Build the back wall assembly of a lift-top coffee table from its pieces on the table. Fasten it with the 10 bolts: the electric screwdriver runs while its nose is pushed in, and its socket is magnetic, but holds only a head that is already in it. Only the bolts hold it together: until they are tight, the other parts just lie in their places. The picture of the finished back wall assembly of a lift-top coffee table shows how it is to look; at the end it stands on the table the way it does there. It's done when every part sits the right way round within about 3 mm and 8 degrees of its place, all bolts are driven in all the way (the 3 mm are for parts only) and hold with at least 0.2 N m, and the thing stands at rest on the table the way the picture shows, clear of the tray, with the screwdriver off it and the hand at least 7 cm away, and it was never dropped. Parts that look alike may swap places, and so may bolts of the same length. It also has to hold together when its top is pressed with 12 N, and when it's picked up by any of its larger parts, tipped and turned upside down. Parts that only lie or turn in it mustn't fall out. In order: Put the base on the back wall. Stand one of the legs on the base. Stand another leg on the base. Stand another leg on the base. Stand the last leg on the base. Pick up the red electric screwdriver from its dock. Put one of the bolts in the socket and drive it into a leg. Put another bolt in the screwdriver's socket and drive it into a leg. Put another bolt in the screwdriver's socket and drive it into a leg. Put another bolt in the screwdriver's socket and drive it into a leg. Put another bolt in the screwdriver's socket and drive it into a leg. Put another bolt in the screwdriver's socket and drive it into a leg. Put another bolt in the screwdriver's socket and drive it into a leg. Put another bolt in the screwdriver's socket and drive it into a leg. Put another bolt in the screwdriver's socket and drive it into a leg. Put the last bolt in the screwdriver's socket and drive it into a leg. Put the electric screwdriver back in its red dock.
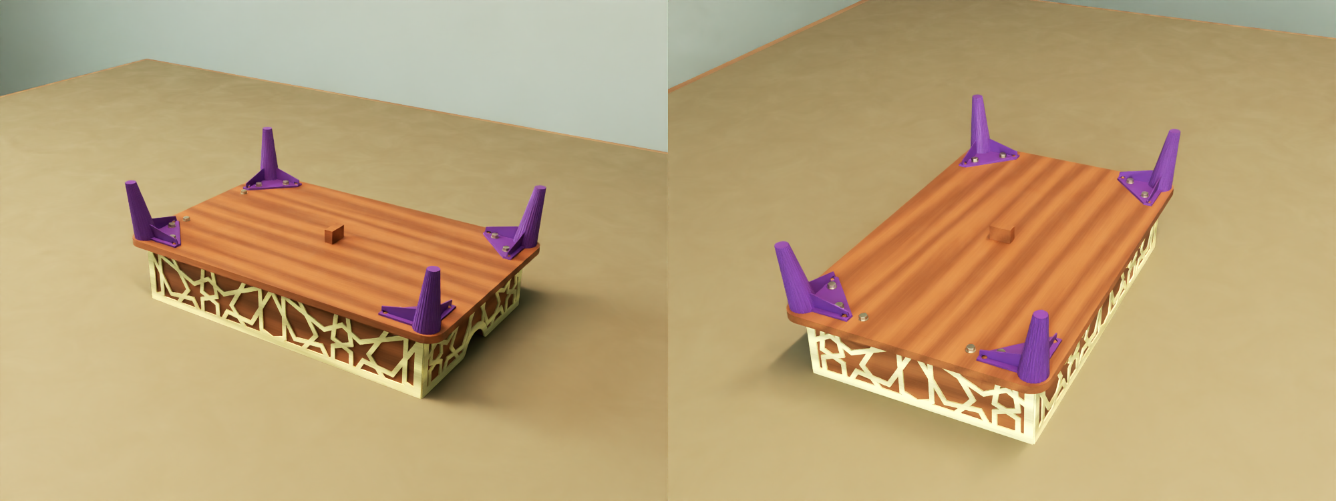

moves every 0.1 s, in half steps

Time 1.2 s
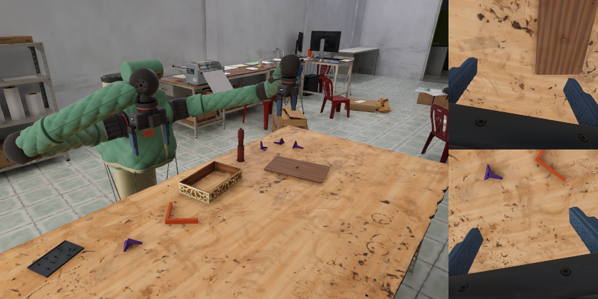C523 R439597481500600500569500573110e326596491 L572597586501600500568499573110e561596700

R500496503 L500498503
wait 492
R499498504
L499498504
hold
Re509492497 Le503496492
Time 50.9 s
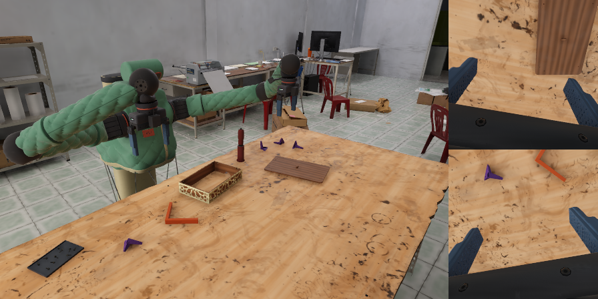C523 R439598481500600500569500573110e326596491 L572597586501600500568499573110e561596700

L500498503
Re504488496 Le503492494
R500500503e504488496
Re504482496 L500496503e504486496
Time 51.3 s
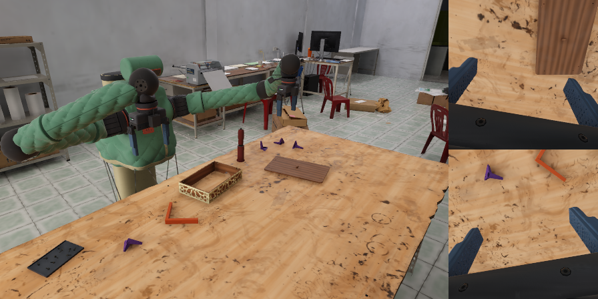C523 R439597481500600500569500573110e325592491 L572597586501600500568499573110e561593702

Re504486496 Le504490496
Re504484496 Le504488496
Re504480496 Le504486496
Re503478497 Le504486496
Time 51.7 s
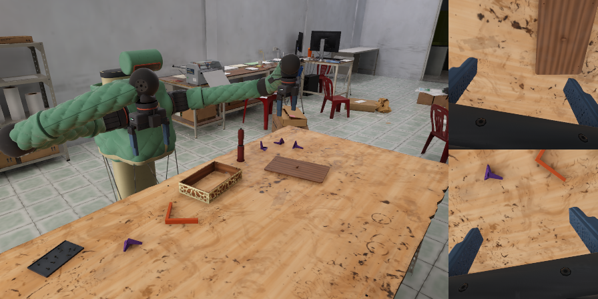C523 R439598481500600500569500573110e323588491 L572597586501600500568499573110e562590704

Re503478497 Le503484497
Re504478496 Le503482497
Re504476496 Le503482497
Re504474496 Le503482497
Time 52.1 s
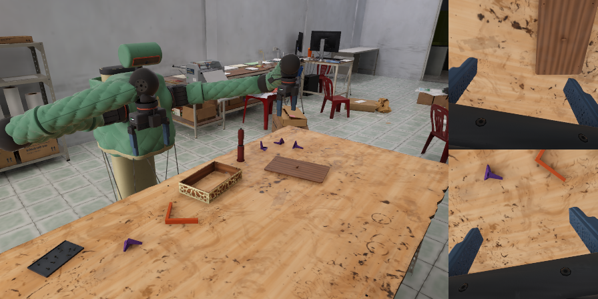C523 R439598481500600500569500573110e321582491 L572597586501600500568499573110e563585706

Re504474496 Le503482497
Re504474496 Le503480494
Re504474496 Le503480494
Re507474496 Le503480494
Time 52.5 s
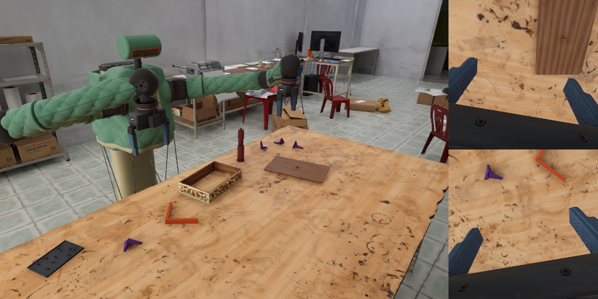C523 R439598481500600500569500573110e318576491 L572598586501600500568499573110e564579707

Re507474496 Le503480494
Re507476496 Le503482494
Re507478496 Le502484493
Re509478497 Le502482493
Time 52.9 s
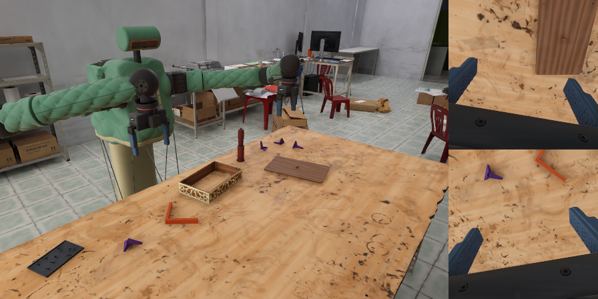C523 R439598481500600500569500573110e317570490 L572597586501600500568499573110e564574709

Re509480497
Re511482497
Re511482497 Le502488490
R500494503
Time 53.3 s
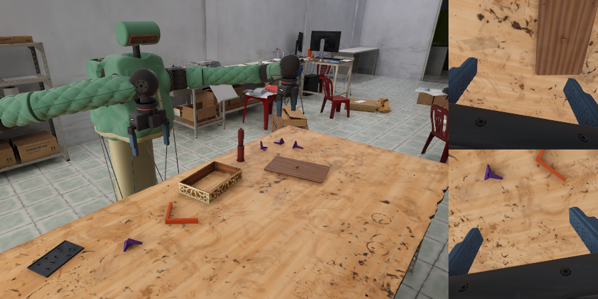C523 R439598481500600500569500573110e316566491 L572598586501600500568499573110e564570710

Re513486496 L500494503e500488489
hold
Re513488496
R499498504 L499500504
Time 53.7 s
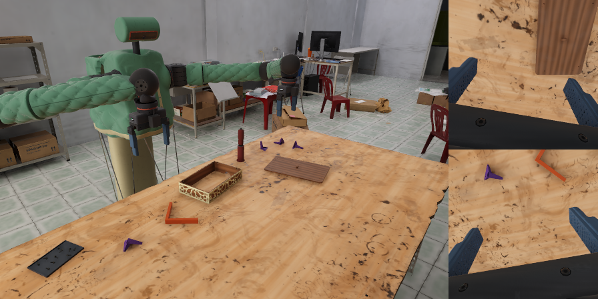C523 R439598481500600500569500573110e315563491 L572598586501600500568499573110e564568711

hold
hold
hold
hold
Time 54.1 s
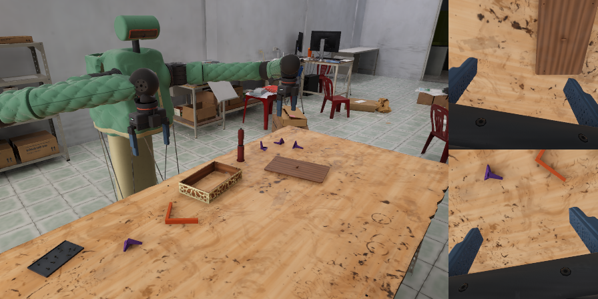C523 R439598481500600500569500573110e315563490 L572598586501600500568499573110e564567711

hold
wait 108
R499502501499504501500 L503504506500504500500
R493518498499516504500 L508524511500512500500
R489532500498528507500 L518544519500522500488
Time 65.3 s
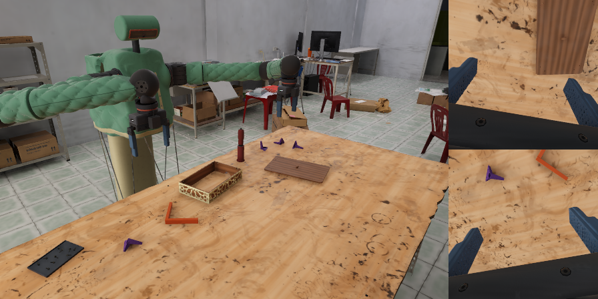C523 R439599480499600499573501569110e315563490 L573600587501600500571499570110e564568712

R487538498497534508500 L524560527500530500500
R487540496496534510488 L525568532500534500480
R487542496494534508500 L528568534499536501500
R487542496494534508478e516506496 L529566536497536500482e498528521
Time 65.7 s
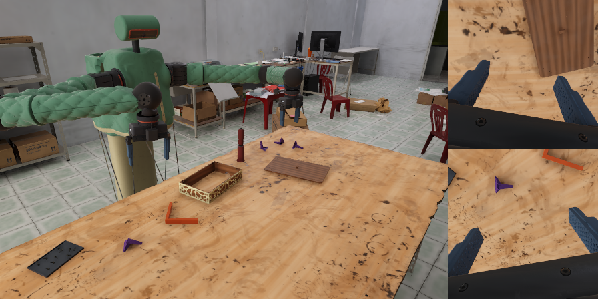C523 R436609479492600498587508548100e315566490 L579614593501600500586499550082e564575718

R485540496494534508500 L529564536499536499500
R485538496493534510490 L531564534500536500483
R487542496493534510500 L531566534500534500500
R490542493493534507490 L529568533500534500483
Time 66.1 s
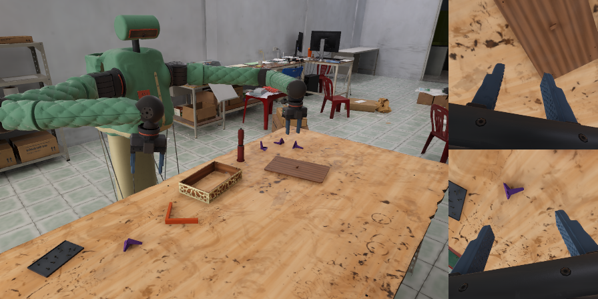C523 R433619478484599496596516523078e316567490 L585629600501600499597500525046e563580725

R489540494491534506500 L528568534500536500500e497522511
R486542494490534507490 L526570536500536500496
R485542496489534508500 L525566534499536499500
R486542494489534508490 L522568534499534499500
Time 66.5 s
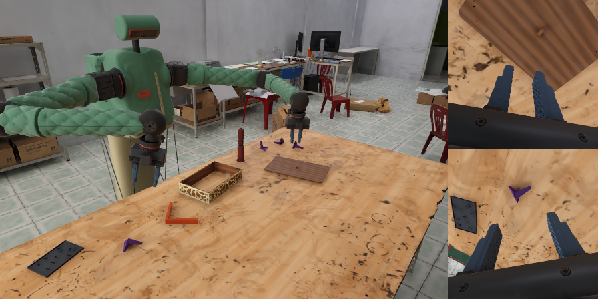C523 R431629476477597494597522496058e317570490 L592645607500600499600500498025e562585731

R486542494490534507500 L522568531500534500500
R486542494490534507490 L522572529500536500500
R485542493487532507500 L519574523499536499500e499524493
R485542493487532507492e524512496 L517576520499536499500
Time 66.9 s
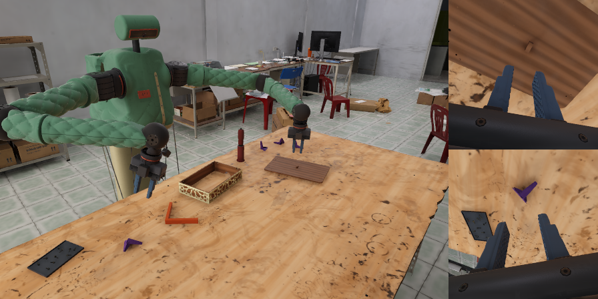C523 R428639474470595493592526470038e318573489 L596661613500600499596500471025e561590734

R485540493487534507500 L511572514500534500500e499528482
R486540494486534505500e526512495 L506564509500528500500
R485546496484532507500 L500554506500518500500e500534480
R489534494484532507500e527514496 L501526501499510499500
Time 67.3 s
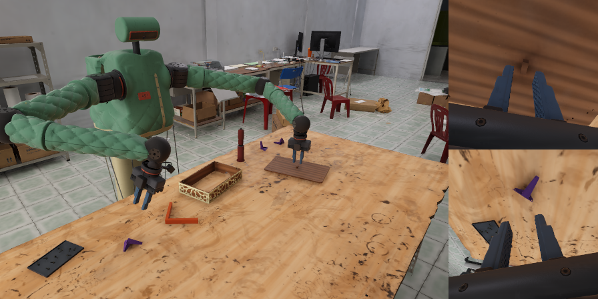C523 R425648473465593492581526448030e320575489 L598675615499600499588500453025e560595734

R486538497484532507500 L499510501
R483546497484532507500
R487542496483530505500
R489542497483530505500
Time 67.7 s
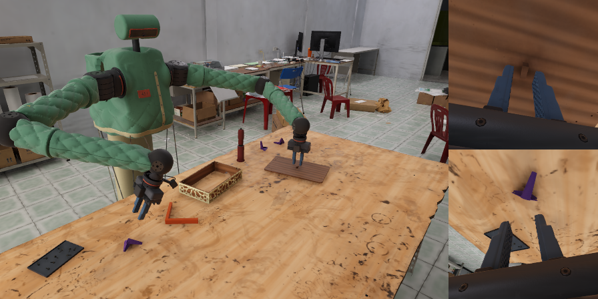C523 R423658471457590490562522425030e323579489 L598678615500600499587499450025e560594733

R487544498483532505500
R489540497482530504500
R489542497480530505500
R489540497480530505500
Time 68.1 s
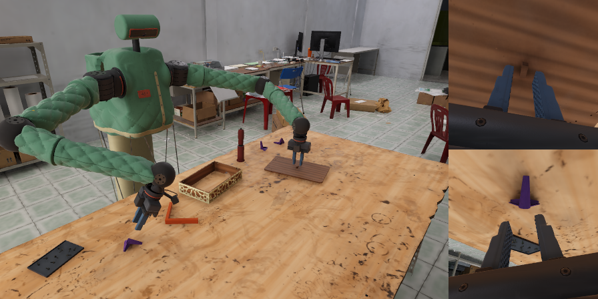C523 R420668470451586489541513410030e326584489 L598678615500600499587499451025e560594733

R487540498480528505500
R489540500482526504500
R492534500486518503500e528516498
R493526501493510501500
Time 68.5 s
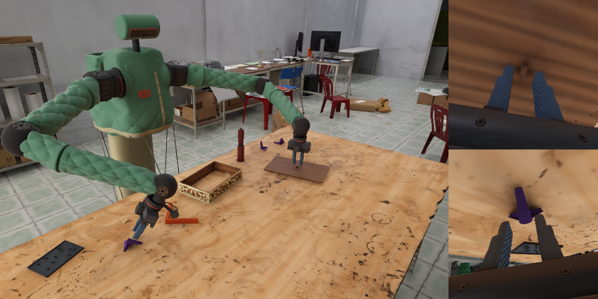C523 R418677470446583488524502403030e329587489 L598678615500600499587499451025e560594734

R499510501497504500500
R499500501
hold
hold
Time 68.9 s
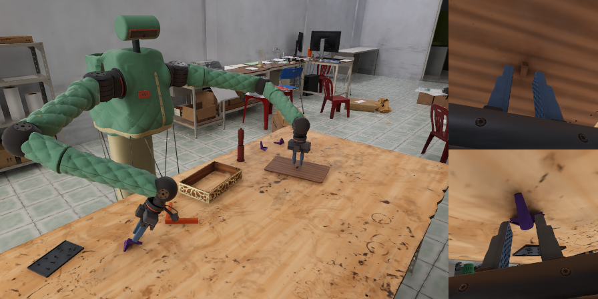C523 R418679470445583488522500402030e329588489 L598678615500600499587499451025e560595734

hold
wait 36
R499500501 L499498501
R494508500 L499506501
R493518498 L500512500
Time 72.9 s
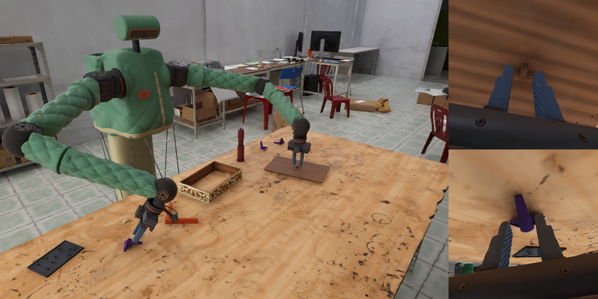C523 R417680469445583488522500402030e329588489 L598679615500600499587499451025e560595733

R493520496 L500512500
R494518497497498500500 L500512500
R496512499 L499508501
R496506501500500500500 L499504501
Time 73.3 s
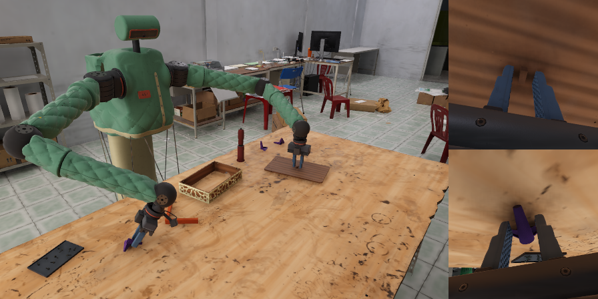C523 R417684469445583487523499403030e329590489 L599682615500600499587499450025e560596733

L500502503
R499500501 L500502503
hold
hold
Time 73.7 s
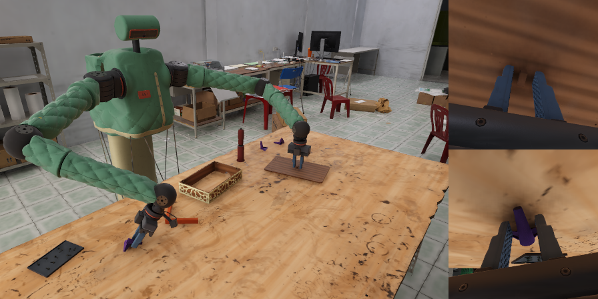C523 R417685469445583487522500403030e329590489 L599683615500600499587499451025e560597733

R499498501500500500470 L499496501501500499474
hold
hold
hold
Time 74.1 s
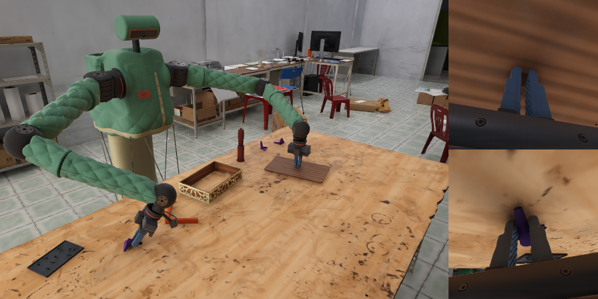C523 R417685469445583487522500403016e330590489 L599682615500600499587499451007e560597732

L499498501
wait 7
R499494501 L499494501
R499482501 L497484500
R497470500 L497470500
R496468501 L499464501
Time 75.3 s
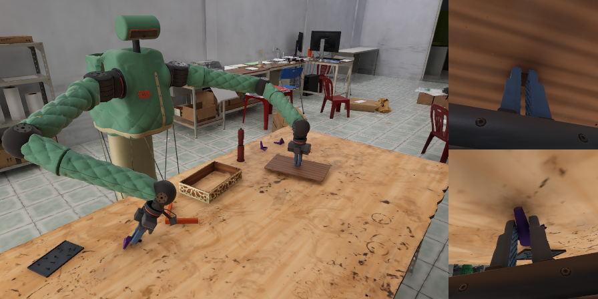C523 R416681469445583487522500403016e329589489 L599679615501600499587499451007e560596733

R496474501 L500468500
R499484501 L500480500
L500490500
hold
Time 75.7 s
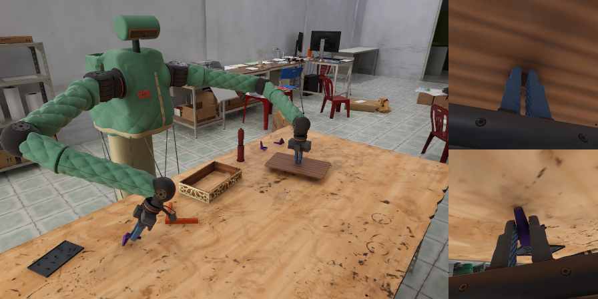C523 R416679469445583487522500403016e328588489 L599676615500600499587499451007e560595733

hold
hold
hold
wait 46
L496490499500498500500
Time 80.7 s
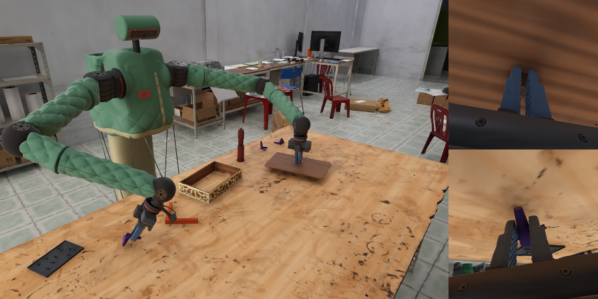C523 R416679469445583487522500403016e328588489 L599676615501600499587499451007e560595733

L489470497500490500500
L473450493500482500500
L448440486500474500500
L423440480500470500500e504486487
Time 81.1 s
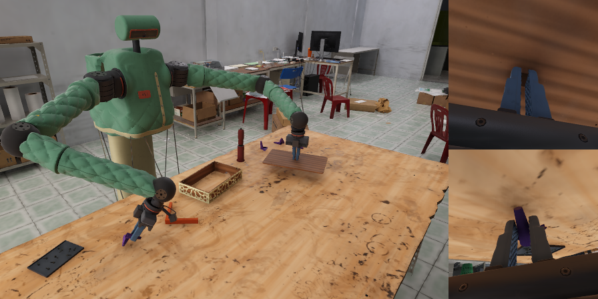C523 R416679469445583487522500403016e328588489 L593668613501600499593499462007e560592734

L407448473499468501500
L400456469500466503500
L399466467501466501500
R499498501 L400470466500466500500e505502459
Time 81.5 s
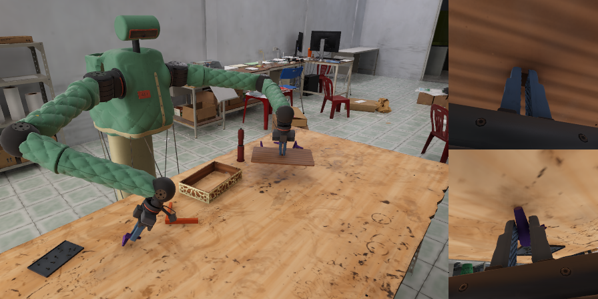C523 R416679469445583487522500403016e328588489 L573659607501600499599499487007e561591732

L396476467499466501500
L396480470500466503500
L399482467501468501500
L399480464500468500500e505510439
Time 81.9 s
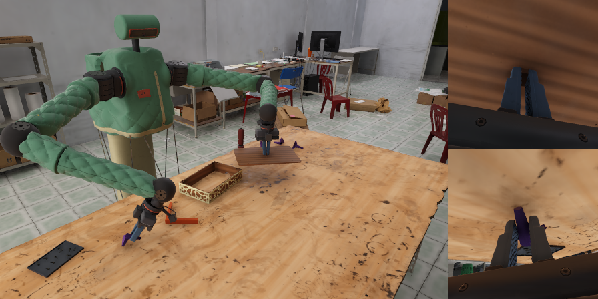C523 R416679469445583487522500403016e328588489 L553655600501600499599499510007e562592725

L399480467500466500500
L399482470499466501500
L397486469499466501500e500516434
L400492469501468501500
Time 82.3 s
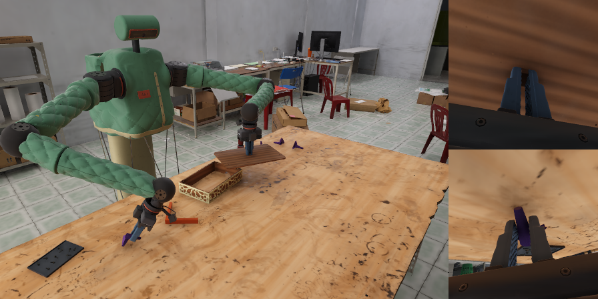C523 R416679469445583487522500403016e328588489 L528652592501600499592499539007e562594713

L399496467501468501500
L399502467499466501500
L399504467499466501500e490526421
L400508469500468500500
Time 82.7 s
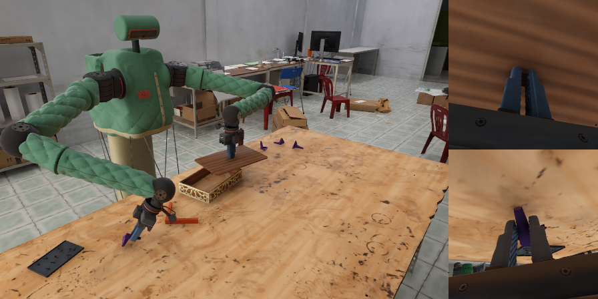C523 R416679468445583487522500403016e328588489 L506653584501600500579499561007e561599697

L403514472500468500500
L411526475499468501500
L430542479499470501500
L454548487500478500500
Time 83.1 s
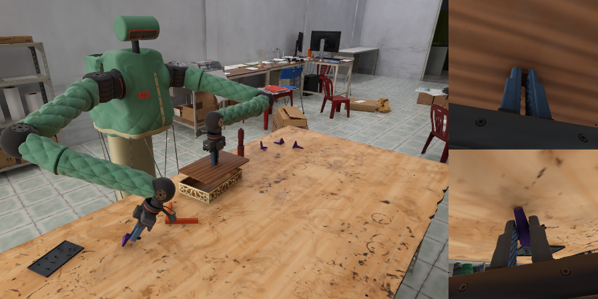C523 R416679468445583487522500403016e328588489 L488658578501600500564499577007e557607682

L477544494500488500500e486528480
L496530501
L499514504
L499502504
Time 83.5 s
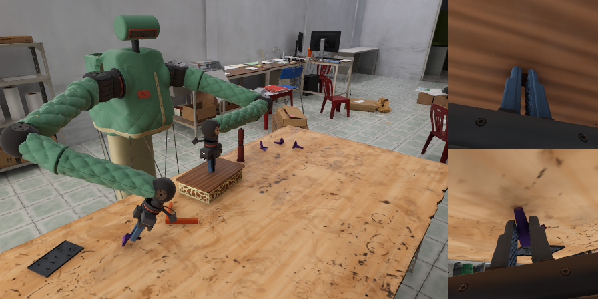C523 R416679469445583487522500403016e328588489 L484667577501600501558499582007e555611681

hold
hold
hold
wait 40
L500500503497498500500
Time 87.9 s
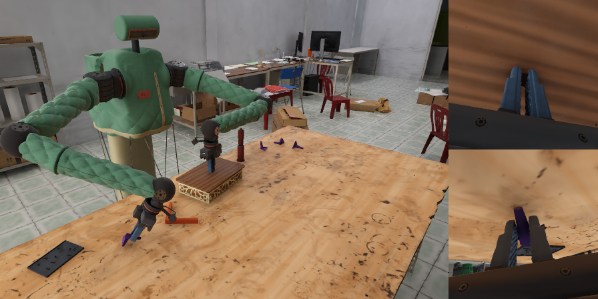C523 R416679468445583487522500403016e328588489 L484667577501600501558499582007e555611681

L500504503
L500504503
L499502501
L499502501
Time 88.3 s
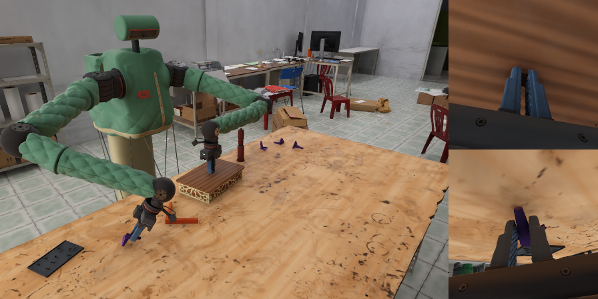C523 R416679469445583487522500403016e328588489 L484669577501600500557500582007e555612681

L500500503500498500500
L500500503
L500498500
L501500501
L503500503499500499500
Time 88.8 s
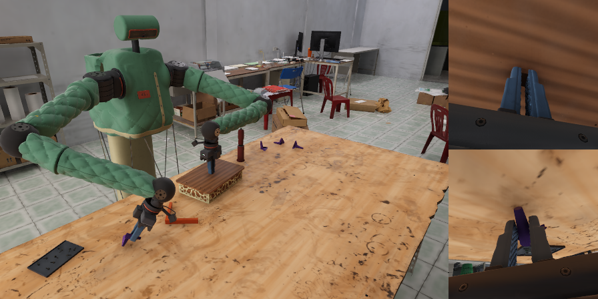C523 R416679469445583487522500403016e328588489 L484669576500600500557500582007e555612681

L501500504
L499498504
L497498503500500500500
L497498500
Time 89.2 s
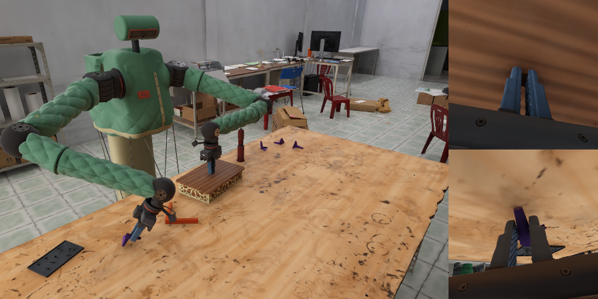C523 R416679469445583487522500403016e328588489 L484669577501600500557500582007e555613681

L500498500
L503498503
L501498504
L496498504
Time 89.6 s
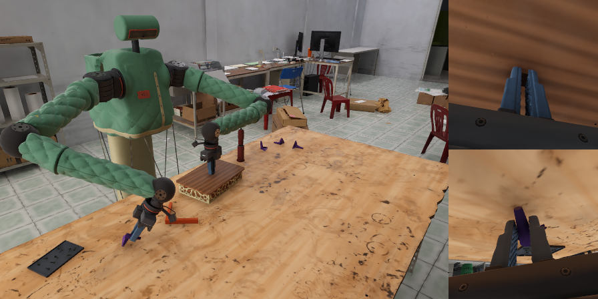C523 R416679468445583487522500403016e328588489 L484670577501600500557500582007e554613681

L496498501
L500498500
L503500500
L503500503
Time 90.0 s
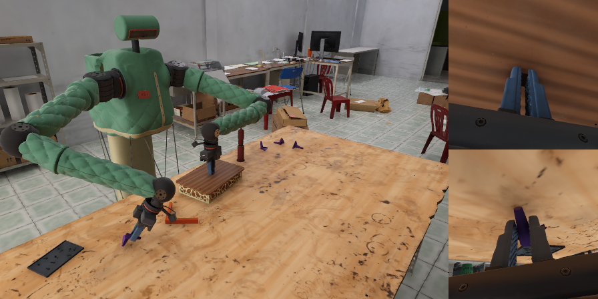C523 R416679469445583487522500403016e328588489 L484670576501600500557500582007e554613681

hold
L501502501
hold
hold
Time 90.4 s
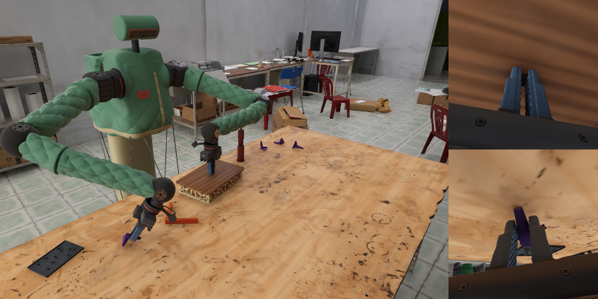C523 R416679469445583487522500403016e328588489 L484670576501600500557500582007e554613681

hold
hold
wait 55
R500492503500498497500 L500500503499500499519
R503476506506494489500
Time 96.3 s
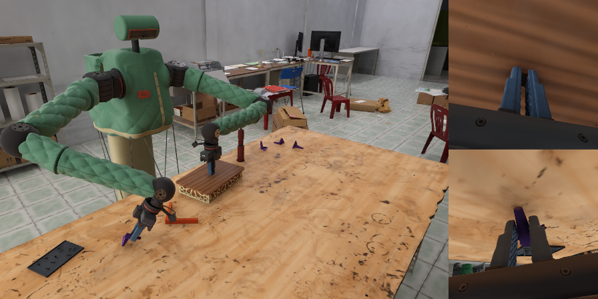C523 R416679469445583487523500403016e327588489 L484670576500600500557500582007e554613681

R507458510510490479500
R510446519513490471500 L500500503
R514442528516488468500 L500494503500500500500
R516444537516488468500 L500476503
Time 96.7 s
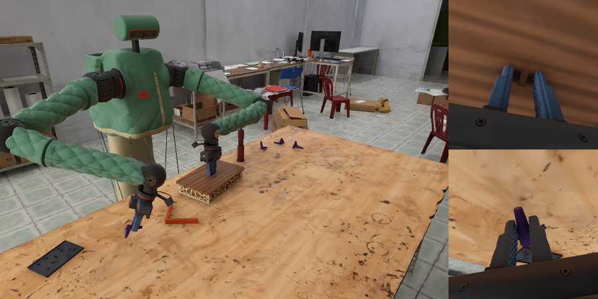C523 R418669472464593492531504405016e316584491 L484670577501600500557500582026e554613681

R518448544516488468500 L504456507503500500500
R518452550516488468500 L529442525509500497500e513460507
R519456554516490468500 L556440546516500496500
R520458558516492465500 L574450562518502496500
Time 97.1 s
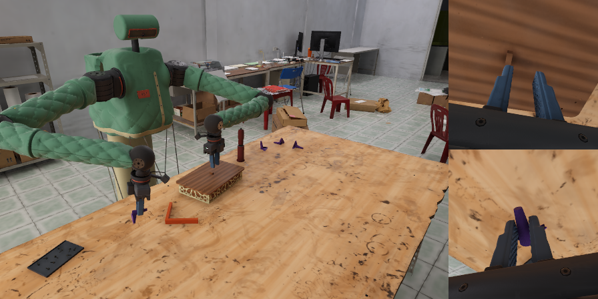C523 R422660481485599499540505409016e305581493 L488661580502600504557495582026e557605685

R520464564516492465500 L584466569520502497500
R520466567516492465500 L588474568520502500500
R520470567518494466500 L588480565521500502500e515470555
R517474567518494466500e466498514 L584488566520500503500
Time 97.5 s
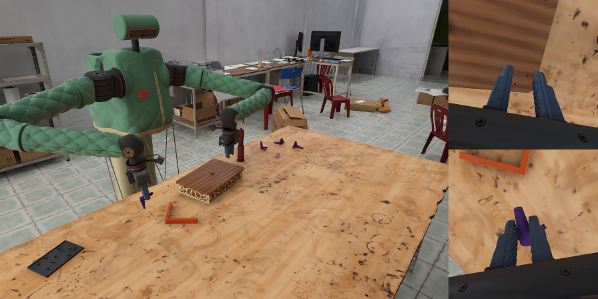C523 R427652496513598512547505412016e294581497 L509654596503598521558482579026e561598699

R519476565516496465500 L582492565520502503504e511466551
R520476570518498463500 L584492569520502503500e509458550
R522480571518498463500 L581494572520500506500e509446547
R523480570516498465500 L581496572518500507500
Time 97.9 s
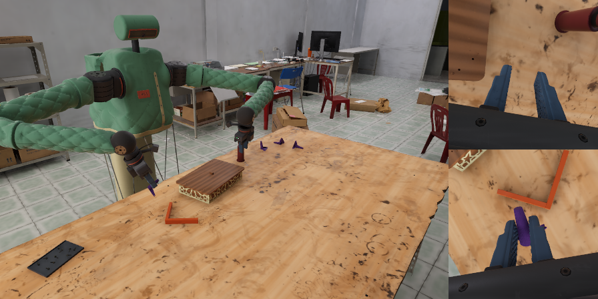C523 R432647511538589524550502414016e285580501 L527653610499594535559473576030e563588712

R522482571516500465500 L585498571517500509500e504460544
R522484571515502463500e479504512 L585498571515498510500e502456540
R520488572515504463500 L587496572515498510503e499464540
R519488571516506465500 L582498571515498513500e500464531
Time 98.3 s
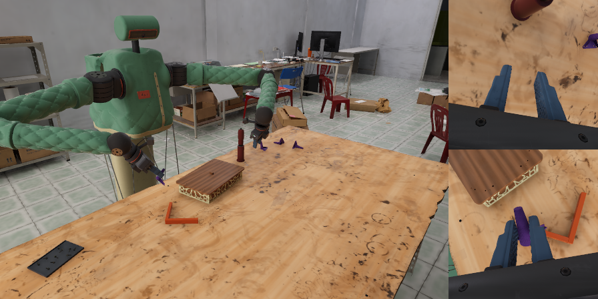C523 R437643525560573532550498413016e279581505 L546652625492589546561468573033e563579724

R517494572516506465500e490514507 L581502569514498514496e498474527
R516498568516508465500 L582500565513498513500e497476520
R517500567515510466500e501512501 L581504564511498514500e498472510
R517510570513510465500 L584510566511496517500e500474506
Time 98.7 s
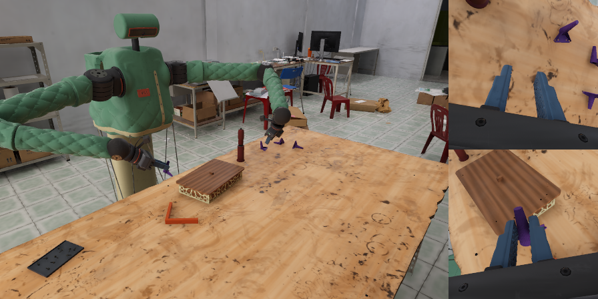C523 R441642540578552535543496410016e275582507 L564653639481582554563469571029e563572731

R517514564513510468500 L578508561510496516500e500482500
R512506544510510476500 L554498542507498510500
R505508528506506486500 L529500527503498506500
R503504517503504492500 L518500519501498504500
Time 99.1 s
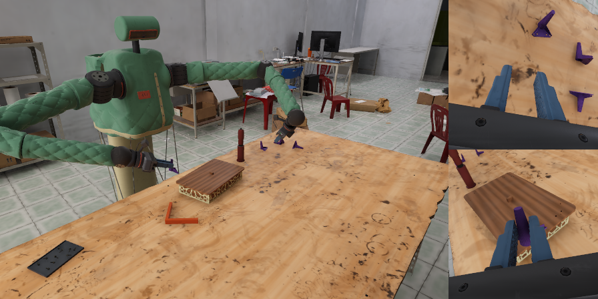C523 R444645550588534533537495407016e276589507 L576655649472577557564471571029e562570734

R504504516504504493500 L517500520
R504504516503504492500 L515500519503500503500
R503506517503504492500 L517500517501500504500
R504506516503504492500 L517500517501498504500e502500487
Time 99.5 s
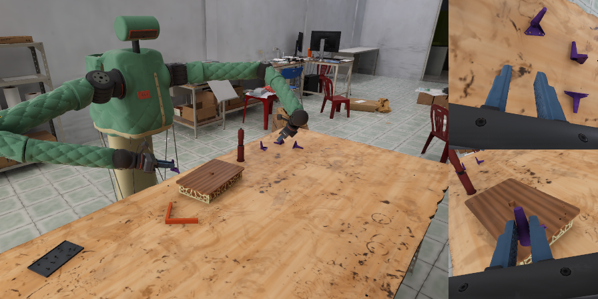C523 R444646552590529531534495406016e276594508 L580655652470576558565472571029e562571735

R504504516503504492500e503544509 L517500517501498504500
R503504514504504493500 L517498514501500504500e503506489
R501508516504504493500e497556520 L517498514500500503500
R501514513502504493500 L515506519501498504500
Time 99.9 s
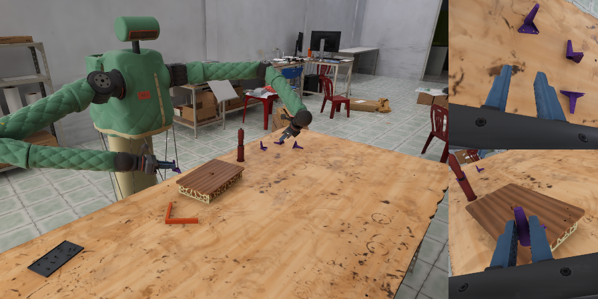C523 R446648555593522529531497405016e275603510 L584657656466574558565474571029e562570736

R500508511502504493500 L520498514501498504500
R500510511503504492500 L517506514501498504500
R500508508503504492500 L515502513500500503500
R500508508504506493500 L515500516500500503500
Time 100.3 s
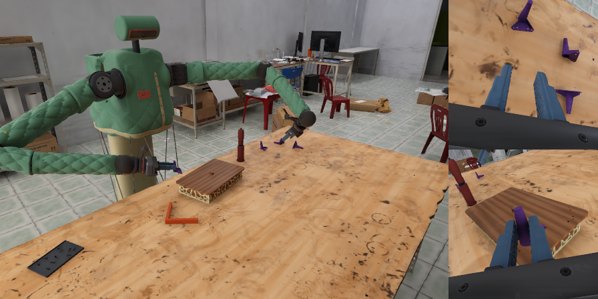C523 R446650557595517527528496404016e272615517 L589657659463573558565475572029e562571736

R500508511503506494500 L515500516501498504500
R501508510502504493500 L518502516501498504500
R503512509503504492500e486596561 L521504519500498506500
R500518506506508489500e483608578 L524502524500498506500
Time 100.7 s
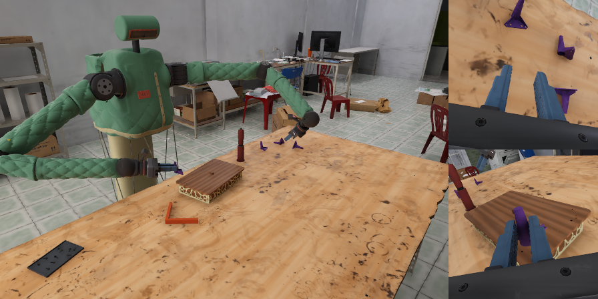C523 R447653559596512524525497403016e270627524 L593658663460571558565478573029e562572736

R499522504504510487500 L526502527501498507500
R501522504504510487500 L528504526501496507500
R501522504506510489500 L529506527500496508500
R499526501503508492500e500578578 L545512540500496511500
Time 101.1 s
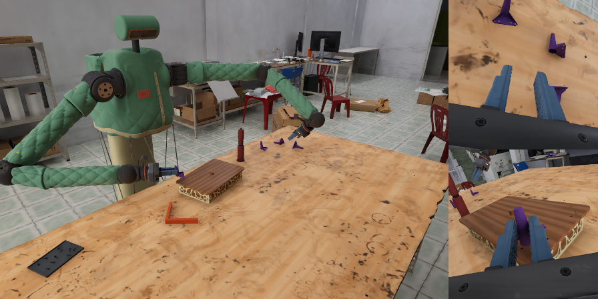C523 R447657560598502518518499402016e266649544 L600660669454568557564481575029e562574736

R497532500 L563520556498494516500
R497522500501502499500 L571532565497492520500e506528460
Re505516514 L570538563497492520500e508526442
R497500500e505506511 L559544555496492515500e507534438
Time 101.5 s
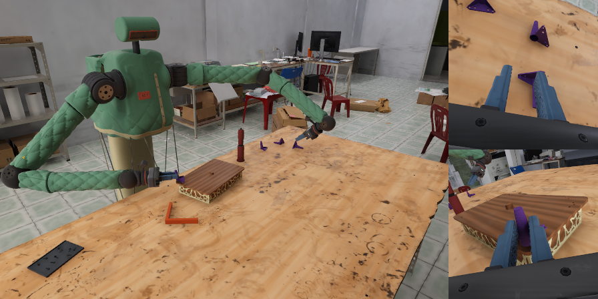C523 R447662560599500515515500401016e265657553 L615667681441561552561492579029e563579730

Re507502507 L540548547494492514500
Re507504496 L521548536496494510500e501546452
Re507500490 L503536517
Re509500492 L494518506500500500500
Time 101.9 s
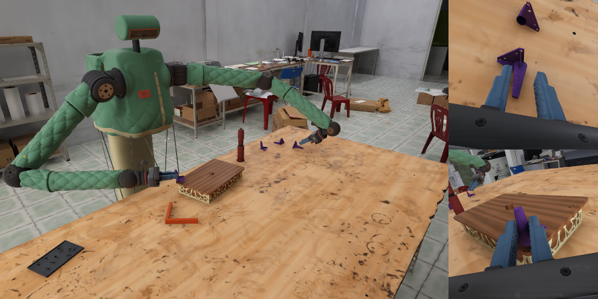C523 R447662560599501515515500401016e265657554 L621677689434558548558499582029e563585724

Re507502493 L494504503
Re507502493
Re507502493
Re507500493
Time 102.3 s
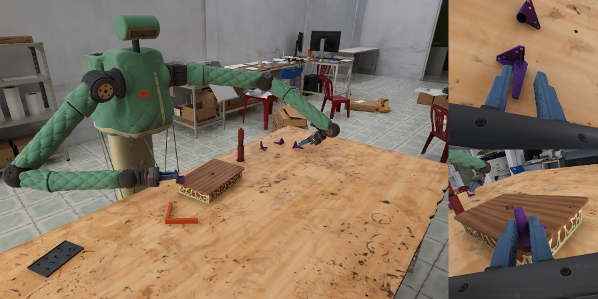C523 R447662560599500515515500401016e265657554 L620678689434558548558499582029e563586723

Re507500493
Re507502493
Re507502493
Re507502493 L497496500
Re507502493
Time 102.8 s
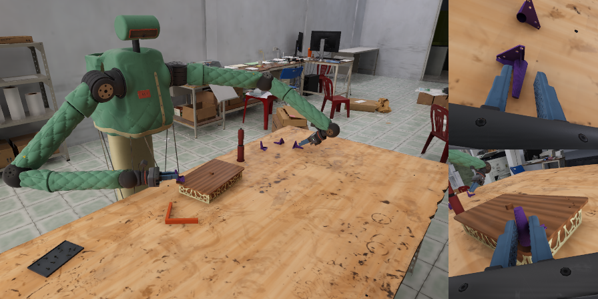C523 R447662560599501515515500401016e265657554 L621678689434558548558499581029e563586723

Re507502493
Re507500493
Re507500493
Re507502493
Re507502493
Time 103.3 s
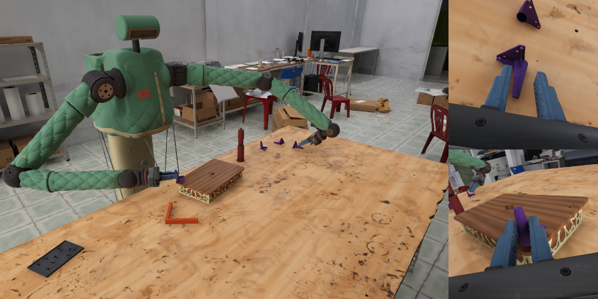C523 R447662560599501515515500401016e265657554 L620679689434558548558499581029e563586723

Re507502493
Re507502496
Re507502496
Re507500493
Re507500493
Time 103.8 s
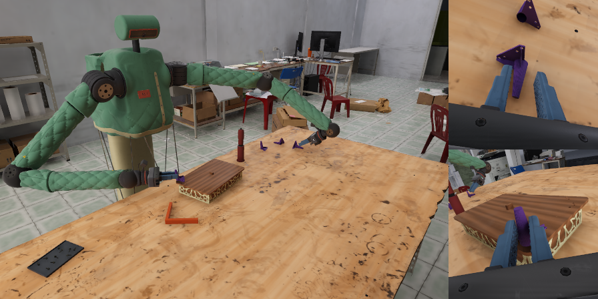C523 R447662560599501515515500401016e265657554 L620678689434558548558499581029e563586723

Re507502493
Re507502493
Re507502493
Re507500493
Re507502493
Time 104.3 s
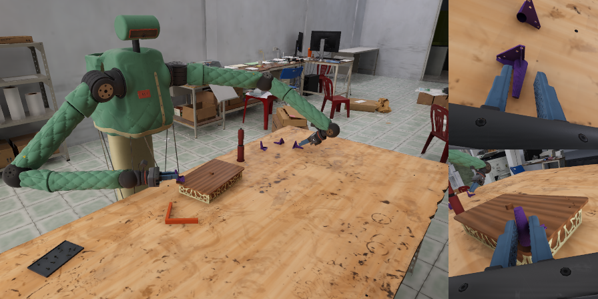C523 R447662560599501515515500401016e265657554 L621678689434558548558499581029e563586723

Re507502493
Re507502493
Re507500493
Re509502494
Re507502496
Re507502493
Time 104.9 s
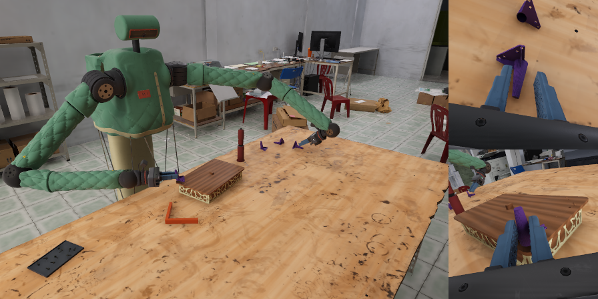C523 R447662560599501515515500401016e265657554 L621678689434558548558499581029e563586723

Re507500493
Re507500493
Re507502493
Re507502493
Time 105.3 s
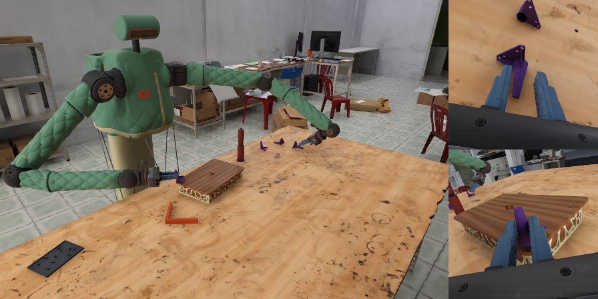C523 R447662560599501515515500401016e265657554 L620679689434558548558499581029e563586723

Re507502493
Re509502494
Re507502493
Re507500493
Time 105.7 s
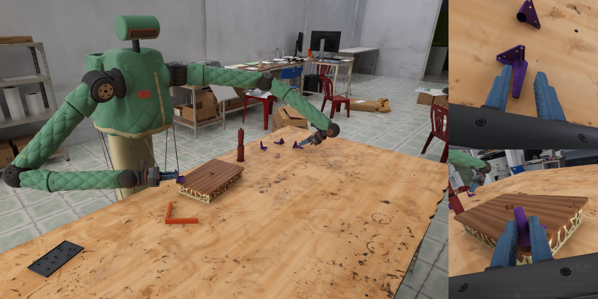C523 R447662560599501515515500401016e265657554 L621679689434558548558499581029e563586723

Re507500493
Re509502494
Re509502494
Re507502493
Re507502493
Re507502493
Re507500493
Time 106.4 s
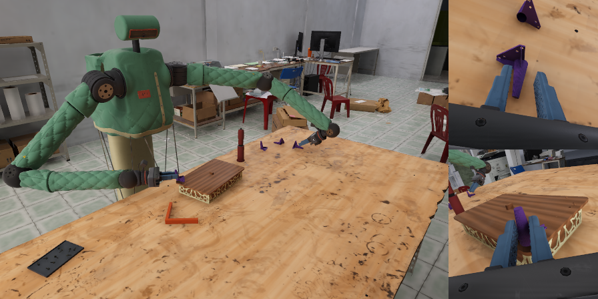C523 R447662560599501515515500401016e265657554 L621679689434558548558499581029e563586723

Re507500493
Re509502494
Re509502494
Re507502493
Re507502493
Re507502493
Re507500493
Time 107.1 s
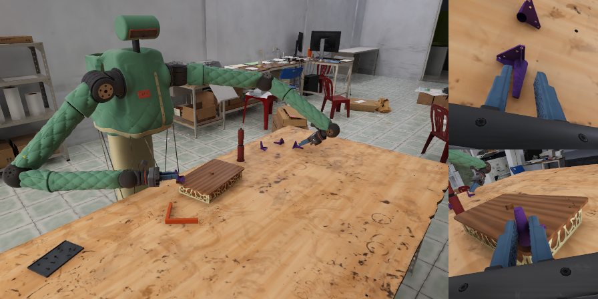C523 R447662560599501515515500401016e265657554 L621678689434558548558499581029e563586723

Re507500493
Re509502494
Re509502494
Re507502493
Re507502493
Re507502493
Re507500493
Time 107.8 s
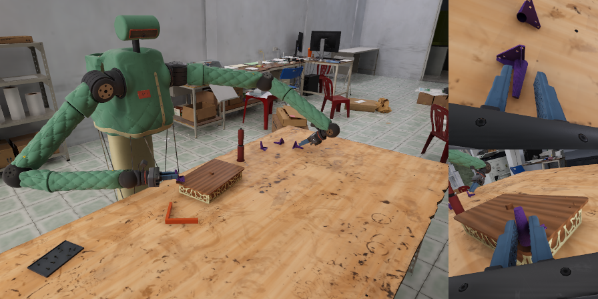C523 R447662560599501515515500401016e265657554 L621679689434558548558499581029e563586723

Re507500493
Re509502494
Re509502494
Re507502493
R497500500499498499500e507504496 L493504501
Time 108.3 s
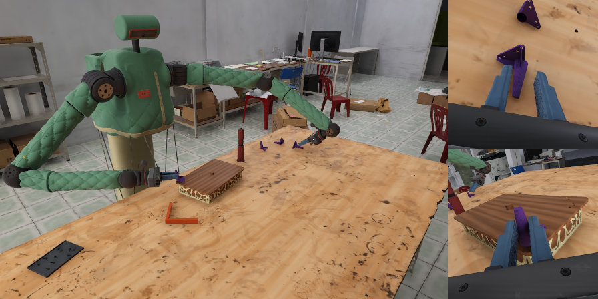C523 R447662560599501515515500401016e265657554 L621678689434558548558499581029e563586723

R499502501499496499500 L490512501
R499504501 L490516501
R497504500 L490516501
R497502500 L493510501
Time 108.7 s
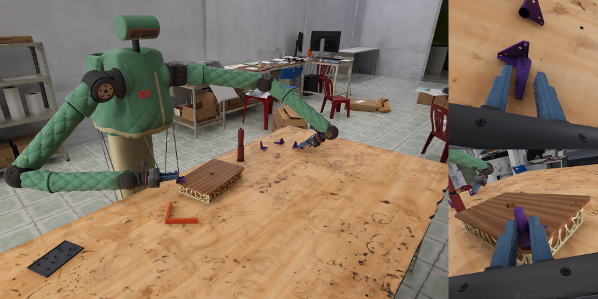C523 R447664560599500517517499401016e266658555 L619683689434558548558499581029e563588723

R497502500 L496504501
L497502500
L496500501
hold
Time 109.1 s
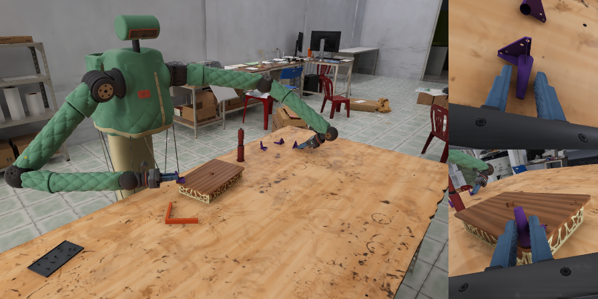C523 R447664560599500517517499401016e266659556 L619684689434558548558499581029e563589723

hold
L497496500500500500471
hold
hold
hold
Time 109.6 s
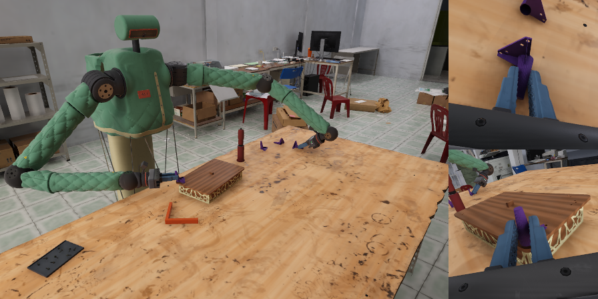C523 R447664560599500517517499401016e266658556 L619684689434558548558499582014e562589723

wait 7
L497486500
L497474500
L497466500
R497498500 L494468500
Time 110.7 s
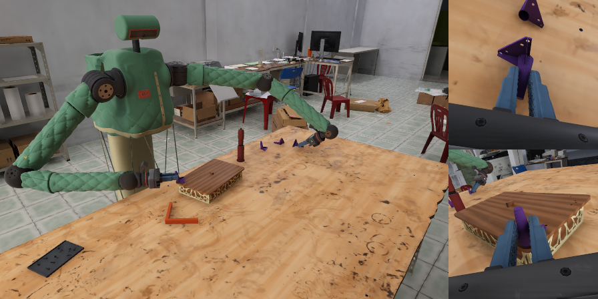C523 R447664560599500517517499401016e266659556 L619680689434558548558499581014e563587725

L496478501
L497490500
hold
L497496500
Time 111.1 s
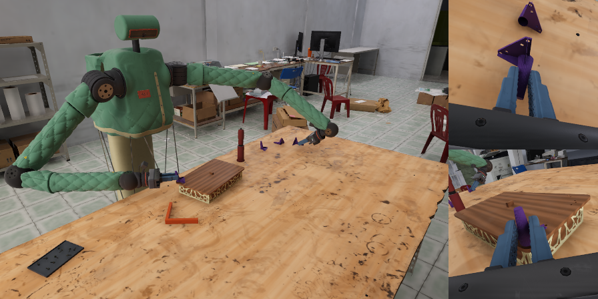C523 R447664560599500517517499401016e266659556 L619678689434558548558499581014e563586726

hold
hold
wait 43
R496498501
hold
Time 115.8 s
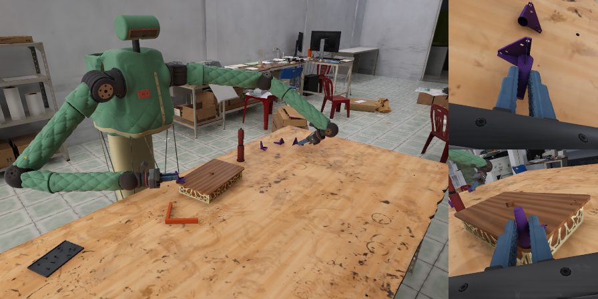C523 R447664560599500517517499401016e266659556 L619678689434558548558499581014e563586726

hold
R497500500
hold
R497500500
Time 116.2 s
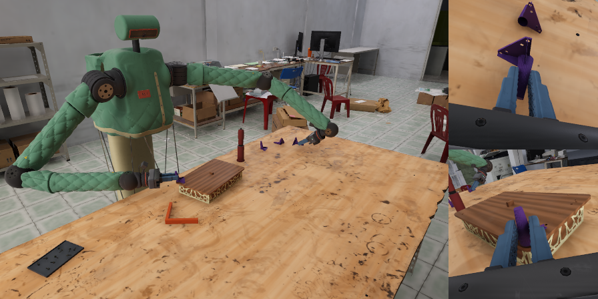C523 R447664560599500517517499401016e266659556 L619678689434558548558499582014e563586726

hold
hold
hold
hold
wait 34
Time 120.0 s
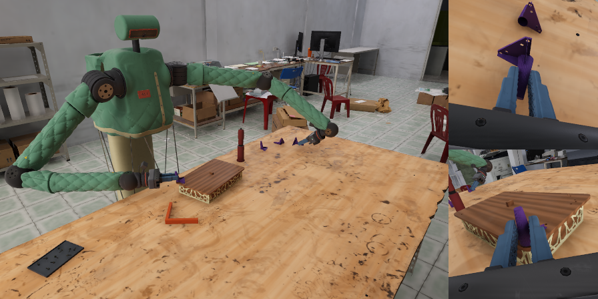C523 R447664560599500517517499401016e266659556 L619678689434558548558499581014e563586726

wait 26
R499498501500500500515 L496490499497500500500
R499498501500500500512 L489474489493502501500e503488494
L479458476487504504500
L463450456479508507500
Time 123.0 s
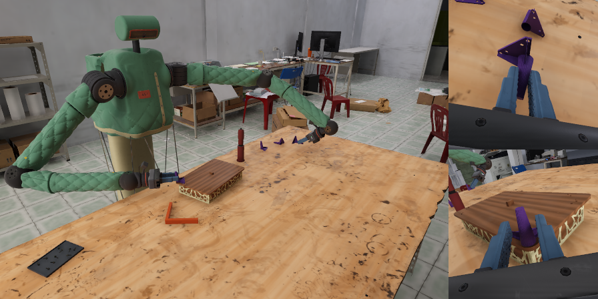C523 R447665560599500517517499401030e266659556 L617674687434560546559504580014e563582729

R494494497 L446452438474508508500
R489480497 L436458428472508508500e498482513
R482464495501500501500e492460466 L433464425472508508500
R476458490503498509500 L443474438477508505500
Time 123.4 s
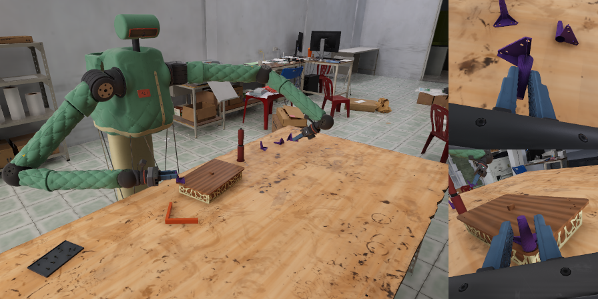C523 R445660560599501517517500401028e264654553 L604665672434565538564523573014e562577735

R476460484505496514500 L454484450482506504500e501500496
R476452478505496517500 L458482451483506505500
R476462473505496517500 L460486455484506504500
R475466460505496520500 L457484455483506503500
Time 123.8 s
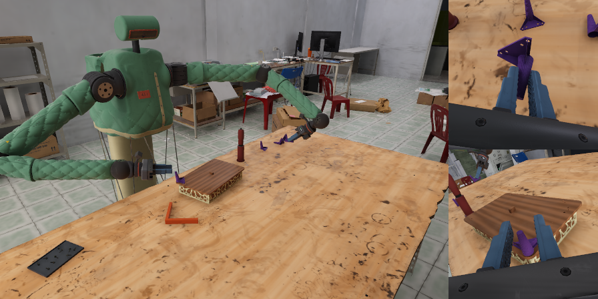C523 R441652555597512520519506402028e262626530 L595662662434567533567534566014e562576737

R475470454507496521500 L455480454480506503500e502498490
R477472447505498520497 L455482454482506504500
R480478445505498520507e509400458 L454484453483506503500
R480486442505498523500e506424469 L451490453483506503500e503506486
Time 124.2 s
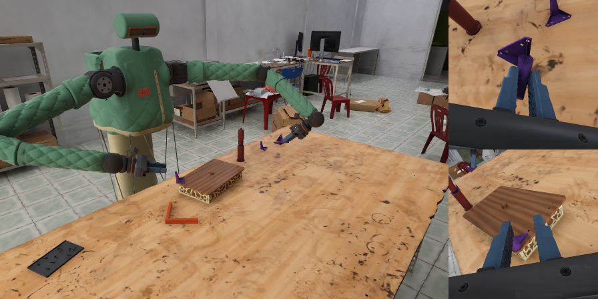C523 R437647546595524522520512403027e263599518 L587659653434569528569543558014e561576738

R478484437505498523500 L453484451482506501500
R474484427507498527500 L444480443479508501500
R470492417508498531496 L433486434475510502500e503506477
R465492406508500534500e499470496 L428484422472512502500
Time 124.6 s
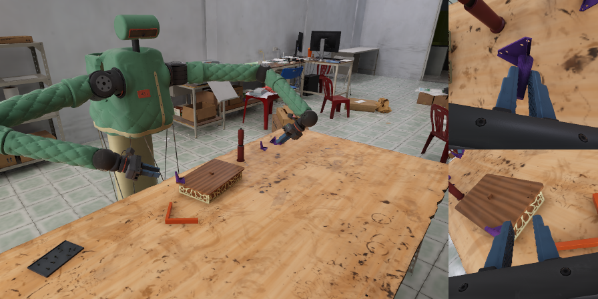C523 R432644528587543526518522404021e262584516 L573656638434573520572553545014e562575737

R459496406507500535500 L426486418470514501500e508506465
R456502409508502537500e503502497 L426486418473514501500
R453496406508502537496 L428476417472512500500e506502460
R451502409505502537500 L429484421469512500500
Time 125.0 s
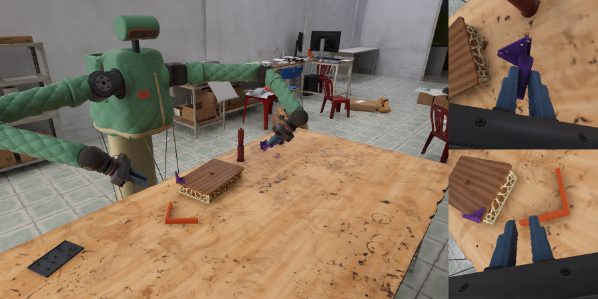C523 R424644510575561528510531405017e261579516 L560653622436575513575560528014e563574731

R448512414505504537497 L428498425469514500500
R443506416504504535500 L431490423472514500500e505512451
R439506417502504537500 L431490420473514498500
R435512418501504538500 L429488418472514497500e504510443
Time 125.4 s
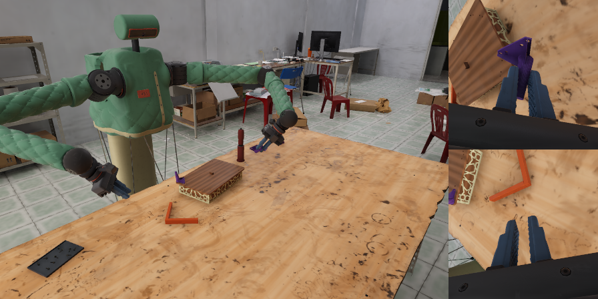C523 R410647488554579529497536407014e262580515 L542652602438578502578562503014e563578723

R436518423502506537500 L429490424472514497500
R433516425502506537500 L429488424472514494500e502514442
R429518427499506537503 L429492421472514494500
R423520427498506538500 L429494421472514494500e500516434
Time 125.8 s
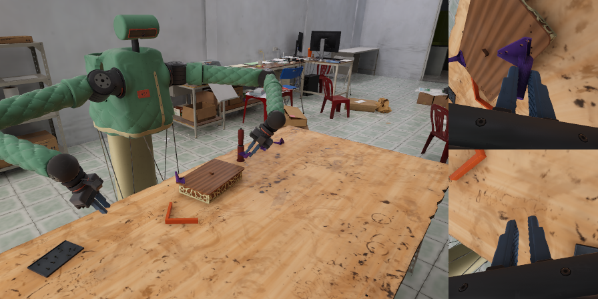C523 R395651471532590529483535408014e265584514 L527650585440580493580558482014e564580712

R418522429497506537500 L429494421472514494500
R415528438497506537496 L429496424473514493500e497516428
R415530444495508538500e521530488 L426498427473516493500
R416534445494508537500 L426498424472516491500
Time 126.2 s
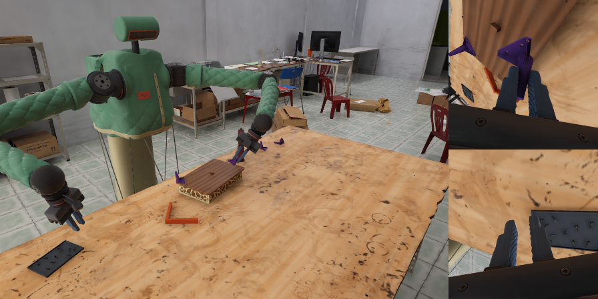C523 R376658456507596526469527409014e267587512 L511650567443581484579548462014e563583699

R417536446492506535500 L428496422473514490500
R417552458492506538500 L428504422475514491500e486522416
R420558463492506538500 L429506418473516490500
R437562475491506534500 L435512421475514488500e479520415
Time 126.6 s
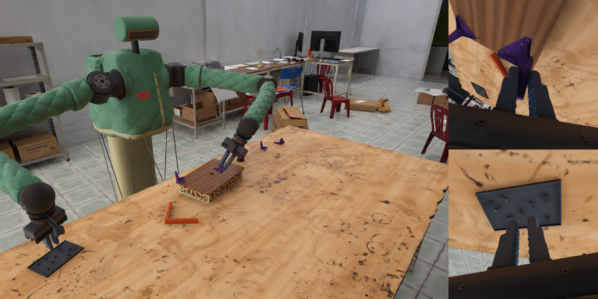C523 R358668445483596522458513410013e270590511 L495651550447581475577533445014e561586683

R452568485491506531500 L433516423475514488500
R473560495493502521500 L447526437478512488500
R487548501496500513500 L458542451480512488500e477534442
R499524504497500506500 L478540474486508494500
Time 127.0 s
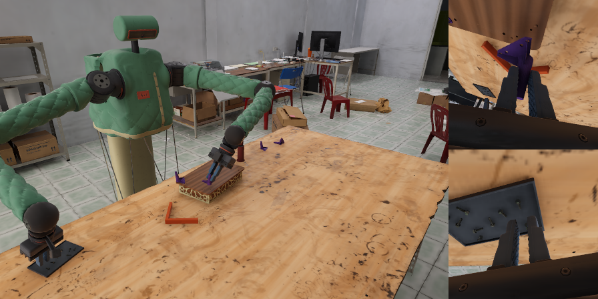C523 R350680442468593519454502411013e273595510 L484656536450580467573519434014e556590669

L492536494
L503524506499500499500
R500496503
hold
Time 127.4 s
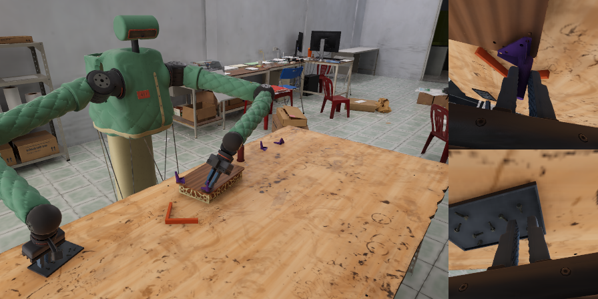C523 R351682442467593518454501411013e273596510 L482663534451580465571514431014e555594668

L499498501
hold
hold
hold
hold
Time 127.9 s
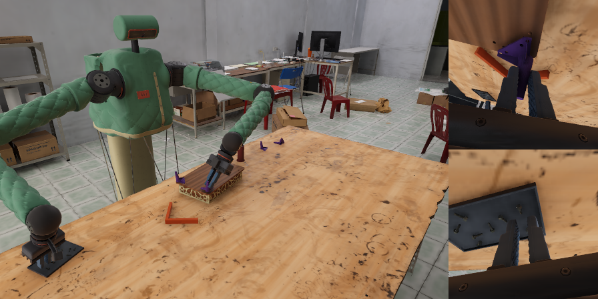C523 R351683442467593518454501411013e274596510 L482663534451580465571514431014e555594667

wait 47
L501498504
L501500504
L501502504
L501502504
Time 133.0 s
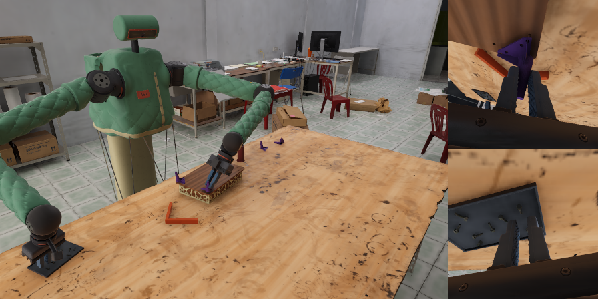C523 R351682442467593518454501411013e274596510 L483664534451580465571514431014e555594668

L503502503
L500502503
L500502503
L500502503
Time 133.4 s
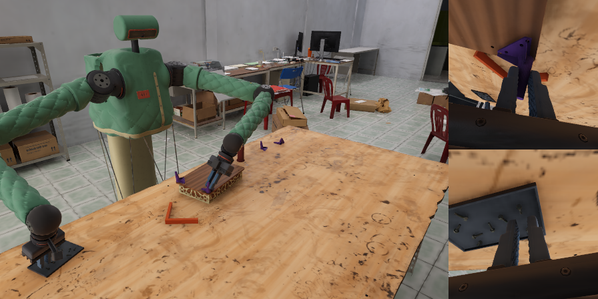C523 R351683442467593518454501411013e274596510 L483665534451580465571514431014e555595668

L500500503
hold
hold
hold
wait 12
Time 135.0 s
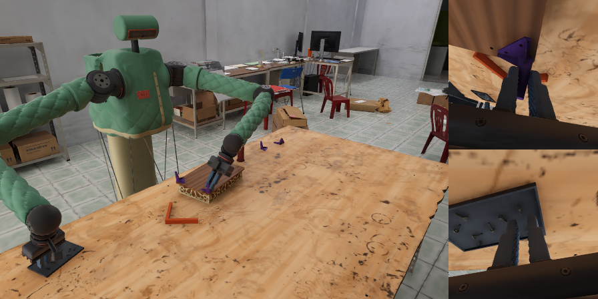C523 R351683442467593518454501411013e274596510 L483665534451580465571514431014e555595668

hold
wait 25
L500498503499498499515
L500498503499498499514
L500496503500500500500
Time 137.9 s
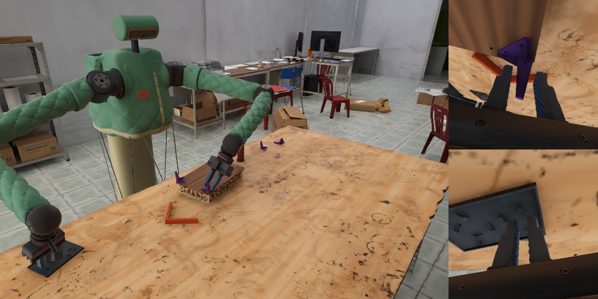C523 R351682442467593518454501411013e274596510 L483665534452580464572513432029e555595668

Le495500486
hold
hold
L501494504
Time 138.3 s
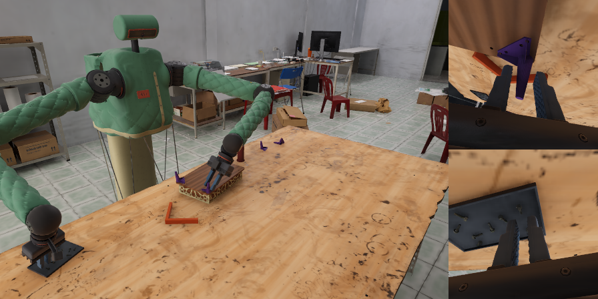C523 R351683442467593518454501411013e274596510 L483665534451580465572514432028e555594668

L504476507
L510454510501498499500
L527432522507490499500
L543422536514482500500e515444524
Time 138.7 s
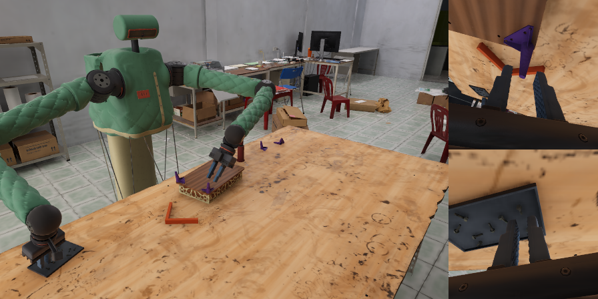C523 R351683442467593518454501411013e274596510 L487655537454582465575516436028e557589671

L559428552517476500500
L570440563518474499500
L575458572518474499500e516458560
L574468576518474499500
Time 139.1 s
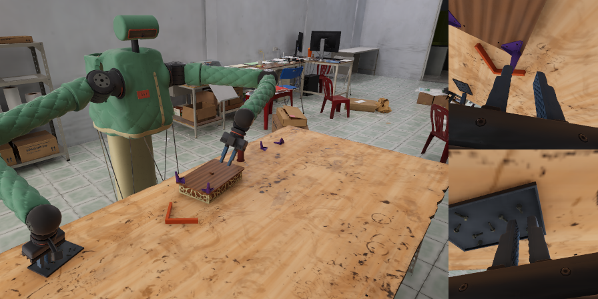C523 R351682442467593518454501411013e274596510 L503643551461586468587523455028e562576685

L572476580517472497500e510468568
Re513516496 L569482586516472499500
L566486589516474499500e506476572
Re510526496 L565494593517472497500
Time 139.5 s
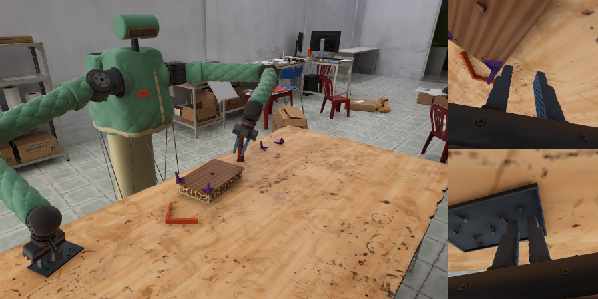C523 R351682442467593518454501411013e274596510 L518640570468590471594526478028e564570704

L562486593514472497500e500474575
L556498596514472497500
L555490597513472496500
L551500601513470496500e492490580
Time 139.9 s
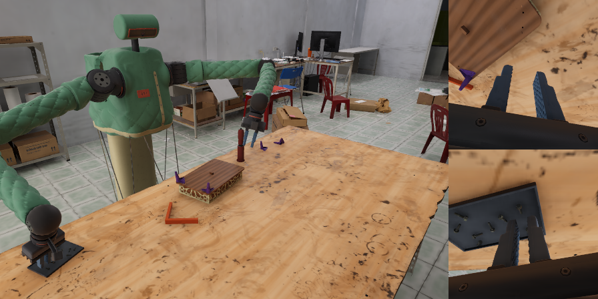C523 R351683442467593518454501411013e274596510 L530639590477594474597525501028e563566725

Re510518496 L549500600513470496500
L548502601513470496500e485494579
L544508603513472496500
L541502602510472496500
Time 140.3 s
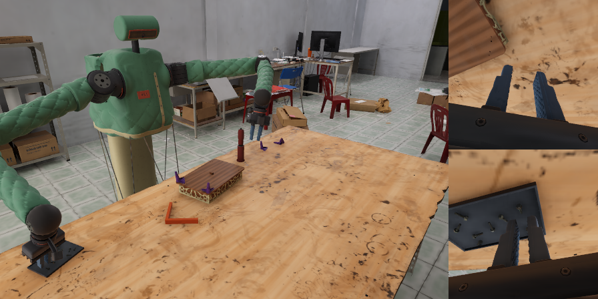C523 R351682442467593518454501411013e274597510 L540640612485596478595520525028e559564745

L538510608510470496500e475504586
Re511512497 L538510608509470494500
L535510608509470494500
L529514608509470494500e461514583
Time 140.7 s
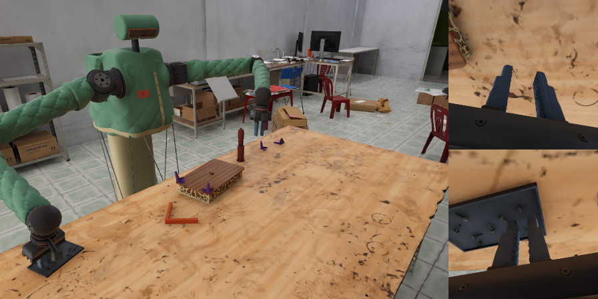C523 R351682442467593518454501411013e274597510 L548643636493598482587515547028e552567768

Re510510496 L527510605507470493500
L527514608507470493500e453516581
Re510502496 L522514606506470494500
L515526611506468494500
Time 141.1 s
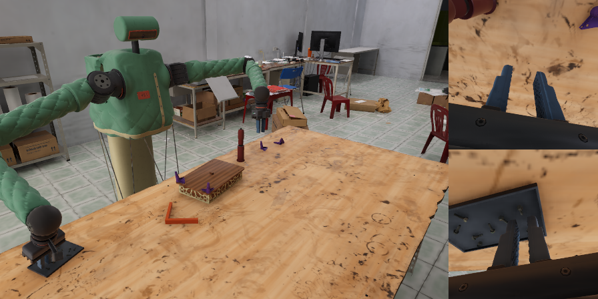C523 R351682442467593518454501411013e274598510 L553647659502599486574508567028e540570788

L511524603504468493500
L508538603504470493500
L508542598504470493500
L510552594504470493500
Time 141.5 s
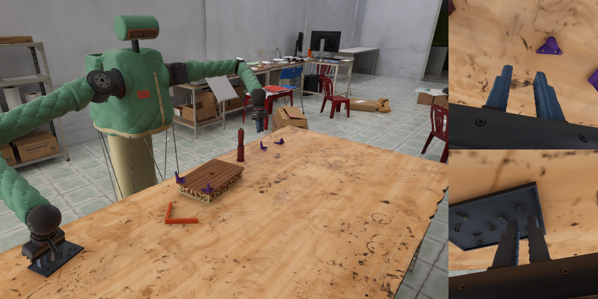C523 R350682442467593518454501411013e274597510 L555656681510599490556503583028e526575805

L512564578503472492500
L512568555502474493500
L509556530501482496500
L507540510501492496500
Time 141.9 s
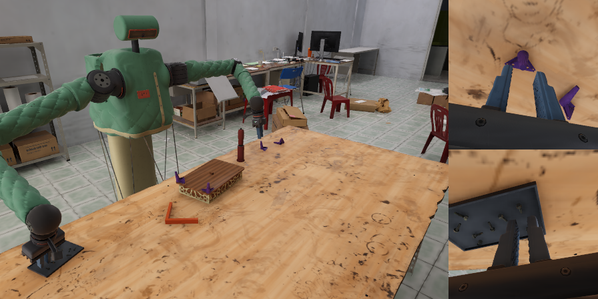C523 R350682442467593518454501411013e274597510 L557669690515599493542500591028e520576811

L503520500
L499504501500498500500
hold
L500498503
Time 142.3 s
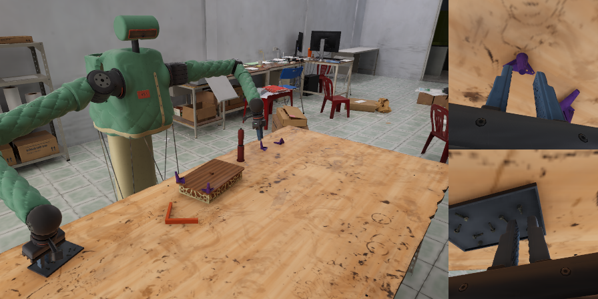C523 R351682442467593518454501411013e274597510 L557671690516599494541499591028e520576810

hold
hold
hold
hold
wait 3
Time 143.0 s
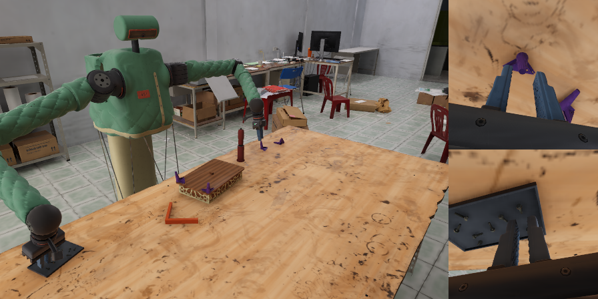C523 R351682442467593518454501411013e274597510 L557671690516599494541499591028e521576810

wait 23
L499504501
L501512501499502499500
L503522500
L504526499
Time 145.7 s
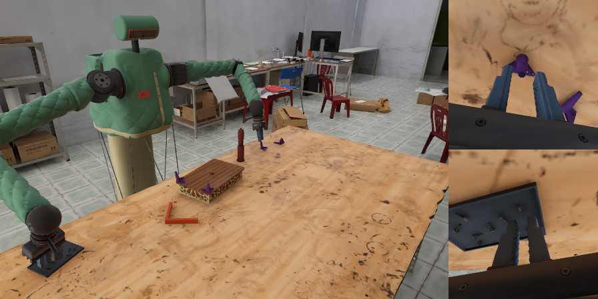C523 R351682442467593518454501411013e274597510 L558674690516598493542499591028e521576809

L504524499
L501518499
L499510501
hold
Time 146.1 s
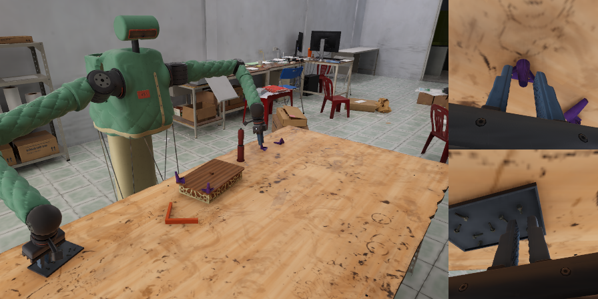C523 R351682442467593518454501411013e274597510 L558678690516598493542499591028e524576807

hold
L500498503500500500472
hold
hold
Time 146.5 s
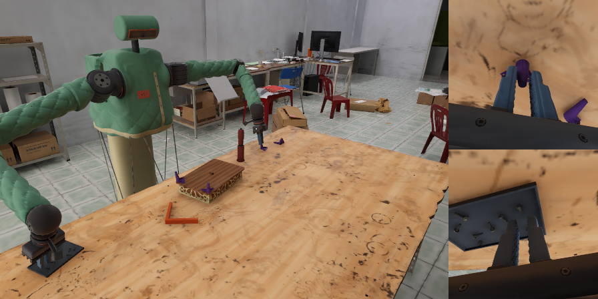C523 R351682442467593518454501411013e274597510 L558678690516598493542499591012e523576807

hold
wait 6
L499494501
L500480500
L501470501
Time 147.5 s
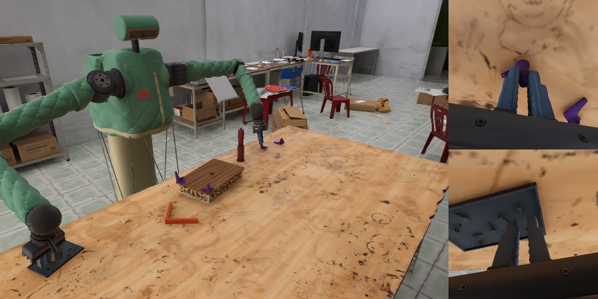C523 R351682442467593518454501411013e274597510 L558677690516598493542499591012e523576808

L500468503
L497474503
hold
L500496500
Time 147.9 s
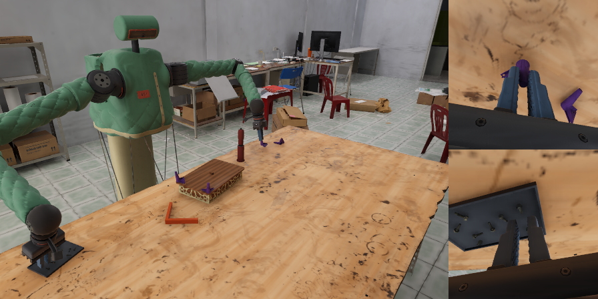C523 R351682442467593518454501411013e274597510 L558672690516598493542499591012e521576809

L500498500
hold
hold
hold
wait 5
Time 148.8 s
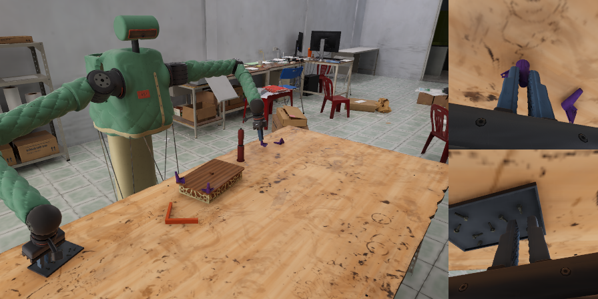C523 R351682442467593518454501411013e274597510 L558672690516598493542499591012e522576809

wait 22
L499494501500504500500
L497476494501514501500
L493460487503526500500
L489456474504532501500
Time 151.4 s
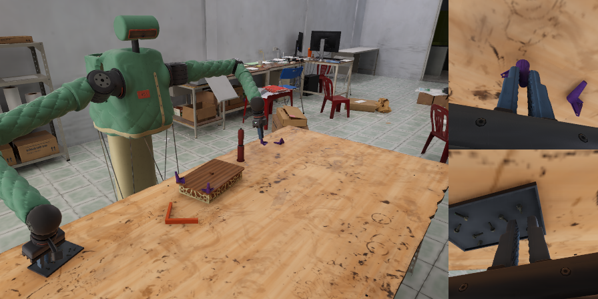C523 R351682442467593518454501411013e274597510 L558667688515599493552498586012e521576809

L488458464506534503500
L486464460506536503500
L485468456504538501500
L484470454504538501500
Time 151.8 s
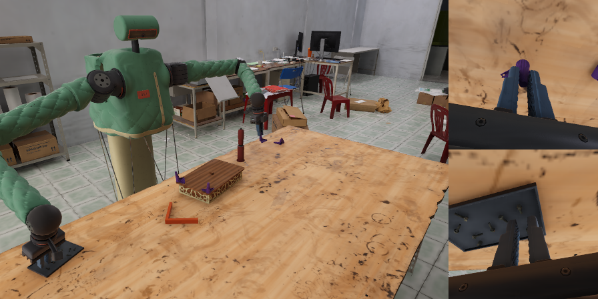C523 R351683442467593518454501411013e274597510 L555659679512599493573496568012e527575803

L481472454503536503500
L478476452503536503500e542486451
L477478450503536503500
L478480452503536503500
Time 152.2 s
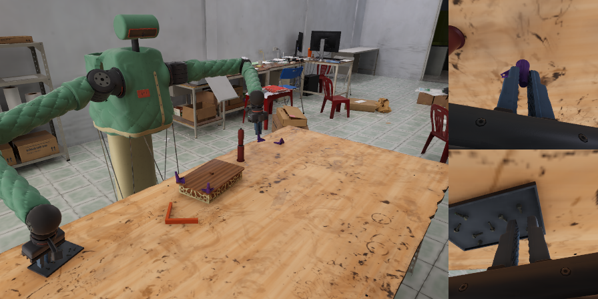C523 R351682442467593518454501411013e274596510 L551654668508599493589496546012e535572794

L478482449503538503500e543488441
Re506512497 L478480449501536501500
L480482450501536501500e539484440
Re507516499 L480484450501538501500
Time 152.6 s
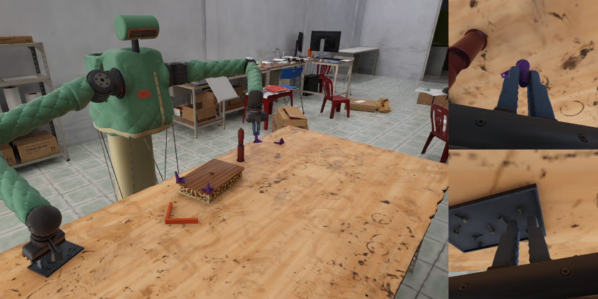C523 R351683442467593518454501411013e274596510 L546651656504600493598497518012e543571783

L482480447500536503500e539478434
Re507518496 L482490447500536503500
L484486443500538503500e538480427
Re507518496 L482494450500536503500
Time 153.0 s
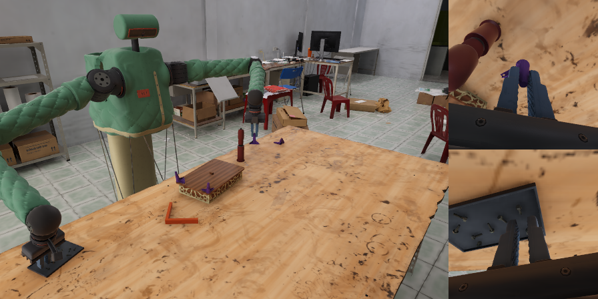C523 R351683442467593518454501411013e274597510 L542648644500600494600499490012e550568771

L481486449499536501500e531480431
Re507518496 L481494452500536503500
L484486446499538501500e527480427
L481494449500538503500
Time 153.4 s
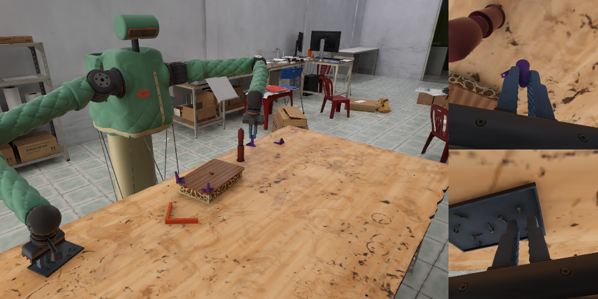C523 R351683442467593518454501411013e274598510 L538647632497600494593501462012e556565757

L481488446499536501500
L478496449497536503500
L480498450497536503500
L481500449497536503500
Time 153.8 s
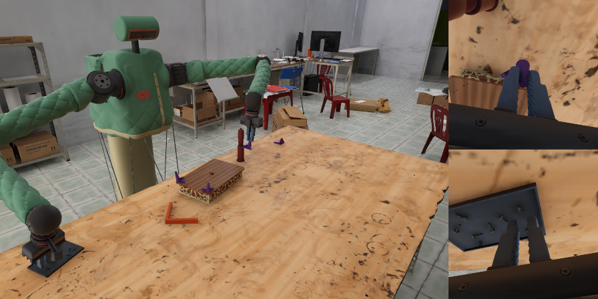C523 R351683442467593518454501411013e274597510 L534645620493600494579502438012e560563744

L480502447497536503500e517498425
L478502446497538503500
L481504446497538503500
L481510449496536504500
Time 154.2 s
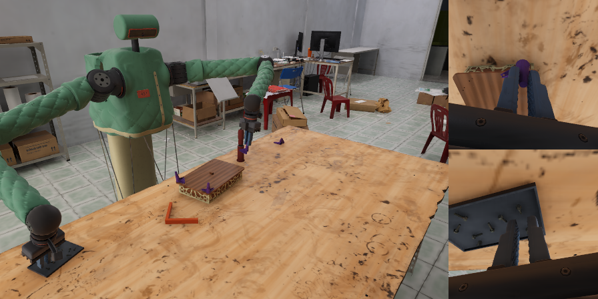C523 R351682442467593518454501411013e274596510 L530646609490599495561502421012e563563730

L481512452494536503500e508508431
Re510514496 L481516454494536503500
L482524456494536503500e505514434
Re510520496 L486536466494536503500
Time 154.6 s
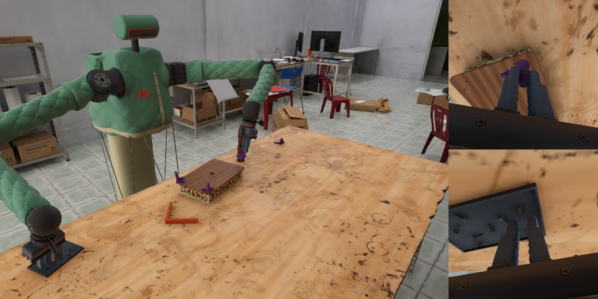C523 R350683442467593518454501411013e274596510 L526650598486599495537501407012e564566717

L492536472494534503500e501520452
Re510524496 L493548490497522503500
L497528497497508500500e500516477
L500514503
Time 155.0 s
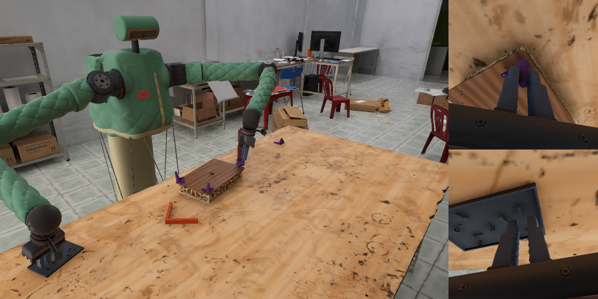C523 R351682442467593518454501411013e274596510 L524659592484599496517498401012e564569712

hold
hold
hold
L500498503
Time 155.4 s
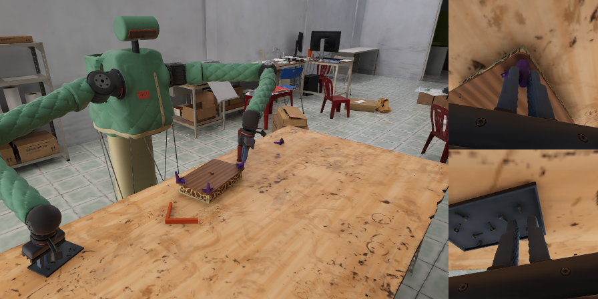C523 R351682442467593518454501411013e274597510 L524660592484599495517498402012e564570712

hold
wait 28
L500498503
L501504504
L501508504
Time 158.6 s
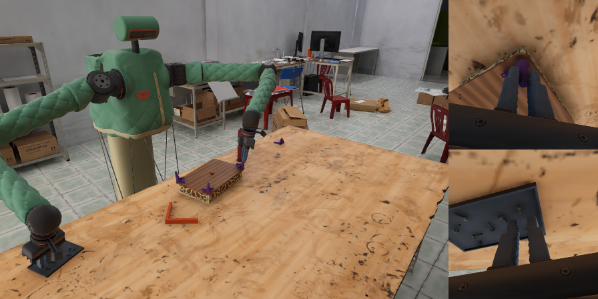C523 R351683442467593518454501411013e274597510 L524661593484599495517498402012e564570712

L501506504
L500504503
L499502504
L499502504
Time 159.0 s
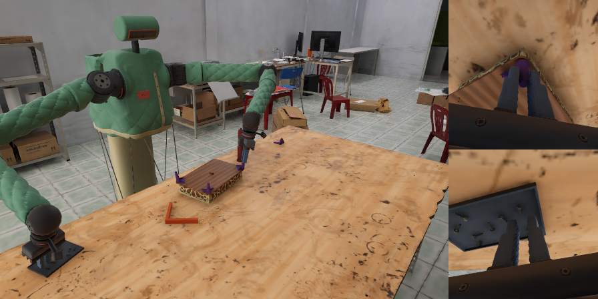C523 R351683442467593518454501411013e274597510 L525662593484599495517498402012e564571712

hold
hold
hold
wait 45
L500498503501500499516
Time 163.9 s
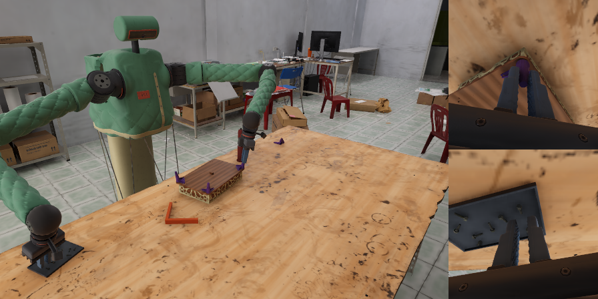C523 R351683442467593518454501411013e274597510 L524663593483599495517498402012e564571712

hold
hold
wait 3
L499496501
L500480503
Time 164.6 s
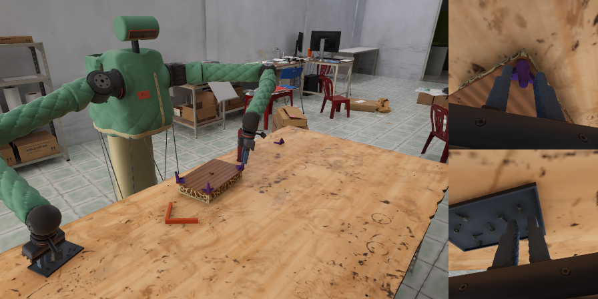C523 R351682442467593518454501411013e274597510 L524663593484599496517499402028e564571712

L501460504
L510440516496504496500
L518426533492510491500e497466540
L529436558490514487500
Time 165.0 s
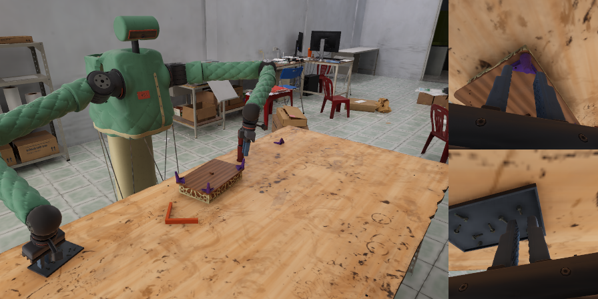C523 R351683442467593518454501411013e274597510 L526651596487599493514495401028e564566719

L541456580489516483500
L548476590489516483500e484496604
Re514508495 L549488594489516483500
L548494593492516483500
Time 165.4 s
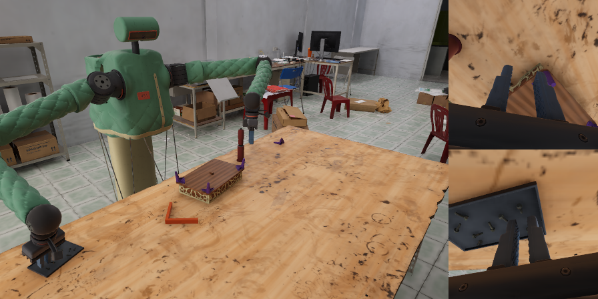C523 R351682442467593518454501411013e273597510 L536645614499599486500486401028e560563743

L547498594492516483500
L547504597490516481500
L547504597492516480504
L545508595493516482500
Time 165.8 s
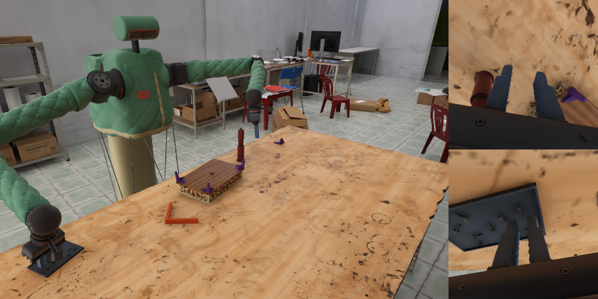C523 R350682442467593518454501411013e274597510 L546645635510597479486480403028e550567770

L545510593493516482500e446516600
L545510593493516479497
L545512593493516479500
L545518595495516480500
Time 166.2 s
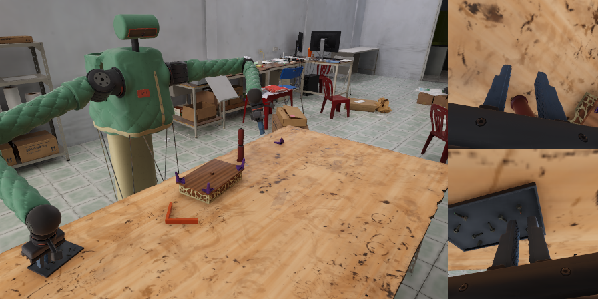C523 R351683442467593518454501411013e274596510 L556648655521594472471479407029e535572794

L545518593496514479500
L545520593496514479500e427520577
L547524591496514479500
L549526594495514477500e423518567
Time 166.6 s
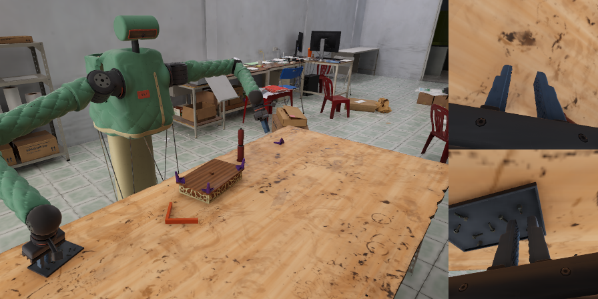C523 R351683442467593518454501411013e274597510 L566653675532588466457482411029e518576813

L547526591495514477500
L544532588498512477500e433510548
L544534588498512477500
L544542586498514477500e447504532
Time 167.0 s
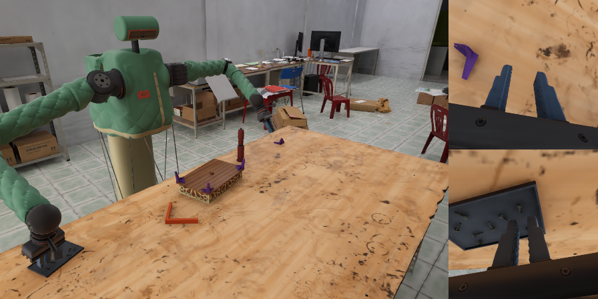C523 R350682442467593518454501411013e274597510 L576660694543581460446488417029e501577825

L544552583500512477500
L540554564500510477500
L532562547500510480500e496514501
L524550524500506486500
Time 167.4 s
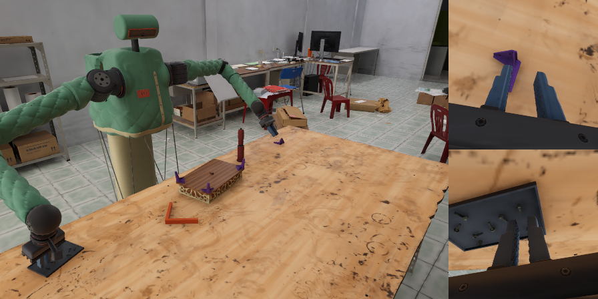C523 R351682442467593518454501411013e275597510 L585673708551573456437497422029e495579828

L513536507499502493500
L503522500
hold
hold
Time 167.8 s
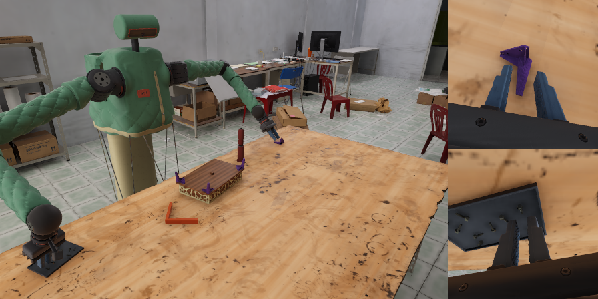C523 R351682442467593518454501411013e275597510 L587678709553572455436499423029e496580827

hold
hold
hold
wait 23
L501502501e513494493
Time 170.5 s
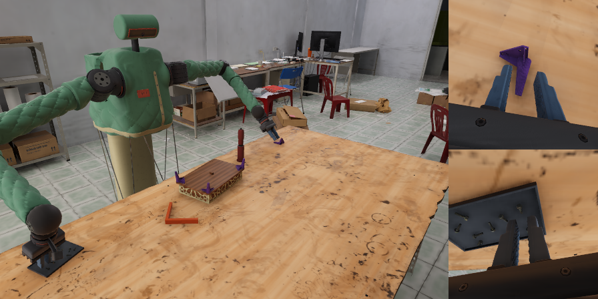C523 R351682442467593518454501411013e275597510 L587678709553572455436499423029e497580827

Re504512499 L503510497
L504518496501502499500e529492483
L504518496
L503514497e529488483
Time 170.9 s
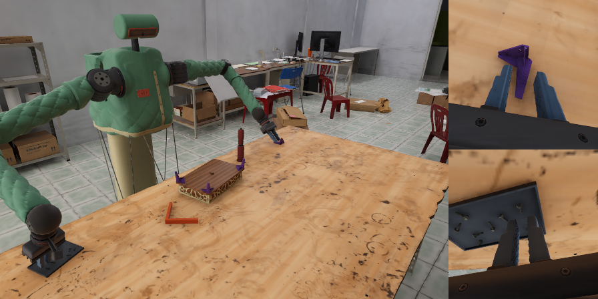C523 R351682442467593518454501411013e275596510 L587681708553572455436500423029e500579825

L503512500
L500504500e517494489
L500498500
L499502501e516490490
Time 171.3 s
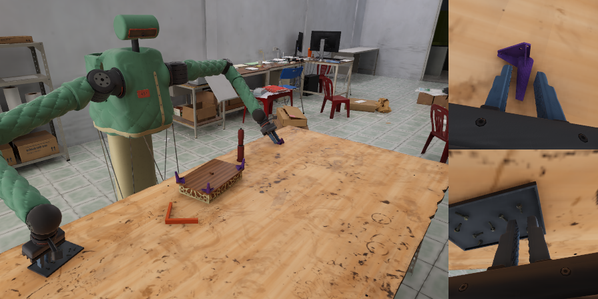C523 R351682442467593518454501411013e275597510 L588683708553572455436500423029e503578824

hold
hold
hold
L499498501499500499471
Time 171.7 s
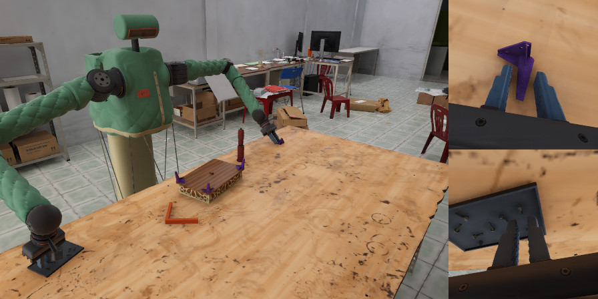C523 R351682442467593518454501411013e275597510 L588684708553572455436500423029e503577823

hold
hold
hold
hold
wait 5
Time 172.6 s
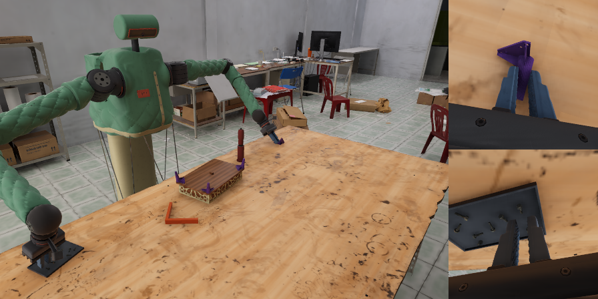C523 R351682442467593518454501411013e275597510 L588684708554571455436500423014e503577823

L500494500
L500482500
L499472501
L499470501
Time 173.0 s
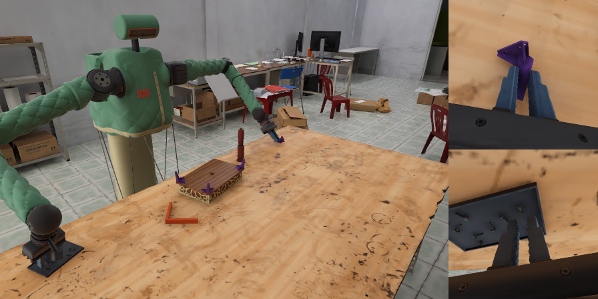C523 R351682442467593518454501411013e275597510 L588680708554571455436500423014e502576824

L500476500
L500484500
hold
hold
hold
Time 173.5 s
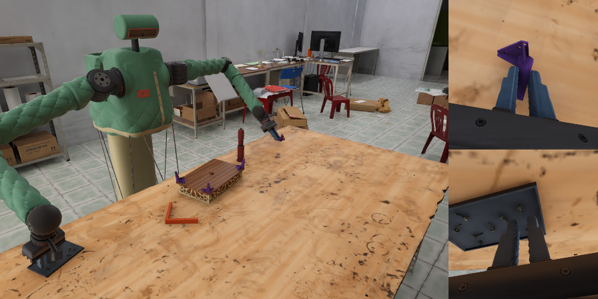C523 R351682442467593518454501411013e275597510 L588678707554571455436500423014e501575825

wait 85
L500496500
L502484484
L502472465
L501472435
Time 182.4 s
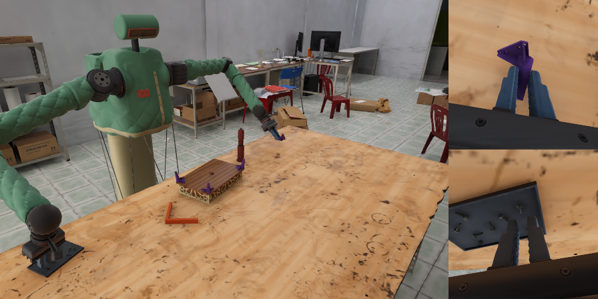C523 R351682442467593518454501411013e275597510 L588675704554571455436500423014e503575823

L497478408e566510453
L492486394503502503500
L487488392506506503500
L480490394511510506500
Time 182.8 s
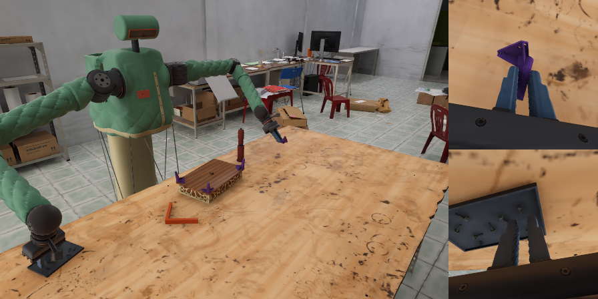C523 R351682442467593518454501411013e275597510 L587672682552573455434500425014e518576812

L476490395515514507500
L473490398518516507500
L475490399520516506500e582494404
L469488396520518506500
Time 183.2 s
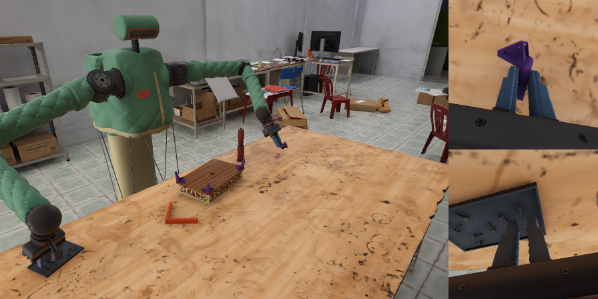C523 R351682442467593518454501411013e274597510 L582670658543581460426506433014e536575794

L466486399520518506500e577486389
L461484402523518506500
L455478405523520506500
L446478410524520505500
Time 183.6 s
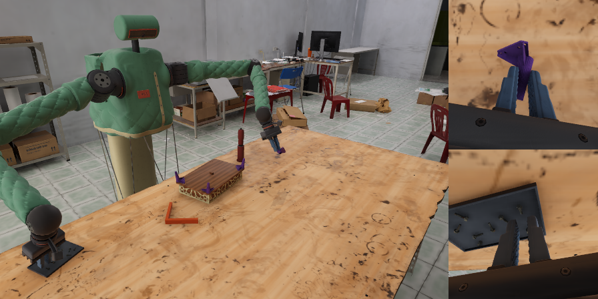C523 R351682442467593518454501411013e274597510 L574667636534589469417513446014e550572771

L443476418524520505500e551472378
Re509510497 L439472420524522505500
L436468423525524503500e540466372
Re509518497 L430470434527524502500
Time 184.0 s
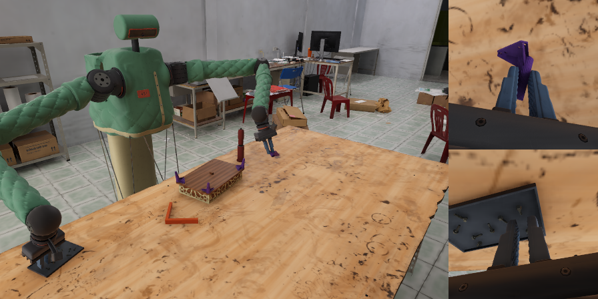C523 R351683442467593518454501411013e274596510 L561662618527594481409519463014e559566747

L425458434527524502500e525458370
L420462449528524500500
L417448455528524500500
L416450468528524500500
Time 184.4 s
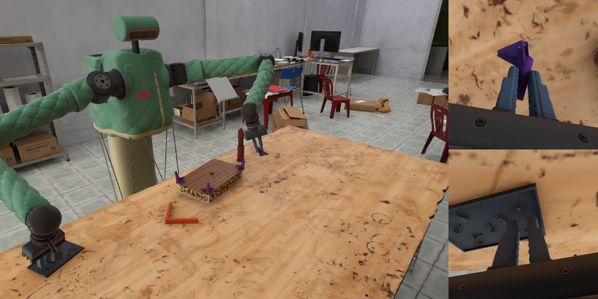C523 R351683442467593518454501411013e274597510 L546655606525597494404524483014e563557723

L414450475527526499500e500454388
L415454485527526499500
L412454493528526498500
L411460506530524496500
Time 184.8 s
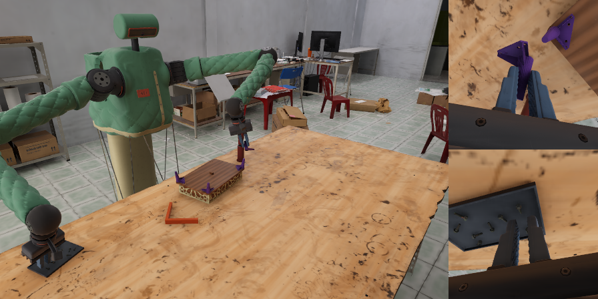C523 R350683442467593518454501411013e274596510 L525644601527596511404526510014e562548702

L409458513528524495500e480462408
L412466521527524496500
L416474528528524495500
L420484538528524495500e477474411
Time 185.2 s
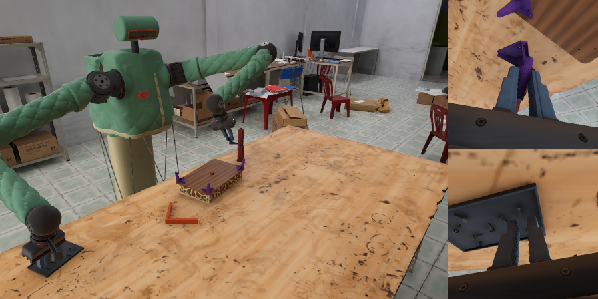C523 R351683442467593518454501411013e273597510 L508637604533591524408526530014e558540685

L421500545528526495500
L431520544527524493500
L439542543528524492500
L457556533527524491500
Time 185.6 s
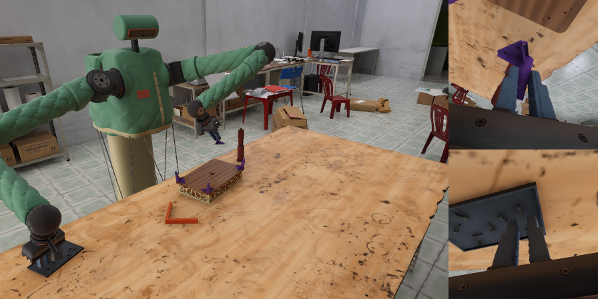C523 R350683442467593518454501411013e274597510 L490641614545582536419521554014e553539666

L473568526527524491500
L484576518526524492500e467550409
L491576511523522492500
L496562507514514495500
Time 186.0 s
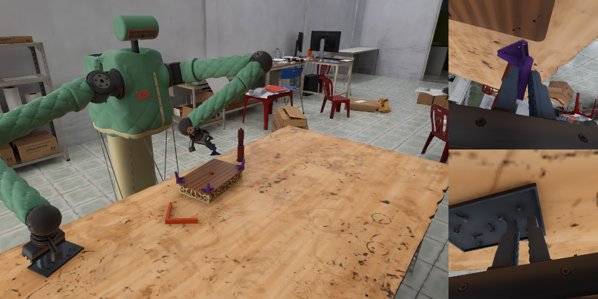C523 R351683442467593518454501411013e274597510 L486657617558570542431514571014e546550647

L500540506506506497500
L500522506
hold
hold
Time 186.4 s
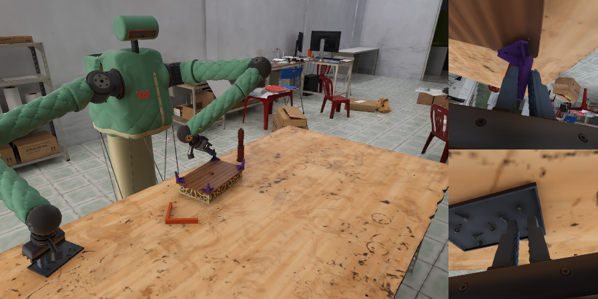C523 R351682442467593518454501411013e274597510 L486663618560568542433512573014e545554643

hold
hold
hold
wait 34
L501500504500502500500
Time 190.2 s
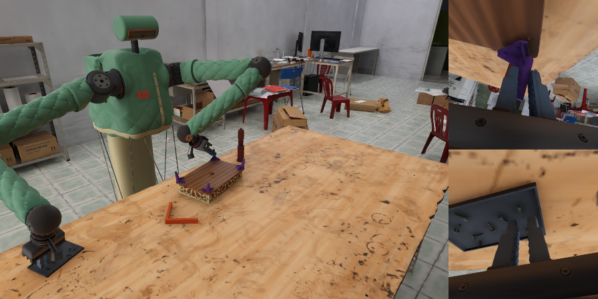C523 R351683442467593518454501411013e274597510 L486663618559568542433512573014e545554643

L500502506499504501500
L500502506497504500500
L499502504
L499502501
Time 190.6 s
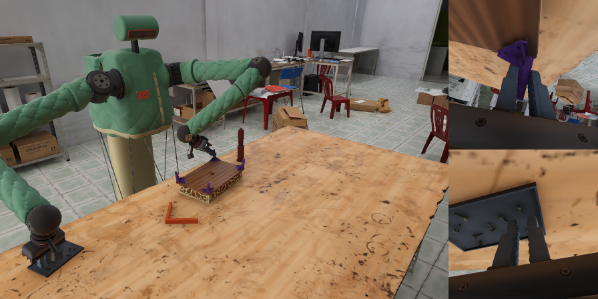C523 R351682442467593518454501411013e274597510 L486664618560569540435513575014e545554643

L499504501
L500504503
L501502504
L501500504
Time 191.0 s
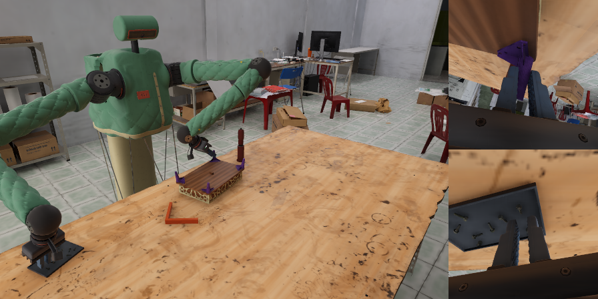C523 R351683442467593518454501411013e274597510 L486665618560569540435513575014e545555643

hold
hold
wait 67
L500500503500500500515
L500500503500500500514
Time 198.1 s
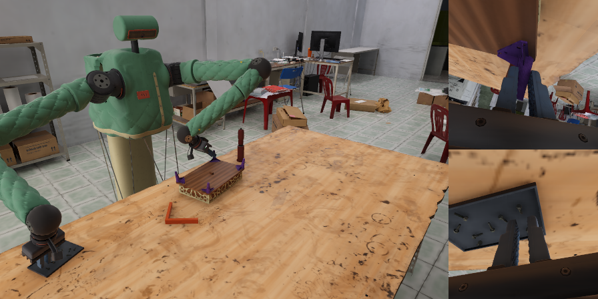C523 R351682442467593518454501411013e274597510 L486665618560569540435513575014e545555643

hold
L500498503
hold
hold
L497488503
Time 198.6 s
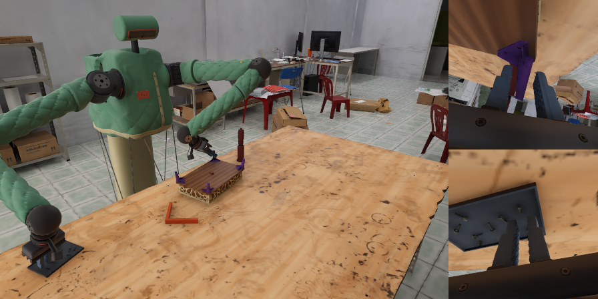C523 R351682442467593518454501411013e274597510 L486665618560569541435513575028e545555643

L492468500
L492450500496496501500
L497436503483488505500
L507432510474482508508
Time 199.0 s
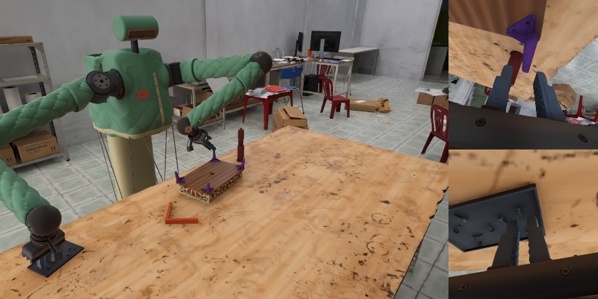C523 R351683442467593518454501411013e274597510 L484654618556573538430517570028e547549648

L522436517473480509500
L532440525472478511516
L541442530473476512500
L546446533473476512507e533474643
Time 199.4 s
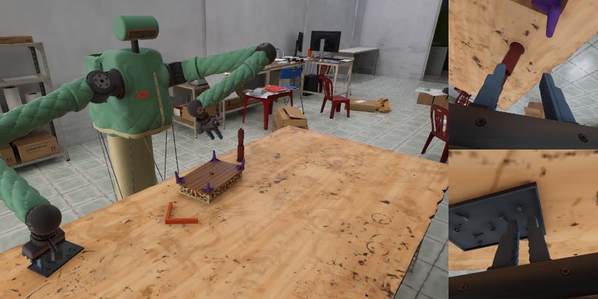C523 R351682442467593518454501411013e274597510 L492641623543585530418523552051e556540675

L548450535474476514500
L548452535474474514508
L546458536477474514500
L549458539479474515500
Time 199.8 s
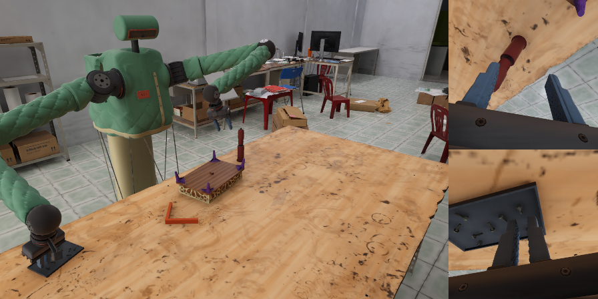C523 R351682442467593518454501411013e274597510 L501632630531593521409523534059e560539710

L549462539479474515500
L550466540480472514500e487522638
L553470543481472515500
L554478545481472518500
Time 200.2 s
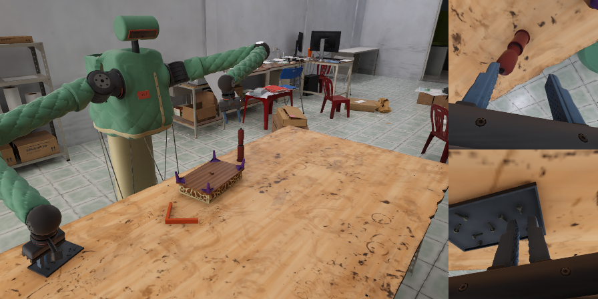C523 R351683442467593518454501411013e274597510 L514625639514598510401513508059e557544744

L556488546483472520500e470544624
L550508540486474517500
L531540529488478514500
L512564516493486510500
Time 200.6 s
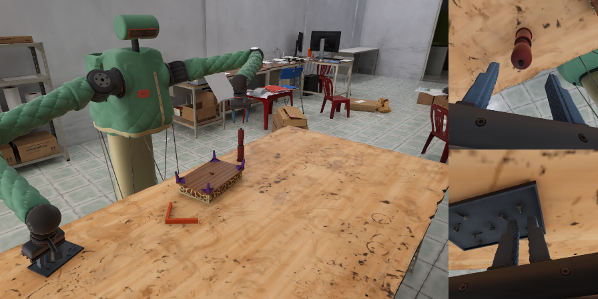C523 R350682442467593518454501411013e274597510 L523630646501600501401501489059e551554767

L504572507
L501572501e510516482
L501574501
L501568504
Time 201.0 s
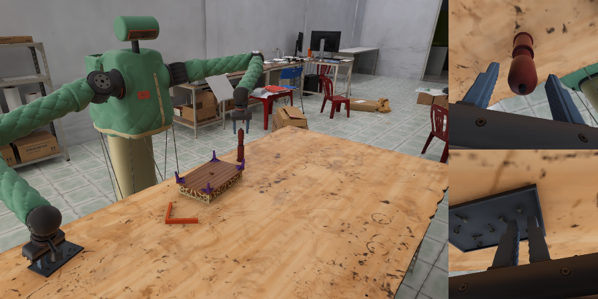C523 R351683442467593518454501411013e274598510 L523646646500600501401500488059e552560766

L500556506
L500536503
L501514501
Le504494487
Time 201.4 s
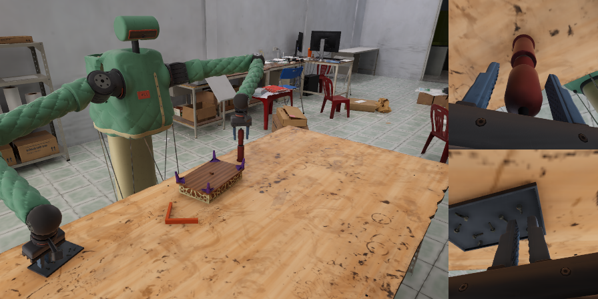C523 R351682442467593518454501411013e274598510 L524653647500600501401500488059e553562764

Re510504496
hold
hold
hold
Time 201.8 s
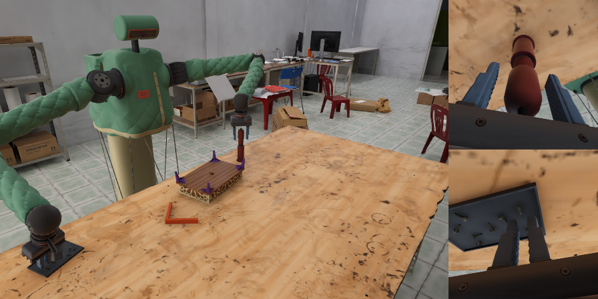C523 R350683442467593518454501411013e274597510 L524653646500600501401500489059e553561764

L500498503
hold
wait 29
L500498503500498500460
L500498503499498501460
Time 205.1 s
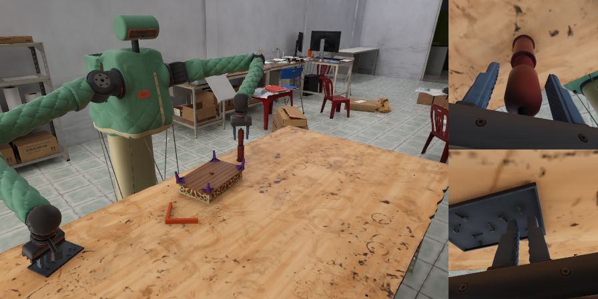C523 R351683442467593518454501411013e274597510 L524653646500600501401500488057e553561764

L500498503500500503460
L499498504501500501460
L500500503500500500490
L499500504500500500490
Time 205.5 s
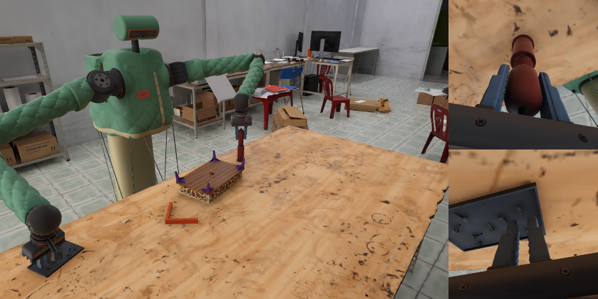C523 R351683442467593518454501411013e274597510 L524653646499600501401499488035e553561764

L499500504500500500490
hold
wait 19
L500492503
L500472503
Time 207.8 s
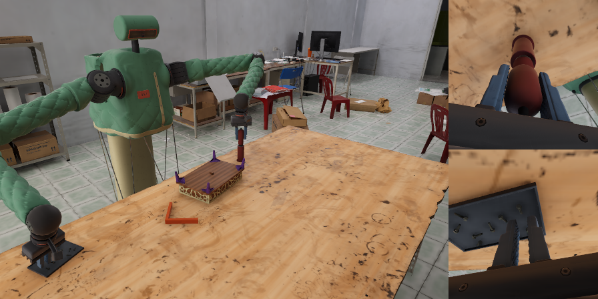C523 R351683442467593518454501411013e274597510 L524653647499600501401499488035e553561764

L500444503
L500416503
L499400501
L499392501500496500500
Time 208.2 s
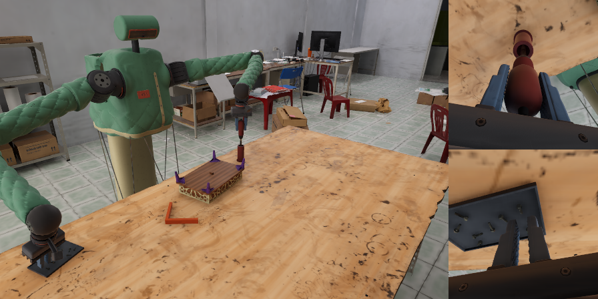C523 R351682442467593518454501411013e274597510 L523636647499600501401499488035e551558768

L496400493500490500500e500462492
L491416470500478500500
L484436446500468500500
L477464430500464500500
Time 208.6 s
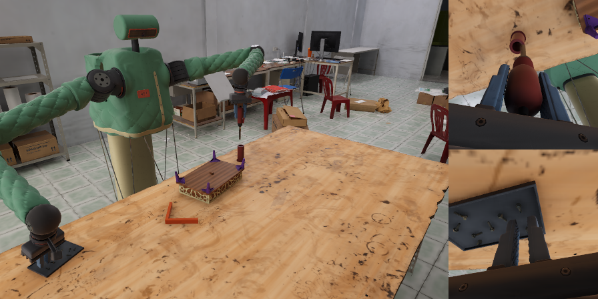C523 R350682442467593518454501411013e274597510 L521619640499600501404499472035e552549762

L473478420500462500500e529454392
L470490418500462500500
L469496419499462499500
L466498419499462499500e519470381
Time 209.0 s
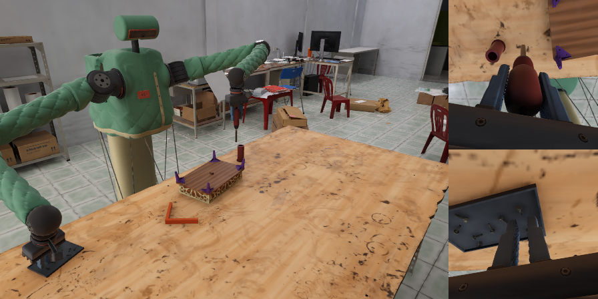C523 R351683442467593518454501411013e274597510 L515616622499600501416500446035e558541739

L467500420499464501500
L467500420499466501500e507476387
L473502432499468499500
L480500447499476499500
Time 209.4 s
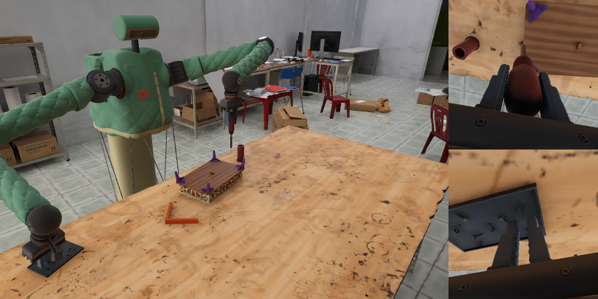C523 R351683442467593518454501411013e274596510 L508617604499600501433500426035e559535717

L485498467499484501500
L495498489499492501500
hold
L501496504
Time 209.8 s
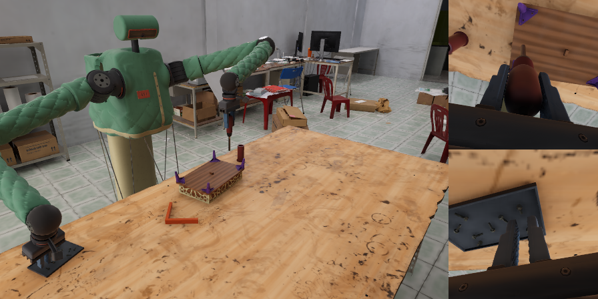C523 R351682442467593518454501411013e274596510 L507618599498600500439499421035e559535712

hold
hold
hold
hold
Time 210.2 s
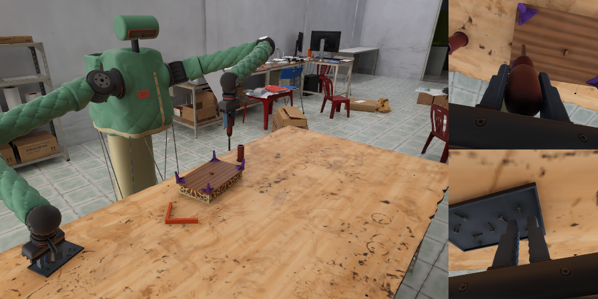C523 R350683442467593518454501411013e274596510 L507618599499600500438499421035e559535711

hold
hold
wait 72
R500498503
R501504501499500501500
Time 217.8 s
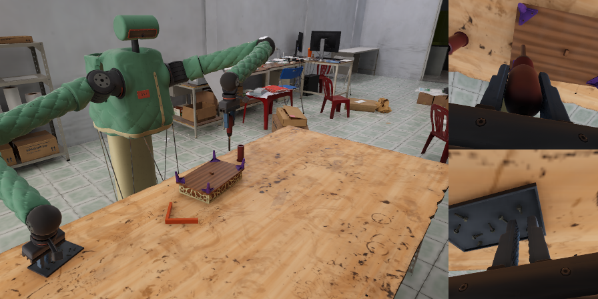C523 R351683442467593518454501411013e274596510 L507618599499600500438499421035e559535712

R501510501
R500510503
R500508503
R501506504
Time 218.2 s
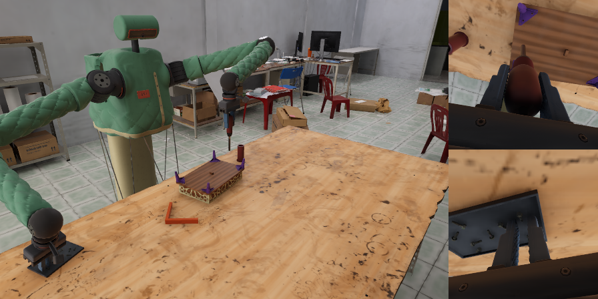C523 R351686442466592518454500411013e275598510 L507618599499600500438499421035e559535712

R501504504
hold
hold
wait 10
R500500503499502499488
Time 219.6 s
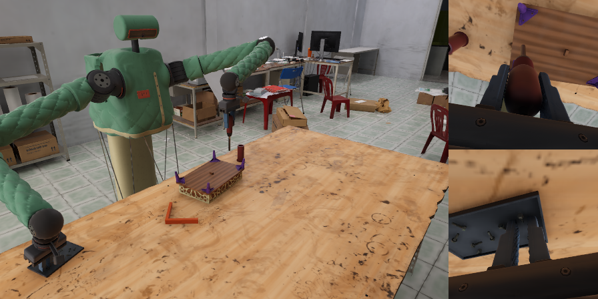C523 R351686442466592518454500411013e275598510 L507618599499600500438499421035e559535711

hold
hold
hold
hold
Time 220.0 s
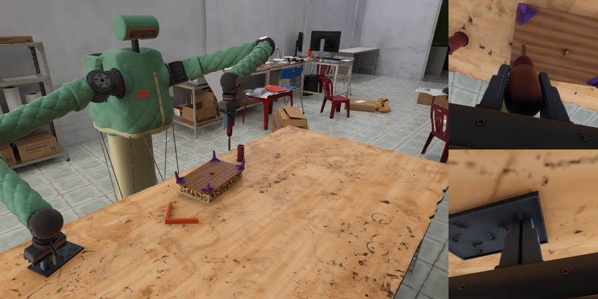C523 R351686442467593518453500412002e275598510 L507618599499600500438499421035e559535711

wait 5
R499498504
R497490503
R499482501
R499476501
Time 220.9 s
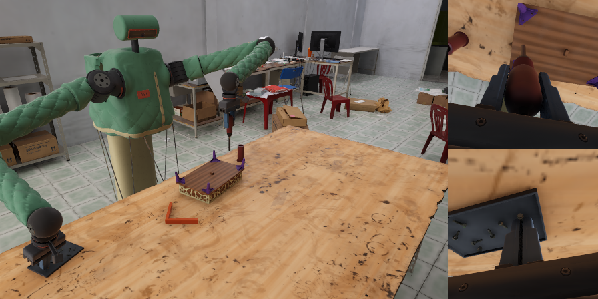C523 R351684442467593517453500412002e274597510 L507618599499600500438499421035e559535711

R500476503
R500482503
hold
R499496501
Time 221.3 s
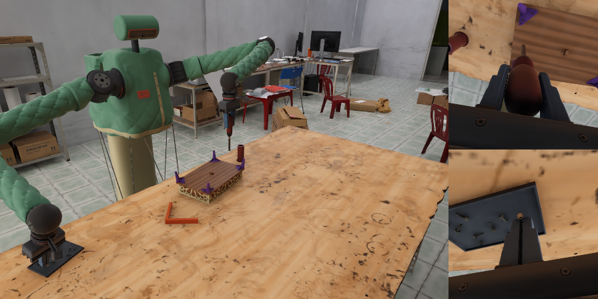C523 R351682442467593517453500412002e274596510 L507618599499600500438499421035e559535712

hold
hold
hold
hold
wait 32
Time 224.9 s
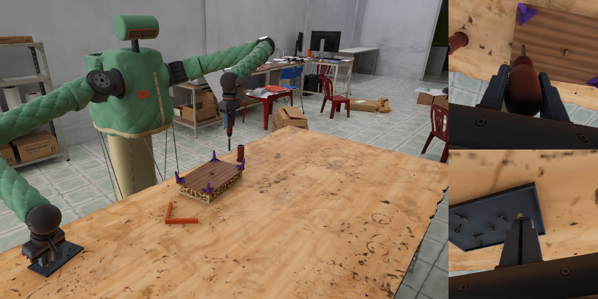C523 R351682442467593517453500412002e274596510 L507618599499600500438499421035e559535712

R506478506503492500500
R513452510508484500500
R534434518516478499500
R558432525520472497500
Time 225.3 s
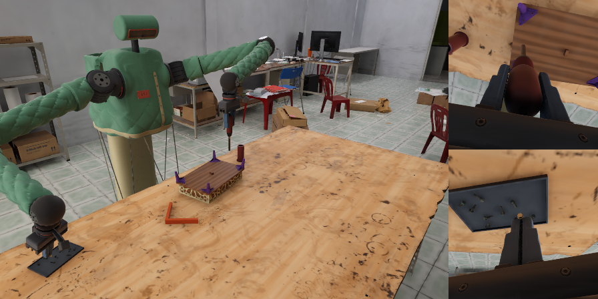C523 R356672444465591521465508407002e275596509 L507618599499600500438499421035e559535712

R574436531521470496500
R577444534523470495500
R581452538523470495500e564526471
R583460542521470493500e567504469 Le499498487
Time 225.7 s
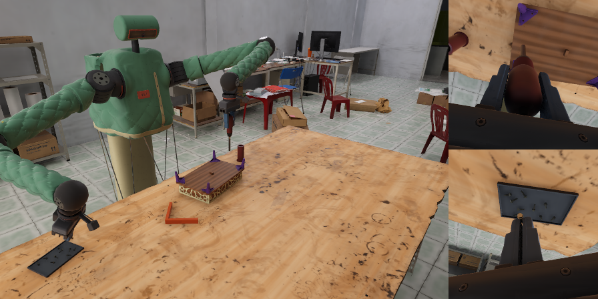C523 R371663450463589526485522404002e284600505 L507618599498600500438499421035e559535711

R588464545523468492500e571492464
R584468544523470492500e573486466
R587472547523470492500e577482464
R583474548523472492500e574476467
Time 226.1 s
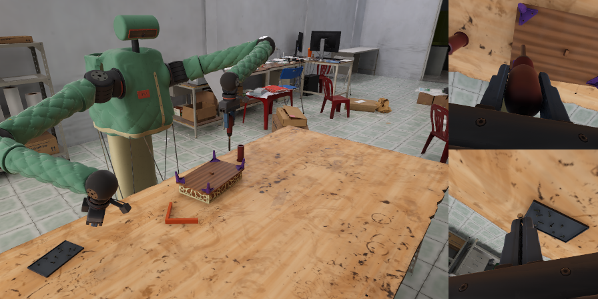C523 R392656461461586533512541409002e297595498 L507618599499600500438499421035e559534711

R581478552521472490500e574474470
R583480554523472489500e578470472
R584480555523472489500e584466472
R583482556523474489500e585464473
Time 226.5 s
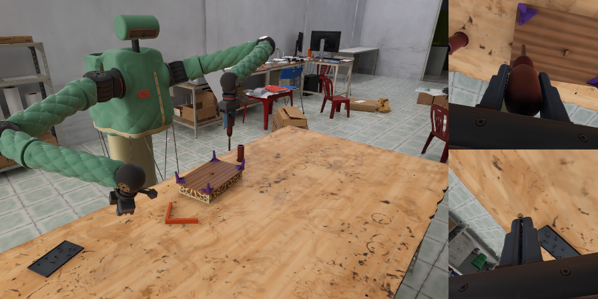C523 R410652473460583539534553423002e311588492 L507618599499600500438499421035e559534711

R583482559524474488500e588460476
R577484559524474488500e584476483
R577484562523474486500e584480486
R575488566523474486500e584490489
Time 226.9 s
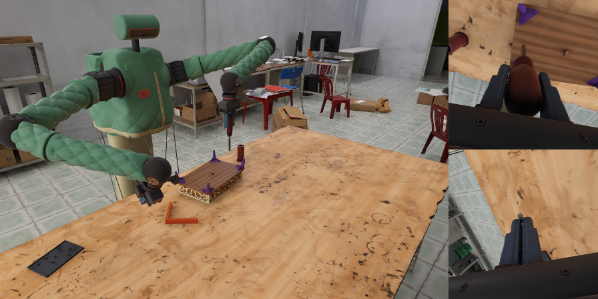C523 R425650484459579545551561439002e327580488 L507618599499600500438499421035e559534711

R577486568524474485500
R577488571526474486500
R572494572524476485500e581522497 L500498503
R574494573524476485500
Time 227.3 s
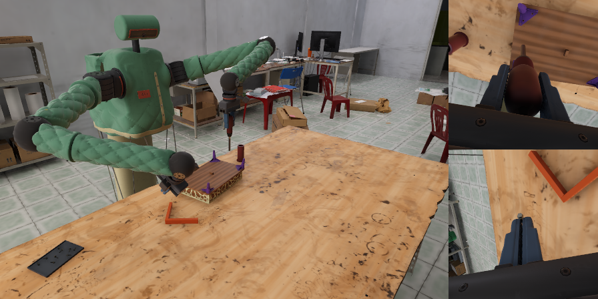C523 R444648500458575552570563466002e341582487 L507618599498600500438499421035e559534711

R570494572524476485500
R570496575526476483500
R565500576524478482500e578530508
R565500576524478482500
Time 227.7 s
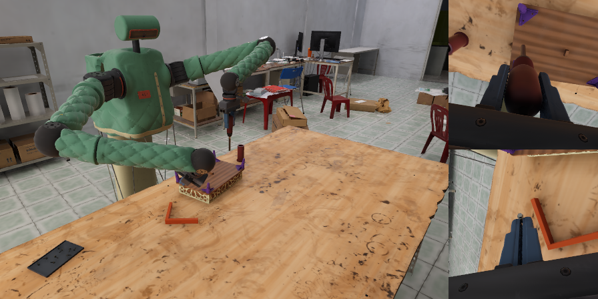C523 R459647516457570557581558491002e356587488 L507618599499600500438499421035e559534711

R562502576524478482500
R562504576524480482500
R561504580524480482500e576538518
R557508582526480481500
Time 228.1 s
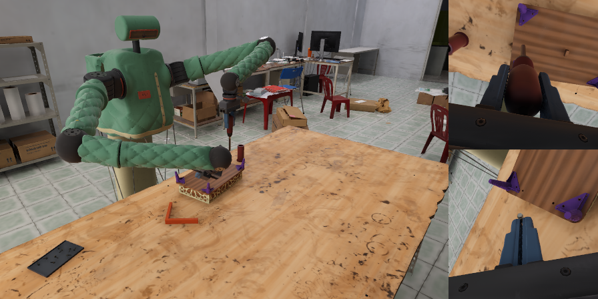C523 R473649533456564563588545515002e370594491 L507618599498600500438499421035e559534711

R554514587524480479500
R548518584524480479500e567546529 L499496501
R545522587526480478500 L492498491
R540526587524482479500 L483502477
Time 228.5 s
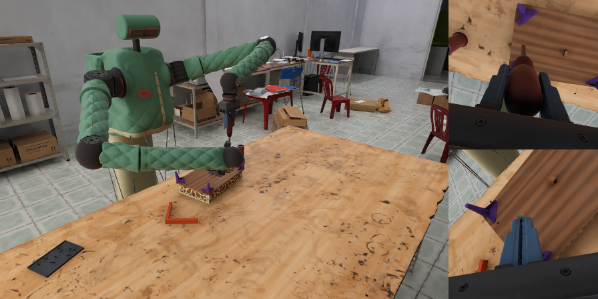C523 R484654552456559568590526536002e382604496 L506618598498600500438499421035e559534710

R534534590526482478500 L471500459
R527538580526484478500e548558535 L460492441e491494416
R515548567523486481500 L450490429
R502550548519488482500 L445490423e483494396
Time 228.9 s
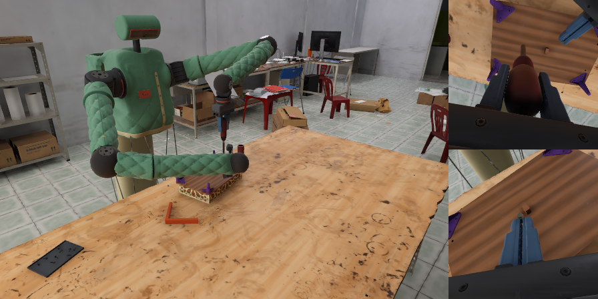C523 R489663568456553572587506549002e390616502 L498618585498600500438499421035e557532694

R495540530513492487500 L446498424
R493524515507496493500 L449510427e480508399
R494512506 L463528444
R496508501 L476542467
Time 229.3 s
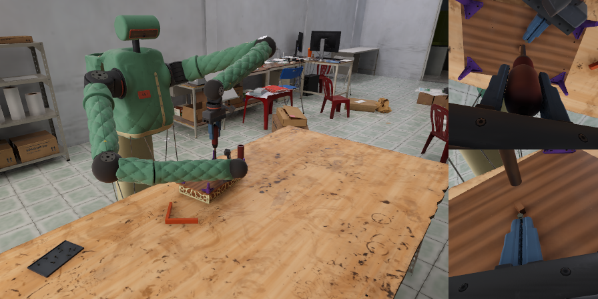C523 R488669570456551574585499552002e390622505 L489623571499600500438499421035e553532675

R499506501 L490544490
L499534499
L500516503
hold
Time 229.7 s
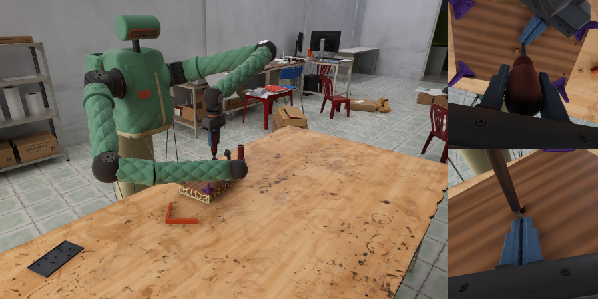C523 R488669570456551574586499552002e390622505 L488630570498600500438499421035e554537671

R499500501 L499496501
hold
hold
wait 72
L500502503e500506492
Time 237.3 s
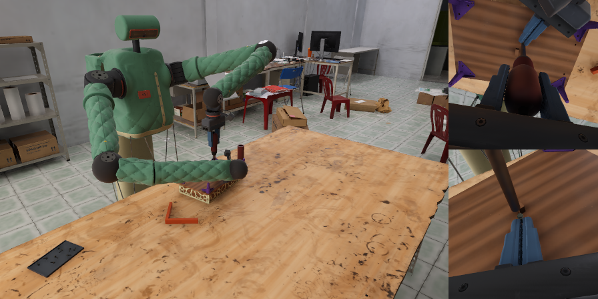C523 R488669570456551574586499552002e390622505 L488630570498600500438499421035e554537671

L501506501
L501508501
L501508501
L501504501
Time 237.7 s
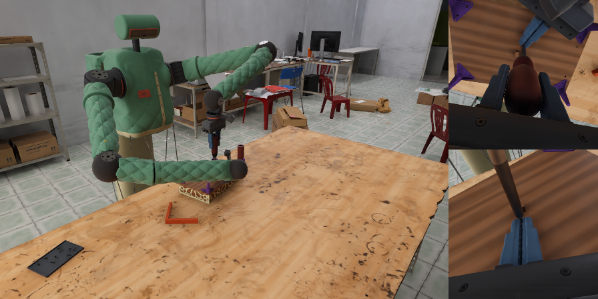C523 R488669570456551574586499552002e390622505 L489632570498600500438499421035e554537671

L500500503
L497498503
L499498501
hold
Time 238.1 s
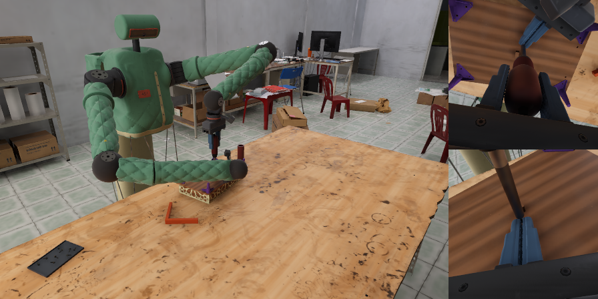C523 R488669570456551574586499552002e390622505 L489633570498600500438499421035e554538671

hold
hold
hold
L499498501
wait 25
L499498501499496499500
L497498503499492499500
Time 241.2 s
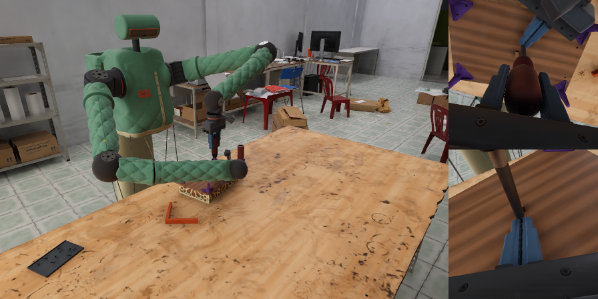C523 R488669570456551574586499552000e390622505 L489633570498600500440499420035e554538671

L497500503500488500500
L499498501500488500500
hold
hold
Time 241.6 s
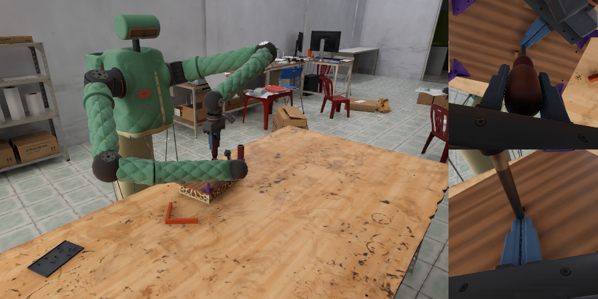C523 R488669570456551574586499552001e390622505 L489633570498600500445499416035e554538671

L499494501
hold
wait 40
L499496501
R499500501500500500514
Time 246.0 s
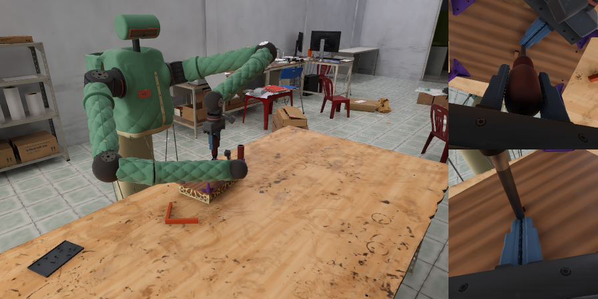C523 R488669570456551574586499552002e390622505 L489633570498600500445499416035e554538671

R499500501500500500508
hold
hold
hold
R497500503
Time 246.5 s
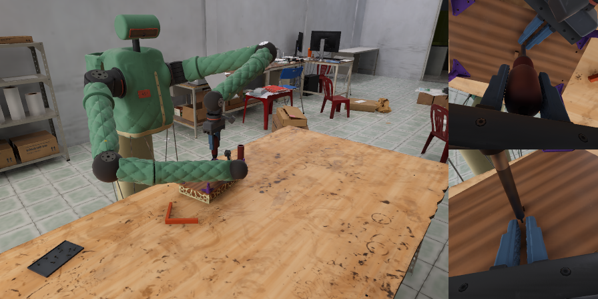C523 R488669570456551574586499552009e390622505 L489633570499600499445499416035e554538671

R500494497497500500500 L497488500
R503480486494500500500 L497470500e494490494
R498464469490500501500 L483460494
R480456445483502503500 L454458481
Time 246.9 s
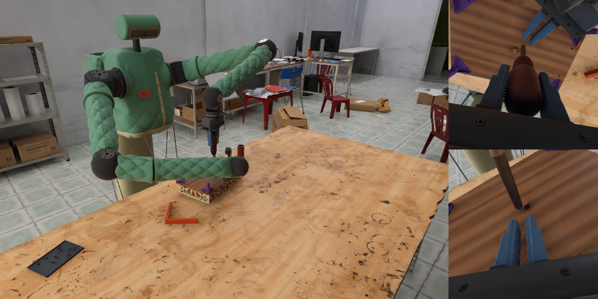C523 R488665565456555571586503551009e390618504 L487628569498600499445499416035e553535670

R456458429476504504500 L428468469
R437464424474506505500e448448464 L416480462e466494422
R425472425473506507500 L414494461
R420480429472506505500 L416500462
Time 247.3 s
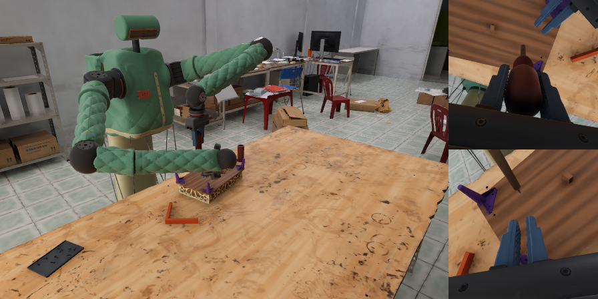C523 R474659549456566561588516546009e377607495 L469625560499600500445499416035e546532655

R420486435473506504500 L424506468e464512423
R419488436473508504500 L437514472500498500500
R420490438473508504500 L456518481
R420494438473508504500e428468486 L476522493
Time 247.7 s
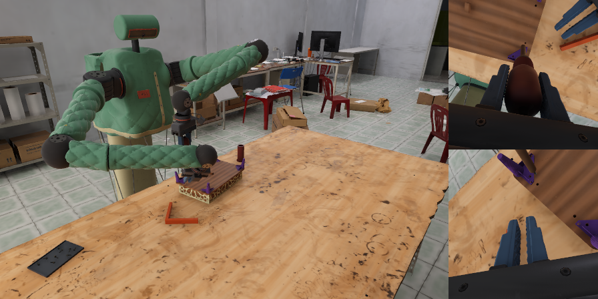C523 R459657536458575551589525537009e358599490 L457629554499600500446500416035e539533642

R420496438472508502500 L492516500
R419496436473508501500 L499508501
R417498441475508500500
R413498439473510501500
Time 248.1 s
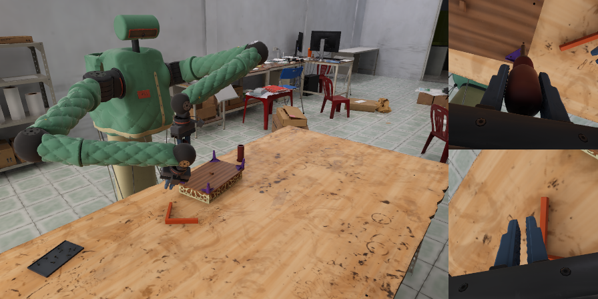C523 R438657520461585536592533523009e338592489 L456632554499600500446499416035e539535640

R412498441473510501500e419474503 L500498503
R413502442475510500500
R416502442473510498500
R415504438473510498500 L501498501e497504491
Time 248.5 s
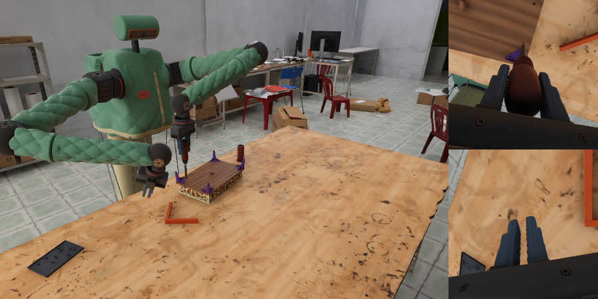C523 R419659506464591521593535509009e318586490 L456632554499600500446499416035e539536640

R416504439475512497500
R415504441475512497500 L499498504
R415504441476512495500 L499498504
R416506439475512494500 L500498503
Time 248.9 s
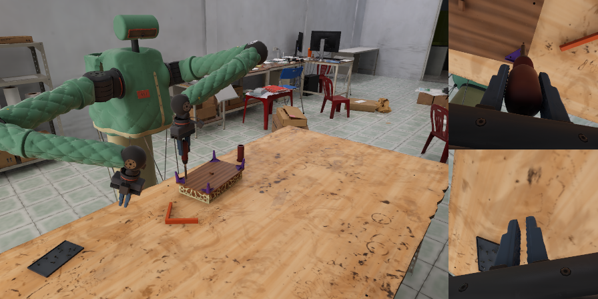C523 R400660492468595507594532494009e297583496 L456633554499600500446499416035e539535640

R416508442475512494500
R417508444475512494500 L501500501
R417510444476512493500
R415516443476512493500
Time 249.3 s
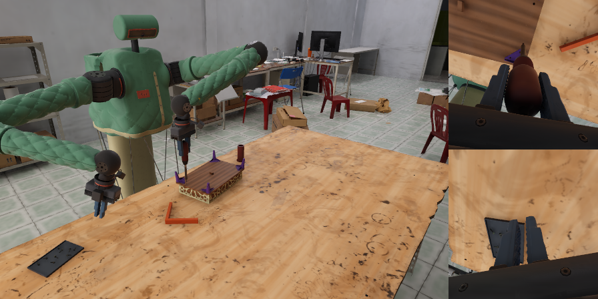C523 R382664479473596493595525479009e279579505 L456633554499600500446499416035e539536640

R415518446475512491500 L500498503
R417520449475510491500
R419526448476512490500 L500498503
R420532446478512488500 L501498501
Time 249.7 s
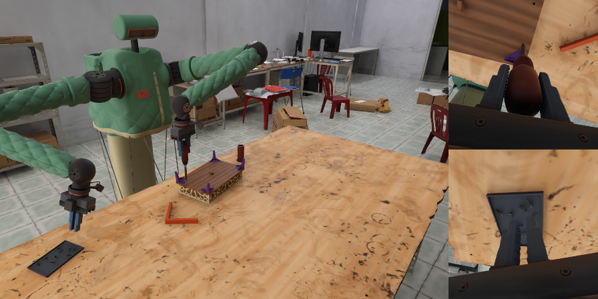C523 R364670466479595478594513467009e263576515 L456634554499600500446499416035e539536640

R426540452478512488500 L503500503
R440546464479510490500 L501500504
R459546475483508491500
R479542487 L500498503
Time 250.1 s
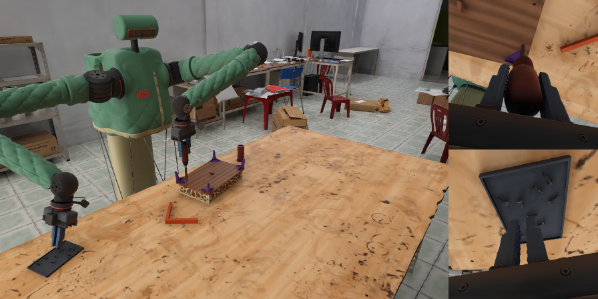C523 R352680458483593467592502460009e256573521 L456634554499600500446499416035e539537640

R496528499494502497500 L500498503
R501512501
R500498503
hold
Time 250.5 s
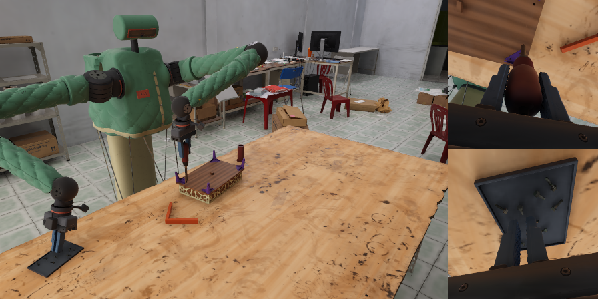C523 R352683458484592465591501459009e256574520 L456635554499600500446499416035e539537640

hold
hold
hold
hold
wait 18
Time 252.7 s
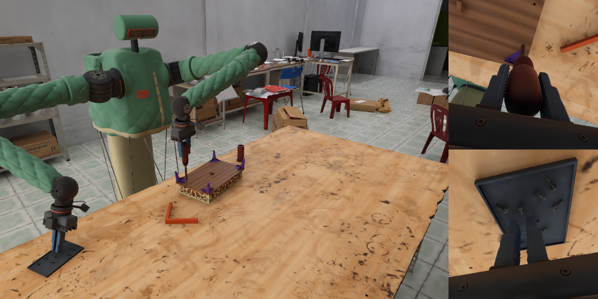C523 R352683458484592465591501459009e256574520 L456635554499600500446499416035e539537640

hold
hold
hold
hold
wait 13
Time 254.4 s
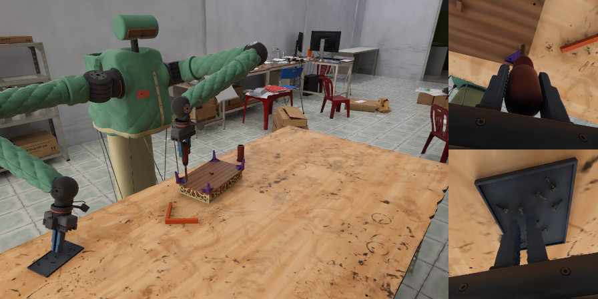C523 R352683458484592465591501459009e256574520 L456635554499600500446499416035e539537640

hold
hold
hold
hold
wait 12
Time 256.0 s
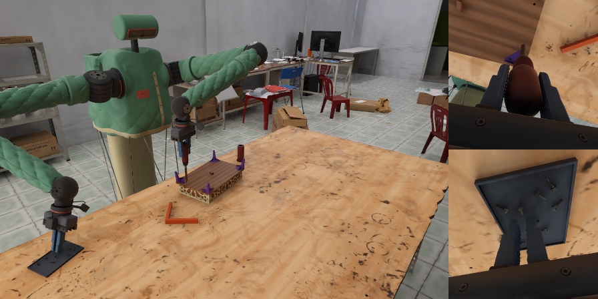C523 R352683458484592465591501459009e256574520 L456635554499600500446499416035e539537640

R501498501501498499500
R503502503 L499498504
R501504504 L499500504
R501506504 L500502503
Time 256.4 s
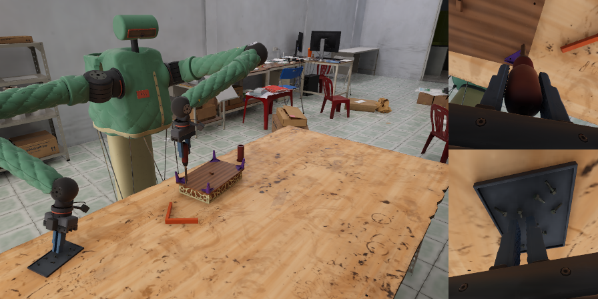C523 R353684458485593466592500460009e257574520 L456635554499600500446499416035e539537639

R501508504500498500500 L500502503
R500508503 L500502503
hold
R499500501
L500496503
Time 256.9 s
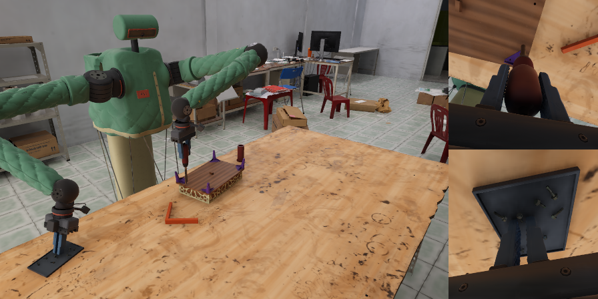C523 R353686458485593466592500461009e257575519 L456636554499600500446499416035e539538639

hold
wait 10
R499500501500500500491 L500498503
L500502503
L500502503
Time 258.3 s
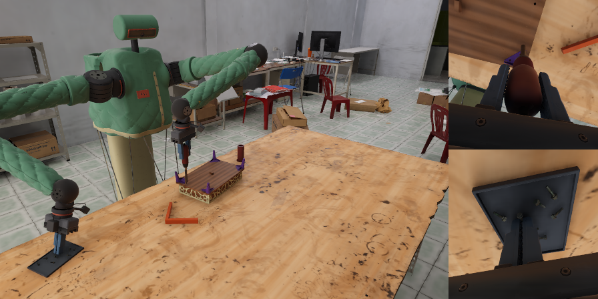C523 R353686458485593466592500461002e257575519 L456637554499600500446499416035e539538639

L500500503
hold
hold
hold
L497498503
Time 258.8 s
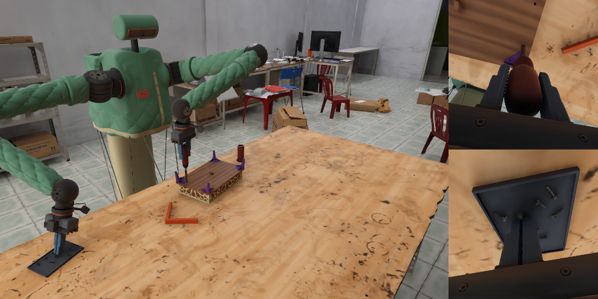C523 R353686458485593466592500461002e257575520 L456638554499600500446499416035e539539639

R499494501 L499498501
R499484501
R500476503 L503496503
R501474504 L503496506
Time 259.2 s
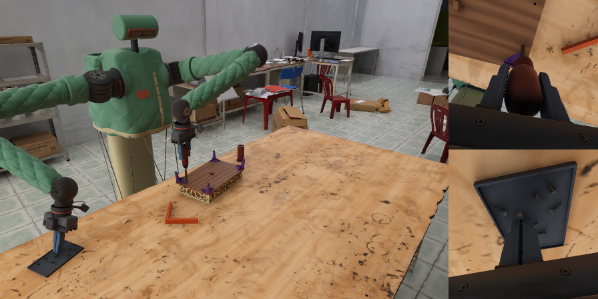C523 R353683458485593466592500461002e256574520 L456638554499600500446499416035e539539639

R501480504
L499498504
hold
L500498500
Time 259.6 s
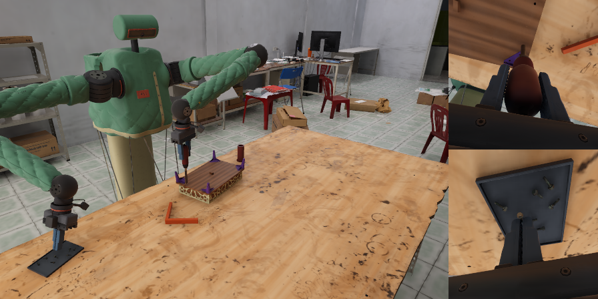C523 R353682458485593466592500461002e256574521 L456638554499600499446499416035e539539639

hold
L501498504
L500498506
hold
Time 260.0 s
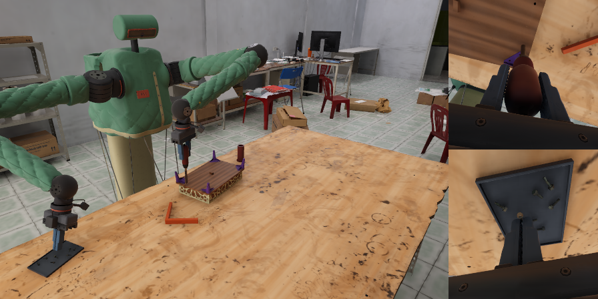C523 R353682458485593466592500461002e256574521 L456638554499600500446499416035e540539639

hold
hold
hold
hold
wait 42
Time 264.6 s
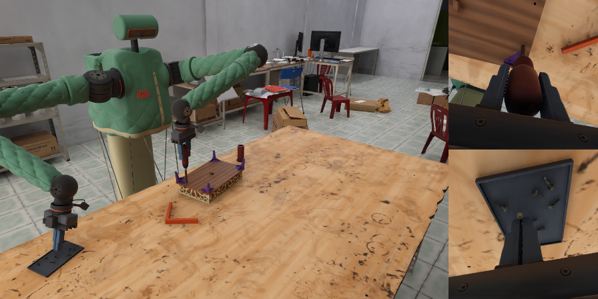C523 R353682458485593466592500461002e256574521 L456638554499600500446499416035e540539639

hold
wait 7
R504478504503500500500
R510452504508498503500 L500500503
R531434512515494504500 L500502503
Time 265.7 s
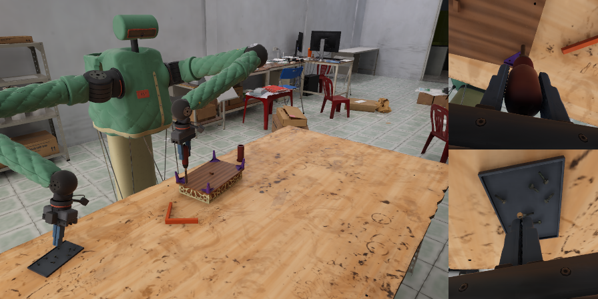C523 R355676459484594470593503462002e256573521 L456638554499600500446499416035e540539639

R558426519520492506500 L500504503
R580430525524492507500
R590444527524492507500 L501506504
R594454534523492506500e580518442
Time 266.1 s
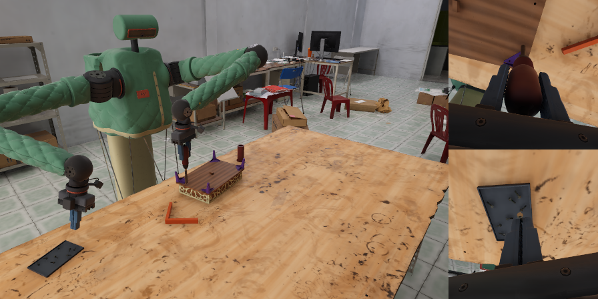C523 R372663464482597485594513470002e265576513 L456639554498600500446499416035e540540639

R593460538523492506500 L500504503
R595462544524492505500
R591472548524490505500e588514450
R593474550523490503500 L500504503
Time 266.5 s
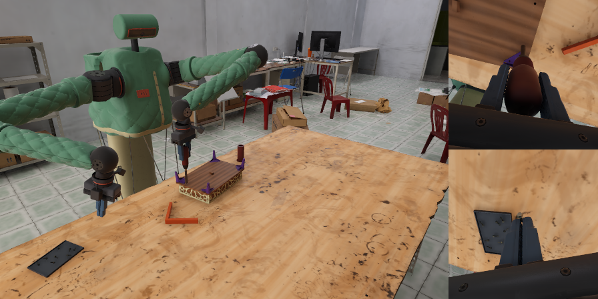C523 R393656474478598501596521480002e282578503 L456638554499600500446499416035e539539639

R594476551524492502500
R598480555524492502500e600514456
R597480557524492502500 Le494508491
R599480562524492502500e601516466
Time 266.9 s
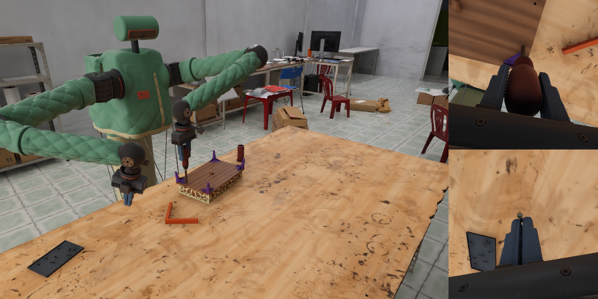C523 R411653484476596515596525489002e301580495 L456639554498600500446499416035e539540639

R597482565524492499500 L499502504
R591492571524492499500
R587486566524492499500
R587490572524492499500e598520483 L499504504
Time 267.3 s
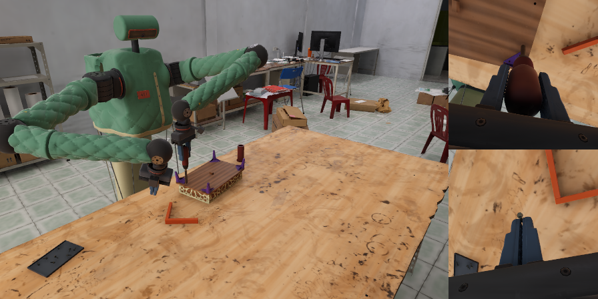C523 R434650500475591533596526501002e320584490 L456639554499600500446499416035e539539638

R585490573525492498500 L500504503e497512491
R585492576525492498500
R581496578524494496500
R578504583524494496500 L500506503
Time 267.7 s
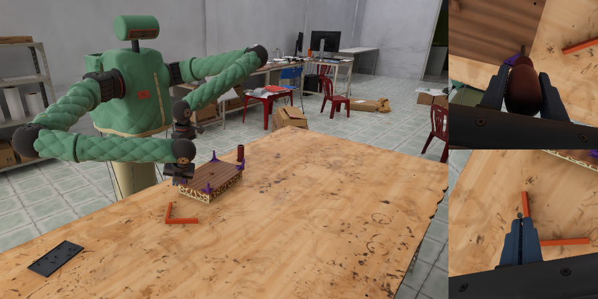C523 R452649516474584548597523511002e339588488 L456639554499600500446499416035e539539638

R575502583524494496500
R571504585524494496500
R568506585526494495500
R567508589524494493500e579542515
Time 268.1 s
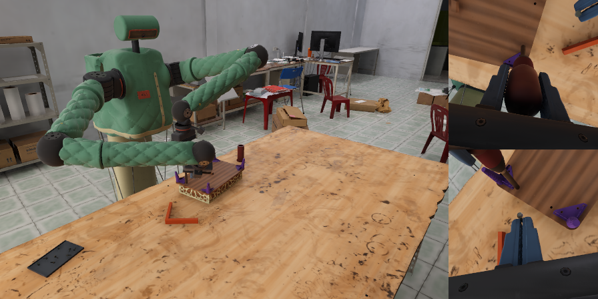C523 R468651534474574561596517520002e355597489 L456639554498600500446499416035e539539638

R565512593524496493500
R562516596524496493500
R556526596524496493500e569558525 L499504504
R549534594524496493500
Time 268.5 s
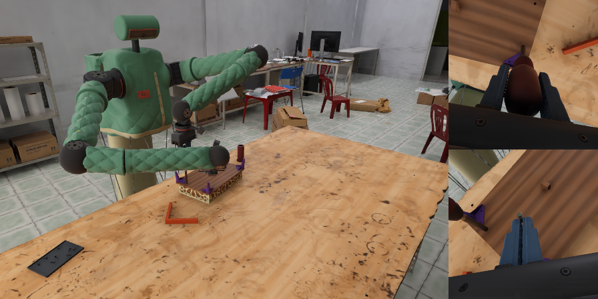C523 R480654552474565572596510525002e370606494 L456639554499600500446499416035e539539638

R541544591524498493500
R526550573521498493500 L499502501
R512550550517498495500
R502538531510500496500
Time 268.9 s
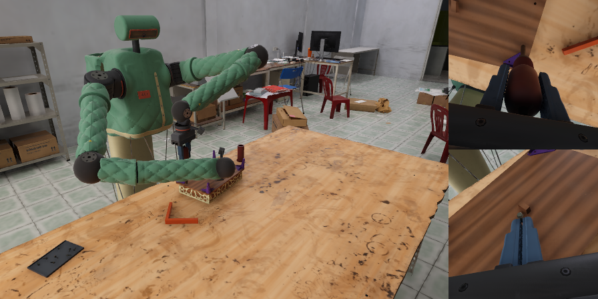C523 R486666568476553581596501528002e376619499 L456639554499600500446499416035e538539638

R498524518504500499500e510520510 L500504503
R498512507501500499500
R501508504
R501504504
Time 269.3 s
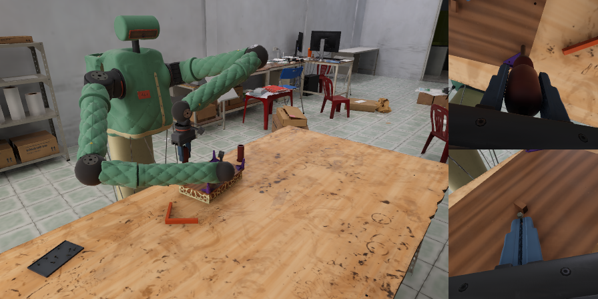C523 R486669570476552582596499528002e377622500 L456640554499600500446499416035e539539638

R500500503
L499504504
hold
hold
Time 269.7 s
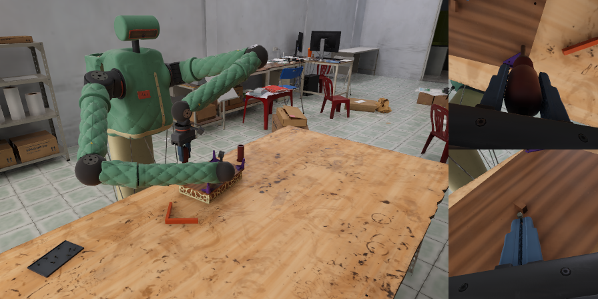C523 R486669570476552582596499528002e377622501 L456640554499600500446499416035e539539638

hold
hold
L500504503
hold
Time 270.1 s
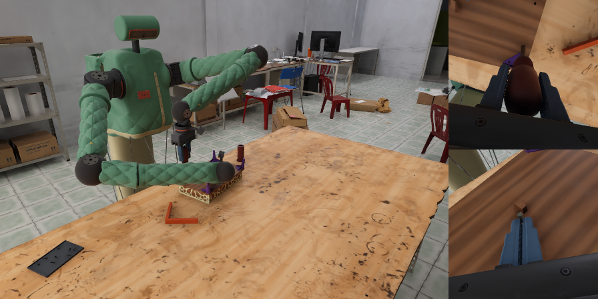C523 R486669570476552582596499528002e377622501 L456640554499600500446499416035e539540638

hold
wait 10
L500504503
hold
hold
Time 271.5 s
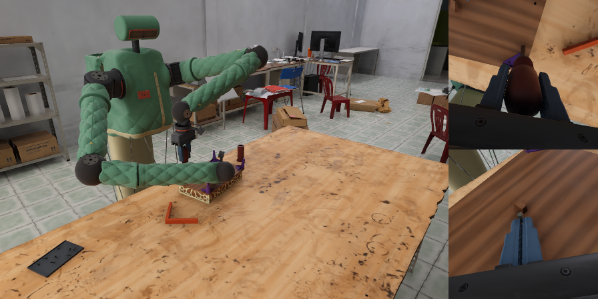C523 R486669570476552582596499528002e377622501 L456640554499600500446499416035e539540638

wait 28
L500500503
L500488503
L504474504
L515462510
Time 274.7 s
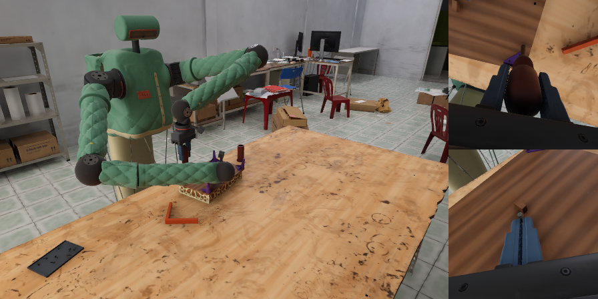C523 R486669570476552582596499528002e377622501 L457638554499600500446499416035e539539639

L527454516e515482530
L524462516
L513474510
L506486506
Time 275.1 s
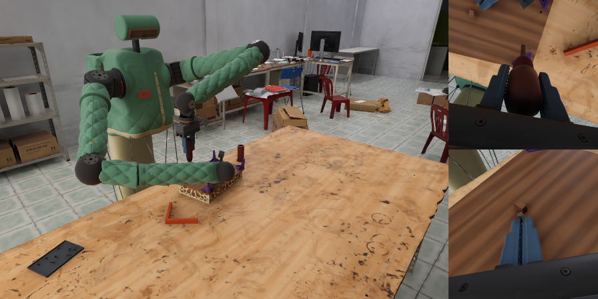C523 R486669570476552582596499528002e377622501 L461631556499600500446499416035e541535644

hold
hold
hold
hold
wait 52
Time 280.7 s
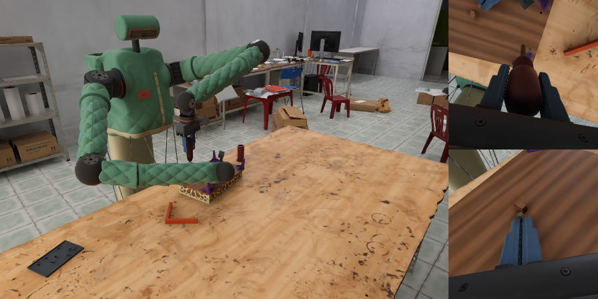C523 R486669570476552582596499528002e377622501 L462630556499600500446499416035e541534645

L510492507500504500500
L522488514500508500500
L542484526500514500500e523506541
L562480535500520500500
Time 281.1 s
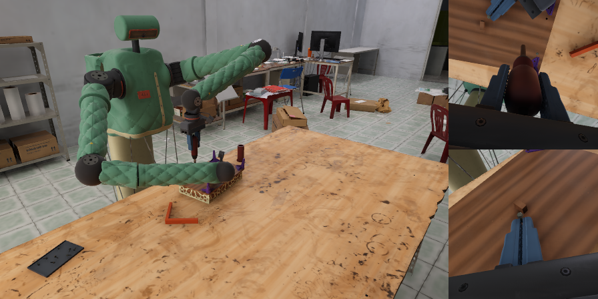C523 R486669570476552582596499528002e377622501 L468628560499600500439499421035e544534650

L572482539500524500500e536510568
L574486539500526500500
L566498536500524500500e529518558
L553508529500520500500
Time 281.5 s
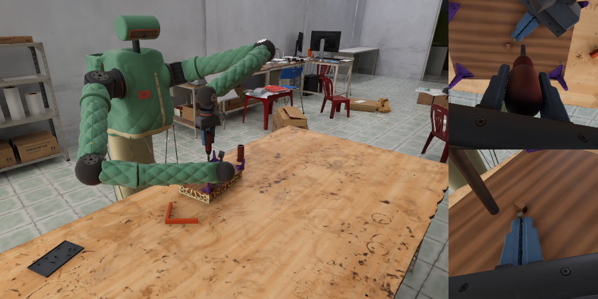C523 R486669570476552582596499528002e377622500 L483627567499600500426499433035e551535665

L535516519500514500500
L515520510500508500500
L504512504
L499500501
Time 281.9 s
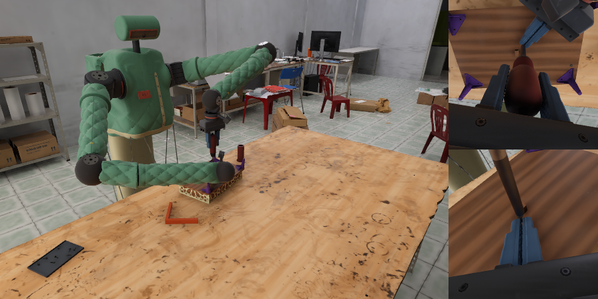C523 R486669570476552582596499528002e377622500 L487631569499600500422499437035e554538669

hold
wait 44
L499498504
L499500504
L499500501
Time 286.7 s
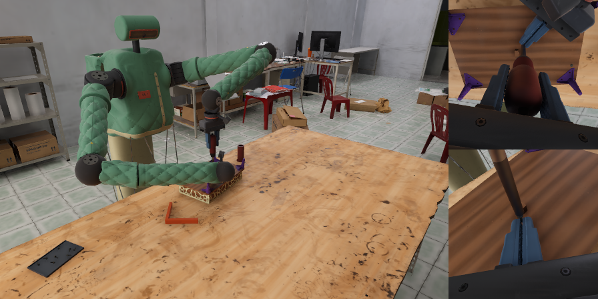C523 R486669570476552582596499528002e377622500 L487632569499600500422499437035e554539669

L499500501
L500500503
L499500504
hold
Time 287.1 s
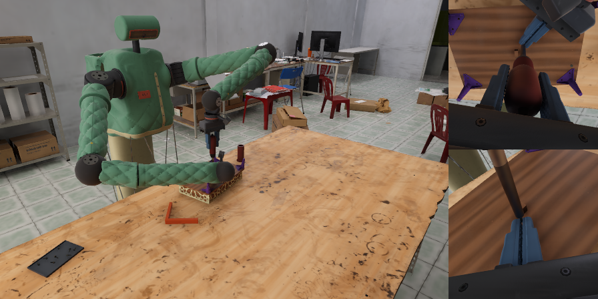C523 R486669570476552582596499528002e377622500 L487632569498600500422499437035e554539669

hold
hold
hold
hold
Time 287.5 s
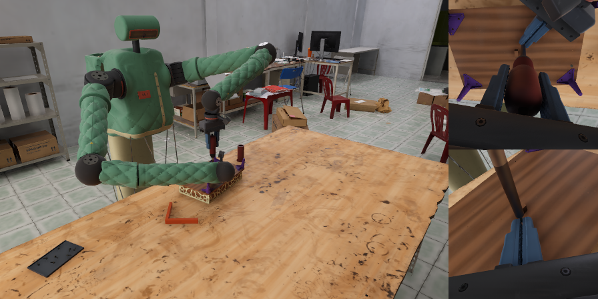C523 R486669570476552582596499528002e377622500 L486632569499600500422499437035e554539669

hold
hold
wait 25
L500494503
hold
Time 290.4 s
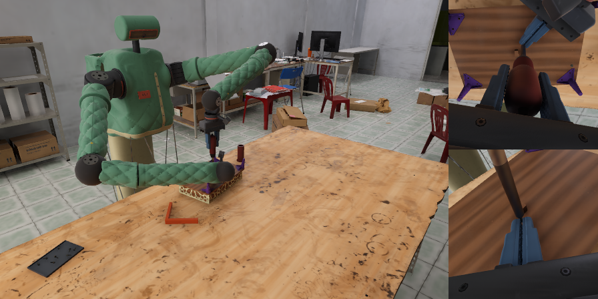C523 R486669570476552582596499528002e377622500 L487632569498600500422499437035e554539669

L500494500500494500500
L499496501500492500500e497500491
L499496501500494500500
L499496501
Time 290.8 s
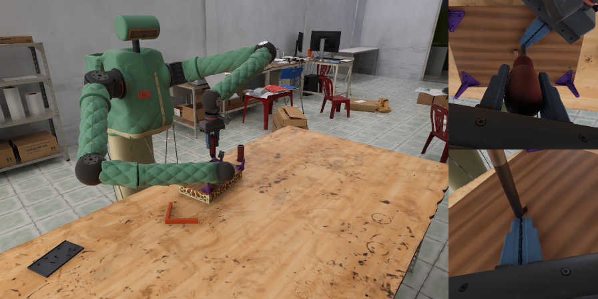C523 R486669570476552582596499528002e377622500 L487632569498600500425499434035e553538669

L500498503
L500500503
hold
hold
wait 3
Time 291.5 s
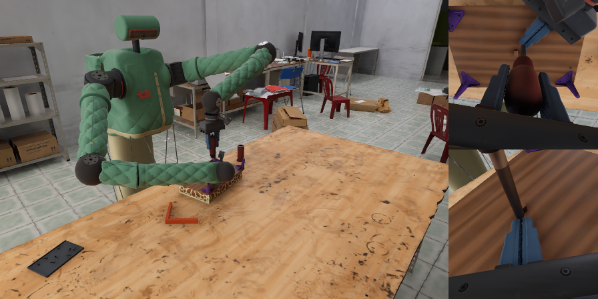C523 R486669570476552582596499528002e377622500 L487633569498600500425499434035e553538669

L500496503499500499500
hold
hold
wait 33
L499496501
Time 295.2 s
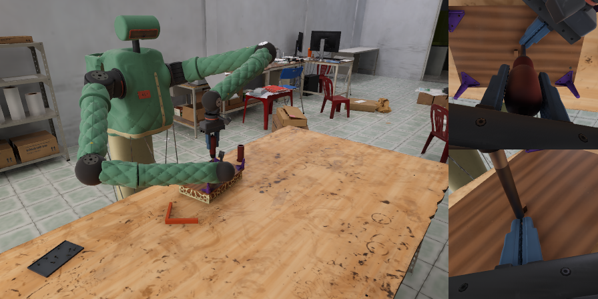C523 R486669570476552582596499528002e377622500 L487633569498600500425499434035e553538669

hold
R499500501499500501514
R499500501499500501508
hold
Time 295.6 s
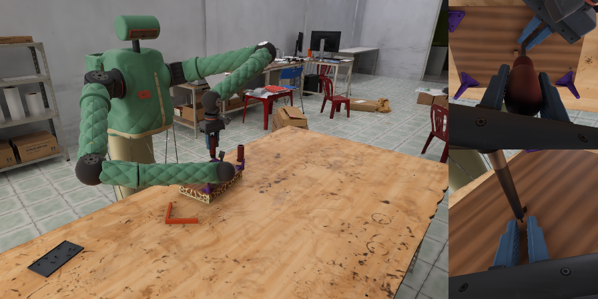C523 R486669570476552582596500528016e377622501 L487633569499600500425499434035e553538669

hold
R497500503499500499500
hold
R500494497
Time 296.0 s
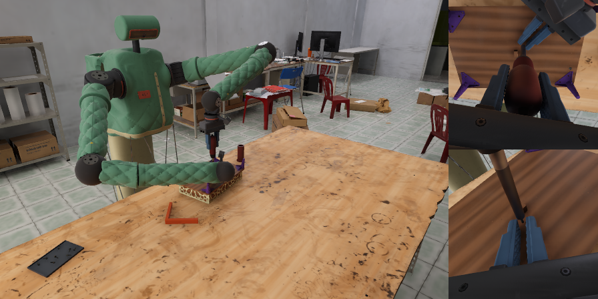C523 R486669570476552582596500528009e377622500 L487633569499600500425499434035e553538669

R502480484497502503500
R498466466493504510500 L499490501
R478458446486508517500 L497472500
R457458430480512522500e472446474 L489460486
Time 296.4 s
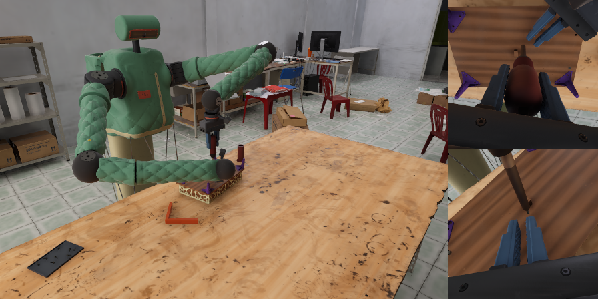C523 R485664562475555580597508525010e374617498 L487631569499600500425499434035e553537669

R439462426478514527500 L474460456
R430472425478514527500 L461470429e470498420
R429480427478516527500 L456486414
R429486430477516525500 L457500416e462516409
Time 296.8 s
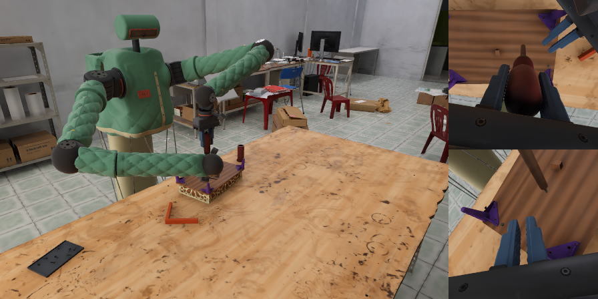C523 R471658546473562574595530511010e362604492 L480625555499600500425499434035e547535656

R429492435477516525500 L463514430
R427490437477516522500e449464488 L473518449
R425492437477518522500 L486522471
R425494437477518522504 L495518489
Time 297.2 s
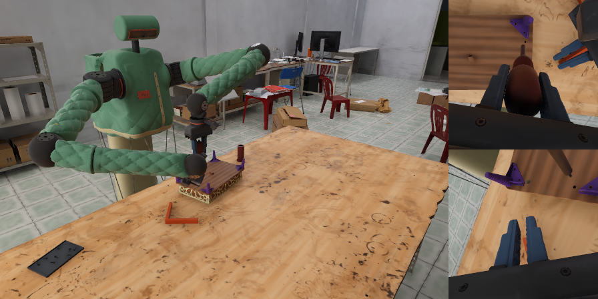C523 R455657531470569566588546492010e347596489 L474630542499600500425499434035e542539643

R426494441477518522500 L497508500
R425494437476518521500e448472498 L500502503
R425498437476518521497 L500500503e496508490
R425498437477520519500
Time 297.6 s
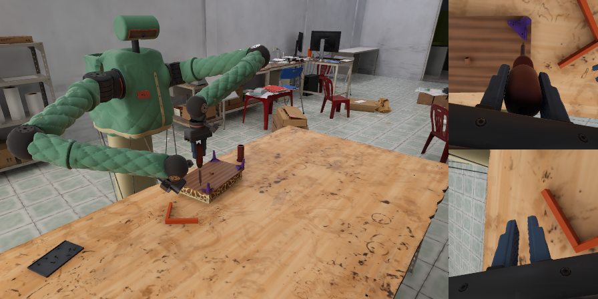C523 R438657517468575558577556471014e332589489 L473632542499600500425499434035e541540642

R425500439477520519508
R423498441476520518500 L500498503
R422498442474522517500e449478508
R417500441474522517500 L499498504
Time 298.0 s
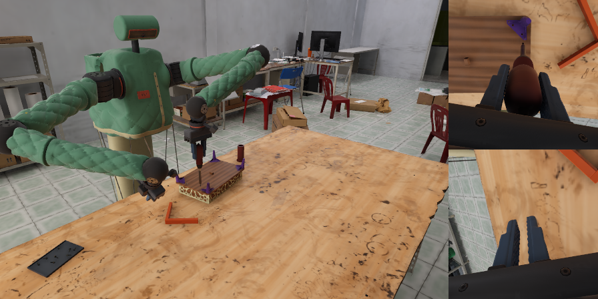C523 R421658503466580550563559448012e317584490 L473632542499600500425499434035e541539642

R422502442476522515500 L497498503
R422506442476522515500 L500500503
R420506441476522515500
R418506441474524514500
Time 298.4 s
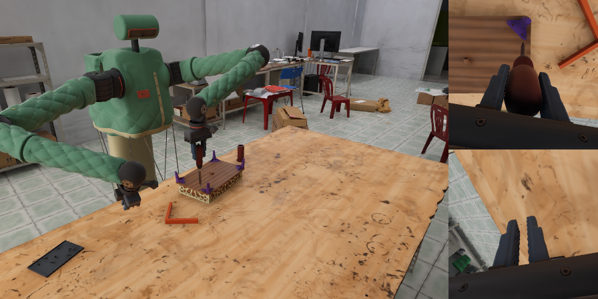C523 R404659489464584541545554429012e303581494 L473633542499600500425499434035e542540642

R417508441473524512500 L500498503
R419510442474524511500e459490515
R419512442474524511500 L500498503
R422512445474524511500 L500498503
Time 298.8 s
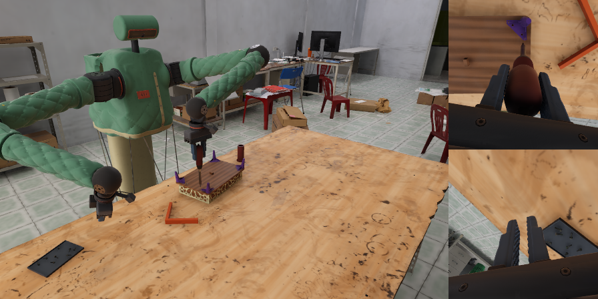C523 R388662477464588532529543415012e290578499 L473633542499600500425499434035e542540642

R423514444474526511500
R425516442474526508500 L500498503
R422520442473524507500 L500498503
R420524444473524507500
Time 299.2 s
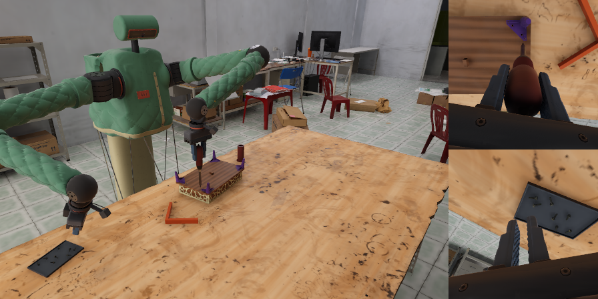C523 R368667462463590521506525403012e280578504 L473634542499600500425499434035e542541642

R424528445474526505500 L499498504
R431534449476526504500 L501498504
R441546459476524504500 L501500504
R458548471480518503500
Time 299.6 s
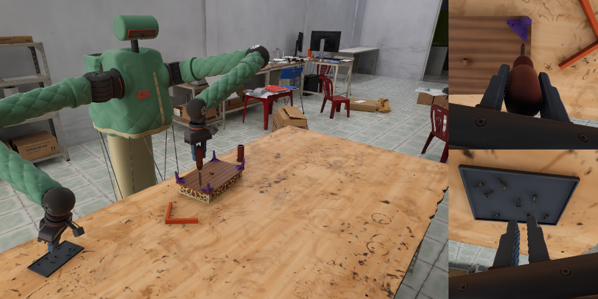C523 R353676451463592512486507401012e273578508 L473634542499600500425499434035e542541642

R480542486487512501500e517506489 L500498503
R496530496493506501500
L501496501
R499500504
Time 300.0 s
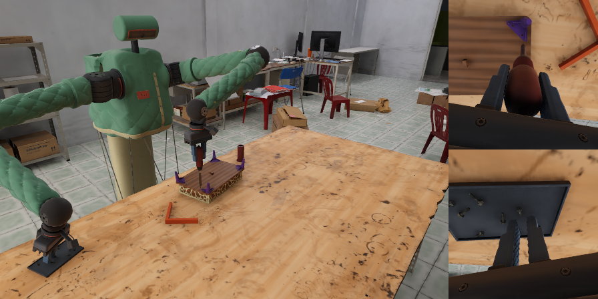C523 R351683448463592509480501402012e274579507 L473635542499600500425499434035e542541642

hold
hold
hold
hold
hold
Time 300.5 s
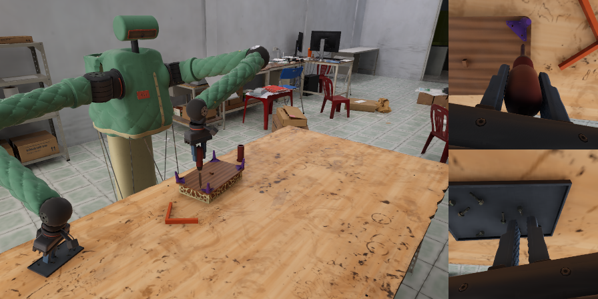C523 R351683448463592508480501402012e274579507 L473635542499600500425499434035e542541642

hold
hold
hold
hold
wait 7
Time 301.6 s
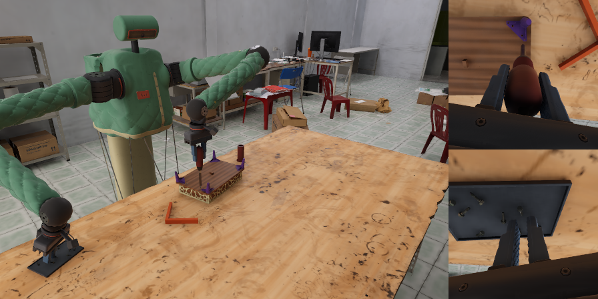C523 R351683448463592508480501402012e274579507 L473635542499600500425499434035e542541642

hold
hold
hold
hold
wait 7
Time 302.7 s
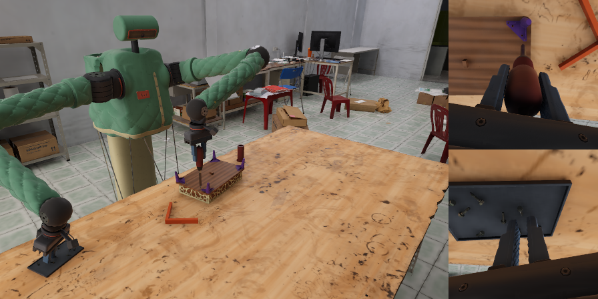C523 R351683448463592508480501402012e274579507 L473635542499600500425499434035e542541642

hold
hold
hold
hold
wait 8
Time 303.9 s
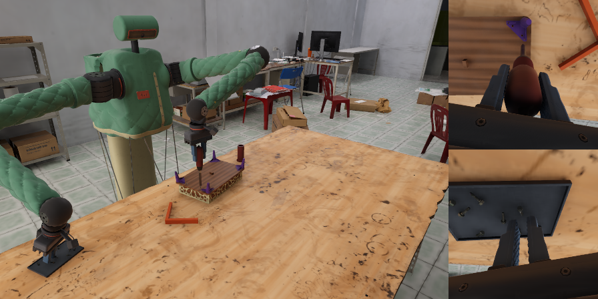C523 R351683448463592508480501402012e274579507 L473635542499600500425499434035e542541642

hold
hold
hold
hold
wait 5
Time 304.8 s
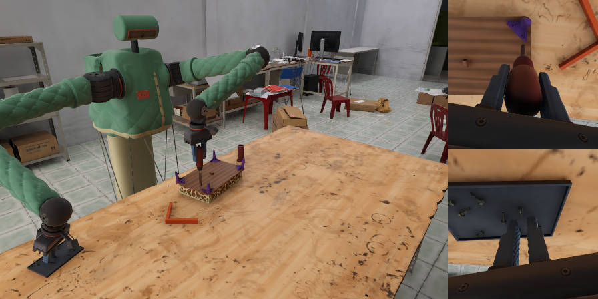C523 R351683448463592508480501402012e274579507 L473635542499600500425499434035e542541642

hold
hold
hold
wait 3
R501498501499500499500 L499498504
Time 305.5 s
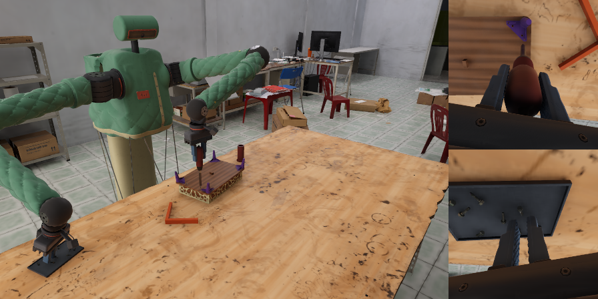C523 R351683448463592508480501402012e274579507 L473635542499600500425499434035e542541642

R500502500 L500500506
R499504501 L500500506
R500506503 L500500503
R500506503 L499500501
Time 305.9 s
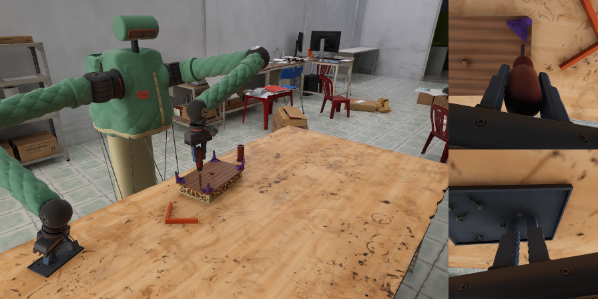C523 R351685448463593508480501402012e274579507 L473636542499600500425499434035e542542642

R500506503 L499500501
L500500503
hold
hold
hold
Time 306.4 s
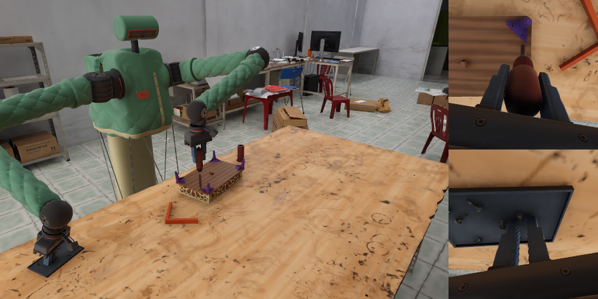C523 R351686448463593508480500402012e275579507 L473636542499600500425499434035e542543642

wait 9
R500500503499500499489
L500498503
R500500503500500500500 L500500503
L500502503
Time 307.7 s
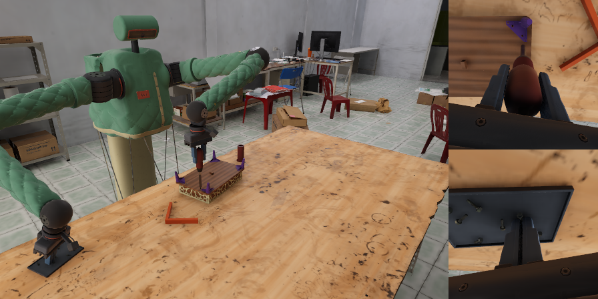C523 R351686448463593507480500402002e274579507 L473637542499600500425499434035e542543642

hold
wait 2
L500496503
R500498503
R500492503 L499496504
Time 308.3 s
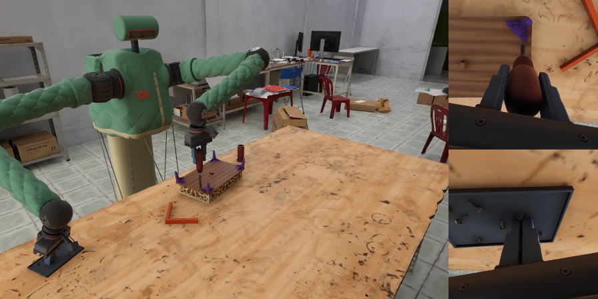C523 R351686448463593508480500402002e274579507 L473638542499600500425499434035e542543642

R499482504 L497496503
R499474504
R500474503 L500496503
L503496503
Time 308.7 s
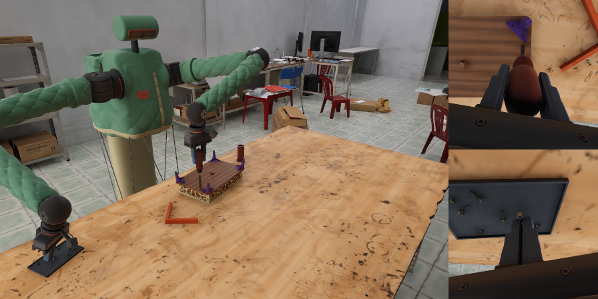C523 R351682448463593507480500402002e273579508 L473638542499600500425499434035e542543641

R501492504 L504496504
L501498504e495504489
R500496503 L497498503
hold
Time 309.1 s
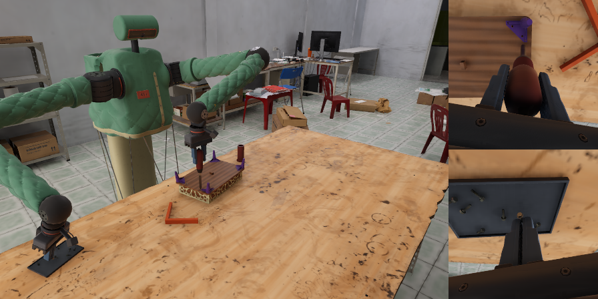C523 R351682448463593508480500402002e273578508 L473638542499600500425499434035e542543642

hold
L500498503
hold
hold
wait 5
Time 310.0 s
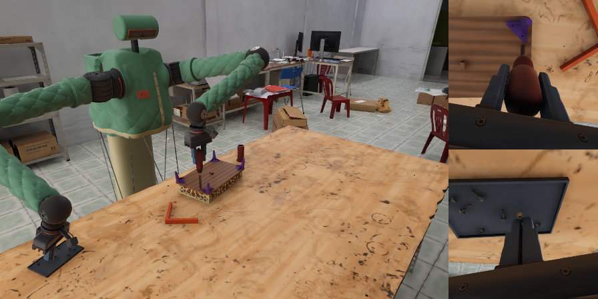C523 R351682448463593508480500402002e273578508 L473638542499600500425499434035e542543641

hold
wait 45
R503486503501496496500
R511466506504490485500 L500500503
R521450510507486476500 L500502503
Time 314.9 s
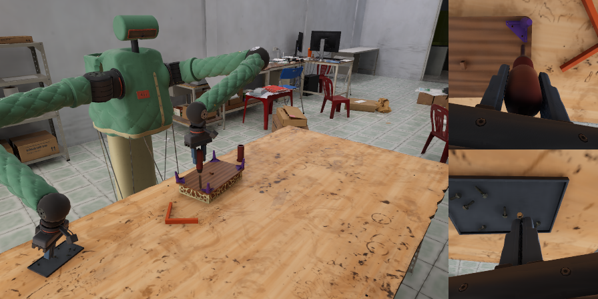C523 R352679449468594508484503401002e271578509 L473638542499600500425499434035e542543641

R534444515510482470500
R545448521512482469500 L500504503
R555454525510484468500 L500506503
R559458529510484468500
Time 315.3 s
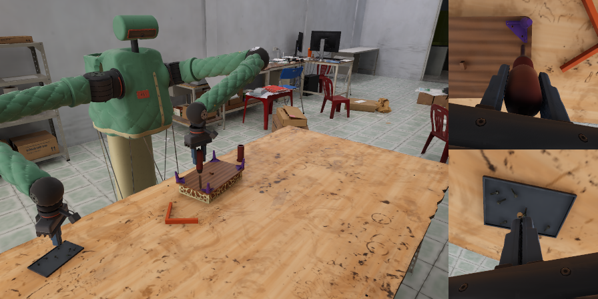C523 R360670452485598512497511401002e266575512 L473638542499600500425499434035e542543641

R560462533510484468500 L500504503
R562466538510484468500 L500504503
R566466539510486465500 L500504503
R570468544510486465500
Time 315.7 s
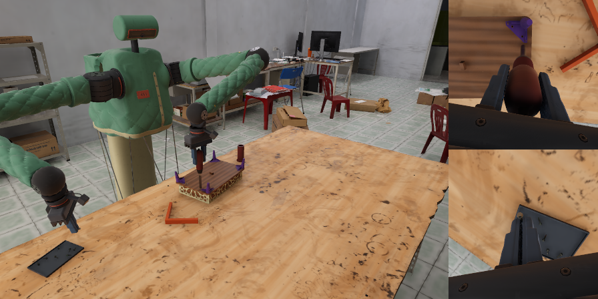C523 R375661460510597520514518403002e264575514 L473638542499600500425499434035e542543641

R571470545510488465500 L500504503
R570474546510490465500
R569478551512490463500
R568478553510492462500 L500504503
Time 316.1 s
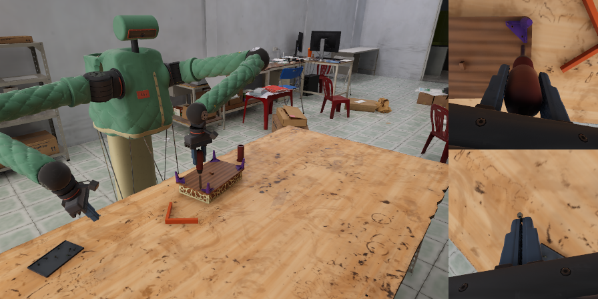C523 R391656470533590529528520406002e264575514 L473639542499600500425499434035e542544641

R571476556510494462500
R574476562509496463500 L500504503
R574478565509498463500
R577478571511498462500
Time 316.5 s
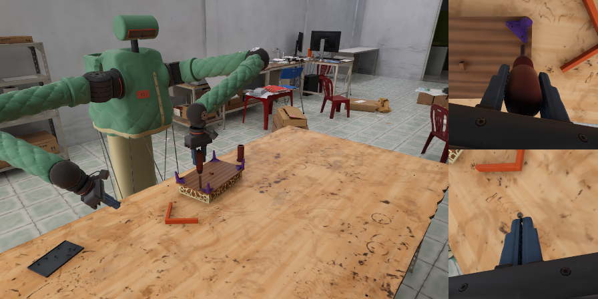C523 R407651482554576536536518408002e265576513 L473639542499600500425499434035e542544641

R577476573511502462500e520506486 L500504503
R577478579511504462500
R576484582510508465500
R575488583509510469500
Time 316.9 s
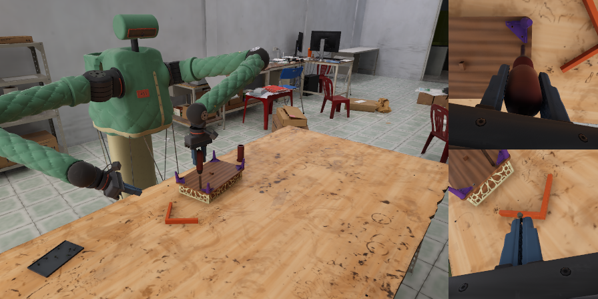C523 R424647498573555539538514409002e267577512 L473639542499600500425499434035e542543641

R571484582509514472500 L500504503
R568484585507516473500e531518481
R571488587507518476500
R571490587505518482500
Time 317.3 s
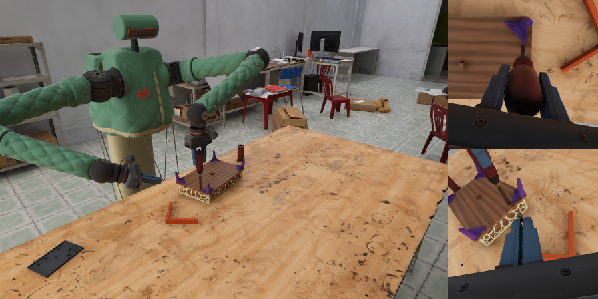C523 R439644516587537533530513406002e272581509 L473639542499600500425499434035e542544641

R566494592504520485500
R562494590504522487500
R558500591503522492500
R555502594501522496500
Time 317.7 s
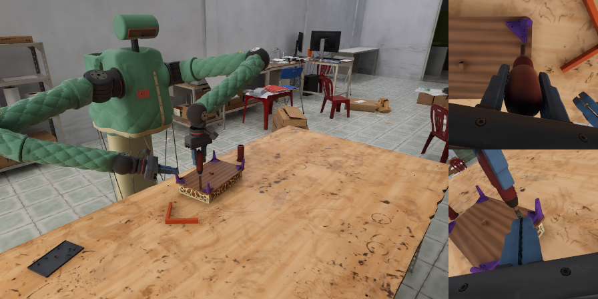C523 R452644532593529522518513403002e283589504 L473639542499600500425499434035e542544641

R552506594500524500500e587542466 L500504503
R549512594499524504500
R545518593497522508500
R544524597496522513500
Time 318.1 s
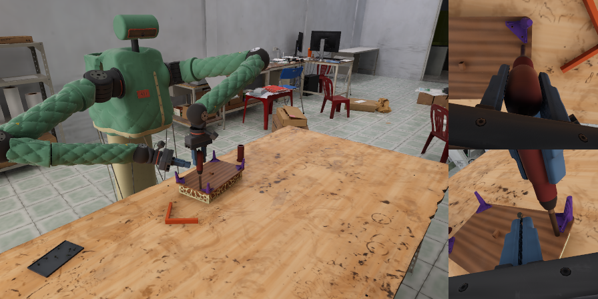C523 R464647555595531503499513401002e304599496 L473639542499600500425499434035e542544641

R541532591493520515500
R540542587491518520500e650556483 L499504504
R536554580491518522500
R530558563490516521500
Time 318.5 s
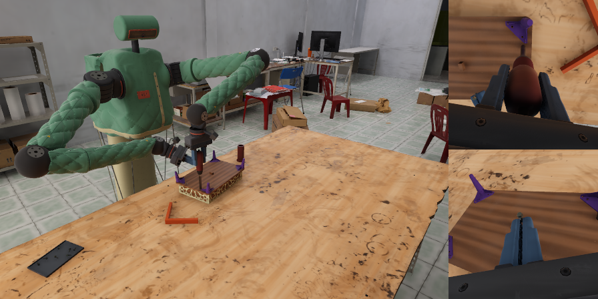C523 R473657573589543488484506402002e335612493 L473640542499600500426499433035e542544641

R525558540491512520500 L500502503
R521550522494508514500
R513534507497504508500
R504520501
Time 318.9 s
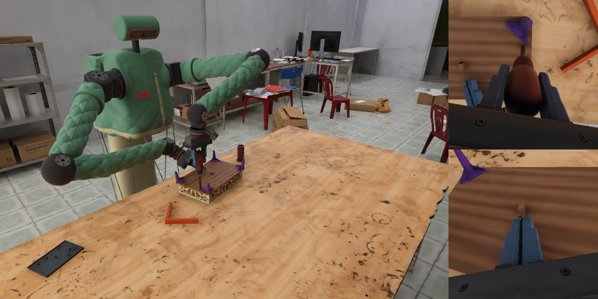C523 R478668578583552480477500403002e350619496 L473640542499600500425499434035e542544640

R501510499
R500504500 L500504503
hold
R500504503
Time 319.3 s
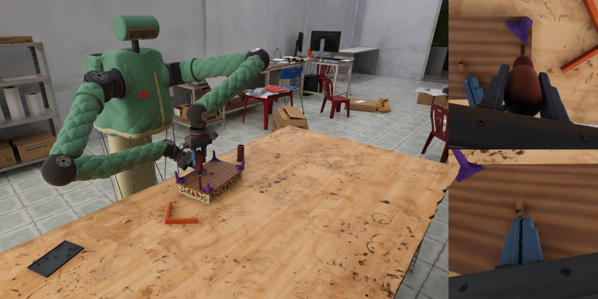C523 R478669578583551480477499403002e350620496 L473640542499600500425499434035e542544641

hold
L500504503
hold
hold
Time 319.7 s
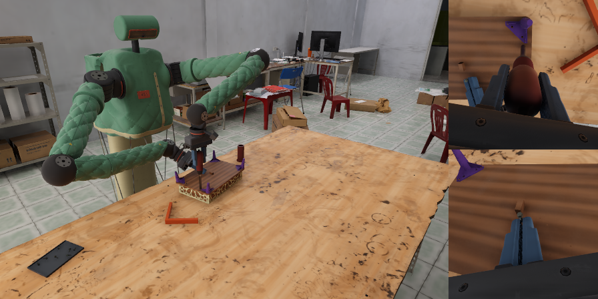C523 R478669578584551480477499403002e350620496 L473640542499600500425499434035e542544640

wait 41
L500502503
L500492503
L500478503
L501466510e500488503
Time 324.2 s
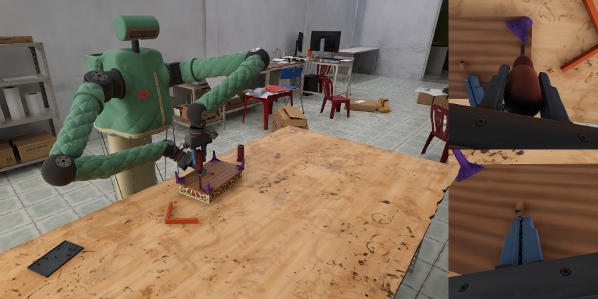C523 R478669578584551480477499403002e350620496 L473639542499600500425499434035e542544641

L501454516
L501460516
L501474513
L500486506
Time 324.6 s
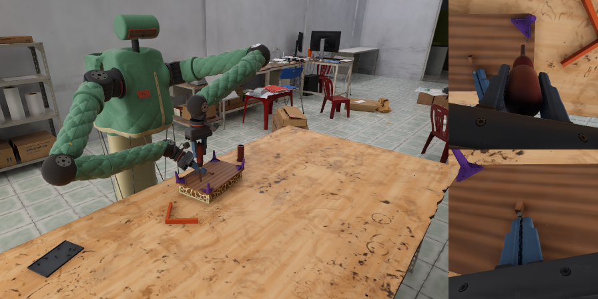C523 R478669578584551480477499403002e350620496 L474631544499600500425499434035e543539644

L500492503
hold
hold
hold
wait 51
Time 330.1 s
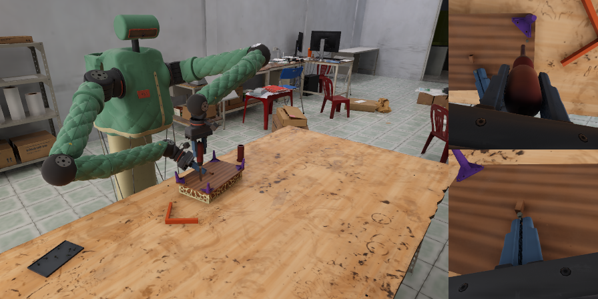C523 R478669578584551480477499403002e350620496 L474630544499600500425499434035e543539644

L500494511500502500500
L501490524500508500500
L504484544500514500500e512496527
L509478569500520500500
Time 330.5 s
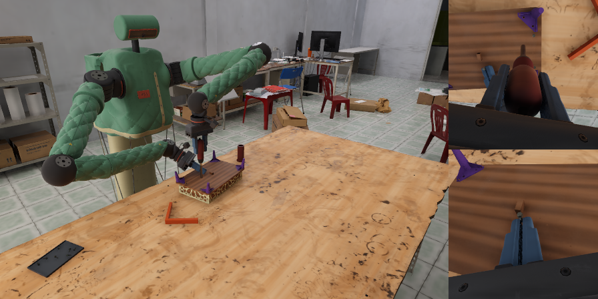C523 R478669578584551480477499403002e350620496 L474629549499600500422499438035e544538648

L513478588500524500500
L514482598500526500500e533498571
L511492592501526501500
L509502584501524501500e525508560
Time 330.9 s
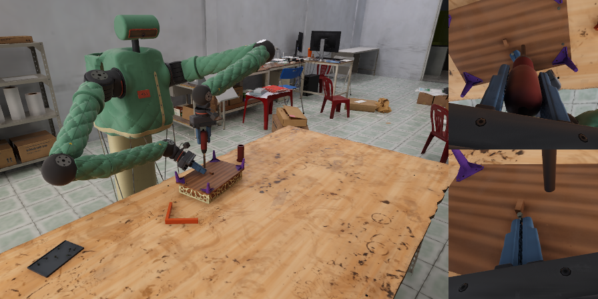C523 R478669578583551480477499403002e350620496 L477627571499600500410499456035e551536664

L505512562501518499500
L502518537501512499500
L500516514500506500500
L500508506
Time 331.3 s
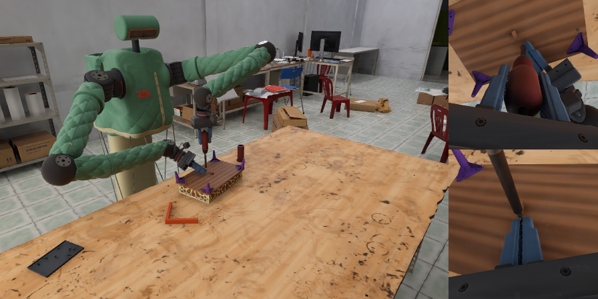C523 R478669578584551480477499403002e350620496 L477631577499600500407499463035e554538670

R500502503
hold
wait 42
L500498503
L500502503
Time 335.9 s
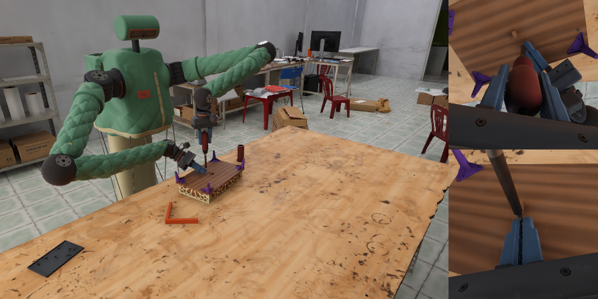C523 R478669578583551480477499403002e350620496 L477631577499600500407499463035e554538670

L500504503
L500502503
L499500501
L499500501
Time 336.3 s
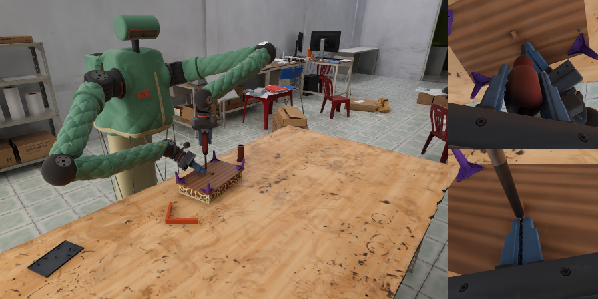C523 R478669578583551480477499403002e350620496 L477632577499600500407499463035e554539670

L500500503
hold
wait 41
L500498503
R500504503499500501514
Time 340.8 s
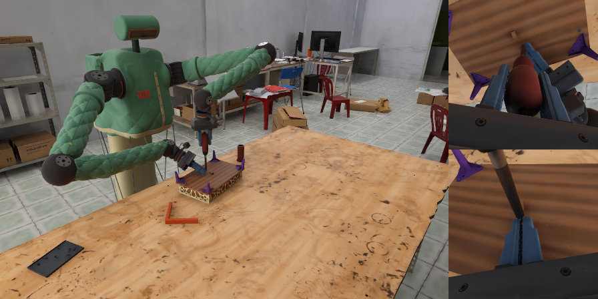C523 R478669578583551480477499403002e350620496 L477633577499600500407499463035e554539670

R500504503499500501508
hold
hold
hold
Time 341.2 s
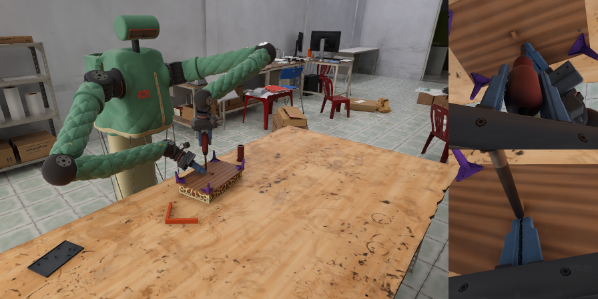C523 R478669578583551479477499403002e350620496 L477633577499600500407499463035e554539670

hold
R494496503501498501500 L500488500
R483478505504498499500 L499470499
R469454500506496492500e453472489 L497460483e493486490
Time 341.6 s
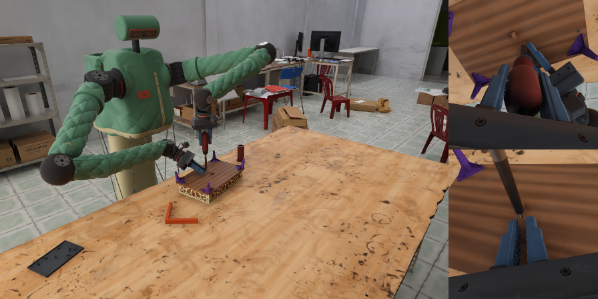C523 R476668578584551481478500403010e348619495 L477631577499600500407499463035e554538670

R452438479509494483500 L499464453
R444436457513490479500 L498472426e480498445
R446446436513488479500 L498482412
R450456420512486480500 L500492408
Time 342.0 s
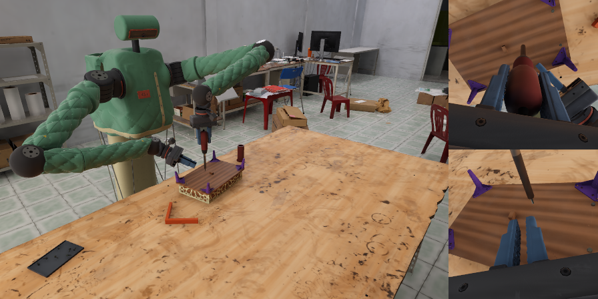C523 R465655569591540490484511402010e322609494 L477625562499600501407500463035e550536660

R450462414512482483500 L503500408e470520426
R453470414510482487500 L504506418
R453478414510482490500 L502512434
R451482414509480494500 L501516452e481524452
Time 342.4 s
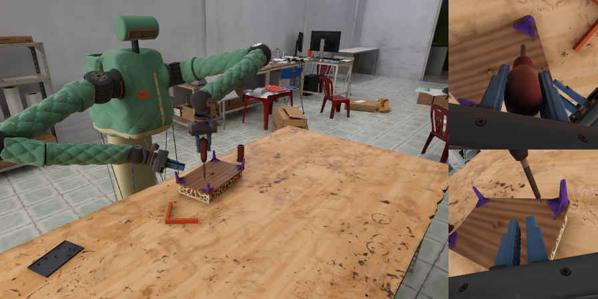C523 R455649550595531505499520402010e291595500 L478627544499600501407499463035e544540647

R448484414507480499500 L500518475
R446484416506480500500 L500516492
R445488417506480506500e439480534 L499508499
R442490414504480510500
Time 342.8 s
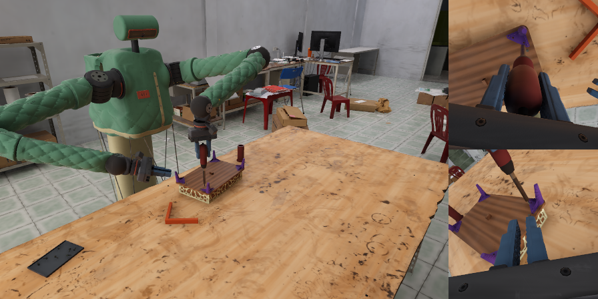C523 R443646531593531521513525404010e272587509 L478631539499600500407499463035e543542643

R442494417504480513500 L499496501
R440496418505482517500 L500498503
R438498418502484523500
R433500417501486527500 L500498503
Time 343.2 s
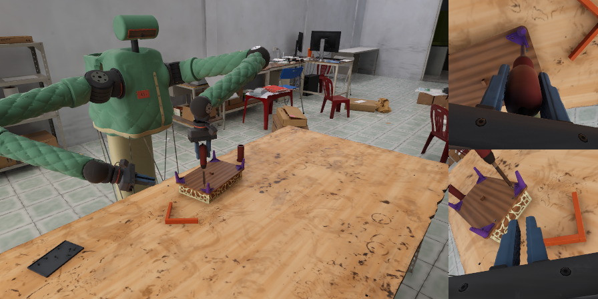C523 R429646512584542534522530407010e265580514 L478631539499600500407499463035e543542643

R429502418501488530500
R428506425501490530500
R423510427499492534500 L500496503
R423516429499494537500 L500498503
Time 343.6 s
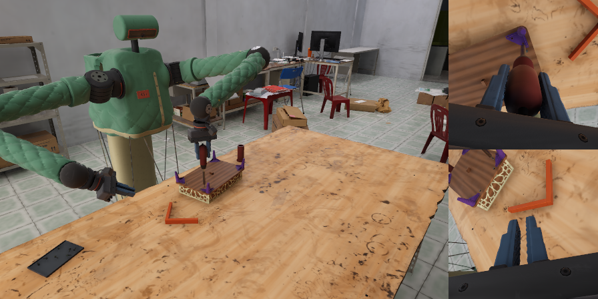C523 R413648494570559540522536409010e261576516 L477632539499600500407499463035e543542643

R426516430501496538500
R427514434498498538500 L501498504
R429512441498502538500 L501498504
R429512447498504538500
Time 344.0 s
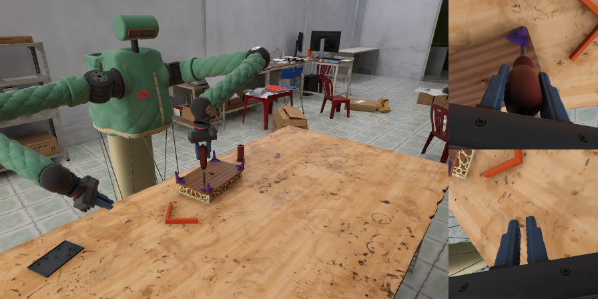C523 R397652479550576541511541410010e261575516 L478632539499600500407499463035e543543643

R430512451497506540500 L499498504
R431512452495506538500
R433514454497508537500 L500498503
R436516457497510537500
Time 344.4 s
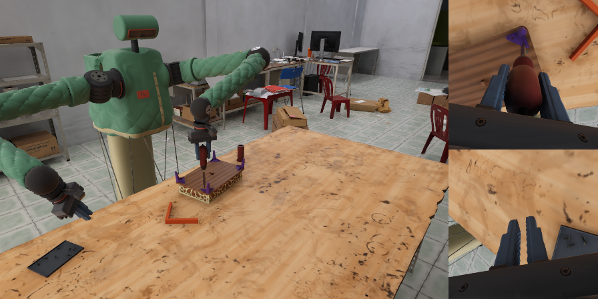C523 R381656468529588537495541409010e261575516 L478633539499600500407499463035e543543643

R436518459497510537500 L499498501
R436520462495512535500
R437520466495512535500e523510483
R440520469495512535500 L500496503
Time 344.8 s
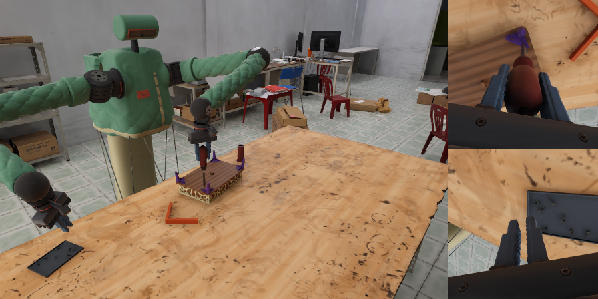C523 R366660459508594534476535409010e263576515 L477633539499600500407499463035e543543643

R440524472495514535500 L500498503
R440528475495514535500 L501502504
R441530476495516535500
R448532481495516532500
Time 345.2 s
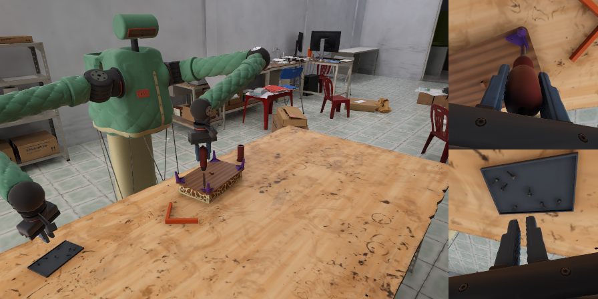C523 R354665452489594532460525412010e265577513 L478634539499600500407499463035e543543643

R452536482495516532500e533522476 L499496504
R458540485495516532500 L499498504
R462544489494518534500
R473546495492516530500
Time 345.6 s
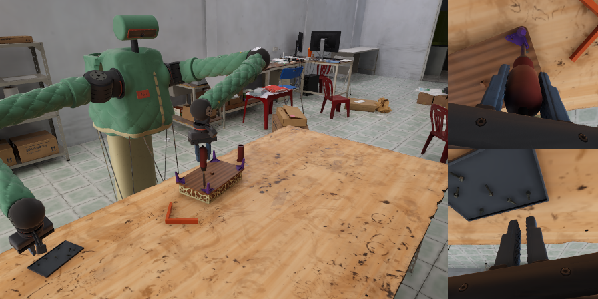C523 R343674448471590531444511418010e270581510 L477634539499600500407499463035e543544643

R487542501495510521500 L500498503
R494528503497504511500
R499512504499502504500
hold
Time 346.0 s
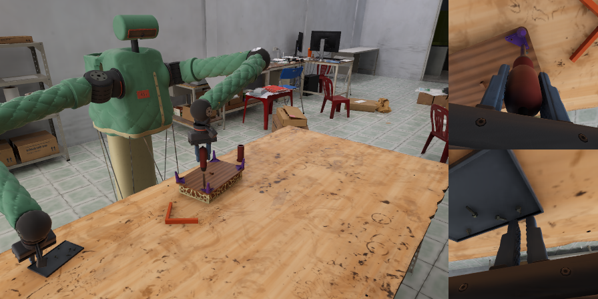C523 R340683448461587532438501422010e273584508 L477634539499600500407499463035e543544643

hold
hold
hold
hold
hold
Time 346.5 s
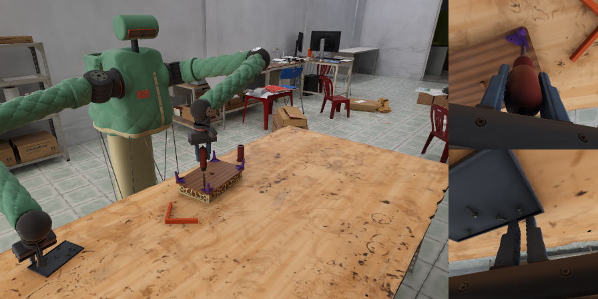C523 R340683448461587531438501422010e273584508 L477634539499600500407499463035e543544643

hold
hold
hold
hold
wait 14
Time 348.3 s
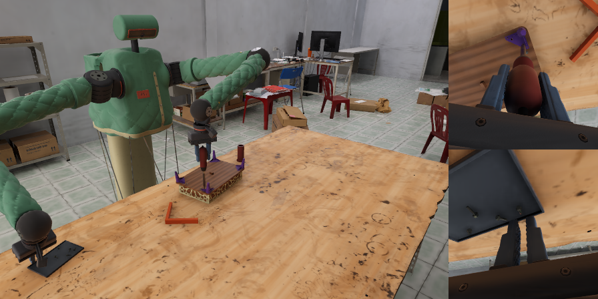C523 R340683448461587531438501422010e273584508 L477634539499600500407499463035e543544643

hold
hold
hold
hold
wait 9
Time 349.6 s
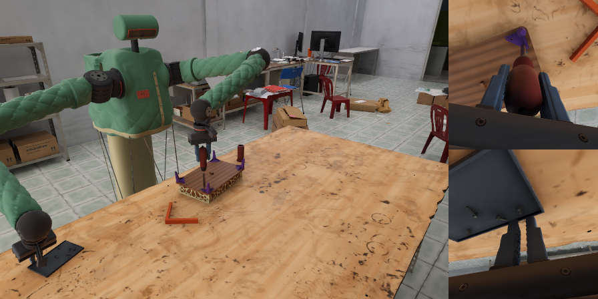C523 R340683448461587531438501422010e273584508 L477634539499600500407499463035e543544643

hold
hold
hold
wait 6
R500500503500502500500 L500498503
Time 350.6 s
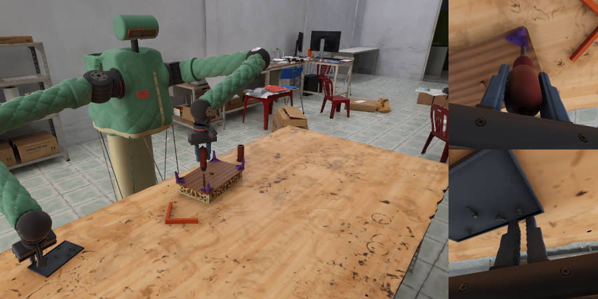C523 R340683448461587532438501422010e273584508 L477634539499600500407499463035e543544643

R500504503 L500500503
R500506503499502501500 L500502503
R500506503 L500500503
R501506501 L499500504
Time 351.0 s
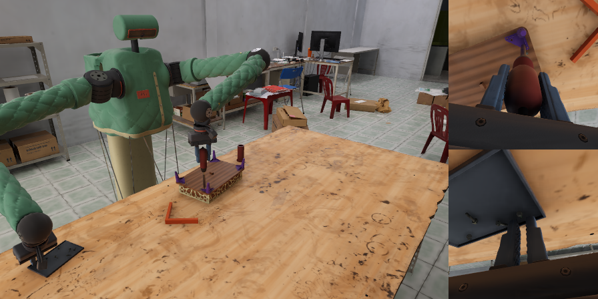C523 R340685448461586532437500423010e274585508 L477635539499600500407499463035e543545643

R501504501 L499500504
hold
hold
L500496503
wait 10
R500498503500500500491 L500496503
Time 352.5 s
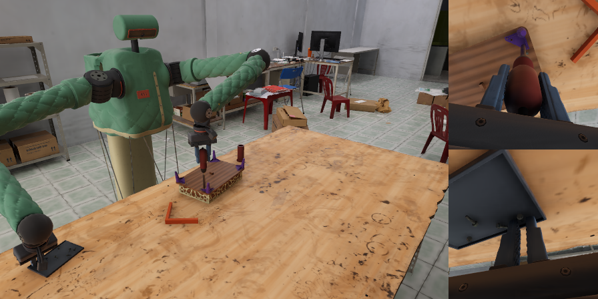C523 R340686448461586532437500423010e274585508 L477636539499600500407499463035e543545642

L501498501
L503500503e493506487
L500500503
hold
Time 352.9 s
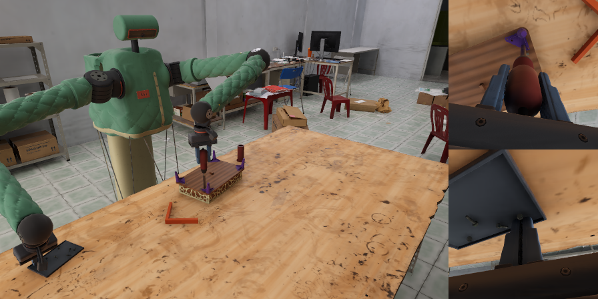C523 R340686448461586532437500423002e274585508 L478637539499600500407499463035e543545642

hold
L500496503
L501496501
R500494503
R500484503 L500496506
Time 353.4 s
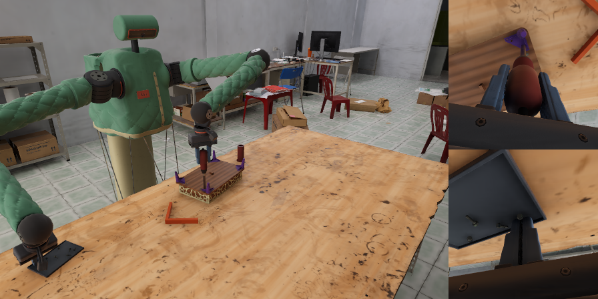C523 R340685448461586532437500423002e274585508 L478637539499600501407499463035e543545642

R500476503 L500498506
R500474503 L497496503
R500480503
L500498500
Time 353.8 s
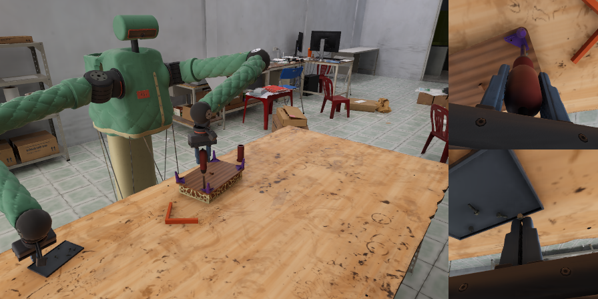C523 R340681448461586532437500423002e273584508 L477637539499600500407499463035e543545642

L504498501
hold
L500498506
hold
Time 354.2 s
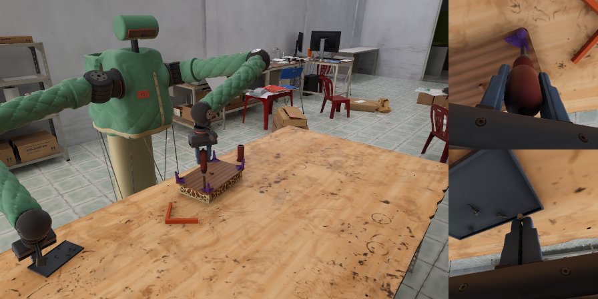C523 R340682448461586532437500423002e273584508 L478637539499600500407499463035e543545642

hold
L500498503
hold
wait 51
L499498504
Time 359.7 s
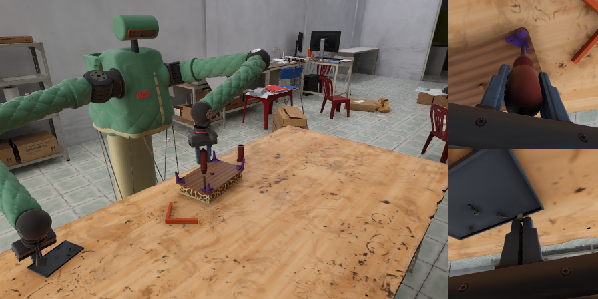C523 R340682448461586532437500423002e273584508 L478637539499600500407499463035e543545642

hold
hold
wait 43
R500494503
R506480509500498494500
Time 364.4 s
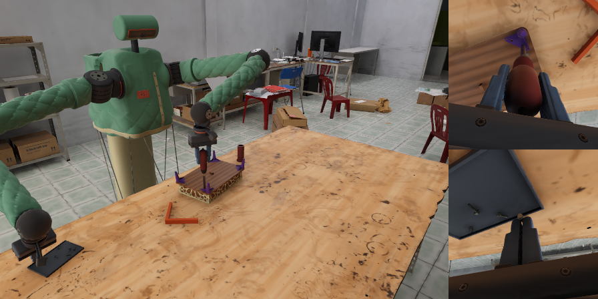C523 R341681448461586532437500422002e273584508 L478637539499600500407499463035e543545642

R514460517502496490500 L500500503
R532448536503494483500 L499502504
R556444555506492477500 L499504504
R568450568507490476500 L500504503
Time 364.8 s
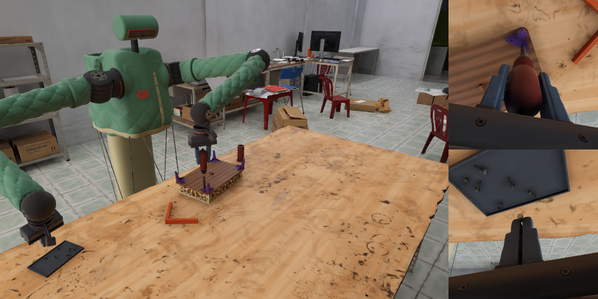C523 R349671456471590532442511419002e269580511 L477637539500600500407500463035e543545642

R574456570506488475500 L500506503
R577462573505488473500
R577464576503490475500 L500504503
R578470578503490475500
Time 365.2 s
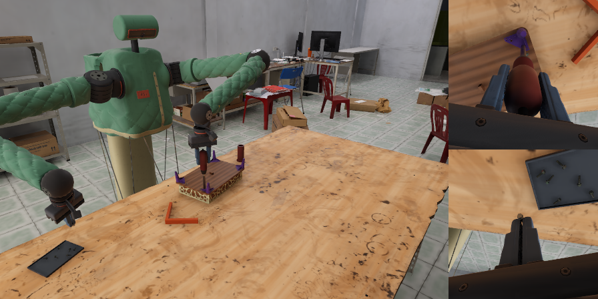C523 R366663472486593533453522415002e266578513 L477638539499600500407499463035e543546642

R582476576505490473500
R584480578503488472500
R585484582502488473500e517504489
R582484582500490475500 L500504503
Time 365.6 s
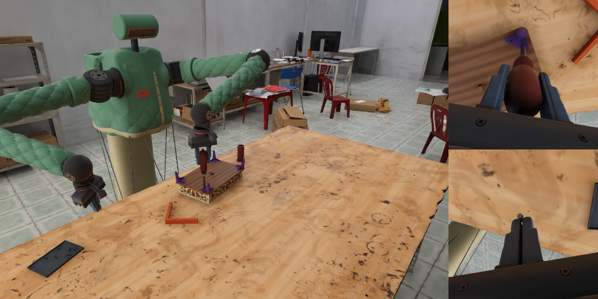C523 R384659489501594533466532412002e266578512 L477638539499600500407499463035e543546642

R581486580500490475500
R582488582499488473500
R585486582498488472500
R584488581496488473500e530516479
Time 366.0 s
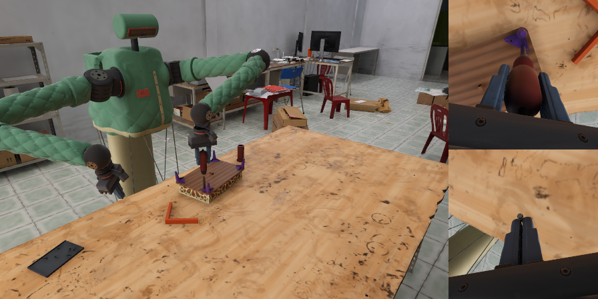C523 R402657506516593533480536409002e270580510 L477638539499600500407499463035e543545642

R584490581496490473500
R591486588495488472500 L500504503
R583490586495488474500
R579496582495490474500
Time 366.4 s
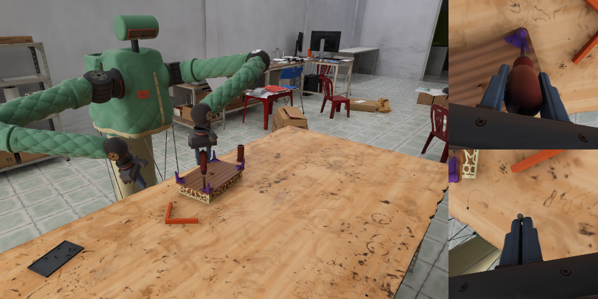C523 R420656523531590531495534406002e277584506 L477638539499600500407499463035e543546642

R582496579493490473500e553528474 L500504503
R582498579493490473500
R582498576492490474500
R581500575492490474500
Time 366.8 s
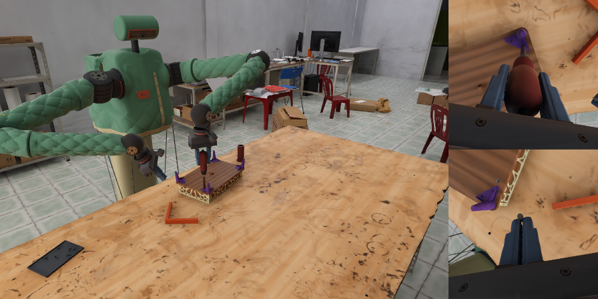C523 R438656540545584529508529405002e288590501 L477639539499600500407499463035e543547642

R579502576491490473500
R579506576489492474500
R581510578489492474500e582552481
R579514573488492476500
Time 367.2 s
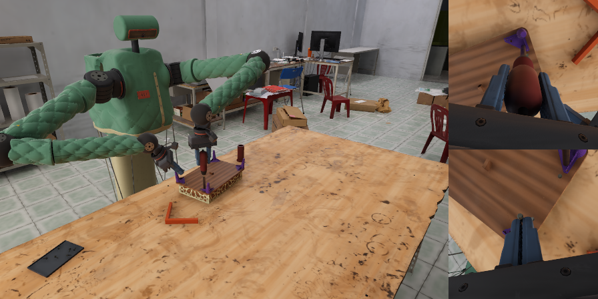C523 R455658555559577527519519404002e303600497 L477639539499600500407499463035e543547642

R581516578488492476500
R579520573488492476500
R580526568488494476500e585578507
R564532552488496479500 L500502503
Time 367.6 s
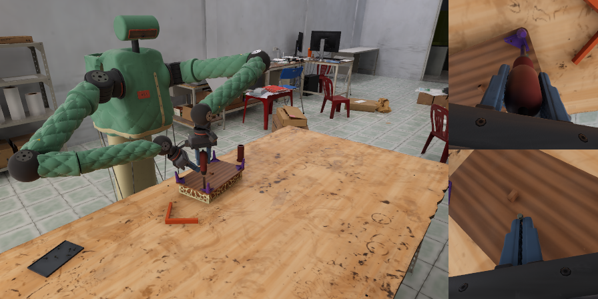C523 R471662569568569524526508404002e322616496 L477639539499600500407499463035e543546641

R547536538489496483500
R527530522493498490500
R513522513 L499502504
R504514504499500499500
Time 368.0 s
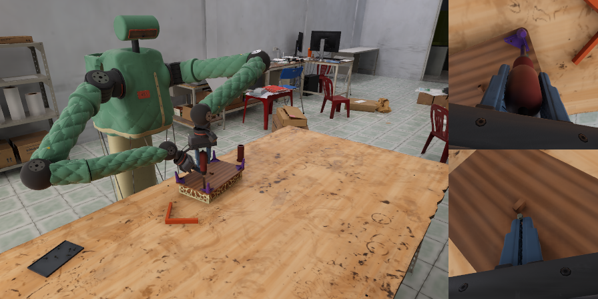C523 R478669574573564522528500404002e328626499 L477639539499600500407500463035e543546641

R501510504 L500502503
L500502503
hold
hold
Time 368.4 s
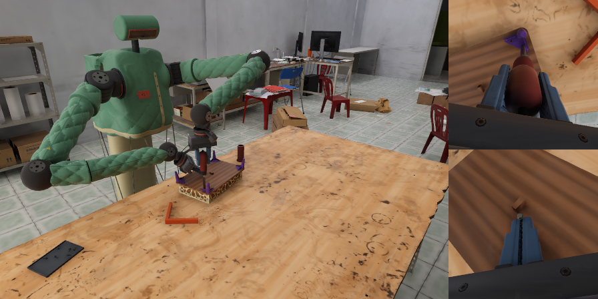C523 R478670574574564522529500404002e328627500 L477639539499600500407499462035e543546641

L500502503
hold
L500504503
hold
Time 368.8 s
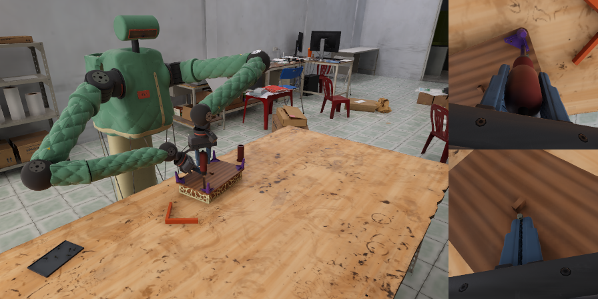C523 R478670574574564522529500404002e328627500 L477639539499600500407500463035e543547641

hold
hold
hold
L500504503
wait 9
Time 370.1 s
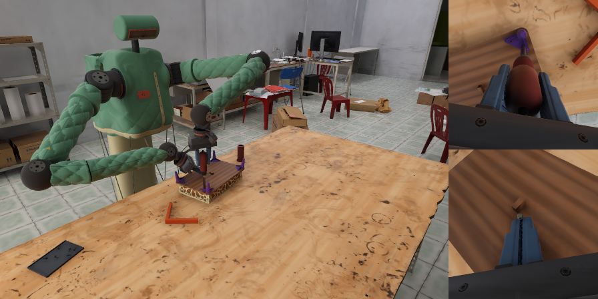C523 R478670574574564522529500404002e328627500 L477639539499600501407500463035e543547641

hold
hold
hold
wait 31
L500492503e497502494
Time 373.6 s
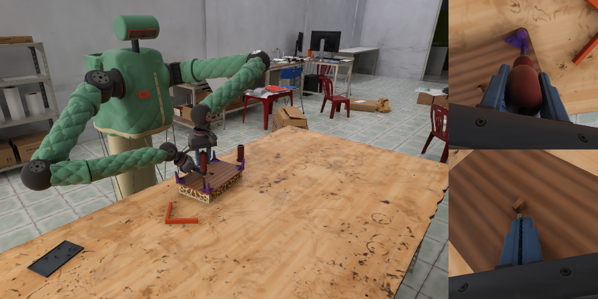C523 R478670574574564522529500404002e328627500 L477639539499600501407500463035e542547641

L501478504
L503466509
L503454514
L501460516e501486507
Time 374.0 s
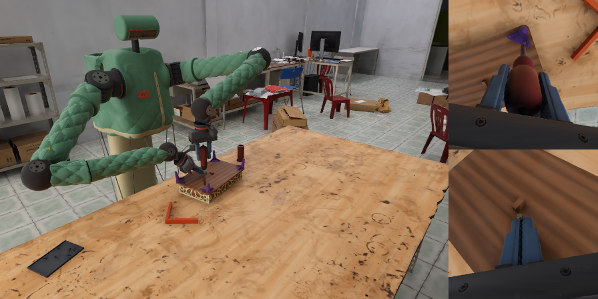C523 R478670574574564522529500404002e328627500 L478633540499600500407499463035e543543643

L498474513
L498484507
hold
L500494503
hold
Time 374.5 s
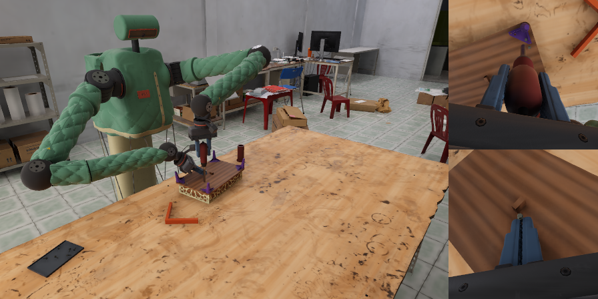C523 R478670574574564522529500404002e328627500 L478630542499600500407499463035e543541645

hold
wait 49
L503494509
L511490517500498500500
L526484530500494500500
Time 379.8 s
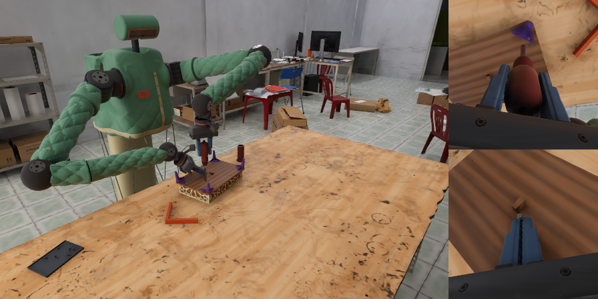C523 R478670574574564522529500404002e328627500 L480629544499600500407499462035e544541646

L550480540500490500500e522496546
L566480548500486500500
L570476555500486500500e529498567
L557476565500486500500
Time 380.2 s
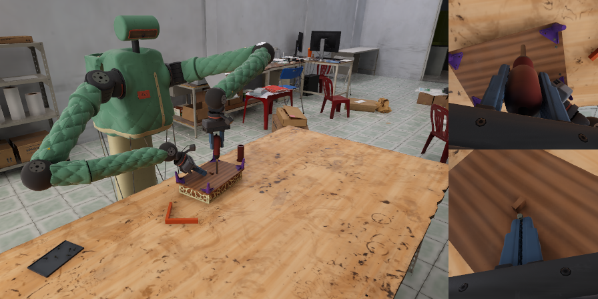C523 R478670574574564522529500404002e328627500 L493625554499600500412499453035e550538660

L520484575500486500500e523494561
L483494578500484500500
L448502567500484500500e504494516
L433510551501486501500
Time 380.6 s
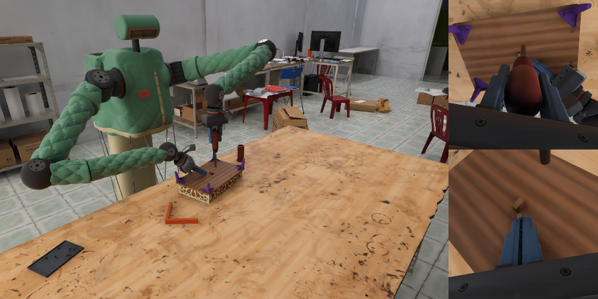C523 R478670574574564522529500404002e327626500 L488625569499600500418499443035e554536671

L434516536503490500500
R501502501 L449522525501492501500e492510474
L469522514500494500500
L486516508500496500500
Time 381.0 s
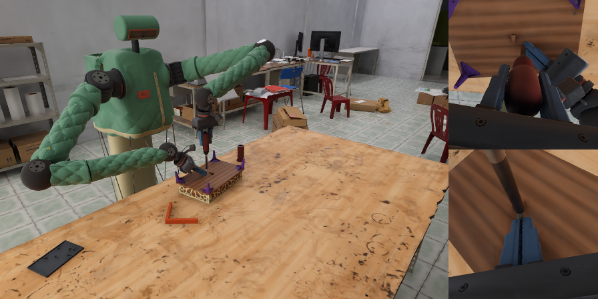C523 R478670574574564522529500404002e328627500 L478631573499600500421500439035e552536668

R500500503
hold
hold
R500500503
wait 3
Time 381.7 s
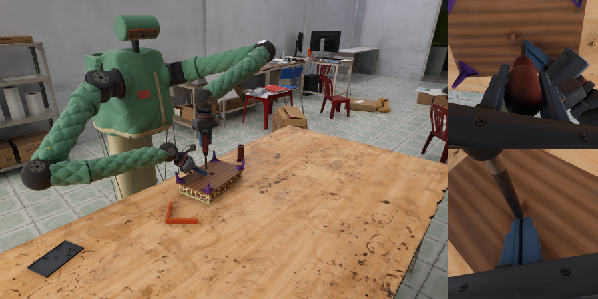C523 R478670574574564522529500404002e327627500 L478631573499600501421499438035e552537667

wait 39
L500498503
L500500503
L500502503
L501502504
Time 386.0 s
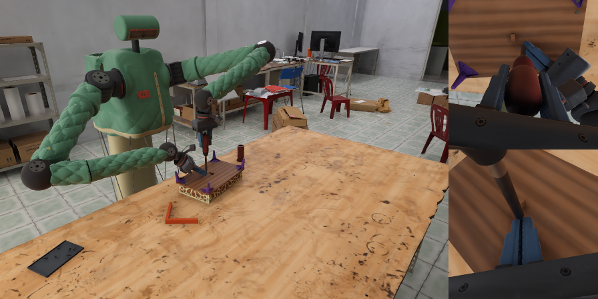C523 R478670574574564522529500404002e327627500 L478632573499600501421499438035e552537667

L501500504
L500500503
hold
hold
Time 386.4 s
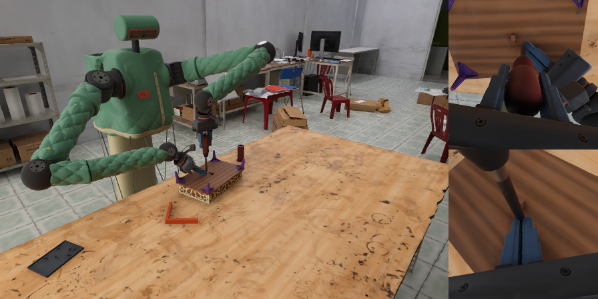C523 R478670574574564522529500404002e327627500 L478633573499600501421499438035e553538667

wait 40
L499496504
R500502503500500500515
R500502503500500500508 L500498503
hold
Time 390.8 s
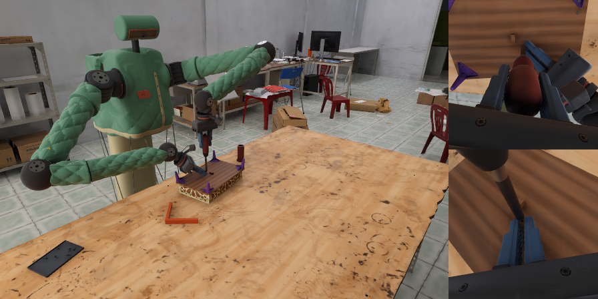C523 R478670574574563522529500404006e327627500 L478633574499600500421499438035e553538667

hold
hold
hold
R496494501 L499486501
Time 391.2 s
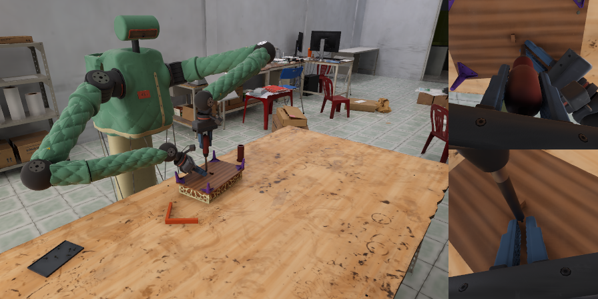C523 R478670574574563522529500404010e327627500 L478633574499600501421499438035e553538667

R484480498500502506500 L500466497
R466464485503502509500e482454484 L505452476
R441458468505502514500 L508454442e485488464
R426462455507504521500 L513470415
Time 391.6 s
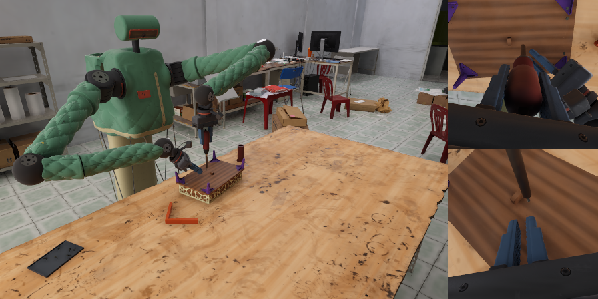C523 R471664570570567523527504404010e321618497 L479626567499600501421499438035e551535664

R422468445508504526500 L516486404e477514433
R420476438508504526500 L518500404
R419482431508506526500 L520508414e477526436
R420486432508506526500 L515518438
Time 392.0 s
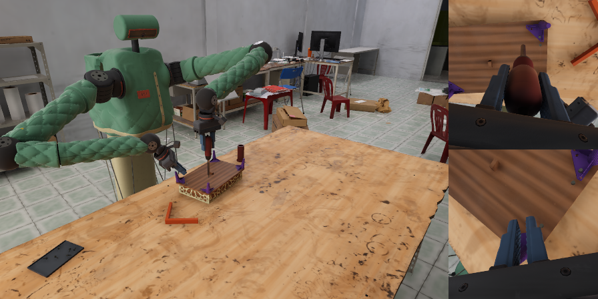C523 R453659556558578524522514403010e305602497 L483626546499600501421500438035e546537651

R420488435508506526500 L510522465
R419490436507506524500 L506520486
R420492435505506526500 L501510499
R422494431505506526504 L500504503
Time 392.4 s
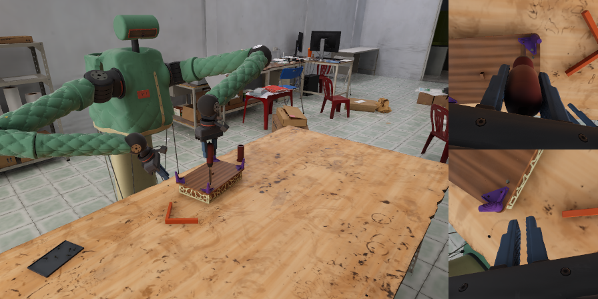C523 R436658542544586526513523404010e289591501 L484630541499600501421499438035e545541647

R423494429505508526500 L500502503
R423496429504508527500
R422498431502508525497 L500498503
R425498434502508525500 L500498503
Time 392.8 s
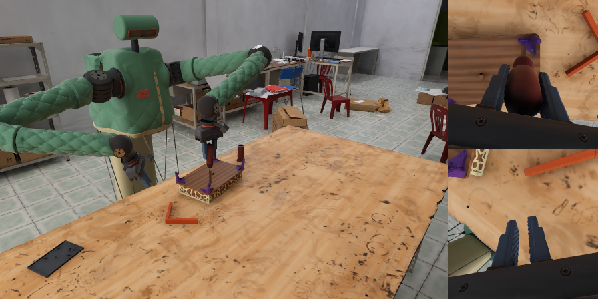C523 R418657526529592527503528404014e277584506 L484631540499600501421499438035e545542647

R425498431502508525500 L500498503
R425500428501508524500 L501498501
R423504429500508525500 L500498503
R420506429501508527500 Le493504490
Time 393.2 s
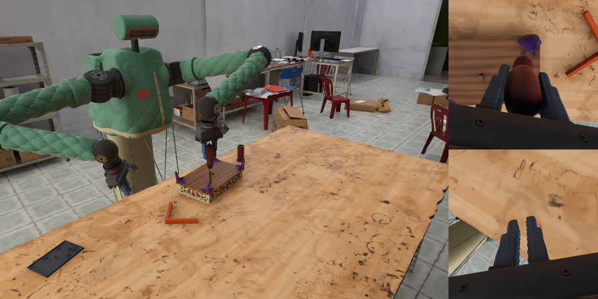C523 R402658510514595528492529405011e270580510 L484632540499600501421499438035e545542647

R422506428500508525500e493490504 L500498503
R419508425498508527505
R421506427497508525500 L500496503
R419512428497508525500 L500502506
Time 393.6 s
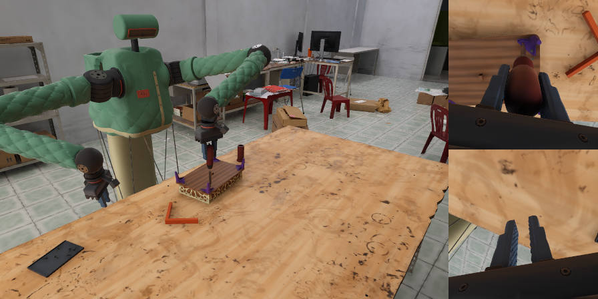C523 R384660494497596527481526406016e266577512 L484632540499600501421499438035e544541646

R421512427497510525497
R423514427495508527500 L500496503
R425514431495508527500 L500498503
R423518429494508525500
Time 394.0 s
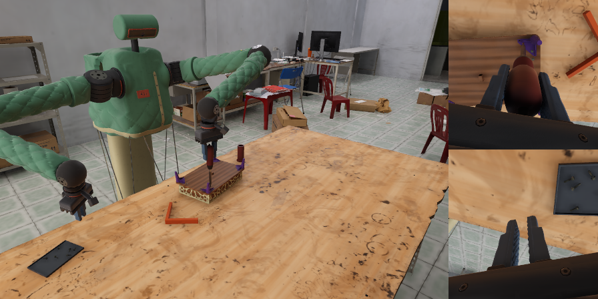C523 R367664477481595526470520407013e265577513 L484633540499600501421499438035e544541646

R426522430494508525500 L500498503
R426526430494508525500 L500498503
R432530435493506524500 L501498501
R434538441491506525500 L501498501
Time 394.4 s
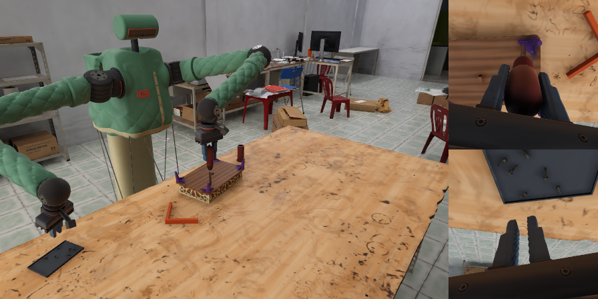C523 R351670462466591525461510408013e267579512 L484634540499600501421499438035e545542646

R450546454491506522500 L500498503
R465550467494504517500e537524475 L499498504
R486542486496502510500 L499498504
R494528494
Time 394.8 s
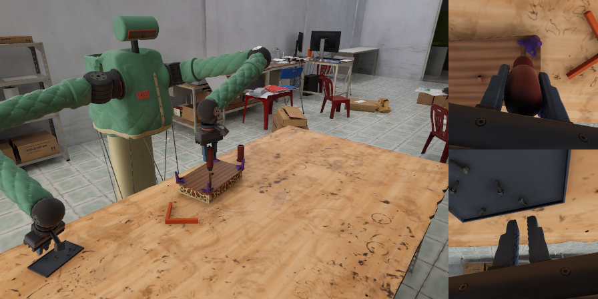C523 R342681454456587523457502410013e271582510 L484634540499600501421499438035e545543647

R499510501497500503500 L500494503
hold
hold
hold
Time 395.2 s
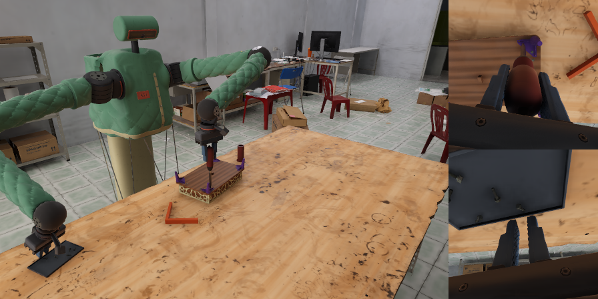C523 R342682454455586522457500410013e271582509 L484634540499600501421499438035e545543646

hold
hold
hold
hold
R500496503
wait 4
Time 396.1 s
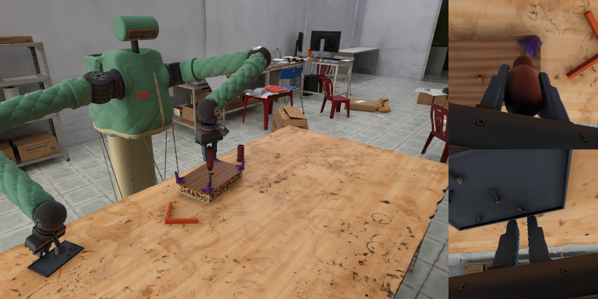C523 R342682454455586522457500410013e272583509 L484634540499600501421499438035e545543646

hold
hold
hold
hold
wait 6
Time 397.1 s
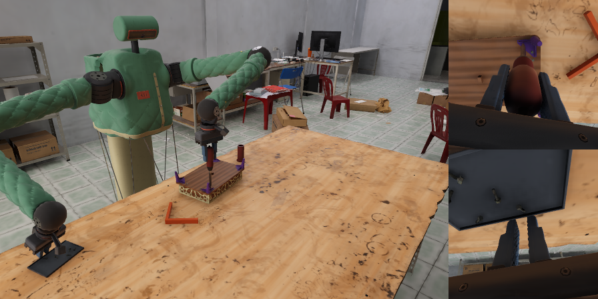C523 R342682454455586522457500410013e272583509 L484634540499600501421499438035e545543646

hold
hold
hold
hold
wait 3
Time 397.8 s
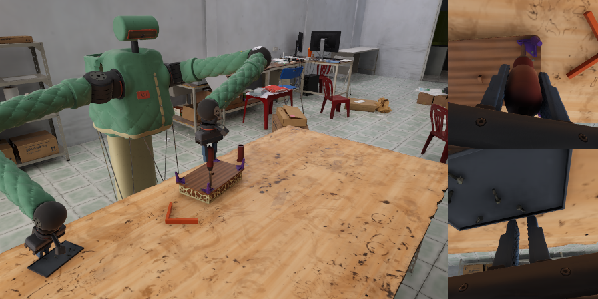C523 R342682454455586522457500410013e272583509 L484634540499600501421499438035e545543646

hold
hold
hold
hold
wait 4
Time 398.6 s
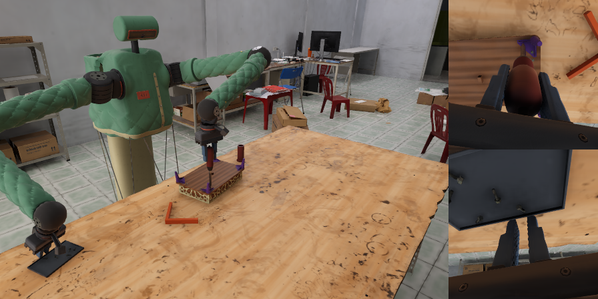C523 R342682454455586522457500410013e272583509 L484634540499600501421499438035e545543646

hold
hold
hold
hold
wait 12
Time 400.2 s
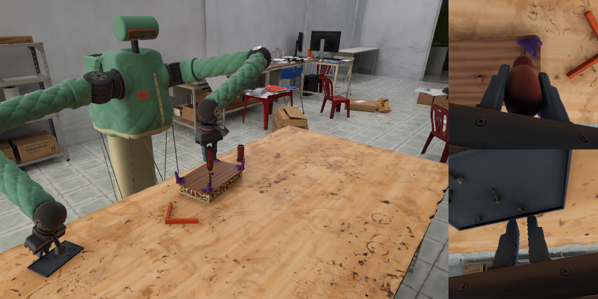C523 R342682454455586522457500410013e272583509 L484634540499600501421499438035e545543646

hold
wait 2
R499498501500498500500
R499504499500490500500 L500496503
R499508499500484500500 L500498503
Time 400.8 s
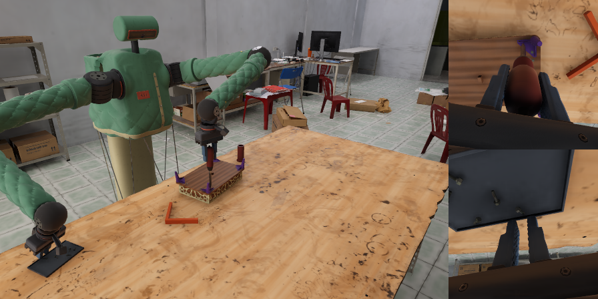C523 R342683454454586521460501408013e272583509 L484634540499600501421499438035e545543646

R497508500 L500500503
R499506501497496500500 L500502503
R500506503
R500504503500500500500 L499500504
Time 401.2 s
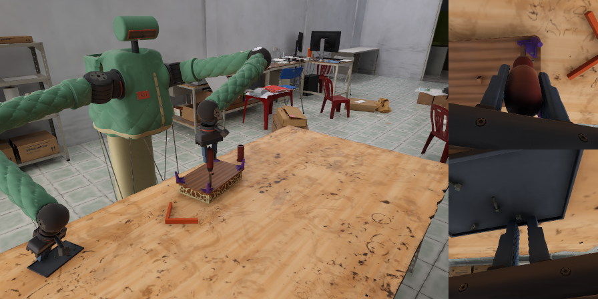C523 R342686453453586518465500407013e272583509 L484635540499600501421499438035e545543646

R500500503
hold
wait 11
R500500503499500499488 L501496501
L501500501
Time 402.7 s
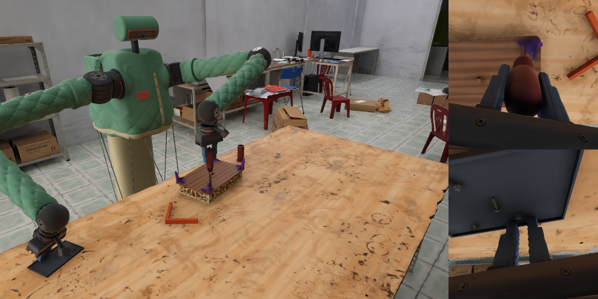C523 R342686453453587518464500407005e272583509 L485636540499600501421499438035e545544646

R500500503500500500500 L500502503
L501502504
L501500504
L499498504
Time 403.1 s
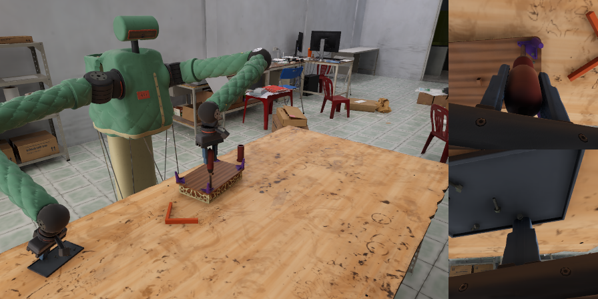C523 R342686453453586518464500407000e273584509 L485637540499600501421499438035e545545646

hold
L500496503
R497496503
R497486503 L501496504
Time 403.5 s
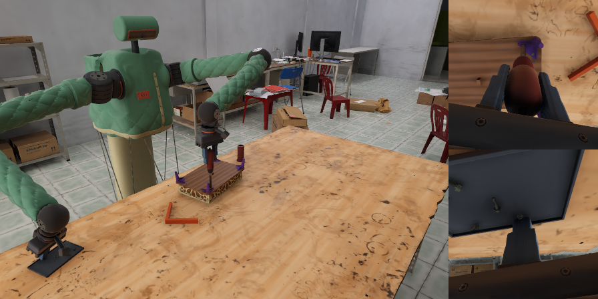C523 R342686453453586518464500407000e272583509 L485637540499600501421499438035e545545646

R499478501
R500474503 L499496504
R500480503 L497496503
R500488503 L499496501
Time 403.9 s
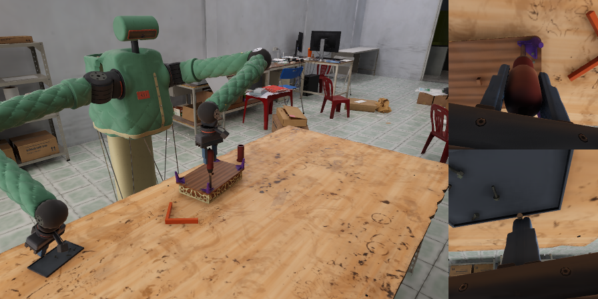C523 R342682453453586518464500407000e271582509 L484637540499600501421499438035e545545646

L501498501
L501498504
R501496501
Le495502486
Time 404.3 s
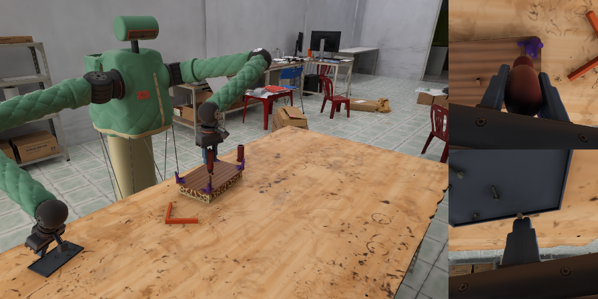C523 R342682453453586518464500407000e271582509 L485637540498600500421499438035e545545647

L500498503
hold
hold
hold
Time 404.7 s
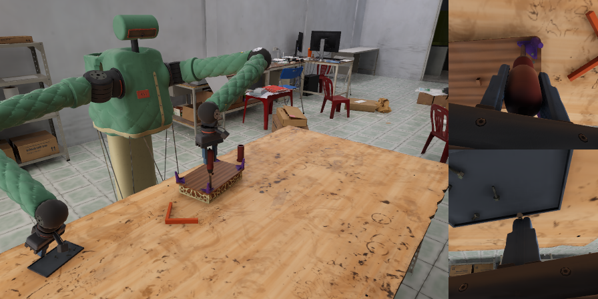C523 R342682453453586518464500407000e272582509 L484637540499600500421499438035e545544646

hold
hold
hold
hold
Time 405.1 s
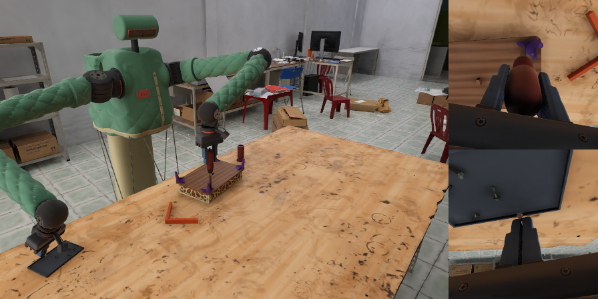C523 R342682453453586518464500407001e272582509 L485637540498600500421499438035e545544646

hold
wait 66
R506482509501498496500 L500500503
R514460514506496492500
R532448530509494486500 L500502503
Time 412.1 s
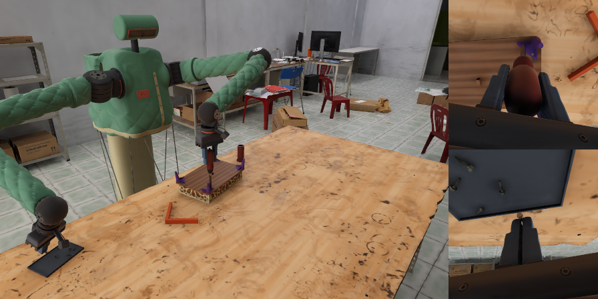C523 R344678454455587519466503406002e270580510 L484637540499600501421499438035e545544646

R554444550512492480500 L500504503
R570448563512492478500 L499504504
R577454571513490476500 L499504504
R579464573513490476500 L500504503
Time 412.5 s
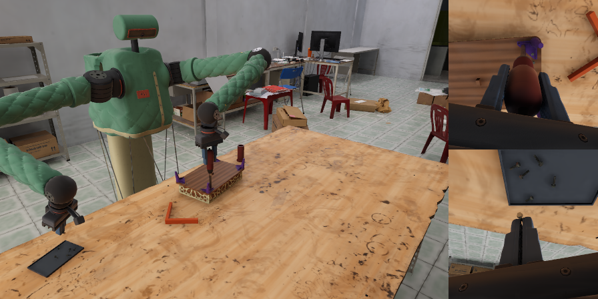C523 R358667467468592523474515405002e268578511 L484638540499600500421499438035e545544646

R579474573512490478500 L500504503
R579478573510490476500
R578478575510490473500
R578478575509490475500 L499504504
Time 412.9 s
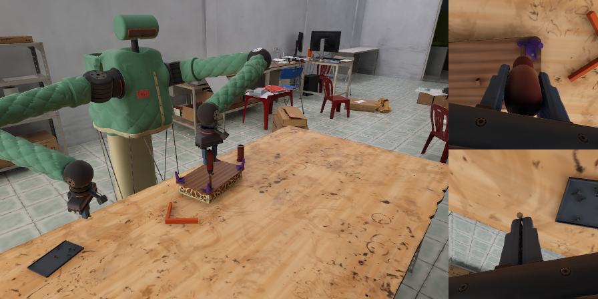C523 R375663482483594529486526405002e269579511 L484638540499600501421500438035e545545645

R578480575509490475500
R582482576507490473500 L501504504
R581484572507490473500
R582486573506490475500
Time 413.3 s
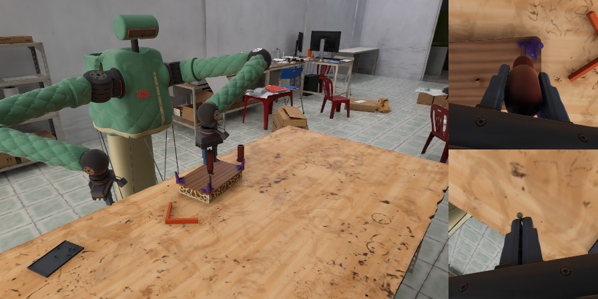C523 R393659498498594533499533406002e272581508 L484638540499600500421499438035e545545646

R582488576506490475500e536514479 L500504503
R581490575505490473500
R580490571505490473500
R578490572505490473500
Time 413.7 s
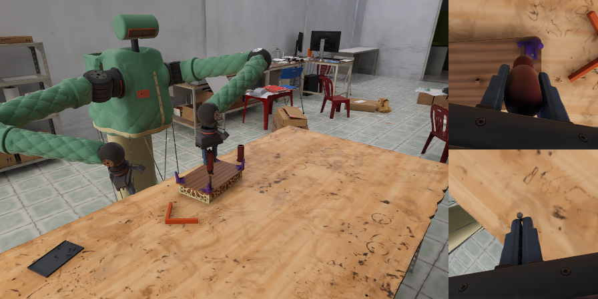C523 R410657514513592537513535407002e279583505 L484638540499600500421499438035e545545645

R581490575503490472500
R582492579500490472500e546524478
R582494576500492472500 L501504504
R582496576500492472500
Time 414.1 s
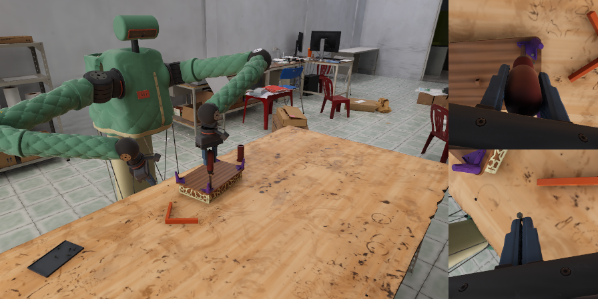C523 R428656530528587539527532409002e287588501 L484639540499600500421499438035e545545646

R581502575499490473500
R579506573499492473500e561536480 L500504503
R582504573498492472500
R582502573498492472500
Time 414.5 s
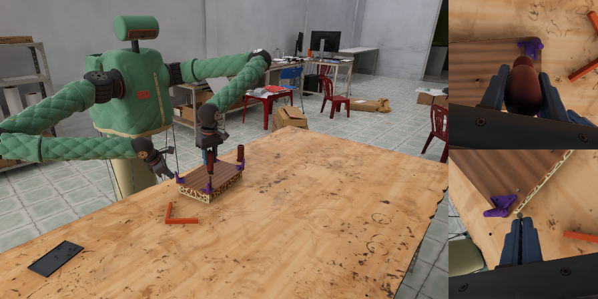C523 R446657545543581541539525411002e299596497 L485639540498600501421499438035e545546646

R582504573498492472500
R585510573495494472500
R584514572495494472500e579554493 L499504504
R578520569495494472500
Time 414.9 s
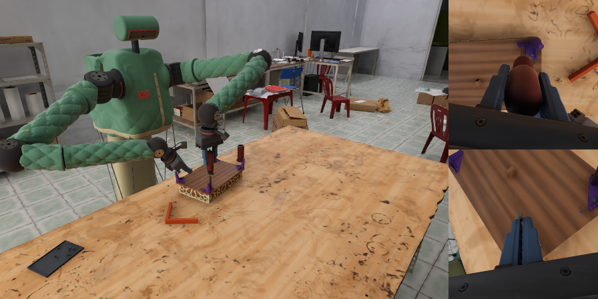C523 R464659561556572542548514413002e315606495 L484639540499600500421499438035e545546645

R573530566493496473500
R559536555495498477500
R542538537496498482500 L500504503
R527532522497498489500
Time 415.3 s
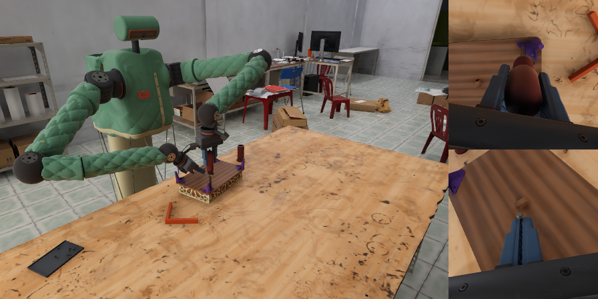C523 R477666572566563541552502414002e326619497 L484639540499600500421499438035e545546645

R511522511497498494500
R504514504
R500510503 L501504504
hold
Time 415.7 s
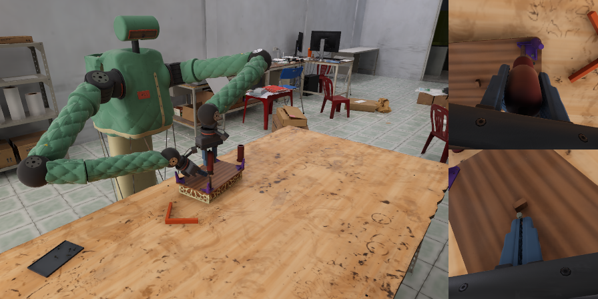C523 R479670573567561541553500415002e327622498 L484639540499600500421499438035e545546645

hold
L500504503
Le496506490
hold
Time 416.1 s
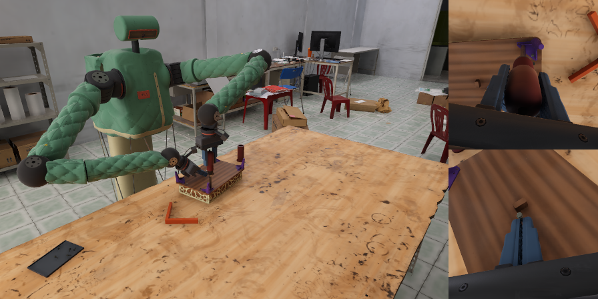C523 R478670573568561541553500415002e327622498 L484639540499600500421499438035e544545645

hold
L500504506
hold
hold
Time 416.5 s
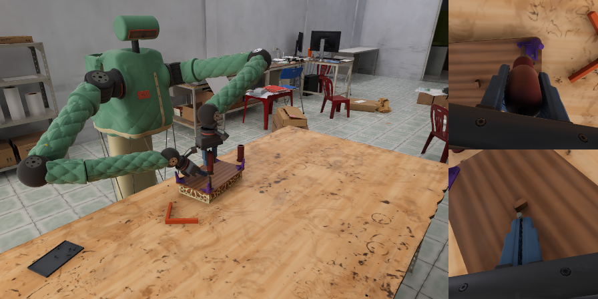C523 R478670573568561541553500415002e327622498 L484639540499600500421499438035e544545645

hold
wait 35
L500502503
L500490503
L500476506
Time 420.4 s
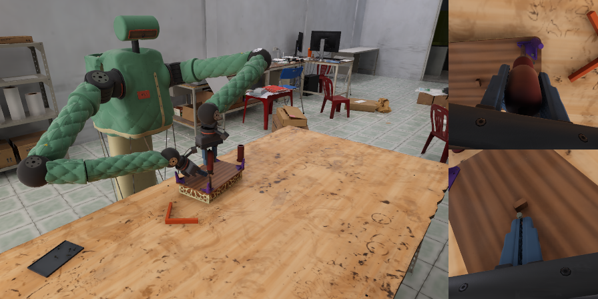C523 R478670573568561542553500415002e327622498 L484638540499600500421499438035e544545645

L498464510
L497454514e500482506
L496462513
L498472510
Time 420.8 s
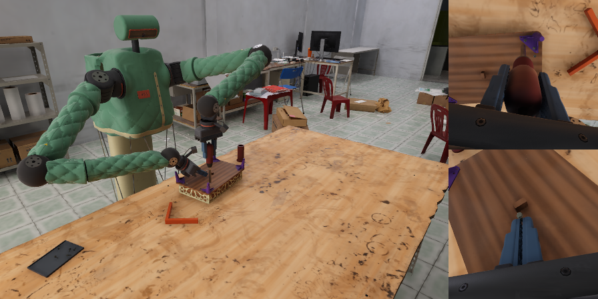C523 R478670573568561541552500415002e327622498 L484631542499600500421499438035e545540648

L500486506
L500492503
hold
hold
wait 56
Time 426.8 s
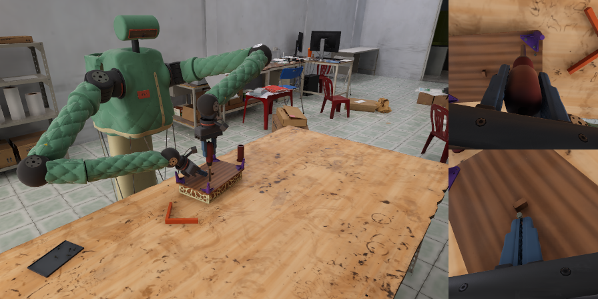C523 R478670573568561541553500415002e327622498 L484630543499600501421499438035e545540648

L503494509500498500500
L508490520500492500500
L521484533500486500500
L543480547500478500500e522492548
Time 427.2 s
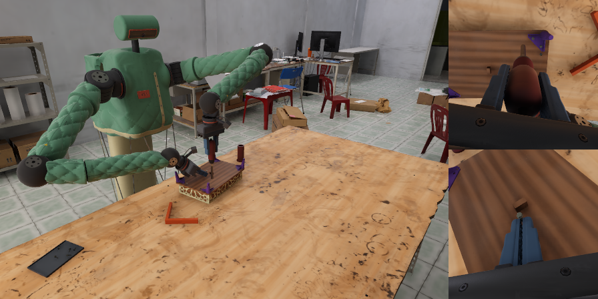C523 R478670573568561542553500415002e327622498 L487628547499600501426500432035e547539652

L558478560499472501500
L563478567500468500500e529492573
L547482571500466500500
L506484572500468500500
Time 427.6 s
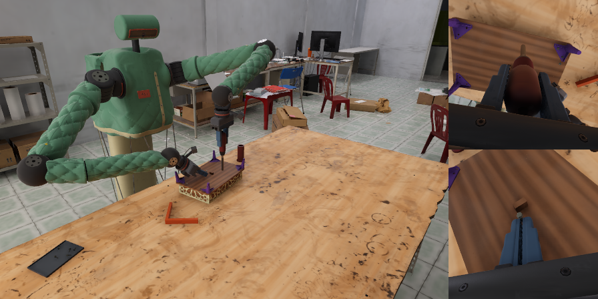C523 R478670573567561541552500415002e327621498 L498625562498600499445499416035e553536669

L468490570501468499500e505486531
L437500550501468499500
L423508533500468500500e489492474
L429516522500474500500
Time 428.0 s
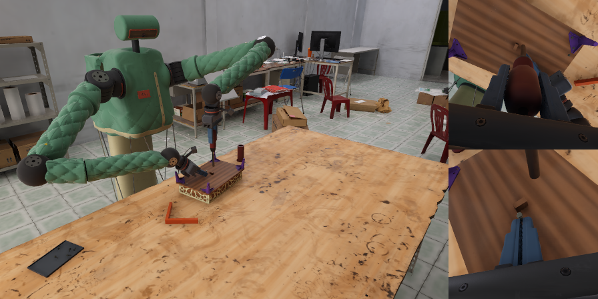C523 R478670573568561541552500415002e327622498 L485626571499600499466499406035e552532672

L445520518500480500500
L469520511501486501500
L487516504501492501500
hold
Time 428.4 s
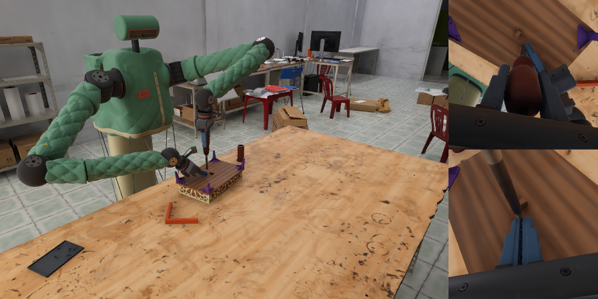C523 R478670573567561542553500415002e327622498 L479631573499600500475500403035e551533667

R500502503
L499494504
hold
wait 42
L499498501
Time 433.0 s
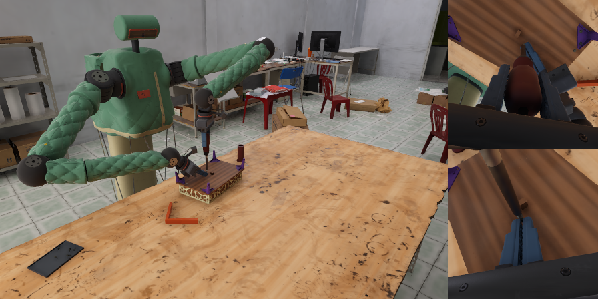C523 R478670573567561541553500415002e327622498 L479631573499600500475500403035e551533667

L499500501
L499500501
L499500501
L499500501
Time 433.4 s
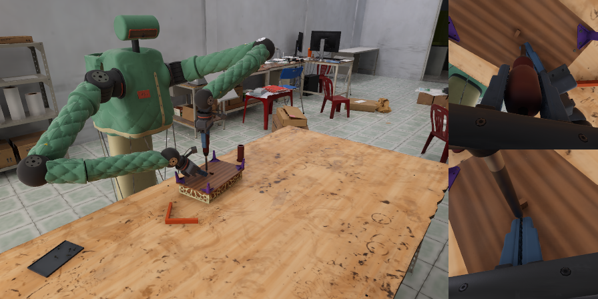C523 R478670573567561542553500415002e327622498 L479632572499600500475500403035e551534666

L500500503e500504494
L500500503
hold
hold
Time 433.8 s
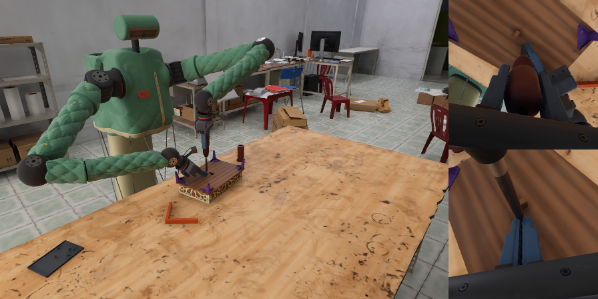C523 R478670573567561541553500415002e327621498 L479633572499600500475500403035e551533665

hold
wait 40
R500502503499500501514 L500496503
R500502503499500501508
hold
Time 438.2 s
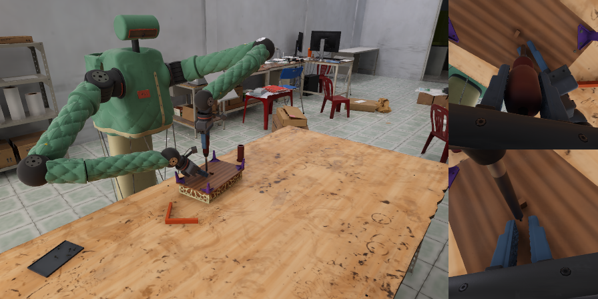C523 R479670573567561541553500415015e327621498 L479633572499600500475500403035e551533666

hold
hold
hold
R497500500
R489486494497500500500
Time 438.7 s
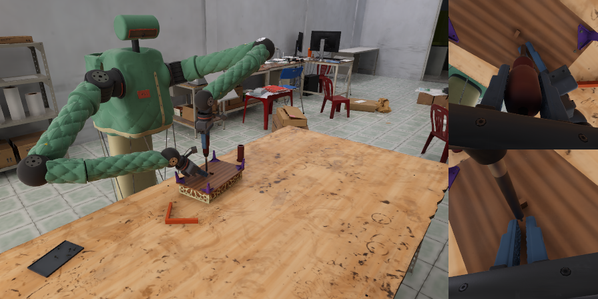C523 R478670573567561541553500415010e327621498 L479633572499600500475500403035e551534666

R476468487492496500500 L499494501
R457456470482490498500e463446485 L497476503
R436454451472486497500 L490460498
R425462439466484497500 L463458482e482486467
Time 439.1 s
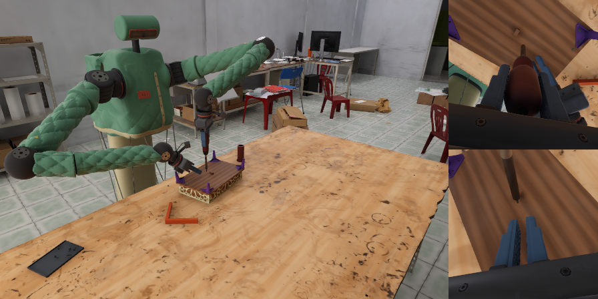C523 R469662565566565537558488419010e317611496 L478629572499600500475500403035e550532666

R423470432466482497500 L433468465
R425478428467482498500e425434506 L417482455e462494415
R426486430467482501504 L417496455
R426488430467480501500 L426508461e462510420
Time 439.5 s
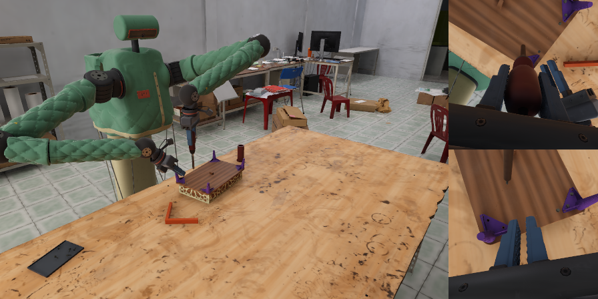C523 R452658549563573528567468433010e298596498 L461625562499600500475500403035e542529650

R428490431467478501500 L442516469
R423492429467478501500 L464518482
R421494427467478501500 L482518495
R422496425469478502500 L493512501
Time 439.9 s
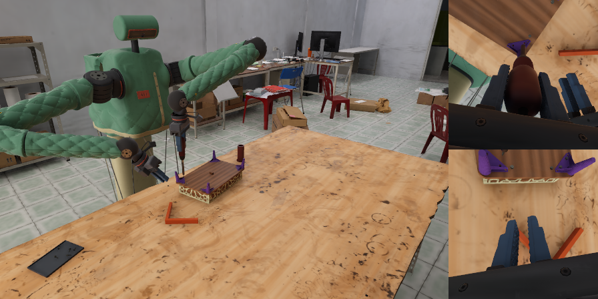C523 R438657535559578521576456452014e281586504 L453629558499600500475500403035e538531640

R425496425470478504500 L499504501
R425498425469478505500 L501500501
R426502427469478505500 L500500503
R425502425470476507500
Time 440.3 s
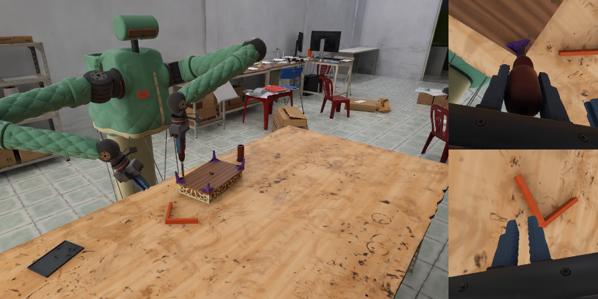C523 R421657518554583512583449476014e266579512 L452631557499600500475500403035e537532640

R425502425470476507500 L500498503
R425504425472476508500 L500498503
R428506428472476508500 L500500503
R430508428472476508500 L500500503
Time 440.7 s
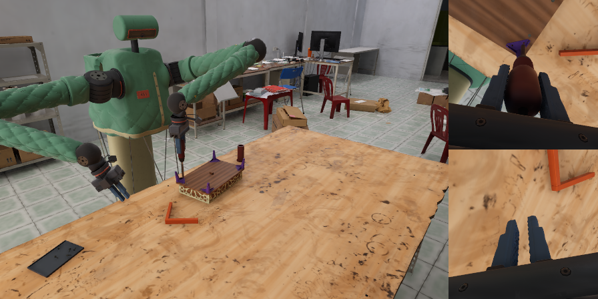C523 R402659500548588502587452506014e256573520 L452632557499600500475500403035e537533639

R428508425473476509500
R426510427474476511500 L500498503
R425514425473474512500e481496518 L500500503
R422516425473474512500 L501500501e494504491
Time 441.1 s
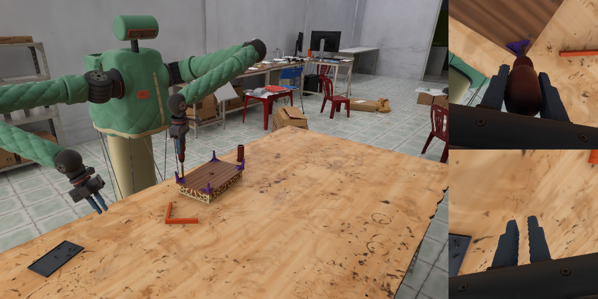C523 R386662482542590492587462532014e250569526 L452633557499600500475500403035e538534639

R425516428476474512500e489498511 L501498501
R429518430476474512500 L500496503
R436524434476474515500 L499502504
R433528434476474515500
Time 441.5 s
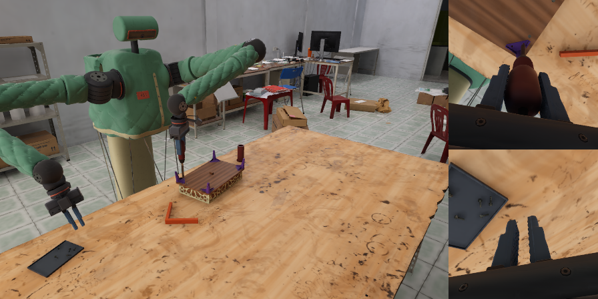C523 R372666468537592485582476552014e247567529 L452633557499600500475500403035e537533639

R430538434477474517500 L501500504
R439548445479476515500 L501500504
R454552458483480514500
R475546474487486510500 L500498503
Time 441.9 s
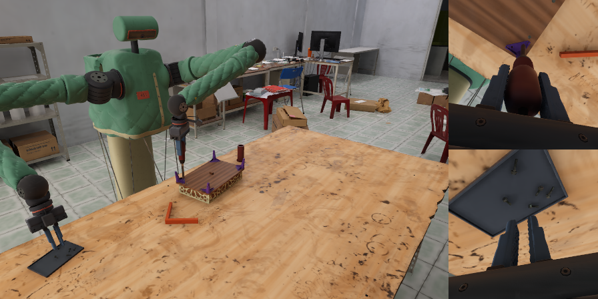C523 R357678453529593476571496571014e247567529 L452634557499600500475500403035e537533639

R492536491491492506500
R500518500 L500498503
hold
hold
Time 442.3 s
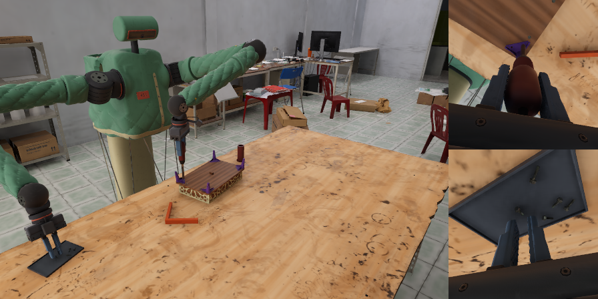C523 R356683452528592474568501573014e249568527 L453634557499600500475500403035e537534639

hold
hold
hold
hold
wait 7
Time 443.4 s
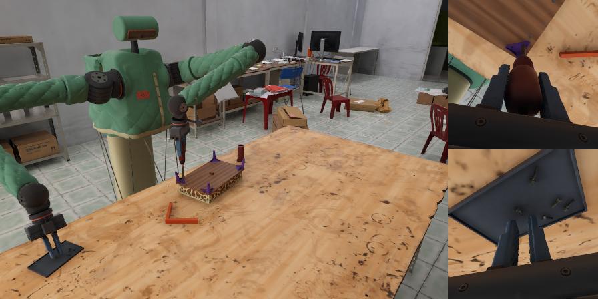C523 R356683452528592473568501573014e249568527 L452634557499600500475500403035e537534639

hold
hold
hold
hold
hold
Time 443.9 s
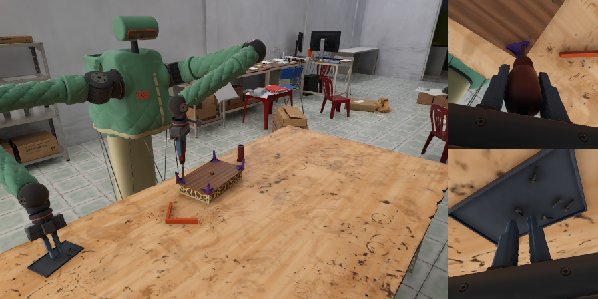C523 R356683452528592473568501573014e249568527 L452634557499600500475500403035e537534639

hold
hold
hold
hold
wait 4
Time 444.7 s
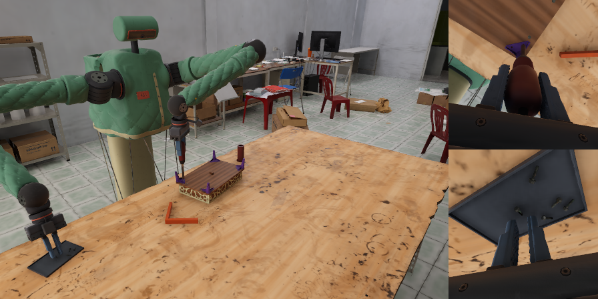C523 R356683452528592474568501573014e249568527 L452634557499600500475500403035e537534639

hold
hold
hold
hold
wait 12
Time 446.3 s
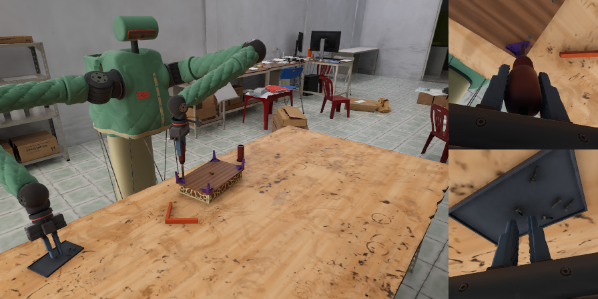C523 R356683452528592474568501573014e249568527 L452634557499600500475500403035e537534639

hold
hold
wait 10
R499500501 L497498503
R499504501500502500500 L497500503
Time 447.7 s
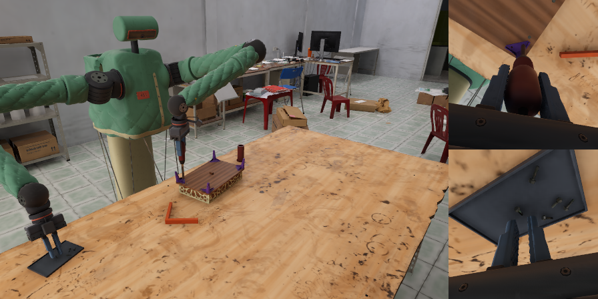C523 R356683452528592473568501573014e249568527 L452634557499600500475500403035e537534639

R500504503 L499502501
R500504503 L500502503
R500506503 L500500503
R500504503 L500500503
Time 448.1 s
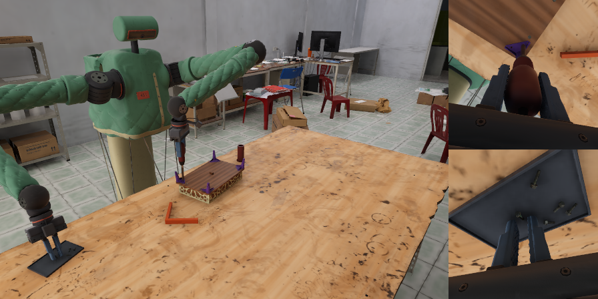C523 R356685452527592473569500572014e250569527 L452636557499600500475500403035e537535639

R500500503
hold
hold
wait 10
R500496503500500500487
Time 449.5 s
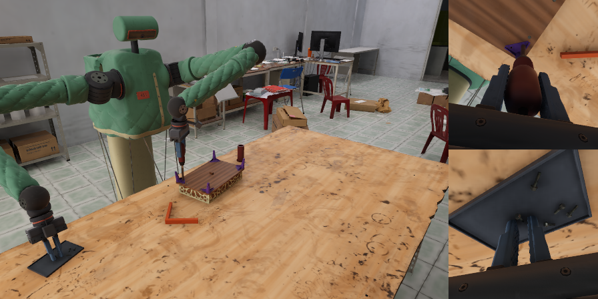C523 R356686452527592473569500572014e250569526 L452636557499600500475500403035e537535638

R500498503 L500498503
R500500503 L501502504
hold
hold
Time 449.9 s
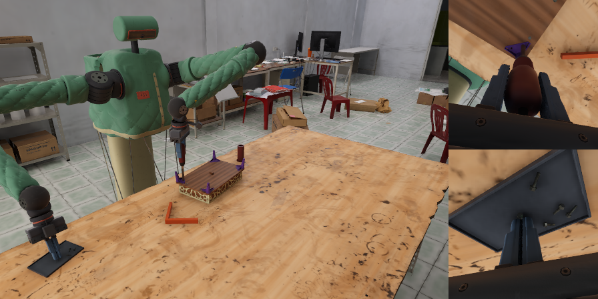C523 R356686452528592474569500572002e250569526 L452637557499600500475500403035e537535638

L499496501
hold
hold
R499496501
R499488501 L501496504
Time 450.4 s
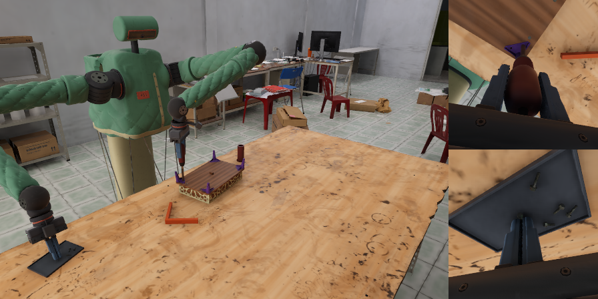C523 R356686452527592474569500572002e250569526 L452637557499600500475500403035e537536638

R500478503
R500474503 L499496504
R500478503 L497496503
L499498501
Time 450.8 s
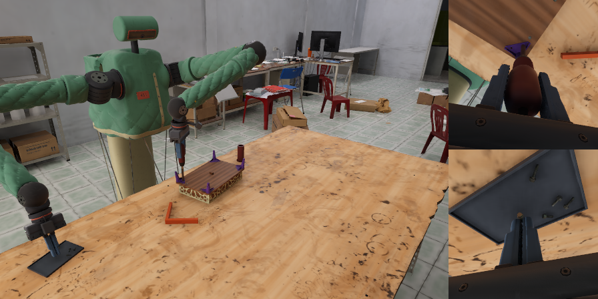C523 R356682451527592473569500572002e249568528 L452637557499600500475500403035e537536638

hold
L503498503
hold
hold
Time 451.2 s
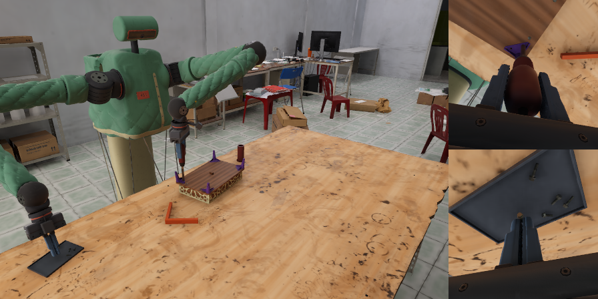C523 R356682451527592474569500572002e249568528 L452637557499600500475500403035e538536638

hold
hold
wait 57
R503490506503500500500 L500498503
R508472511507502502500 L500500503
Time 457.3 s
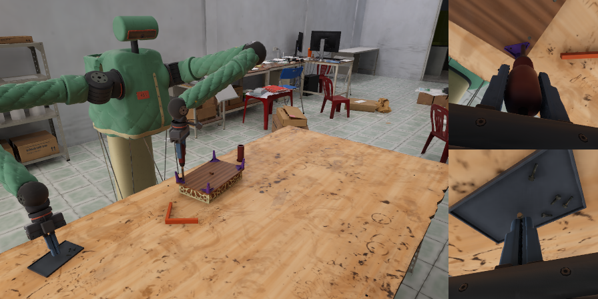C523 R356682452527593474569500572002e249568528 L452637557499600500475500403035e538536638

R521456522511502503500 L500502503
R543448539515504504500
R561450555520506506500 L500504503
R574454562522506509500 L500506503
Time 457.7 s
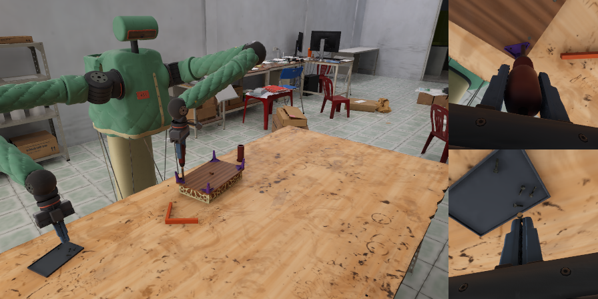C523 R364672459524596484571494570002e250568526 L452638557499600500475500403035e538536638

R578458566524506507500 Le495504486
R579466571524506507500 L500504503
R575472572522506509500
R578474572522506509500 L499506504
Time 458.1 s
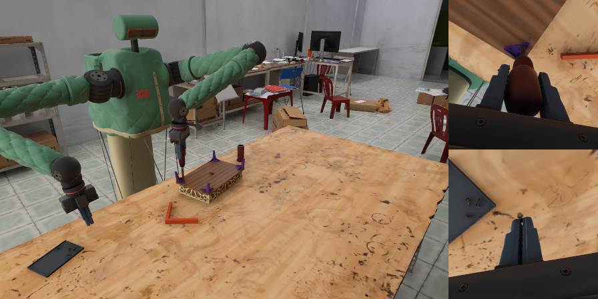C523 R379666472518598498575487565002e259574518 L452638557499600500475500403035e537536638

R578472569522506509500e564532452
R580476568522506509500
R581480566520506509500e577530450
R581486569521506510500
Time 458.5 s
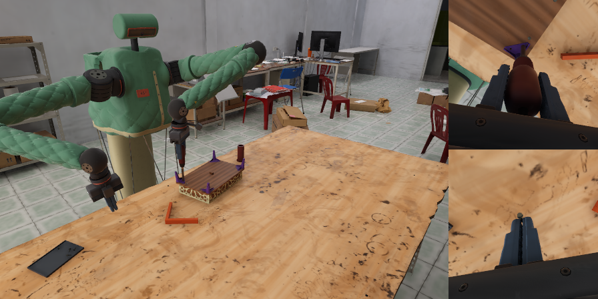C523 R399661489511598515579482558002e273580508 L452638557499600500475500403035e537535637

R580484568521508510500
R581490569521506510500e590532455 L499504504
R582490568521506510500 L497504503
R582486568521506510500
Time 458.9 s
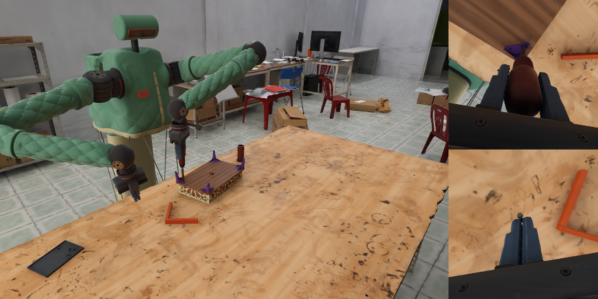C523 R416659503504595530583480551002e290586499 L452638557499600500475500403035e537536637

R582484573521506513500 L499504504
R578488575520506512500e601528469
R578490575520506512500
R579492573520506512500
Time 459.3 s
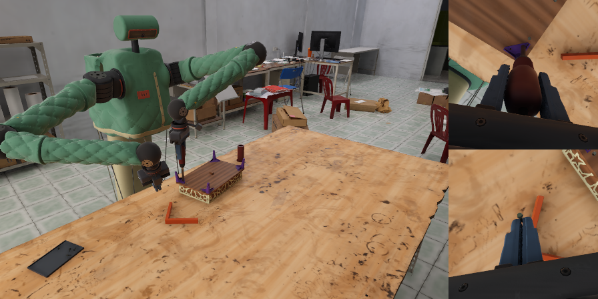C523 R434657519497589545588481544002e310592493 L452639557499600500475500403035e537536637

R581492575521506513500
R579496573520506514500e608530488
R578500572518504513500
R579500573518504513500
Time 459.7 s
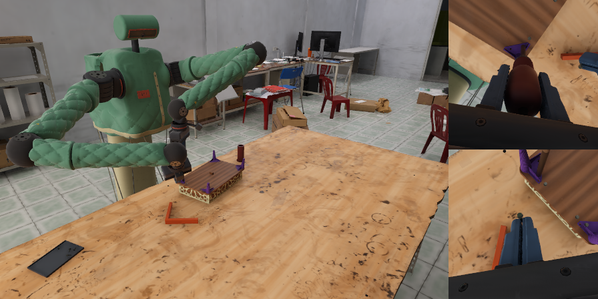C523 R452656535490581558591484538002e333598490 L452638557499600500475500403035e537535637

R575502572518506513500 L499506504
R575502572520506514500e603534506
R574506573520504514500
R575510575518504513500
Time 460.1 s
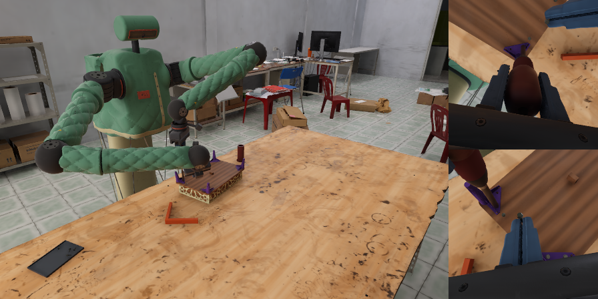C523 R468657550484570569594489533002e354605491 L452639557499600500475500403035e537536637

R572516575517504514500
R568522570517504514500e597542528
R556530563517502514500
R537534550514502512500 L500504503
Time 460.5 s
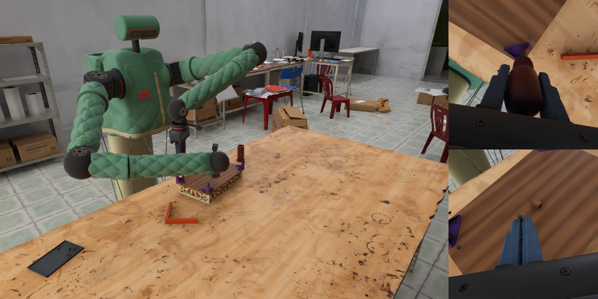C523 R482661563479560577595495530002e373614497 L452639557499600500475500403035e537536637

R519534534508502509500
R507524521
R501516513
R498510507500500500500
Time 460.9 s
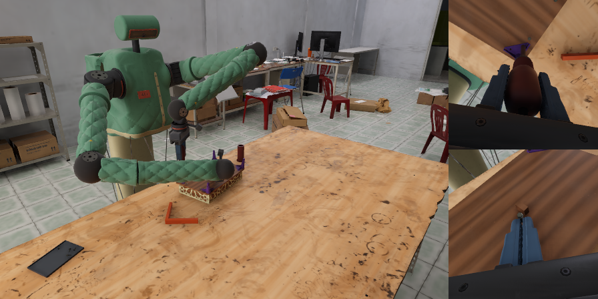C523 R486668570476554581596499529002e377619499 L452639557499600500475500403035e537536636

R499506504 L501504504
L501504504
hold
hold
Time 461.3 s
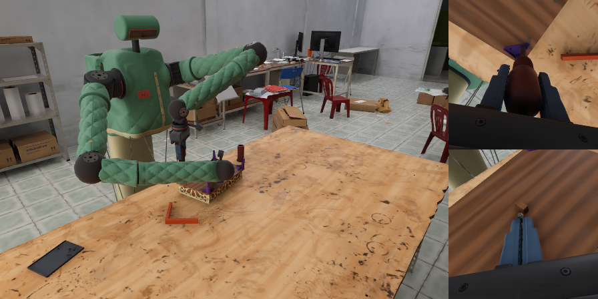C523 R486669570476554581596499529002e377620500 L452639557499600500476499403035e537536637

L499504504
hold
hold
hold
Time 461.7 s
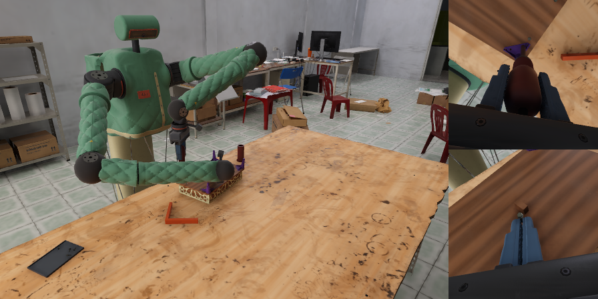C523 R486669570476554581596499529002e377620500 L452639557499600500475500403035e537536637

R500500503 L500504503
L500506503
hold
hold
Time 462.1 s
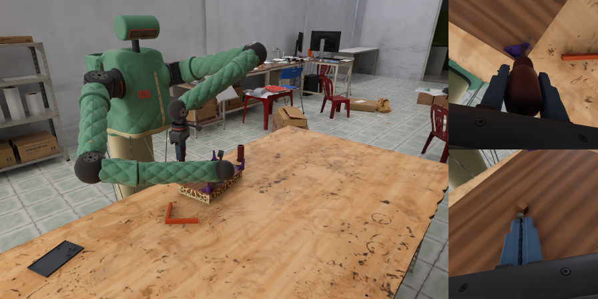C523 R486669570476554581596499529002e377620500 L452639557499600500475500403035e537536636

L499504504
hold
hold
hold
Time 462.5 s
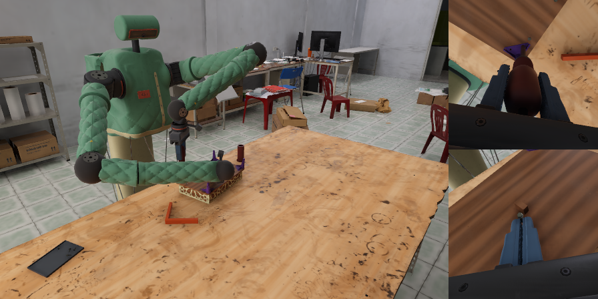C523 R486669570476554581596499529002e377620500 L452639557499600500475500403035e537536636

hold
hold
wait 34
L500500503
L500486503
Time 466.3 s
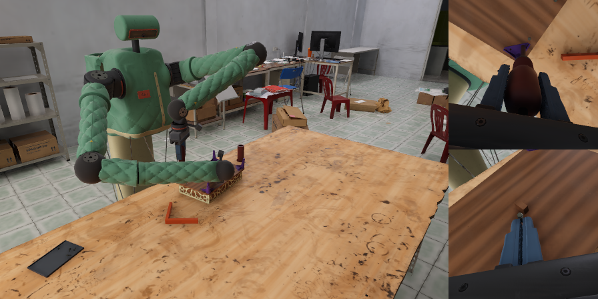C523 R486669570476554581596499529002e377620500 L452639557499600500475500403035e537536636

L503472506
L505462514
L507458518e508482523
Re508500503 L507466516
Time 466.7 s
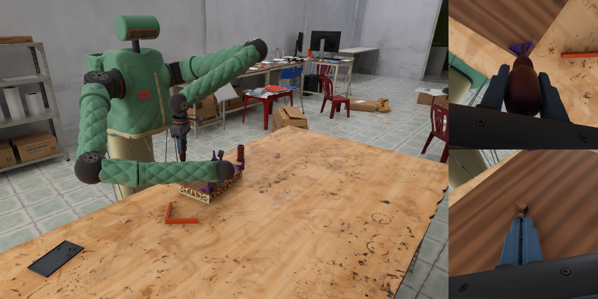C523 R486669570476554581596499529002e377620500 L454632559499600500475500403035e538532640

L505476511
hold
L500496503
hold
hold
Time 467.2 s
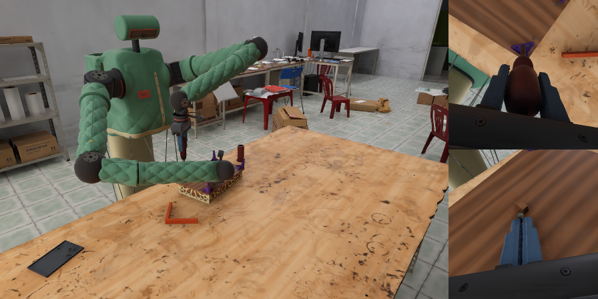C523 R486669570476554581596499529002e377619500 L454630560499600500475500403035e538530642

hold
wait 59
L507492507499498501500
L522488512499494501500
L545484518499488499500
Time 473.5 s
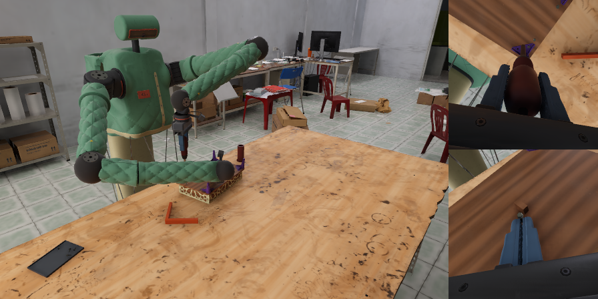C523 R486669570476553581596499529002e377619500 L456629561498600500477499403035e540530644

L570480524500482500500
L586482528500480500500e536502568
L591486531500478500500
R500500503 L587494530500480500500
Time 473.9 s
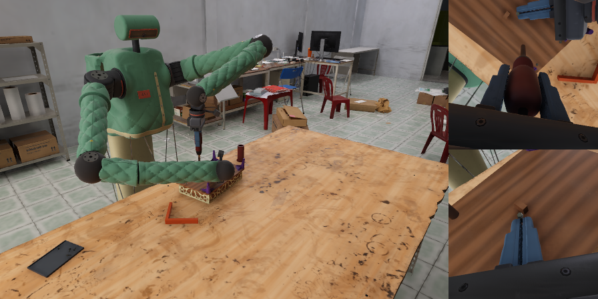C523 R486669570476554581596499529002e377619500 L474626566499600499491499400035e547529660

L576506524501482499500e525516551
L556516518501486499500
L528518509500490500500
L510514504
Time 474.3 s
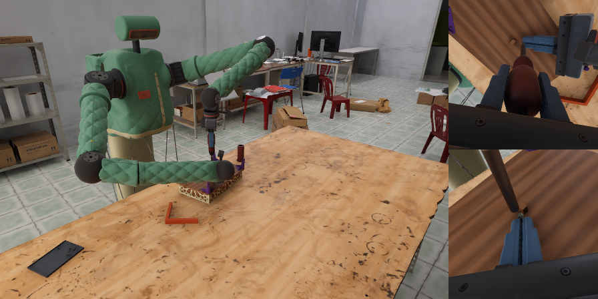C523 R486669570476554581596499529002e377620499 L486630570499600499502499400035e551532668

R499498501
L499498501
hold
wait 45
L497498503
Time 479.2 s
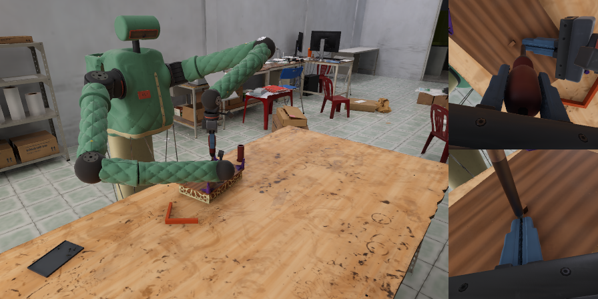C523 R486669570476554581596499529002e377620499 L487631570499600499503499400035e551532669

L497500503
L497500503
L500500503
L500500503
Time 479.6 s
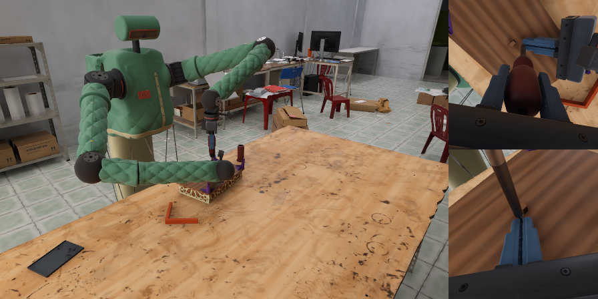C523 R486669570476554581596499529002e377620499 L486632570499600499503499400035e551533668

L499500501
hold
hold
hold
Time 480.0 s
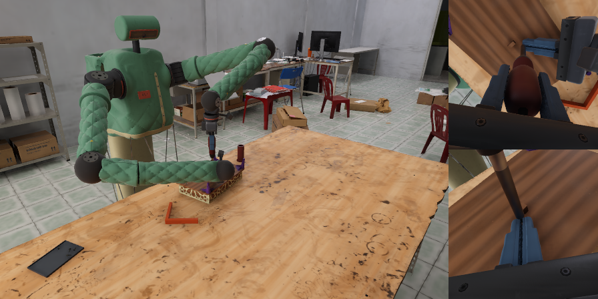C523 R486669570476554581596499529002e377620499 L486633570499600500503500400035e551533668

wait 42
R500500503500500500514 L500496503
R500500503500500500508
hold
hold
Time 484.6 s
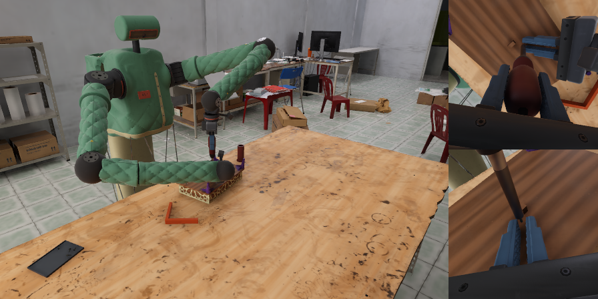C523 R486669570476553581596499529010e377620500 L486633570499600499503499400035e552533668

R499496499 L497492503
R502482487497500500500 L497476503e497494494
R500466472493502501500 L490462501
R482456450483502505500 L463460497
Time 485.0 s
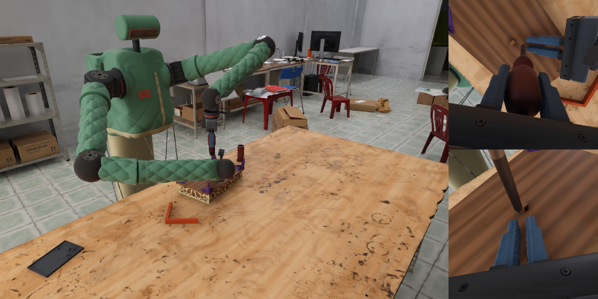C523 R486666567476555580596500529010e377616498 L486629569499600499503499400035e551530668

R461460434474502508500 L434470492
R440464424472502508500 L415478487e470488437
R429476427473504509500 L407490487
R422482428473504509500e442450478 L410498487
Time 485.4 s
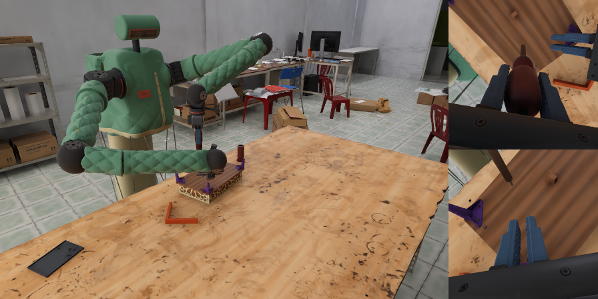C523 R474660551474568568596511526010e365605493 L469625567499600499503499400035e545526657

R422486431472504508504 L417502489
R423488432472504508500 L434508492
R422488431470504507500 L448516495e475514449
R423490432470506507500 L468518498
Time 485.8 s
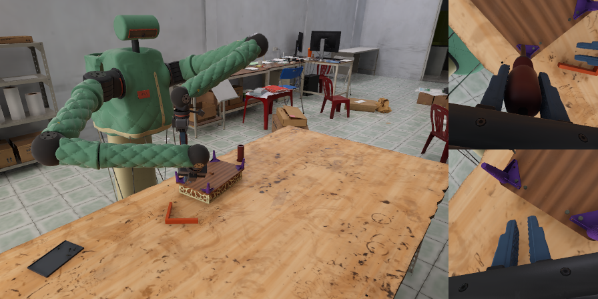C523 R457658535472580554596521519014e349595489 L454628564499600500503500400035e539527645

R422492434470506507500 L482516501
R422496436472506505500e436470498 L494510503
R419500436472506505500 L500502503
R415502435472506505500 L500498503
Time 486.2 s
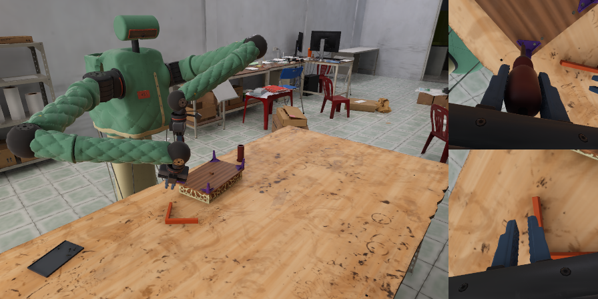C523 R440658520471588537596528508014e332587488 L451631564499600499503499400035e538528642

R415500435470508504500 L499498504
R416500436472508502500e426480510 L499500504
R416502436472508502500
R416504439470508501500 L500498503
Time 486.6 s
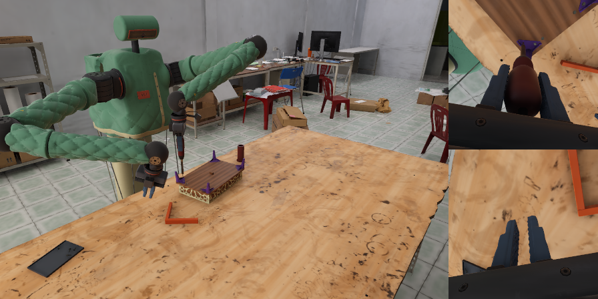C523 R421659505471594519595530496014e313583491 L451632564499600499503499400035e538529642

R415506441472508500500 L500498503
R412508438472508500500 L500500503
R416508439472508500500e430488526
R415510435470508498500 L500500503
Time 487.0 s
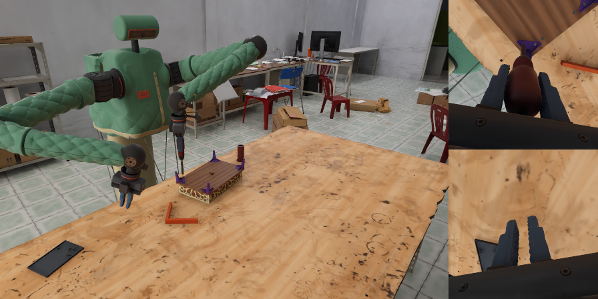C523 R402661491472596500595527483014e294580497 L451632564499600500503500400035e538529642

R418510438470508498500
R416514442470508495500 L500502506
R419514442470508495500 L500496503
R417518441470508495500 L500498503
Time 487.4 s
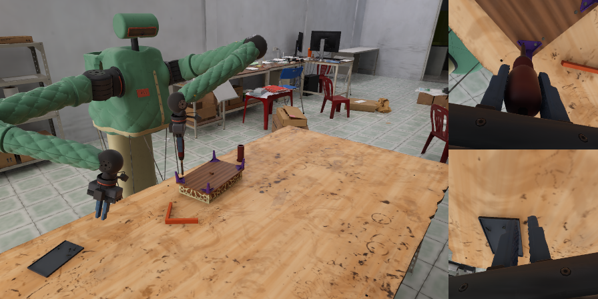C523 R384665477474595481594520472014e278577505 L451633564499600499503499400035e538529641

R419522442472508494500 L500500503
R419530442470508492500
R424538445472508491500e456504529 L500498503
R440546458476506493500 L500500503
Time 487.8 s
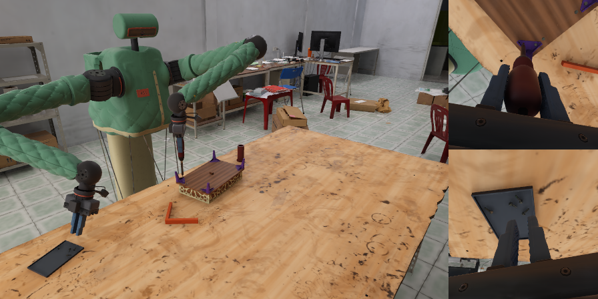C523 R366672464477590463593508463014e265576514 L451633564499600499503499400035e538530642

R458548471480504494500
R475542483485504496500 L501496501
R492532497492502497500 L500500503
R500514503 L500498503
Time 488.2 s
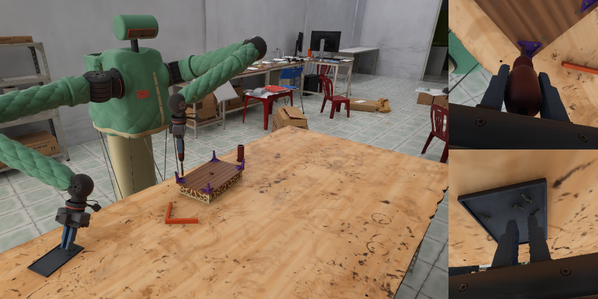C523 R360682459479586454592501460014e263577515 L451634564499600499503499400035e538530642

R500500503
hold
hold
L500496503
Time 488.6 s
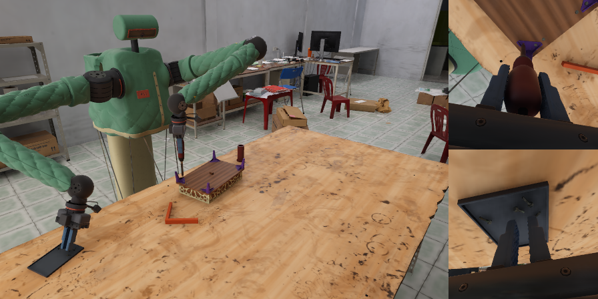C523 R360683459479586454592501460014e262577515 L451634564499600499503499400035e538530642

hold
hold
hold
hold
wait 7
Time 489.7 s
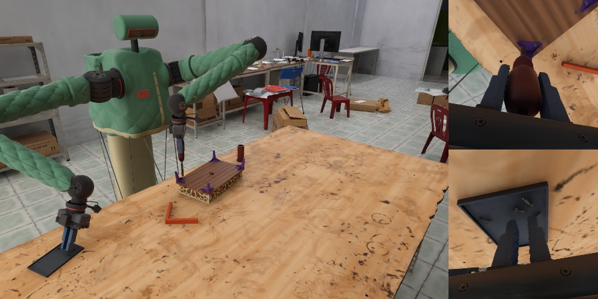C523 R360683459479586454592501460014e263577515 L451634564499600499503499400035e538530642

hold
hold
hold
hold
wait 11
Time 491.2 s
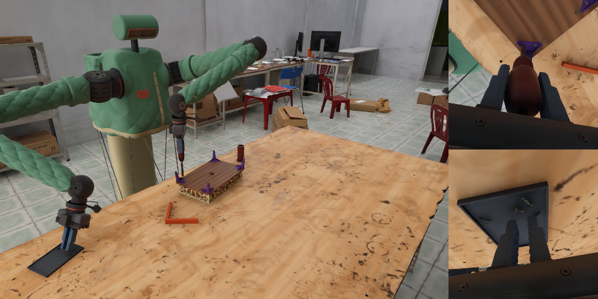C523 R360683459479586454592501460014e263577515 L451634564499600499503499400035e538530642

hold
hold
hold
hold
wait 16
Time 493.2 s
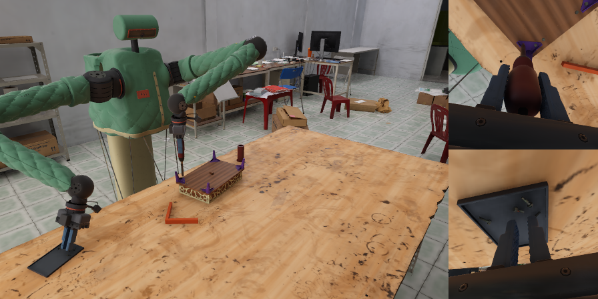C523 R360683459479586454592501460014e263577515 L451634564499600499503499400035e538530642

hold
hold
hold
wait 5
R500500503 L500498503
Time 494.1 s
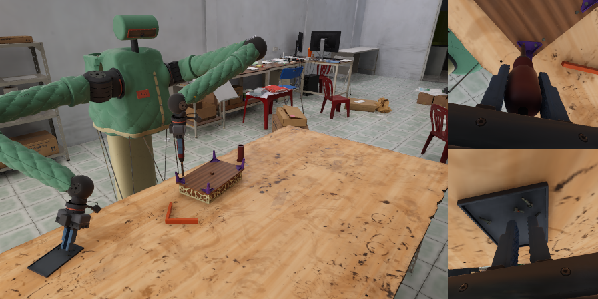C523 R360683459479586454592501460014e263577515 L451634564499600499503499400035e538530642

R501502504499498499500
R501504504 L501500504
R500506503 L501502504
R499508501 L500502503
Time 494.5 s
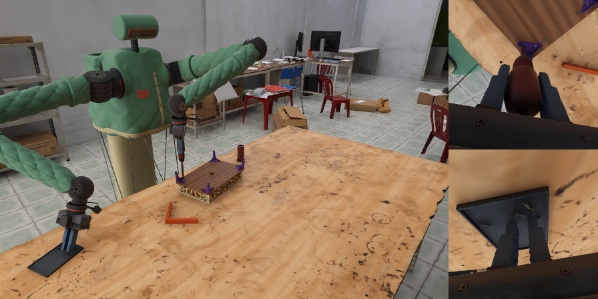C523 R360684459480586453592500461014e263578515 L451635564499600499503499400035e538531642

R499506501 L500500503
R500502503 L500498503
hold
hold
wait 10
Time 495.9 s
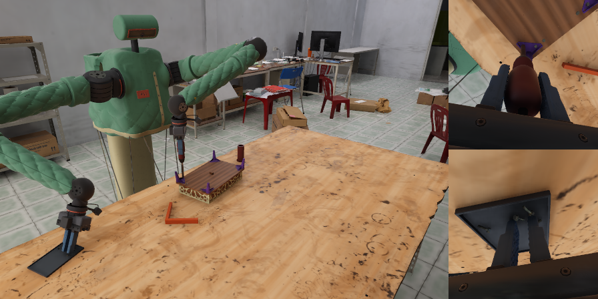C523 R360686459480586453592500461014e263578515 L451636564499600499503499400035e538531641

R500498503500500500487
L500500503
L499504504
hold
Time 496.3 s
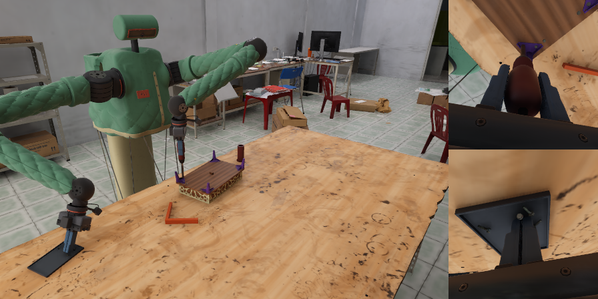C523 R361686459480586453592500461001e263578515 L451637564499600499503499400035e539532641

L500500503
L500498503
L499498504
L497496503
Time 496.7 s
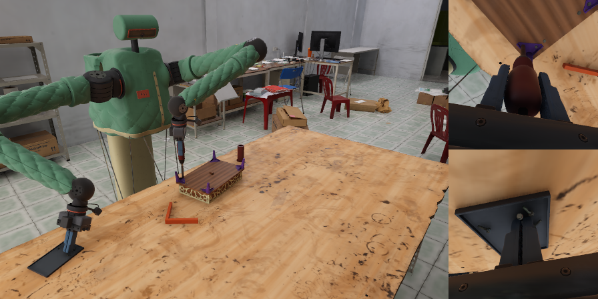C523 R361686459480586453592500461002e263578515 L451637564499600499503499400035e538532641

hold
R499490501 L500498500
R499480501 L501498501
R500476503
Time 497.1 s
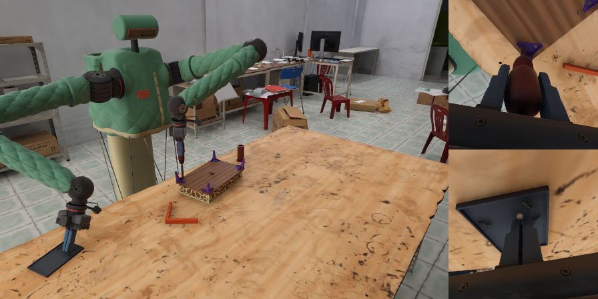C523 R360684459480586453592500461002e263577515 L451637564499600500502500400035e538532641

R499476504 L500498506
R500482503 L497498506
L497498503
hold
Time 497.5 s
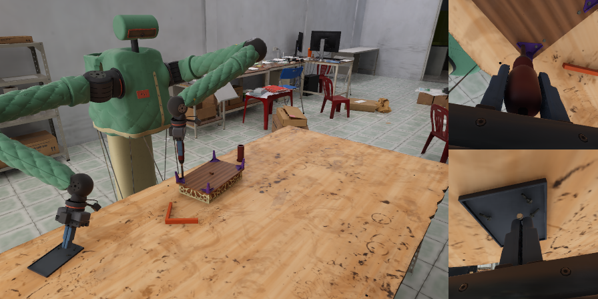C523 R360681459480586453592500461002e262577516 L451637564499600499503499400035e538532640

L501498501
L501500501
L500500503
hold
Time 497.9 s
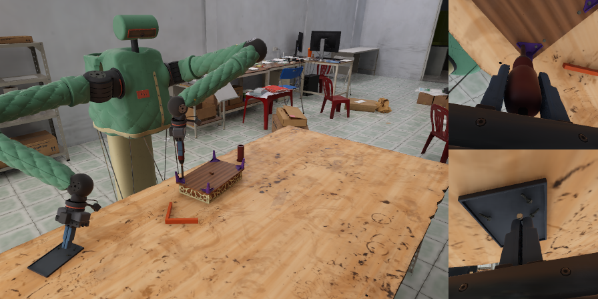C523 R360681459480586453592500461002e262577516 L451637564499600500503500400035e538533641

hold
hold
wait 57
L501496504
L501494504e494498494
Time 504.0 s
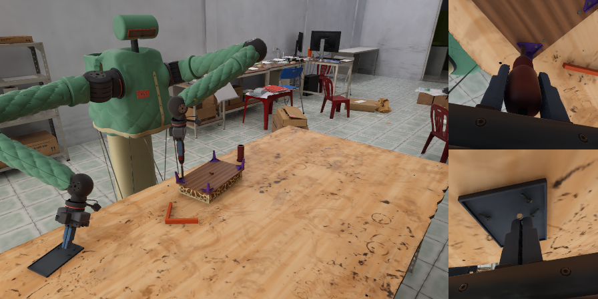C523 R360681459480586453592500461002e262577516 L451637564499600500503500400035e538533641

hold
hold
hold
hold
hold
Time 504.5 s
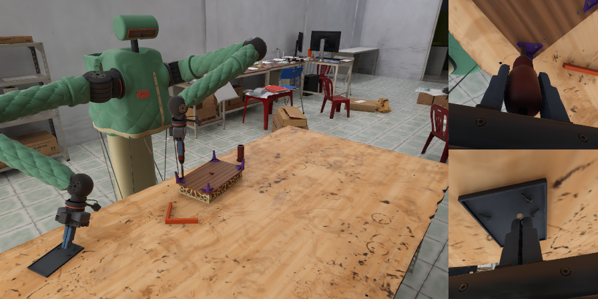C523 R360681459480586453592500461002e262577516 L451637564499600499503500400035e538531641

L503498503
L501498504
L497496506
L497496503
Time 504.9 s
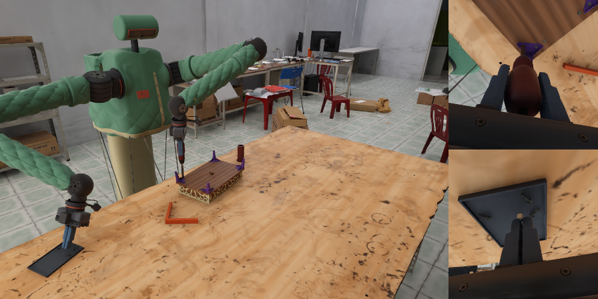C523 R360681459480586453592500461002e262577516 L451637564499600499503499400035e538531641

L499498501
L501498501
L503498503
hold
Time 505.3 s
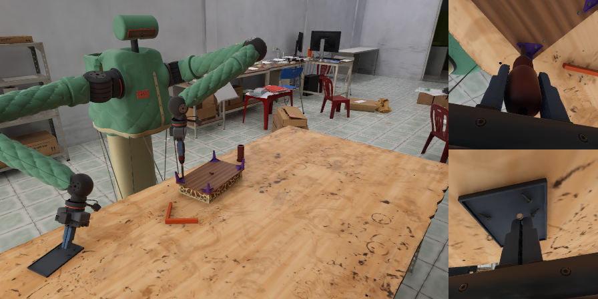C523 R360681459480586453592500461002e262577516 L451637564498600499503499400035e538532641

L499500504
hold
L496500501
L499500501
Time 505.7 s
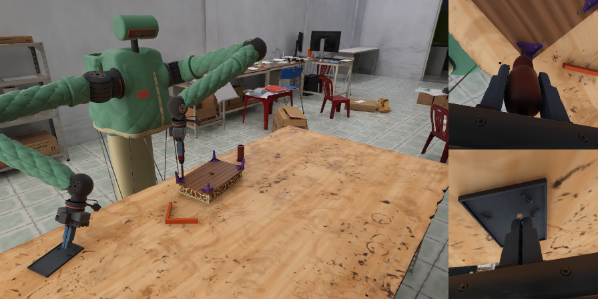C523 R360681459480586453592500461002e262577516 L451637564499600499503499400035e538532641

hold
hold
hold
hold
hold
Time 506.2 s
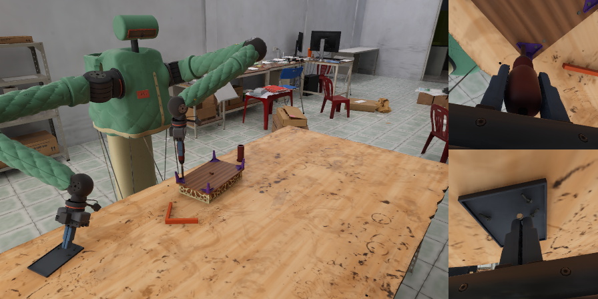C523 R360681459480586453592500461002e262577516 L451637564499600499503499400035e538532641

hold
hold
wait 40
R501488504501500501500 L501500504
R506464506506496503500 L501502504
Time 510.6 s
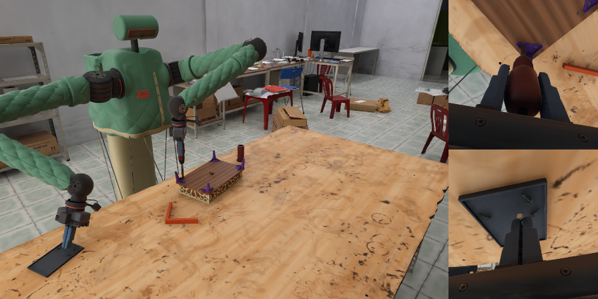C523 R360681459480586454592500461002e262577516 L451637564499600499503499400035e538532641

R521444510510492504500 L501504504
R546430516514490506500 L500504503
R568432524518488507500 L500504503
R582444530520488509500e563506456 L501506504
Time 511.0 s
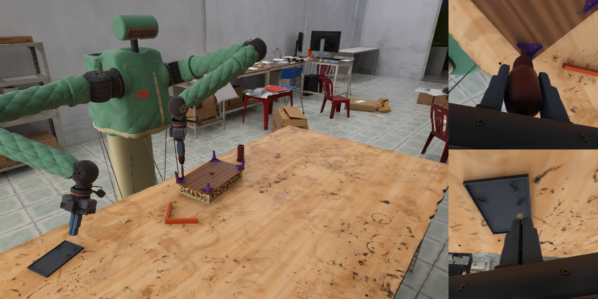C523 R370668462480590461595508469002e265577513 L451638564499600499503499400035e538532641

R587454533520488509500
R593458538520486509500e583506448 L500504503
R593462541518484507500
R593462544518484507500 L500502503
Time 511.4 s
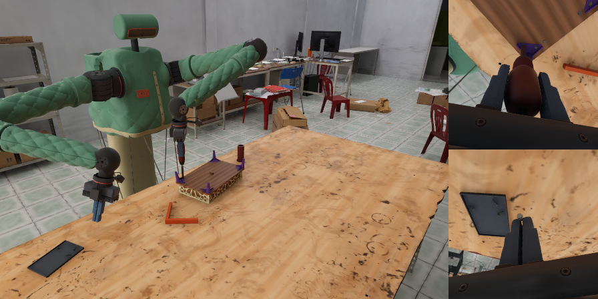C523 R389659470478593472597517481002e280577504 L451638564498600499503499400035e538532640

R591468548521484507500e593504455
R593470552521484507500 L500504503
R590472555520484506500
R585480554520484506500 L500504503
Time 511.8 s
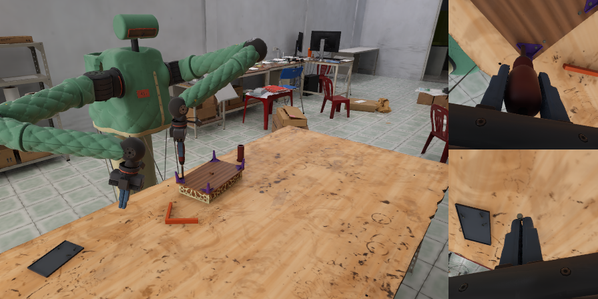C523 R409653481475596484597525496002e299578495 L451638564498600499503499400035e538532640

R584482552521484507500e601504469
R587484558521482507500
R588484565520482506500
R584488569520482506500
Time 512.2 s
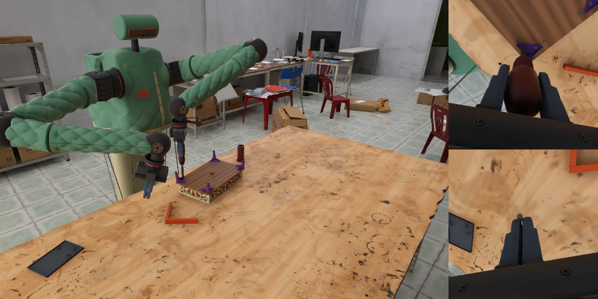C523 R428650493471596496595529513002e320579489 L451638564498600499503500400035e538532640

R582488571520482506500e606508486
R582490571521480507500
R582492571523480506500
R578494572521480505500
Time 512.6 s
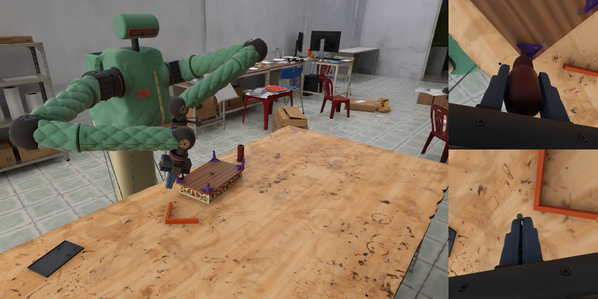C523 R446649508466594506590530532002e341581487 L451639564498600499503499400035e538532640

R575494575521480505500e605516502
R574494576521480505500e606502506 L500504503
R571494579523480506500e607488510
R569496580521480505500
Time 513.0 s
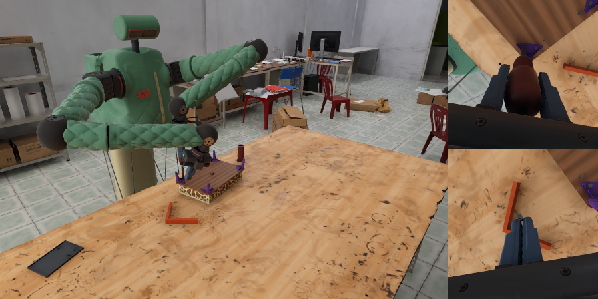C523 R461648522461591515583528548002e363580488 L451638564498600500503500400035e538532640

R562508582521480505500e599520519
R564508586523478506500e603514523
R562508587523478506500e607498527
R561508591524478505500 L499502504e500506492
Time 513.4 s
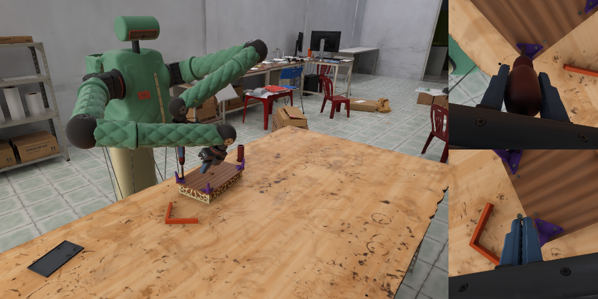C523 R477650542453585524571521567002e384581493 L451639564498600500503500400035e538533640

R555514591523478503500
R547524591523478503500
R540538590523480506500 L500506503
R533544583523480506500e579544544 L500504503501500499500
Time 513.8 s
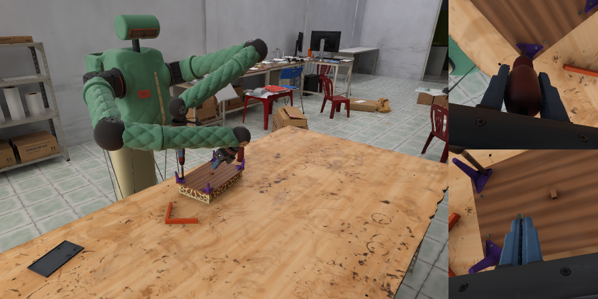C523 R487655561446579530559510580002e402588500 L451639564499600499503499400035e537532639

R522552571521480505500e570520538 L500504503
R508552548518484502500
R498546533513488502500
R494530517507494502500
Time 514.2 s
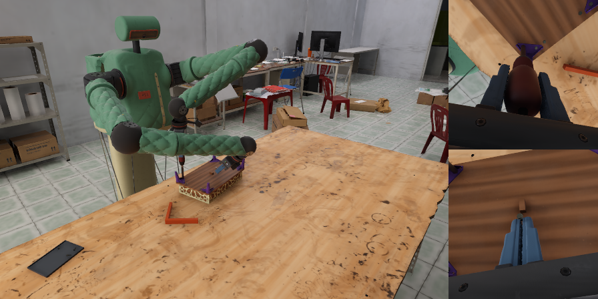C523 R490666572440573533549501587002e412594506 L451639564499600499503499400035e537533640

R494518506503498500500
R496510501e506508506
R499506501
hold
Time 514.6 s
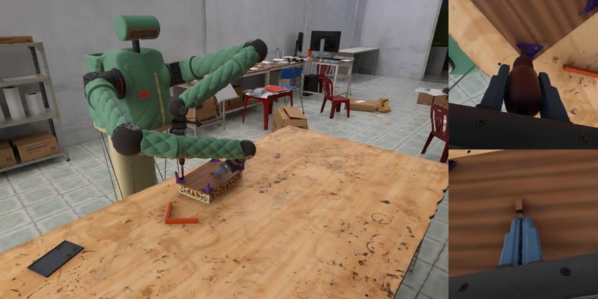C523 R489670573439572533547499588002e412595507 L451639564499600499504499400035e537532639

R499500501
L500504503
hold
L500504503
hold
hold
hold
hold
L500504503
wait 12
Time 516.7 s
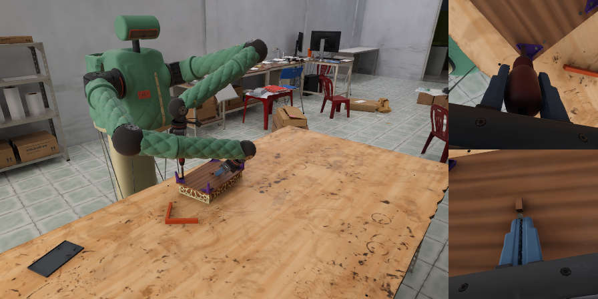C523 R489670573439572533547499588002e412596507 L451639564499600499503499400035e537533639

hold
hold
hold
hold
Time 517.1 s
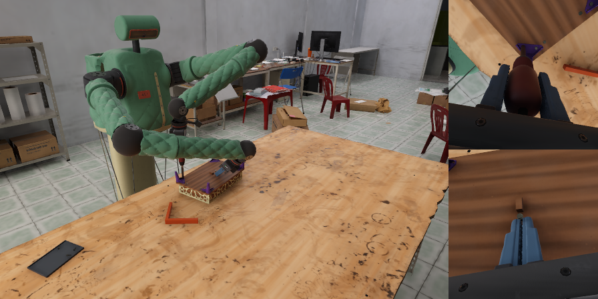C523 R489670573439572533547499588002e412596507 L451639564499600499503499400035e537533639

hold
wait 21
L500500503
L500488503
L500476506
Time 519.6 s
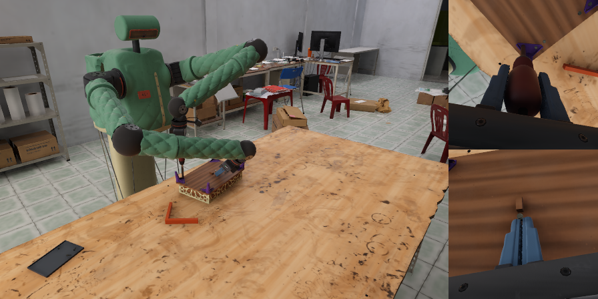C523 R489670573439572533547499588002e412596507 L451638564499600499503499400035e537532640

L498464510
L496458513
L494464511
L494476508e503494506
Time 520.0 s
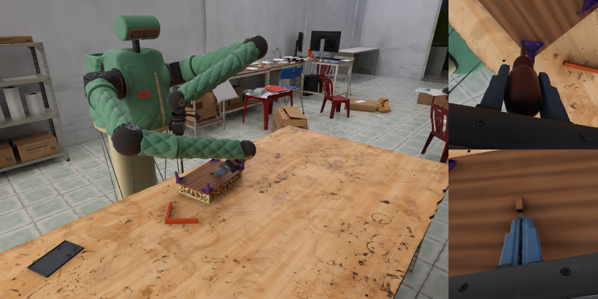C523 R489670573439572533547499588002e412596507 L451631566499600499503499400035e538528642

hold
hold
hold
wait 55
L503494503
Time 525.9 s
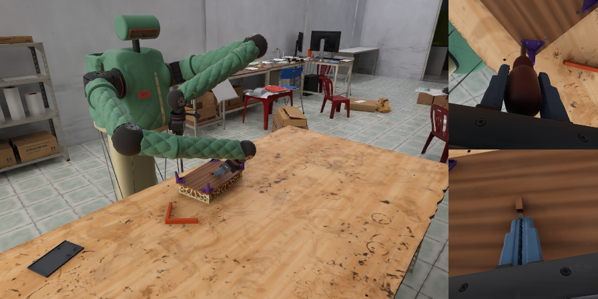C523 R489670573439572533547499588002e412595507 L450630566499600499503500400035e537527642

L517490506500502500500
L534486509500506500500
L558484514500510500500
L576484518500514500500e539512566
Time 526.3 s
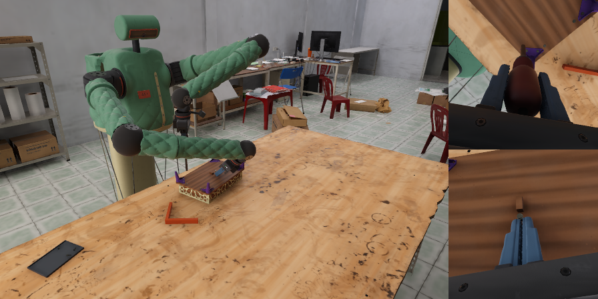C523 R489670573439572533547499588002e412595507 L458629567499600500498500400035e541528649

L587484518499516501500
L589484517499516499500e537514570
L589490517499516499500
L582500515500514500500e530522557
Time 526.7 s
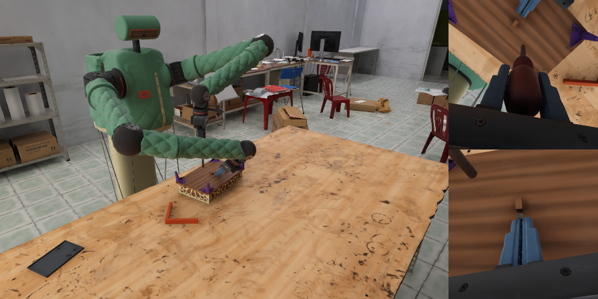C523 R490670573439572533547499588002e412595507 L477626571499600499486499401035e549529665

L569508514501512499500
L551512509501510499500
L530518505500508500500
L510518502
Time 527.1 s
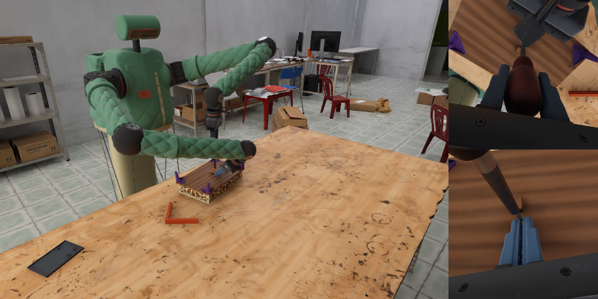C523 R490670573439572533547499588002e412595507 L489630573498600500478499402035e553533673

L499508501
hold
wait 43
L499496501
L500498500
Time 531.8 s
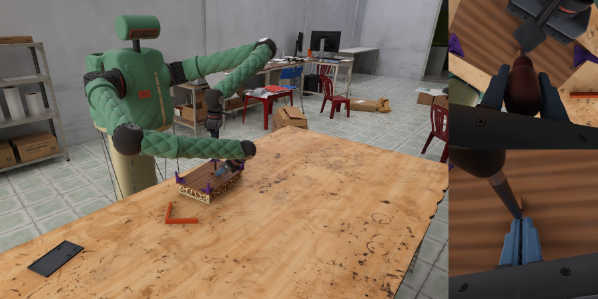C523 R490670573439572533547499588002e412595507 L490632573499600500478499402035e554534673

hold
L499498501
L496498501
L496500501
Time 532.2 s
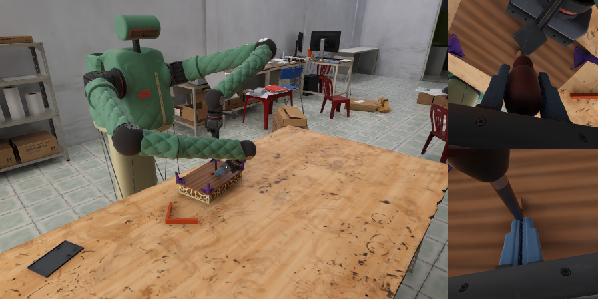C523 R490670573439572533547499588002e412595507 L490632573499600500478499402035e554534673

hold
hold
hold
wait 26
L499498501
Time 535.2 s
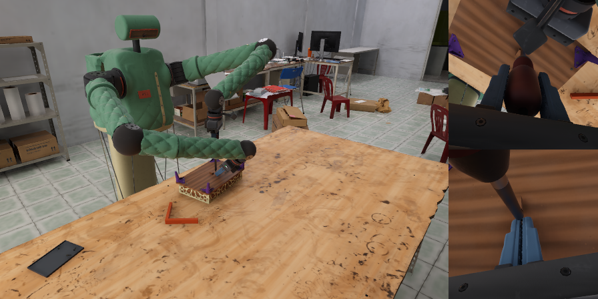C523 R490670573439572533547499588002e412595507 L490632573499600500478499402035e554534673

L499496501
L500496503
hold
hold
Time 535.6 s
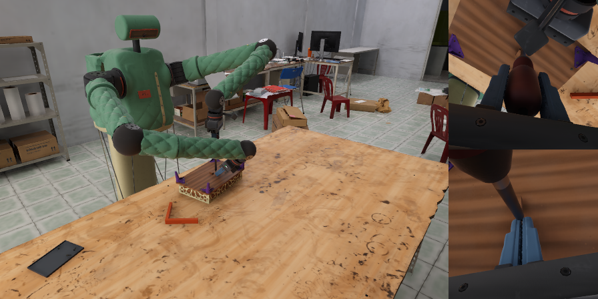C523 R490670573439572533547499588002e412595507 L490632573498600499478499402035e554535674

hold
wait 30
L497498500
hold
hold
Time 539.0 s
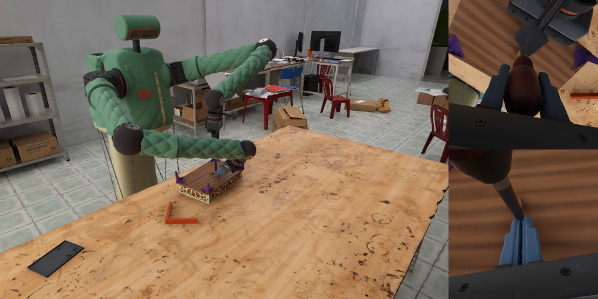C523 R490670573439572533547499588002e412595507 L490633573498600499478499402035e554535673

L499496501
hold
hold
hold
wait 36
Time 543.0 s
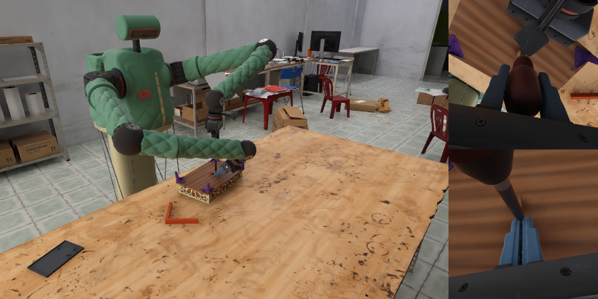C523 R490670573439572533547499588002e412595507 L490633573498600499478499402035e554535674

R496498501499500499515 L499496501
R496498501499500499508
R497498500
R504484496499502501500 L496482501e496496496
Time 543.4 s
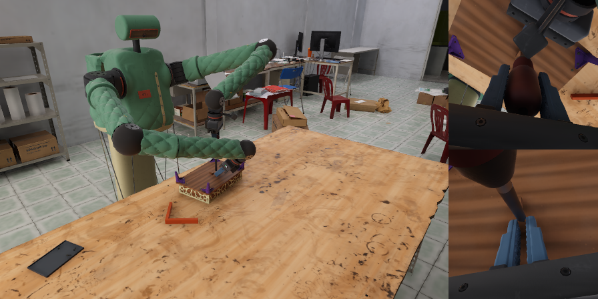C523 R490670573439572533547500588010e412595507 L490633574499600500478499402035e554535673

R513468490496508501500 L494464506
R506458480489516503500 L492460530
R492458472483526505500 L488466562
R479466467479530507500 L485474585e513492562
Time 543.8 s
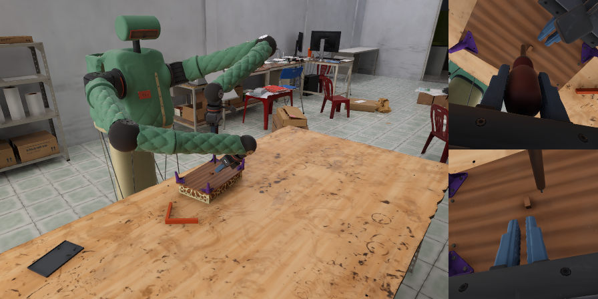C523 R490662568442574535559509580010e410590504 L489626582499600499478499402035e554531680

R471472464479530507500 L484482593
R465478461480532508500 L484492596
R465484461480532508500e464476480 L483502592e512508564
R461488460480532508500 L485512585
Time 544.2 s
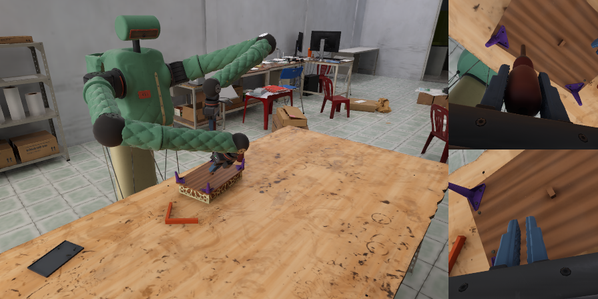C523 R483658560446576536575525561010e400583499 L486625603499600499478499402035e557529696

R460488461480532508500 L485516570
R458490463481532510500 L489520547
R458490463483532508500 L493520524
R457490464483532508500e456482484 L496512507
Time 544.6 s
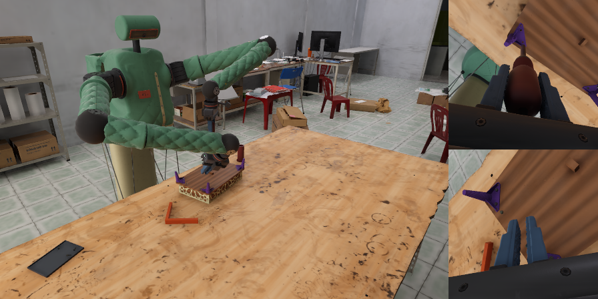C523 R475657552450578538585537537010e388579494 L484630611499600499478499402035e558533703

R454490464483532508500 L497502500e502504493
R457490467483532508500 L497498500
R458490468483532508500 L497496500
R455498468483532511500 L497502503
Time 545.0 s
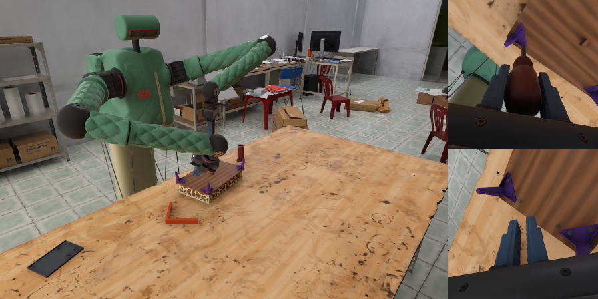C523 R465656545454580540588546509010e376572490 L484631611499600500478499402035e558532703

R458494465484532510500
R458494465486532508500
R455496465484534510500
R457498467484534510500 L499498501
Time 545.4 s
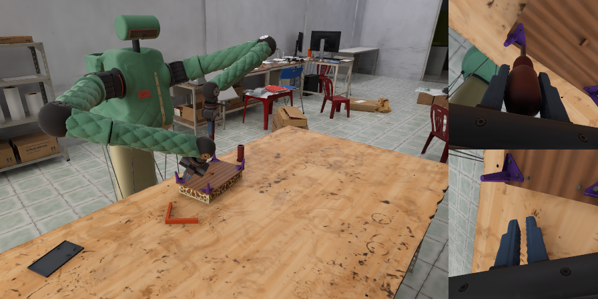C523 R456655537459581541583552482010e363570488 L484631611499600500478499402035e558533703

R458498468486532508500
R458496468487532510500
R457496467486534511500
R455498465486534511500e456490498 L500498503
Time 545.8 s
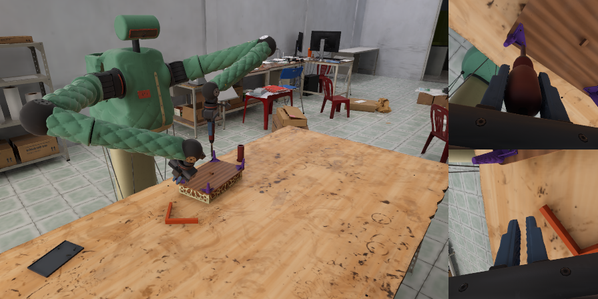C523 R447655529463583543571554456010e350568487 L484631611499600500478499402035e558533703

R457500467487534510500
R457500470489534511500
R457502470489534511500 L500500503
R457496470489534511500
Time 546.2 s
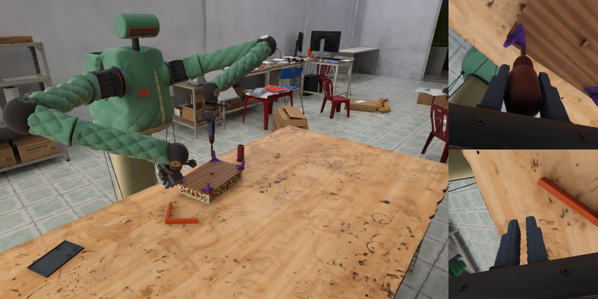C523 R438656522468584544552555435010e338566487 L484632611499600500478499402035e559532702

R457496470490534510500e457494505
R457500470490534510500 L499498504
R457500472489534511500 L499498504
R459498472489534511500
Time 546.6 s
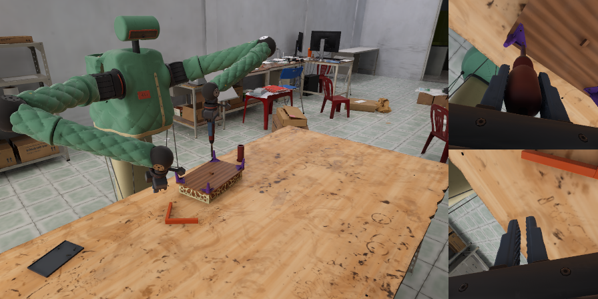C523 R429656515473585545529552420010e325565488 L484632611499600500478499402035e559534703

R461502471491534511500 L500500503
R459502470491534511500
R455502468491536511500e463498508 L500498503
R454504470493536513500
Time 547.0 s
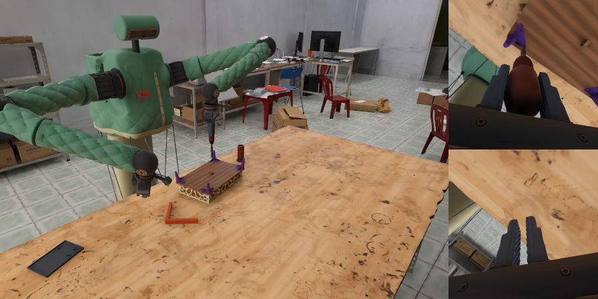C523 R419658507479586547501548412010e314565491 L484632611499600500478499402035e559534703

R458504471494534511500 L499498501
R458504468493534513500
R458502468493536513500
R458500471494534511500
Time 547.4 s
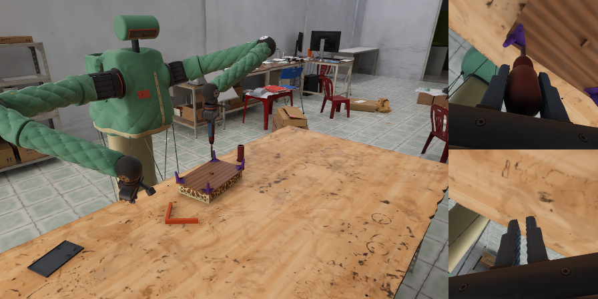C523 R410659500483586548474543414010e303565494 L484632611499600500478499402035e559534703

R454502470494536511500
R454504470494536511500e469502511 L500498503
R455506468494536511500
R458508468496534513500 L499498504
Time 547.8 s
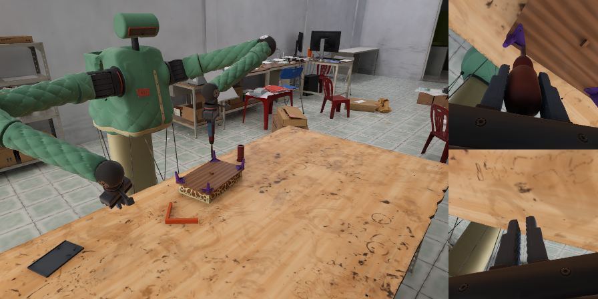C523 R400661492489587549448537423010e293566497 L484633611499600500478499402035e559533702

R457512472496534513500 L500500506
R459508472497534511500
R457506470497536511500 L500498503
R457506470498536513500
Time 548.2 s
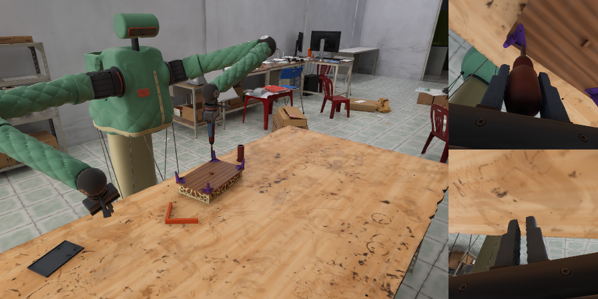C523 R391664485495587549426530439010e285568501 L484633611499600500478499402035e559533702

R457508470498536513500
R457510470498536513500
R455512471498536513500
R459510472498534513500e484516510 L500498503
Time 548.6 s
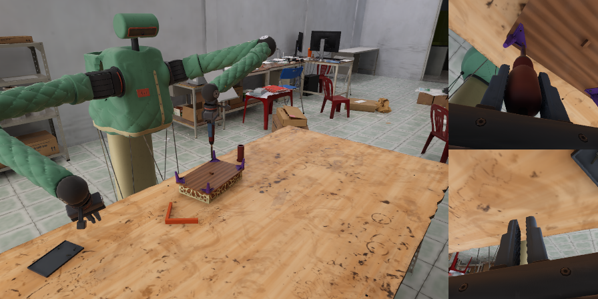C523 R382667478500587550410521462010e278570505 L484633611499600500478499402035e559533702

R459510472498534513500
R458514474501536513500
R459516475501536513500
R461522477501534513500 L500498503
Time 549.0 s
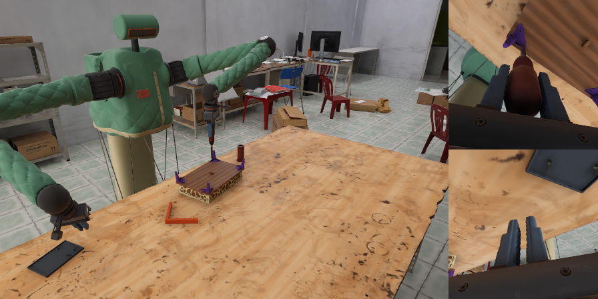C523 R374670472504587550402513485010e272572508 L484633611499600500478499402035e559534703

R464524477501534513500
R465530478501536513500 L501498501
R468536481503536511500
R480536488503526509500 L500498503
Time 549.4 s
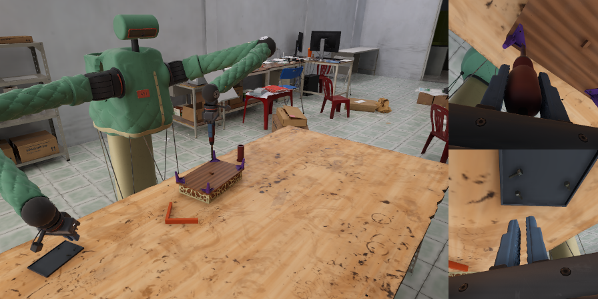C523 R366677467510586550401504512010e270574510 L484634611499600500478499402035e559534703

R492534494501518507500 L499498504
R499520501
R500504503499504501500
hold
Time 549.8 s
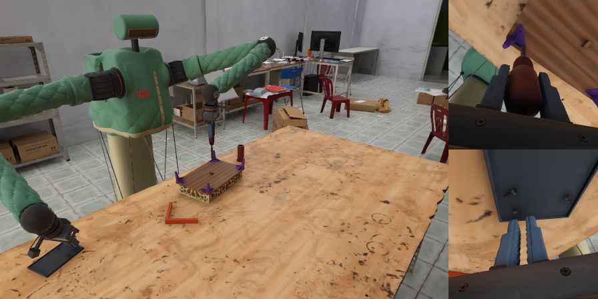C523 R365683466511586549402501520010e271574509 L484634611499600500478499402035e559535703

hold
hold
hold
hold
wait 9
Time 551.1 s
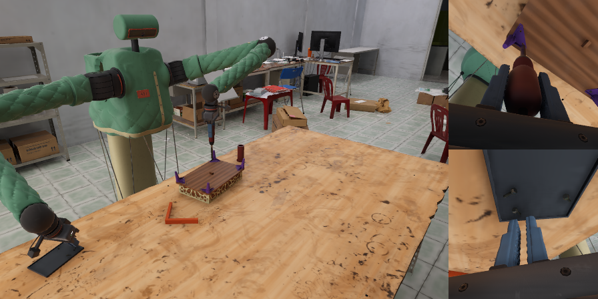C523 R365683466511586549402501520010e271574509 L484634611499600500478499402035e559535703

hold
hold
hold
hold
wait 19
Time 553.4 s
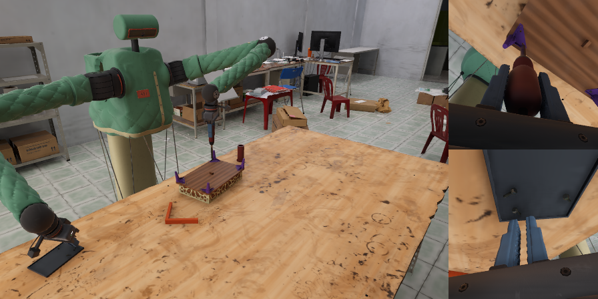C523 R365683466511586549402501520010e271574509 L484634611499600500478499402035e559535703

hold
hold
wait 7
R503500503500498500500 L501498504
R506504503499498501500 L501502504
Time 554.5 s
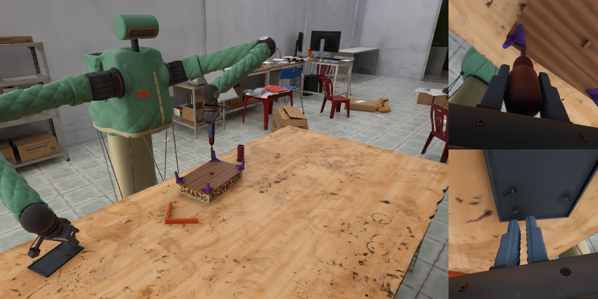C523 R365683466511586549402501520010e271574509 L484634611499600500478499402035e559535703

R506506503499498501500 L501504504
R503506503 L501504501
R500506503 L501502501
R500506503 L500502503
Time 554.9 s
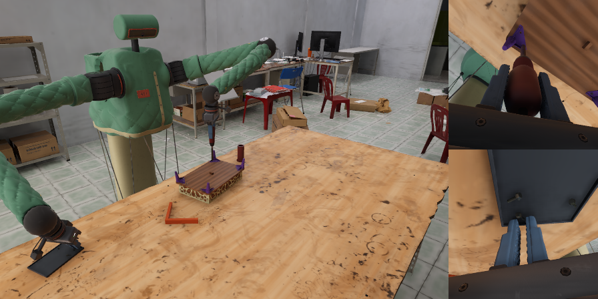C523 R366685466510587549402500519010e273575508 L485635611499600500478499402035e559536702

R501502501
hold
hold
hold
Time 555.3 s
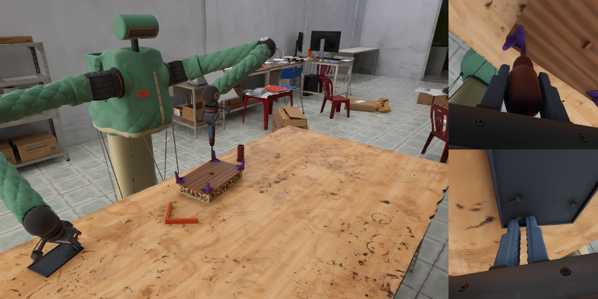C523 R366686466510587549402500519010e273575508 L485635611499600499478499402035e559536702

hold
hold
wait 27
L500496503
L499492504
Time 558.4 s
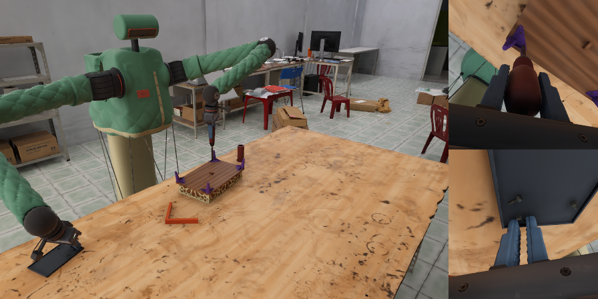C523 R366686466510586549402500519010e273575508 L485635611499600500478499402035e559536702

L499492504
hold
hold
L499498501
L499500501
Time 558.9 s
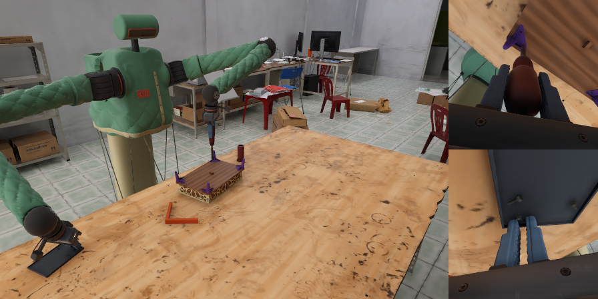C523 R366686466510586549402500519010e273575508 L484635611499600500478499402035e559535702

L499502504
hold
hold
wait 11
R500500503500500500490 L500498503
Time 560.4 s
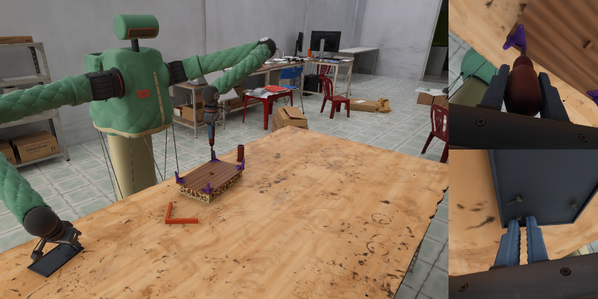C523 R366686466510586549402500519010e273575508 L484636611499600500478499402035e559536702

L501502501
L501506501
L500504503
hold
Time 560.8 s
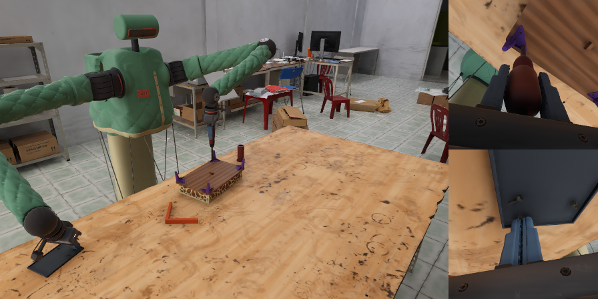C523 R366686466510586550402500519002e273575508 L484637611499600500478499402035e560537702

hold
L500498503
hold
R500498503 L501498501
R500490503
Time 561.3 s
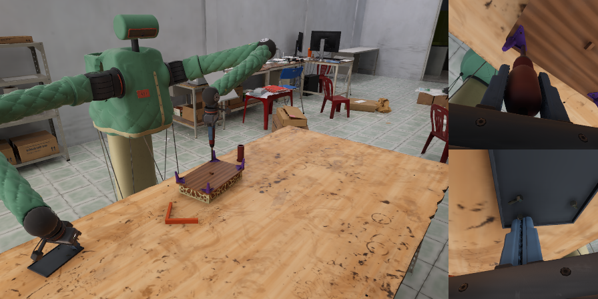C523 R366686466510586550402500519002e273575508 L484637611498600500478499402035e560537702

R500480503 L501496504
R500474503 L499496504
R500476503 L497498506499500499500
R500484503 L500498503
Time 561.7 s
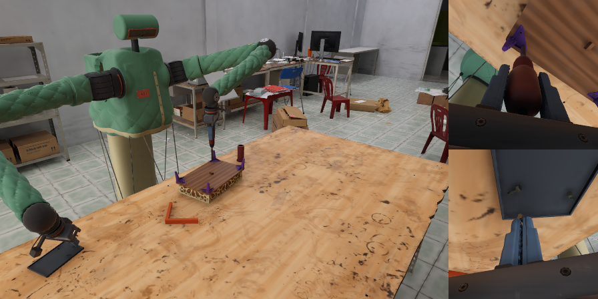C523 R366682466510586549402500519002e272574509 L484637611499600500478499402035e560537702

hold
L501498501
L503498503
L501498504
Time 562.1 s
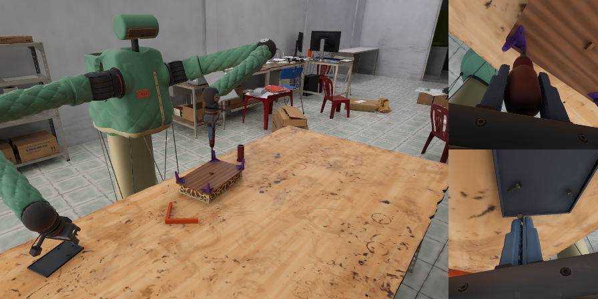C523 R366681466510586549402500519002e271574509 L485637611498600500478499402035e560537702

L500500503
hold
hold
L500498503
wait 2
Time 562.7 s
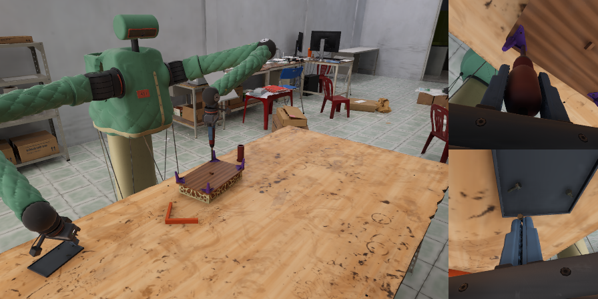C523 R366681466510586549402500519002e272574509 L484637611498600500478499402035e560537702

hold
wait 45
R500490506499498501500 L500500503
R505472511496492507500 L500502503
R514454523493486513500
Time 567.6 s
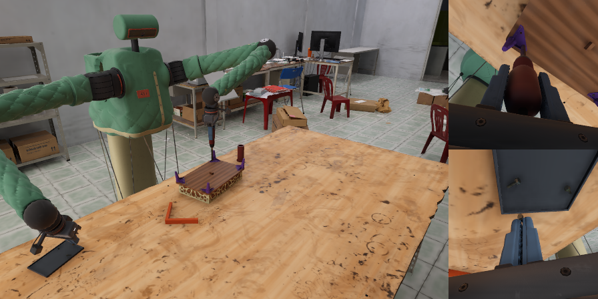C523 R366680467508587549402499518002e271574509 L484637611499600500478499402035e560537702

R529444544490480518500e523484486 L500504503
R543444562487474521500 L500506503
R551452570484472521500 L501506501
R555460574483472520500e550486471 L501508501
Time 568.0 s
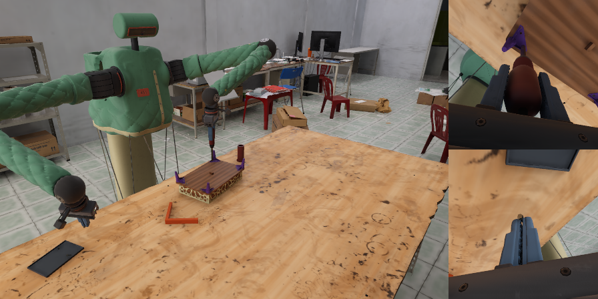C523 R375669478486591539401485499002e275571506 L484638611499600500478499402035e560537701

R557466573481474518500 Le496504490
R561470575479474515500e570478463
R558476574479474512500 Le497510494
R562472576477472511500e587468460
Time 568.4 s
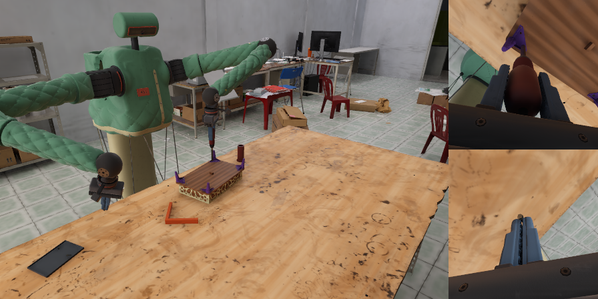C523 R388662494469593519405472484002e286567500 L484638611498600500478500402035e560536700

R562482579477474511500 Le497514497
R571474576474474505500e605466462
R567488577476474504500
R572480575475474500500 L500502503
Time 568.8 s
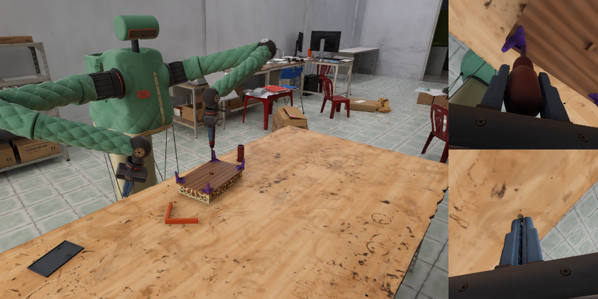C523 R402659510463593495412463471002e307562493 L484638611498600500478500402035e560537701

R568488576476476498500e619482474
R571488576475474494500
R572488575475474491500
R574488576478476488500e630486488
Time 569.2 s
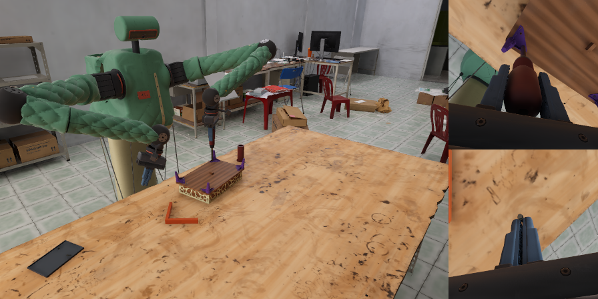C523 R418656526469590470417459462002e331558488 L484639611498600500478500402035e560538701

R575492578479476487500 L500504503
R577492576480476483500e630496502
R577498576481478480500
R578498578481478477500e628508515
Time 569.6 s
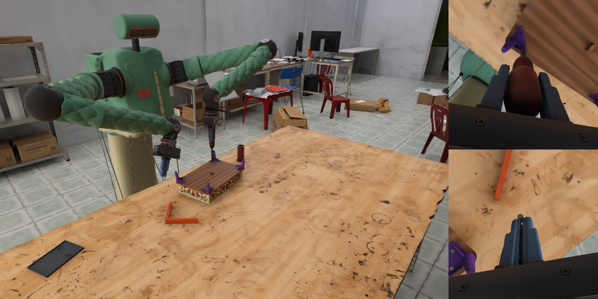C523 R435655542487587452419463454002e360557488 L485639611498600500478499402035e560537701

R581502580483478477500
R581502583486476474500e624516527
R581502583489478472500
R578506578491478470500e603526531
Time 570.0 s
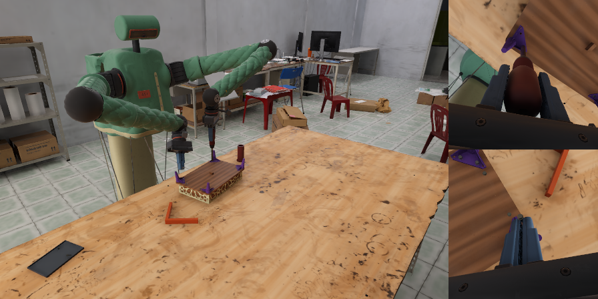C523 R453656560512581443422472444002e387560494 L485639611498600499478499402035e560538701

R575510575492478469500
R575516572495480469500e583536534 L499504501
R577528568499480467500 Le500508492
R570534558500482469500 L499502501
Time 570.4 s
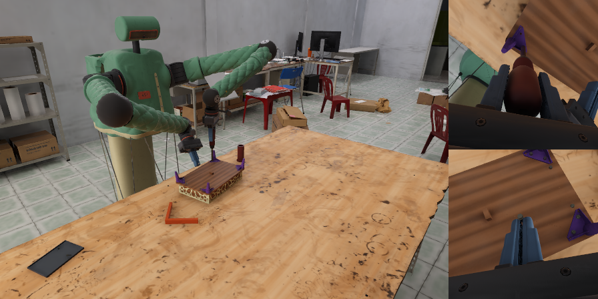C523 R471660575539573443426487434002e407568502 L485639611498600499478499402035e560538701

R553536540500484472500
R535542522502488479500
R517530506502494487500 L497502500
R504522499
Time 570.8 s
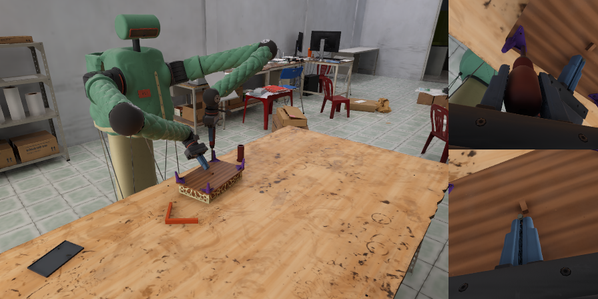C523 R480668582554566448431499428002e413577505 L485639611498600499478499402035e560537701

R497514497e499506499
R497508497500498500500
hold
L499504499
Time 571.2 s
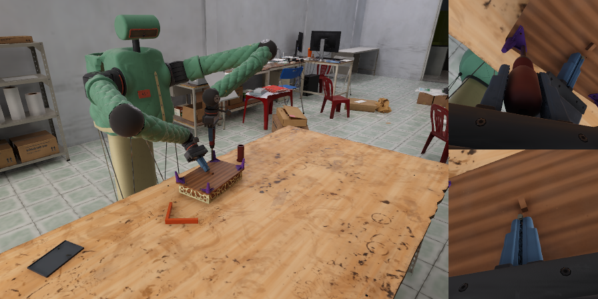C523 R480670581555565448432499427002e413577505 L485639612498600499478498402035e560538701

L499504499
hold
hold
L499504501
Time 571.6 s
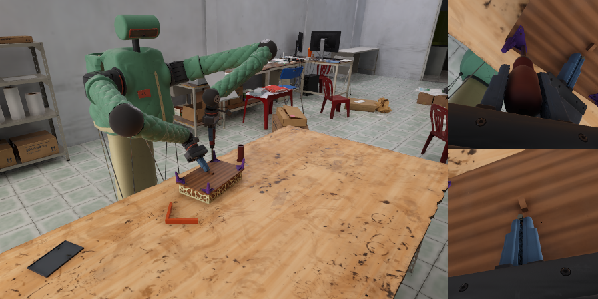C523 R480670581555565448432500427002e413577505 L485639611498600500478499402035e560538700

hold
hold
hold
hold
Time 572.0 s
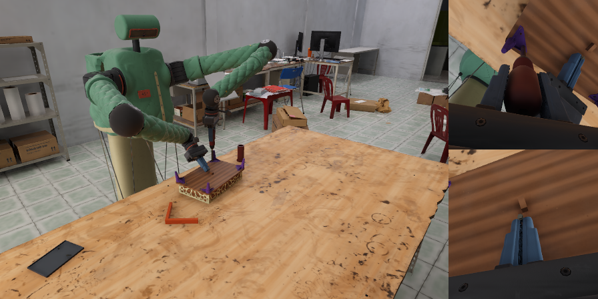C523 R480670581555565448432499427002e413577505 L485639611498600499478499402035e560538701

hold
R496502499
hold
hold
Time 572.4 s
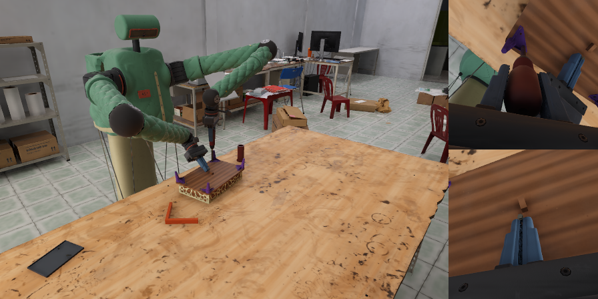C523 R480670581555565448432500427002e413577505 L485639611498600499478499402035e560538700

hold
hold
hold
hold
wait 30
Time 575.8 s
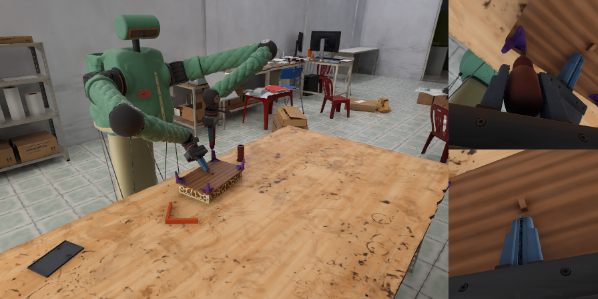C523 R480670581555565448432500427002e413577505 L485639611498600499478499402035e560538700

hold
hold
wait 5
L499494501
L499480501
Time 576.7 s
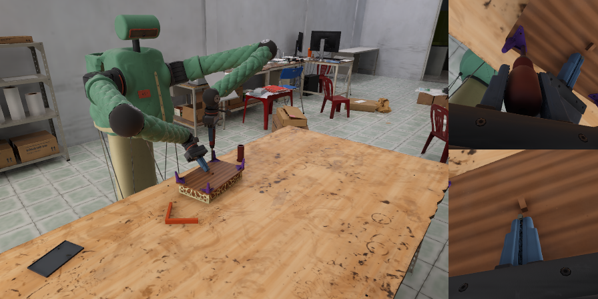C523 R480670581555565448432500427002e413577505 L485639611498600499478499402035e560538701

L497468497
L495456489
L492460486
L492470489e494486491
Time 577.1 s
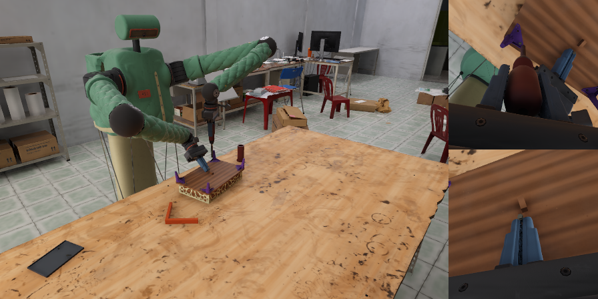C523 R480670581555565448432500427002e413577505 L484631609499600499478499402035e559534701

L494482494
hold
hold
hold
L497496500
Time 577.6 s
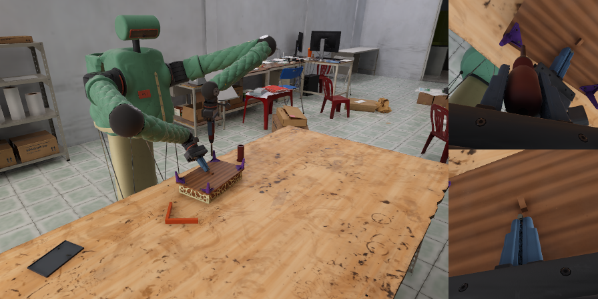C523 R480670581555565448432500427002e413577505 L484630609499600499478499402035e558532700

hold
hold
hold
hold
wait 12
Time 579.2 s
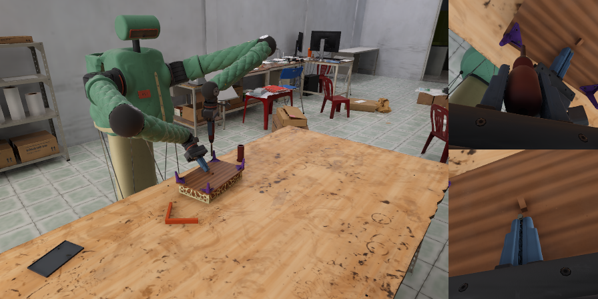C523 R480670581555565448432499427002e413577505 L484630609499600499478499402035e558532700

hold
hold
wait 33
L496494493500498500500
L496492479500494500500
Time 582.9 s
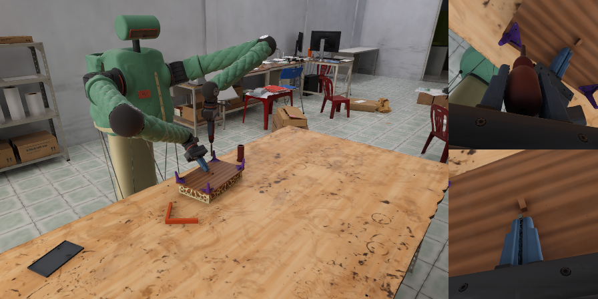C523 R480670581555565448432499427002e413577505 L484630608499600499479499402035e558532700

L495488460500490500500
L491486439500482500500
L487488423500476500500e487492423
L484492415499476499500
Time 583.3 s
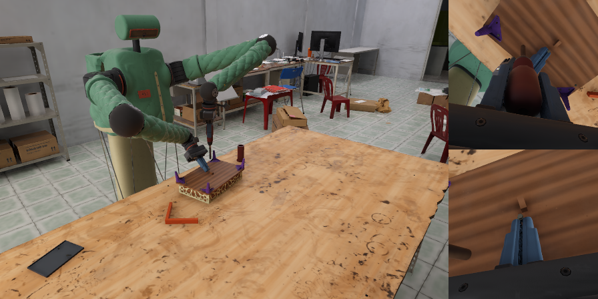C523 R480670581555565448432500427002e413577505 L482628594499600499494499400035e556530688

L486496419499476499500
L487504435500478500500
L491512456500484500500e488512450
L493518479499490499500
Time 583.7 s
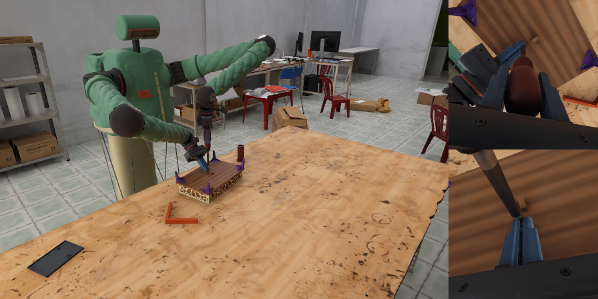C523 R480670581555565448432500427002e413577505 L481630582499600500507500400035e553530674

L497512494
R497500500
L499498501
hold
hold
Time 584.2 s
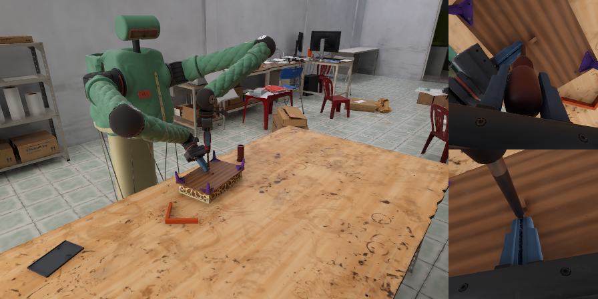C523 R480670581555565448432500427002e413577505 L480632581499600499509499400035e552531673

hold
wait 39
L497498503
hold
L497500503500498500500
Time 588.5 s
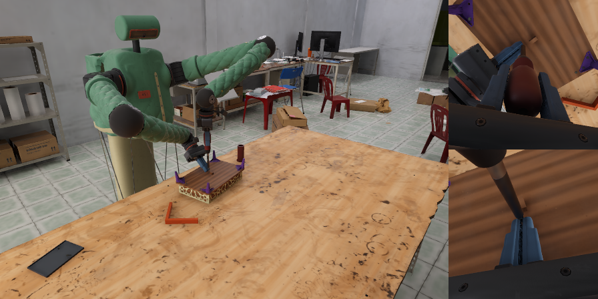C523 R480670581555565448432500427002e413577505 L480633581499600499509499400035e553531673

L496500501
L496500501
L497500500
hold
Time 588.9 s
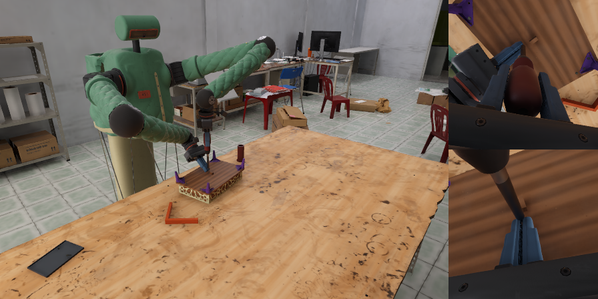C523 R480670581555565448432500427002e413577505 L480633581499600499510499400035e553532672

hold
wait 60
L497496503
R497502500500502500514
R499502499500502500508 L499498501
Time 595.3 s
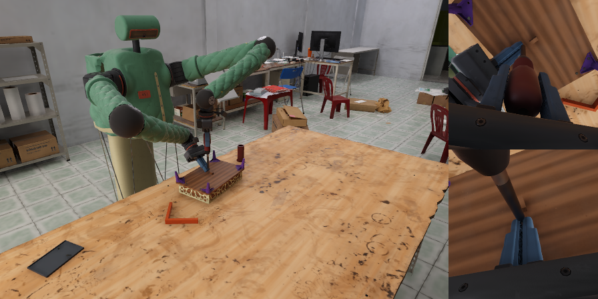C523 R480670581555565448432500427002e413578505 L480634581500600499510499400035e553532672

hold
hold
L497496500
hold
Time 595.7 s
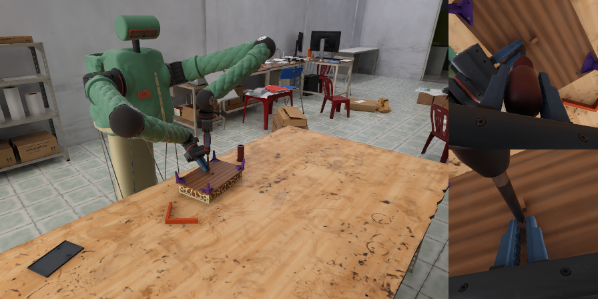C523 R480670581555565448431500427009e413578505 L480634581499600499510499400035e553532672

R496498501 L497492503
R490484507503502500500 L497476506
R481464510506506497500e483488491 L501458513
R470444498514512492500 L512458544
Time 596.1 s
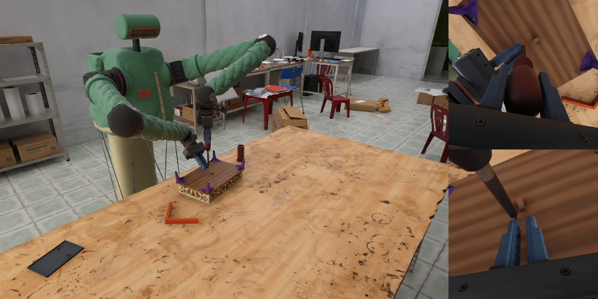C523 R478666582554566448430502429010e412577504 L481630582499600499510499400035e553529674

R462436481520518486500e421484459 L524470580
R461448460523522483500 L530486599
R466456441524522485500e375488448 L531490601e517514612
R463468427526522483500 L528502592
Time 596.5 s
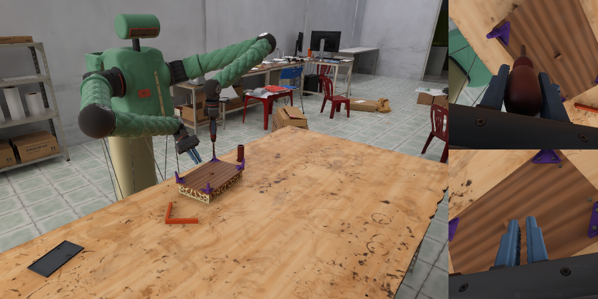C523 R470654572554569452421523444009e391574495 L488626604499600498510498400035e557529697

R462474423524522485500e355496460 L523512575
R460478419524524485500e355494468 L516518548
R462484423524524485500 L508520523
R463486424524522485500e362502487 L501512507
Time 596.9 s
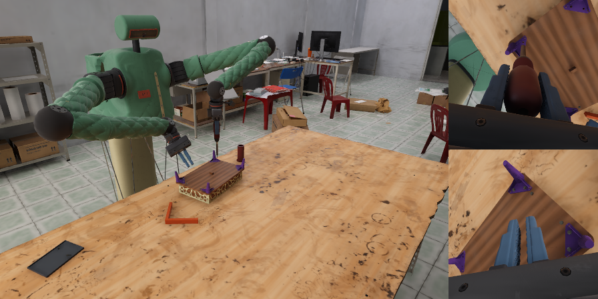C523 R462650555554571455416542465009e359574487 L491631613499600499510499400035e559533710

R460488424523522486500 L499504501e502504493
R459488426523524486500
R459490426523524486500 L499496501
R456496426523524486500e377508514
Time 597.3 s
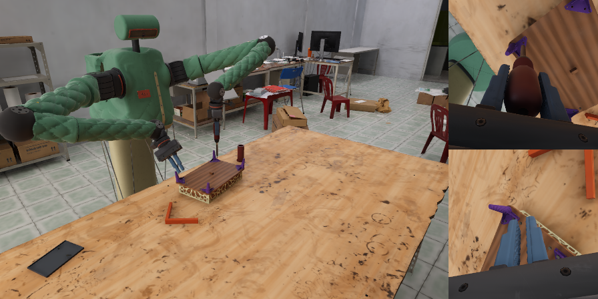C523 R453649538554573459417555488009e330574488 L491631613499600499510499400035e559533709

R456494426524524488504 Le500506494
R457492427524524488500 L500498503
R454492427524526488500 L500496500
R450502431523526489500
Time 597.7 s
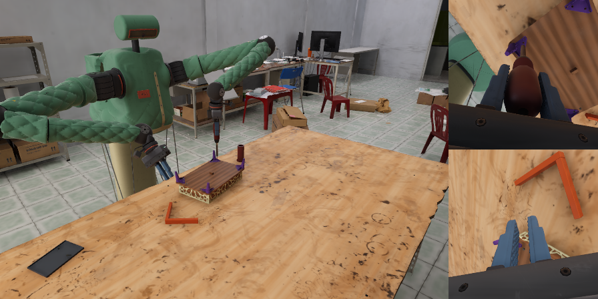C523 R444648524554576462422561511013e305573493 L491632613499600499510499400035e559533709

R450498428523526489500 L500498503
R450500431523524489500
R447502434523524489500e427496534
R449500436523526489503 L501498501
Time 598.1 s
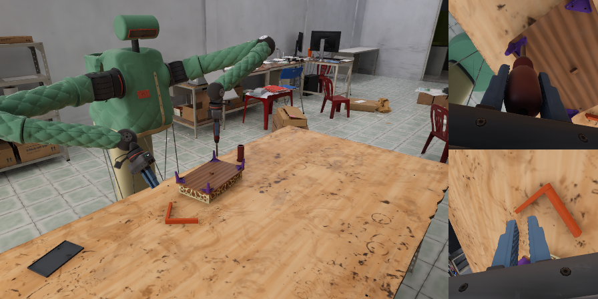C523 R431649506553578466433563540013e284574502 L491632613499600499510499400035e559534709

R450502437521526490500 L501500501
R447506437523526492500
R446506438524526490496
R444506443523526492500 L499498501
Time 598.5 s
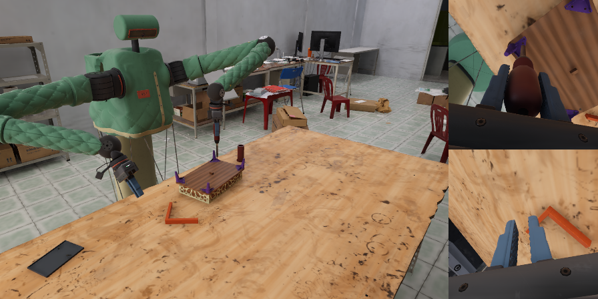C523 R419651492552580470448558563012e270574510 L491632612499600499510499400035e559534709

R443506441523526492500
R443504441523528492500 L500498503
R440506444521528493500 L501498504
R437510447521526493500 L501500504
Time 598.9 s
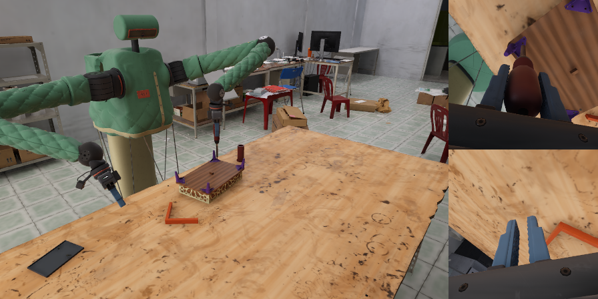C523 R408653480551581473464549579012e260574517 L491633612499600499510499400035e559534709

R433514448523528492500 L500500503
R434516452521528493500
R430518454521528493500e476506524
R431520458521526493500 L500498503
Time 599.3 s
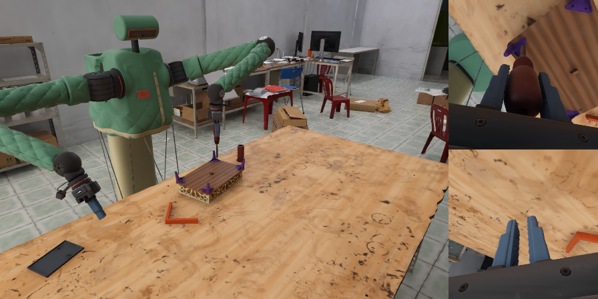C523 R391658468550583476487534593012e252574524 L491634612499600499510499400035e559535709

R431522458523528495500
R430528459523528495500
R431536464521528496500e489506511 L500498503
R433544468521528496500 L500500503e500498489
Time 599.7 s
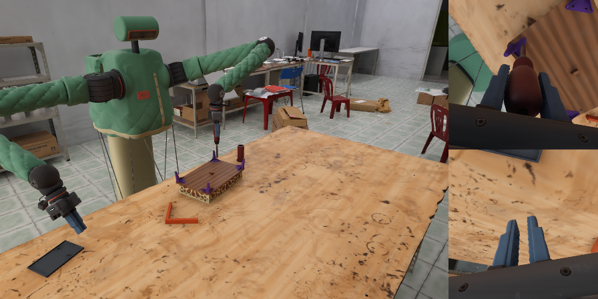C523 R376666459549585480508518598012e247574530 L491634612499600499510499400035e559536709

R442548472521528496500e501506499
R452554477521528496500
R461562485520526497500 L501500504
R477546494513518499500
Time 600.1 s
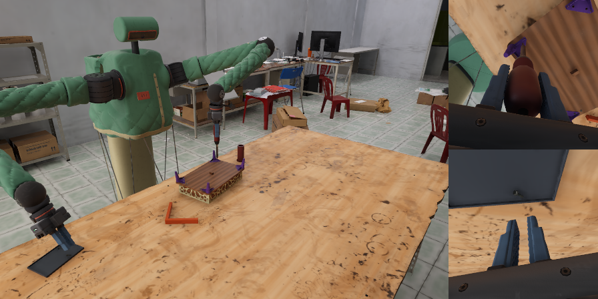C523 R366678454548586484528502596012e246575530 L491634612499600499510499400035e559536710

R492536500507510499500 L499498504
R500518503 L499498504e503498486
Re511502489
Le502498487
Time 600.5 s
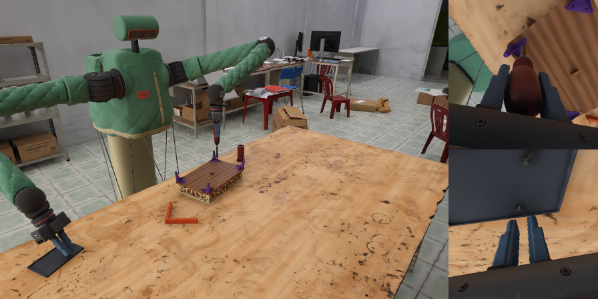C523 R366682454548586484530500595012e248574528 L491634612499600499510499400035e559535709

Re506510494
Le500496489
Re506510494
hold
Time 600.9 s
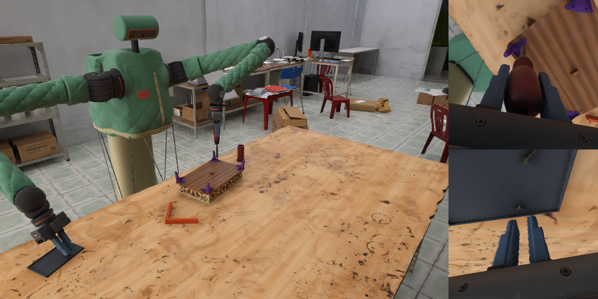C523 R366683454548586484530500595012e248574528 L491634613499600499510499400035e559535709

hold
hold
hold
hold
hold
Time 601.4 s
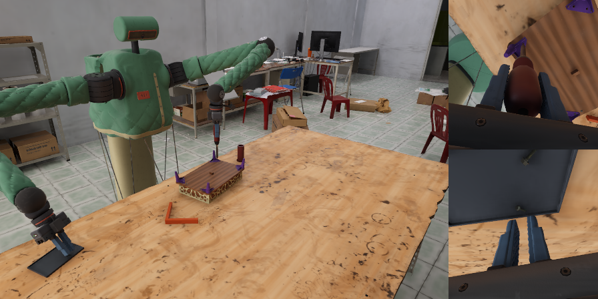C523 R366682454548586484530500595012e248575528 L491634613499600499510499400035e559536709

hold
hold
hold
hold
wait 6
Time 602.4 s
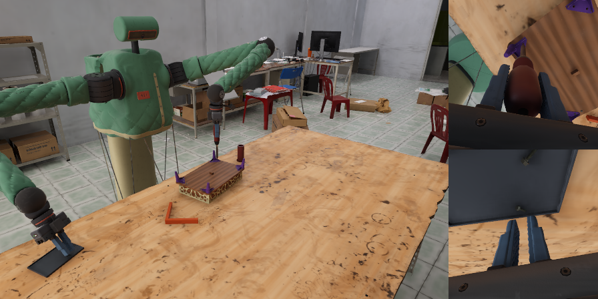C523 R366682454548586484530500595012e248575528 L491634613499600499510499400035e559536709

hold
hold
hold
hold
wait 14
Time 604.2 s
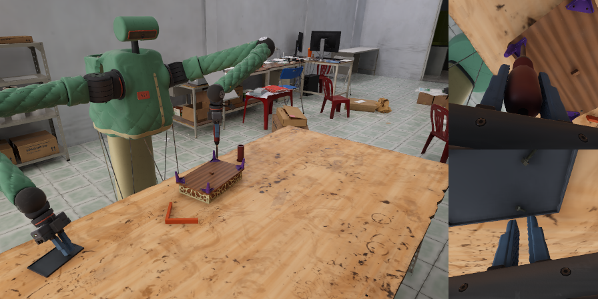C523 R366682454548586484530500595012e248575528 L491634613499600499510499400035e559536709

hold
hold
hold
hold
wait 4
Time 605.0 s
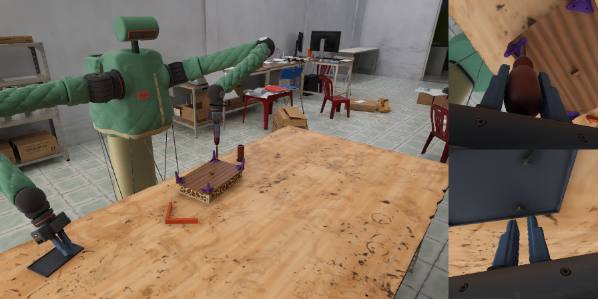C523 R366682454548586484530500595012e248575528 L491634613499600499510499400035e559536709

hold
R499498504
R500504506 L501500504
R501508507 L501502504
R501508504 L500502503
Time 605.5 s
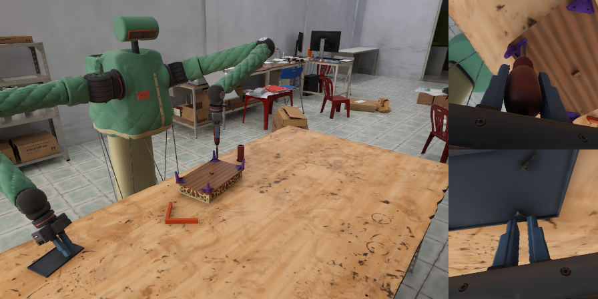C523 R366684455548586484530500595012e248575528 L491635613499600499510499400035e559536709

R500506503 L500502503
R500506503 L500502503
R501504504 L500500503
hold
hold
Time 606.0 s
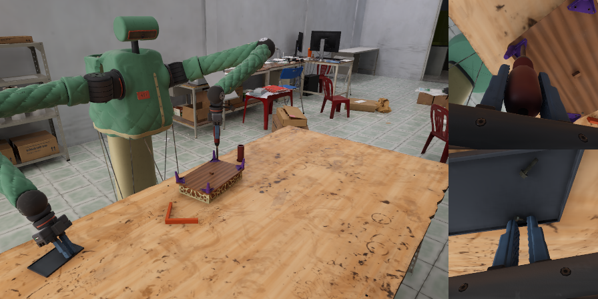C523 R366686455548586484530500595012e249575527 L491636613499600499510499400035e559537709

hold
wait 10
R503498503 L500500503
R503494503 L501502501
R503496503 L501502501
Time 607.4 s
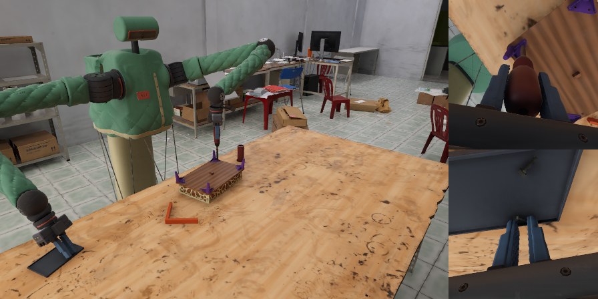C523 R367685455548586484530500595012e249575527 L491637613499600499510499400035e560537709

R501500501 L500500503
R500500503
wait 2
R500500503500500500488
L499498501
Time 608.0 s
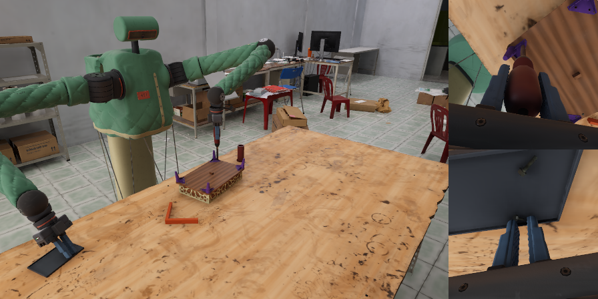C523 R367686455548586484530500595012e249575527 L491637613499600499510499400035e560537709

hold
hold
hold
hold
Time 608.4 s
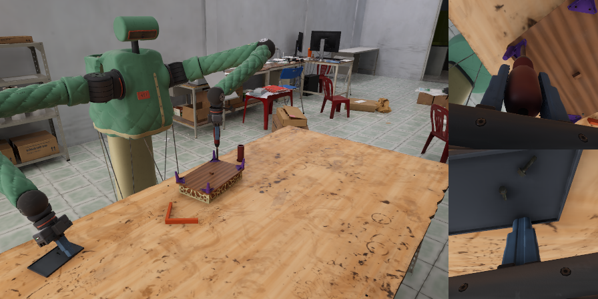C523 R367686455548586484530500595000e249575527 L491637613499600499510499400035e560538708

L503496503
R500496503 L500496503
hold
hold
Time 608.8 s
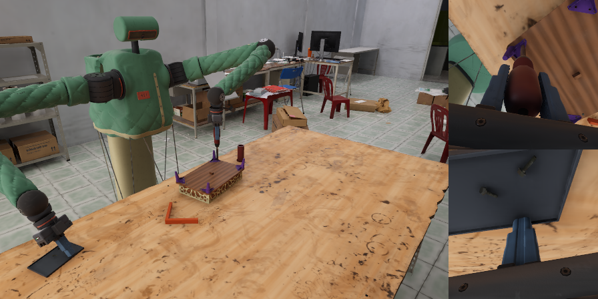C523 R367686455548586485530500595000e249575527 L491637612499600499510499400035e560538708

hold
hold
hold
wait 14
R500494503
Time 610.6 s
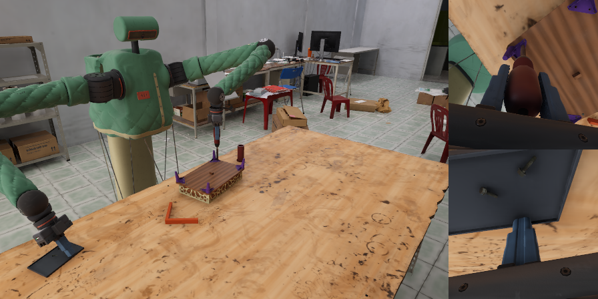C523 R367686455548586484530500595000e249575527 L491637613499600499510499400035e560538708

R501492501
L500496506
R500498503
R500500503 L500498503
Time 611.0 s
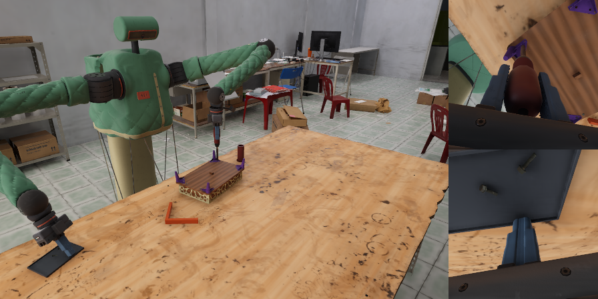C523 R367685455548586484530500595000e249575527 L491637613499600499510499400035e560538709

hold
hold
L501496504
hold
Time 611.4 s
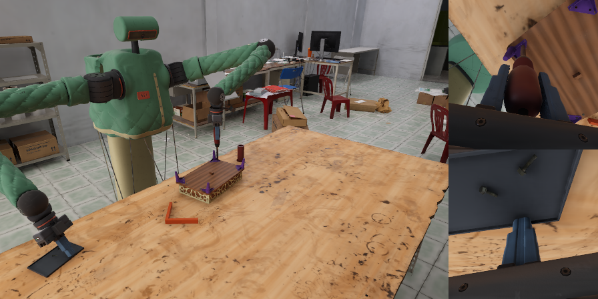C523 R367686455548586484530500595000e249575527 L491638613499600499510499400035e560538709

L499496504
L499498501
L500498500
R500492503
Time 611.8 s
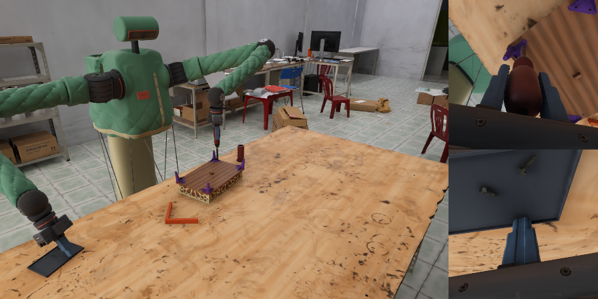C523 R367686455548586484530500595000e249575527 L491638613499600499510499400035e560538708

R500482503 L503498503
R500476503 L501498504
R500476503 L499498504
R500482503
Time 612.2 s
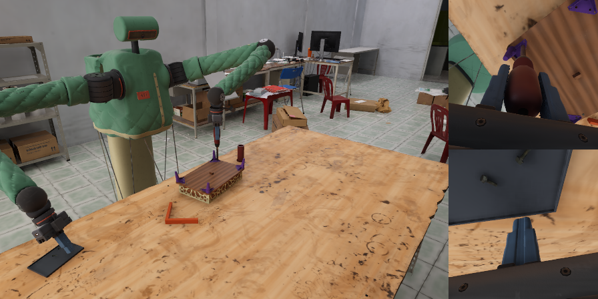C523 R367682455548586484530500595000e248575528 L491638613499600499510499400035e560538709

hold
L501500501
hold
R500494503 L500500503
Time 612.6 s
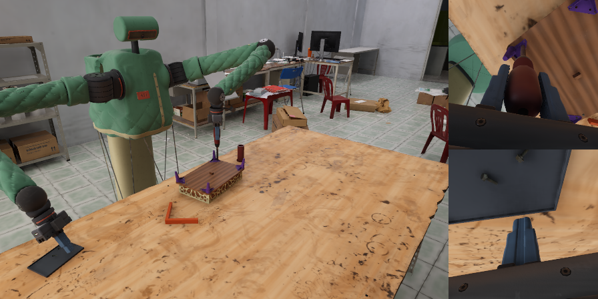C523 R367681455548586484530500595000e248575528 L491638613499600499510499400035e560538709

hold
hold
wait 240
R500496503500500500514
R500496503500500500510 L500502503
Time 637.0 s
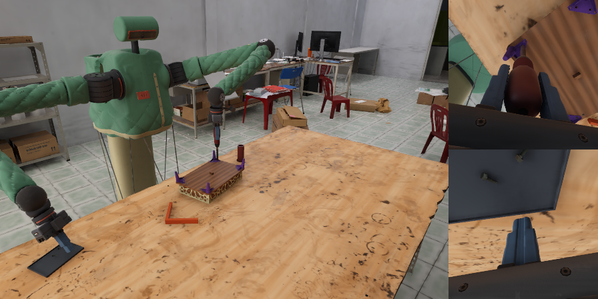C523 R367681455548586485530500595008e248575528 L491638613499600499510499400035e560538709

hold
L500504503
R499488501500494500500
R496474504499482501500 L500504503
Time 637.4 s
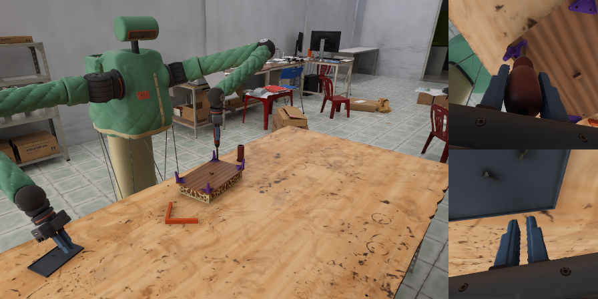C523 R367680455549586486527500596010e248575528 L491638613499600499510499400035e560538708

R486464505500474503500
R473466504500468503500
R465476504500466500500 L500504503
R459490504500464500500
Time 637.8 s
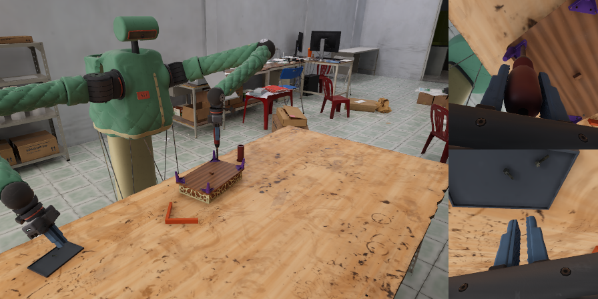C523 R360674456550587498503501600010e245574531 L491638613499600499510499400035e560538708

R460508502500464500500
R469526502501464499500
R482534504501470499500
R491530506500480500500
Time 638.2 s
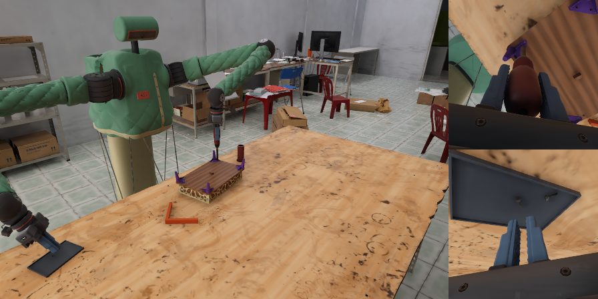C523 R355680456549586510481500598010e246574530 L491638613499600499510499400035e560538708

R497520506500490500500 L500504503
hold
hold
R500496503
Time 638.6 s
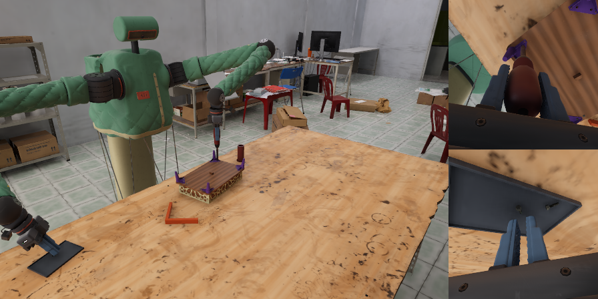C523 R354683456549586512476500597010e248575529 L491638613499600499510499400035e560538708

hold
hold
hold
hold
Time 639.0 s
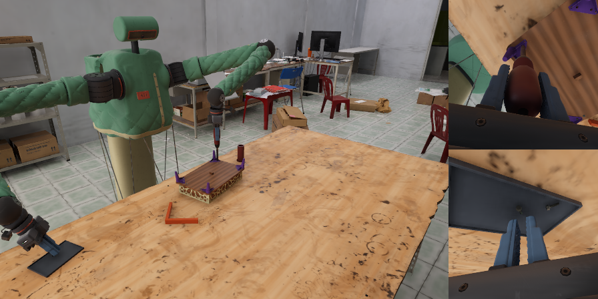C523 R355683456549586512476500597010e248575528 L491639613499600499510500400035e560539708

hold
hold
hold
hold
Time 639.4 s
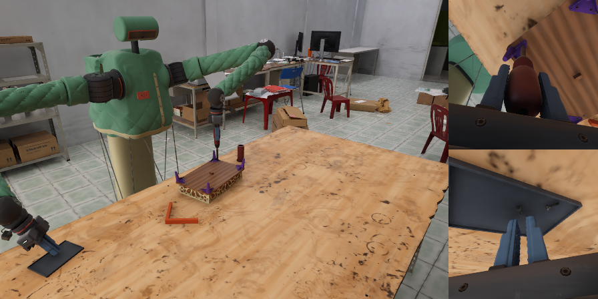C523 R355683456549586512476500597010e248575528 L491639613499600499510499400035e560539708

hold
hold
hold
hold
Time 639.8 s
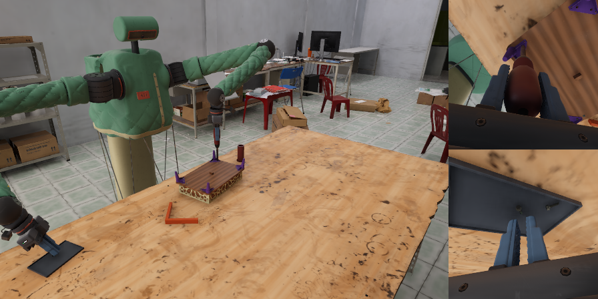C523 R355683456549586512476500597010e248575528 L491639613499600499510499400035e560539708

hold
hold
hold
hold
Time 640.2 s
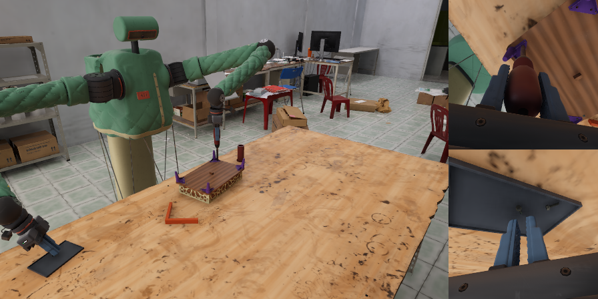C523 R355683456549586512476500597010e248575528 L491639613499600499510499400035e560539708

hold
hold
hold
hold
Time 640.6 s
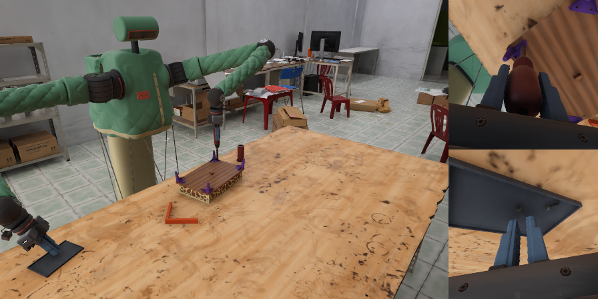C523 R355683456549586512476500597010e248575528 L491639613499600499510499400035e560539708

hold
hold
hold
hold
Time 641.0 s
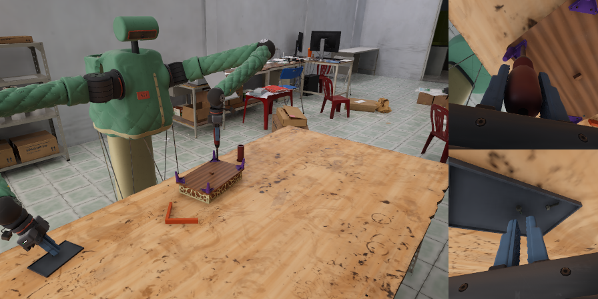C523 R355683456549586512476500597010e248575528 L491639613499600499510499400035e560539708

hold
hold
R499498501499498499500
R499502501 L500504503
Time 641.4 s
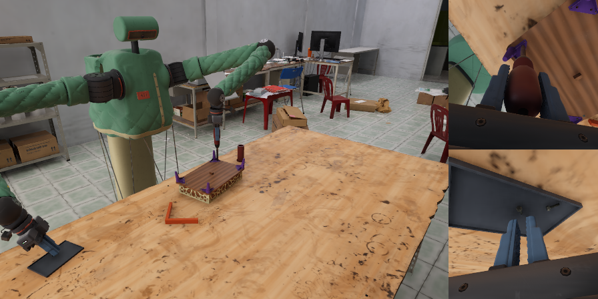C523 R354683456549586512476501597010e248575528 L491639613499600499510499400035e560539708

R499506501500498500500
R500506503 L500504503
R500506503
R499506501 L499504504
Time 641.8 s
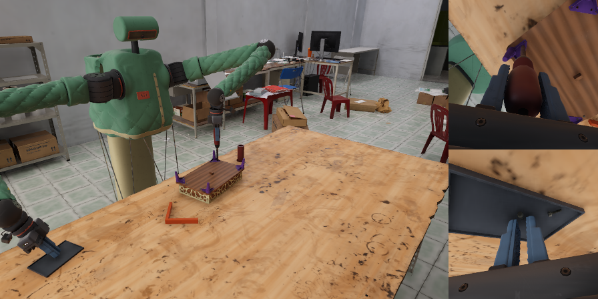C523 R354685456549586513475500597010e248575528 L491639613499600499510499400035e560539708

hold
R500500503
hold
hold
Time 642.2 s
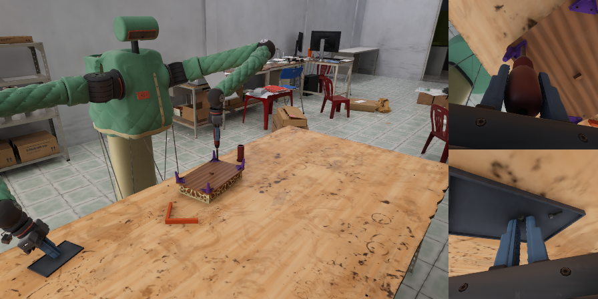C523 R354686456549586512475500597010e249575527 L491639613500600499510499400035e560539708

hold
hold
hold
hold
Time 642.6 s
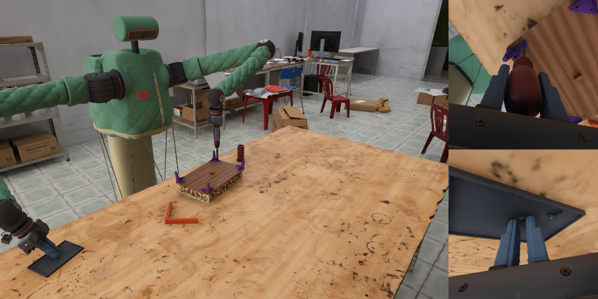C523 R354686456549586512475500597010e249575527 L491639613500600499510499400035e560539708

hold
hold
hold
hold
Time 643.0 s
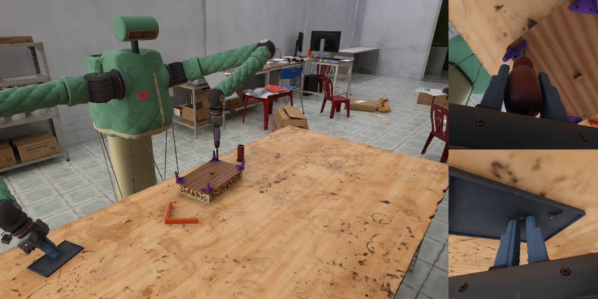C523 R354686456549586512475500597010e249575527 L491639613500600499510499400035e560539708

hold
hold
hold
R500498503500500500490
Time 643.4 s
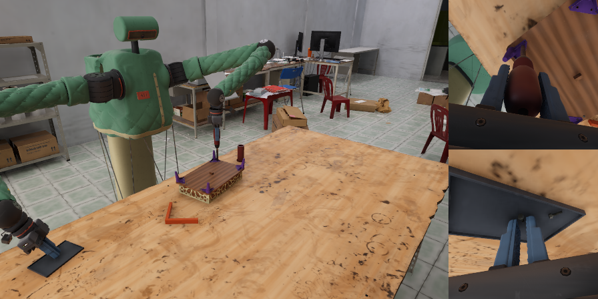C523 R354686456549586512475500597010e249575527 L491639613500600499510499400035e560539708

L500504503
hold
L500506503
hold
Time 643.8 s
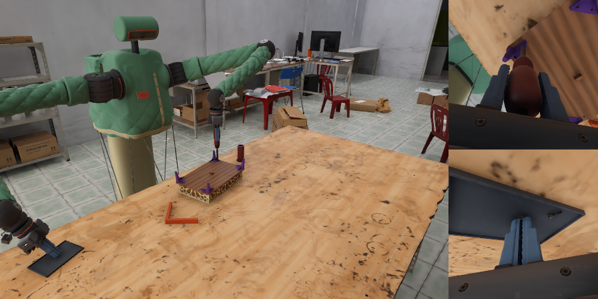C523 R354686456549586513475500597002e249575527 L491639613500600499510499400035e560539708

hold
hold
hold
R501496501
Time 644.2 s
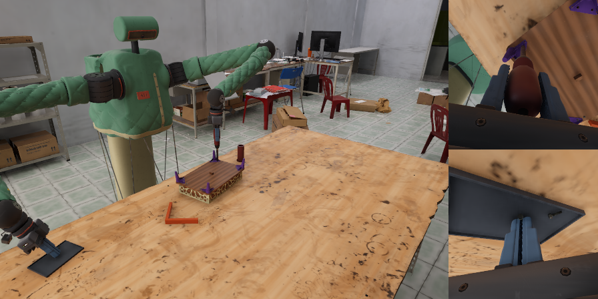C523 R354686456549586513475500597002e249575527 L491640613500600499510499401035e560539708

R501488501
R500478503 L500504503
R499474504
R499478504
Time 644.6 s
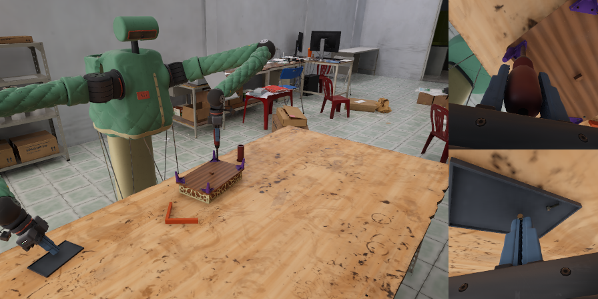C523 R354682456549586512475500597002e248575529 L491640613500600499510499400035e560539708

R500486503 L500504503
hold
hold
hold
hold
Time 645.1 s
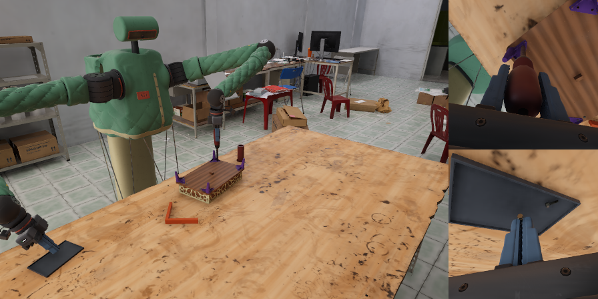C523 R354681456549586513475500597002e247574529 L491640613499600499510499400035e560539708

hold
hold
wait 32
R503490506497496500500
R510472510492486497500e497508503
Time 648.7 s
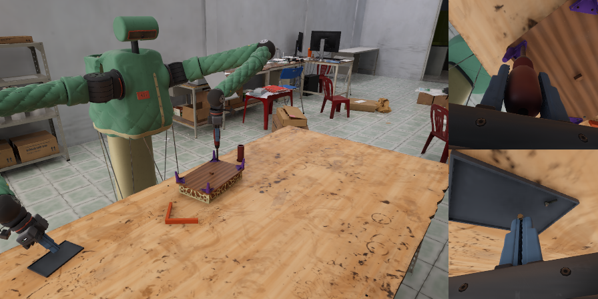C523 R355680456549586513473502596002e247574529 L491640613499600499510499400035e560539708

R518456519487478493500 L500504503e500502489
R528450532486472491500e493504507
R538452542483470491500 L499504504
R544462549483468491500
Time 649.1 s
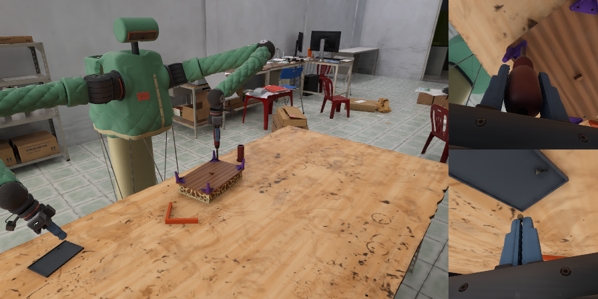C523 R360672462551585513456513589002e244575532 L491640613500600499510499400035e560540708

R547462549483468491500 L500504503
R549470553482468490500
R549474553482470490500
R550476552482470490500
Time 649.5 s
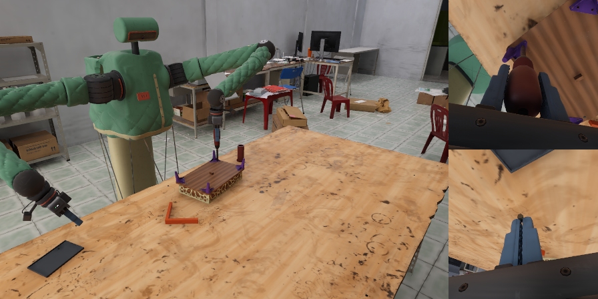C523 R372665474554583514436530571002e243574533 L491640613499600499510499400035e560540708

R551478553482468490500
R554480553482468490500
R553482552482470490500
R551482553482470490500
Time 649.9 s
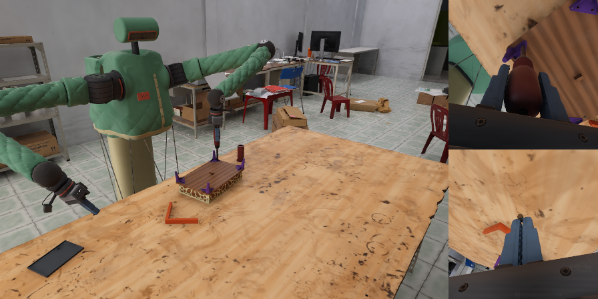C523 R384662485557581516424543549002e245574531 L491640613499600499510499400035e560540708

R550482555482470490500
R549482553482472490500
R550484555479472490500
R551484553479470490500
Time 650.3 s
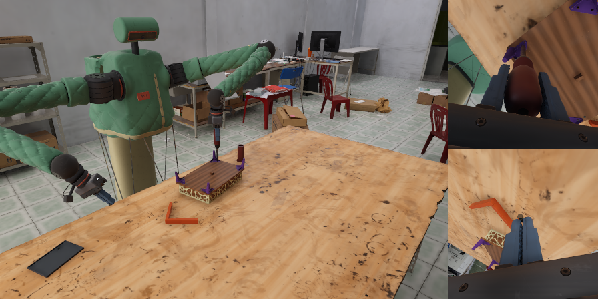C523 R394659495559579516420554528002e248575528 L491640613500600499510499400035e560540708

R550484552480470488500
R550486552480470488500
R549488553479472490500
R550488555479472490500
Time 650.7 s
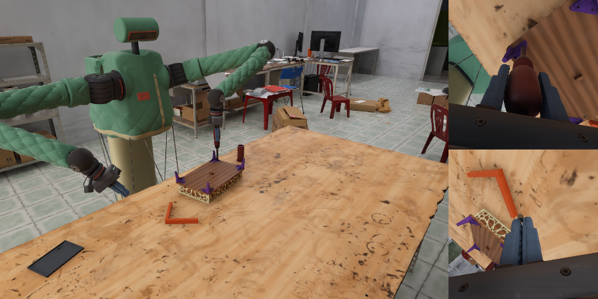C523 R406656507561577517422563497002e253576523 L491640613499600499510499400035e560540708

R551490553479472490500
R551492553479472490500e543500464
R553492552478472488500
R553492552478472488500e549500461
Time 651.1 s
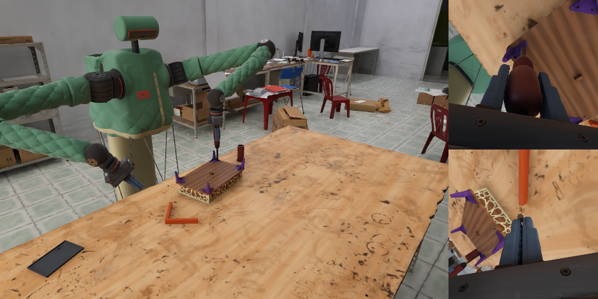C523 R416655517563575518429566474002e260576517 L491640613499600499510499400035e560539707

R553494555478472488500
R553494555478472488500e556502460
R550498555478474488500 Le500512494
R550494555478474488500e560504461
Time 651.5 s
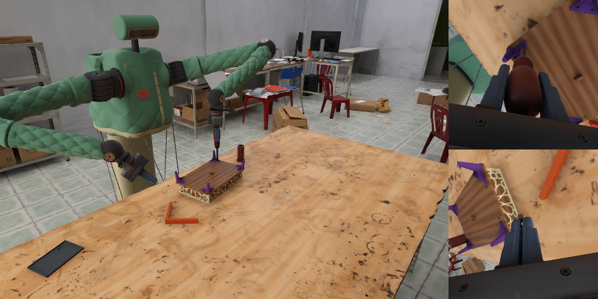C523 R429655530566573519445564447002e271577510 L491640613499600499510499400035e560538707

R549496556478474488500
R550494555476474490500
R549504556476474490500e571508462
R550498552478474488500
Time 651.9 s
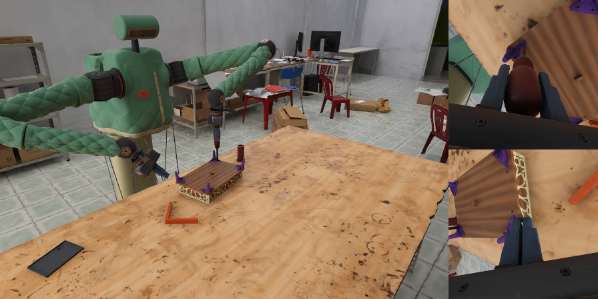C523 R441655541568571520463557426002e283578502 L491640613499600499510499400035e560538707

R552498550478474488500
R553502552475474488500e581514466
R554504553475474488500
R554504553475474488500
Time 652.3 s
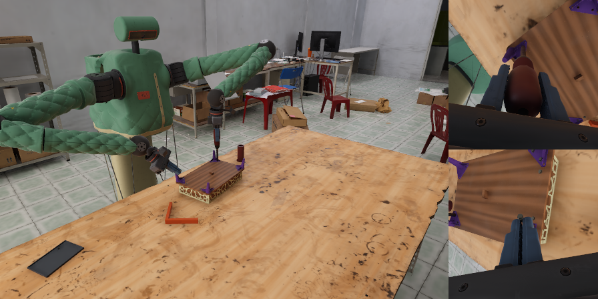C523 R452656552570569521483544412002e300581495 L491640613499600499510499400035e560539707

R551506553476476487500e584520474
R552510553476476487500 Le502506490
R550512552476476490500
R553512552475476488500
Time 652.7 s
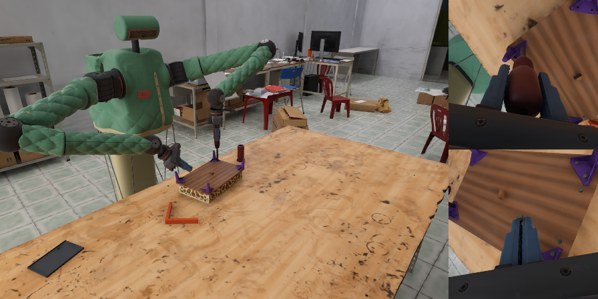C523 R464658563571566522504527404002e317584490 L491640613499600499510499400035e560538707

R553520549475476488500
R550520546475476488500
R547526543475476488500
R538532533478480488500
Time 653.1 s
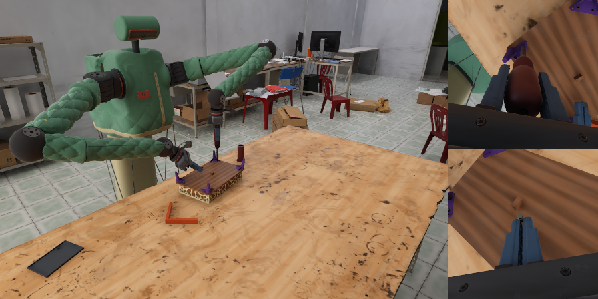C523 R475664572573564523523507403002e334592489 L491640613499600499510499400035e560539707

R528532523482484490500e537552506
R515524513489490494500e514550509
R506518506
R500512503499500499500e500524506
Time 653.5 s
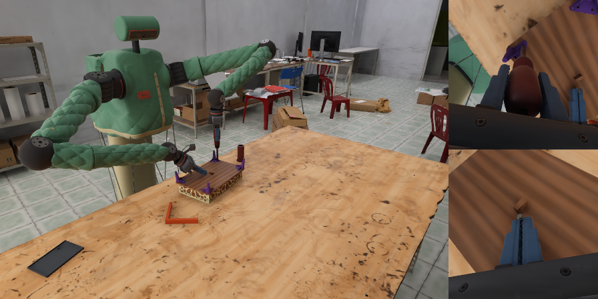C523 R478670575574563523530500404002e338601490 L491640613499600499510499400035e560539707

R499508501
hold
hold
hold
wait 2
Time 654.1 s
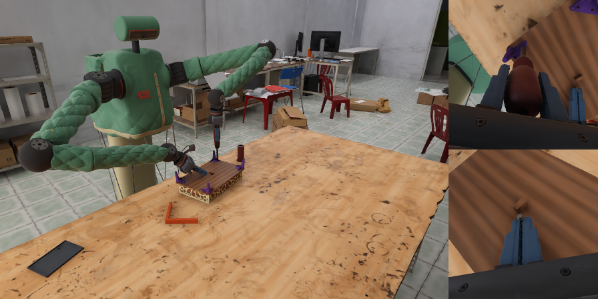C523 R478670575575562523530499404002e337604491 L491640613499600499510499400035e560539707

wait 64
L499498501
L499486501
L499472499
L496460493
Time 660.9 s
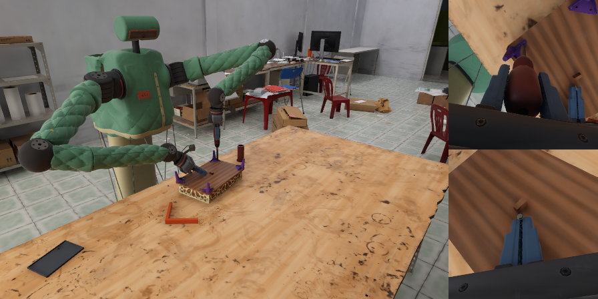C523 R478670575575562523530499404002e337604491 L491637612499600499510499400035e560538708

L493458490
L493468493e493482490
L496478496
hold
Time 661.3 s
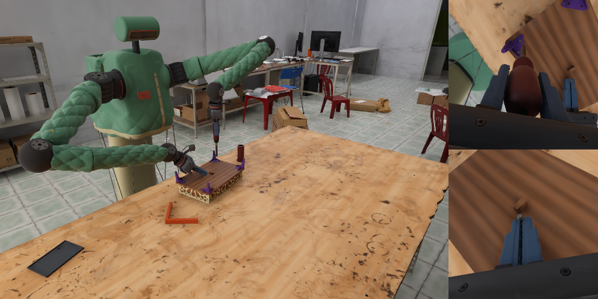C523 R478670575575562523530499404002e337604491 L490631611499600499510499400035e558533707

L499494501
L499496501
hold
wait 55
L496494496500498500500
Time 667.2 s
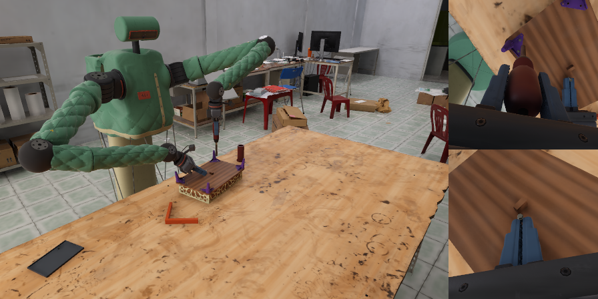C523 R478670575575562523530499404002e337604491 L490630610499600499510499400035e558533707

L490490479500494500500
L484488457500488500500
L473486432500482500500
L466486413500478500500e482486395
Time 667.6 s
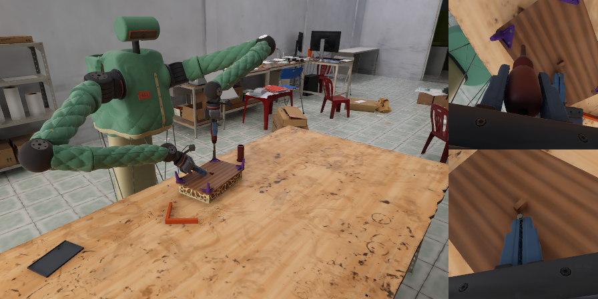C523 R478670575575562523529499404002e337604491 L487629601499600499518499402035e557532696

L465488400500476500500
L469494405499476499500
L472502416497478500500e477502405
L476510435499480501500
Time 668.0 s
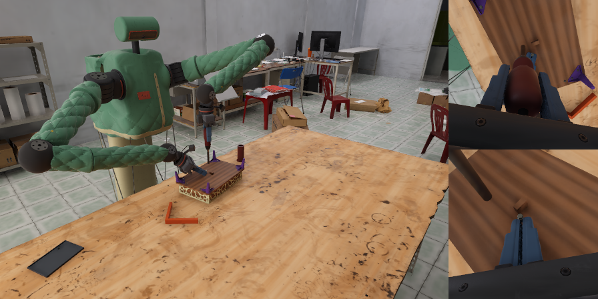C523 R478670575575562523530500404002e337604491 L480628580500600499535499406035e552529674

L486518463500488500500
L495520486499492499500
L499508499
hold
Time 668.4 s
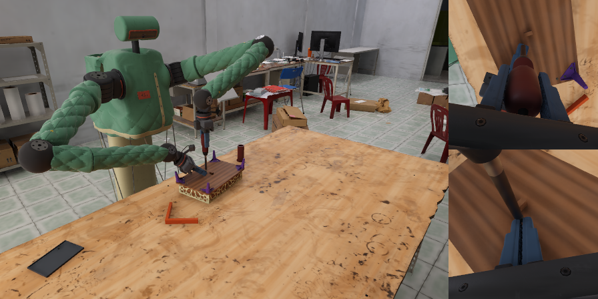C523 R478670575575562523530499404002e337604491 L478632575500600499542499409035e550531667

hold
hold
hold
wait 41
L501498501
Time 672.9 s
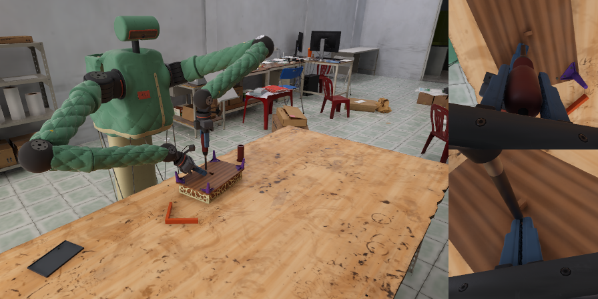C523 R478670575575562523530499404002e337604491 L478632575500600499542499409035e550531666

hold
L501498501
L501498501
L501500501
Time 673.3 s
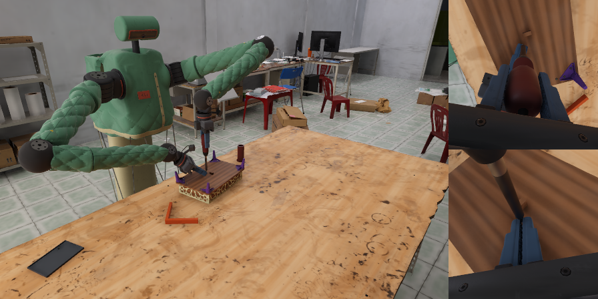C523 R478670575575562523530499404002e337604491 L478633574500600499542499409035e550531666

L500500503
hold
hold
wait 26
L500498503
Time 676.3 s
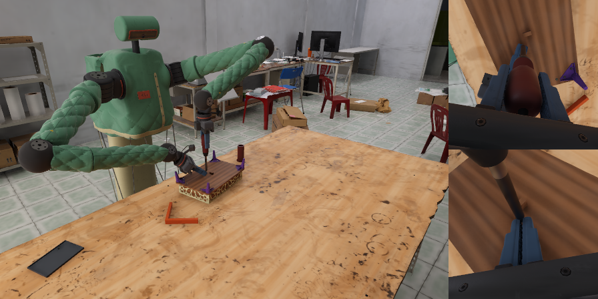C523 R478670575575562523530499404002e337604491 L478633574500600499542499409035e550531666

hold
L500498503
hold
hold
hold
L500496503
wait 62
R497506503500500503515 L500498503
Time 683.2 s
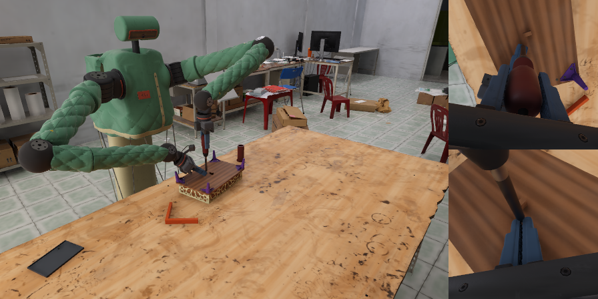C523 R478670575575562523530499404002e337604491 L478634574500600499542499409035e550532666

R499506504500500503508
hold
hold
R494500500 L500490503
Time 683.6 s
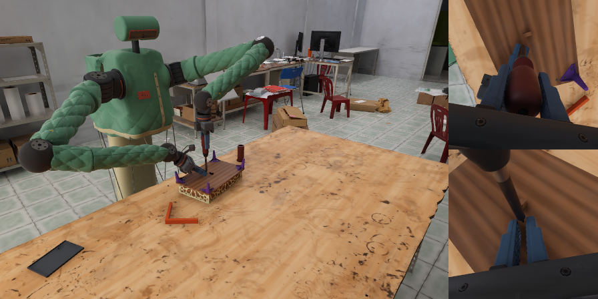C523 R478670575575562523530500405010e337604491 L478634574500600499542499409035e550532666

R485486496500502506500 L504472504
R468468487503502509500 L517458512e502488525
R442454469505502517500 L545458529
R424454456508504526500 L569468545e523502578
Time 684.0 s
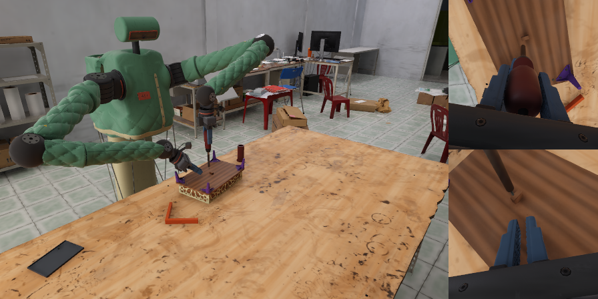C523 R471665570571567524528504404010e330595489 L483628577500600499541499409035e551529674

R417462446509506527500 L584480552
R415474441509506527503e424416507 L590490552e525516587
R416482436509506530500 L591496551
R415484432508506531504 L591502548e517520581
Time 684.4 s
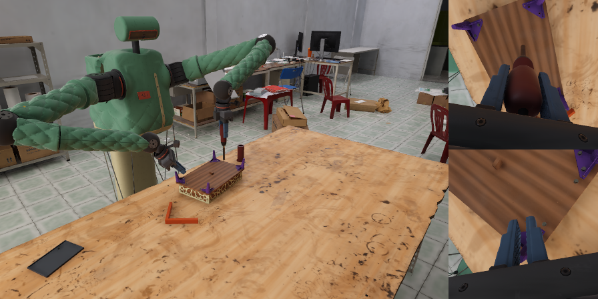C523 R452658557557578526522516404012e312577491 L502625588500600498542499409035e557531695

R412490432507506530500 L577512542
R412492429507508530500 L559516532
R409494426507508530500e429484527 L538520522e508520520
R408496425507508530504 L520520512500500500500
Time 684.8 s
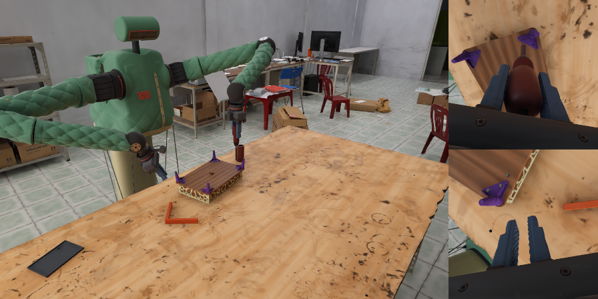C523 R436657544543586527513523404014e292572498 L515628594500600499542499409035e559535707

R412500427504510530500 L506510506
R412502426504510530500 L501504504
R414502425504510530500 L500500503
R415502427502510531503 L499500504
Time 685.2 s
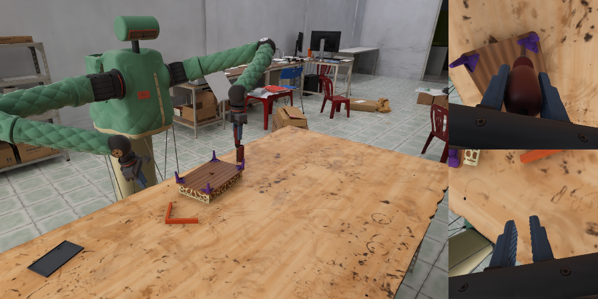C523 R414658525524593528499529404018e278572504 L517631595500600499542499409035e559536707

R415502426501508530500 L499500504
R414502425498510530500 L500500503
R413506425498510530500e484496510 L500500503
R416508425500510531500 L500500503
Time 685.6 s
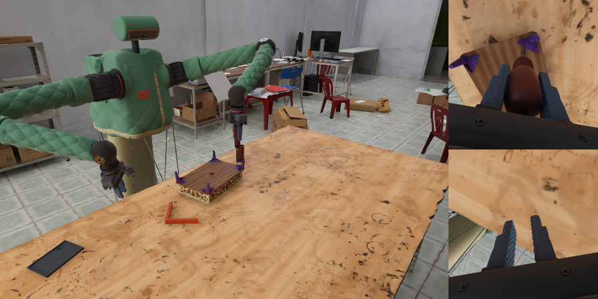C523 R396659509506596528487528405021e271573509 L516632595500600499542499409035e560537707

R416510422497510531500 L500500503
R419514425495510530500 L500502503
R418516427495510530500
R415518427495510530500 L500498503
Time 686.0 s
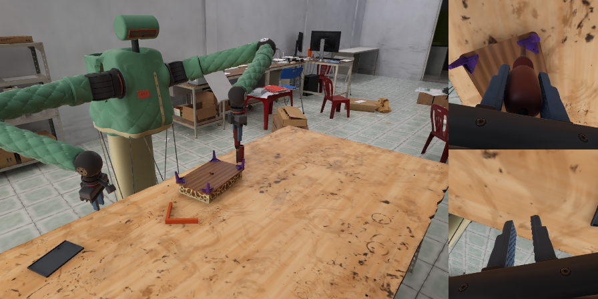C523 R378663492487596526474522406021e267573511 L516633595500600499541499409035e560537707

R415520427495510530500 L500500503
R416524425492510530500
R419532428492508530500 L500498503
R425540434491508528500 L500498503
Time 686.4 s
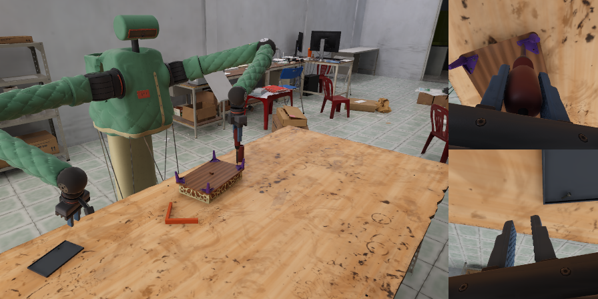C523 R360669476469592525463513408021e267574511 L516633595500600499542499409035e560537707

R436550445491508528500e539500474 L500500503
R457552461491506522500
R479544478494504514500 L500500503
R492534494496502507500
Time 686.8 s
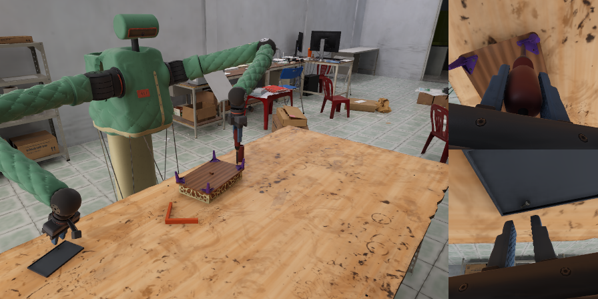C523 R350680467456587523458502409021e273575508 L516634595500600499542499409035e560537706

R497516500497500503500e527500482
hold
hold
R500496503 L499496501
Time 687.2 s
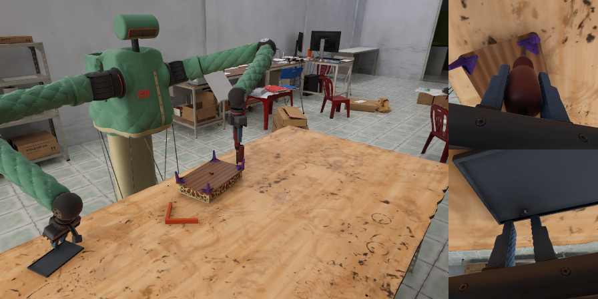C523 R349683467455587522457501410021e274574507 L516634595500600499541499409035e560537706

hold
hold
hold
hold
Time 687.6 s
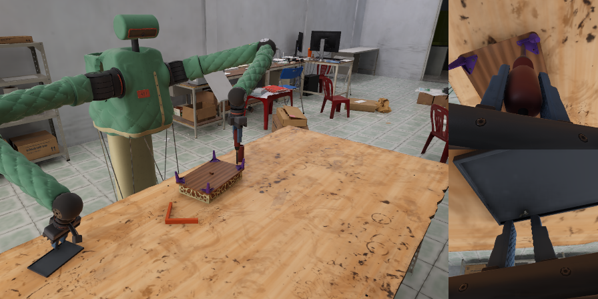C523 R349683467455587522458501409021e274574507 L516634595500600499542499409035e560537706

hold
hold
hold
hold
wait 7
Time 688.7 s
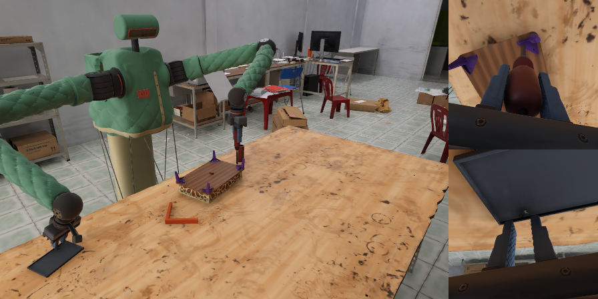C523 R349683467455587522458501409021e274574507 L516634595500600499542499409035e560537706

hold
hold
hold
hold
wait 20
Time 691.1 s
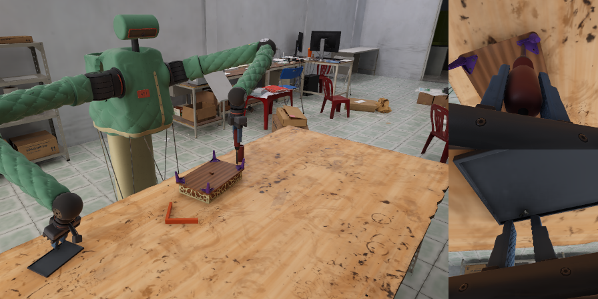C523 R349683467455587522458501409021e274574507 L516634595500600499542499409035e560537706

R499498501
R499502499499500501500
R499504499
R500504500
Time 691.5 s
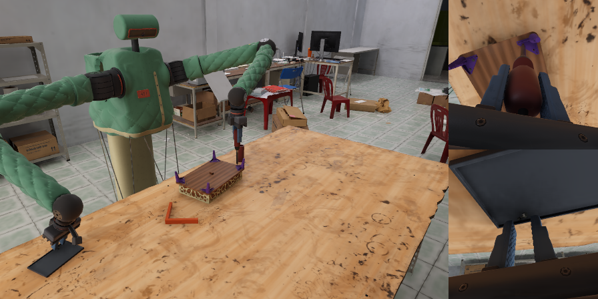C523 R349684466454586521457500410021e275574506 L516634595500600499542499409035e560537706

R500504503
R500502503500500500497
R500500503
R503498503500500500490
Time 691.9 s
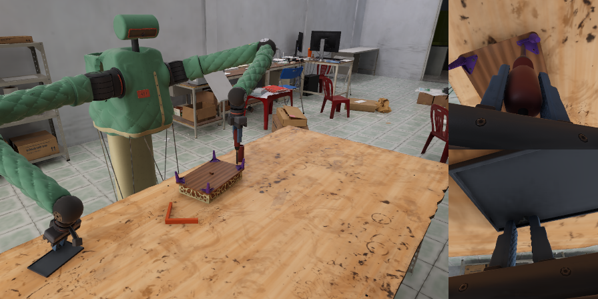C523 R349685466454586522457500410011e276575506 L516634595500600499542499409035e560537706

R504496504500500500496
R507494504
R507496504500500500496
R506496506
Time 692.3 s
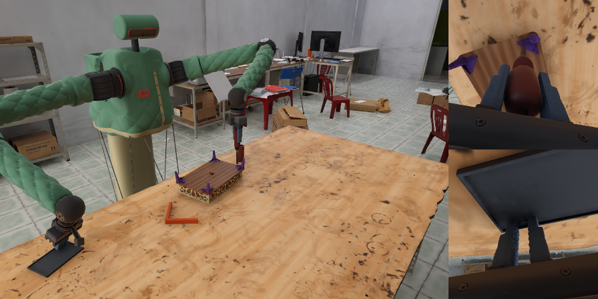C523 R351685467454586522457500409014e277575506 L516634595500600499542499409035e560537706

R504496504
R504496504
hold
R499492501
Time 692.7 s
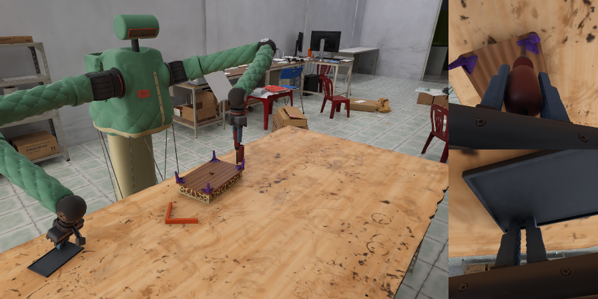C523 R351685467454586522457500409009e277575505 L516634595500600499542499409035e560537706

R496488501
R493486504
R490486507
R487488507
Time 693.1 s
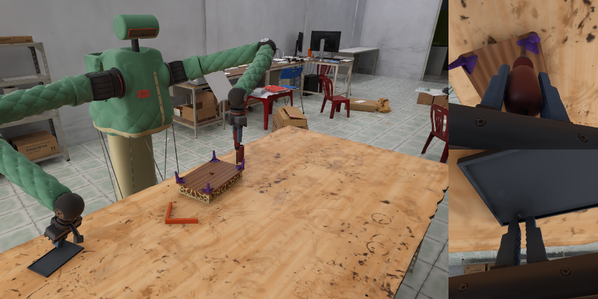C523 R350683467454586522457500409009e275575506 L516634595500600499542499409035e560537706

R491492506
hold
hold
hold
R497496503
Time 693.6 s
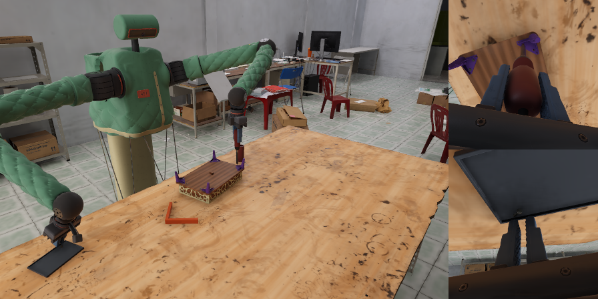C523 R349683468454586522457500409009e274575507 L516635595500600499542499409035e560537706

hold
hold
hold
hold
hold
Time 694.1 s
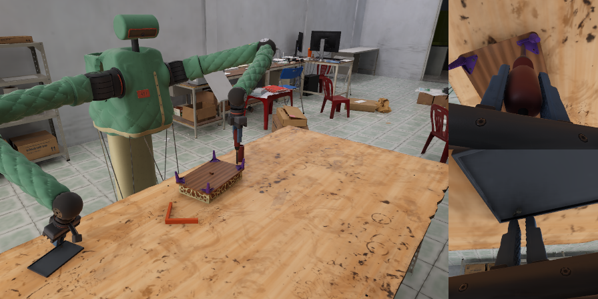C523 R349683468454586522457500410009e274575507 L516634595500600499542499409035e560537706

hold
hold
R500496503
hold
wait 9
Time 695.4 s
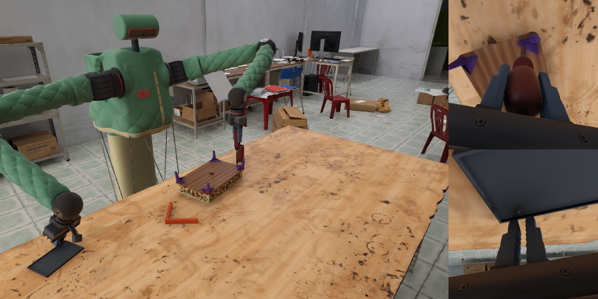C523 R349683468454586522457500410009e274575507 L516634595500600499542499409035e560537706

hold
hold
hold
hold
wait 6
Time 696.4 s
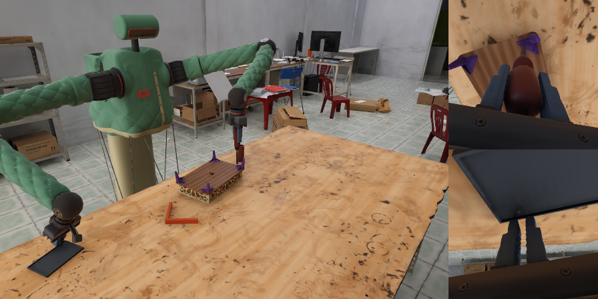C523 R349683468454586522457500410009e274575507 L516634595500600499542499409035e560537706

hold
hold
hold
hold
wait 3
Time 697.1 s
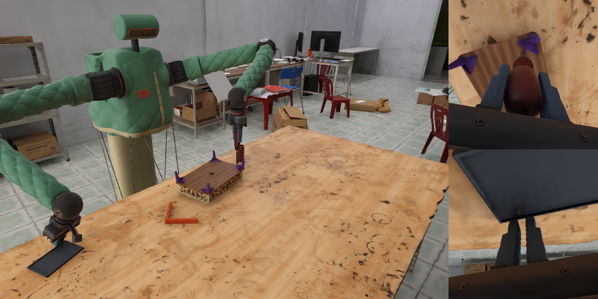C523 R349683468454586522457500410009e274575507 L516634595500600499542499409035e560537706

hold
hold
hold
hold
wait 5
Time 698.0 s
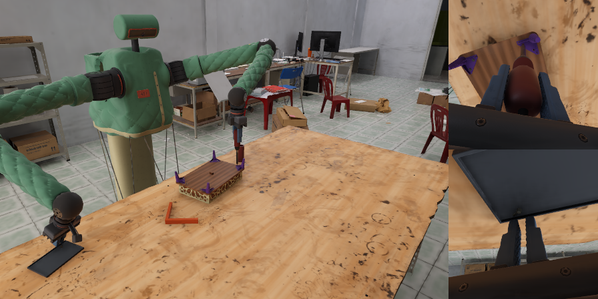C523 R349683468454586522457500410009e274575507 L516634595500600499542499409035e560537706

hold
hold
hold
hold
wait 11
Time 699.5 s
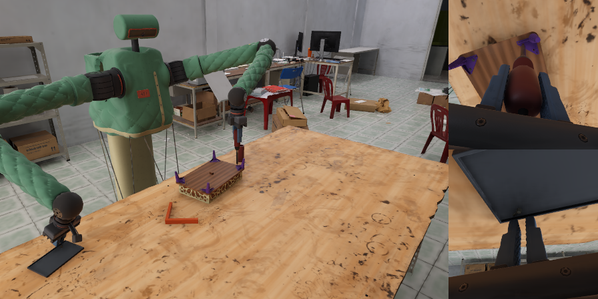C523 R349683468454586522457500410009e274575507 L516634595500600499542499409035e560537706

hold
hold
hold
hold
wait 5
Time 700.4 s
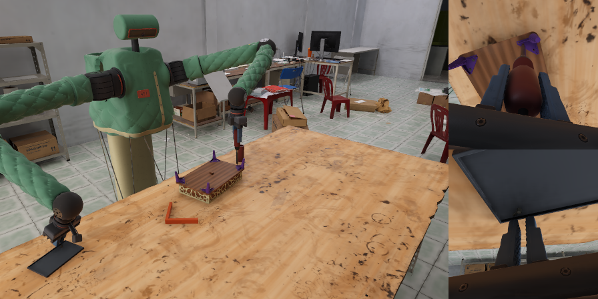C523 R349683468454586522457500410009e274575507 L516634595500600499542499409035e560537706

hold
hold
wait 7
R500496506499510499500
R501498510499520499500 L501498504
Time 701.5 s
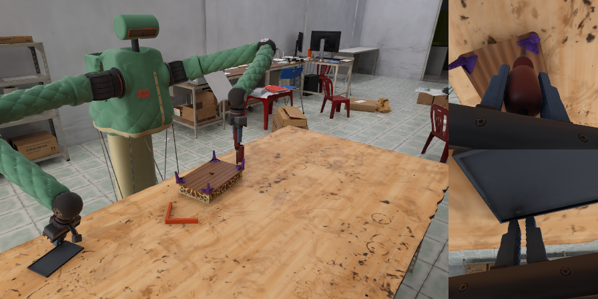C523 R349683468455587523455500411009e273575507 L516634595500600499542499409035e560537706

R503500511500524500500
R505500511500524500500 L500498503
R503500509500516500500 L500500503
R500502506 L500502503
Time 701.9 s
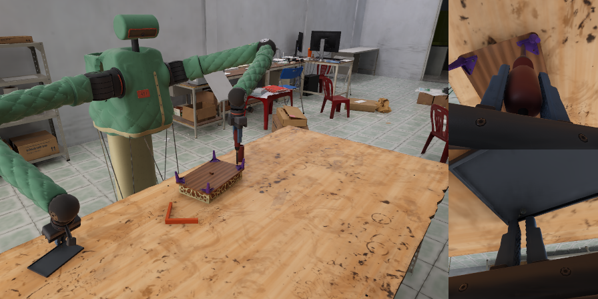C523 R350684470460587529441500419009e273575508 L516635595500600499542499409035e560538706

R500502503 L500502503
R499502501 L501502501
R501502501
hold
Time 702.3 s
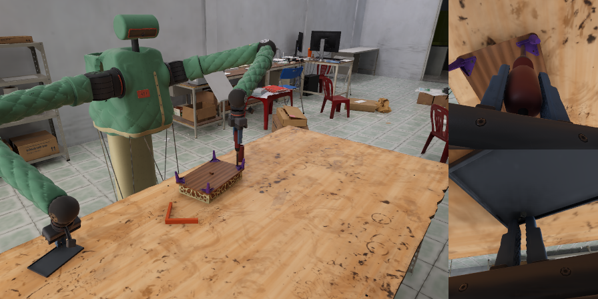C523 R350685470460586530441500419009e274575507 L517636595500600499542499409035e560538706

R503496500
R503496497
R503498500
R500498503
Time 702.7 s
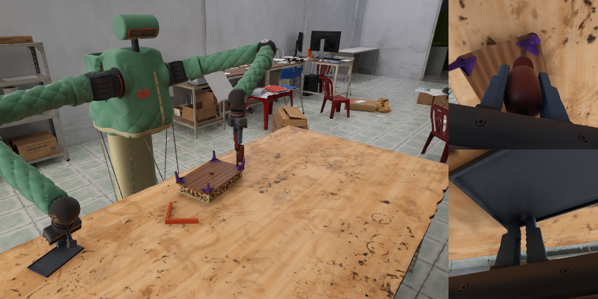C523 R350685469460587530441500419009e275575507 L517636595500600499542499409035e560538706

R499500504
hold
hold
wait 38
R499496504 L499500504
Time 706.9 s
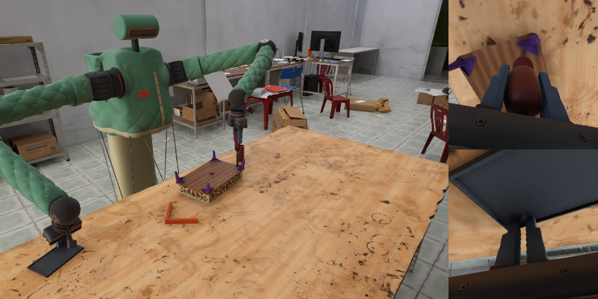C523 R350686469460587530441500419009e275575507 L517636595500600499542499409035e560538706

R497494506 L497502503
R497498503 L497502503
R499500501 L500500503
R500500503
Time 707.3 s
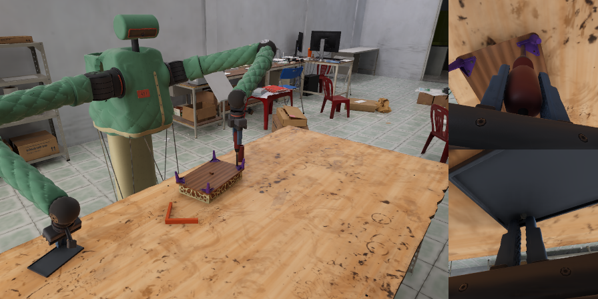C523 R350686469460587530441500419009e274575507 L516637595500600499542499409035e560539705

hold
R500500503499500499491
hold
R499500504500500500500
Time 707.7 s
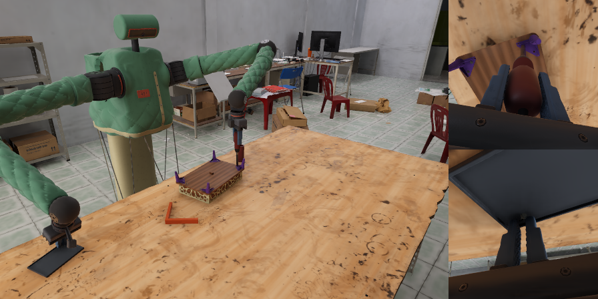C523 R350686469460587529441500419003e274575507 L516637595500600499542499409035e560539705

hold
hold
L499498504
hold
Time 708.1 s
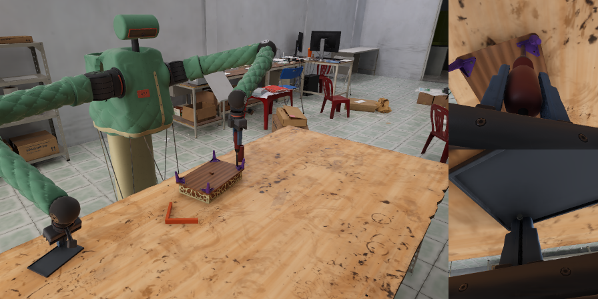C523 R350686470460587529441500419002e274575507 L516638595500600499542499409035e560539705

hold
L499496501
L501496501
hold
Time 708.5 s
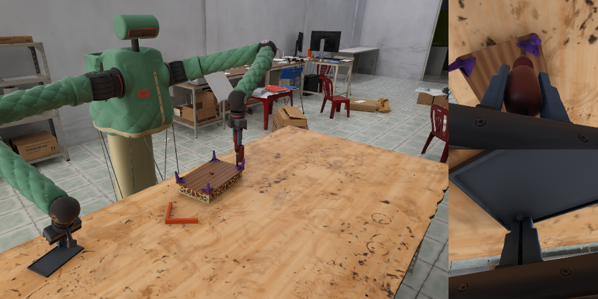C523 R350686470460587529441500419002e274575507 L516638595500600499541499409035e560539705

R499490501 L500496506
R499482501 L497498506
R499476504
R500476506 L496498501
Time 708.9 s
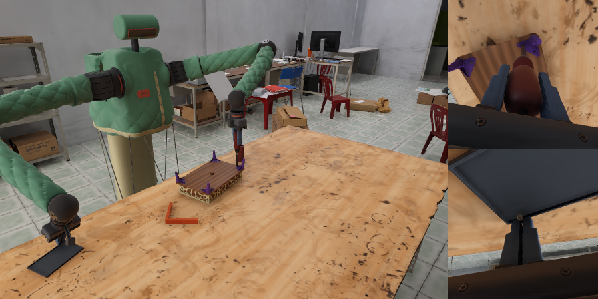C523 R350683470460587529441500419002e273575508 L516638595501600499542499409035e560539706

L499498501
hold
L501498504
hold
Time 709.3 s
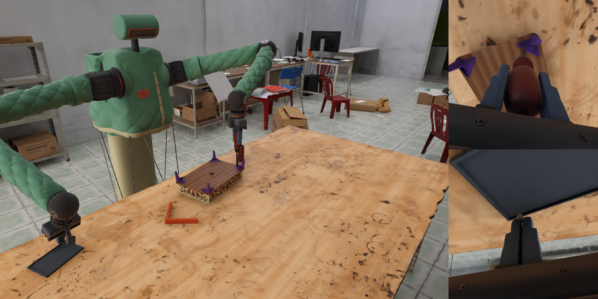C523 R350682470460587530441500419002e273575508 L516638595500600499541499409035e560539705

hold
hold
hold
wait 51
R501492504
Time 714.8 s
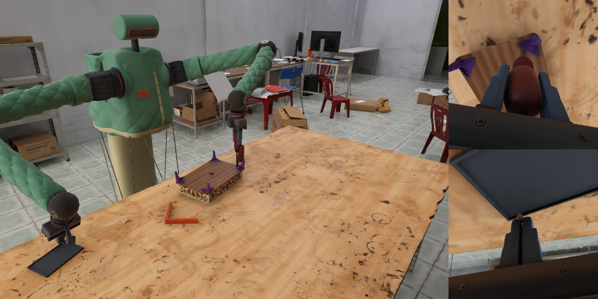C523 R350682470460587529441500419002e273575508 L516638595500600499542499409035e560539705

R507476507503496494500 L500500503
R515456516509492489500
R536446532513488482500 L500502503
R556444549517484478500 L499504501
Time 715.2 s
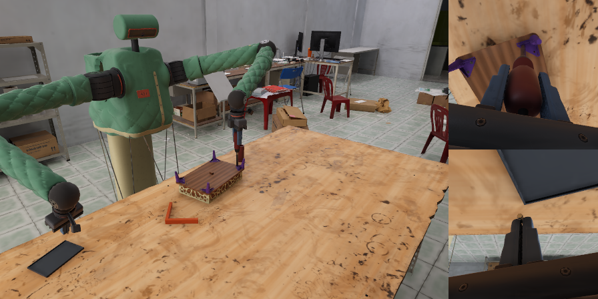C523 R356673474467588533448512415002e270574510 L516638595500600499542499409035e560539705

R568448556517484475500e516490490 L499506501
R577456562516482473500 L500506503
R581464564516482473500 L500506503
R584470564516484473500
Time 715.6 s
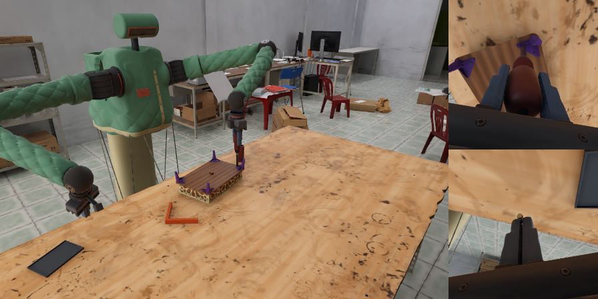C523 R373664488479589540464531412002e272572509 L516639595500600499542499409035e561539705

R585472568516484471500
R582476568513482471500e533496479
R581480566510482470500
R584482569510482468500 L500504503
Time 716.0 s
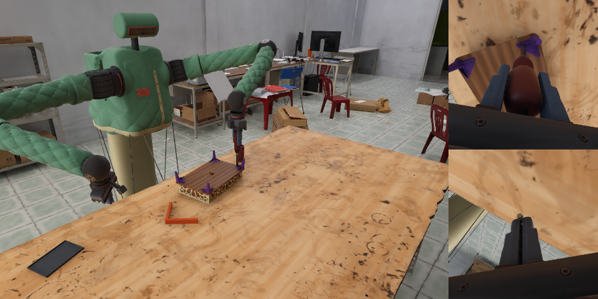C523 R391660502492588546485545412002e277572505 L516639595501600499542499409035e561539704

R584486569510484468500e541500477
R585484565509484469500
R585486565508484470500
R582490568506484469500e548504475
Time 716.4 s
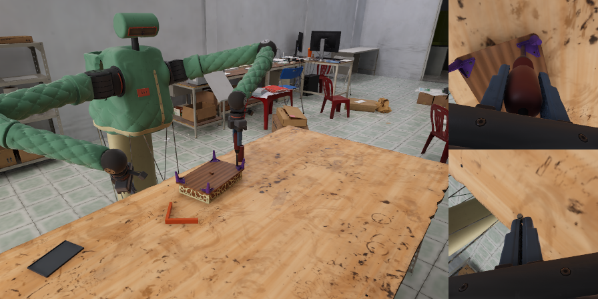C523 R408658515504586551504551414002e285572501 L516639595500600499542499409035e561539704

R582488568505484468500 L500504503
R582486568503484466500
R582490565503486466500e556510477
R584494566503486466500
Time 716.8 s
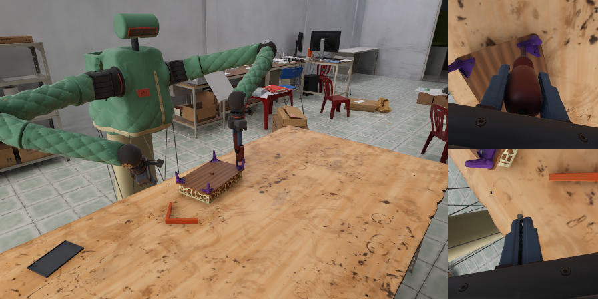C523 R428656530520581555530549418002e294573497 L516639595500600499542499409035e561539704

R585496568501486466500
R585498573501486466500
R585500573499486465500e572522477 L499504501
R584500569499486465500 Le500506489
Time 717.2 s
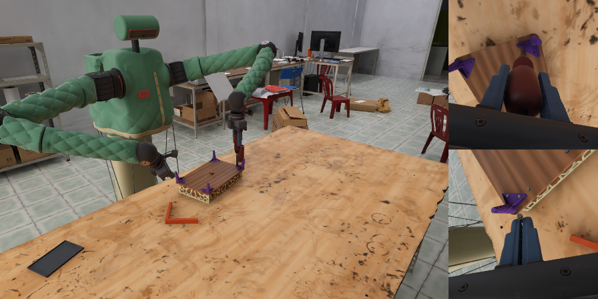C523 R446656545533574558550539422002e306577493 L516639595500600499542499409035e560540705

R585502571498488466500e577530481
R584506569495490466500 L500502503
R582516568496488465500
R587514564495488463500e584544491 L500502503
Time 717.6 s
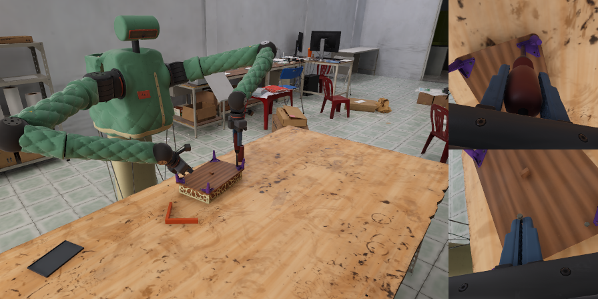C523 R465658560545566560565522427002e322584489 L516639595500600499542499409035e560540705

R578526558493492467500
R570532555492494469500
R553540546493494473500
R535536530496496479500
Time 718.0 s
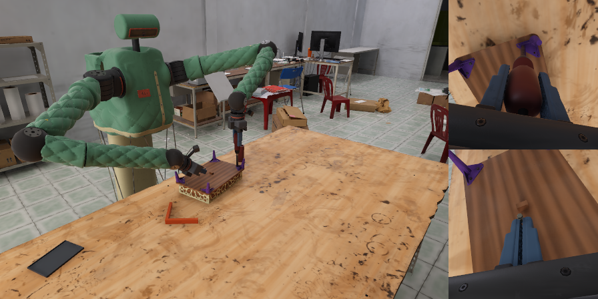C523 R478665570555558560572504431002e336593489 L516639595500600499541499409035e560539704

R519532520497498486500
R507522510 L500504503
R501514504499500499500
R501508501
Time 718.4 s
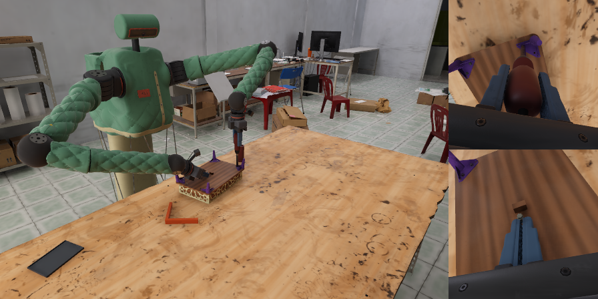C523 R480669571557556560572500431002e338598490 L516639595500600499542499409035e561539704

hold
R499502501
hold
L500504503
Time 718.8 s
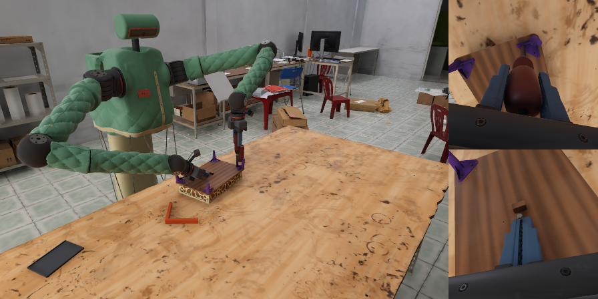C523 R480669571557556560572500431002e338599490 L516640595500600499542499409035e561540705

hold
hold
hold
hold
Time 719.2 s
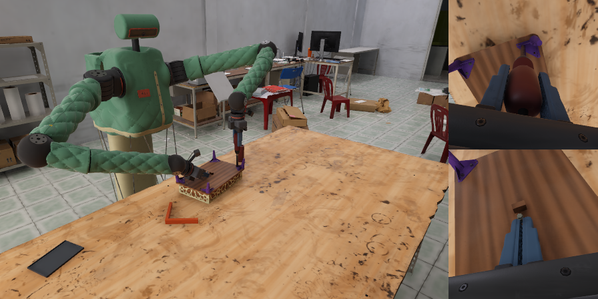C523 R480669571557556560572500431002e338599490 L516640595500600499542499409035e561540705

hold
hold
hold
hold
L500504503
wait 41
L500494503
L500480503
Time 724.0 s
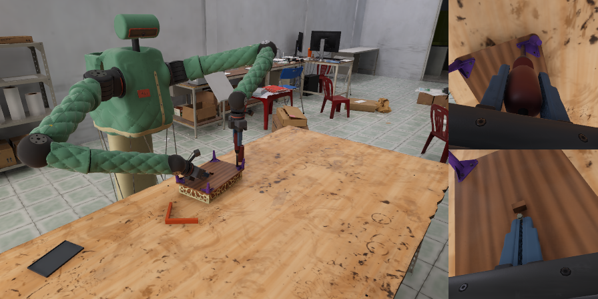C523 R480669571557556560572500431002e338599490 L517639595500600498542499409035e561539705

L496468499
L489456494
L486460494
L490468496
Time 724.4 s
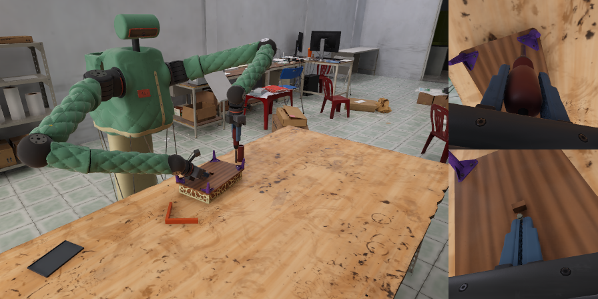C523 R480669571557556560572500431002e338599490 L515632594500600499542499409035e560537705

L494480497e497494489
Re511500500
hold
hold
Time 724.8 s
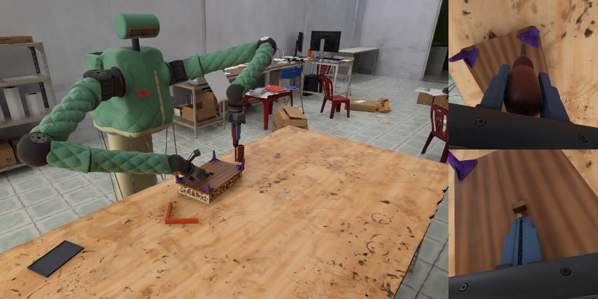C523 R480669571557556560572500431002e338598490 L514630593500600499542499409035e559535704

L500498503
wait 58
L497494500
L487492493500504500500
L472488483500510500500
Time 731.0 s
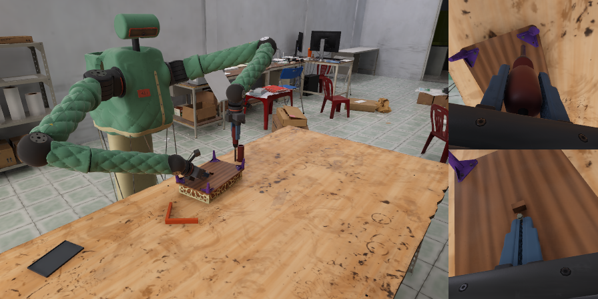C523 R480669571557556560572500431002e338598490 L513630593500600499540499409035e559535703

L451486470500514500500
L434484461500518500500e488492425
L424484456500522500500
L419482453500524500500e480492411
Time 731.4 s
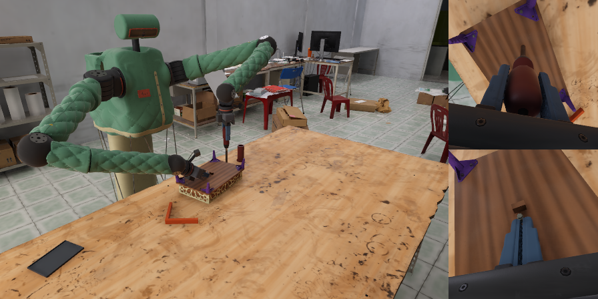C523 R480669571557556560572500431002e338598490 L500627584500600499528499404035e557532689

L420488452500524500500
L423496452499524501500e477502411
L433506459499522501500
L448512469499516501500
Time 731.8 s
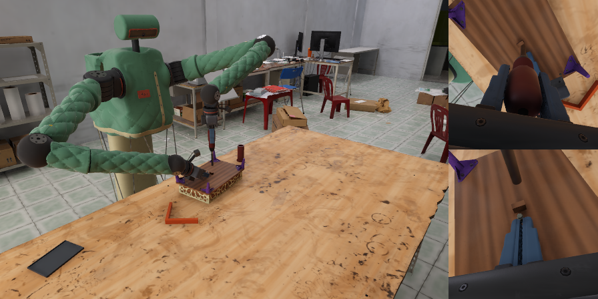C523 R480669571557555560572500431002e338598490 L484627574500600499511499401035e552531671

L466518482499512501500
L485518493
L497508500500502500500
hold
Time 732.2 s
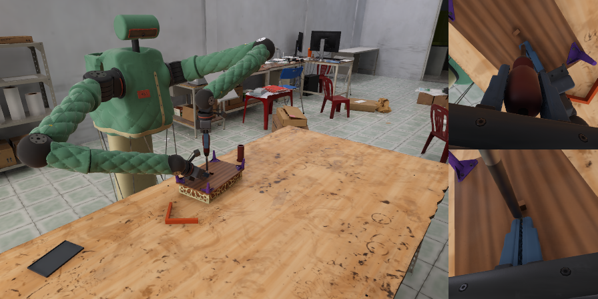C523 R480669571557556560572500431002e338598490 L480631571499600499505499400035e551534666

hold
hold
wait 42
L500498503
L501498501
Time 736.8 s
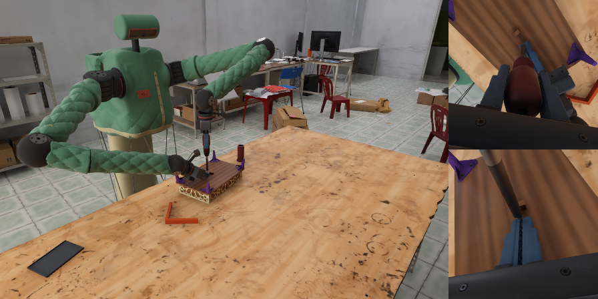C523 R480669571557556560572500431002e338598490 L480632571499600499505499400035e551534665

L500498500
L500500503
L500500503
L500500503
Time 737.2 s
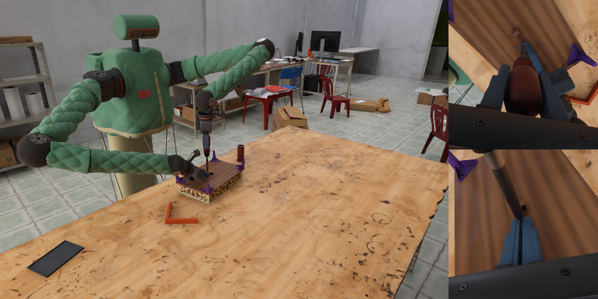C523 R480669571557556560572500431002e338598490 L480632570499600499505499400035e551534665

hold
L500498503
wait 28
L500498503
hold
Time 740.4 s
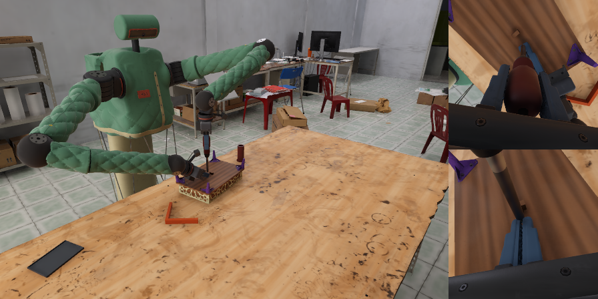C523 R480669571557556560572500431002e338598490 L480633570499600499505499400035e551535665

hold
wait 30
R500502503499500501514 L500498503e499502493
R500502503499500501508
L499498501
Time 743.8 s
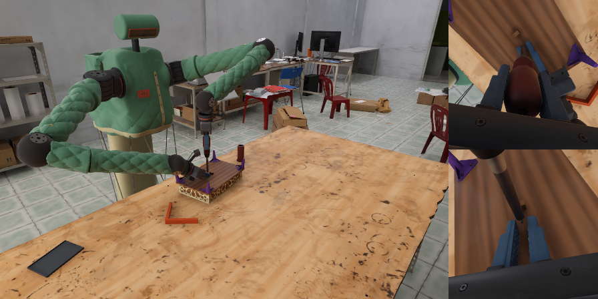C523 R480669571557556560572500431010e339598490 L480633570499600499505499400035e551534665

hold
L500492503
R499502504 L503476506
L511462509
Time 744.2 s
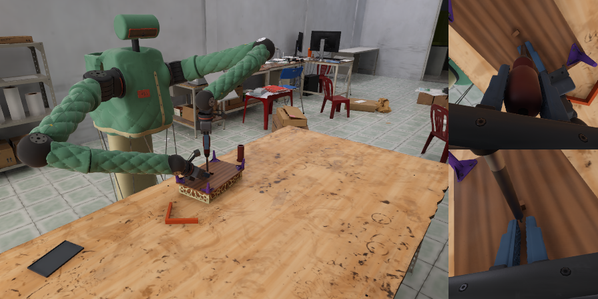C523 R480669571557556560572500431010e339598490 L480631570499600499505499400035e551533665

L539464520
L570474535e522500565
L588484545
L593494547
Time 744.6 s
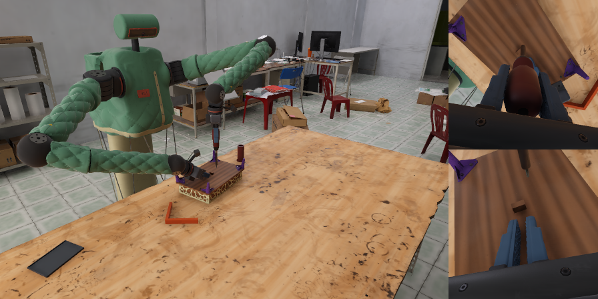C523 R480669571557556560572500431010e339597490 L493626577499600499505499400035e555532680

L594504548e520520578
L590510547
L574516537
L562522529e511526537
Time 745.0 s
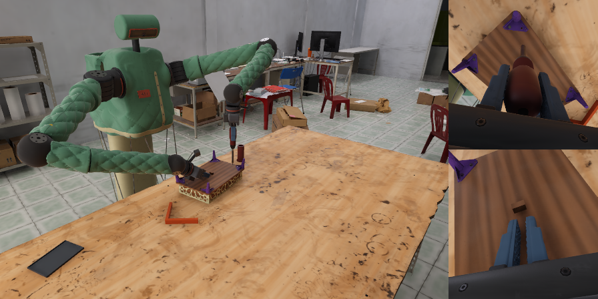C523 R480669571557556560572500431010e338598490 L512629586499600499505499400035e559536697

L537528518
L517524509
L506512503
hold
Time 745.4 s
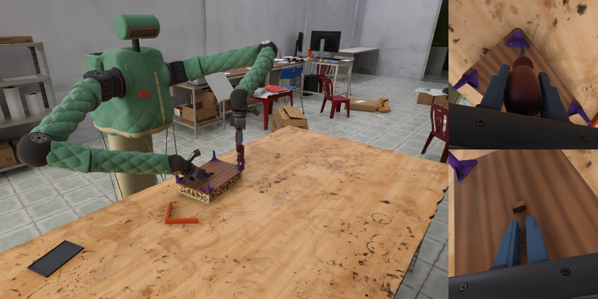C523 R480669571557556560572500431010e338598490 L518634588499600499505499400035e560539700

hold
hold
hold
hold
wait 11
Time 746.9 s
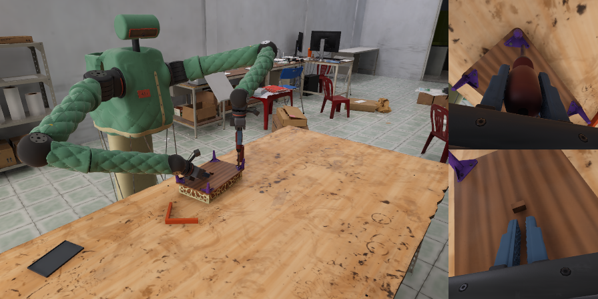C523 R480669571557556560572500431010e338598490 L518634588499600499505499400035e560539700

hold
hold
hold
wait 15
L499498501
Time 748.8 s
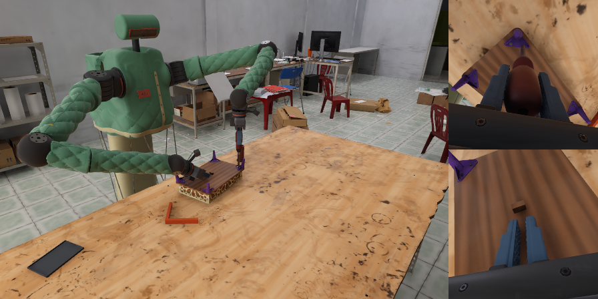C523 R480669571557556560572500431010e338598490 L518634588499600499505499400035e560539700

L499500501
L497502503
L497502503
L497502503
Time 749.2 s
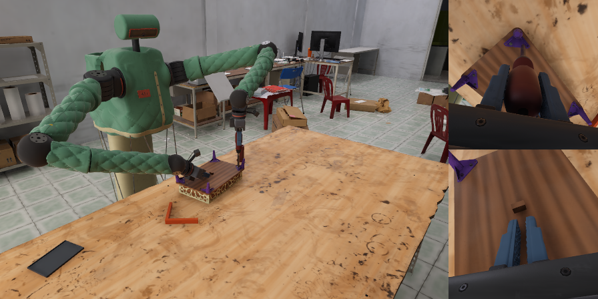C523 R480669571557556560572500431010e338598490 L518636588499600499505499400035e560540700

L499502501
hold
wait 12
L500498503
L500502503
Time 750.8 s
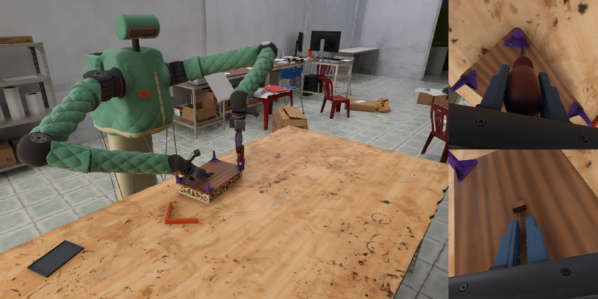C523 R480669571557556560572500431010e338598490 L518636588499600499505499400035e560540700

L500502503
L499500501
L499498501
L499498501
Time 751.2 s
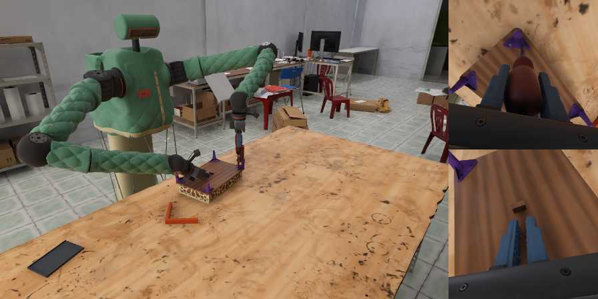C523 R480669571557556560572500431010e338598490 L518637588499600499505499400035e561541699

hold
L500496503
hold
L499496504
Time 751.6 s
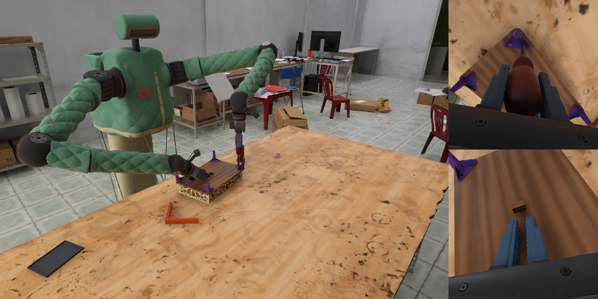C523 R480669571557556560572500431010e338598490 L518638588499600499505499400035e561541700

L497496503
L499498501
hold
L500498503
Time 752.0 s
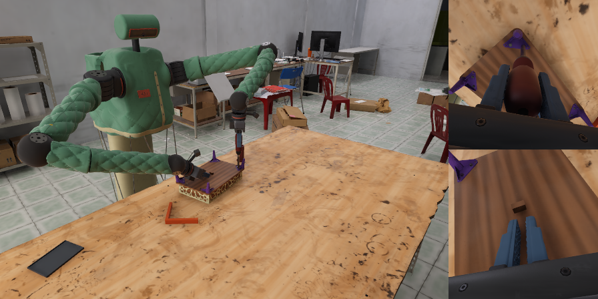C523 R480669571557556560572500431010e338598490 L518638588499600499505499400035e561541699

L501498504
L500498506
hold
L497498503
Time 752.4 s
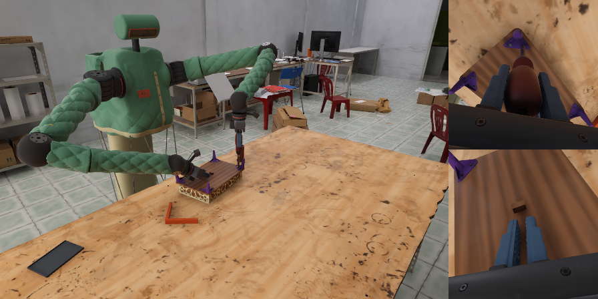C523 R480669571557556560572500431010e338598490 L518638588499600499505499400035e561541700

L499500501e499500484
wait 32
L500502503
hold
L500504503
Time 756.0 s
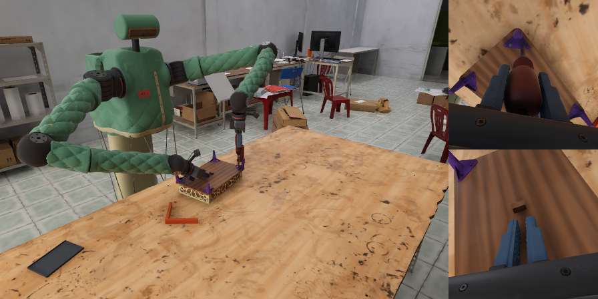C523 R480669571557556560572500431010e338598490 L518638588499600499505499400035e560541700

L499506504
L499506504
L500506503
hold
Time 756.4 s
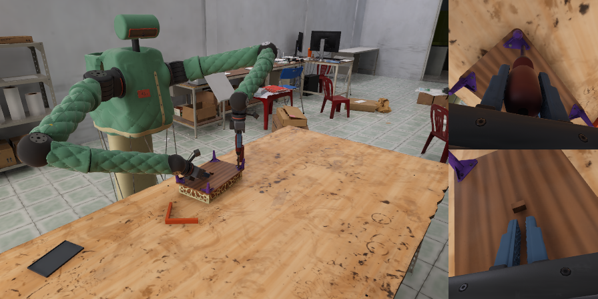C523 R480669571557556560572500431010e338598490 L518638588499600499505499400035e561541699

L499504501
hold
hold
hold
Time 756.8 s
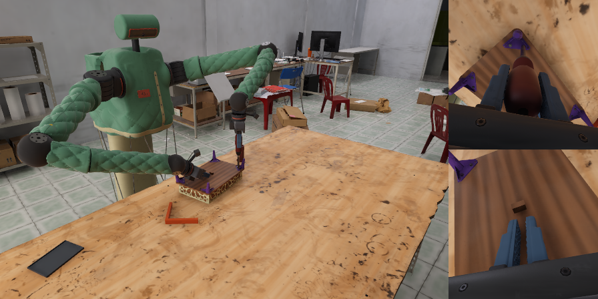C523 R480669571557556560572500431010e338598490 L518638588499600499505499400035e560541699

hold
hold
hold
hold
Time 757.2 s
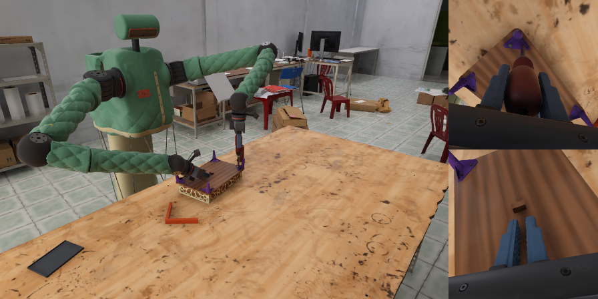C523 R480669571557556560572500431010e338598490 L518639588499600499505499400035e560541699

hold
hold
L500504503
hold
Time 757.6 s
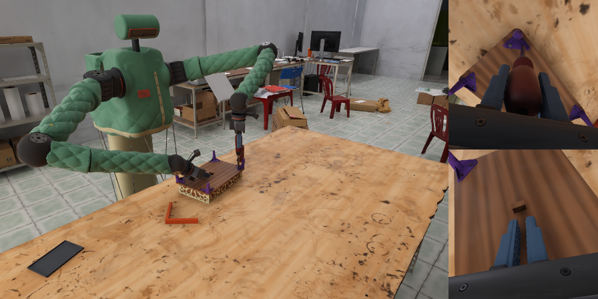C523 R480669571557556560572500431010e338598490 L518639588499600499505499400035e561541699

L500504503
hold
hold
hold
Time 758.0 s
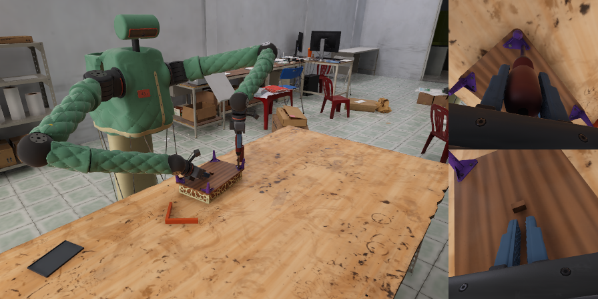C523 R480669571557556560572500431010e338598490 L518639588499600499505499400035e561541699

hold
hold
L500504503
hold
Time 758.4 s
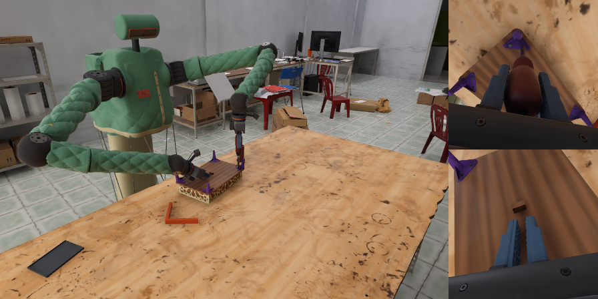C523 R480669571557556560572500431010e338598490 L518639588499600499505499400035e561541699

hold
hold
L499504501
hold
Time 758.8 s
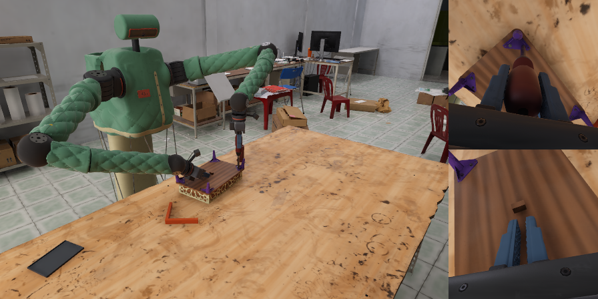C523 R480669571557556560572500431010e338598490 L518639588499600499505499400035e561541699

hold
hold
L499504504
hold
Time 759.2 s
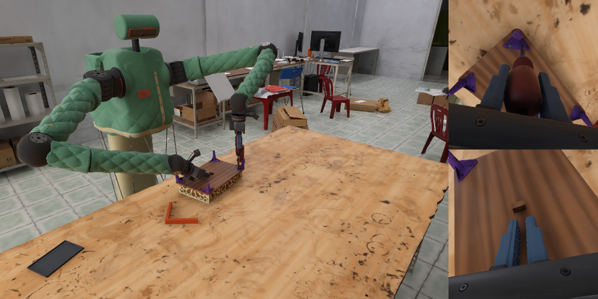C523 R480669571557556560572500431010e338598490 L518639588500600499505499400035e561541699

hold
hold
hold
L500504503
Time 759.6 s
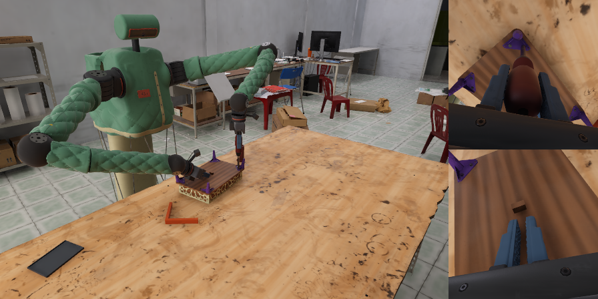C523 R480669571557556560572500431010e338598490 L518639588499600499505499400035e561542699

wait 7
L500504503
hold
hold
L500504503
hold
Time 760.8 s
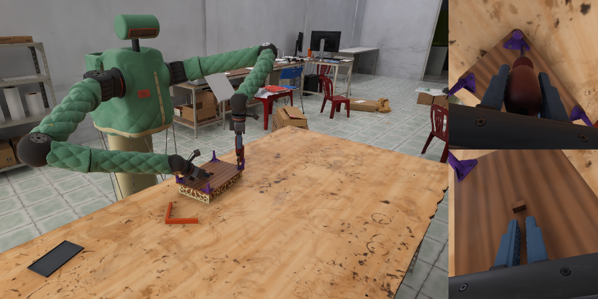C523 R480669571557556560572500431010e338598490 L518640588499600499505499400035e561542699

hold
hold
hold
hold
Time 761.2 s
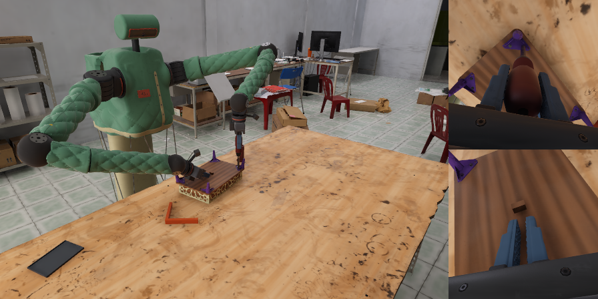C523 R480669571557556560572500431010e338598490 L518640588499600499505499400035e561542699

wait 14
L500502503
L499486504
L499462504
L501434507e494472511
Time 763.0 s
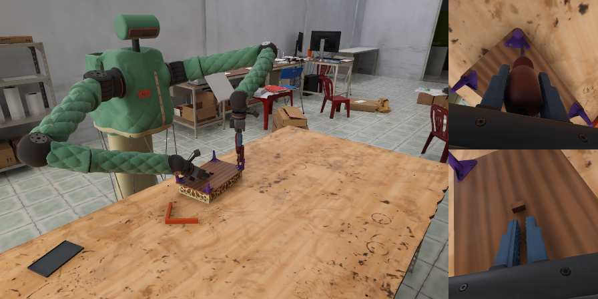C523 R480669571557556560572500431010e338598490 L518635588499600499505499400035e560541700

R497502503 L503408514
L504406538
R497500503 L507416562e495476569
R494484500 L510434582
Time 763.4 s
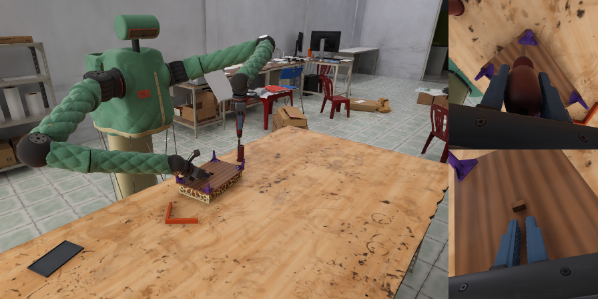C523 R480669571557556560572500431010e338598490 L519616598499600499505499400035e559533712

R490462493 L510450594
R481438480 L510464602e491506600
R468422470 L508472606
R458414460e438466502 L508484609
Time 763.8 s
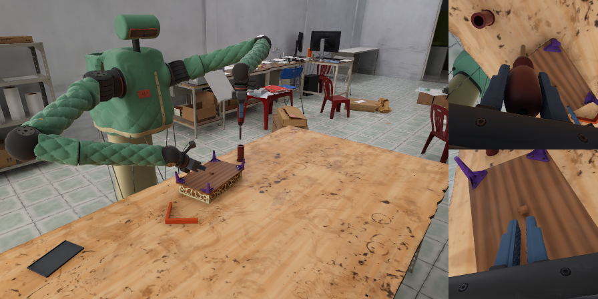C523 R474656566557556560572500431010e330592489 L521610619499600499505499400035e556533737

R453416457 L511498606
R458424457 L511512603
R464440463 L508526598e476548596
R475454471 L504542579
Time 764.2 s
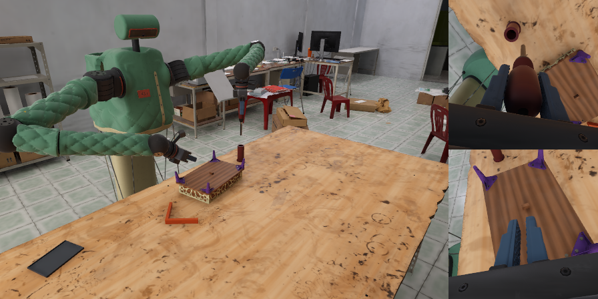C523 R466641557557556560572500431010e315585491 L524614641499600499505499400035e551543761

R482466481 L502552557
R492482491 L501548533
R497494497 L500538514
L497520503
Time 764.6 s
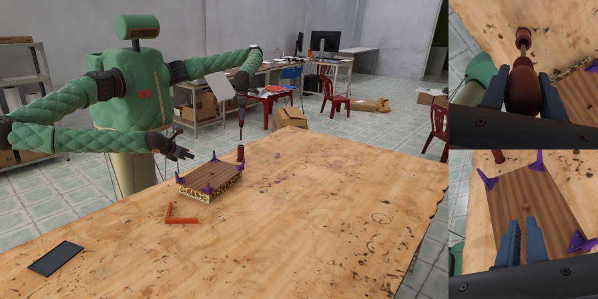C523 R465637555557556560572500431010e312584492 L524624647499600499505499400035e549551769

hold
hold
hold
hold
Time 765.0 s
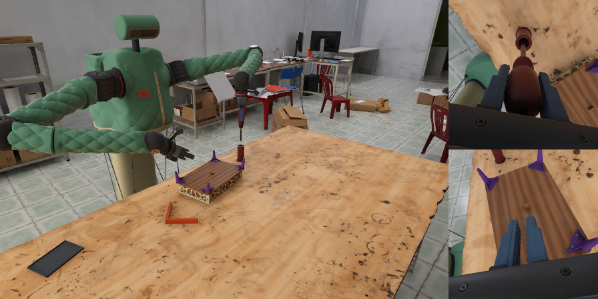C523 R465637555557556560572500431010e312584492 L524624647499600499505499400035e549551769

hold
hold
hold
L499496501
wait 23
L497500500
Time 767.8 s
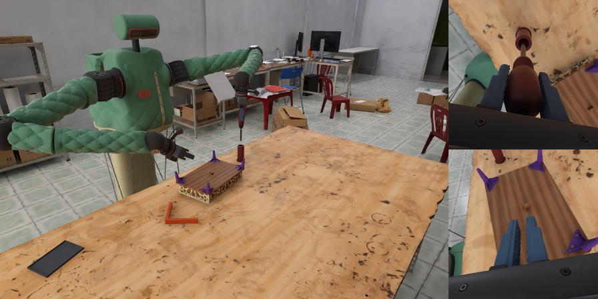C523 R465638555557556560572500431010e312584492 L524624647499600499505499400035e549551769

L497516500e506496486
Re509498497 L497536500
L497554500
L497566500
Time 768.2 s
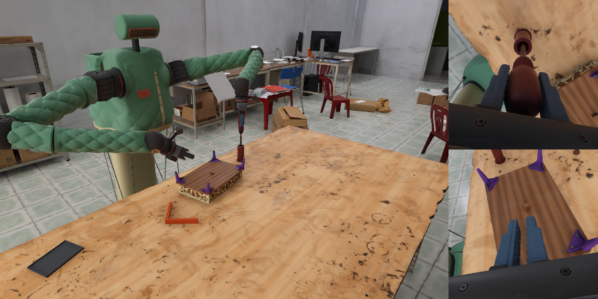C523 R465637555557556560572500431010e312583492 L524634647499600499505500400035e550552767

L497572500
L497566500e513534479
L497552503
L499540504
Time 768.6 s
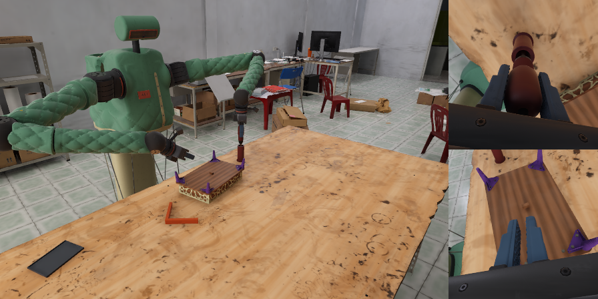C523 R465638555557556560572500431010e312584492 L524648647499600499505499400035e552558765

L499528501499500499500
L497520500
L499512501
L499506501
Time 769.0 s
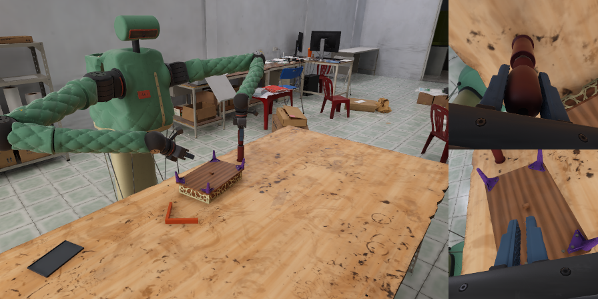C523 R465638555557556560572500431010e312584492 L524653647499600499505499400035e553560764

hold
hold
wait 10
L499498499500500500525
hold
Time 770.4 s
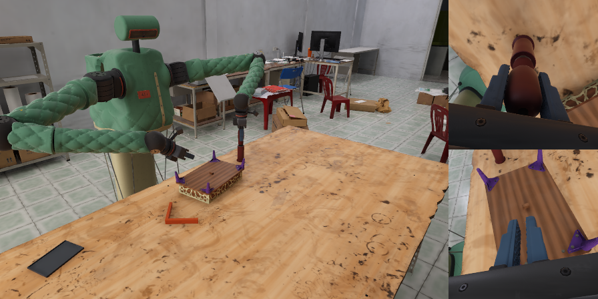C523 R465638555557556560572500431010e312584492 L524653647499600500505500400041e553560763

hold
L499498501
hold
L497498503
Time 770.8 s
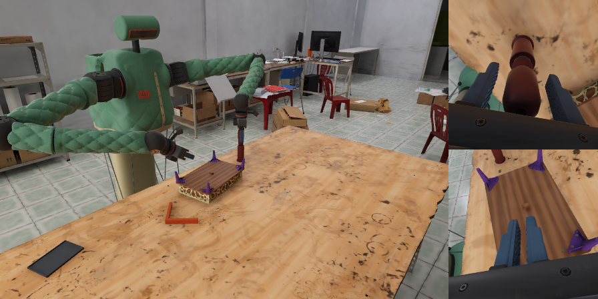C523 R465638555557556560572500431010e312584492 L524653646499600499505499400060e553560763

hold
L499486501
L499466501
L497446503
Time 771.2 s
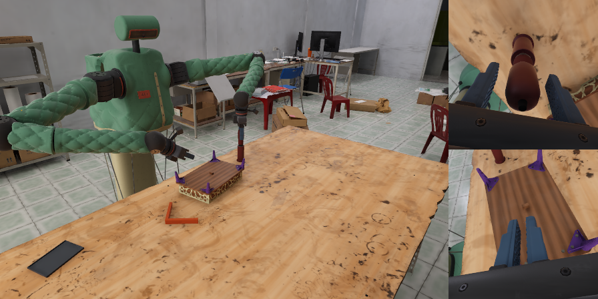C523 R465638555557556560572500431010e312584492 L524649647499600499505499400060e552560764

L496428501
L497422500e496474504
L499424499
L499438499
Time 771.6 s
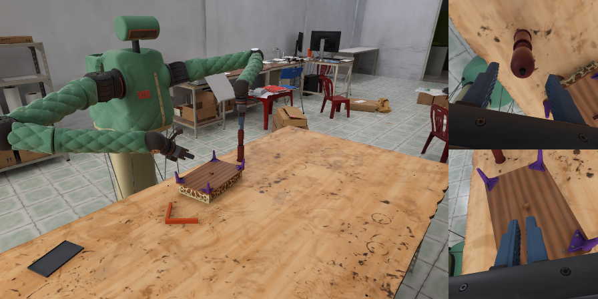C523 R464638555557556560572500431010e312584492 L524633646499600499505499400060e550555768

L499454501
L499470501
hold
hold
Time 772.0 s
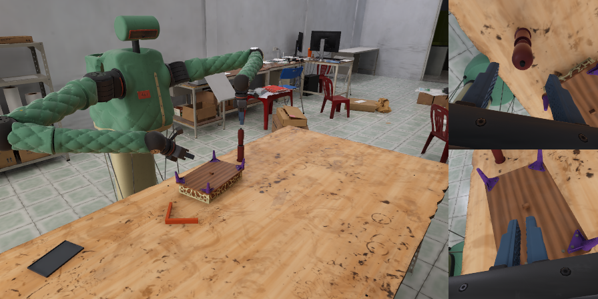C523 R465638555557556560572500431010e312584492 L524628646499600499505499400060e550554769

hold
hold
hold
hold
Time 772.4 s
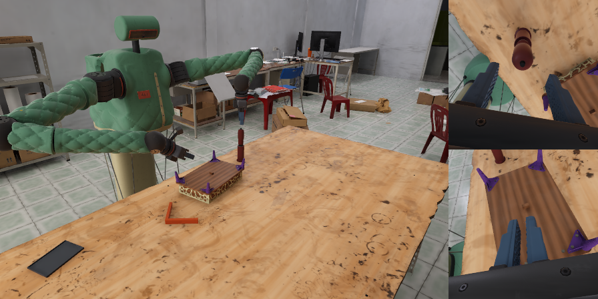C523 R465638555557556560572500431010e312584492 L524628646499600499505499400060e550554769

hold
hold
hold
hold
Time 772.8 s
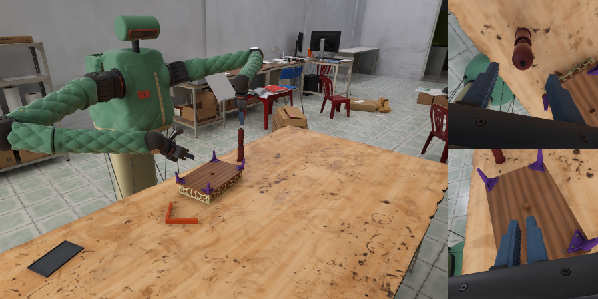C523 R465638555557556560572500431010e312584492 L524628646499600499505499400060e550554769

done
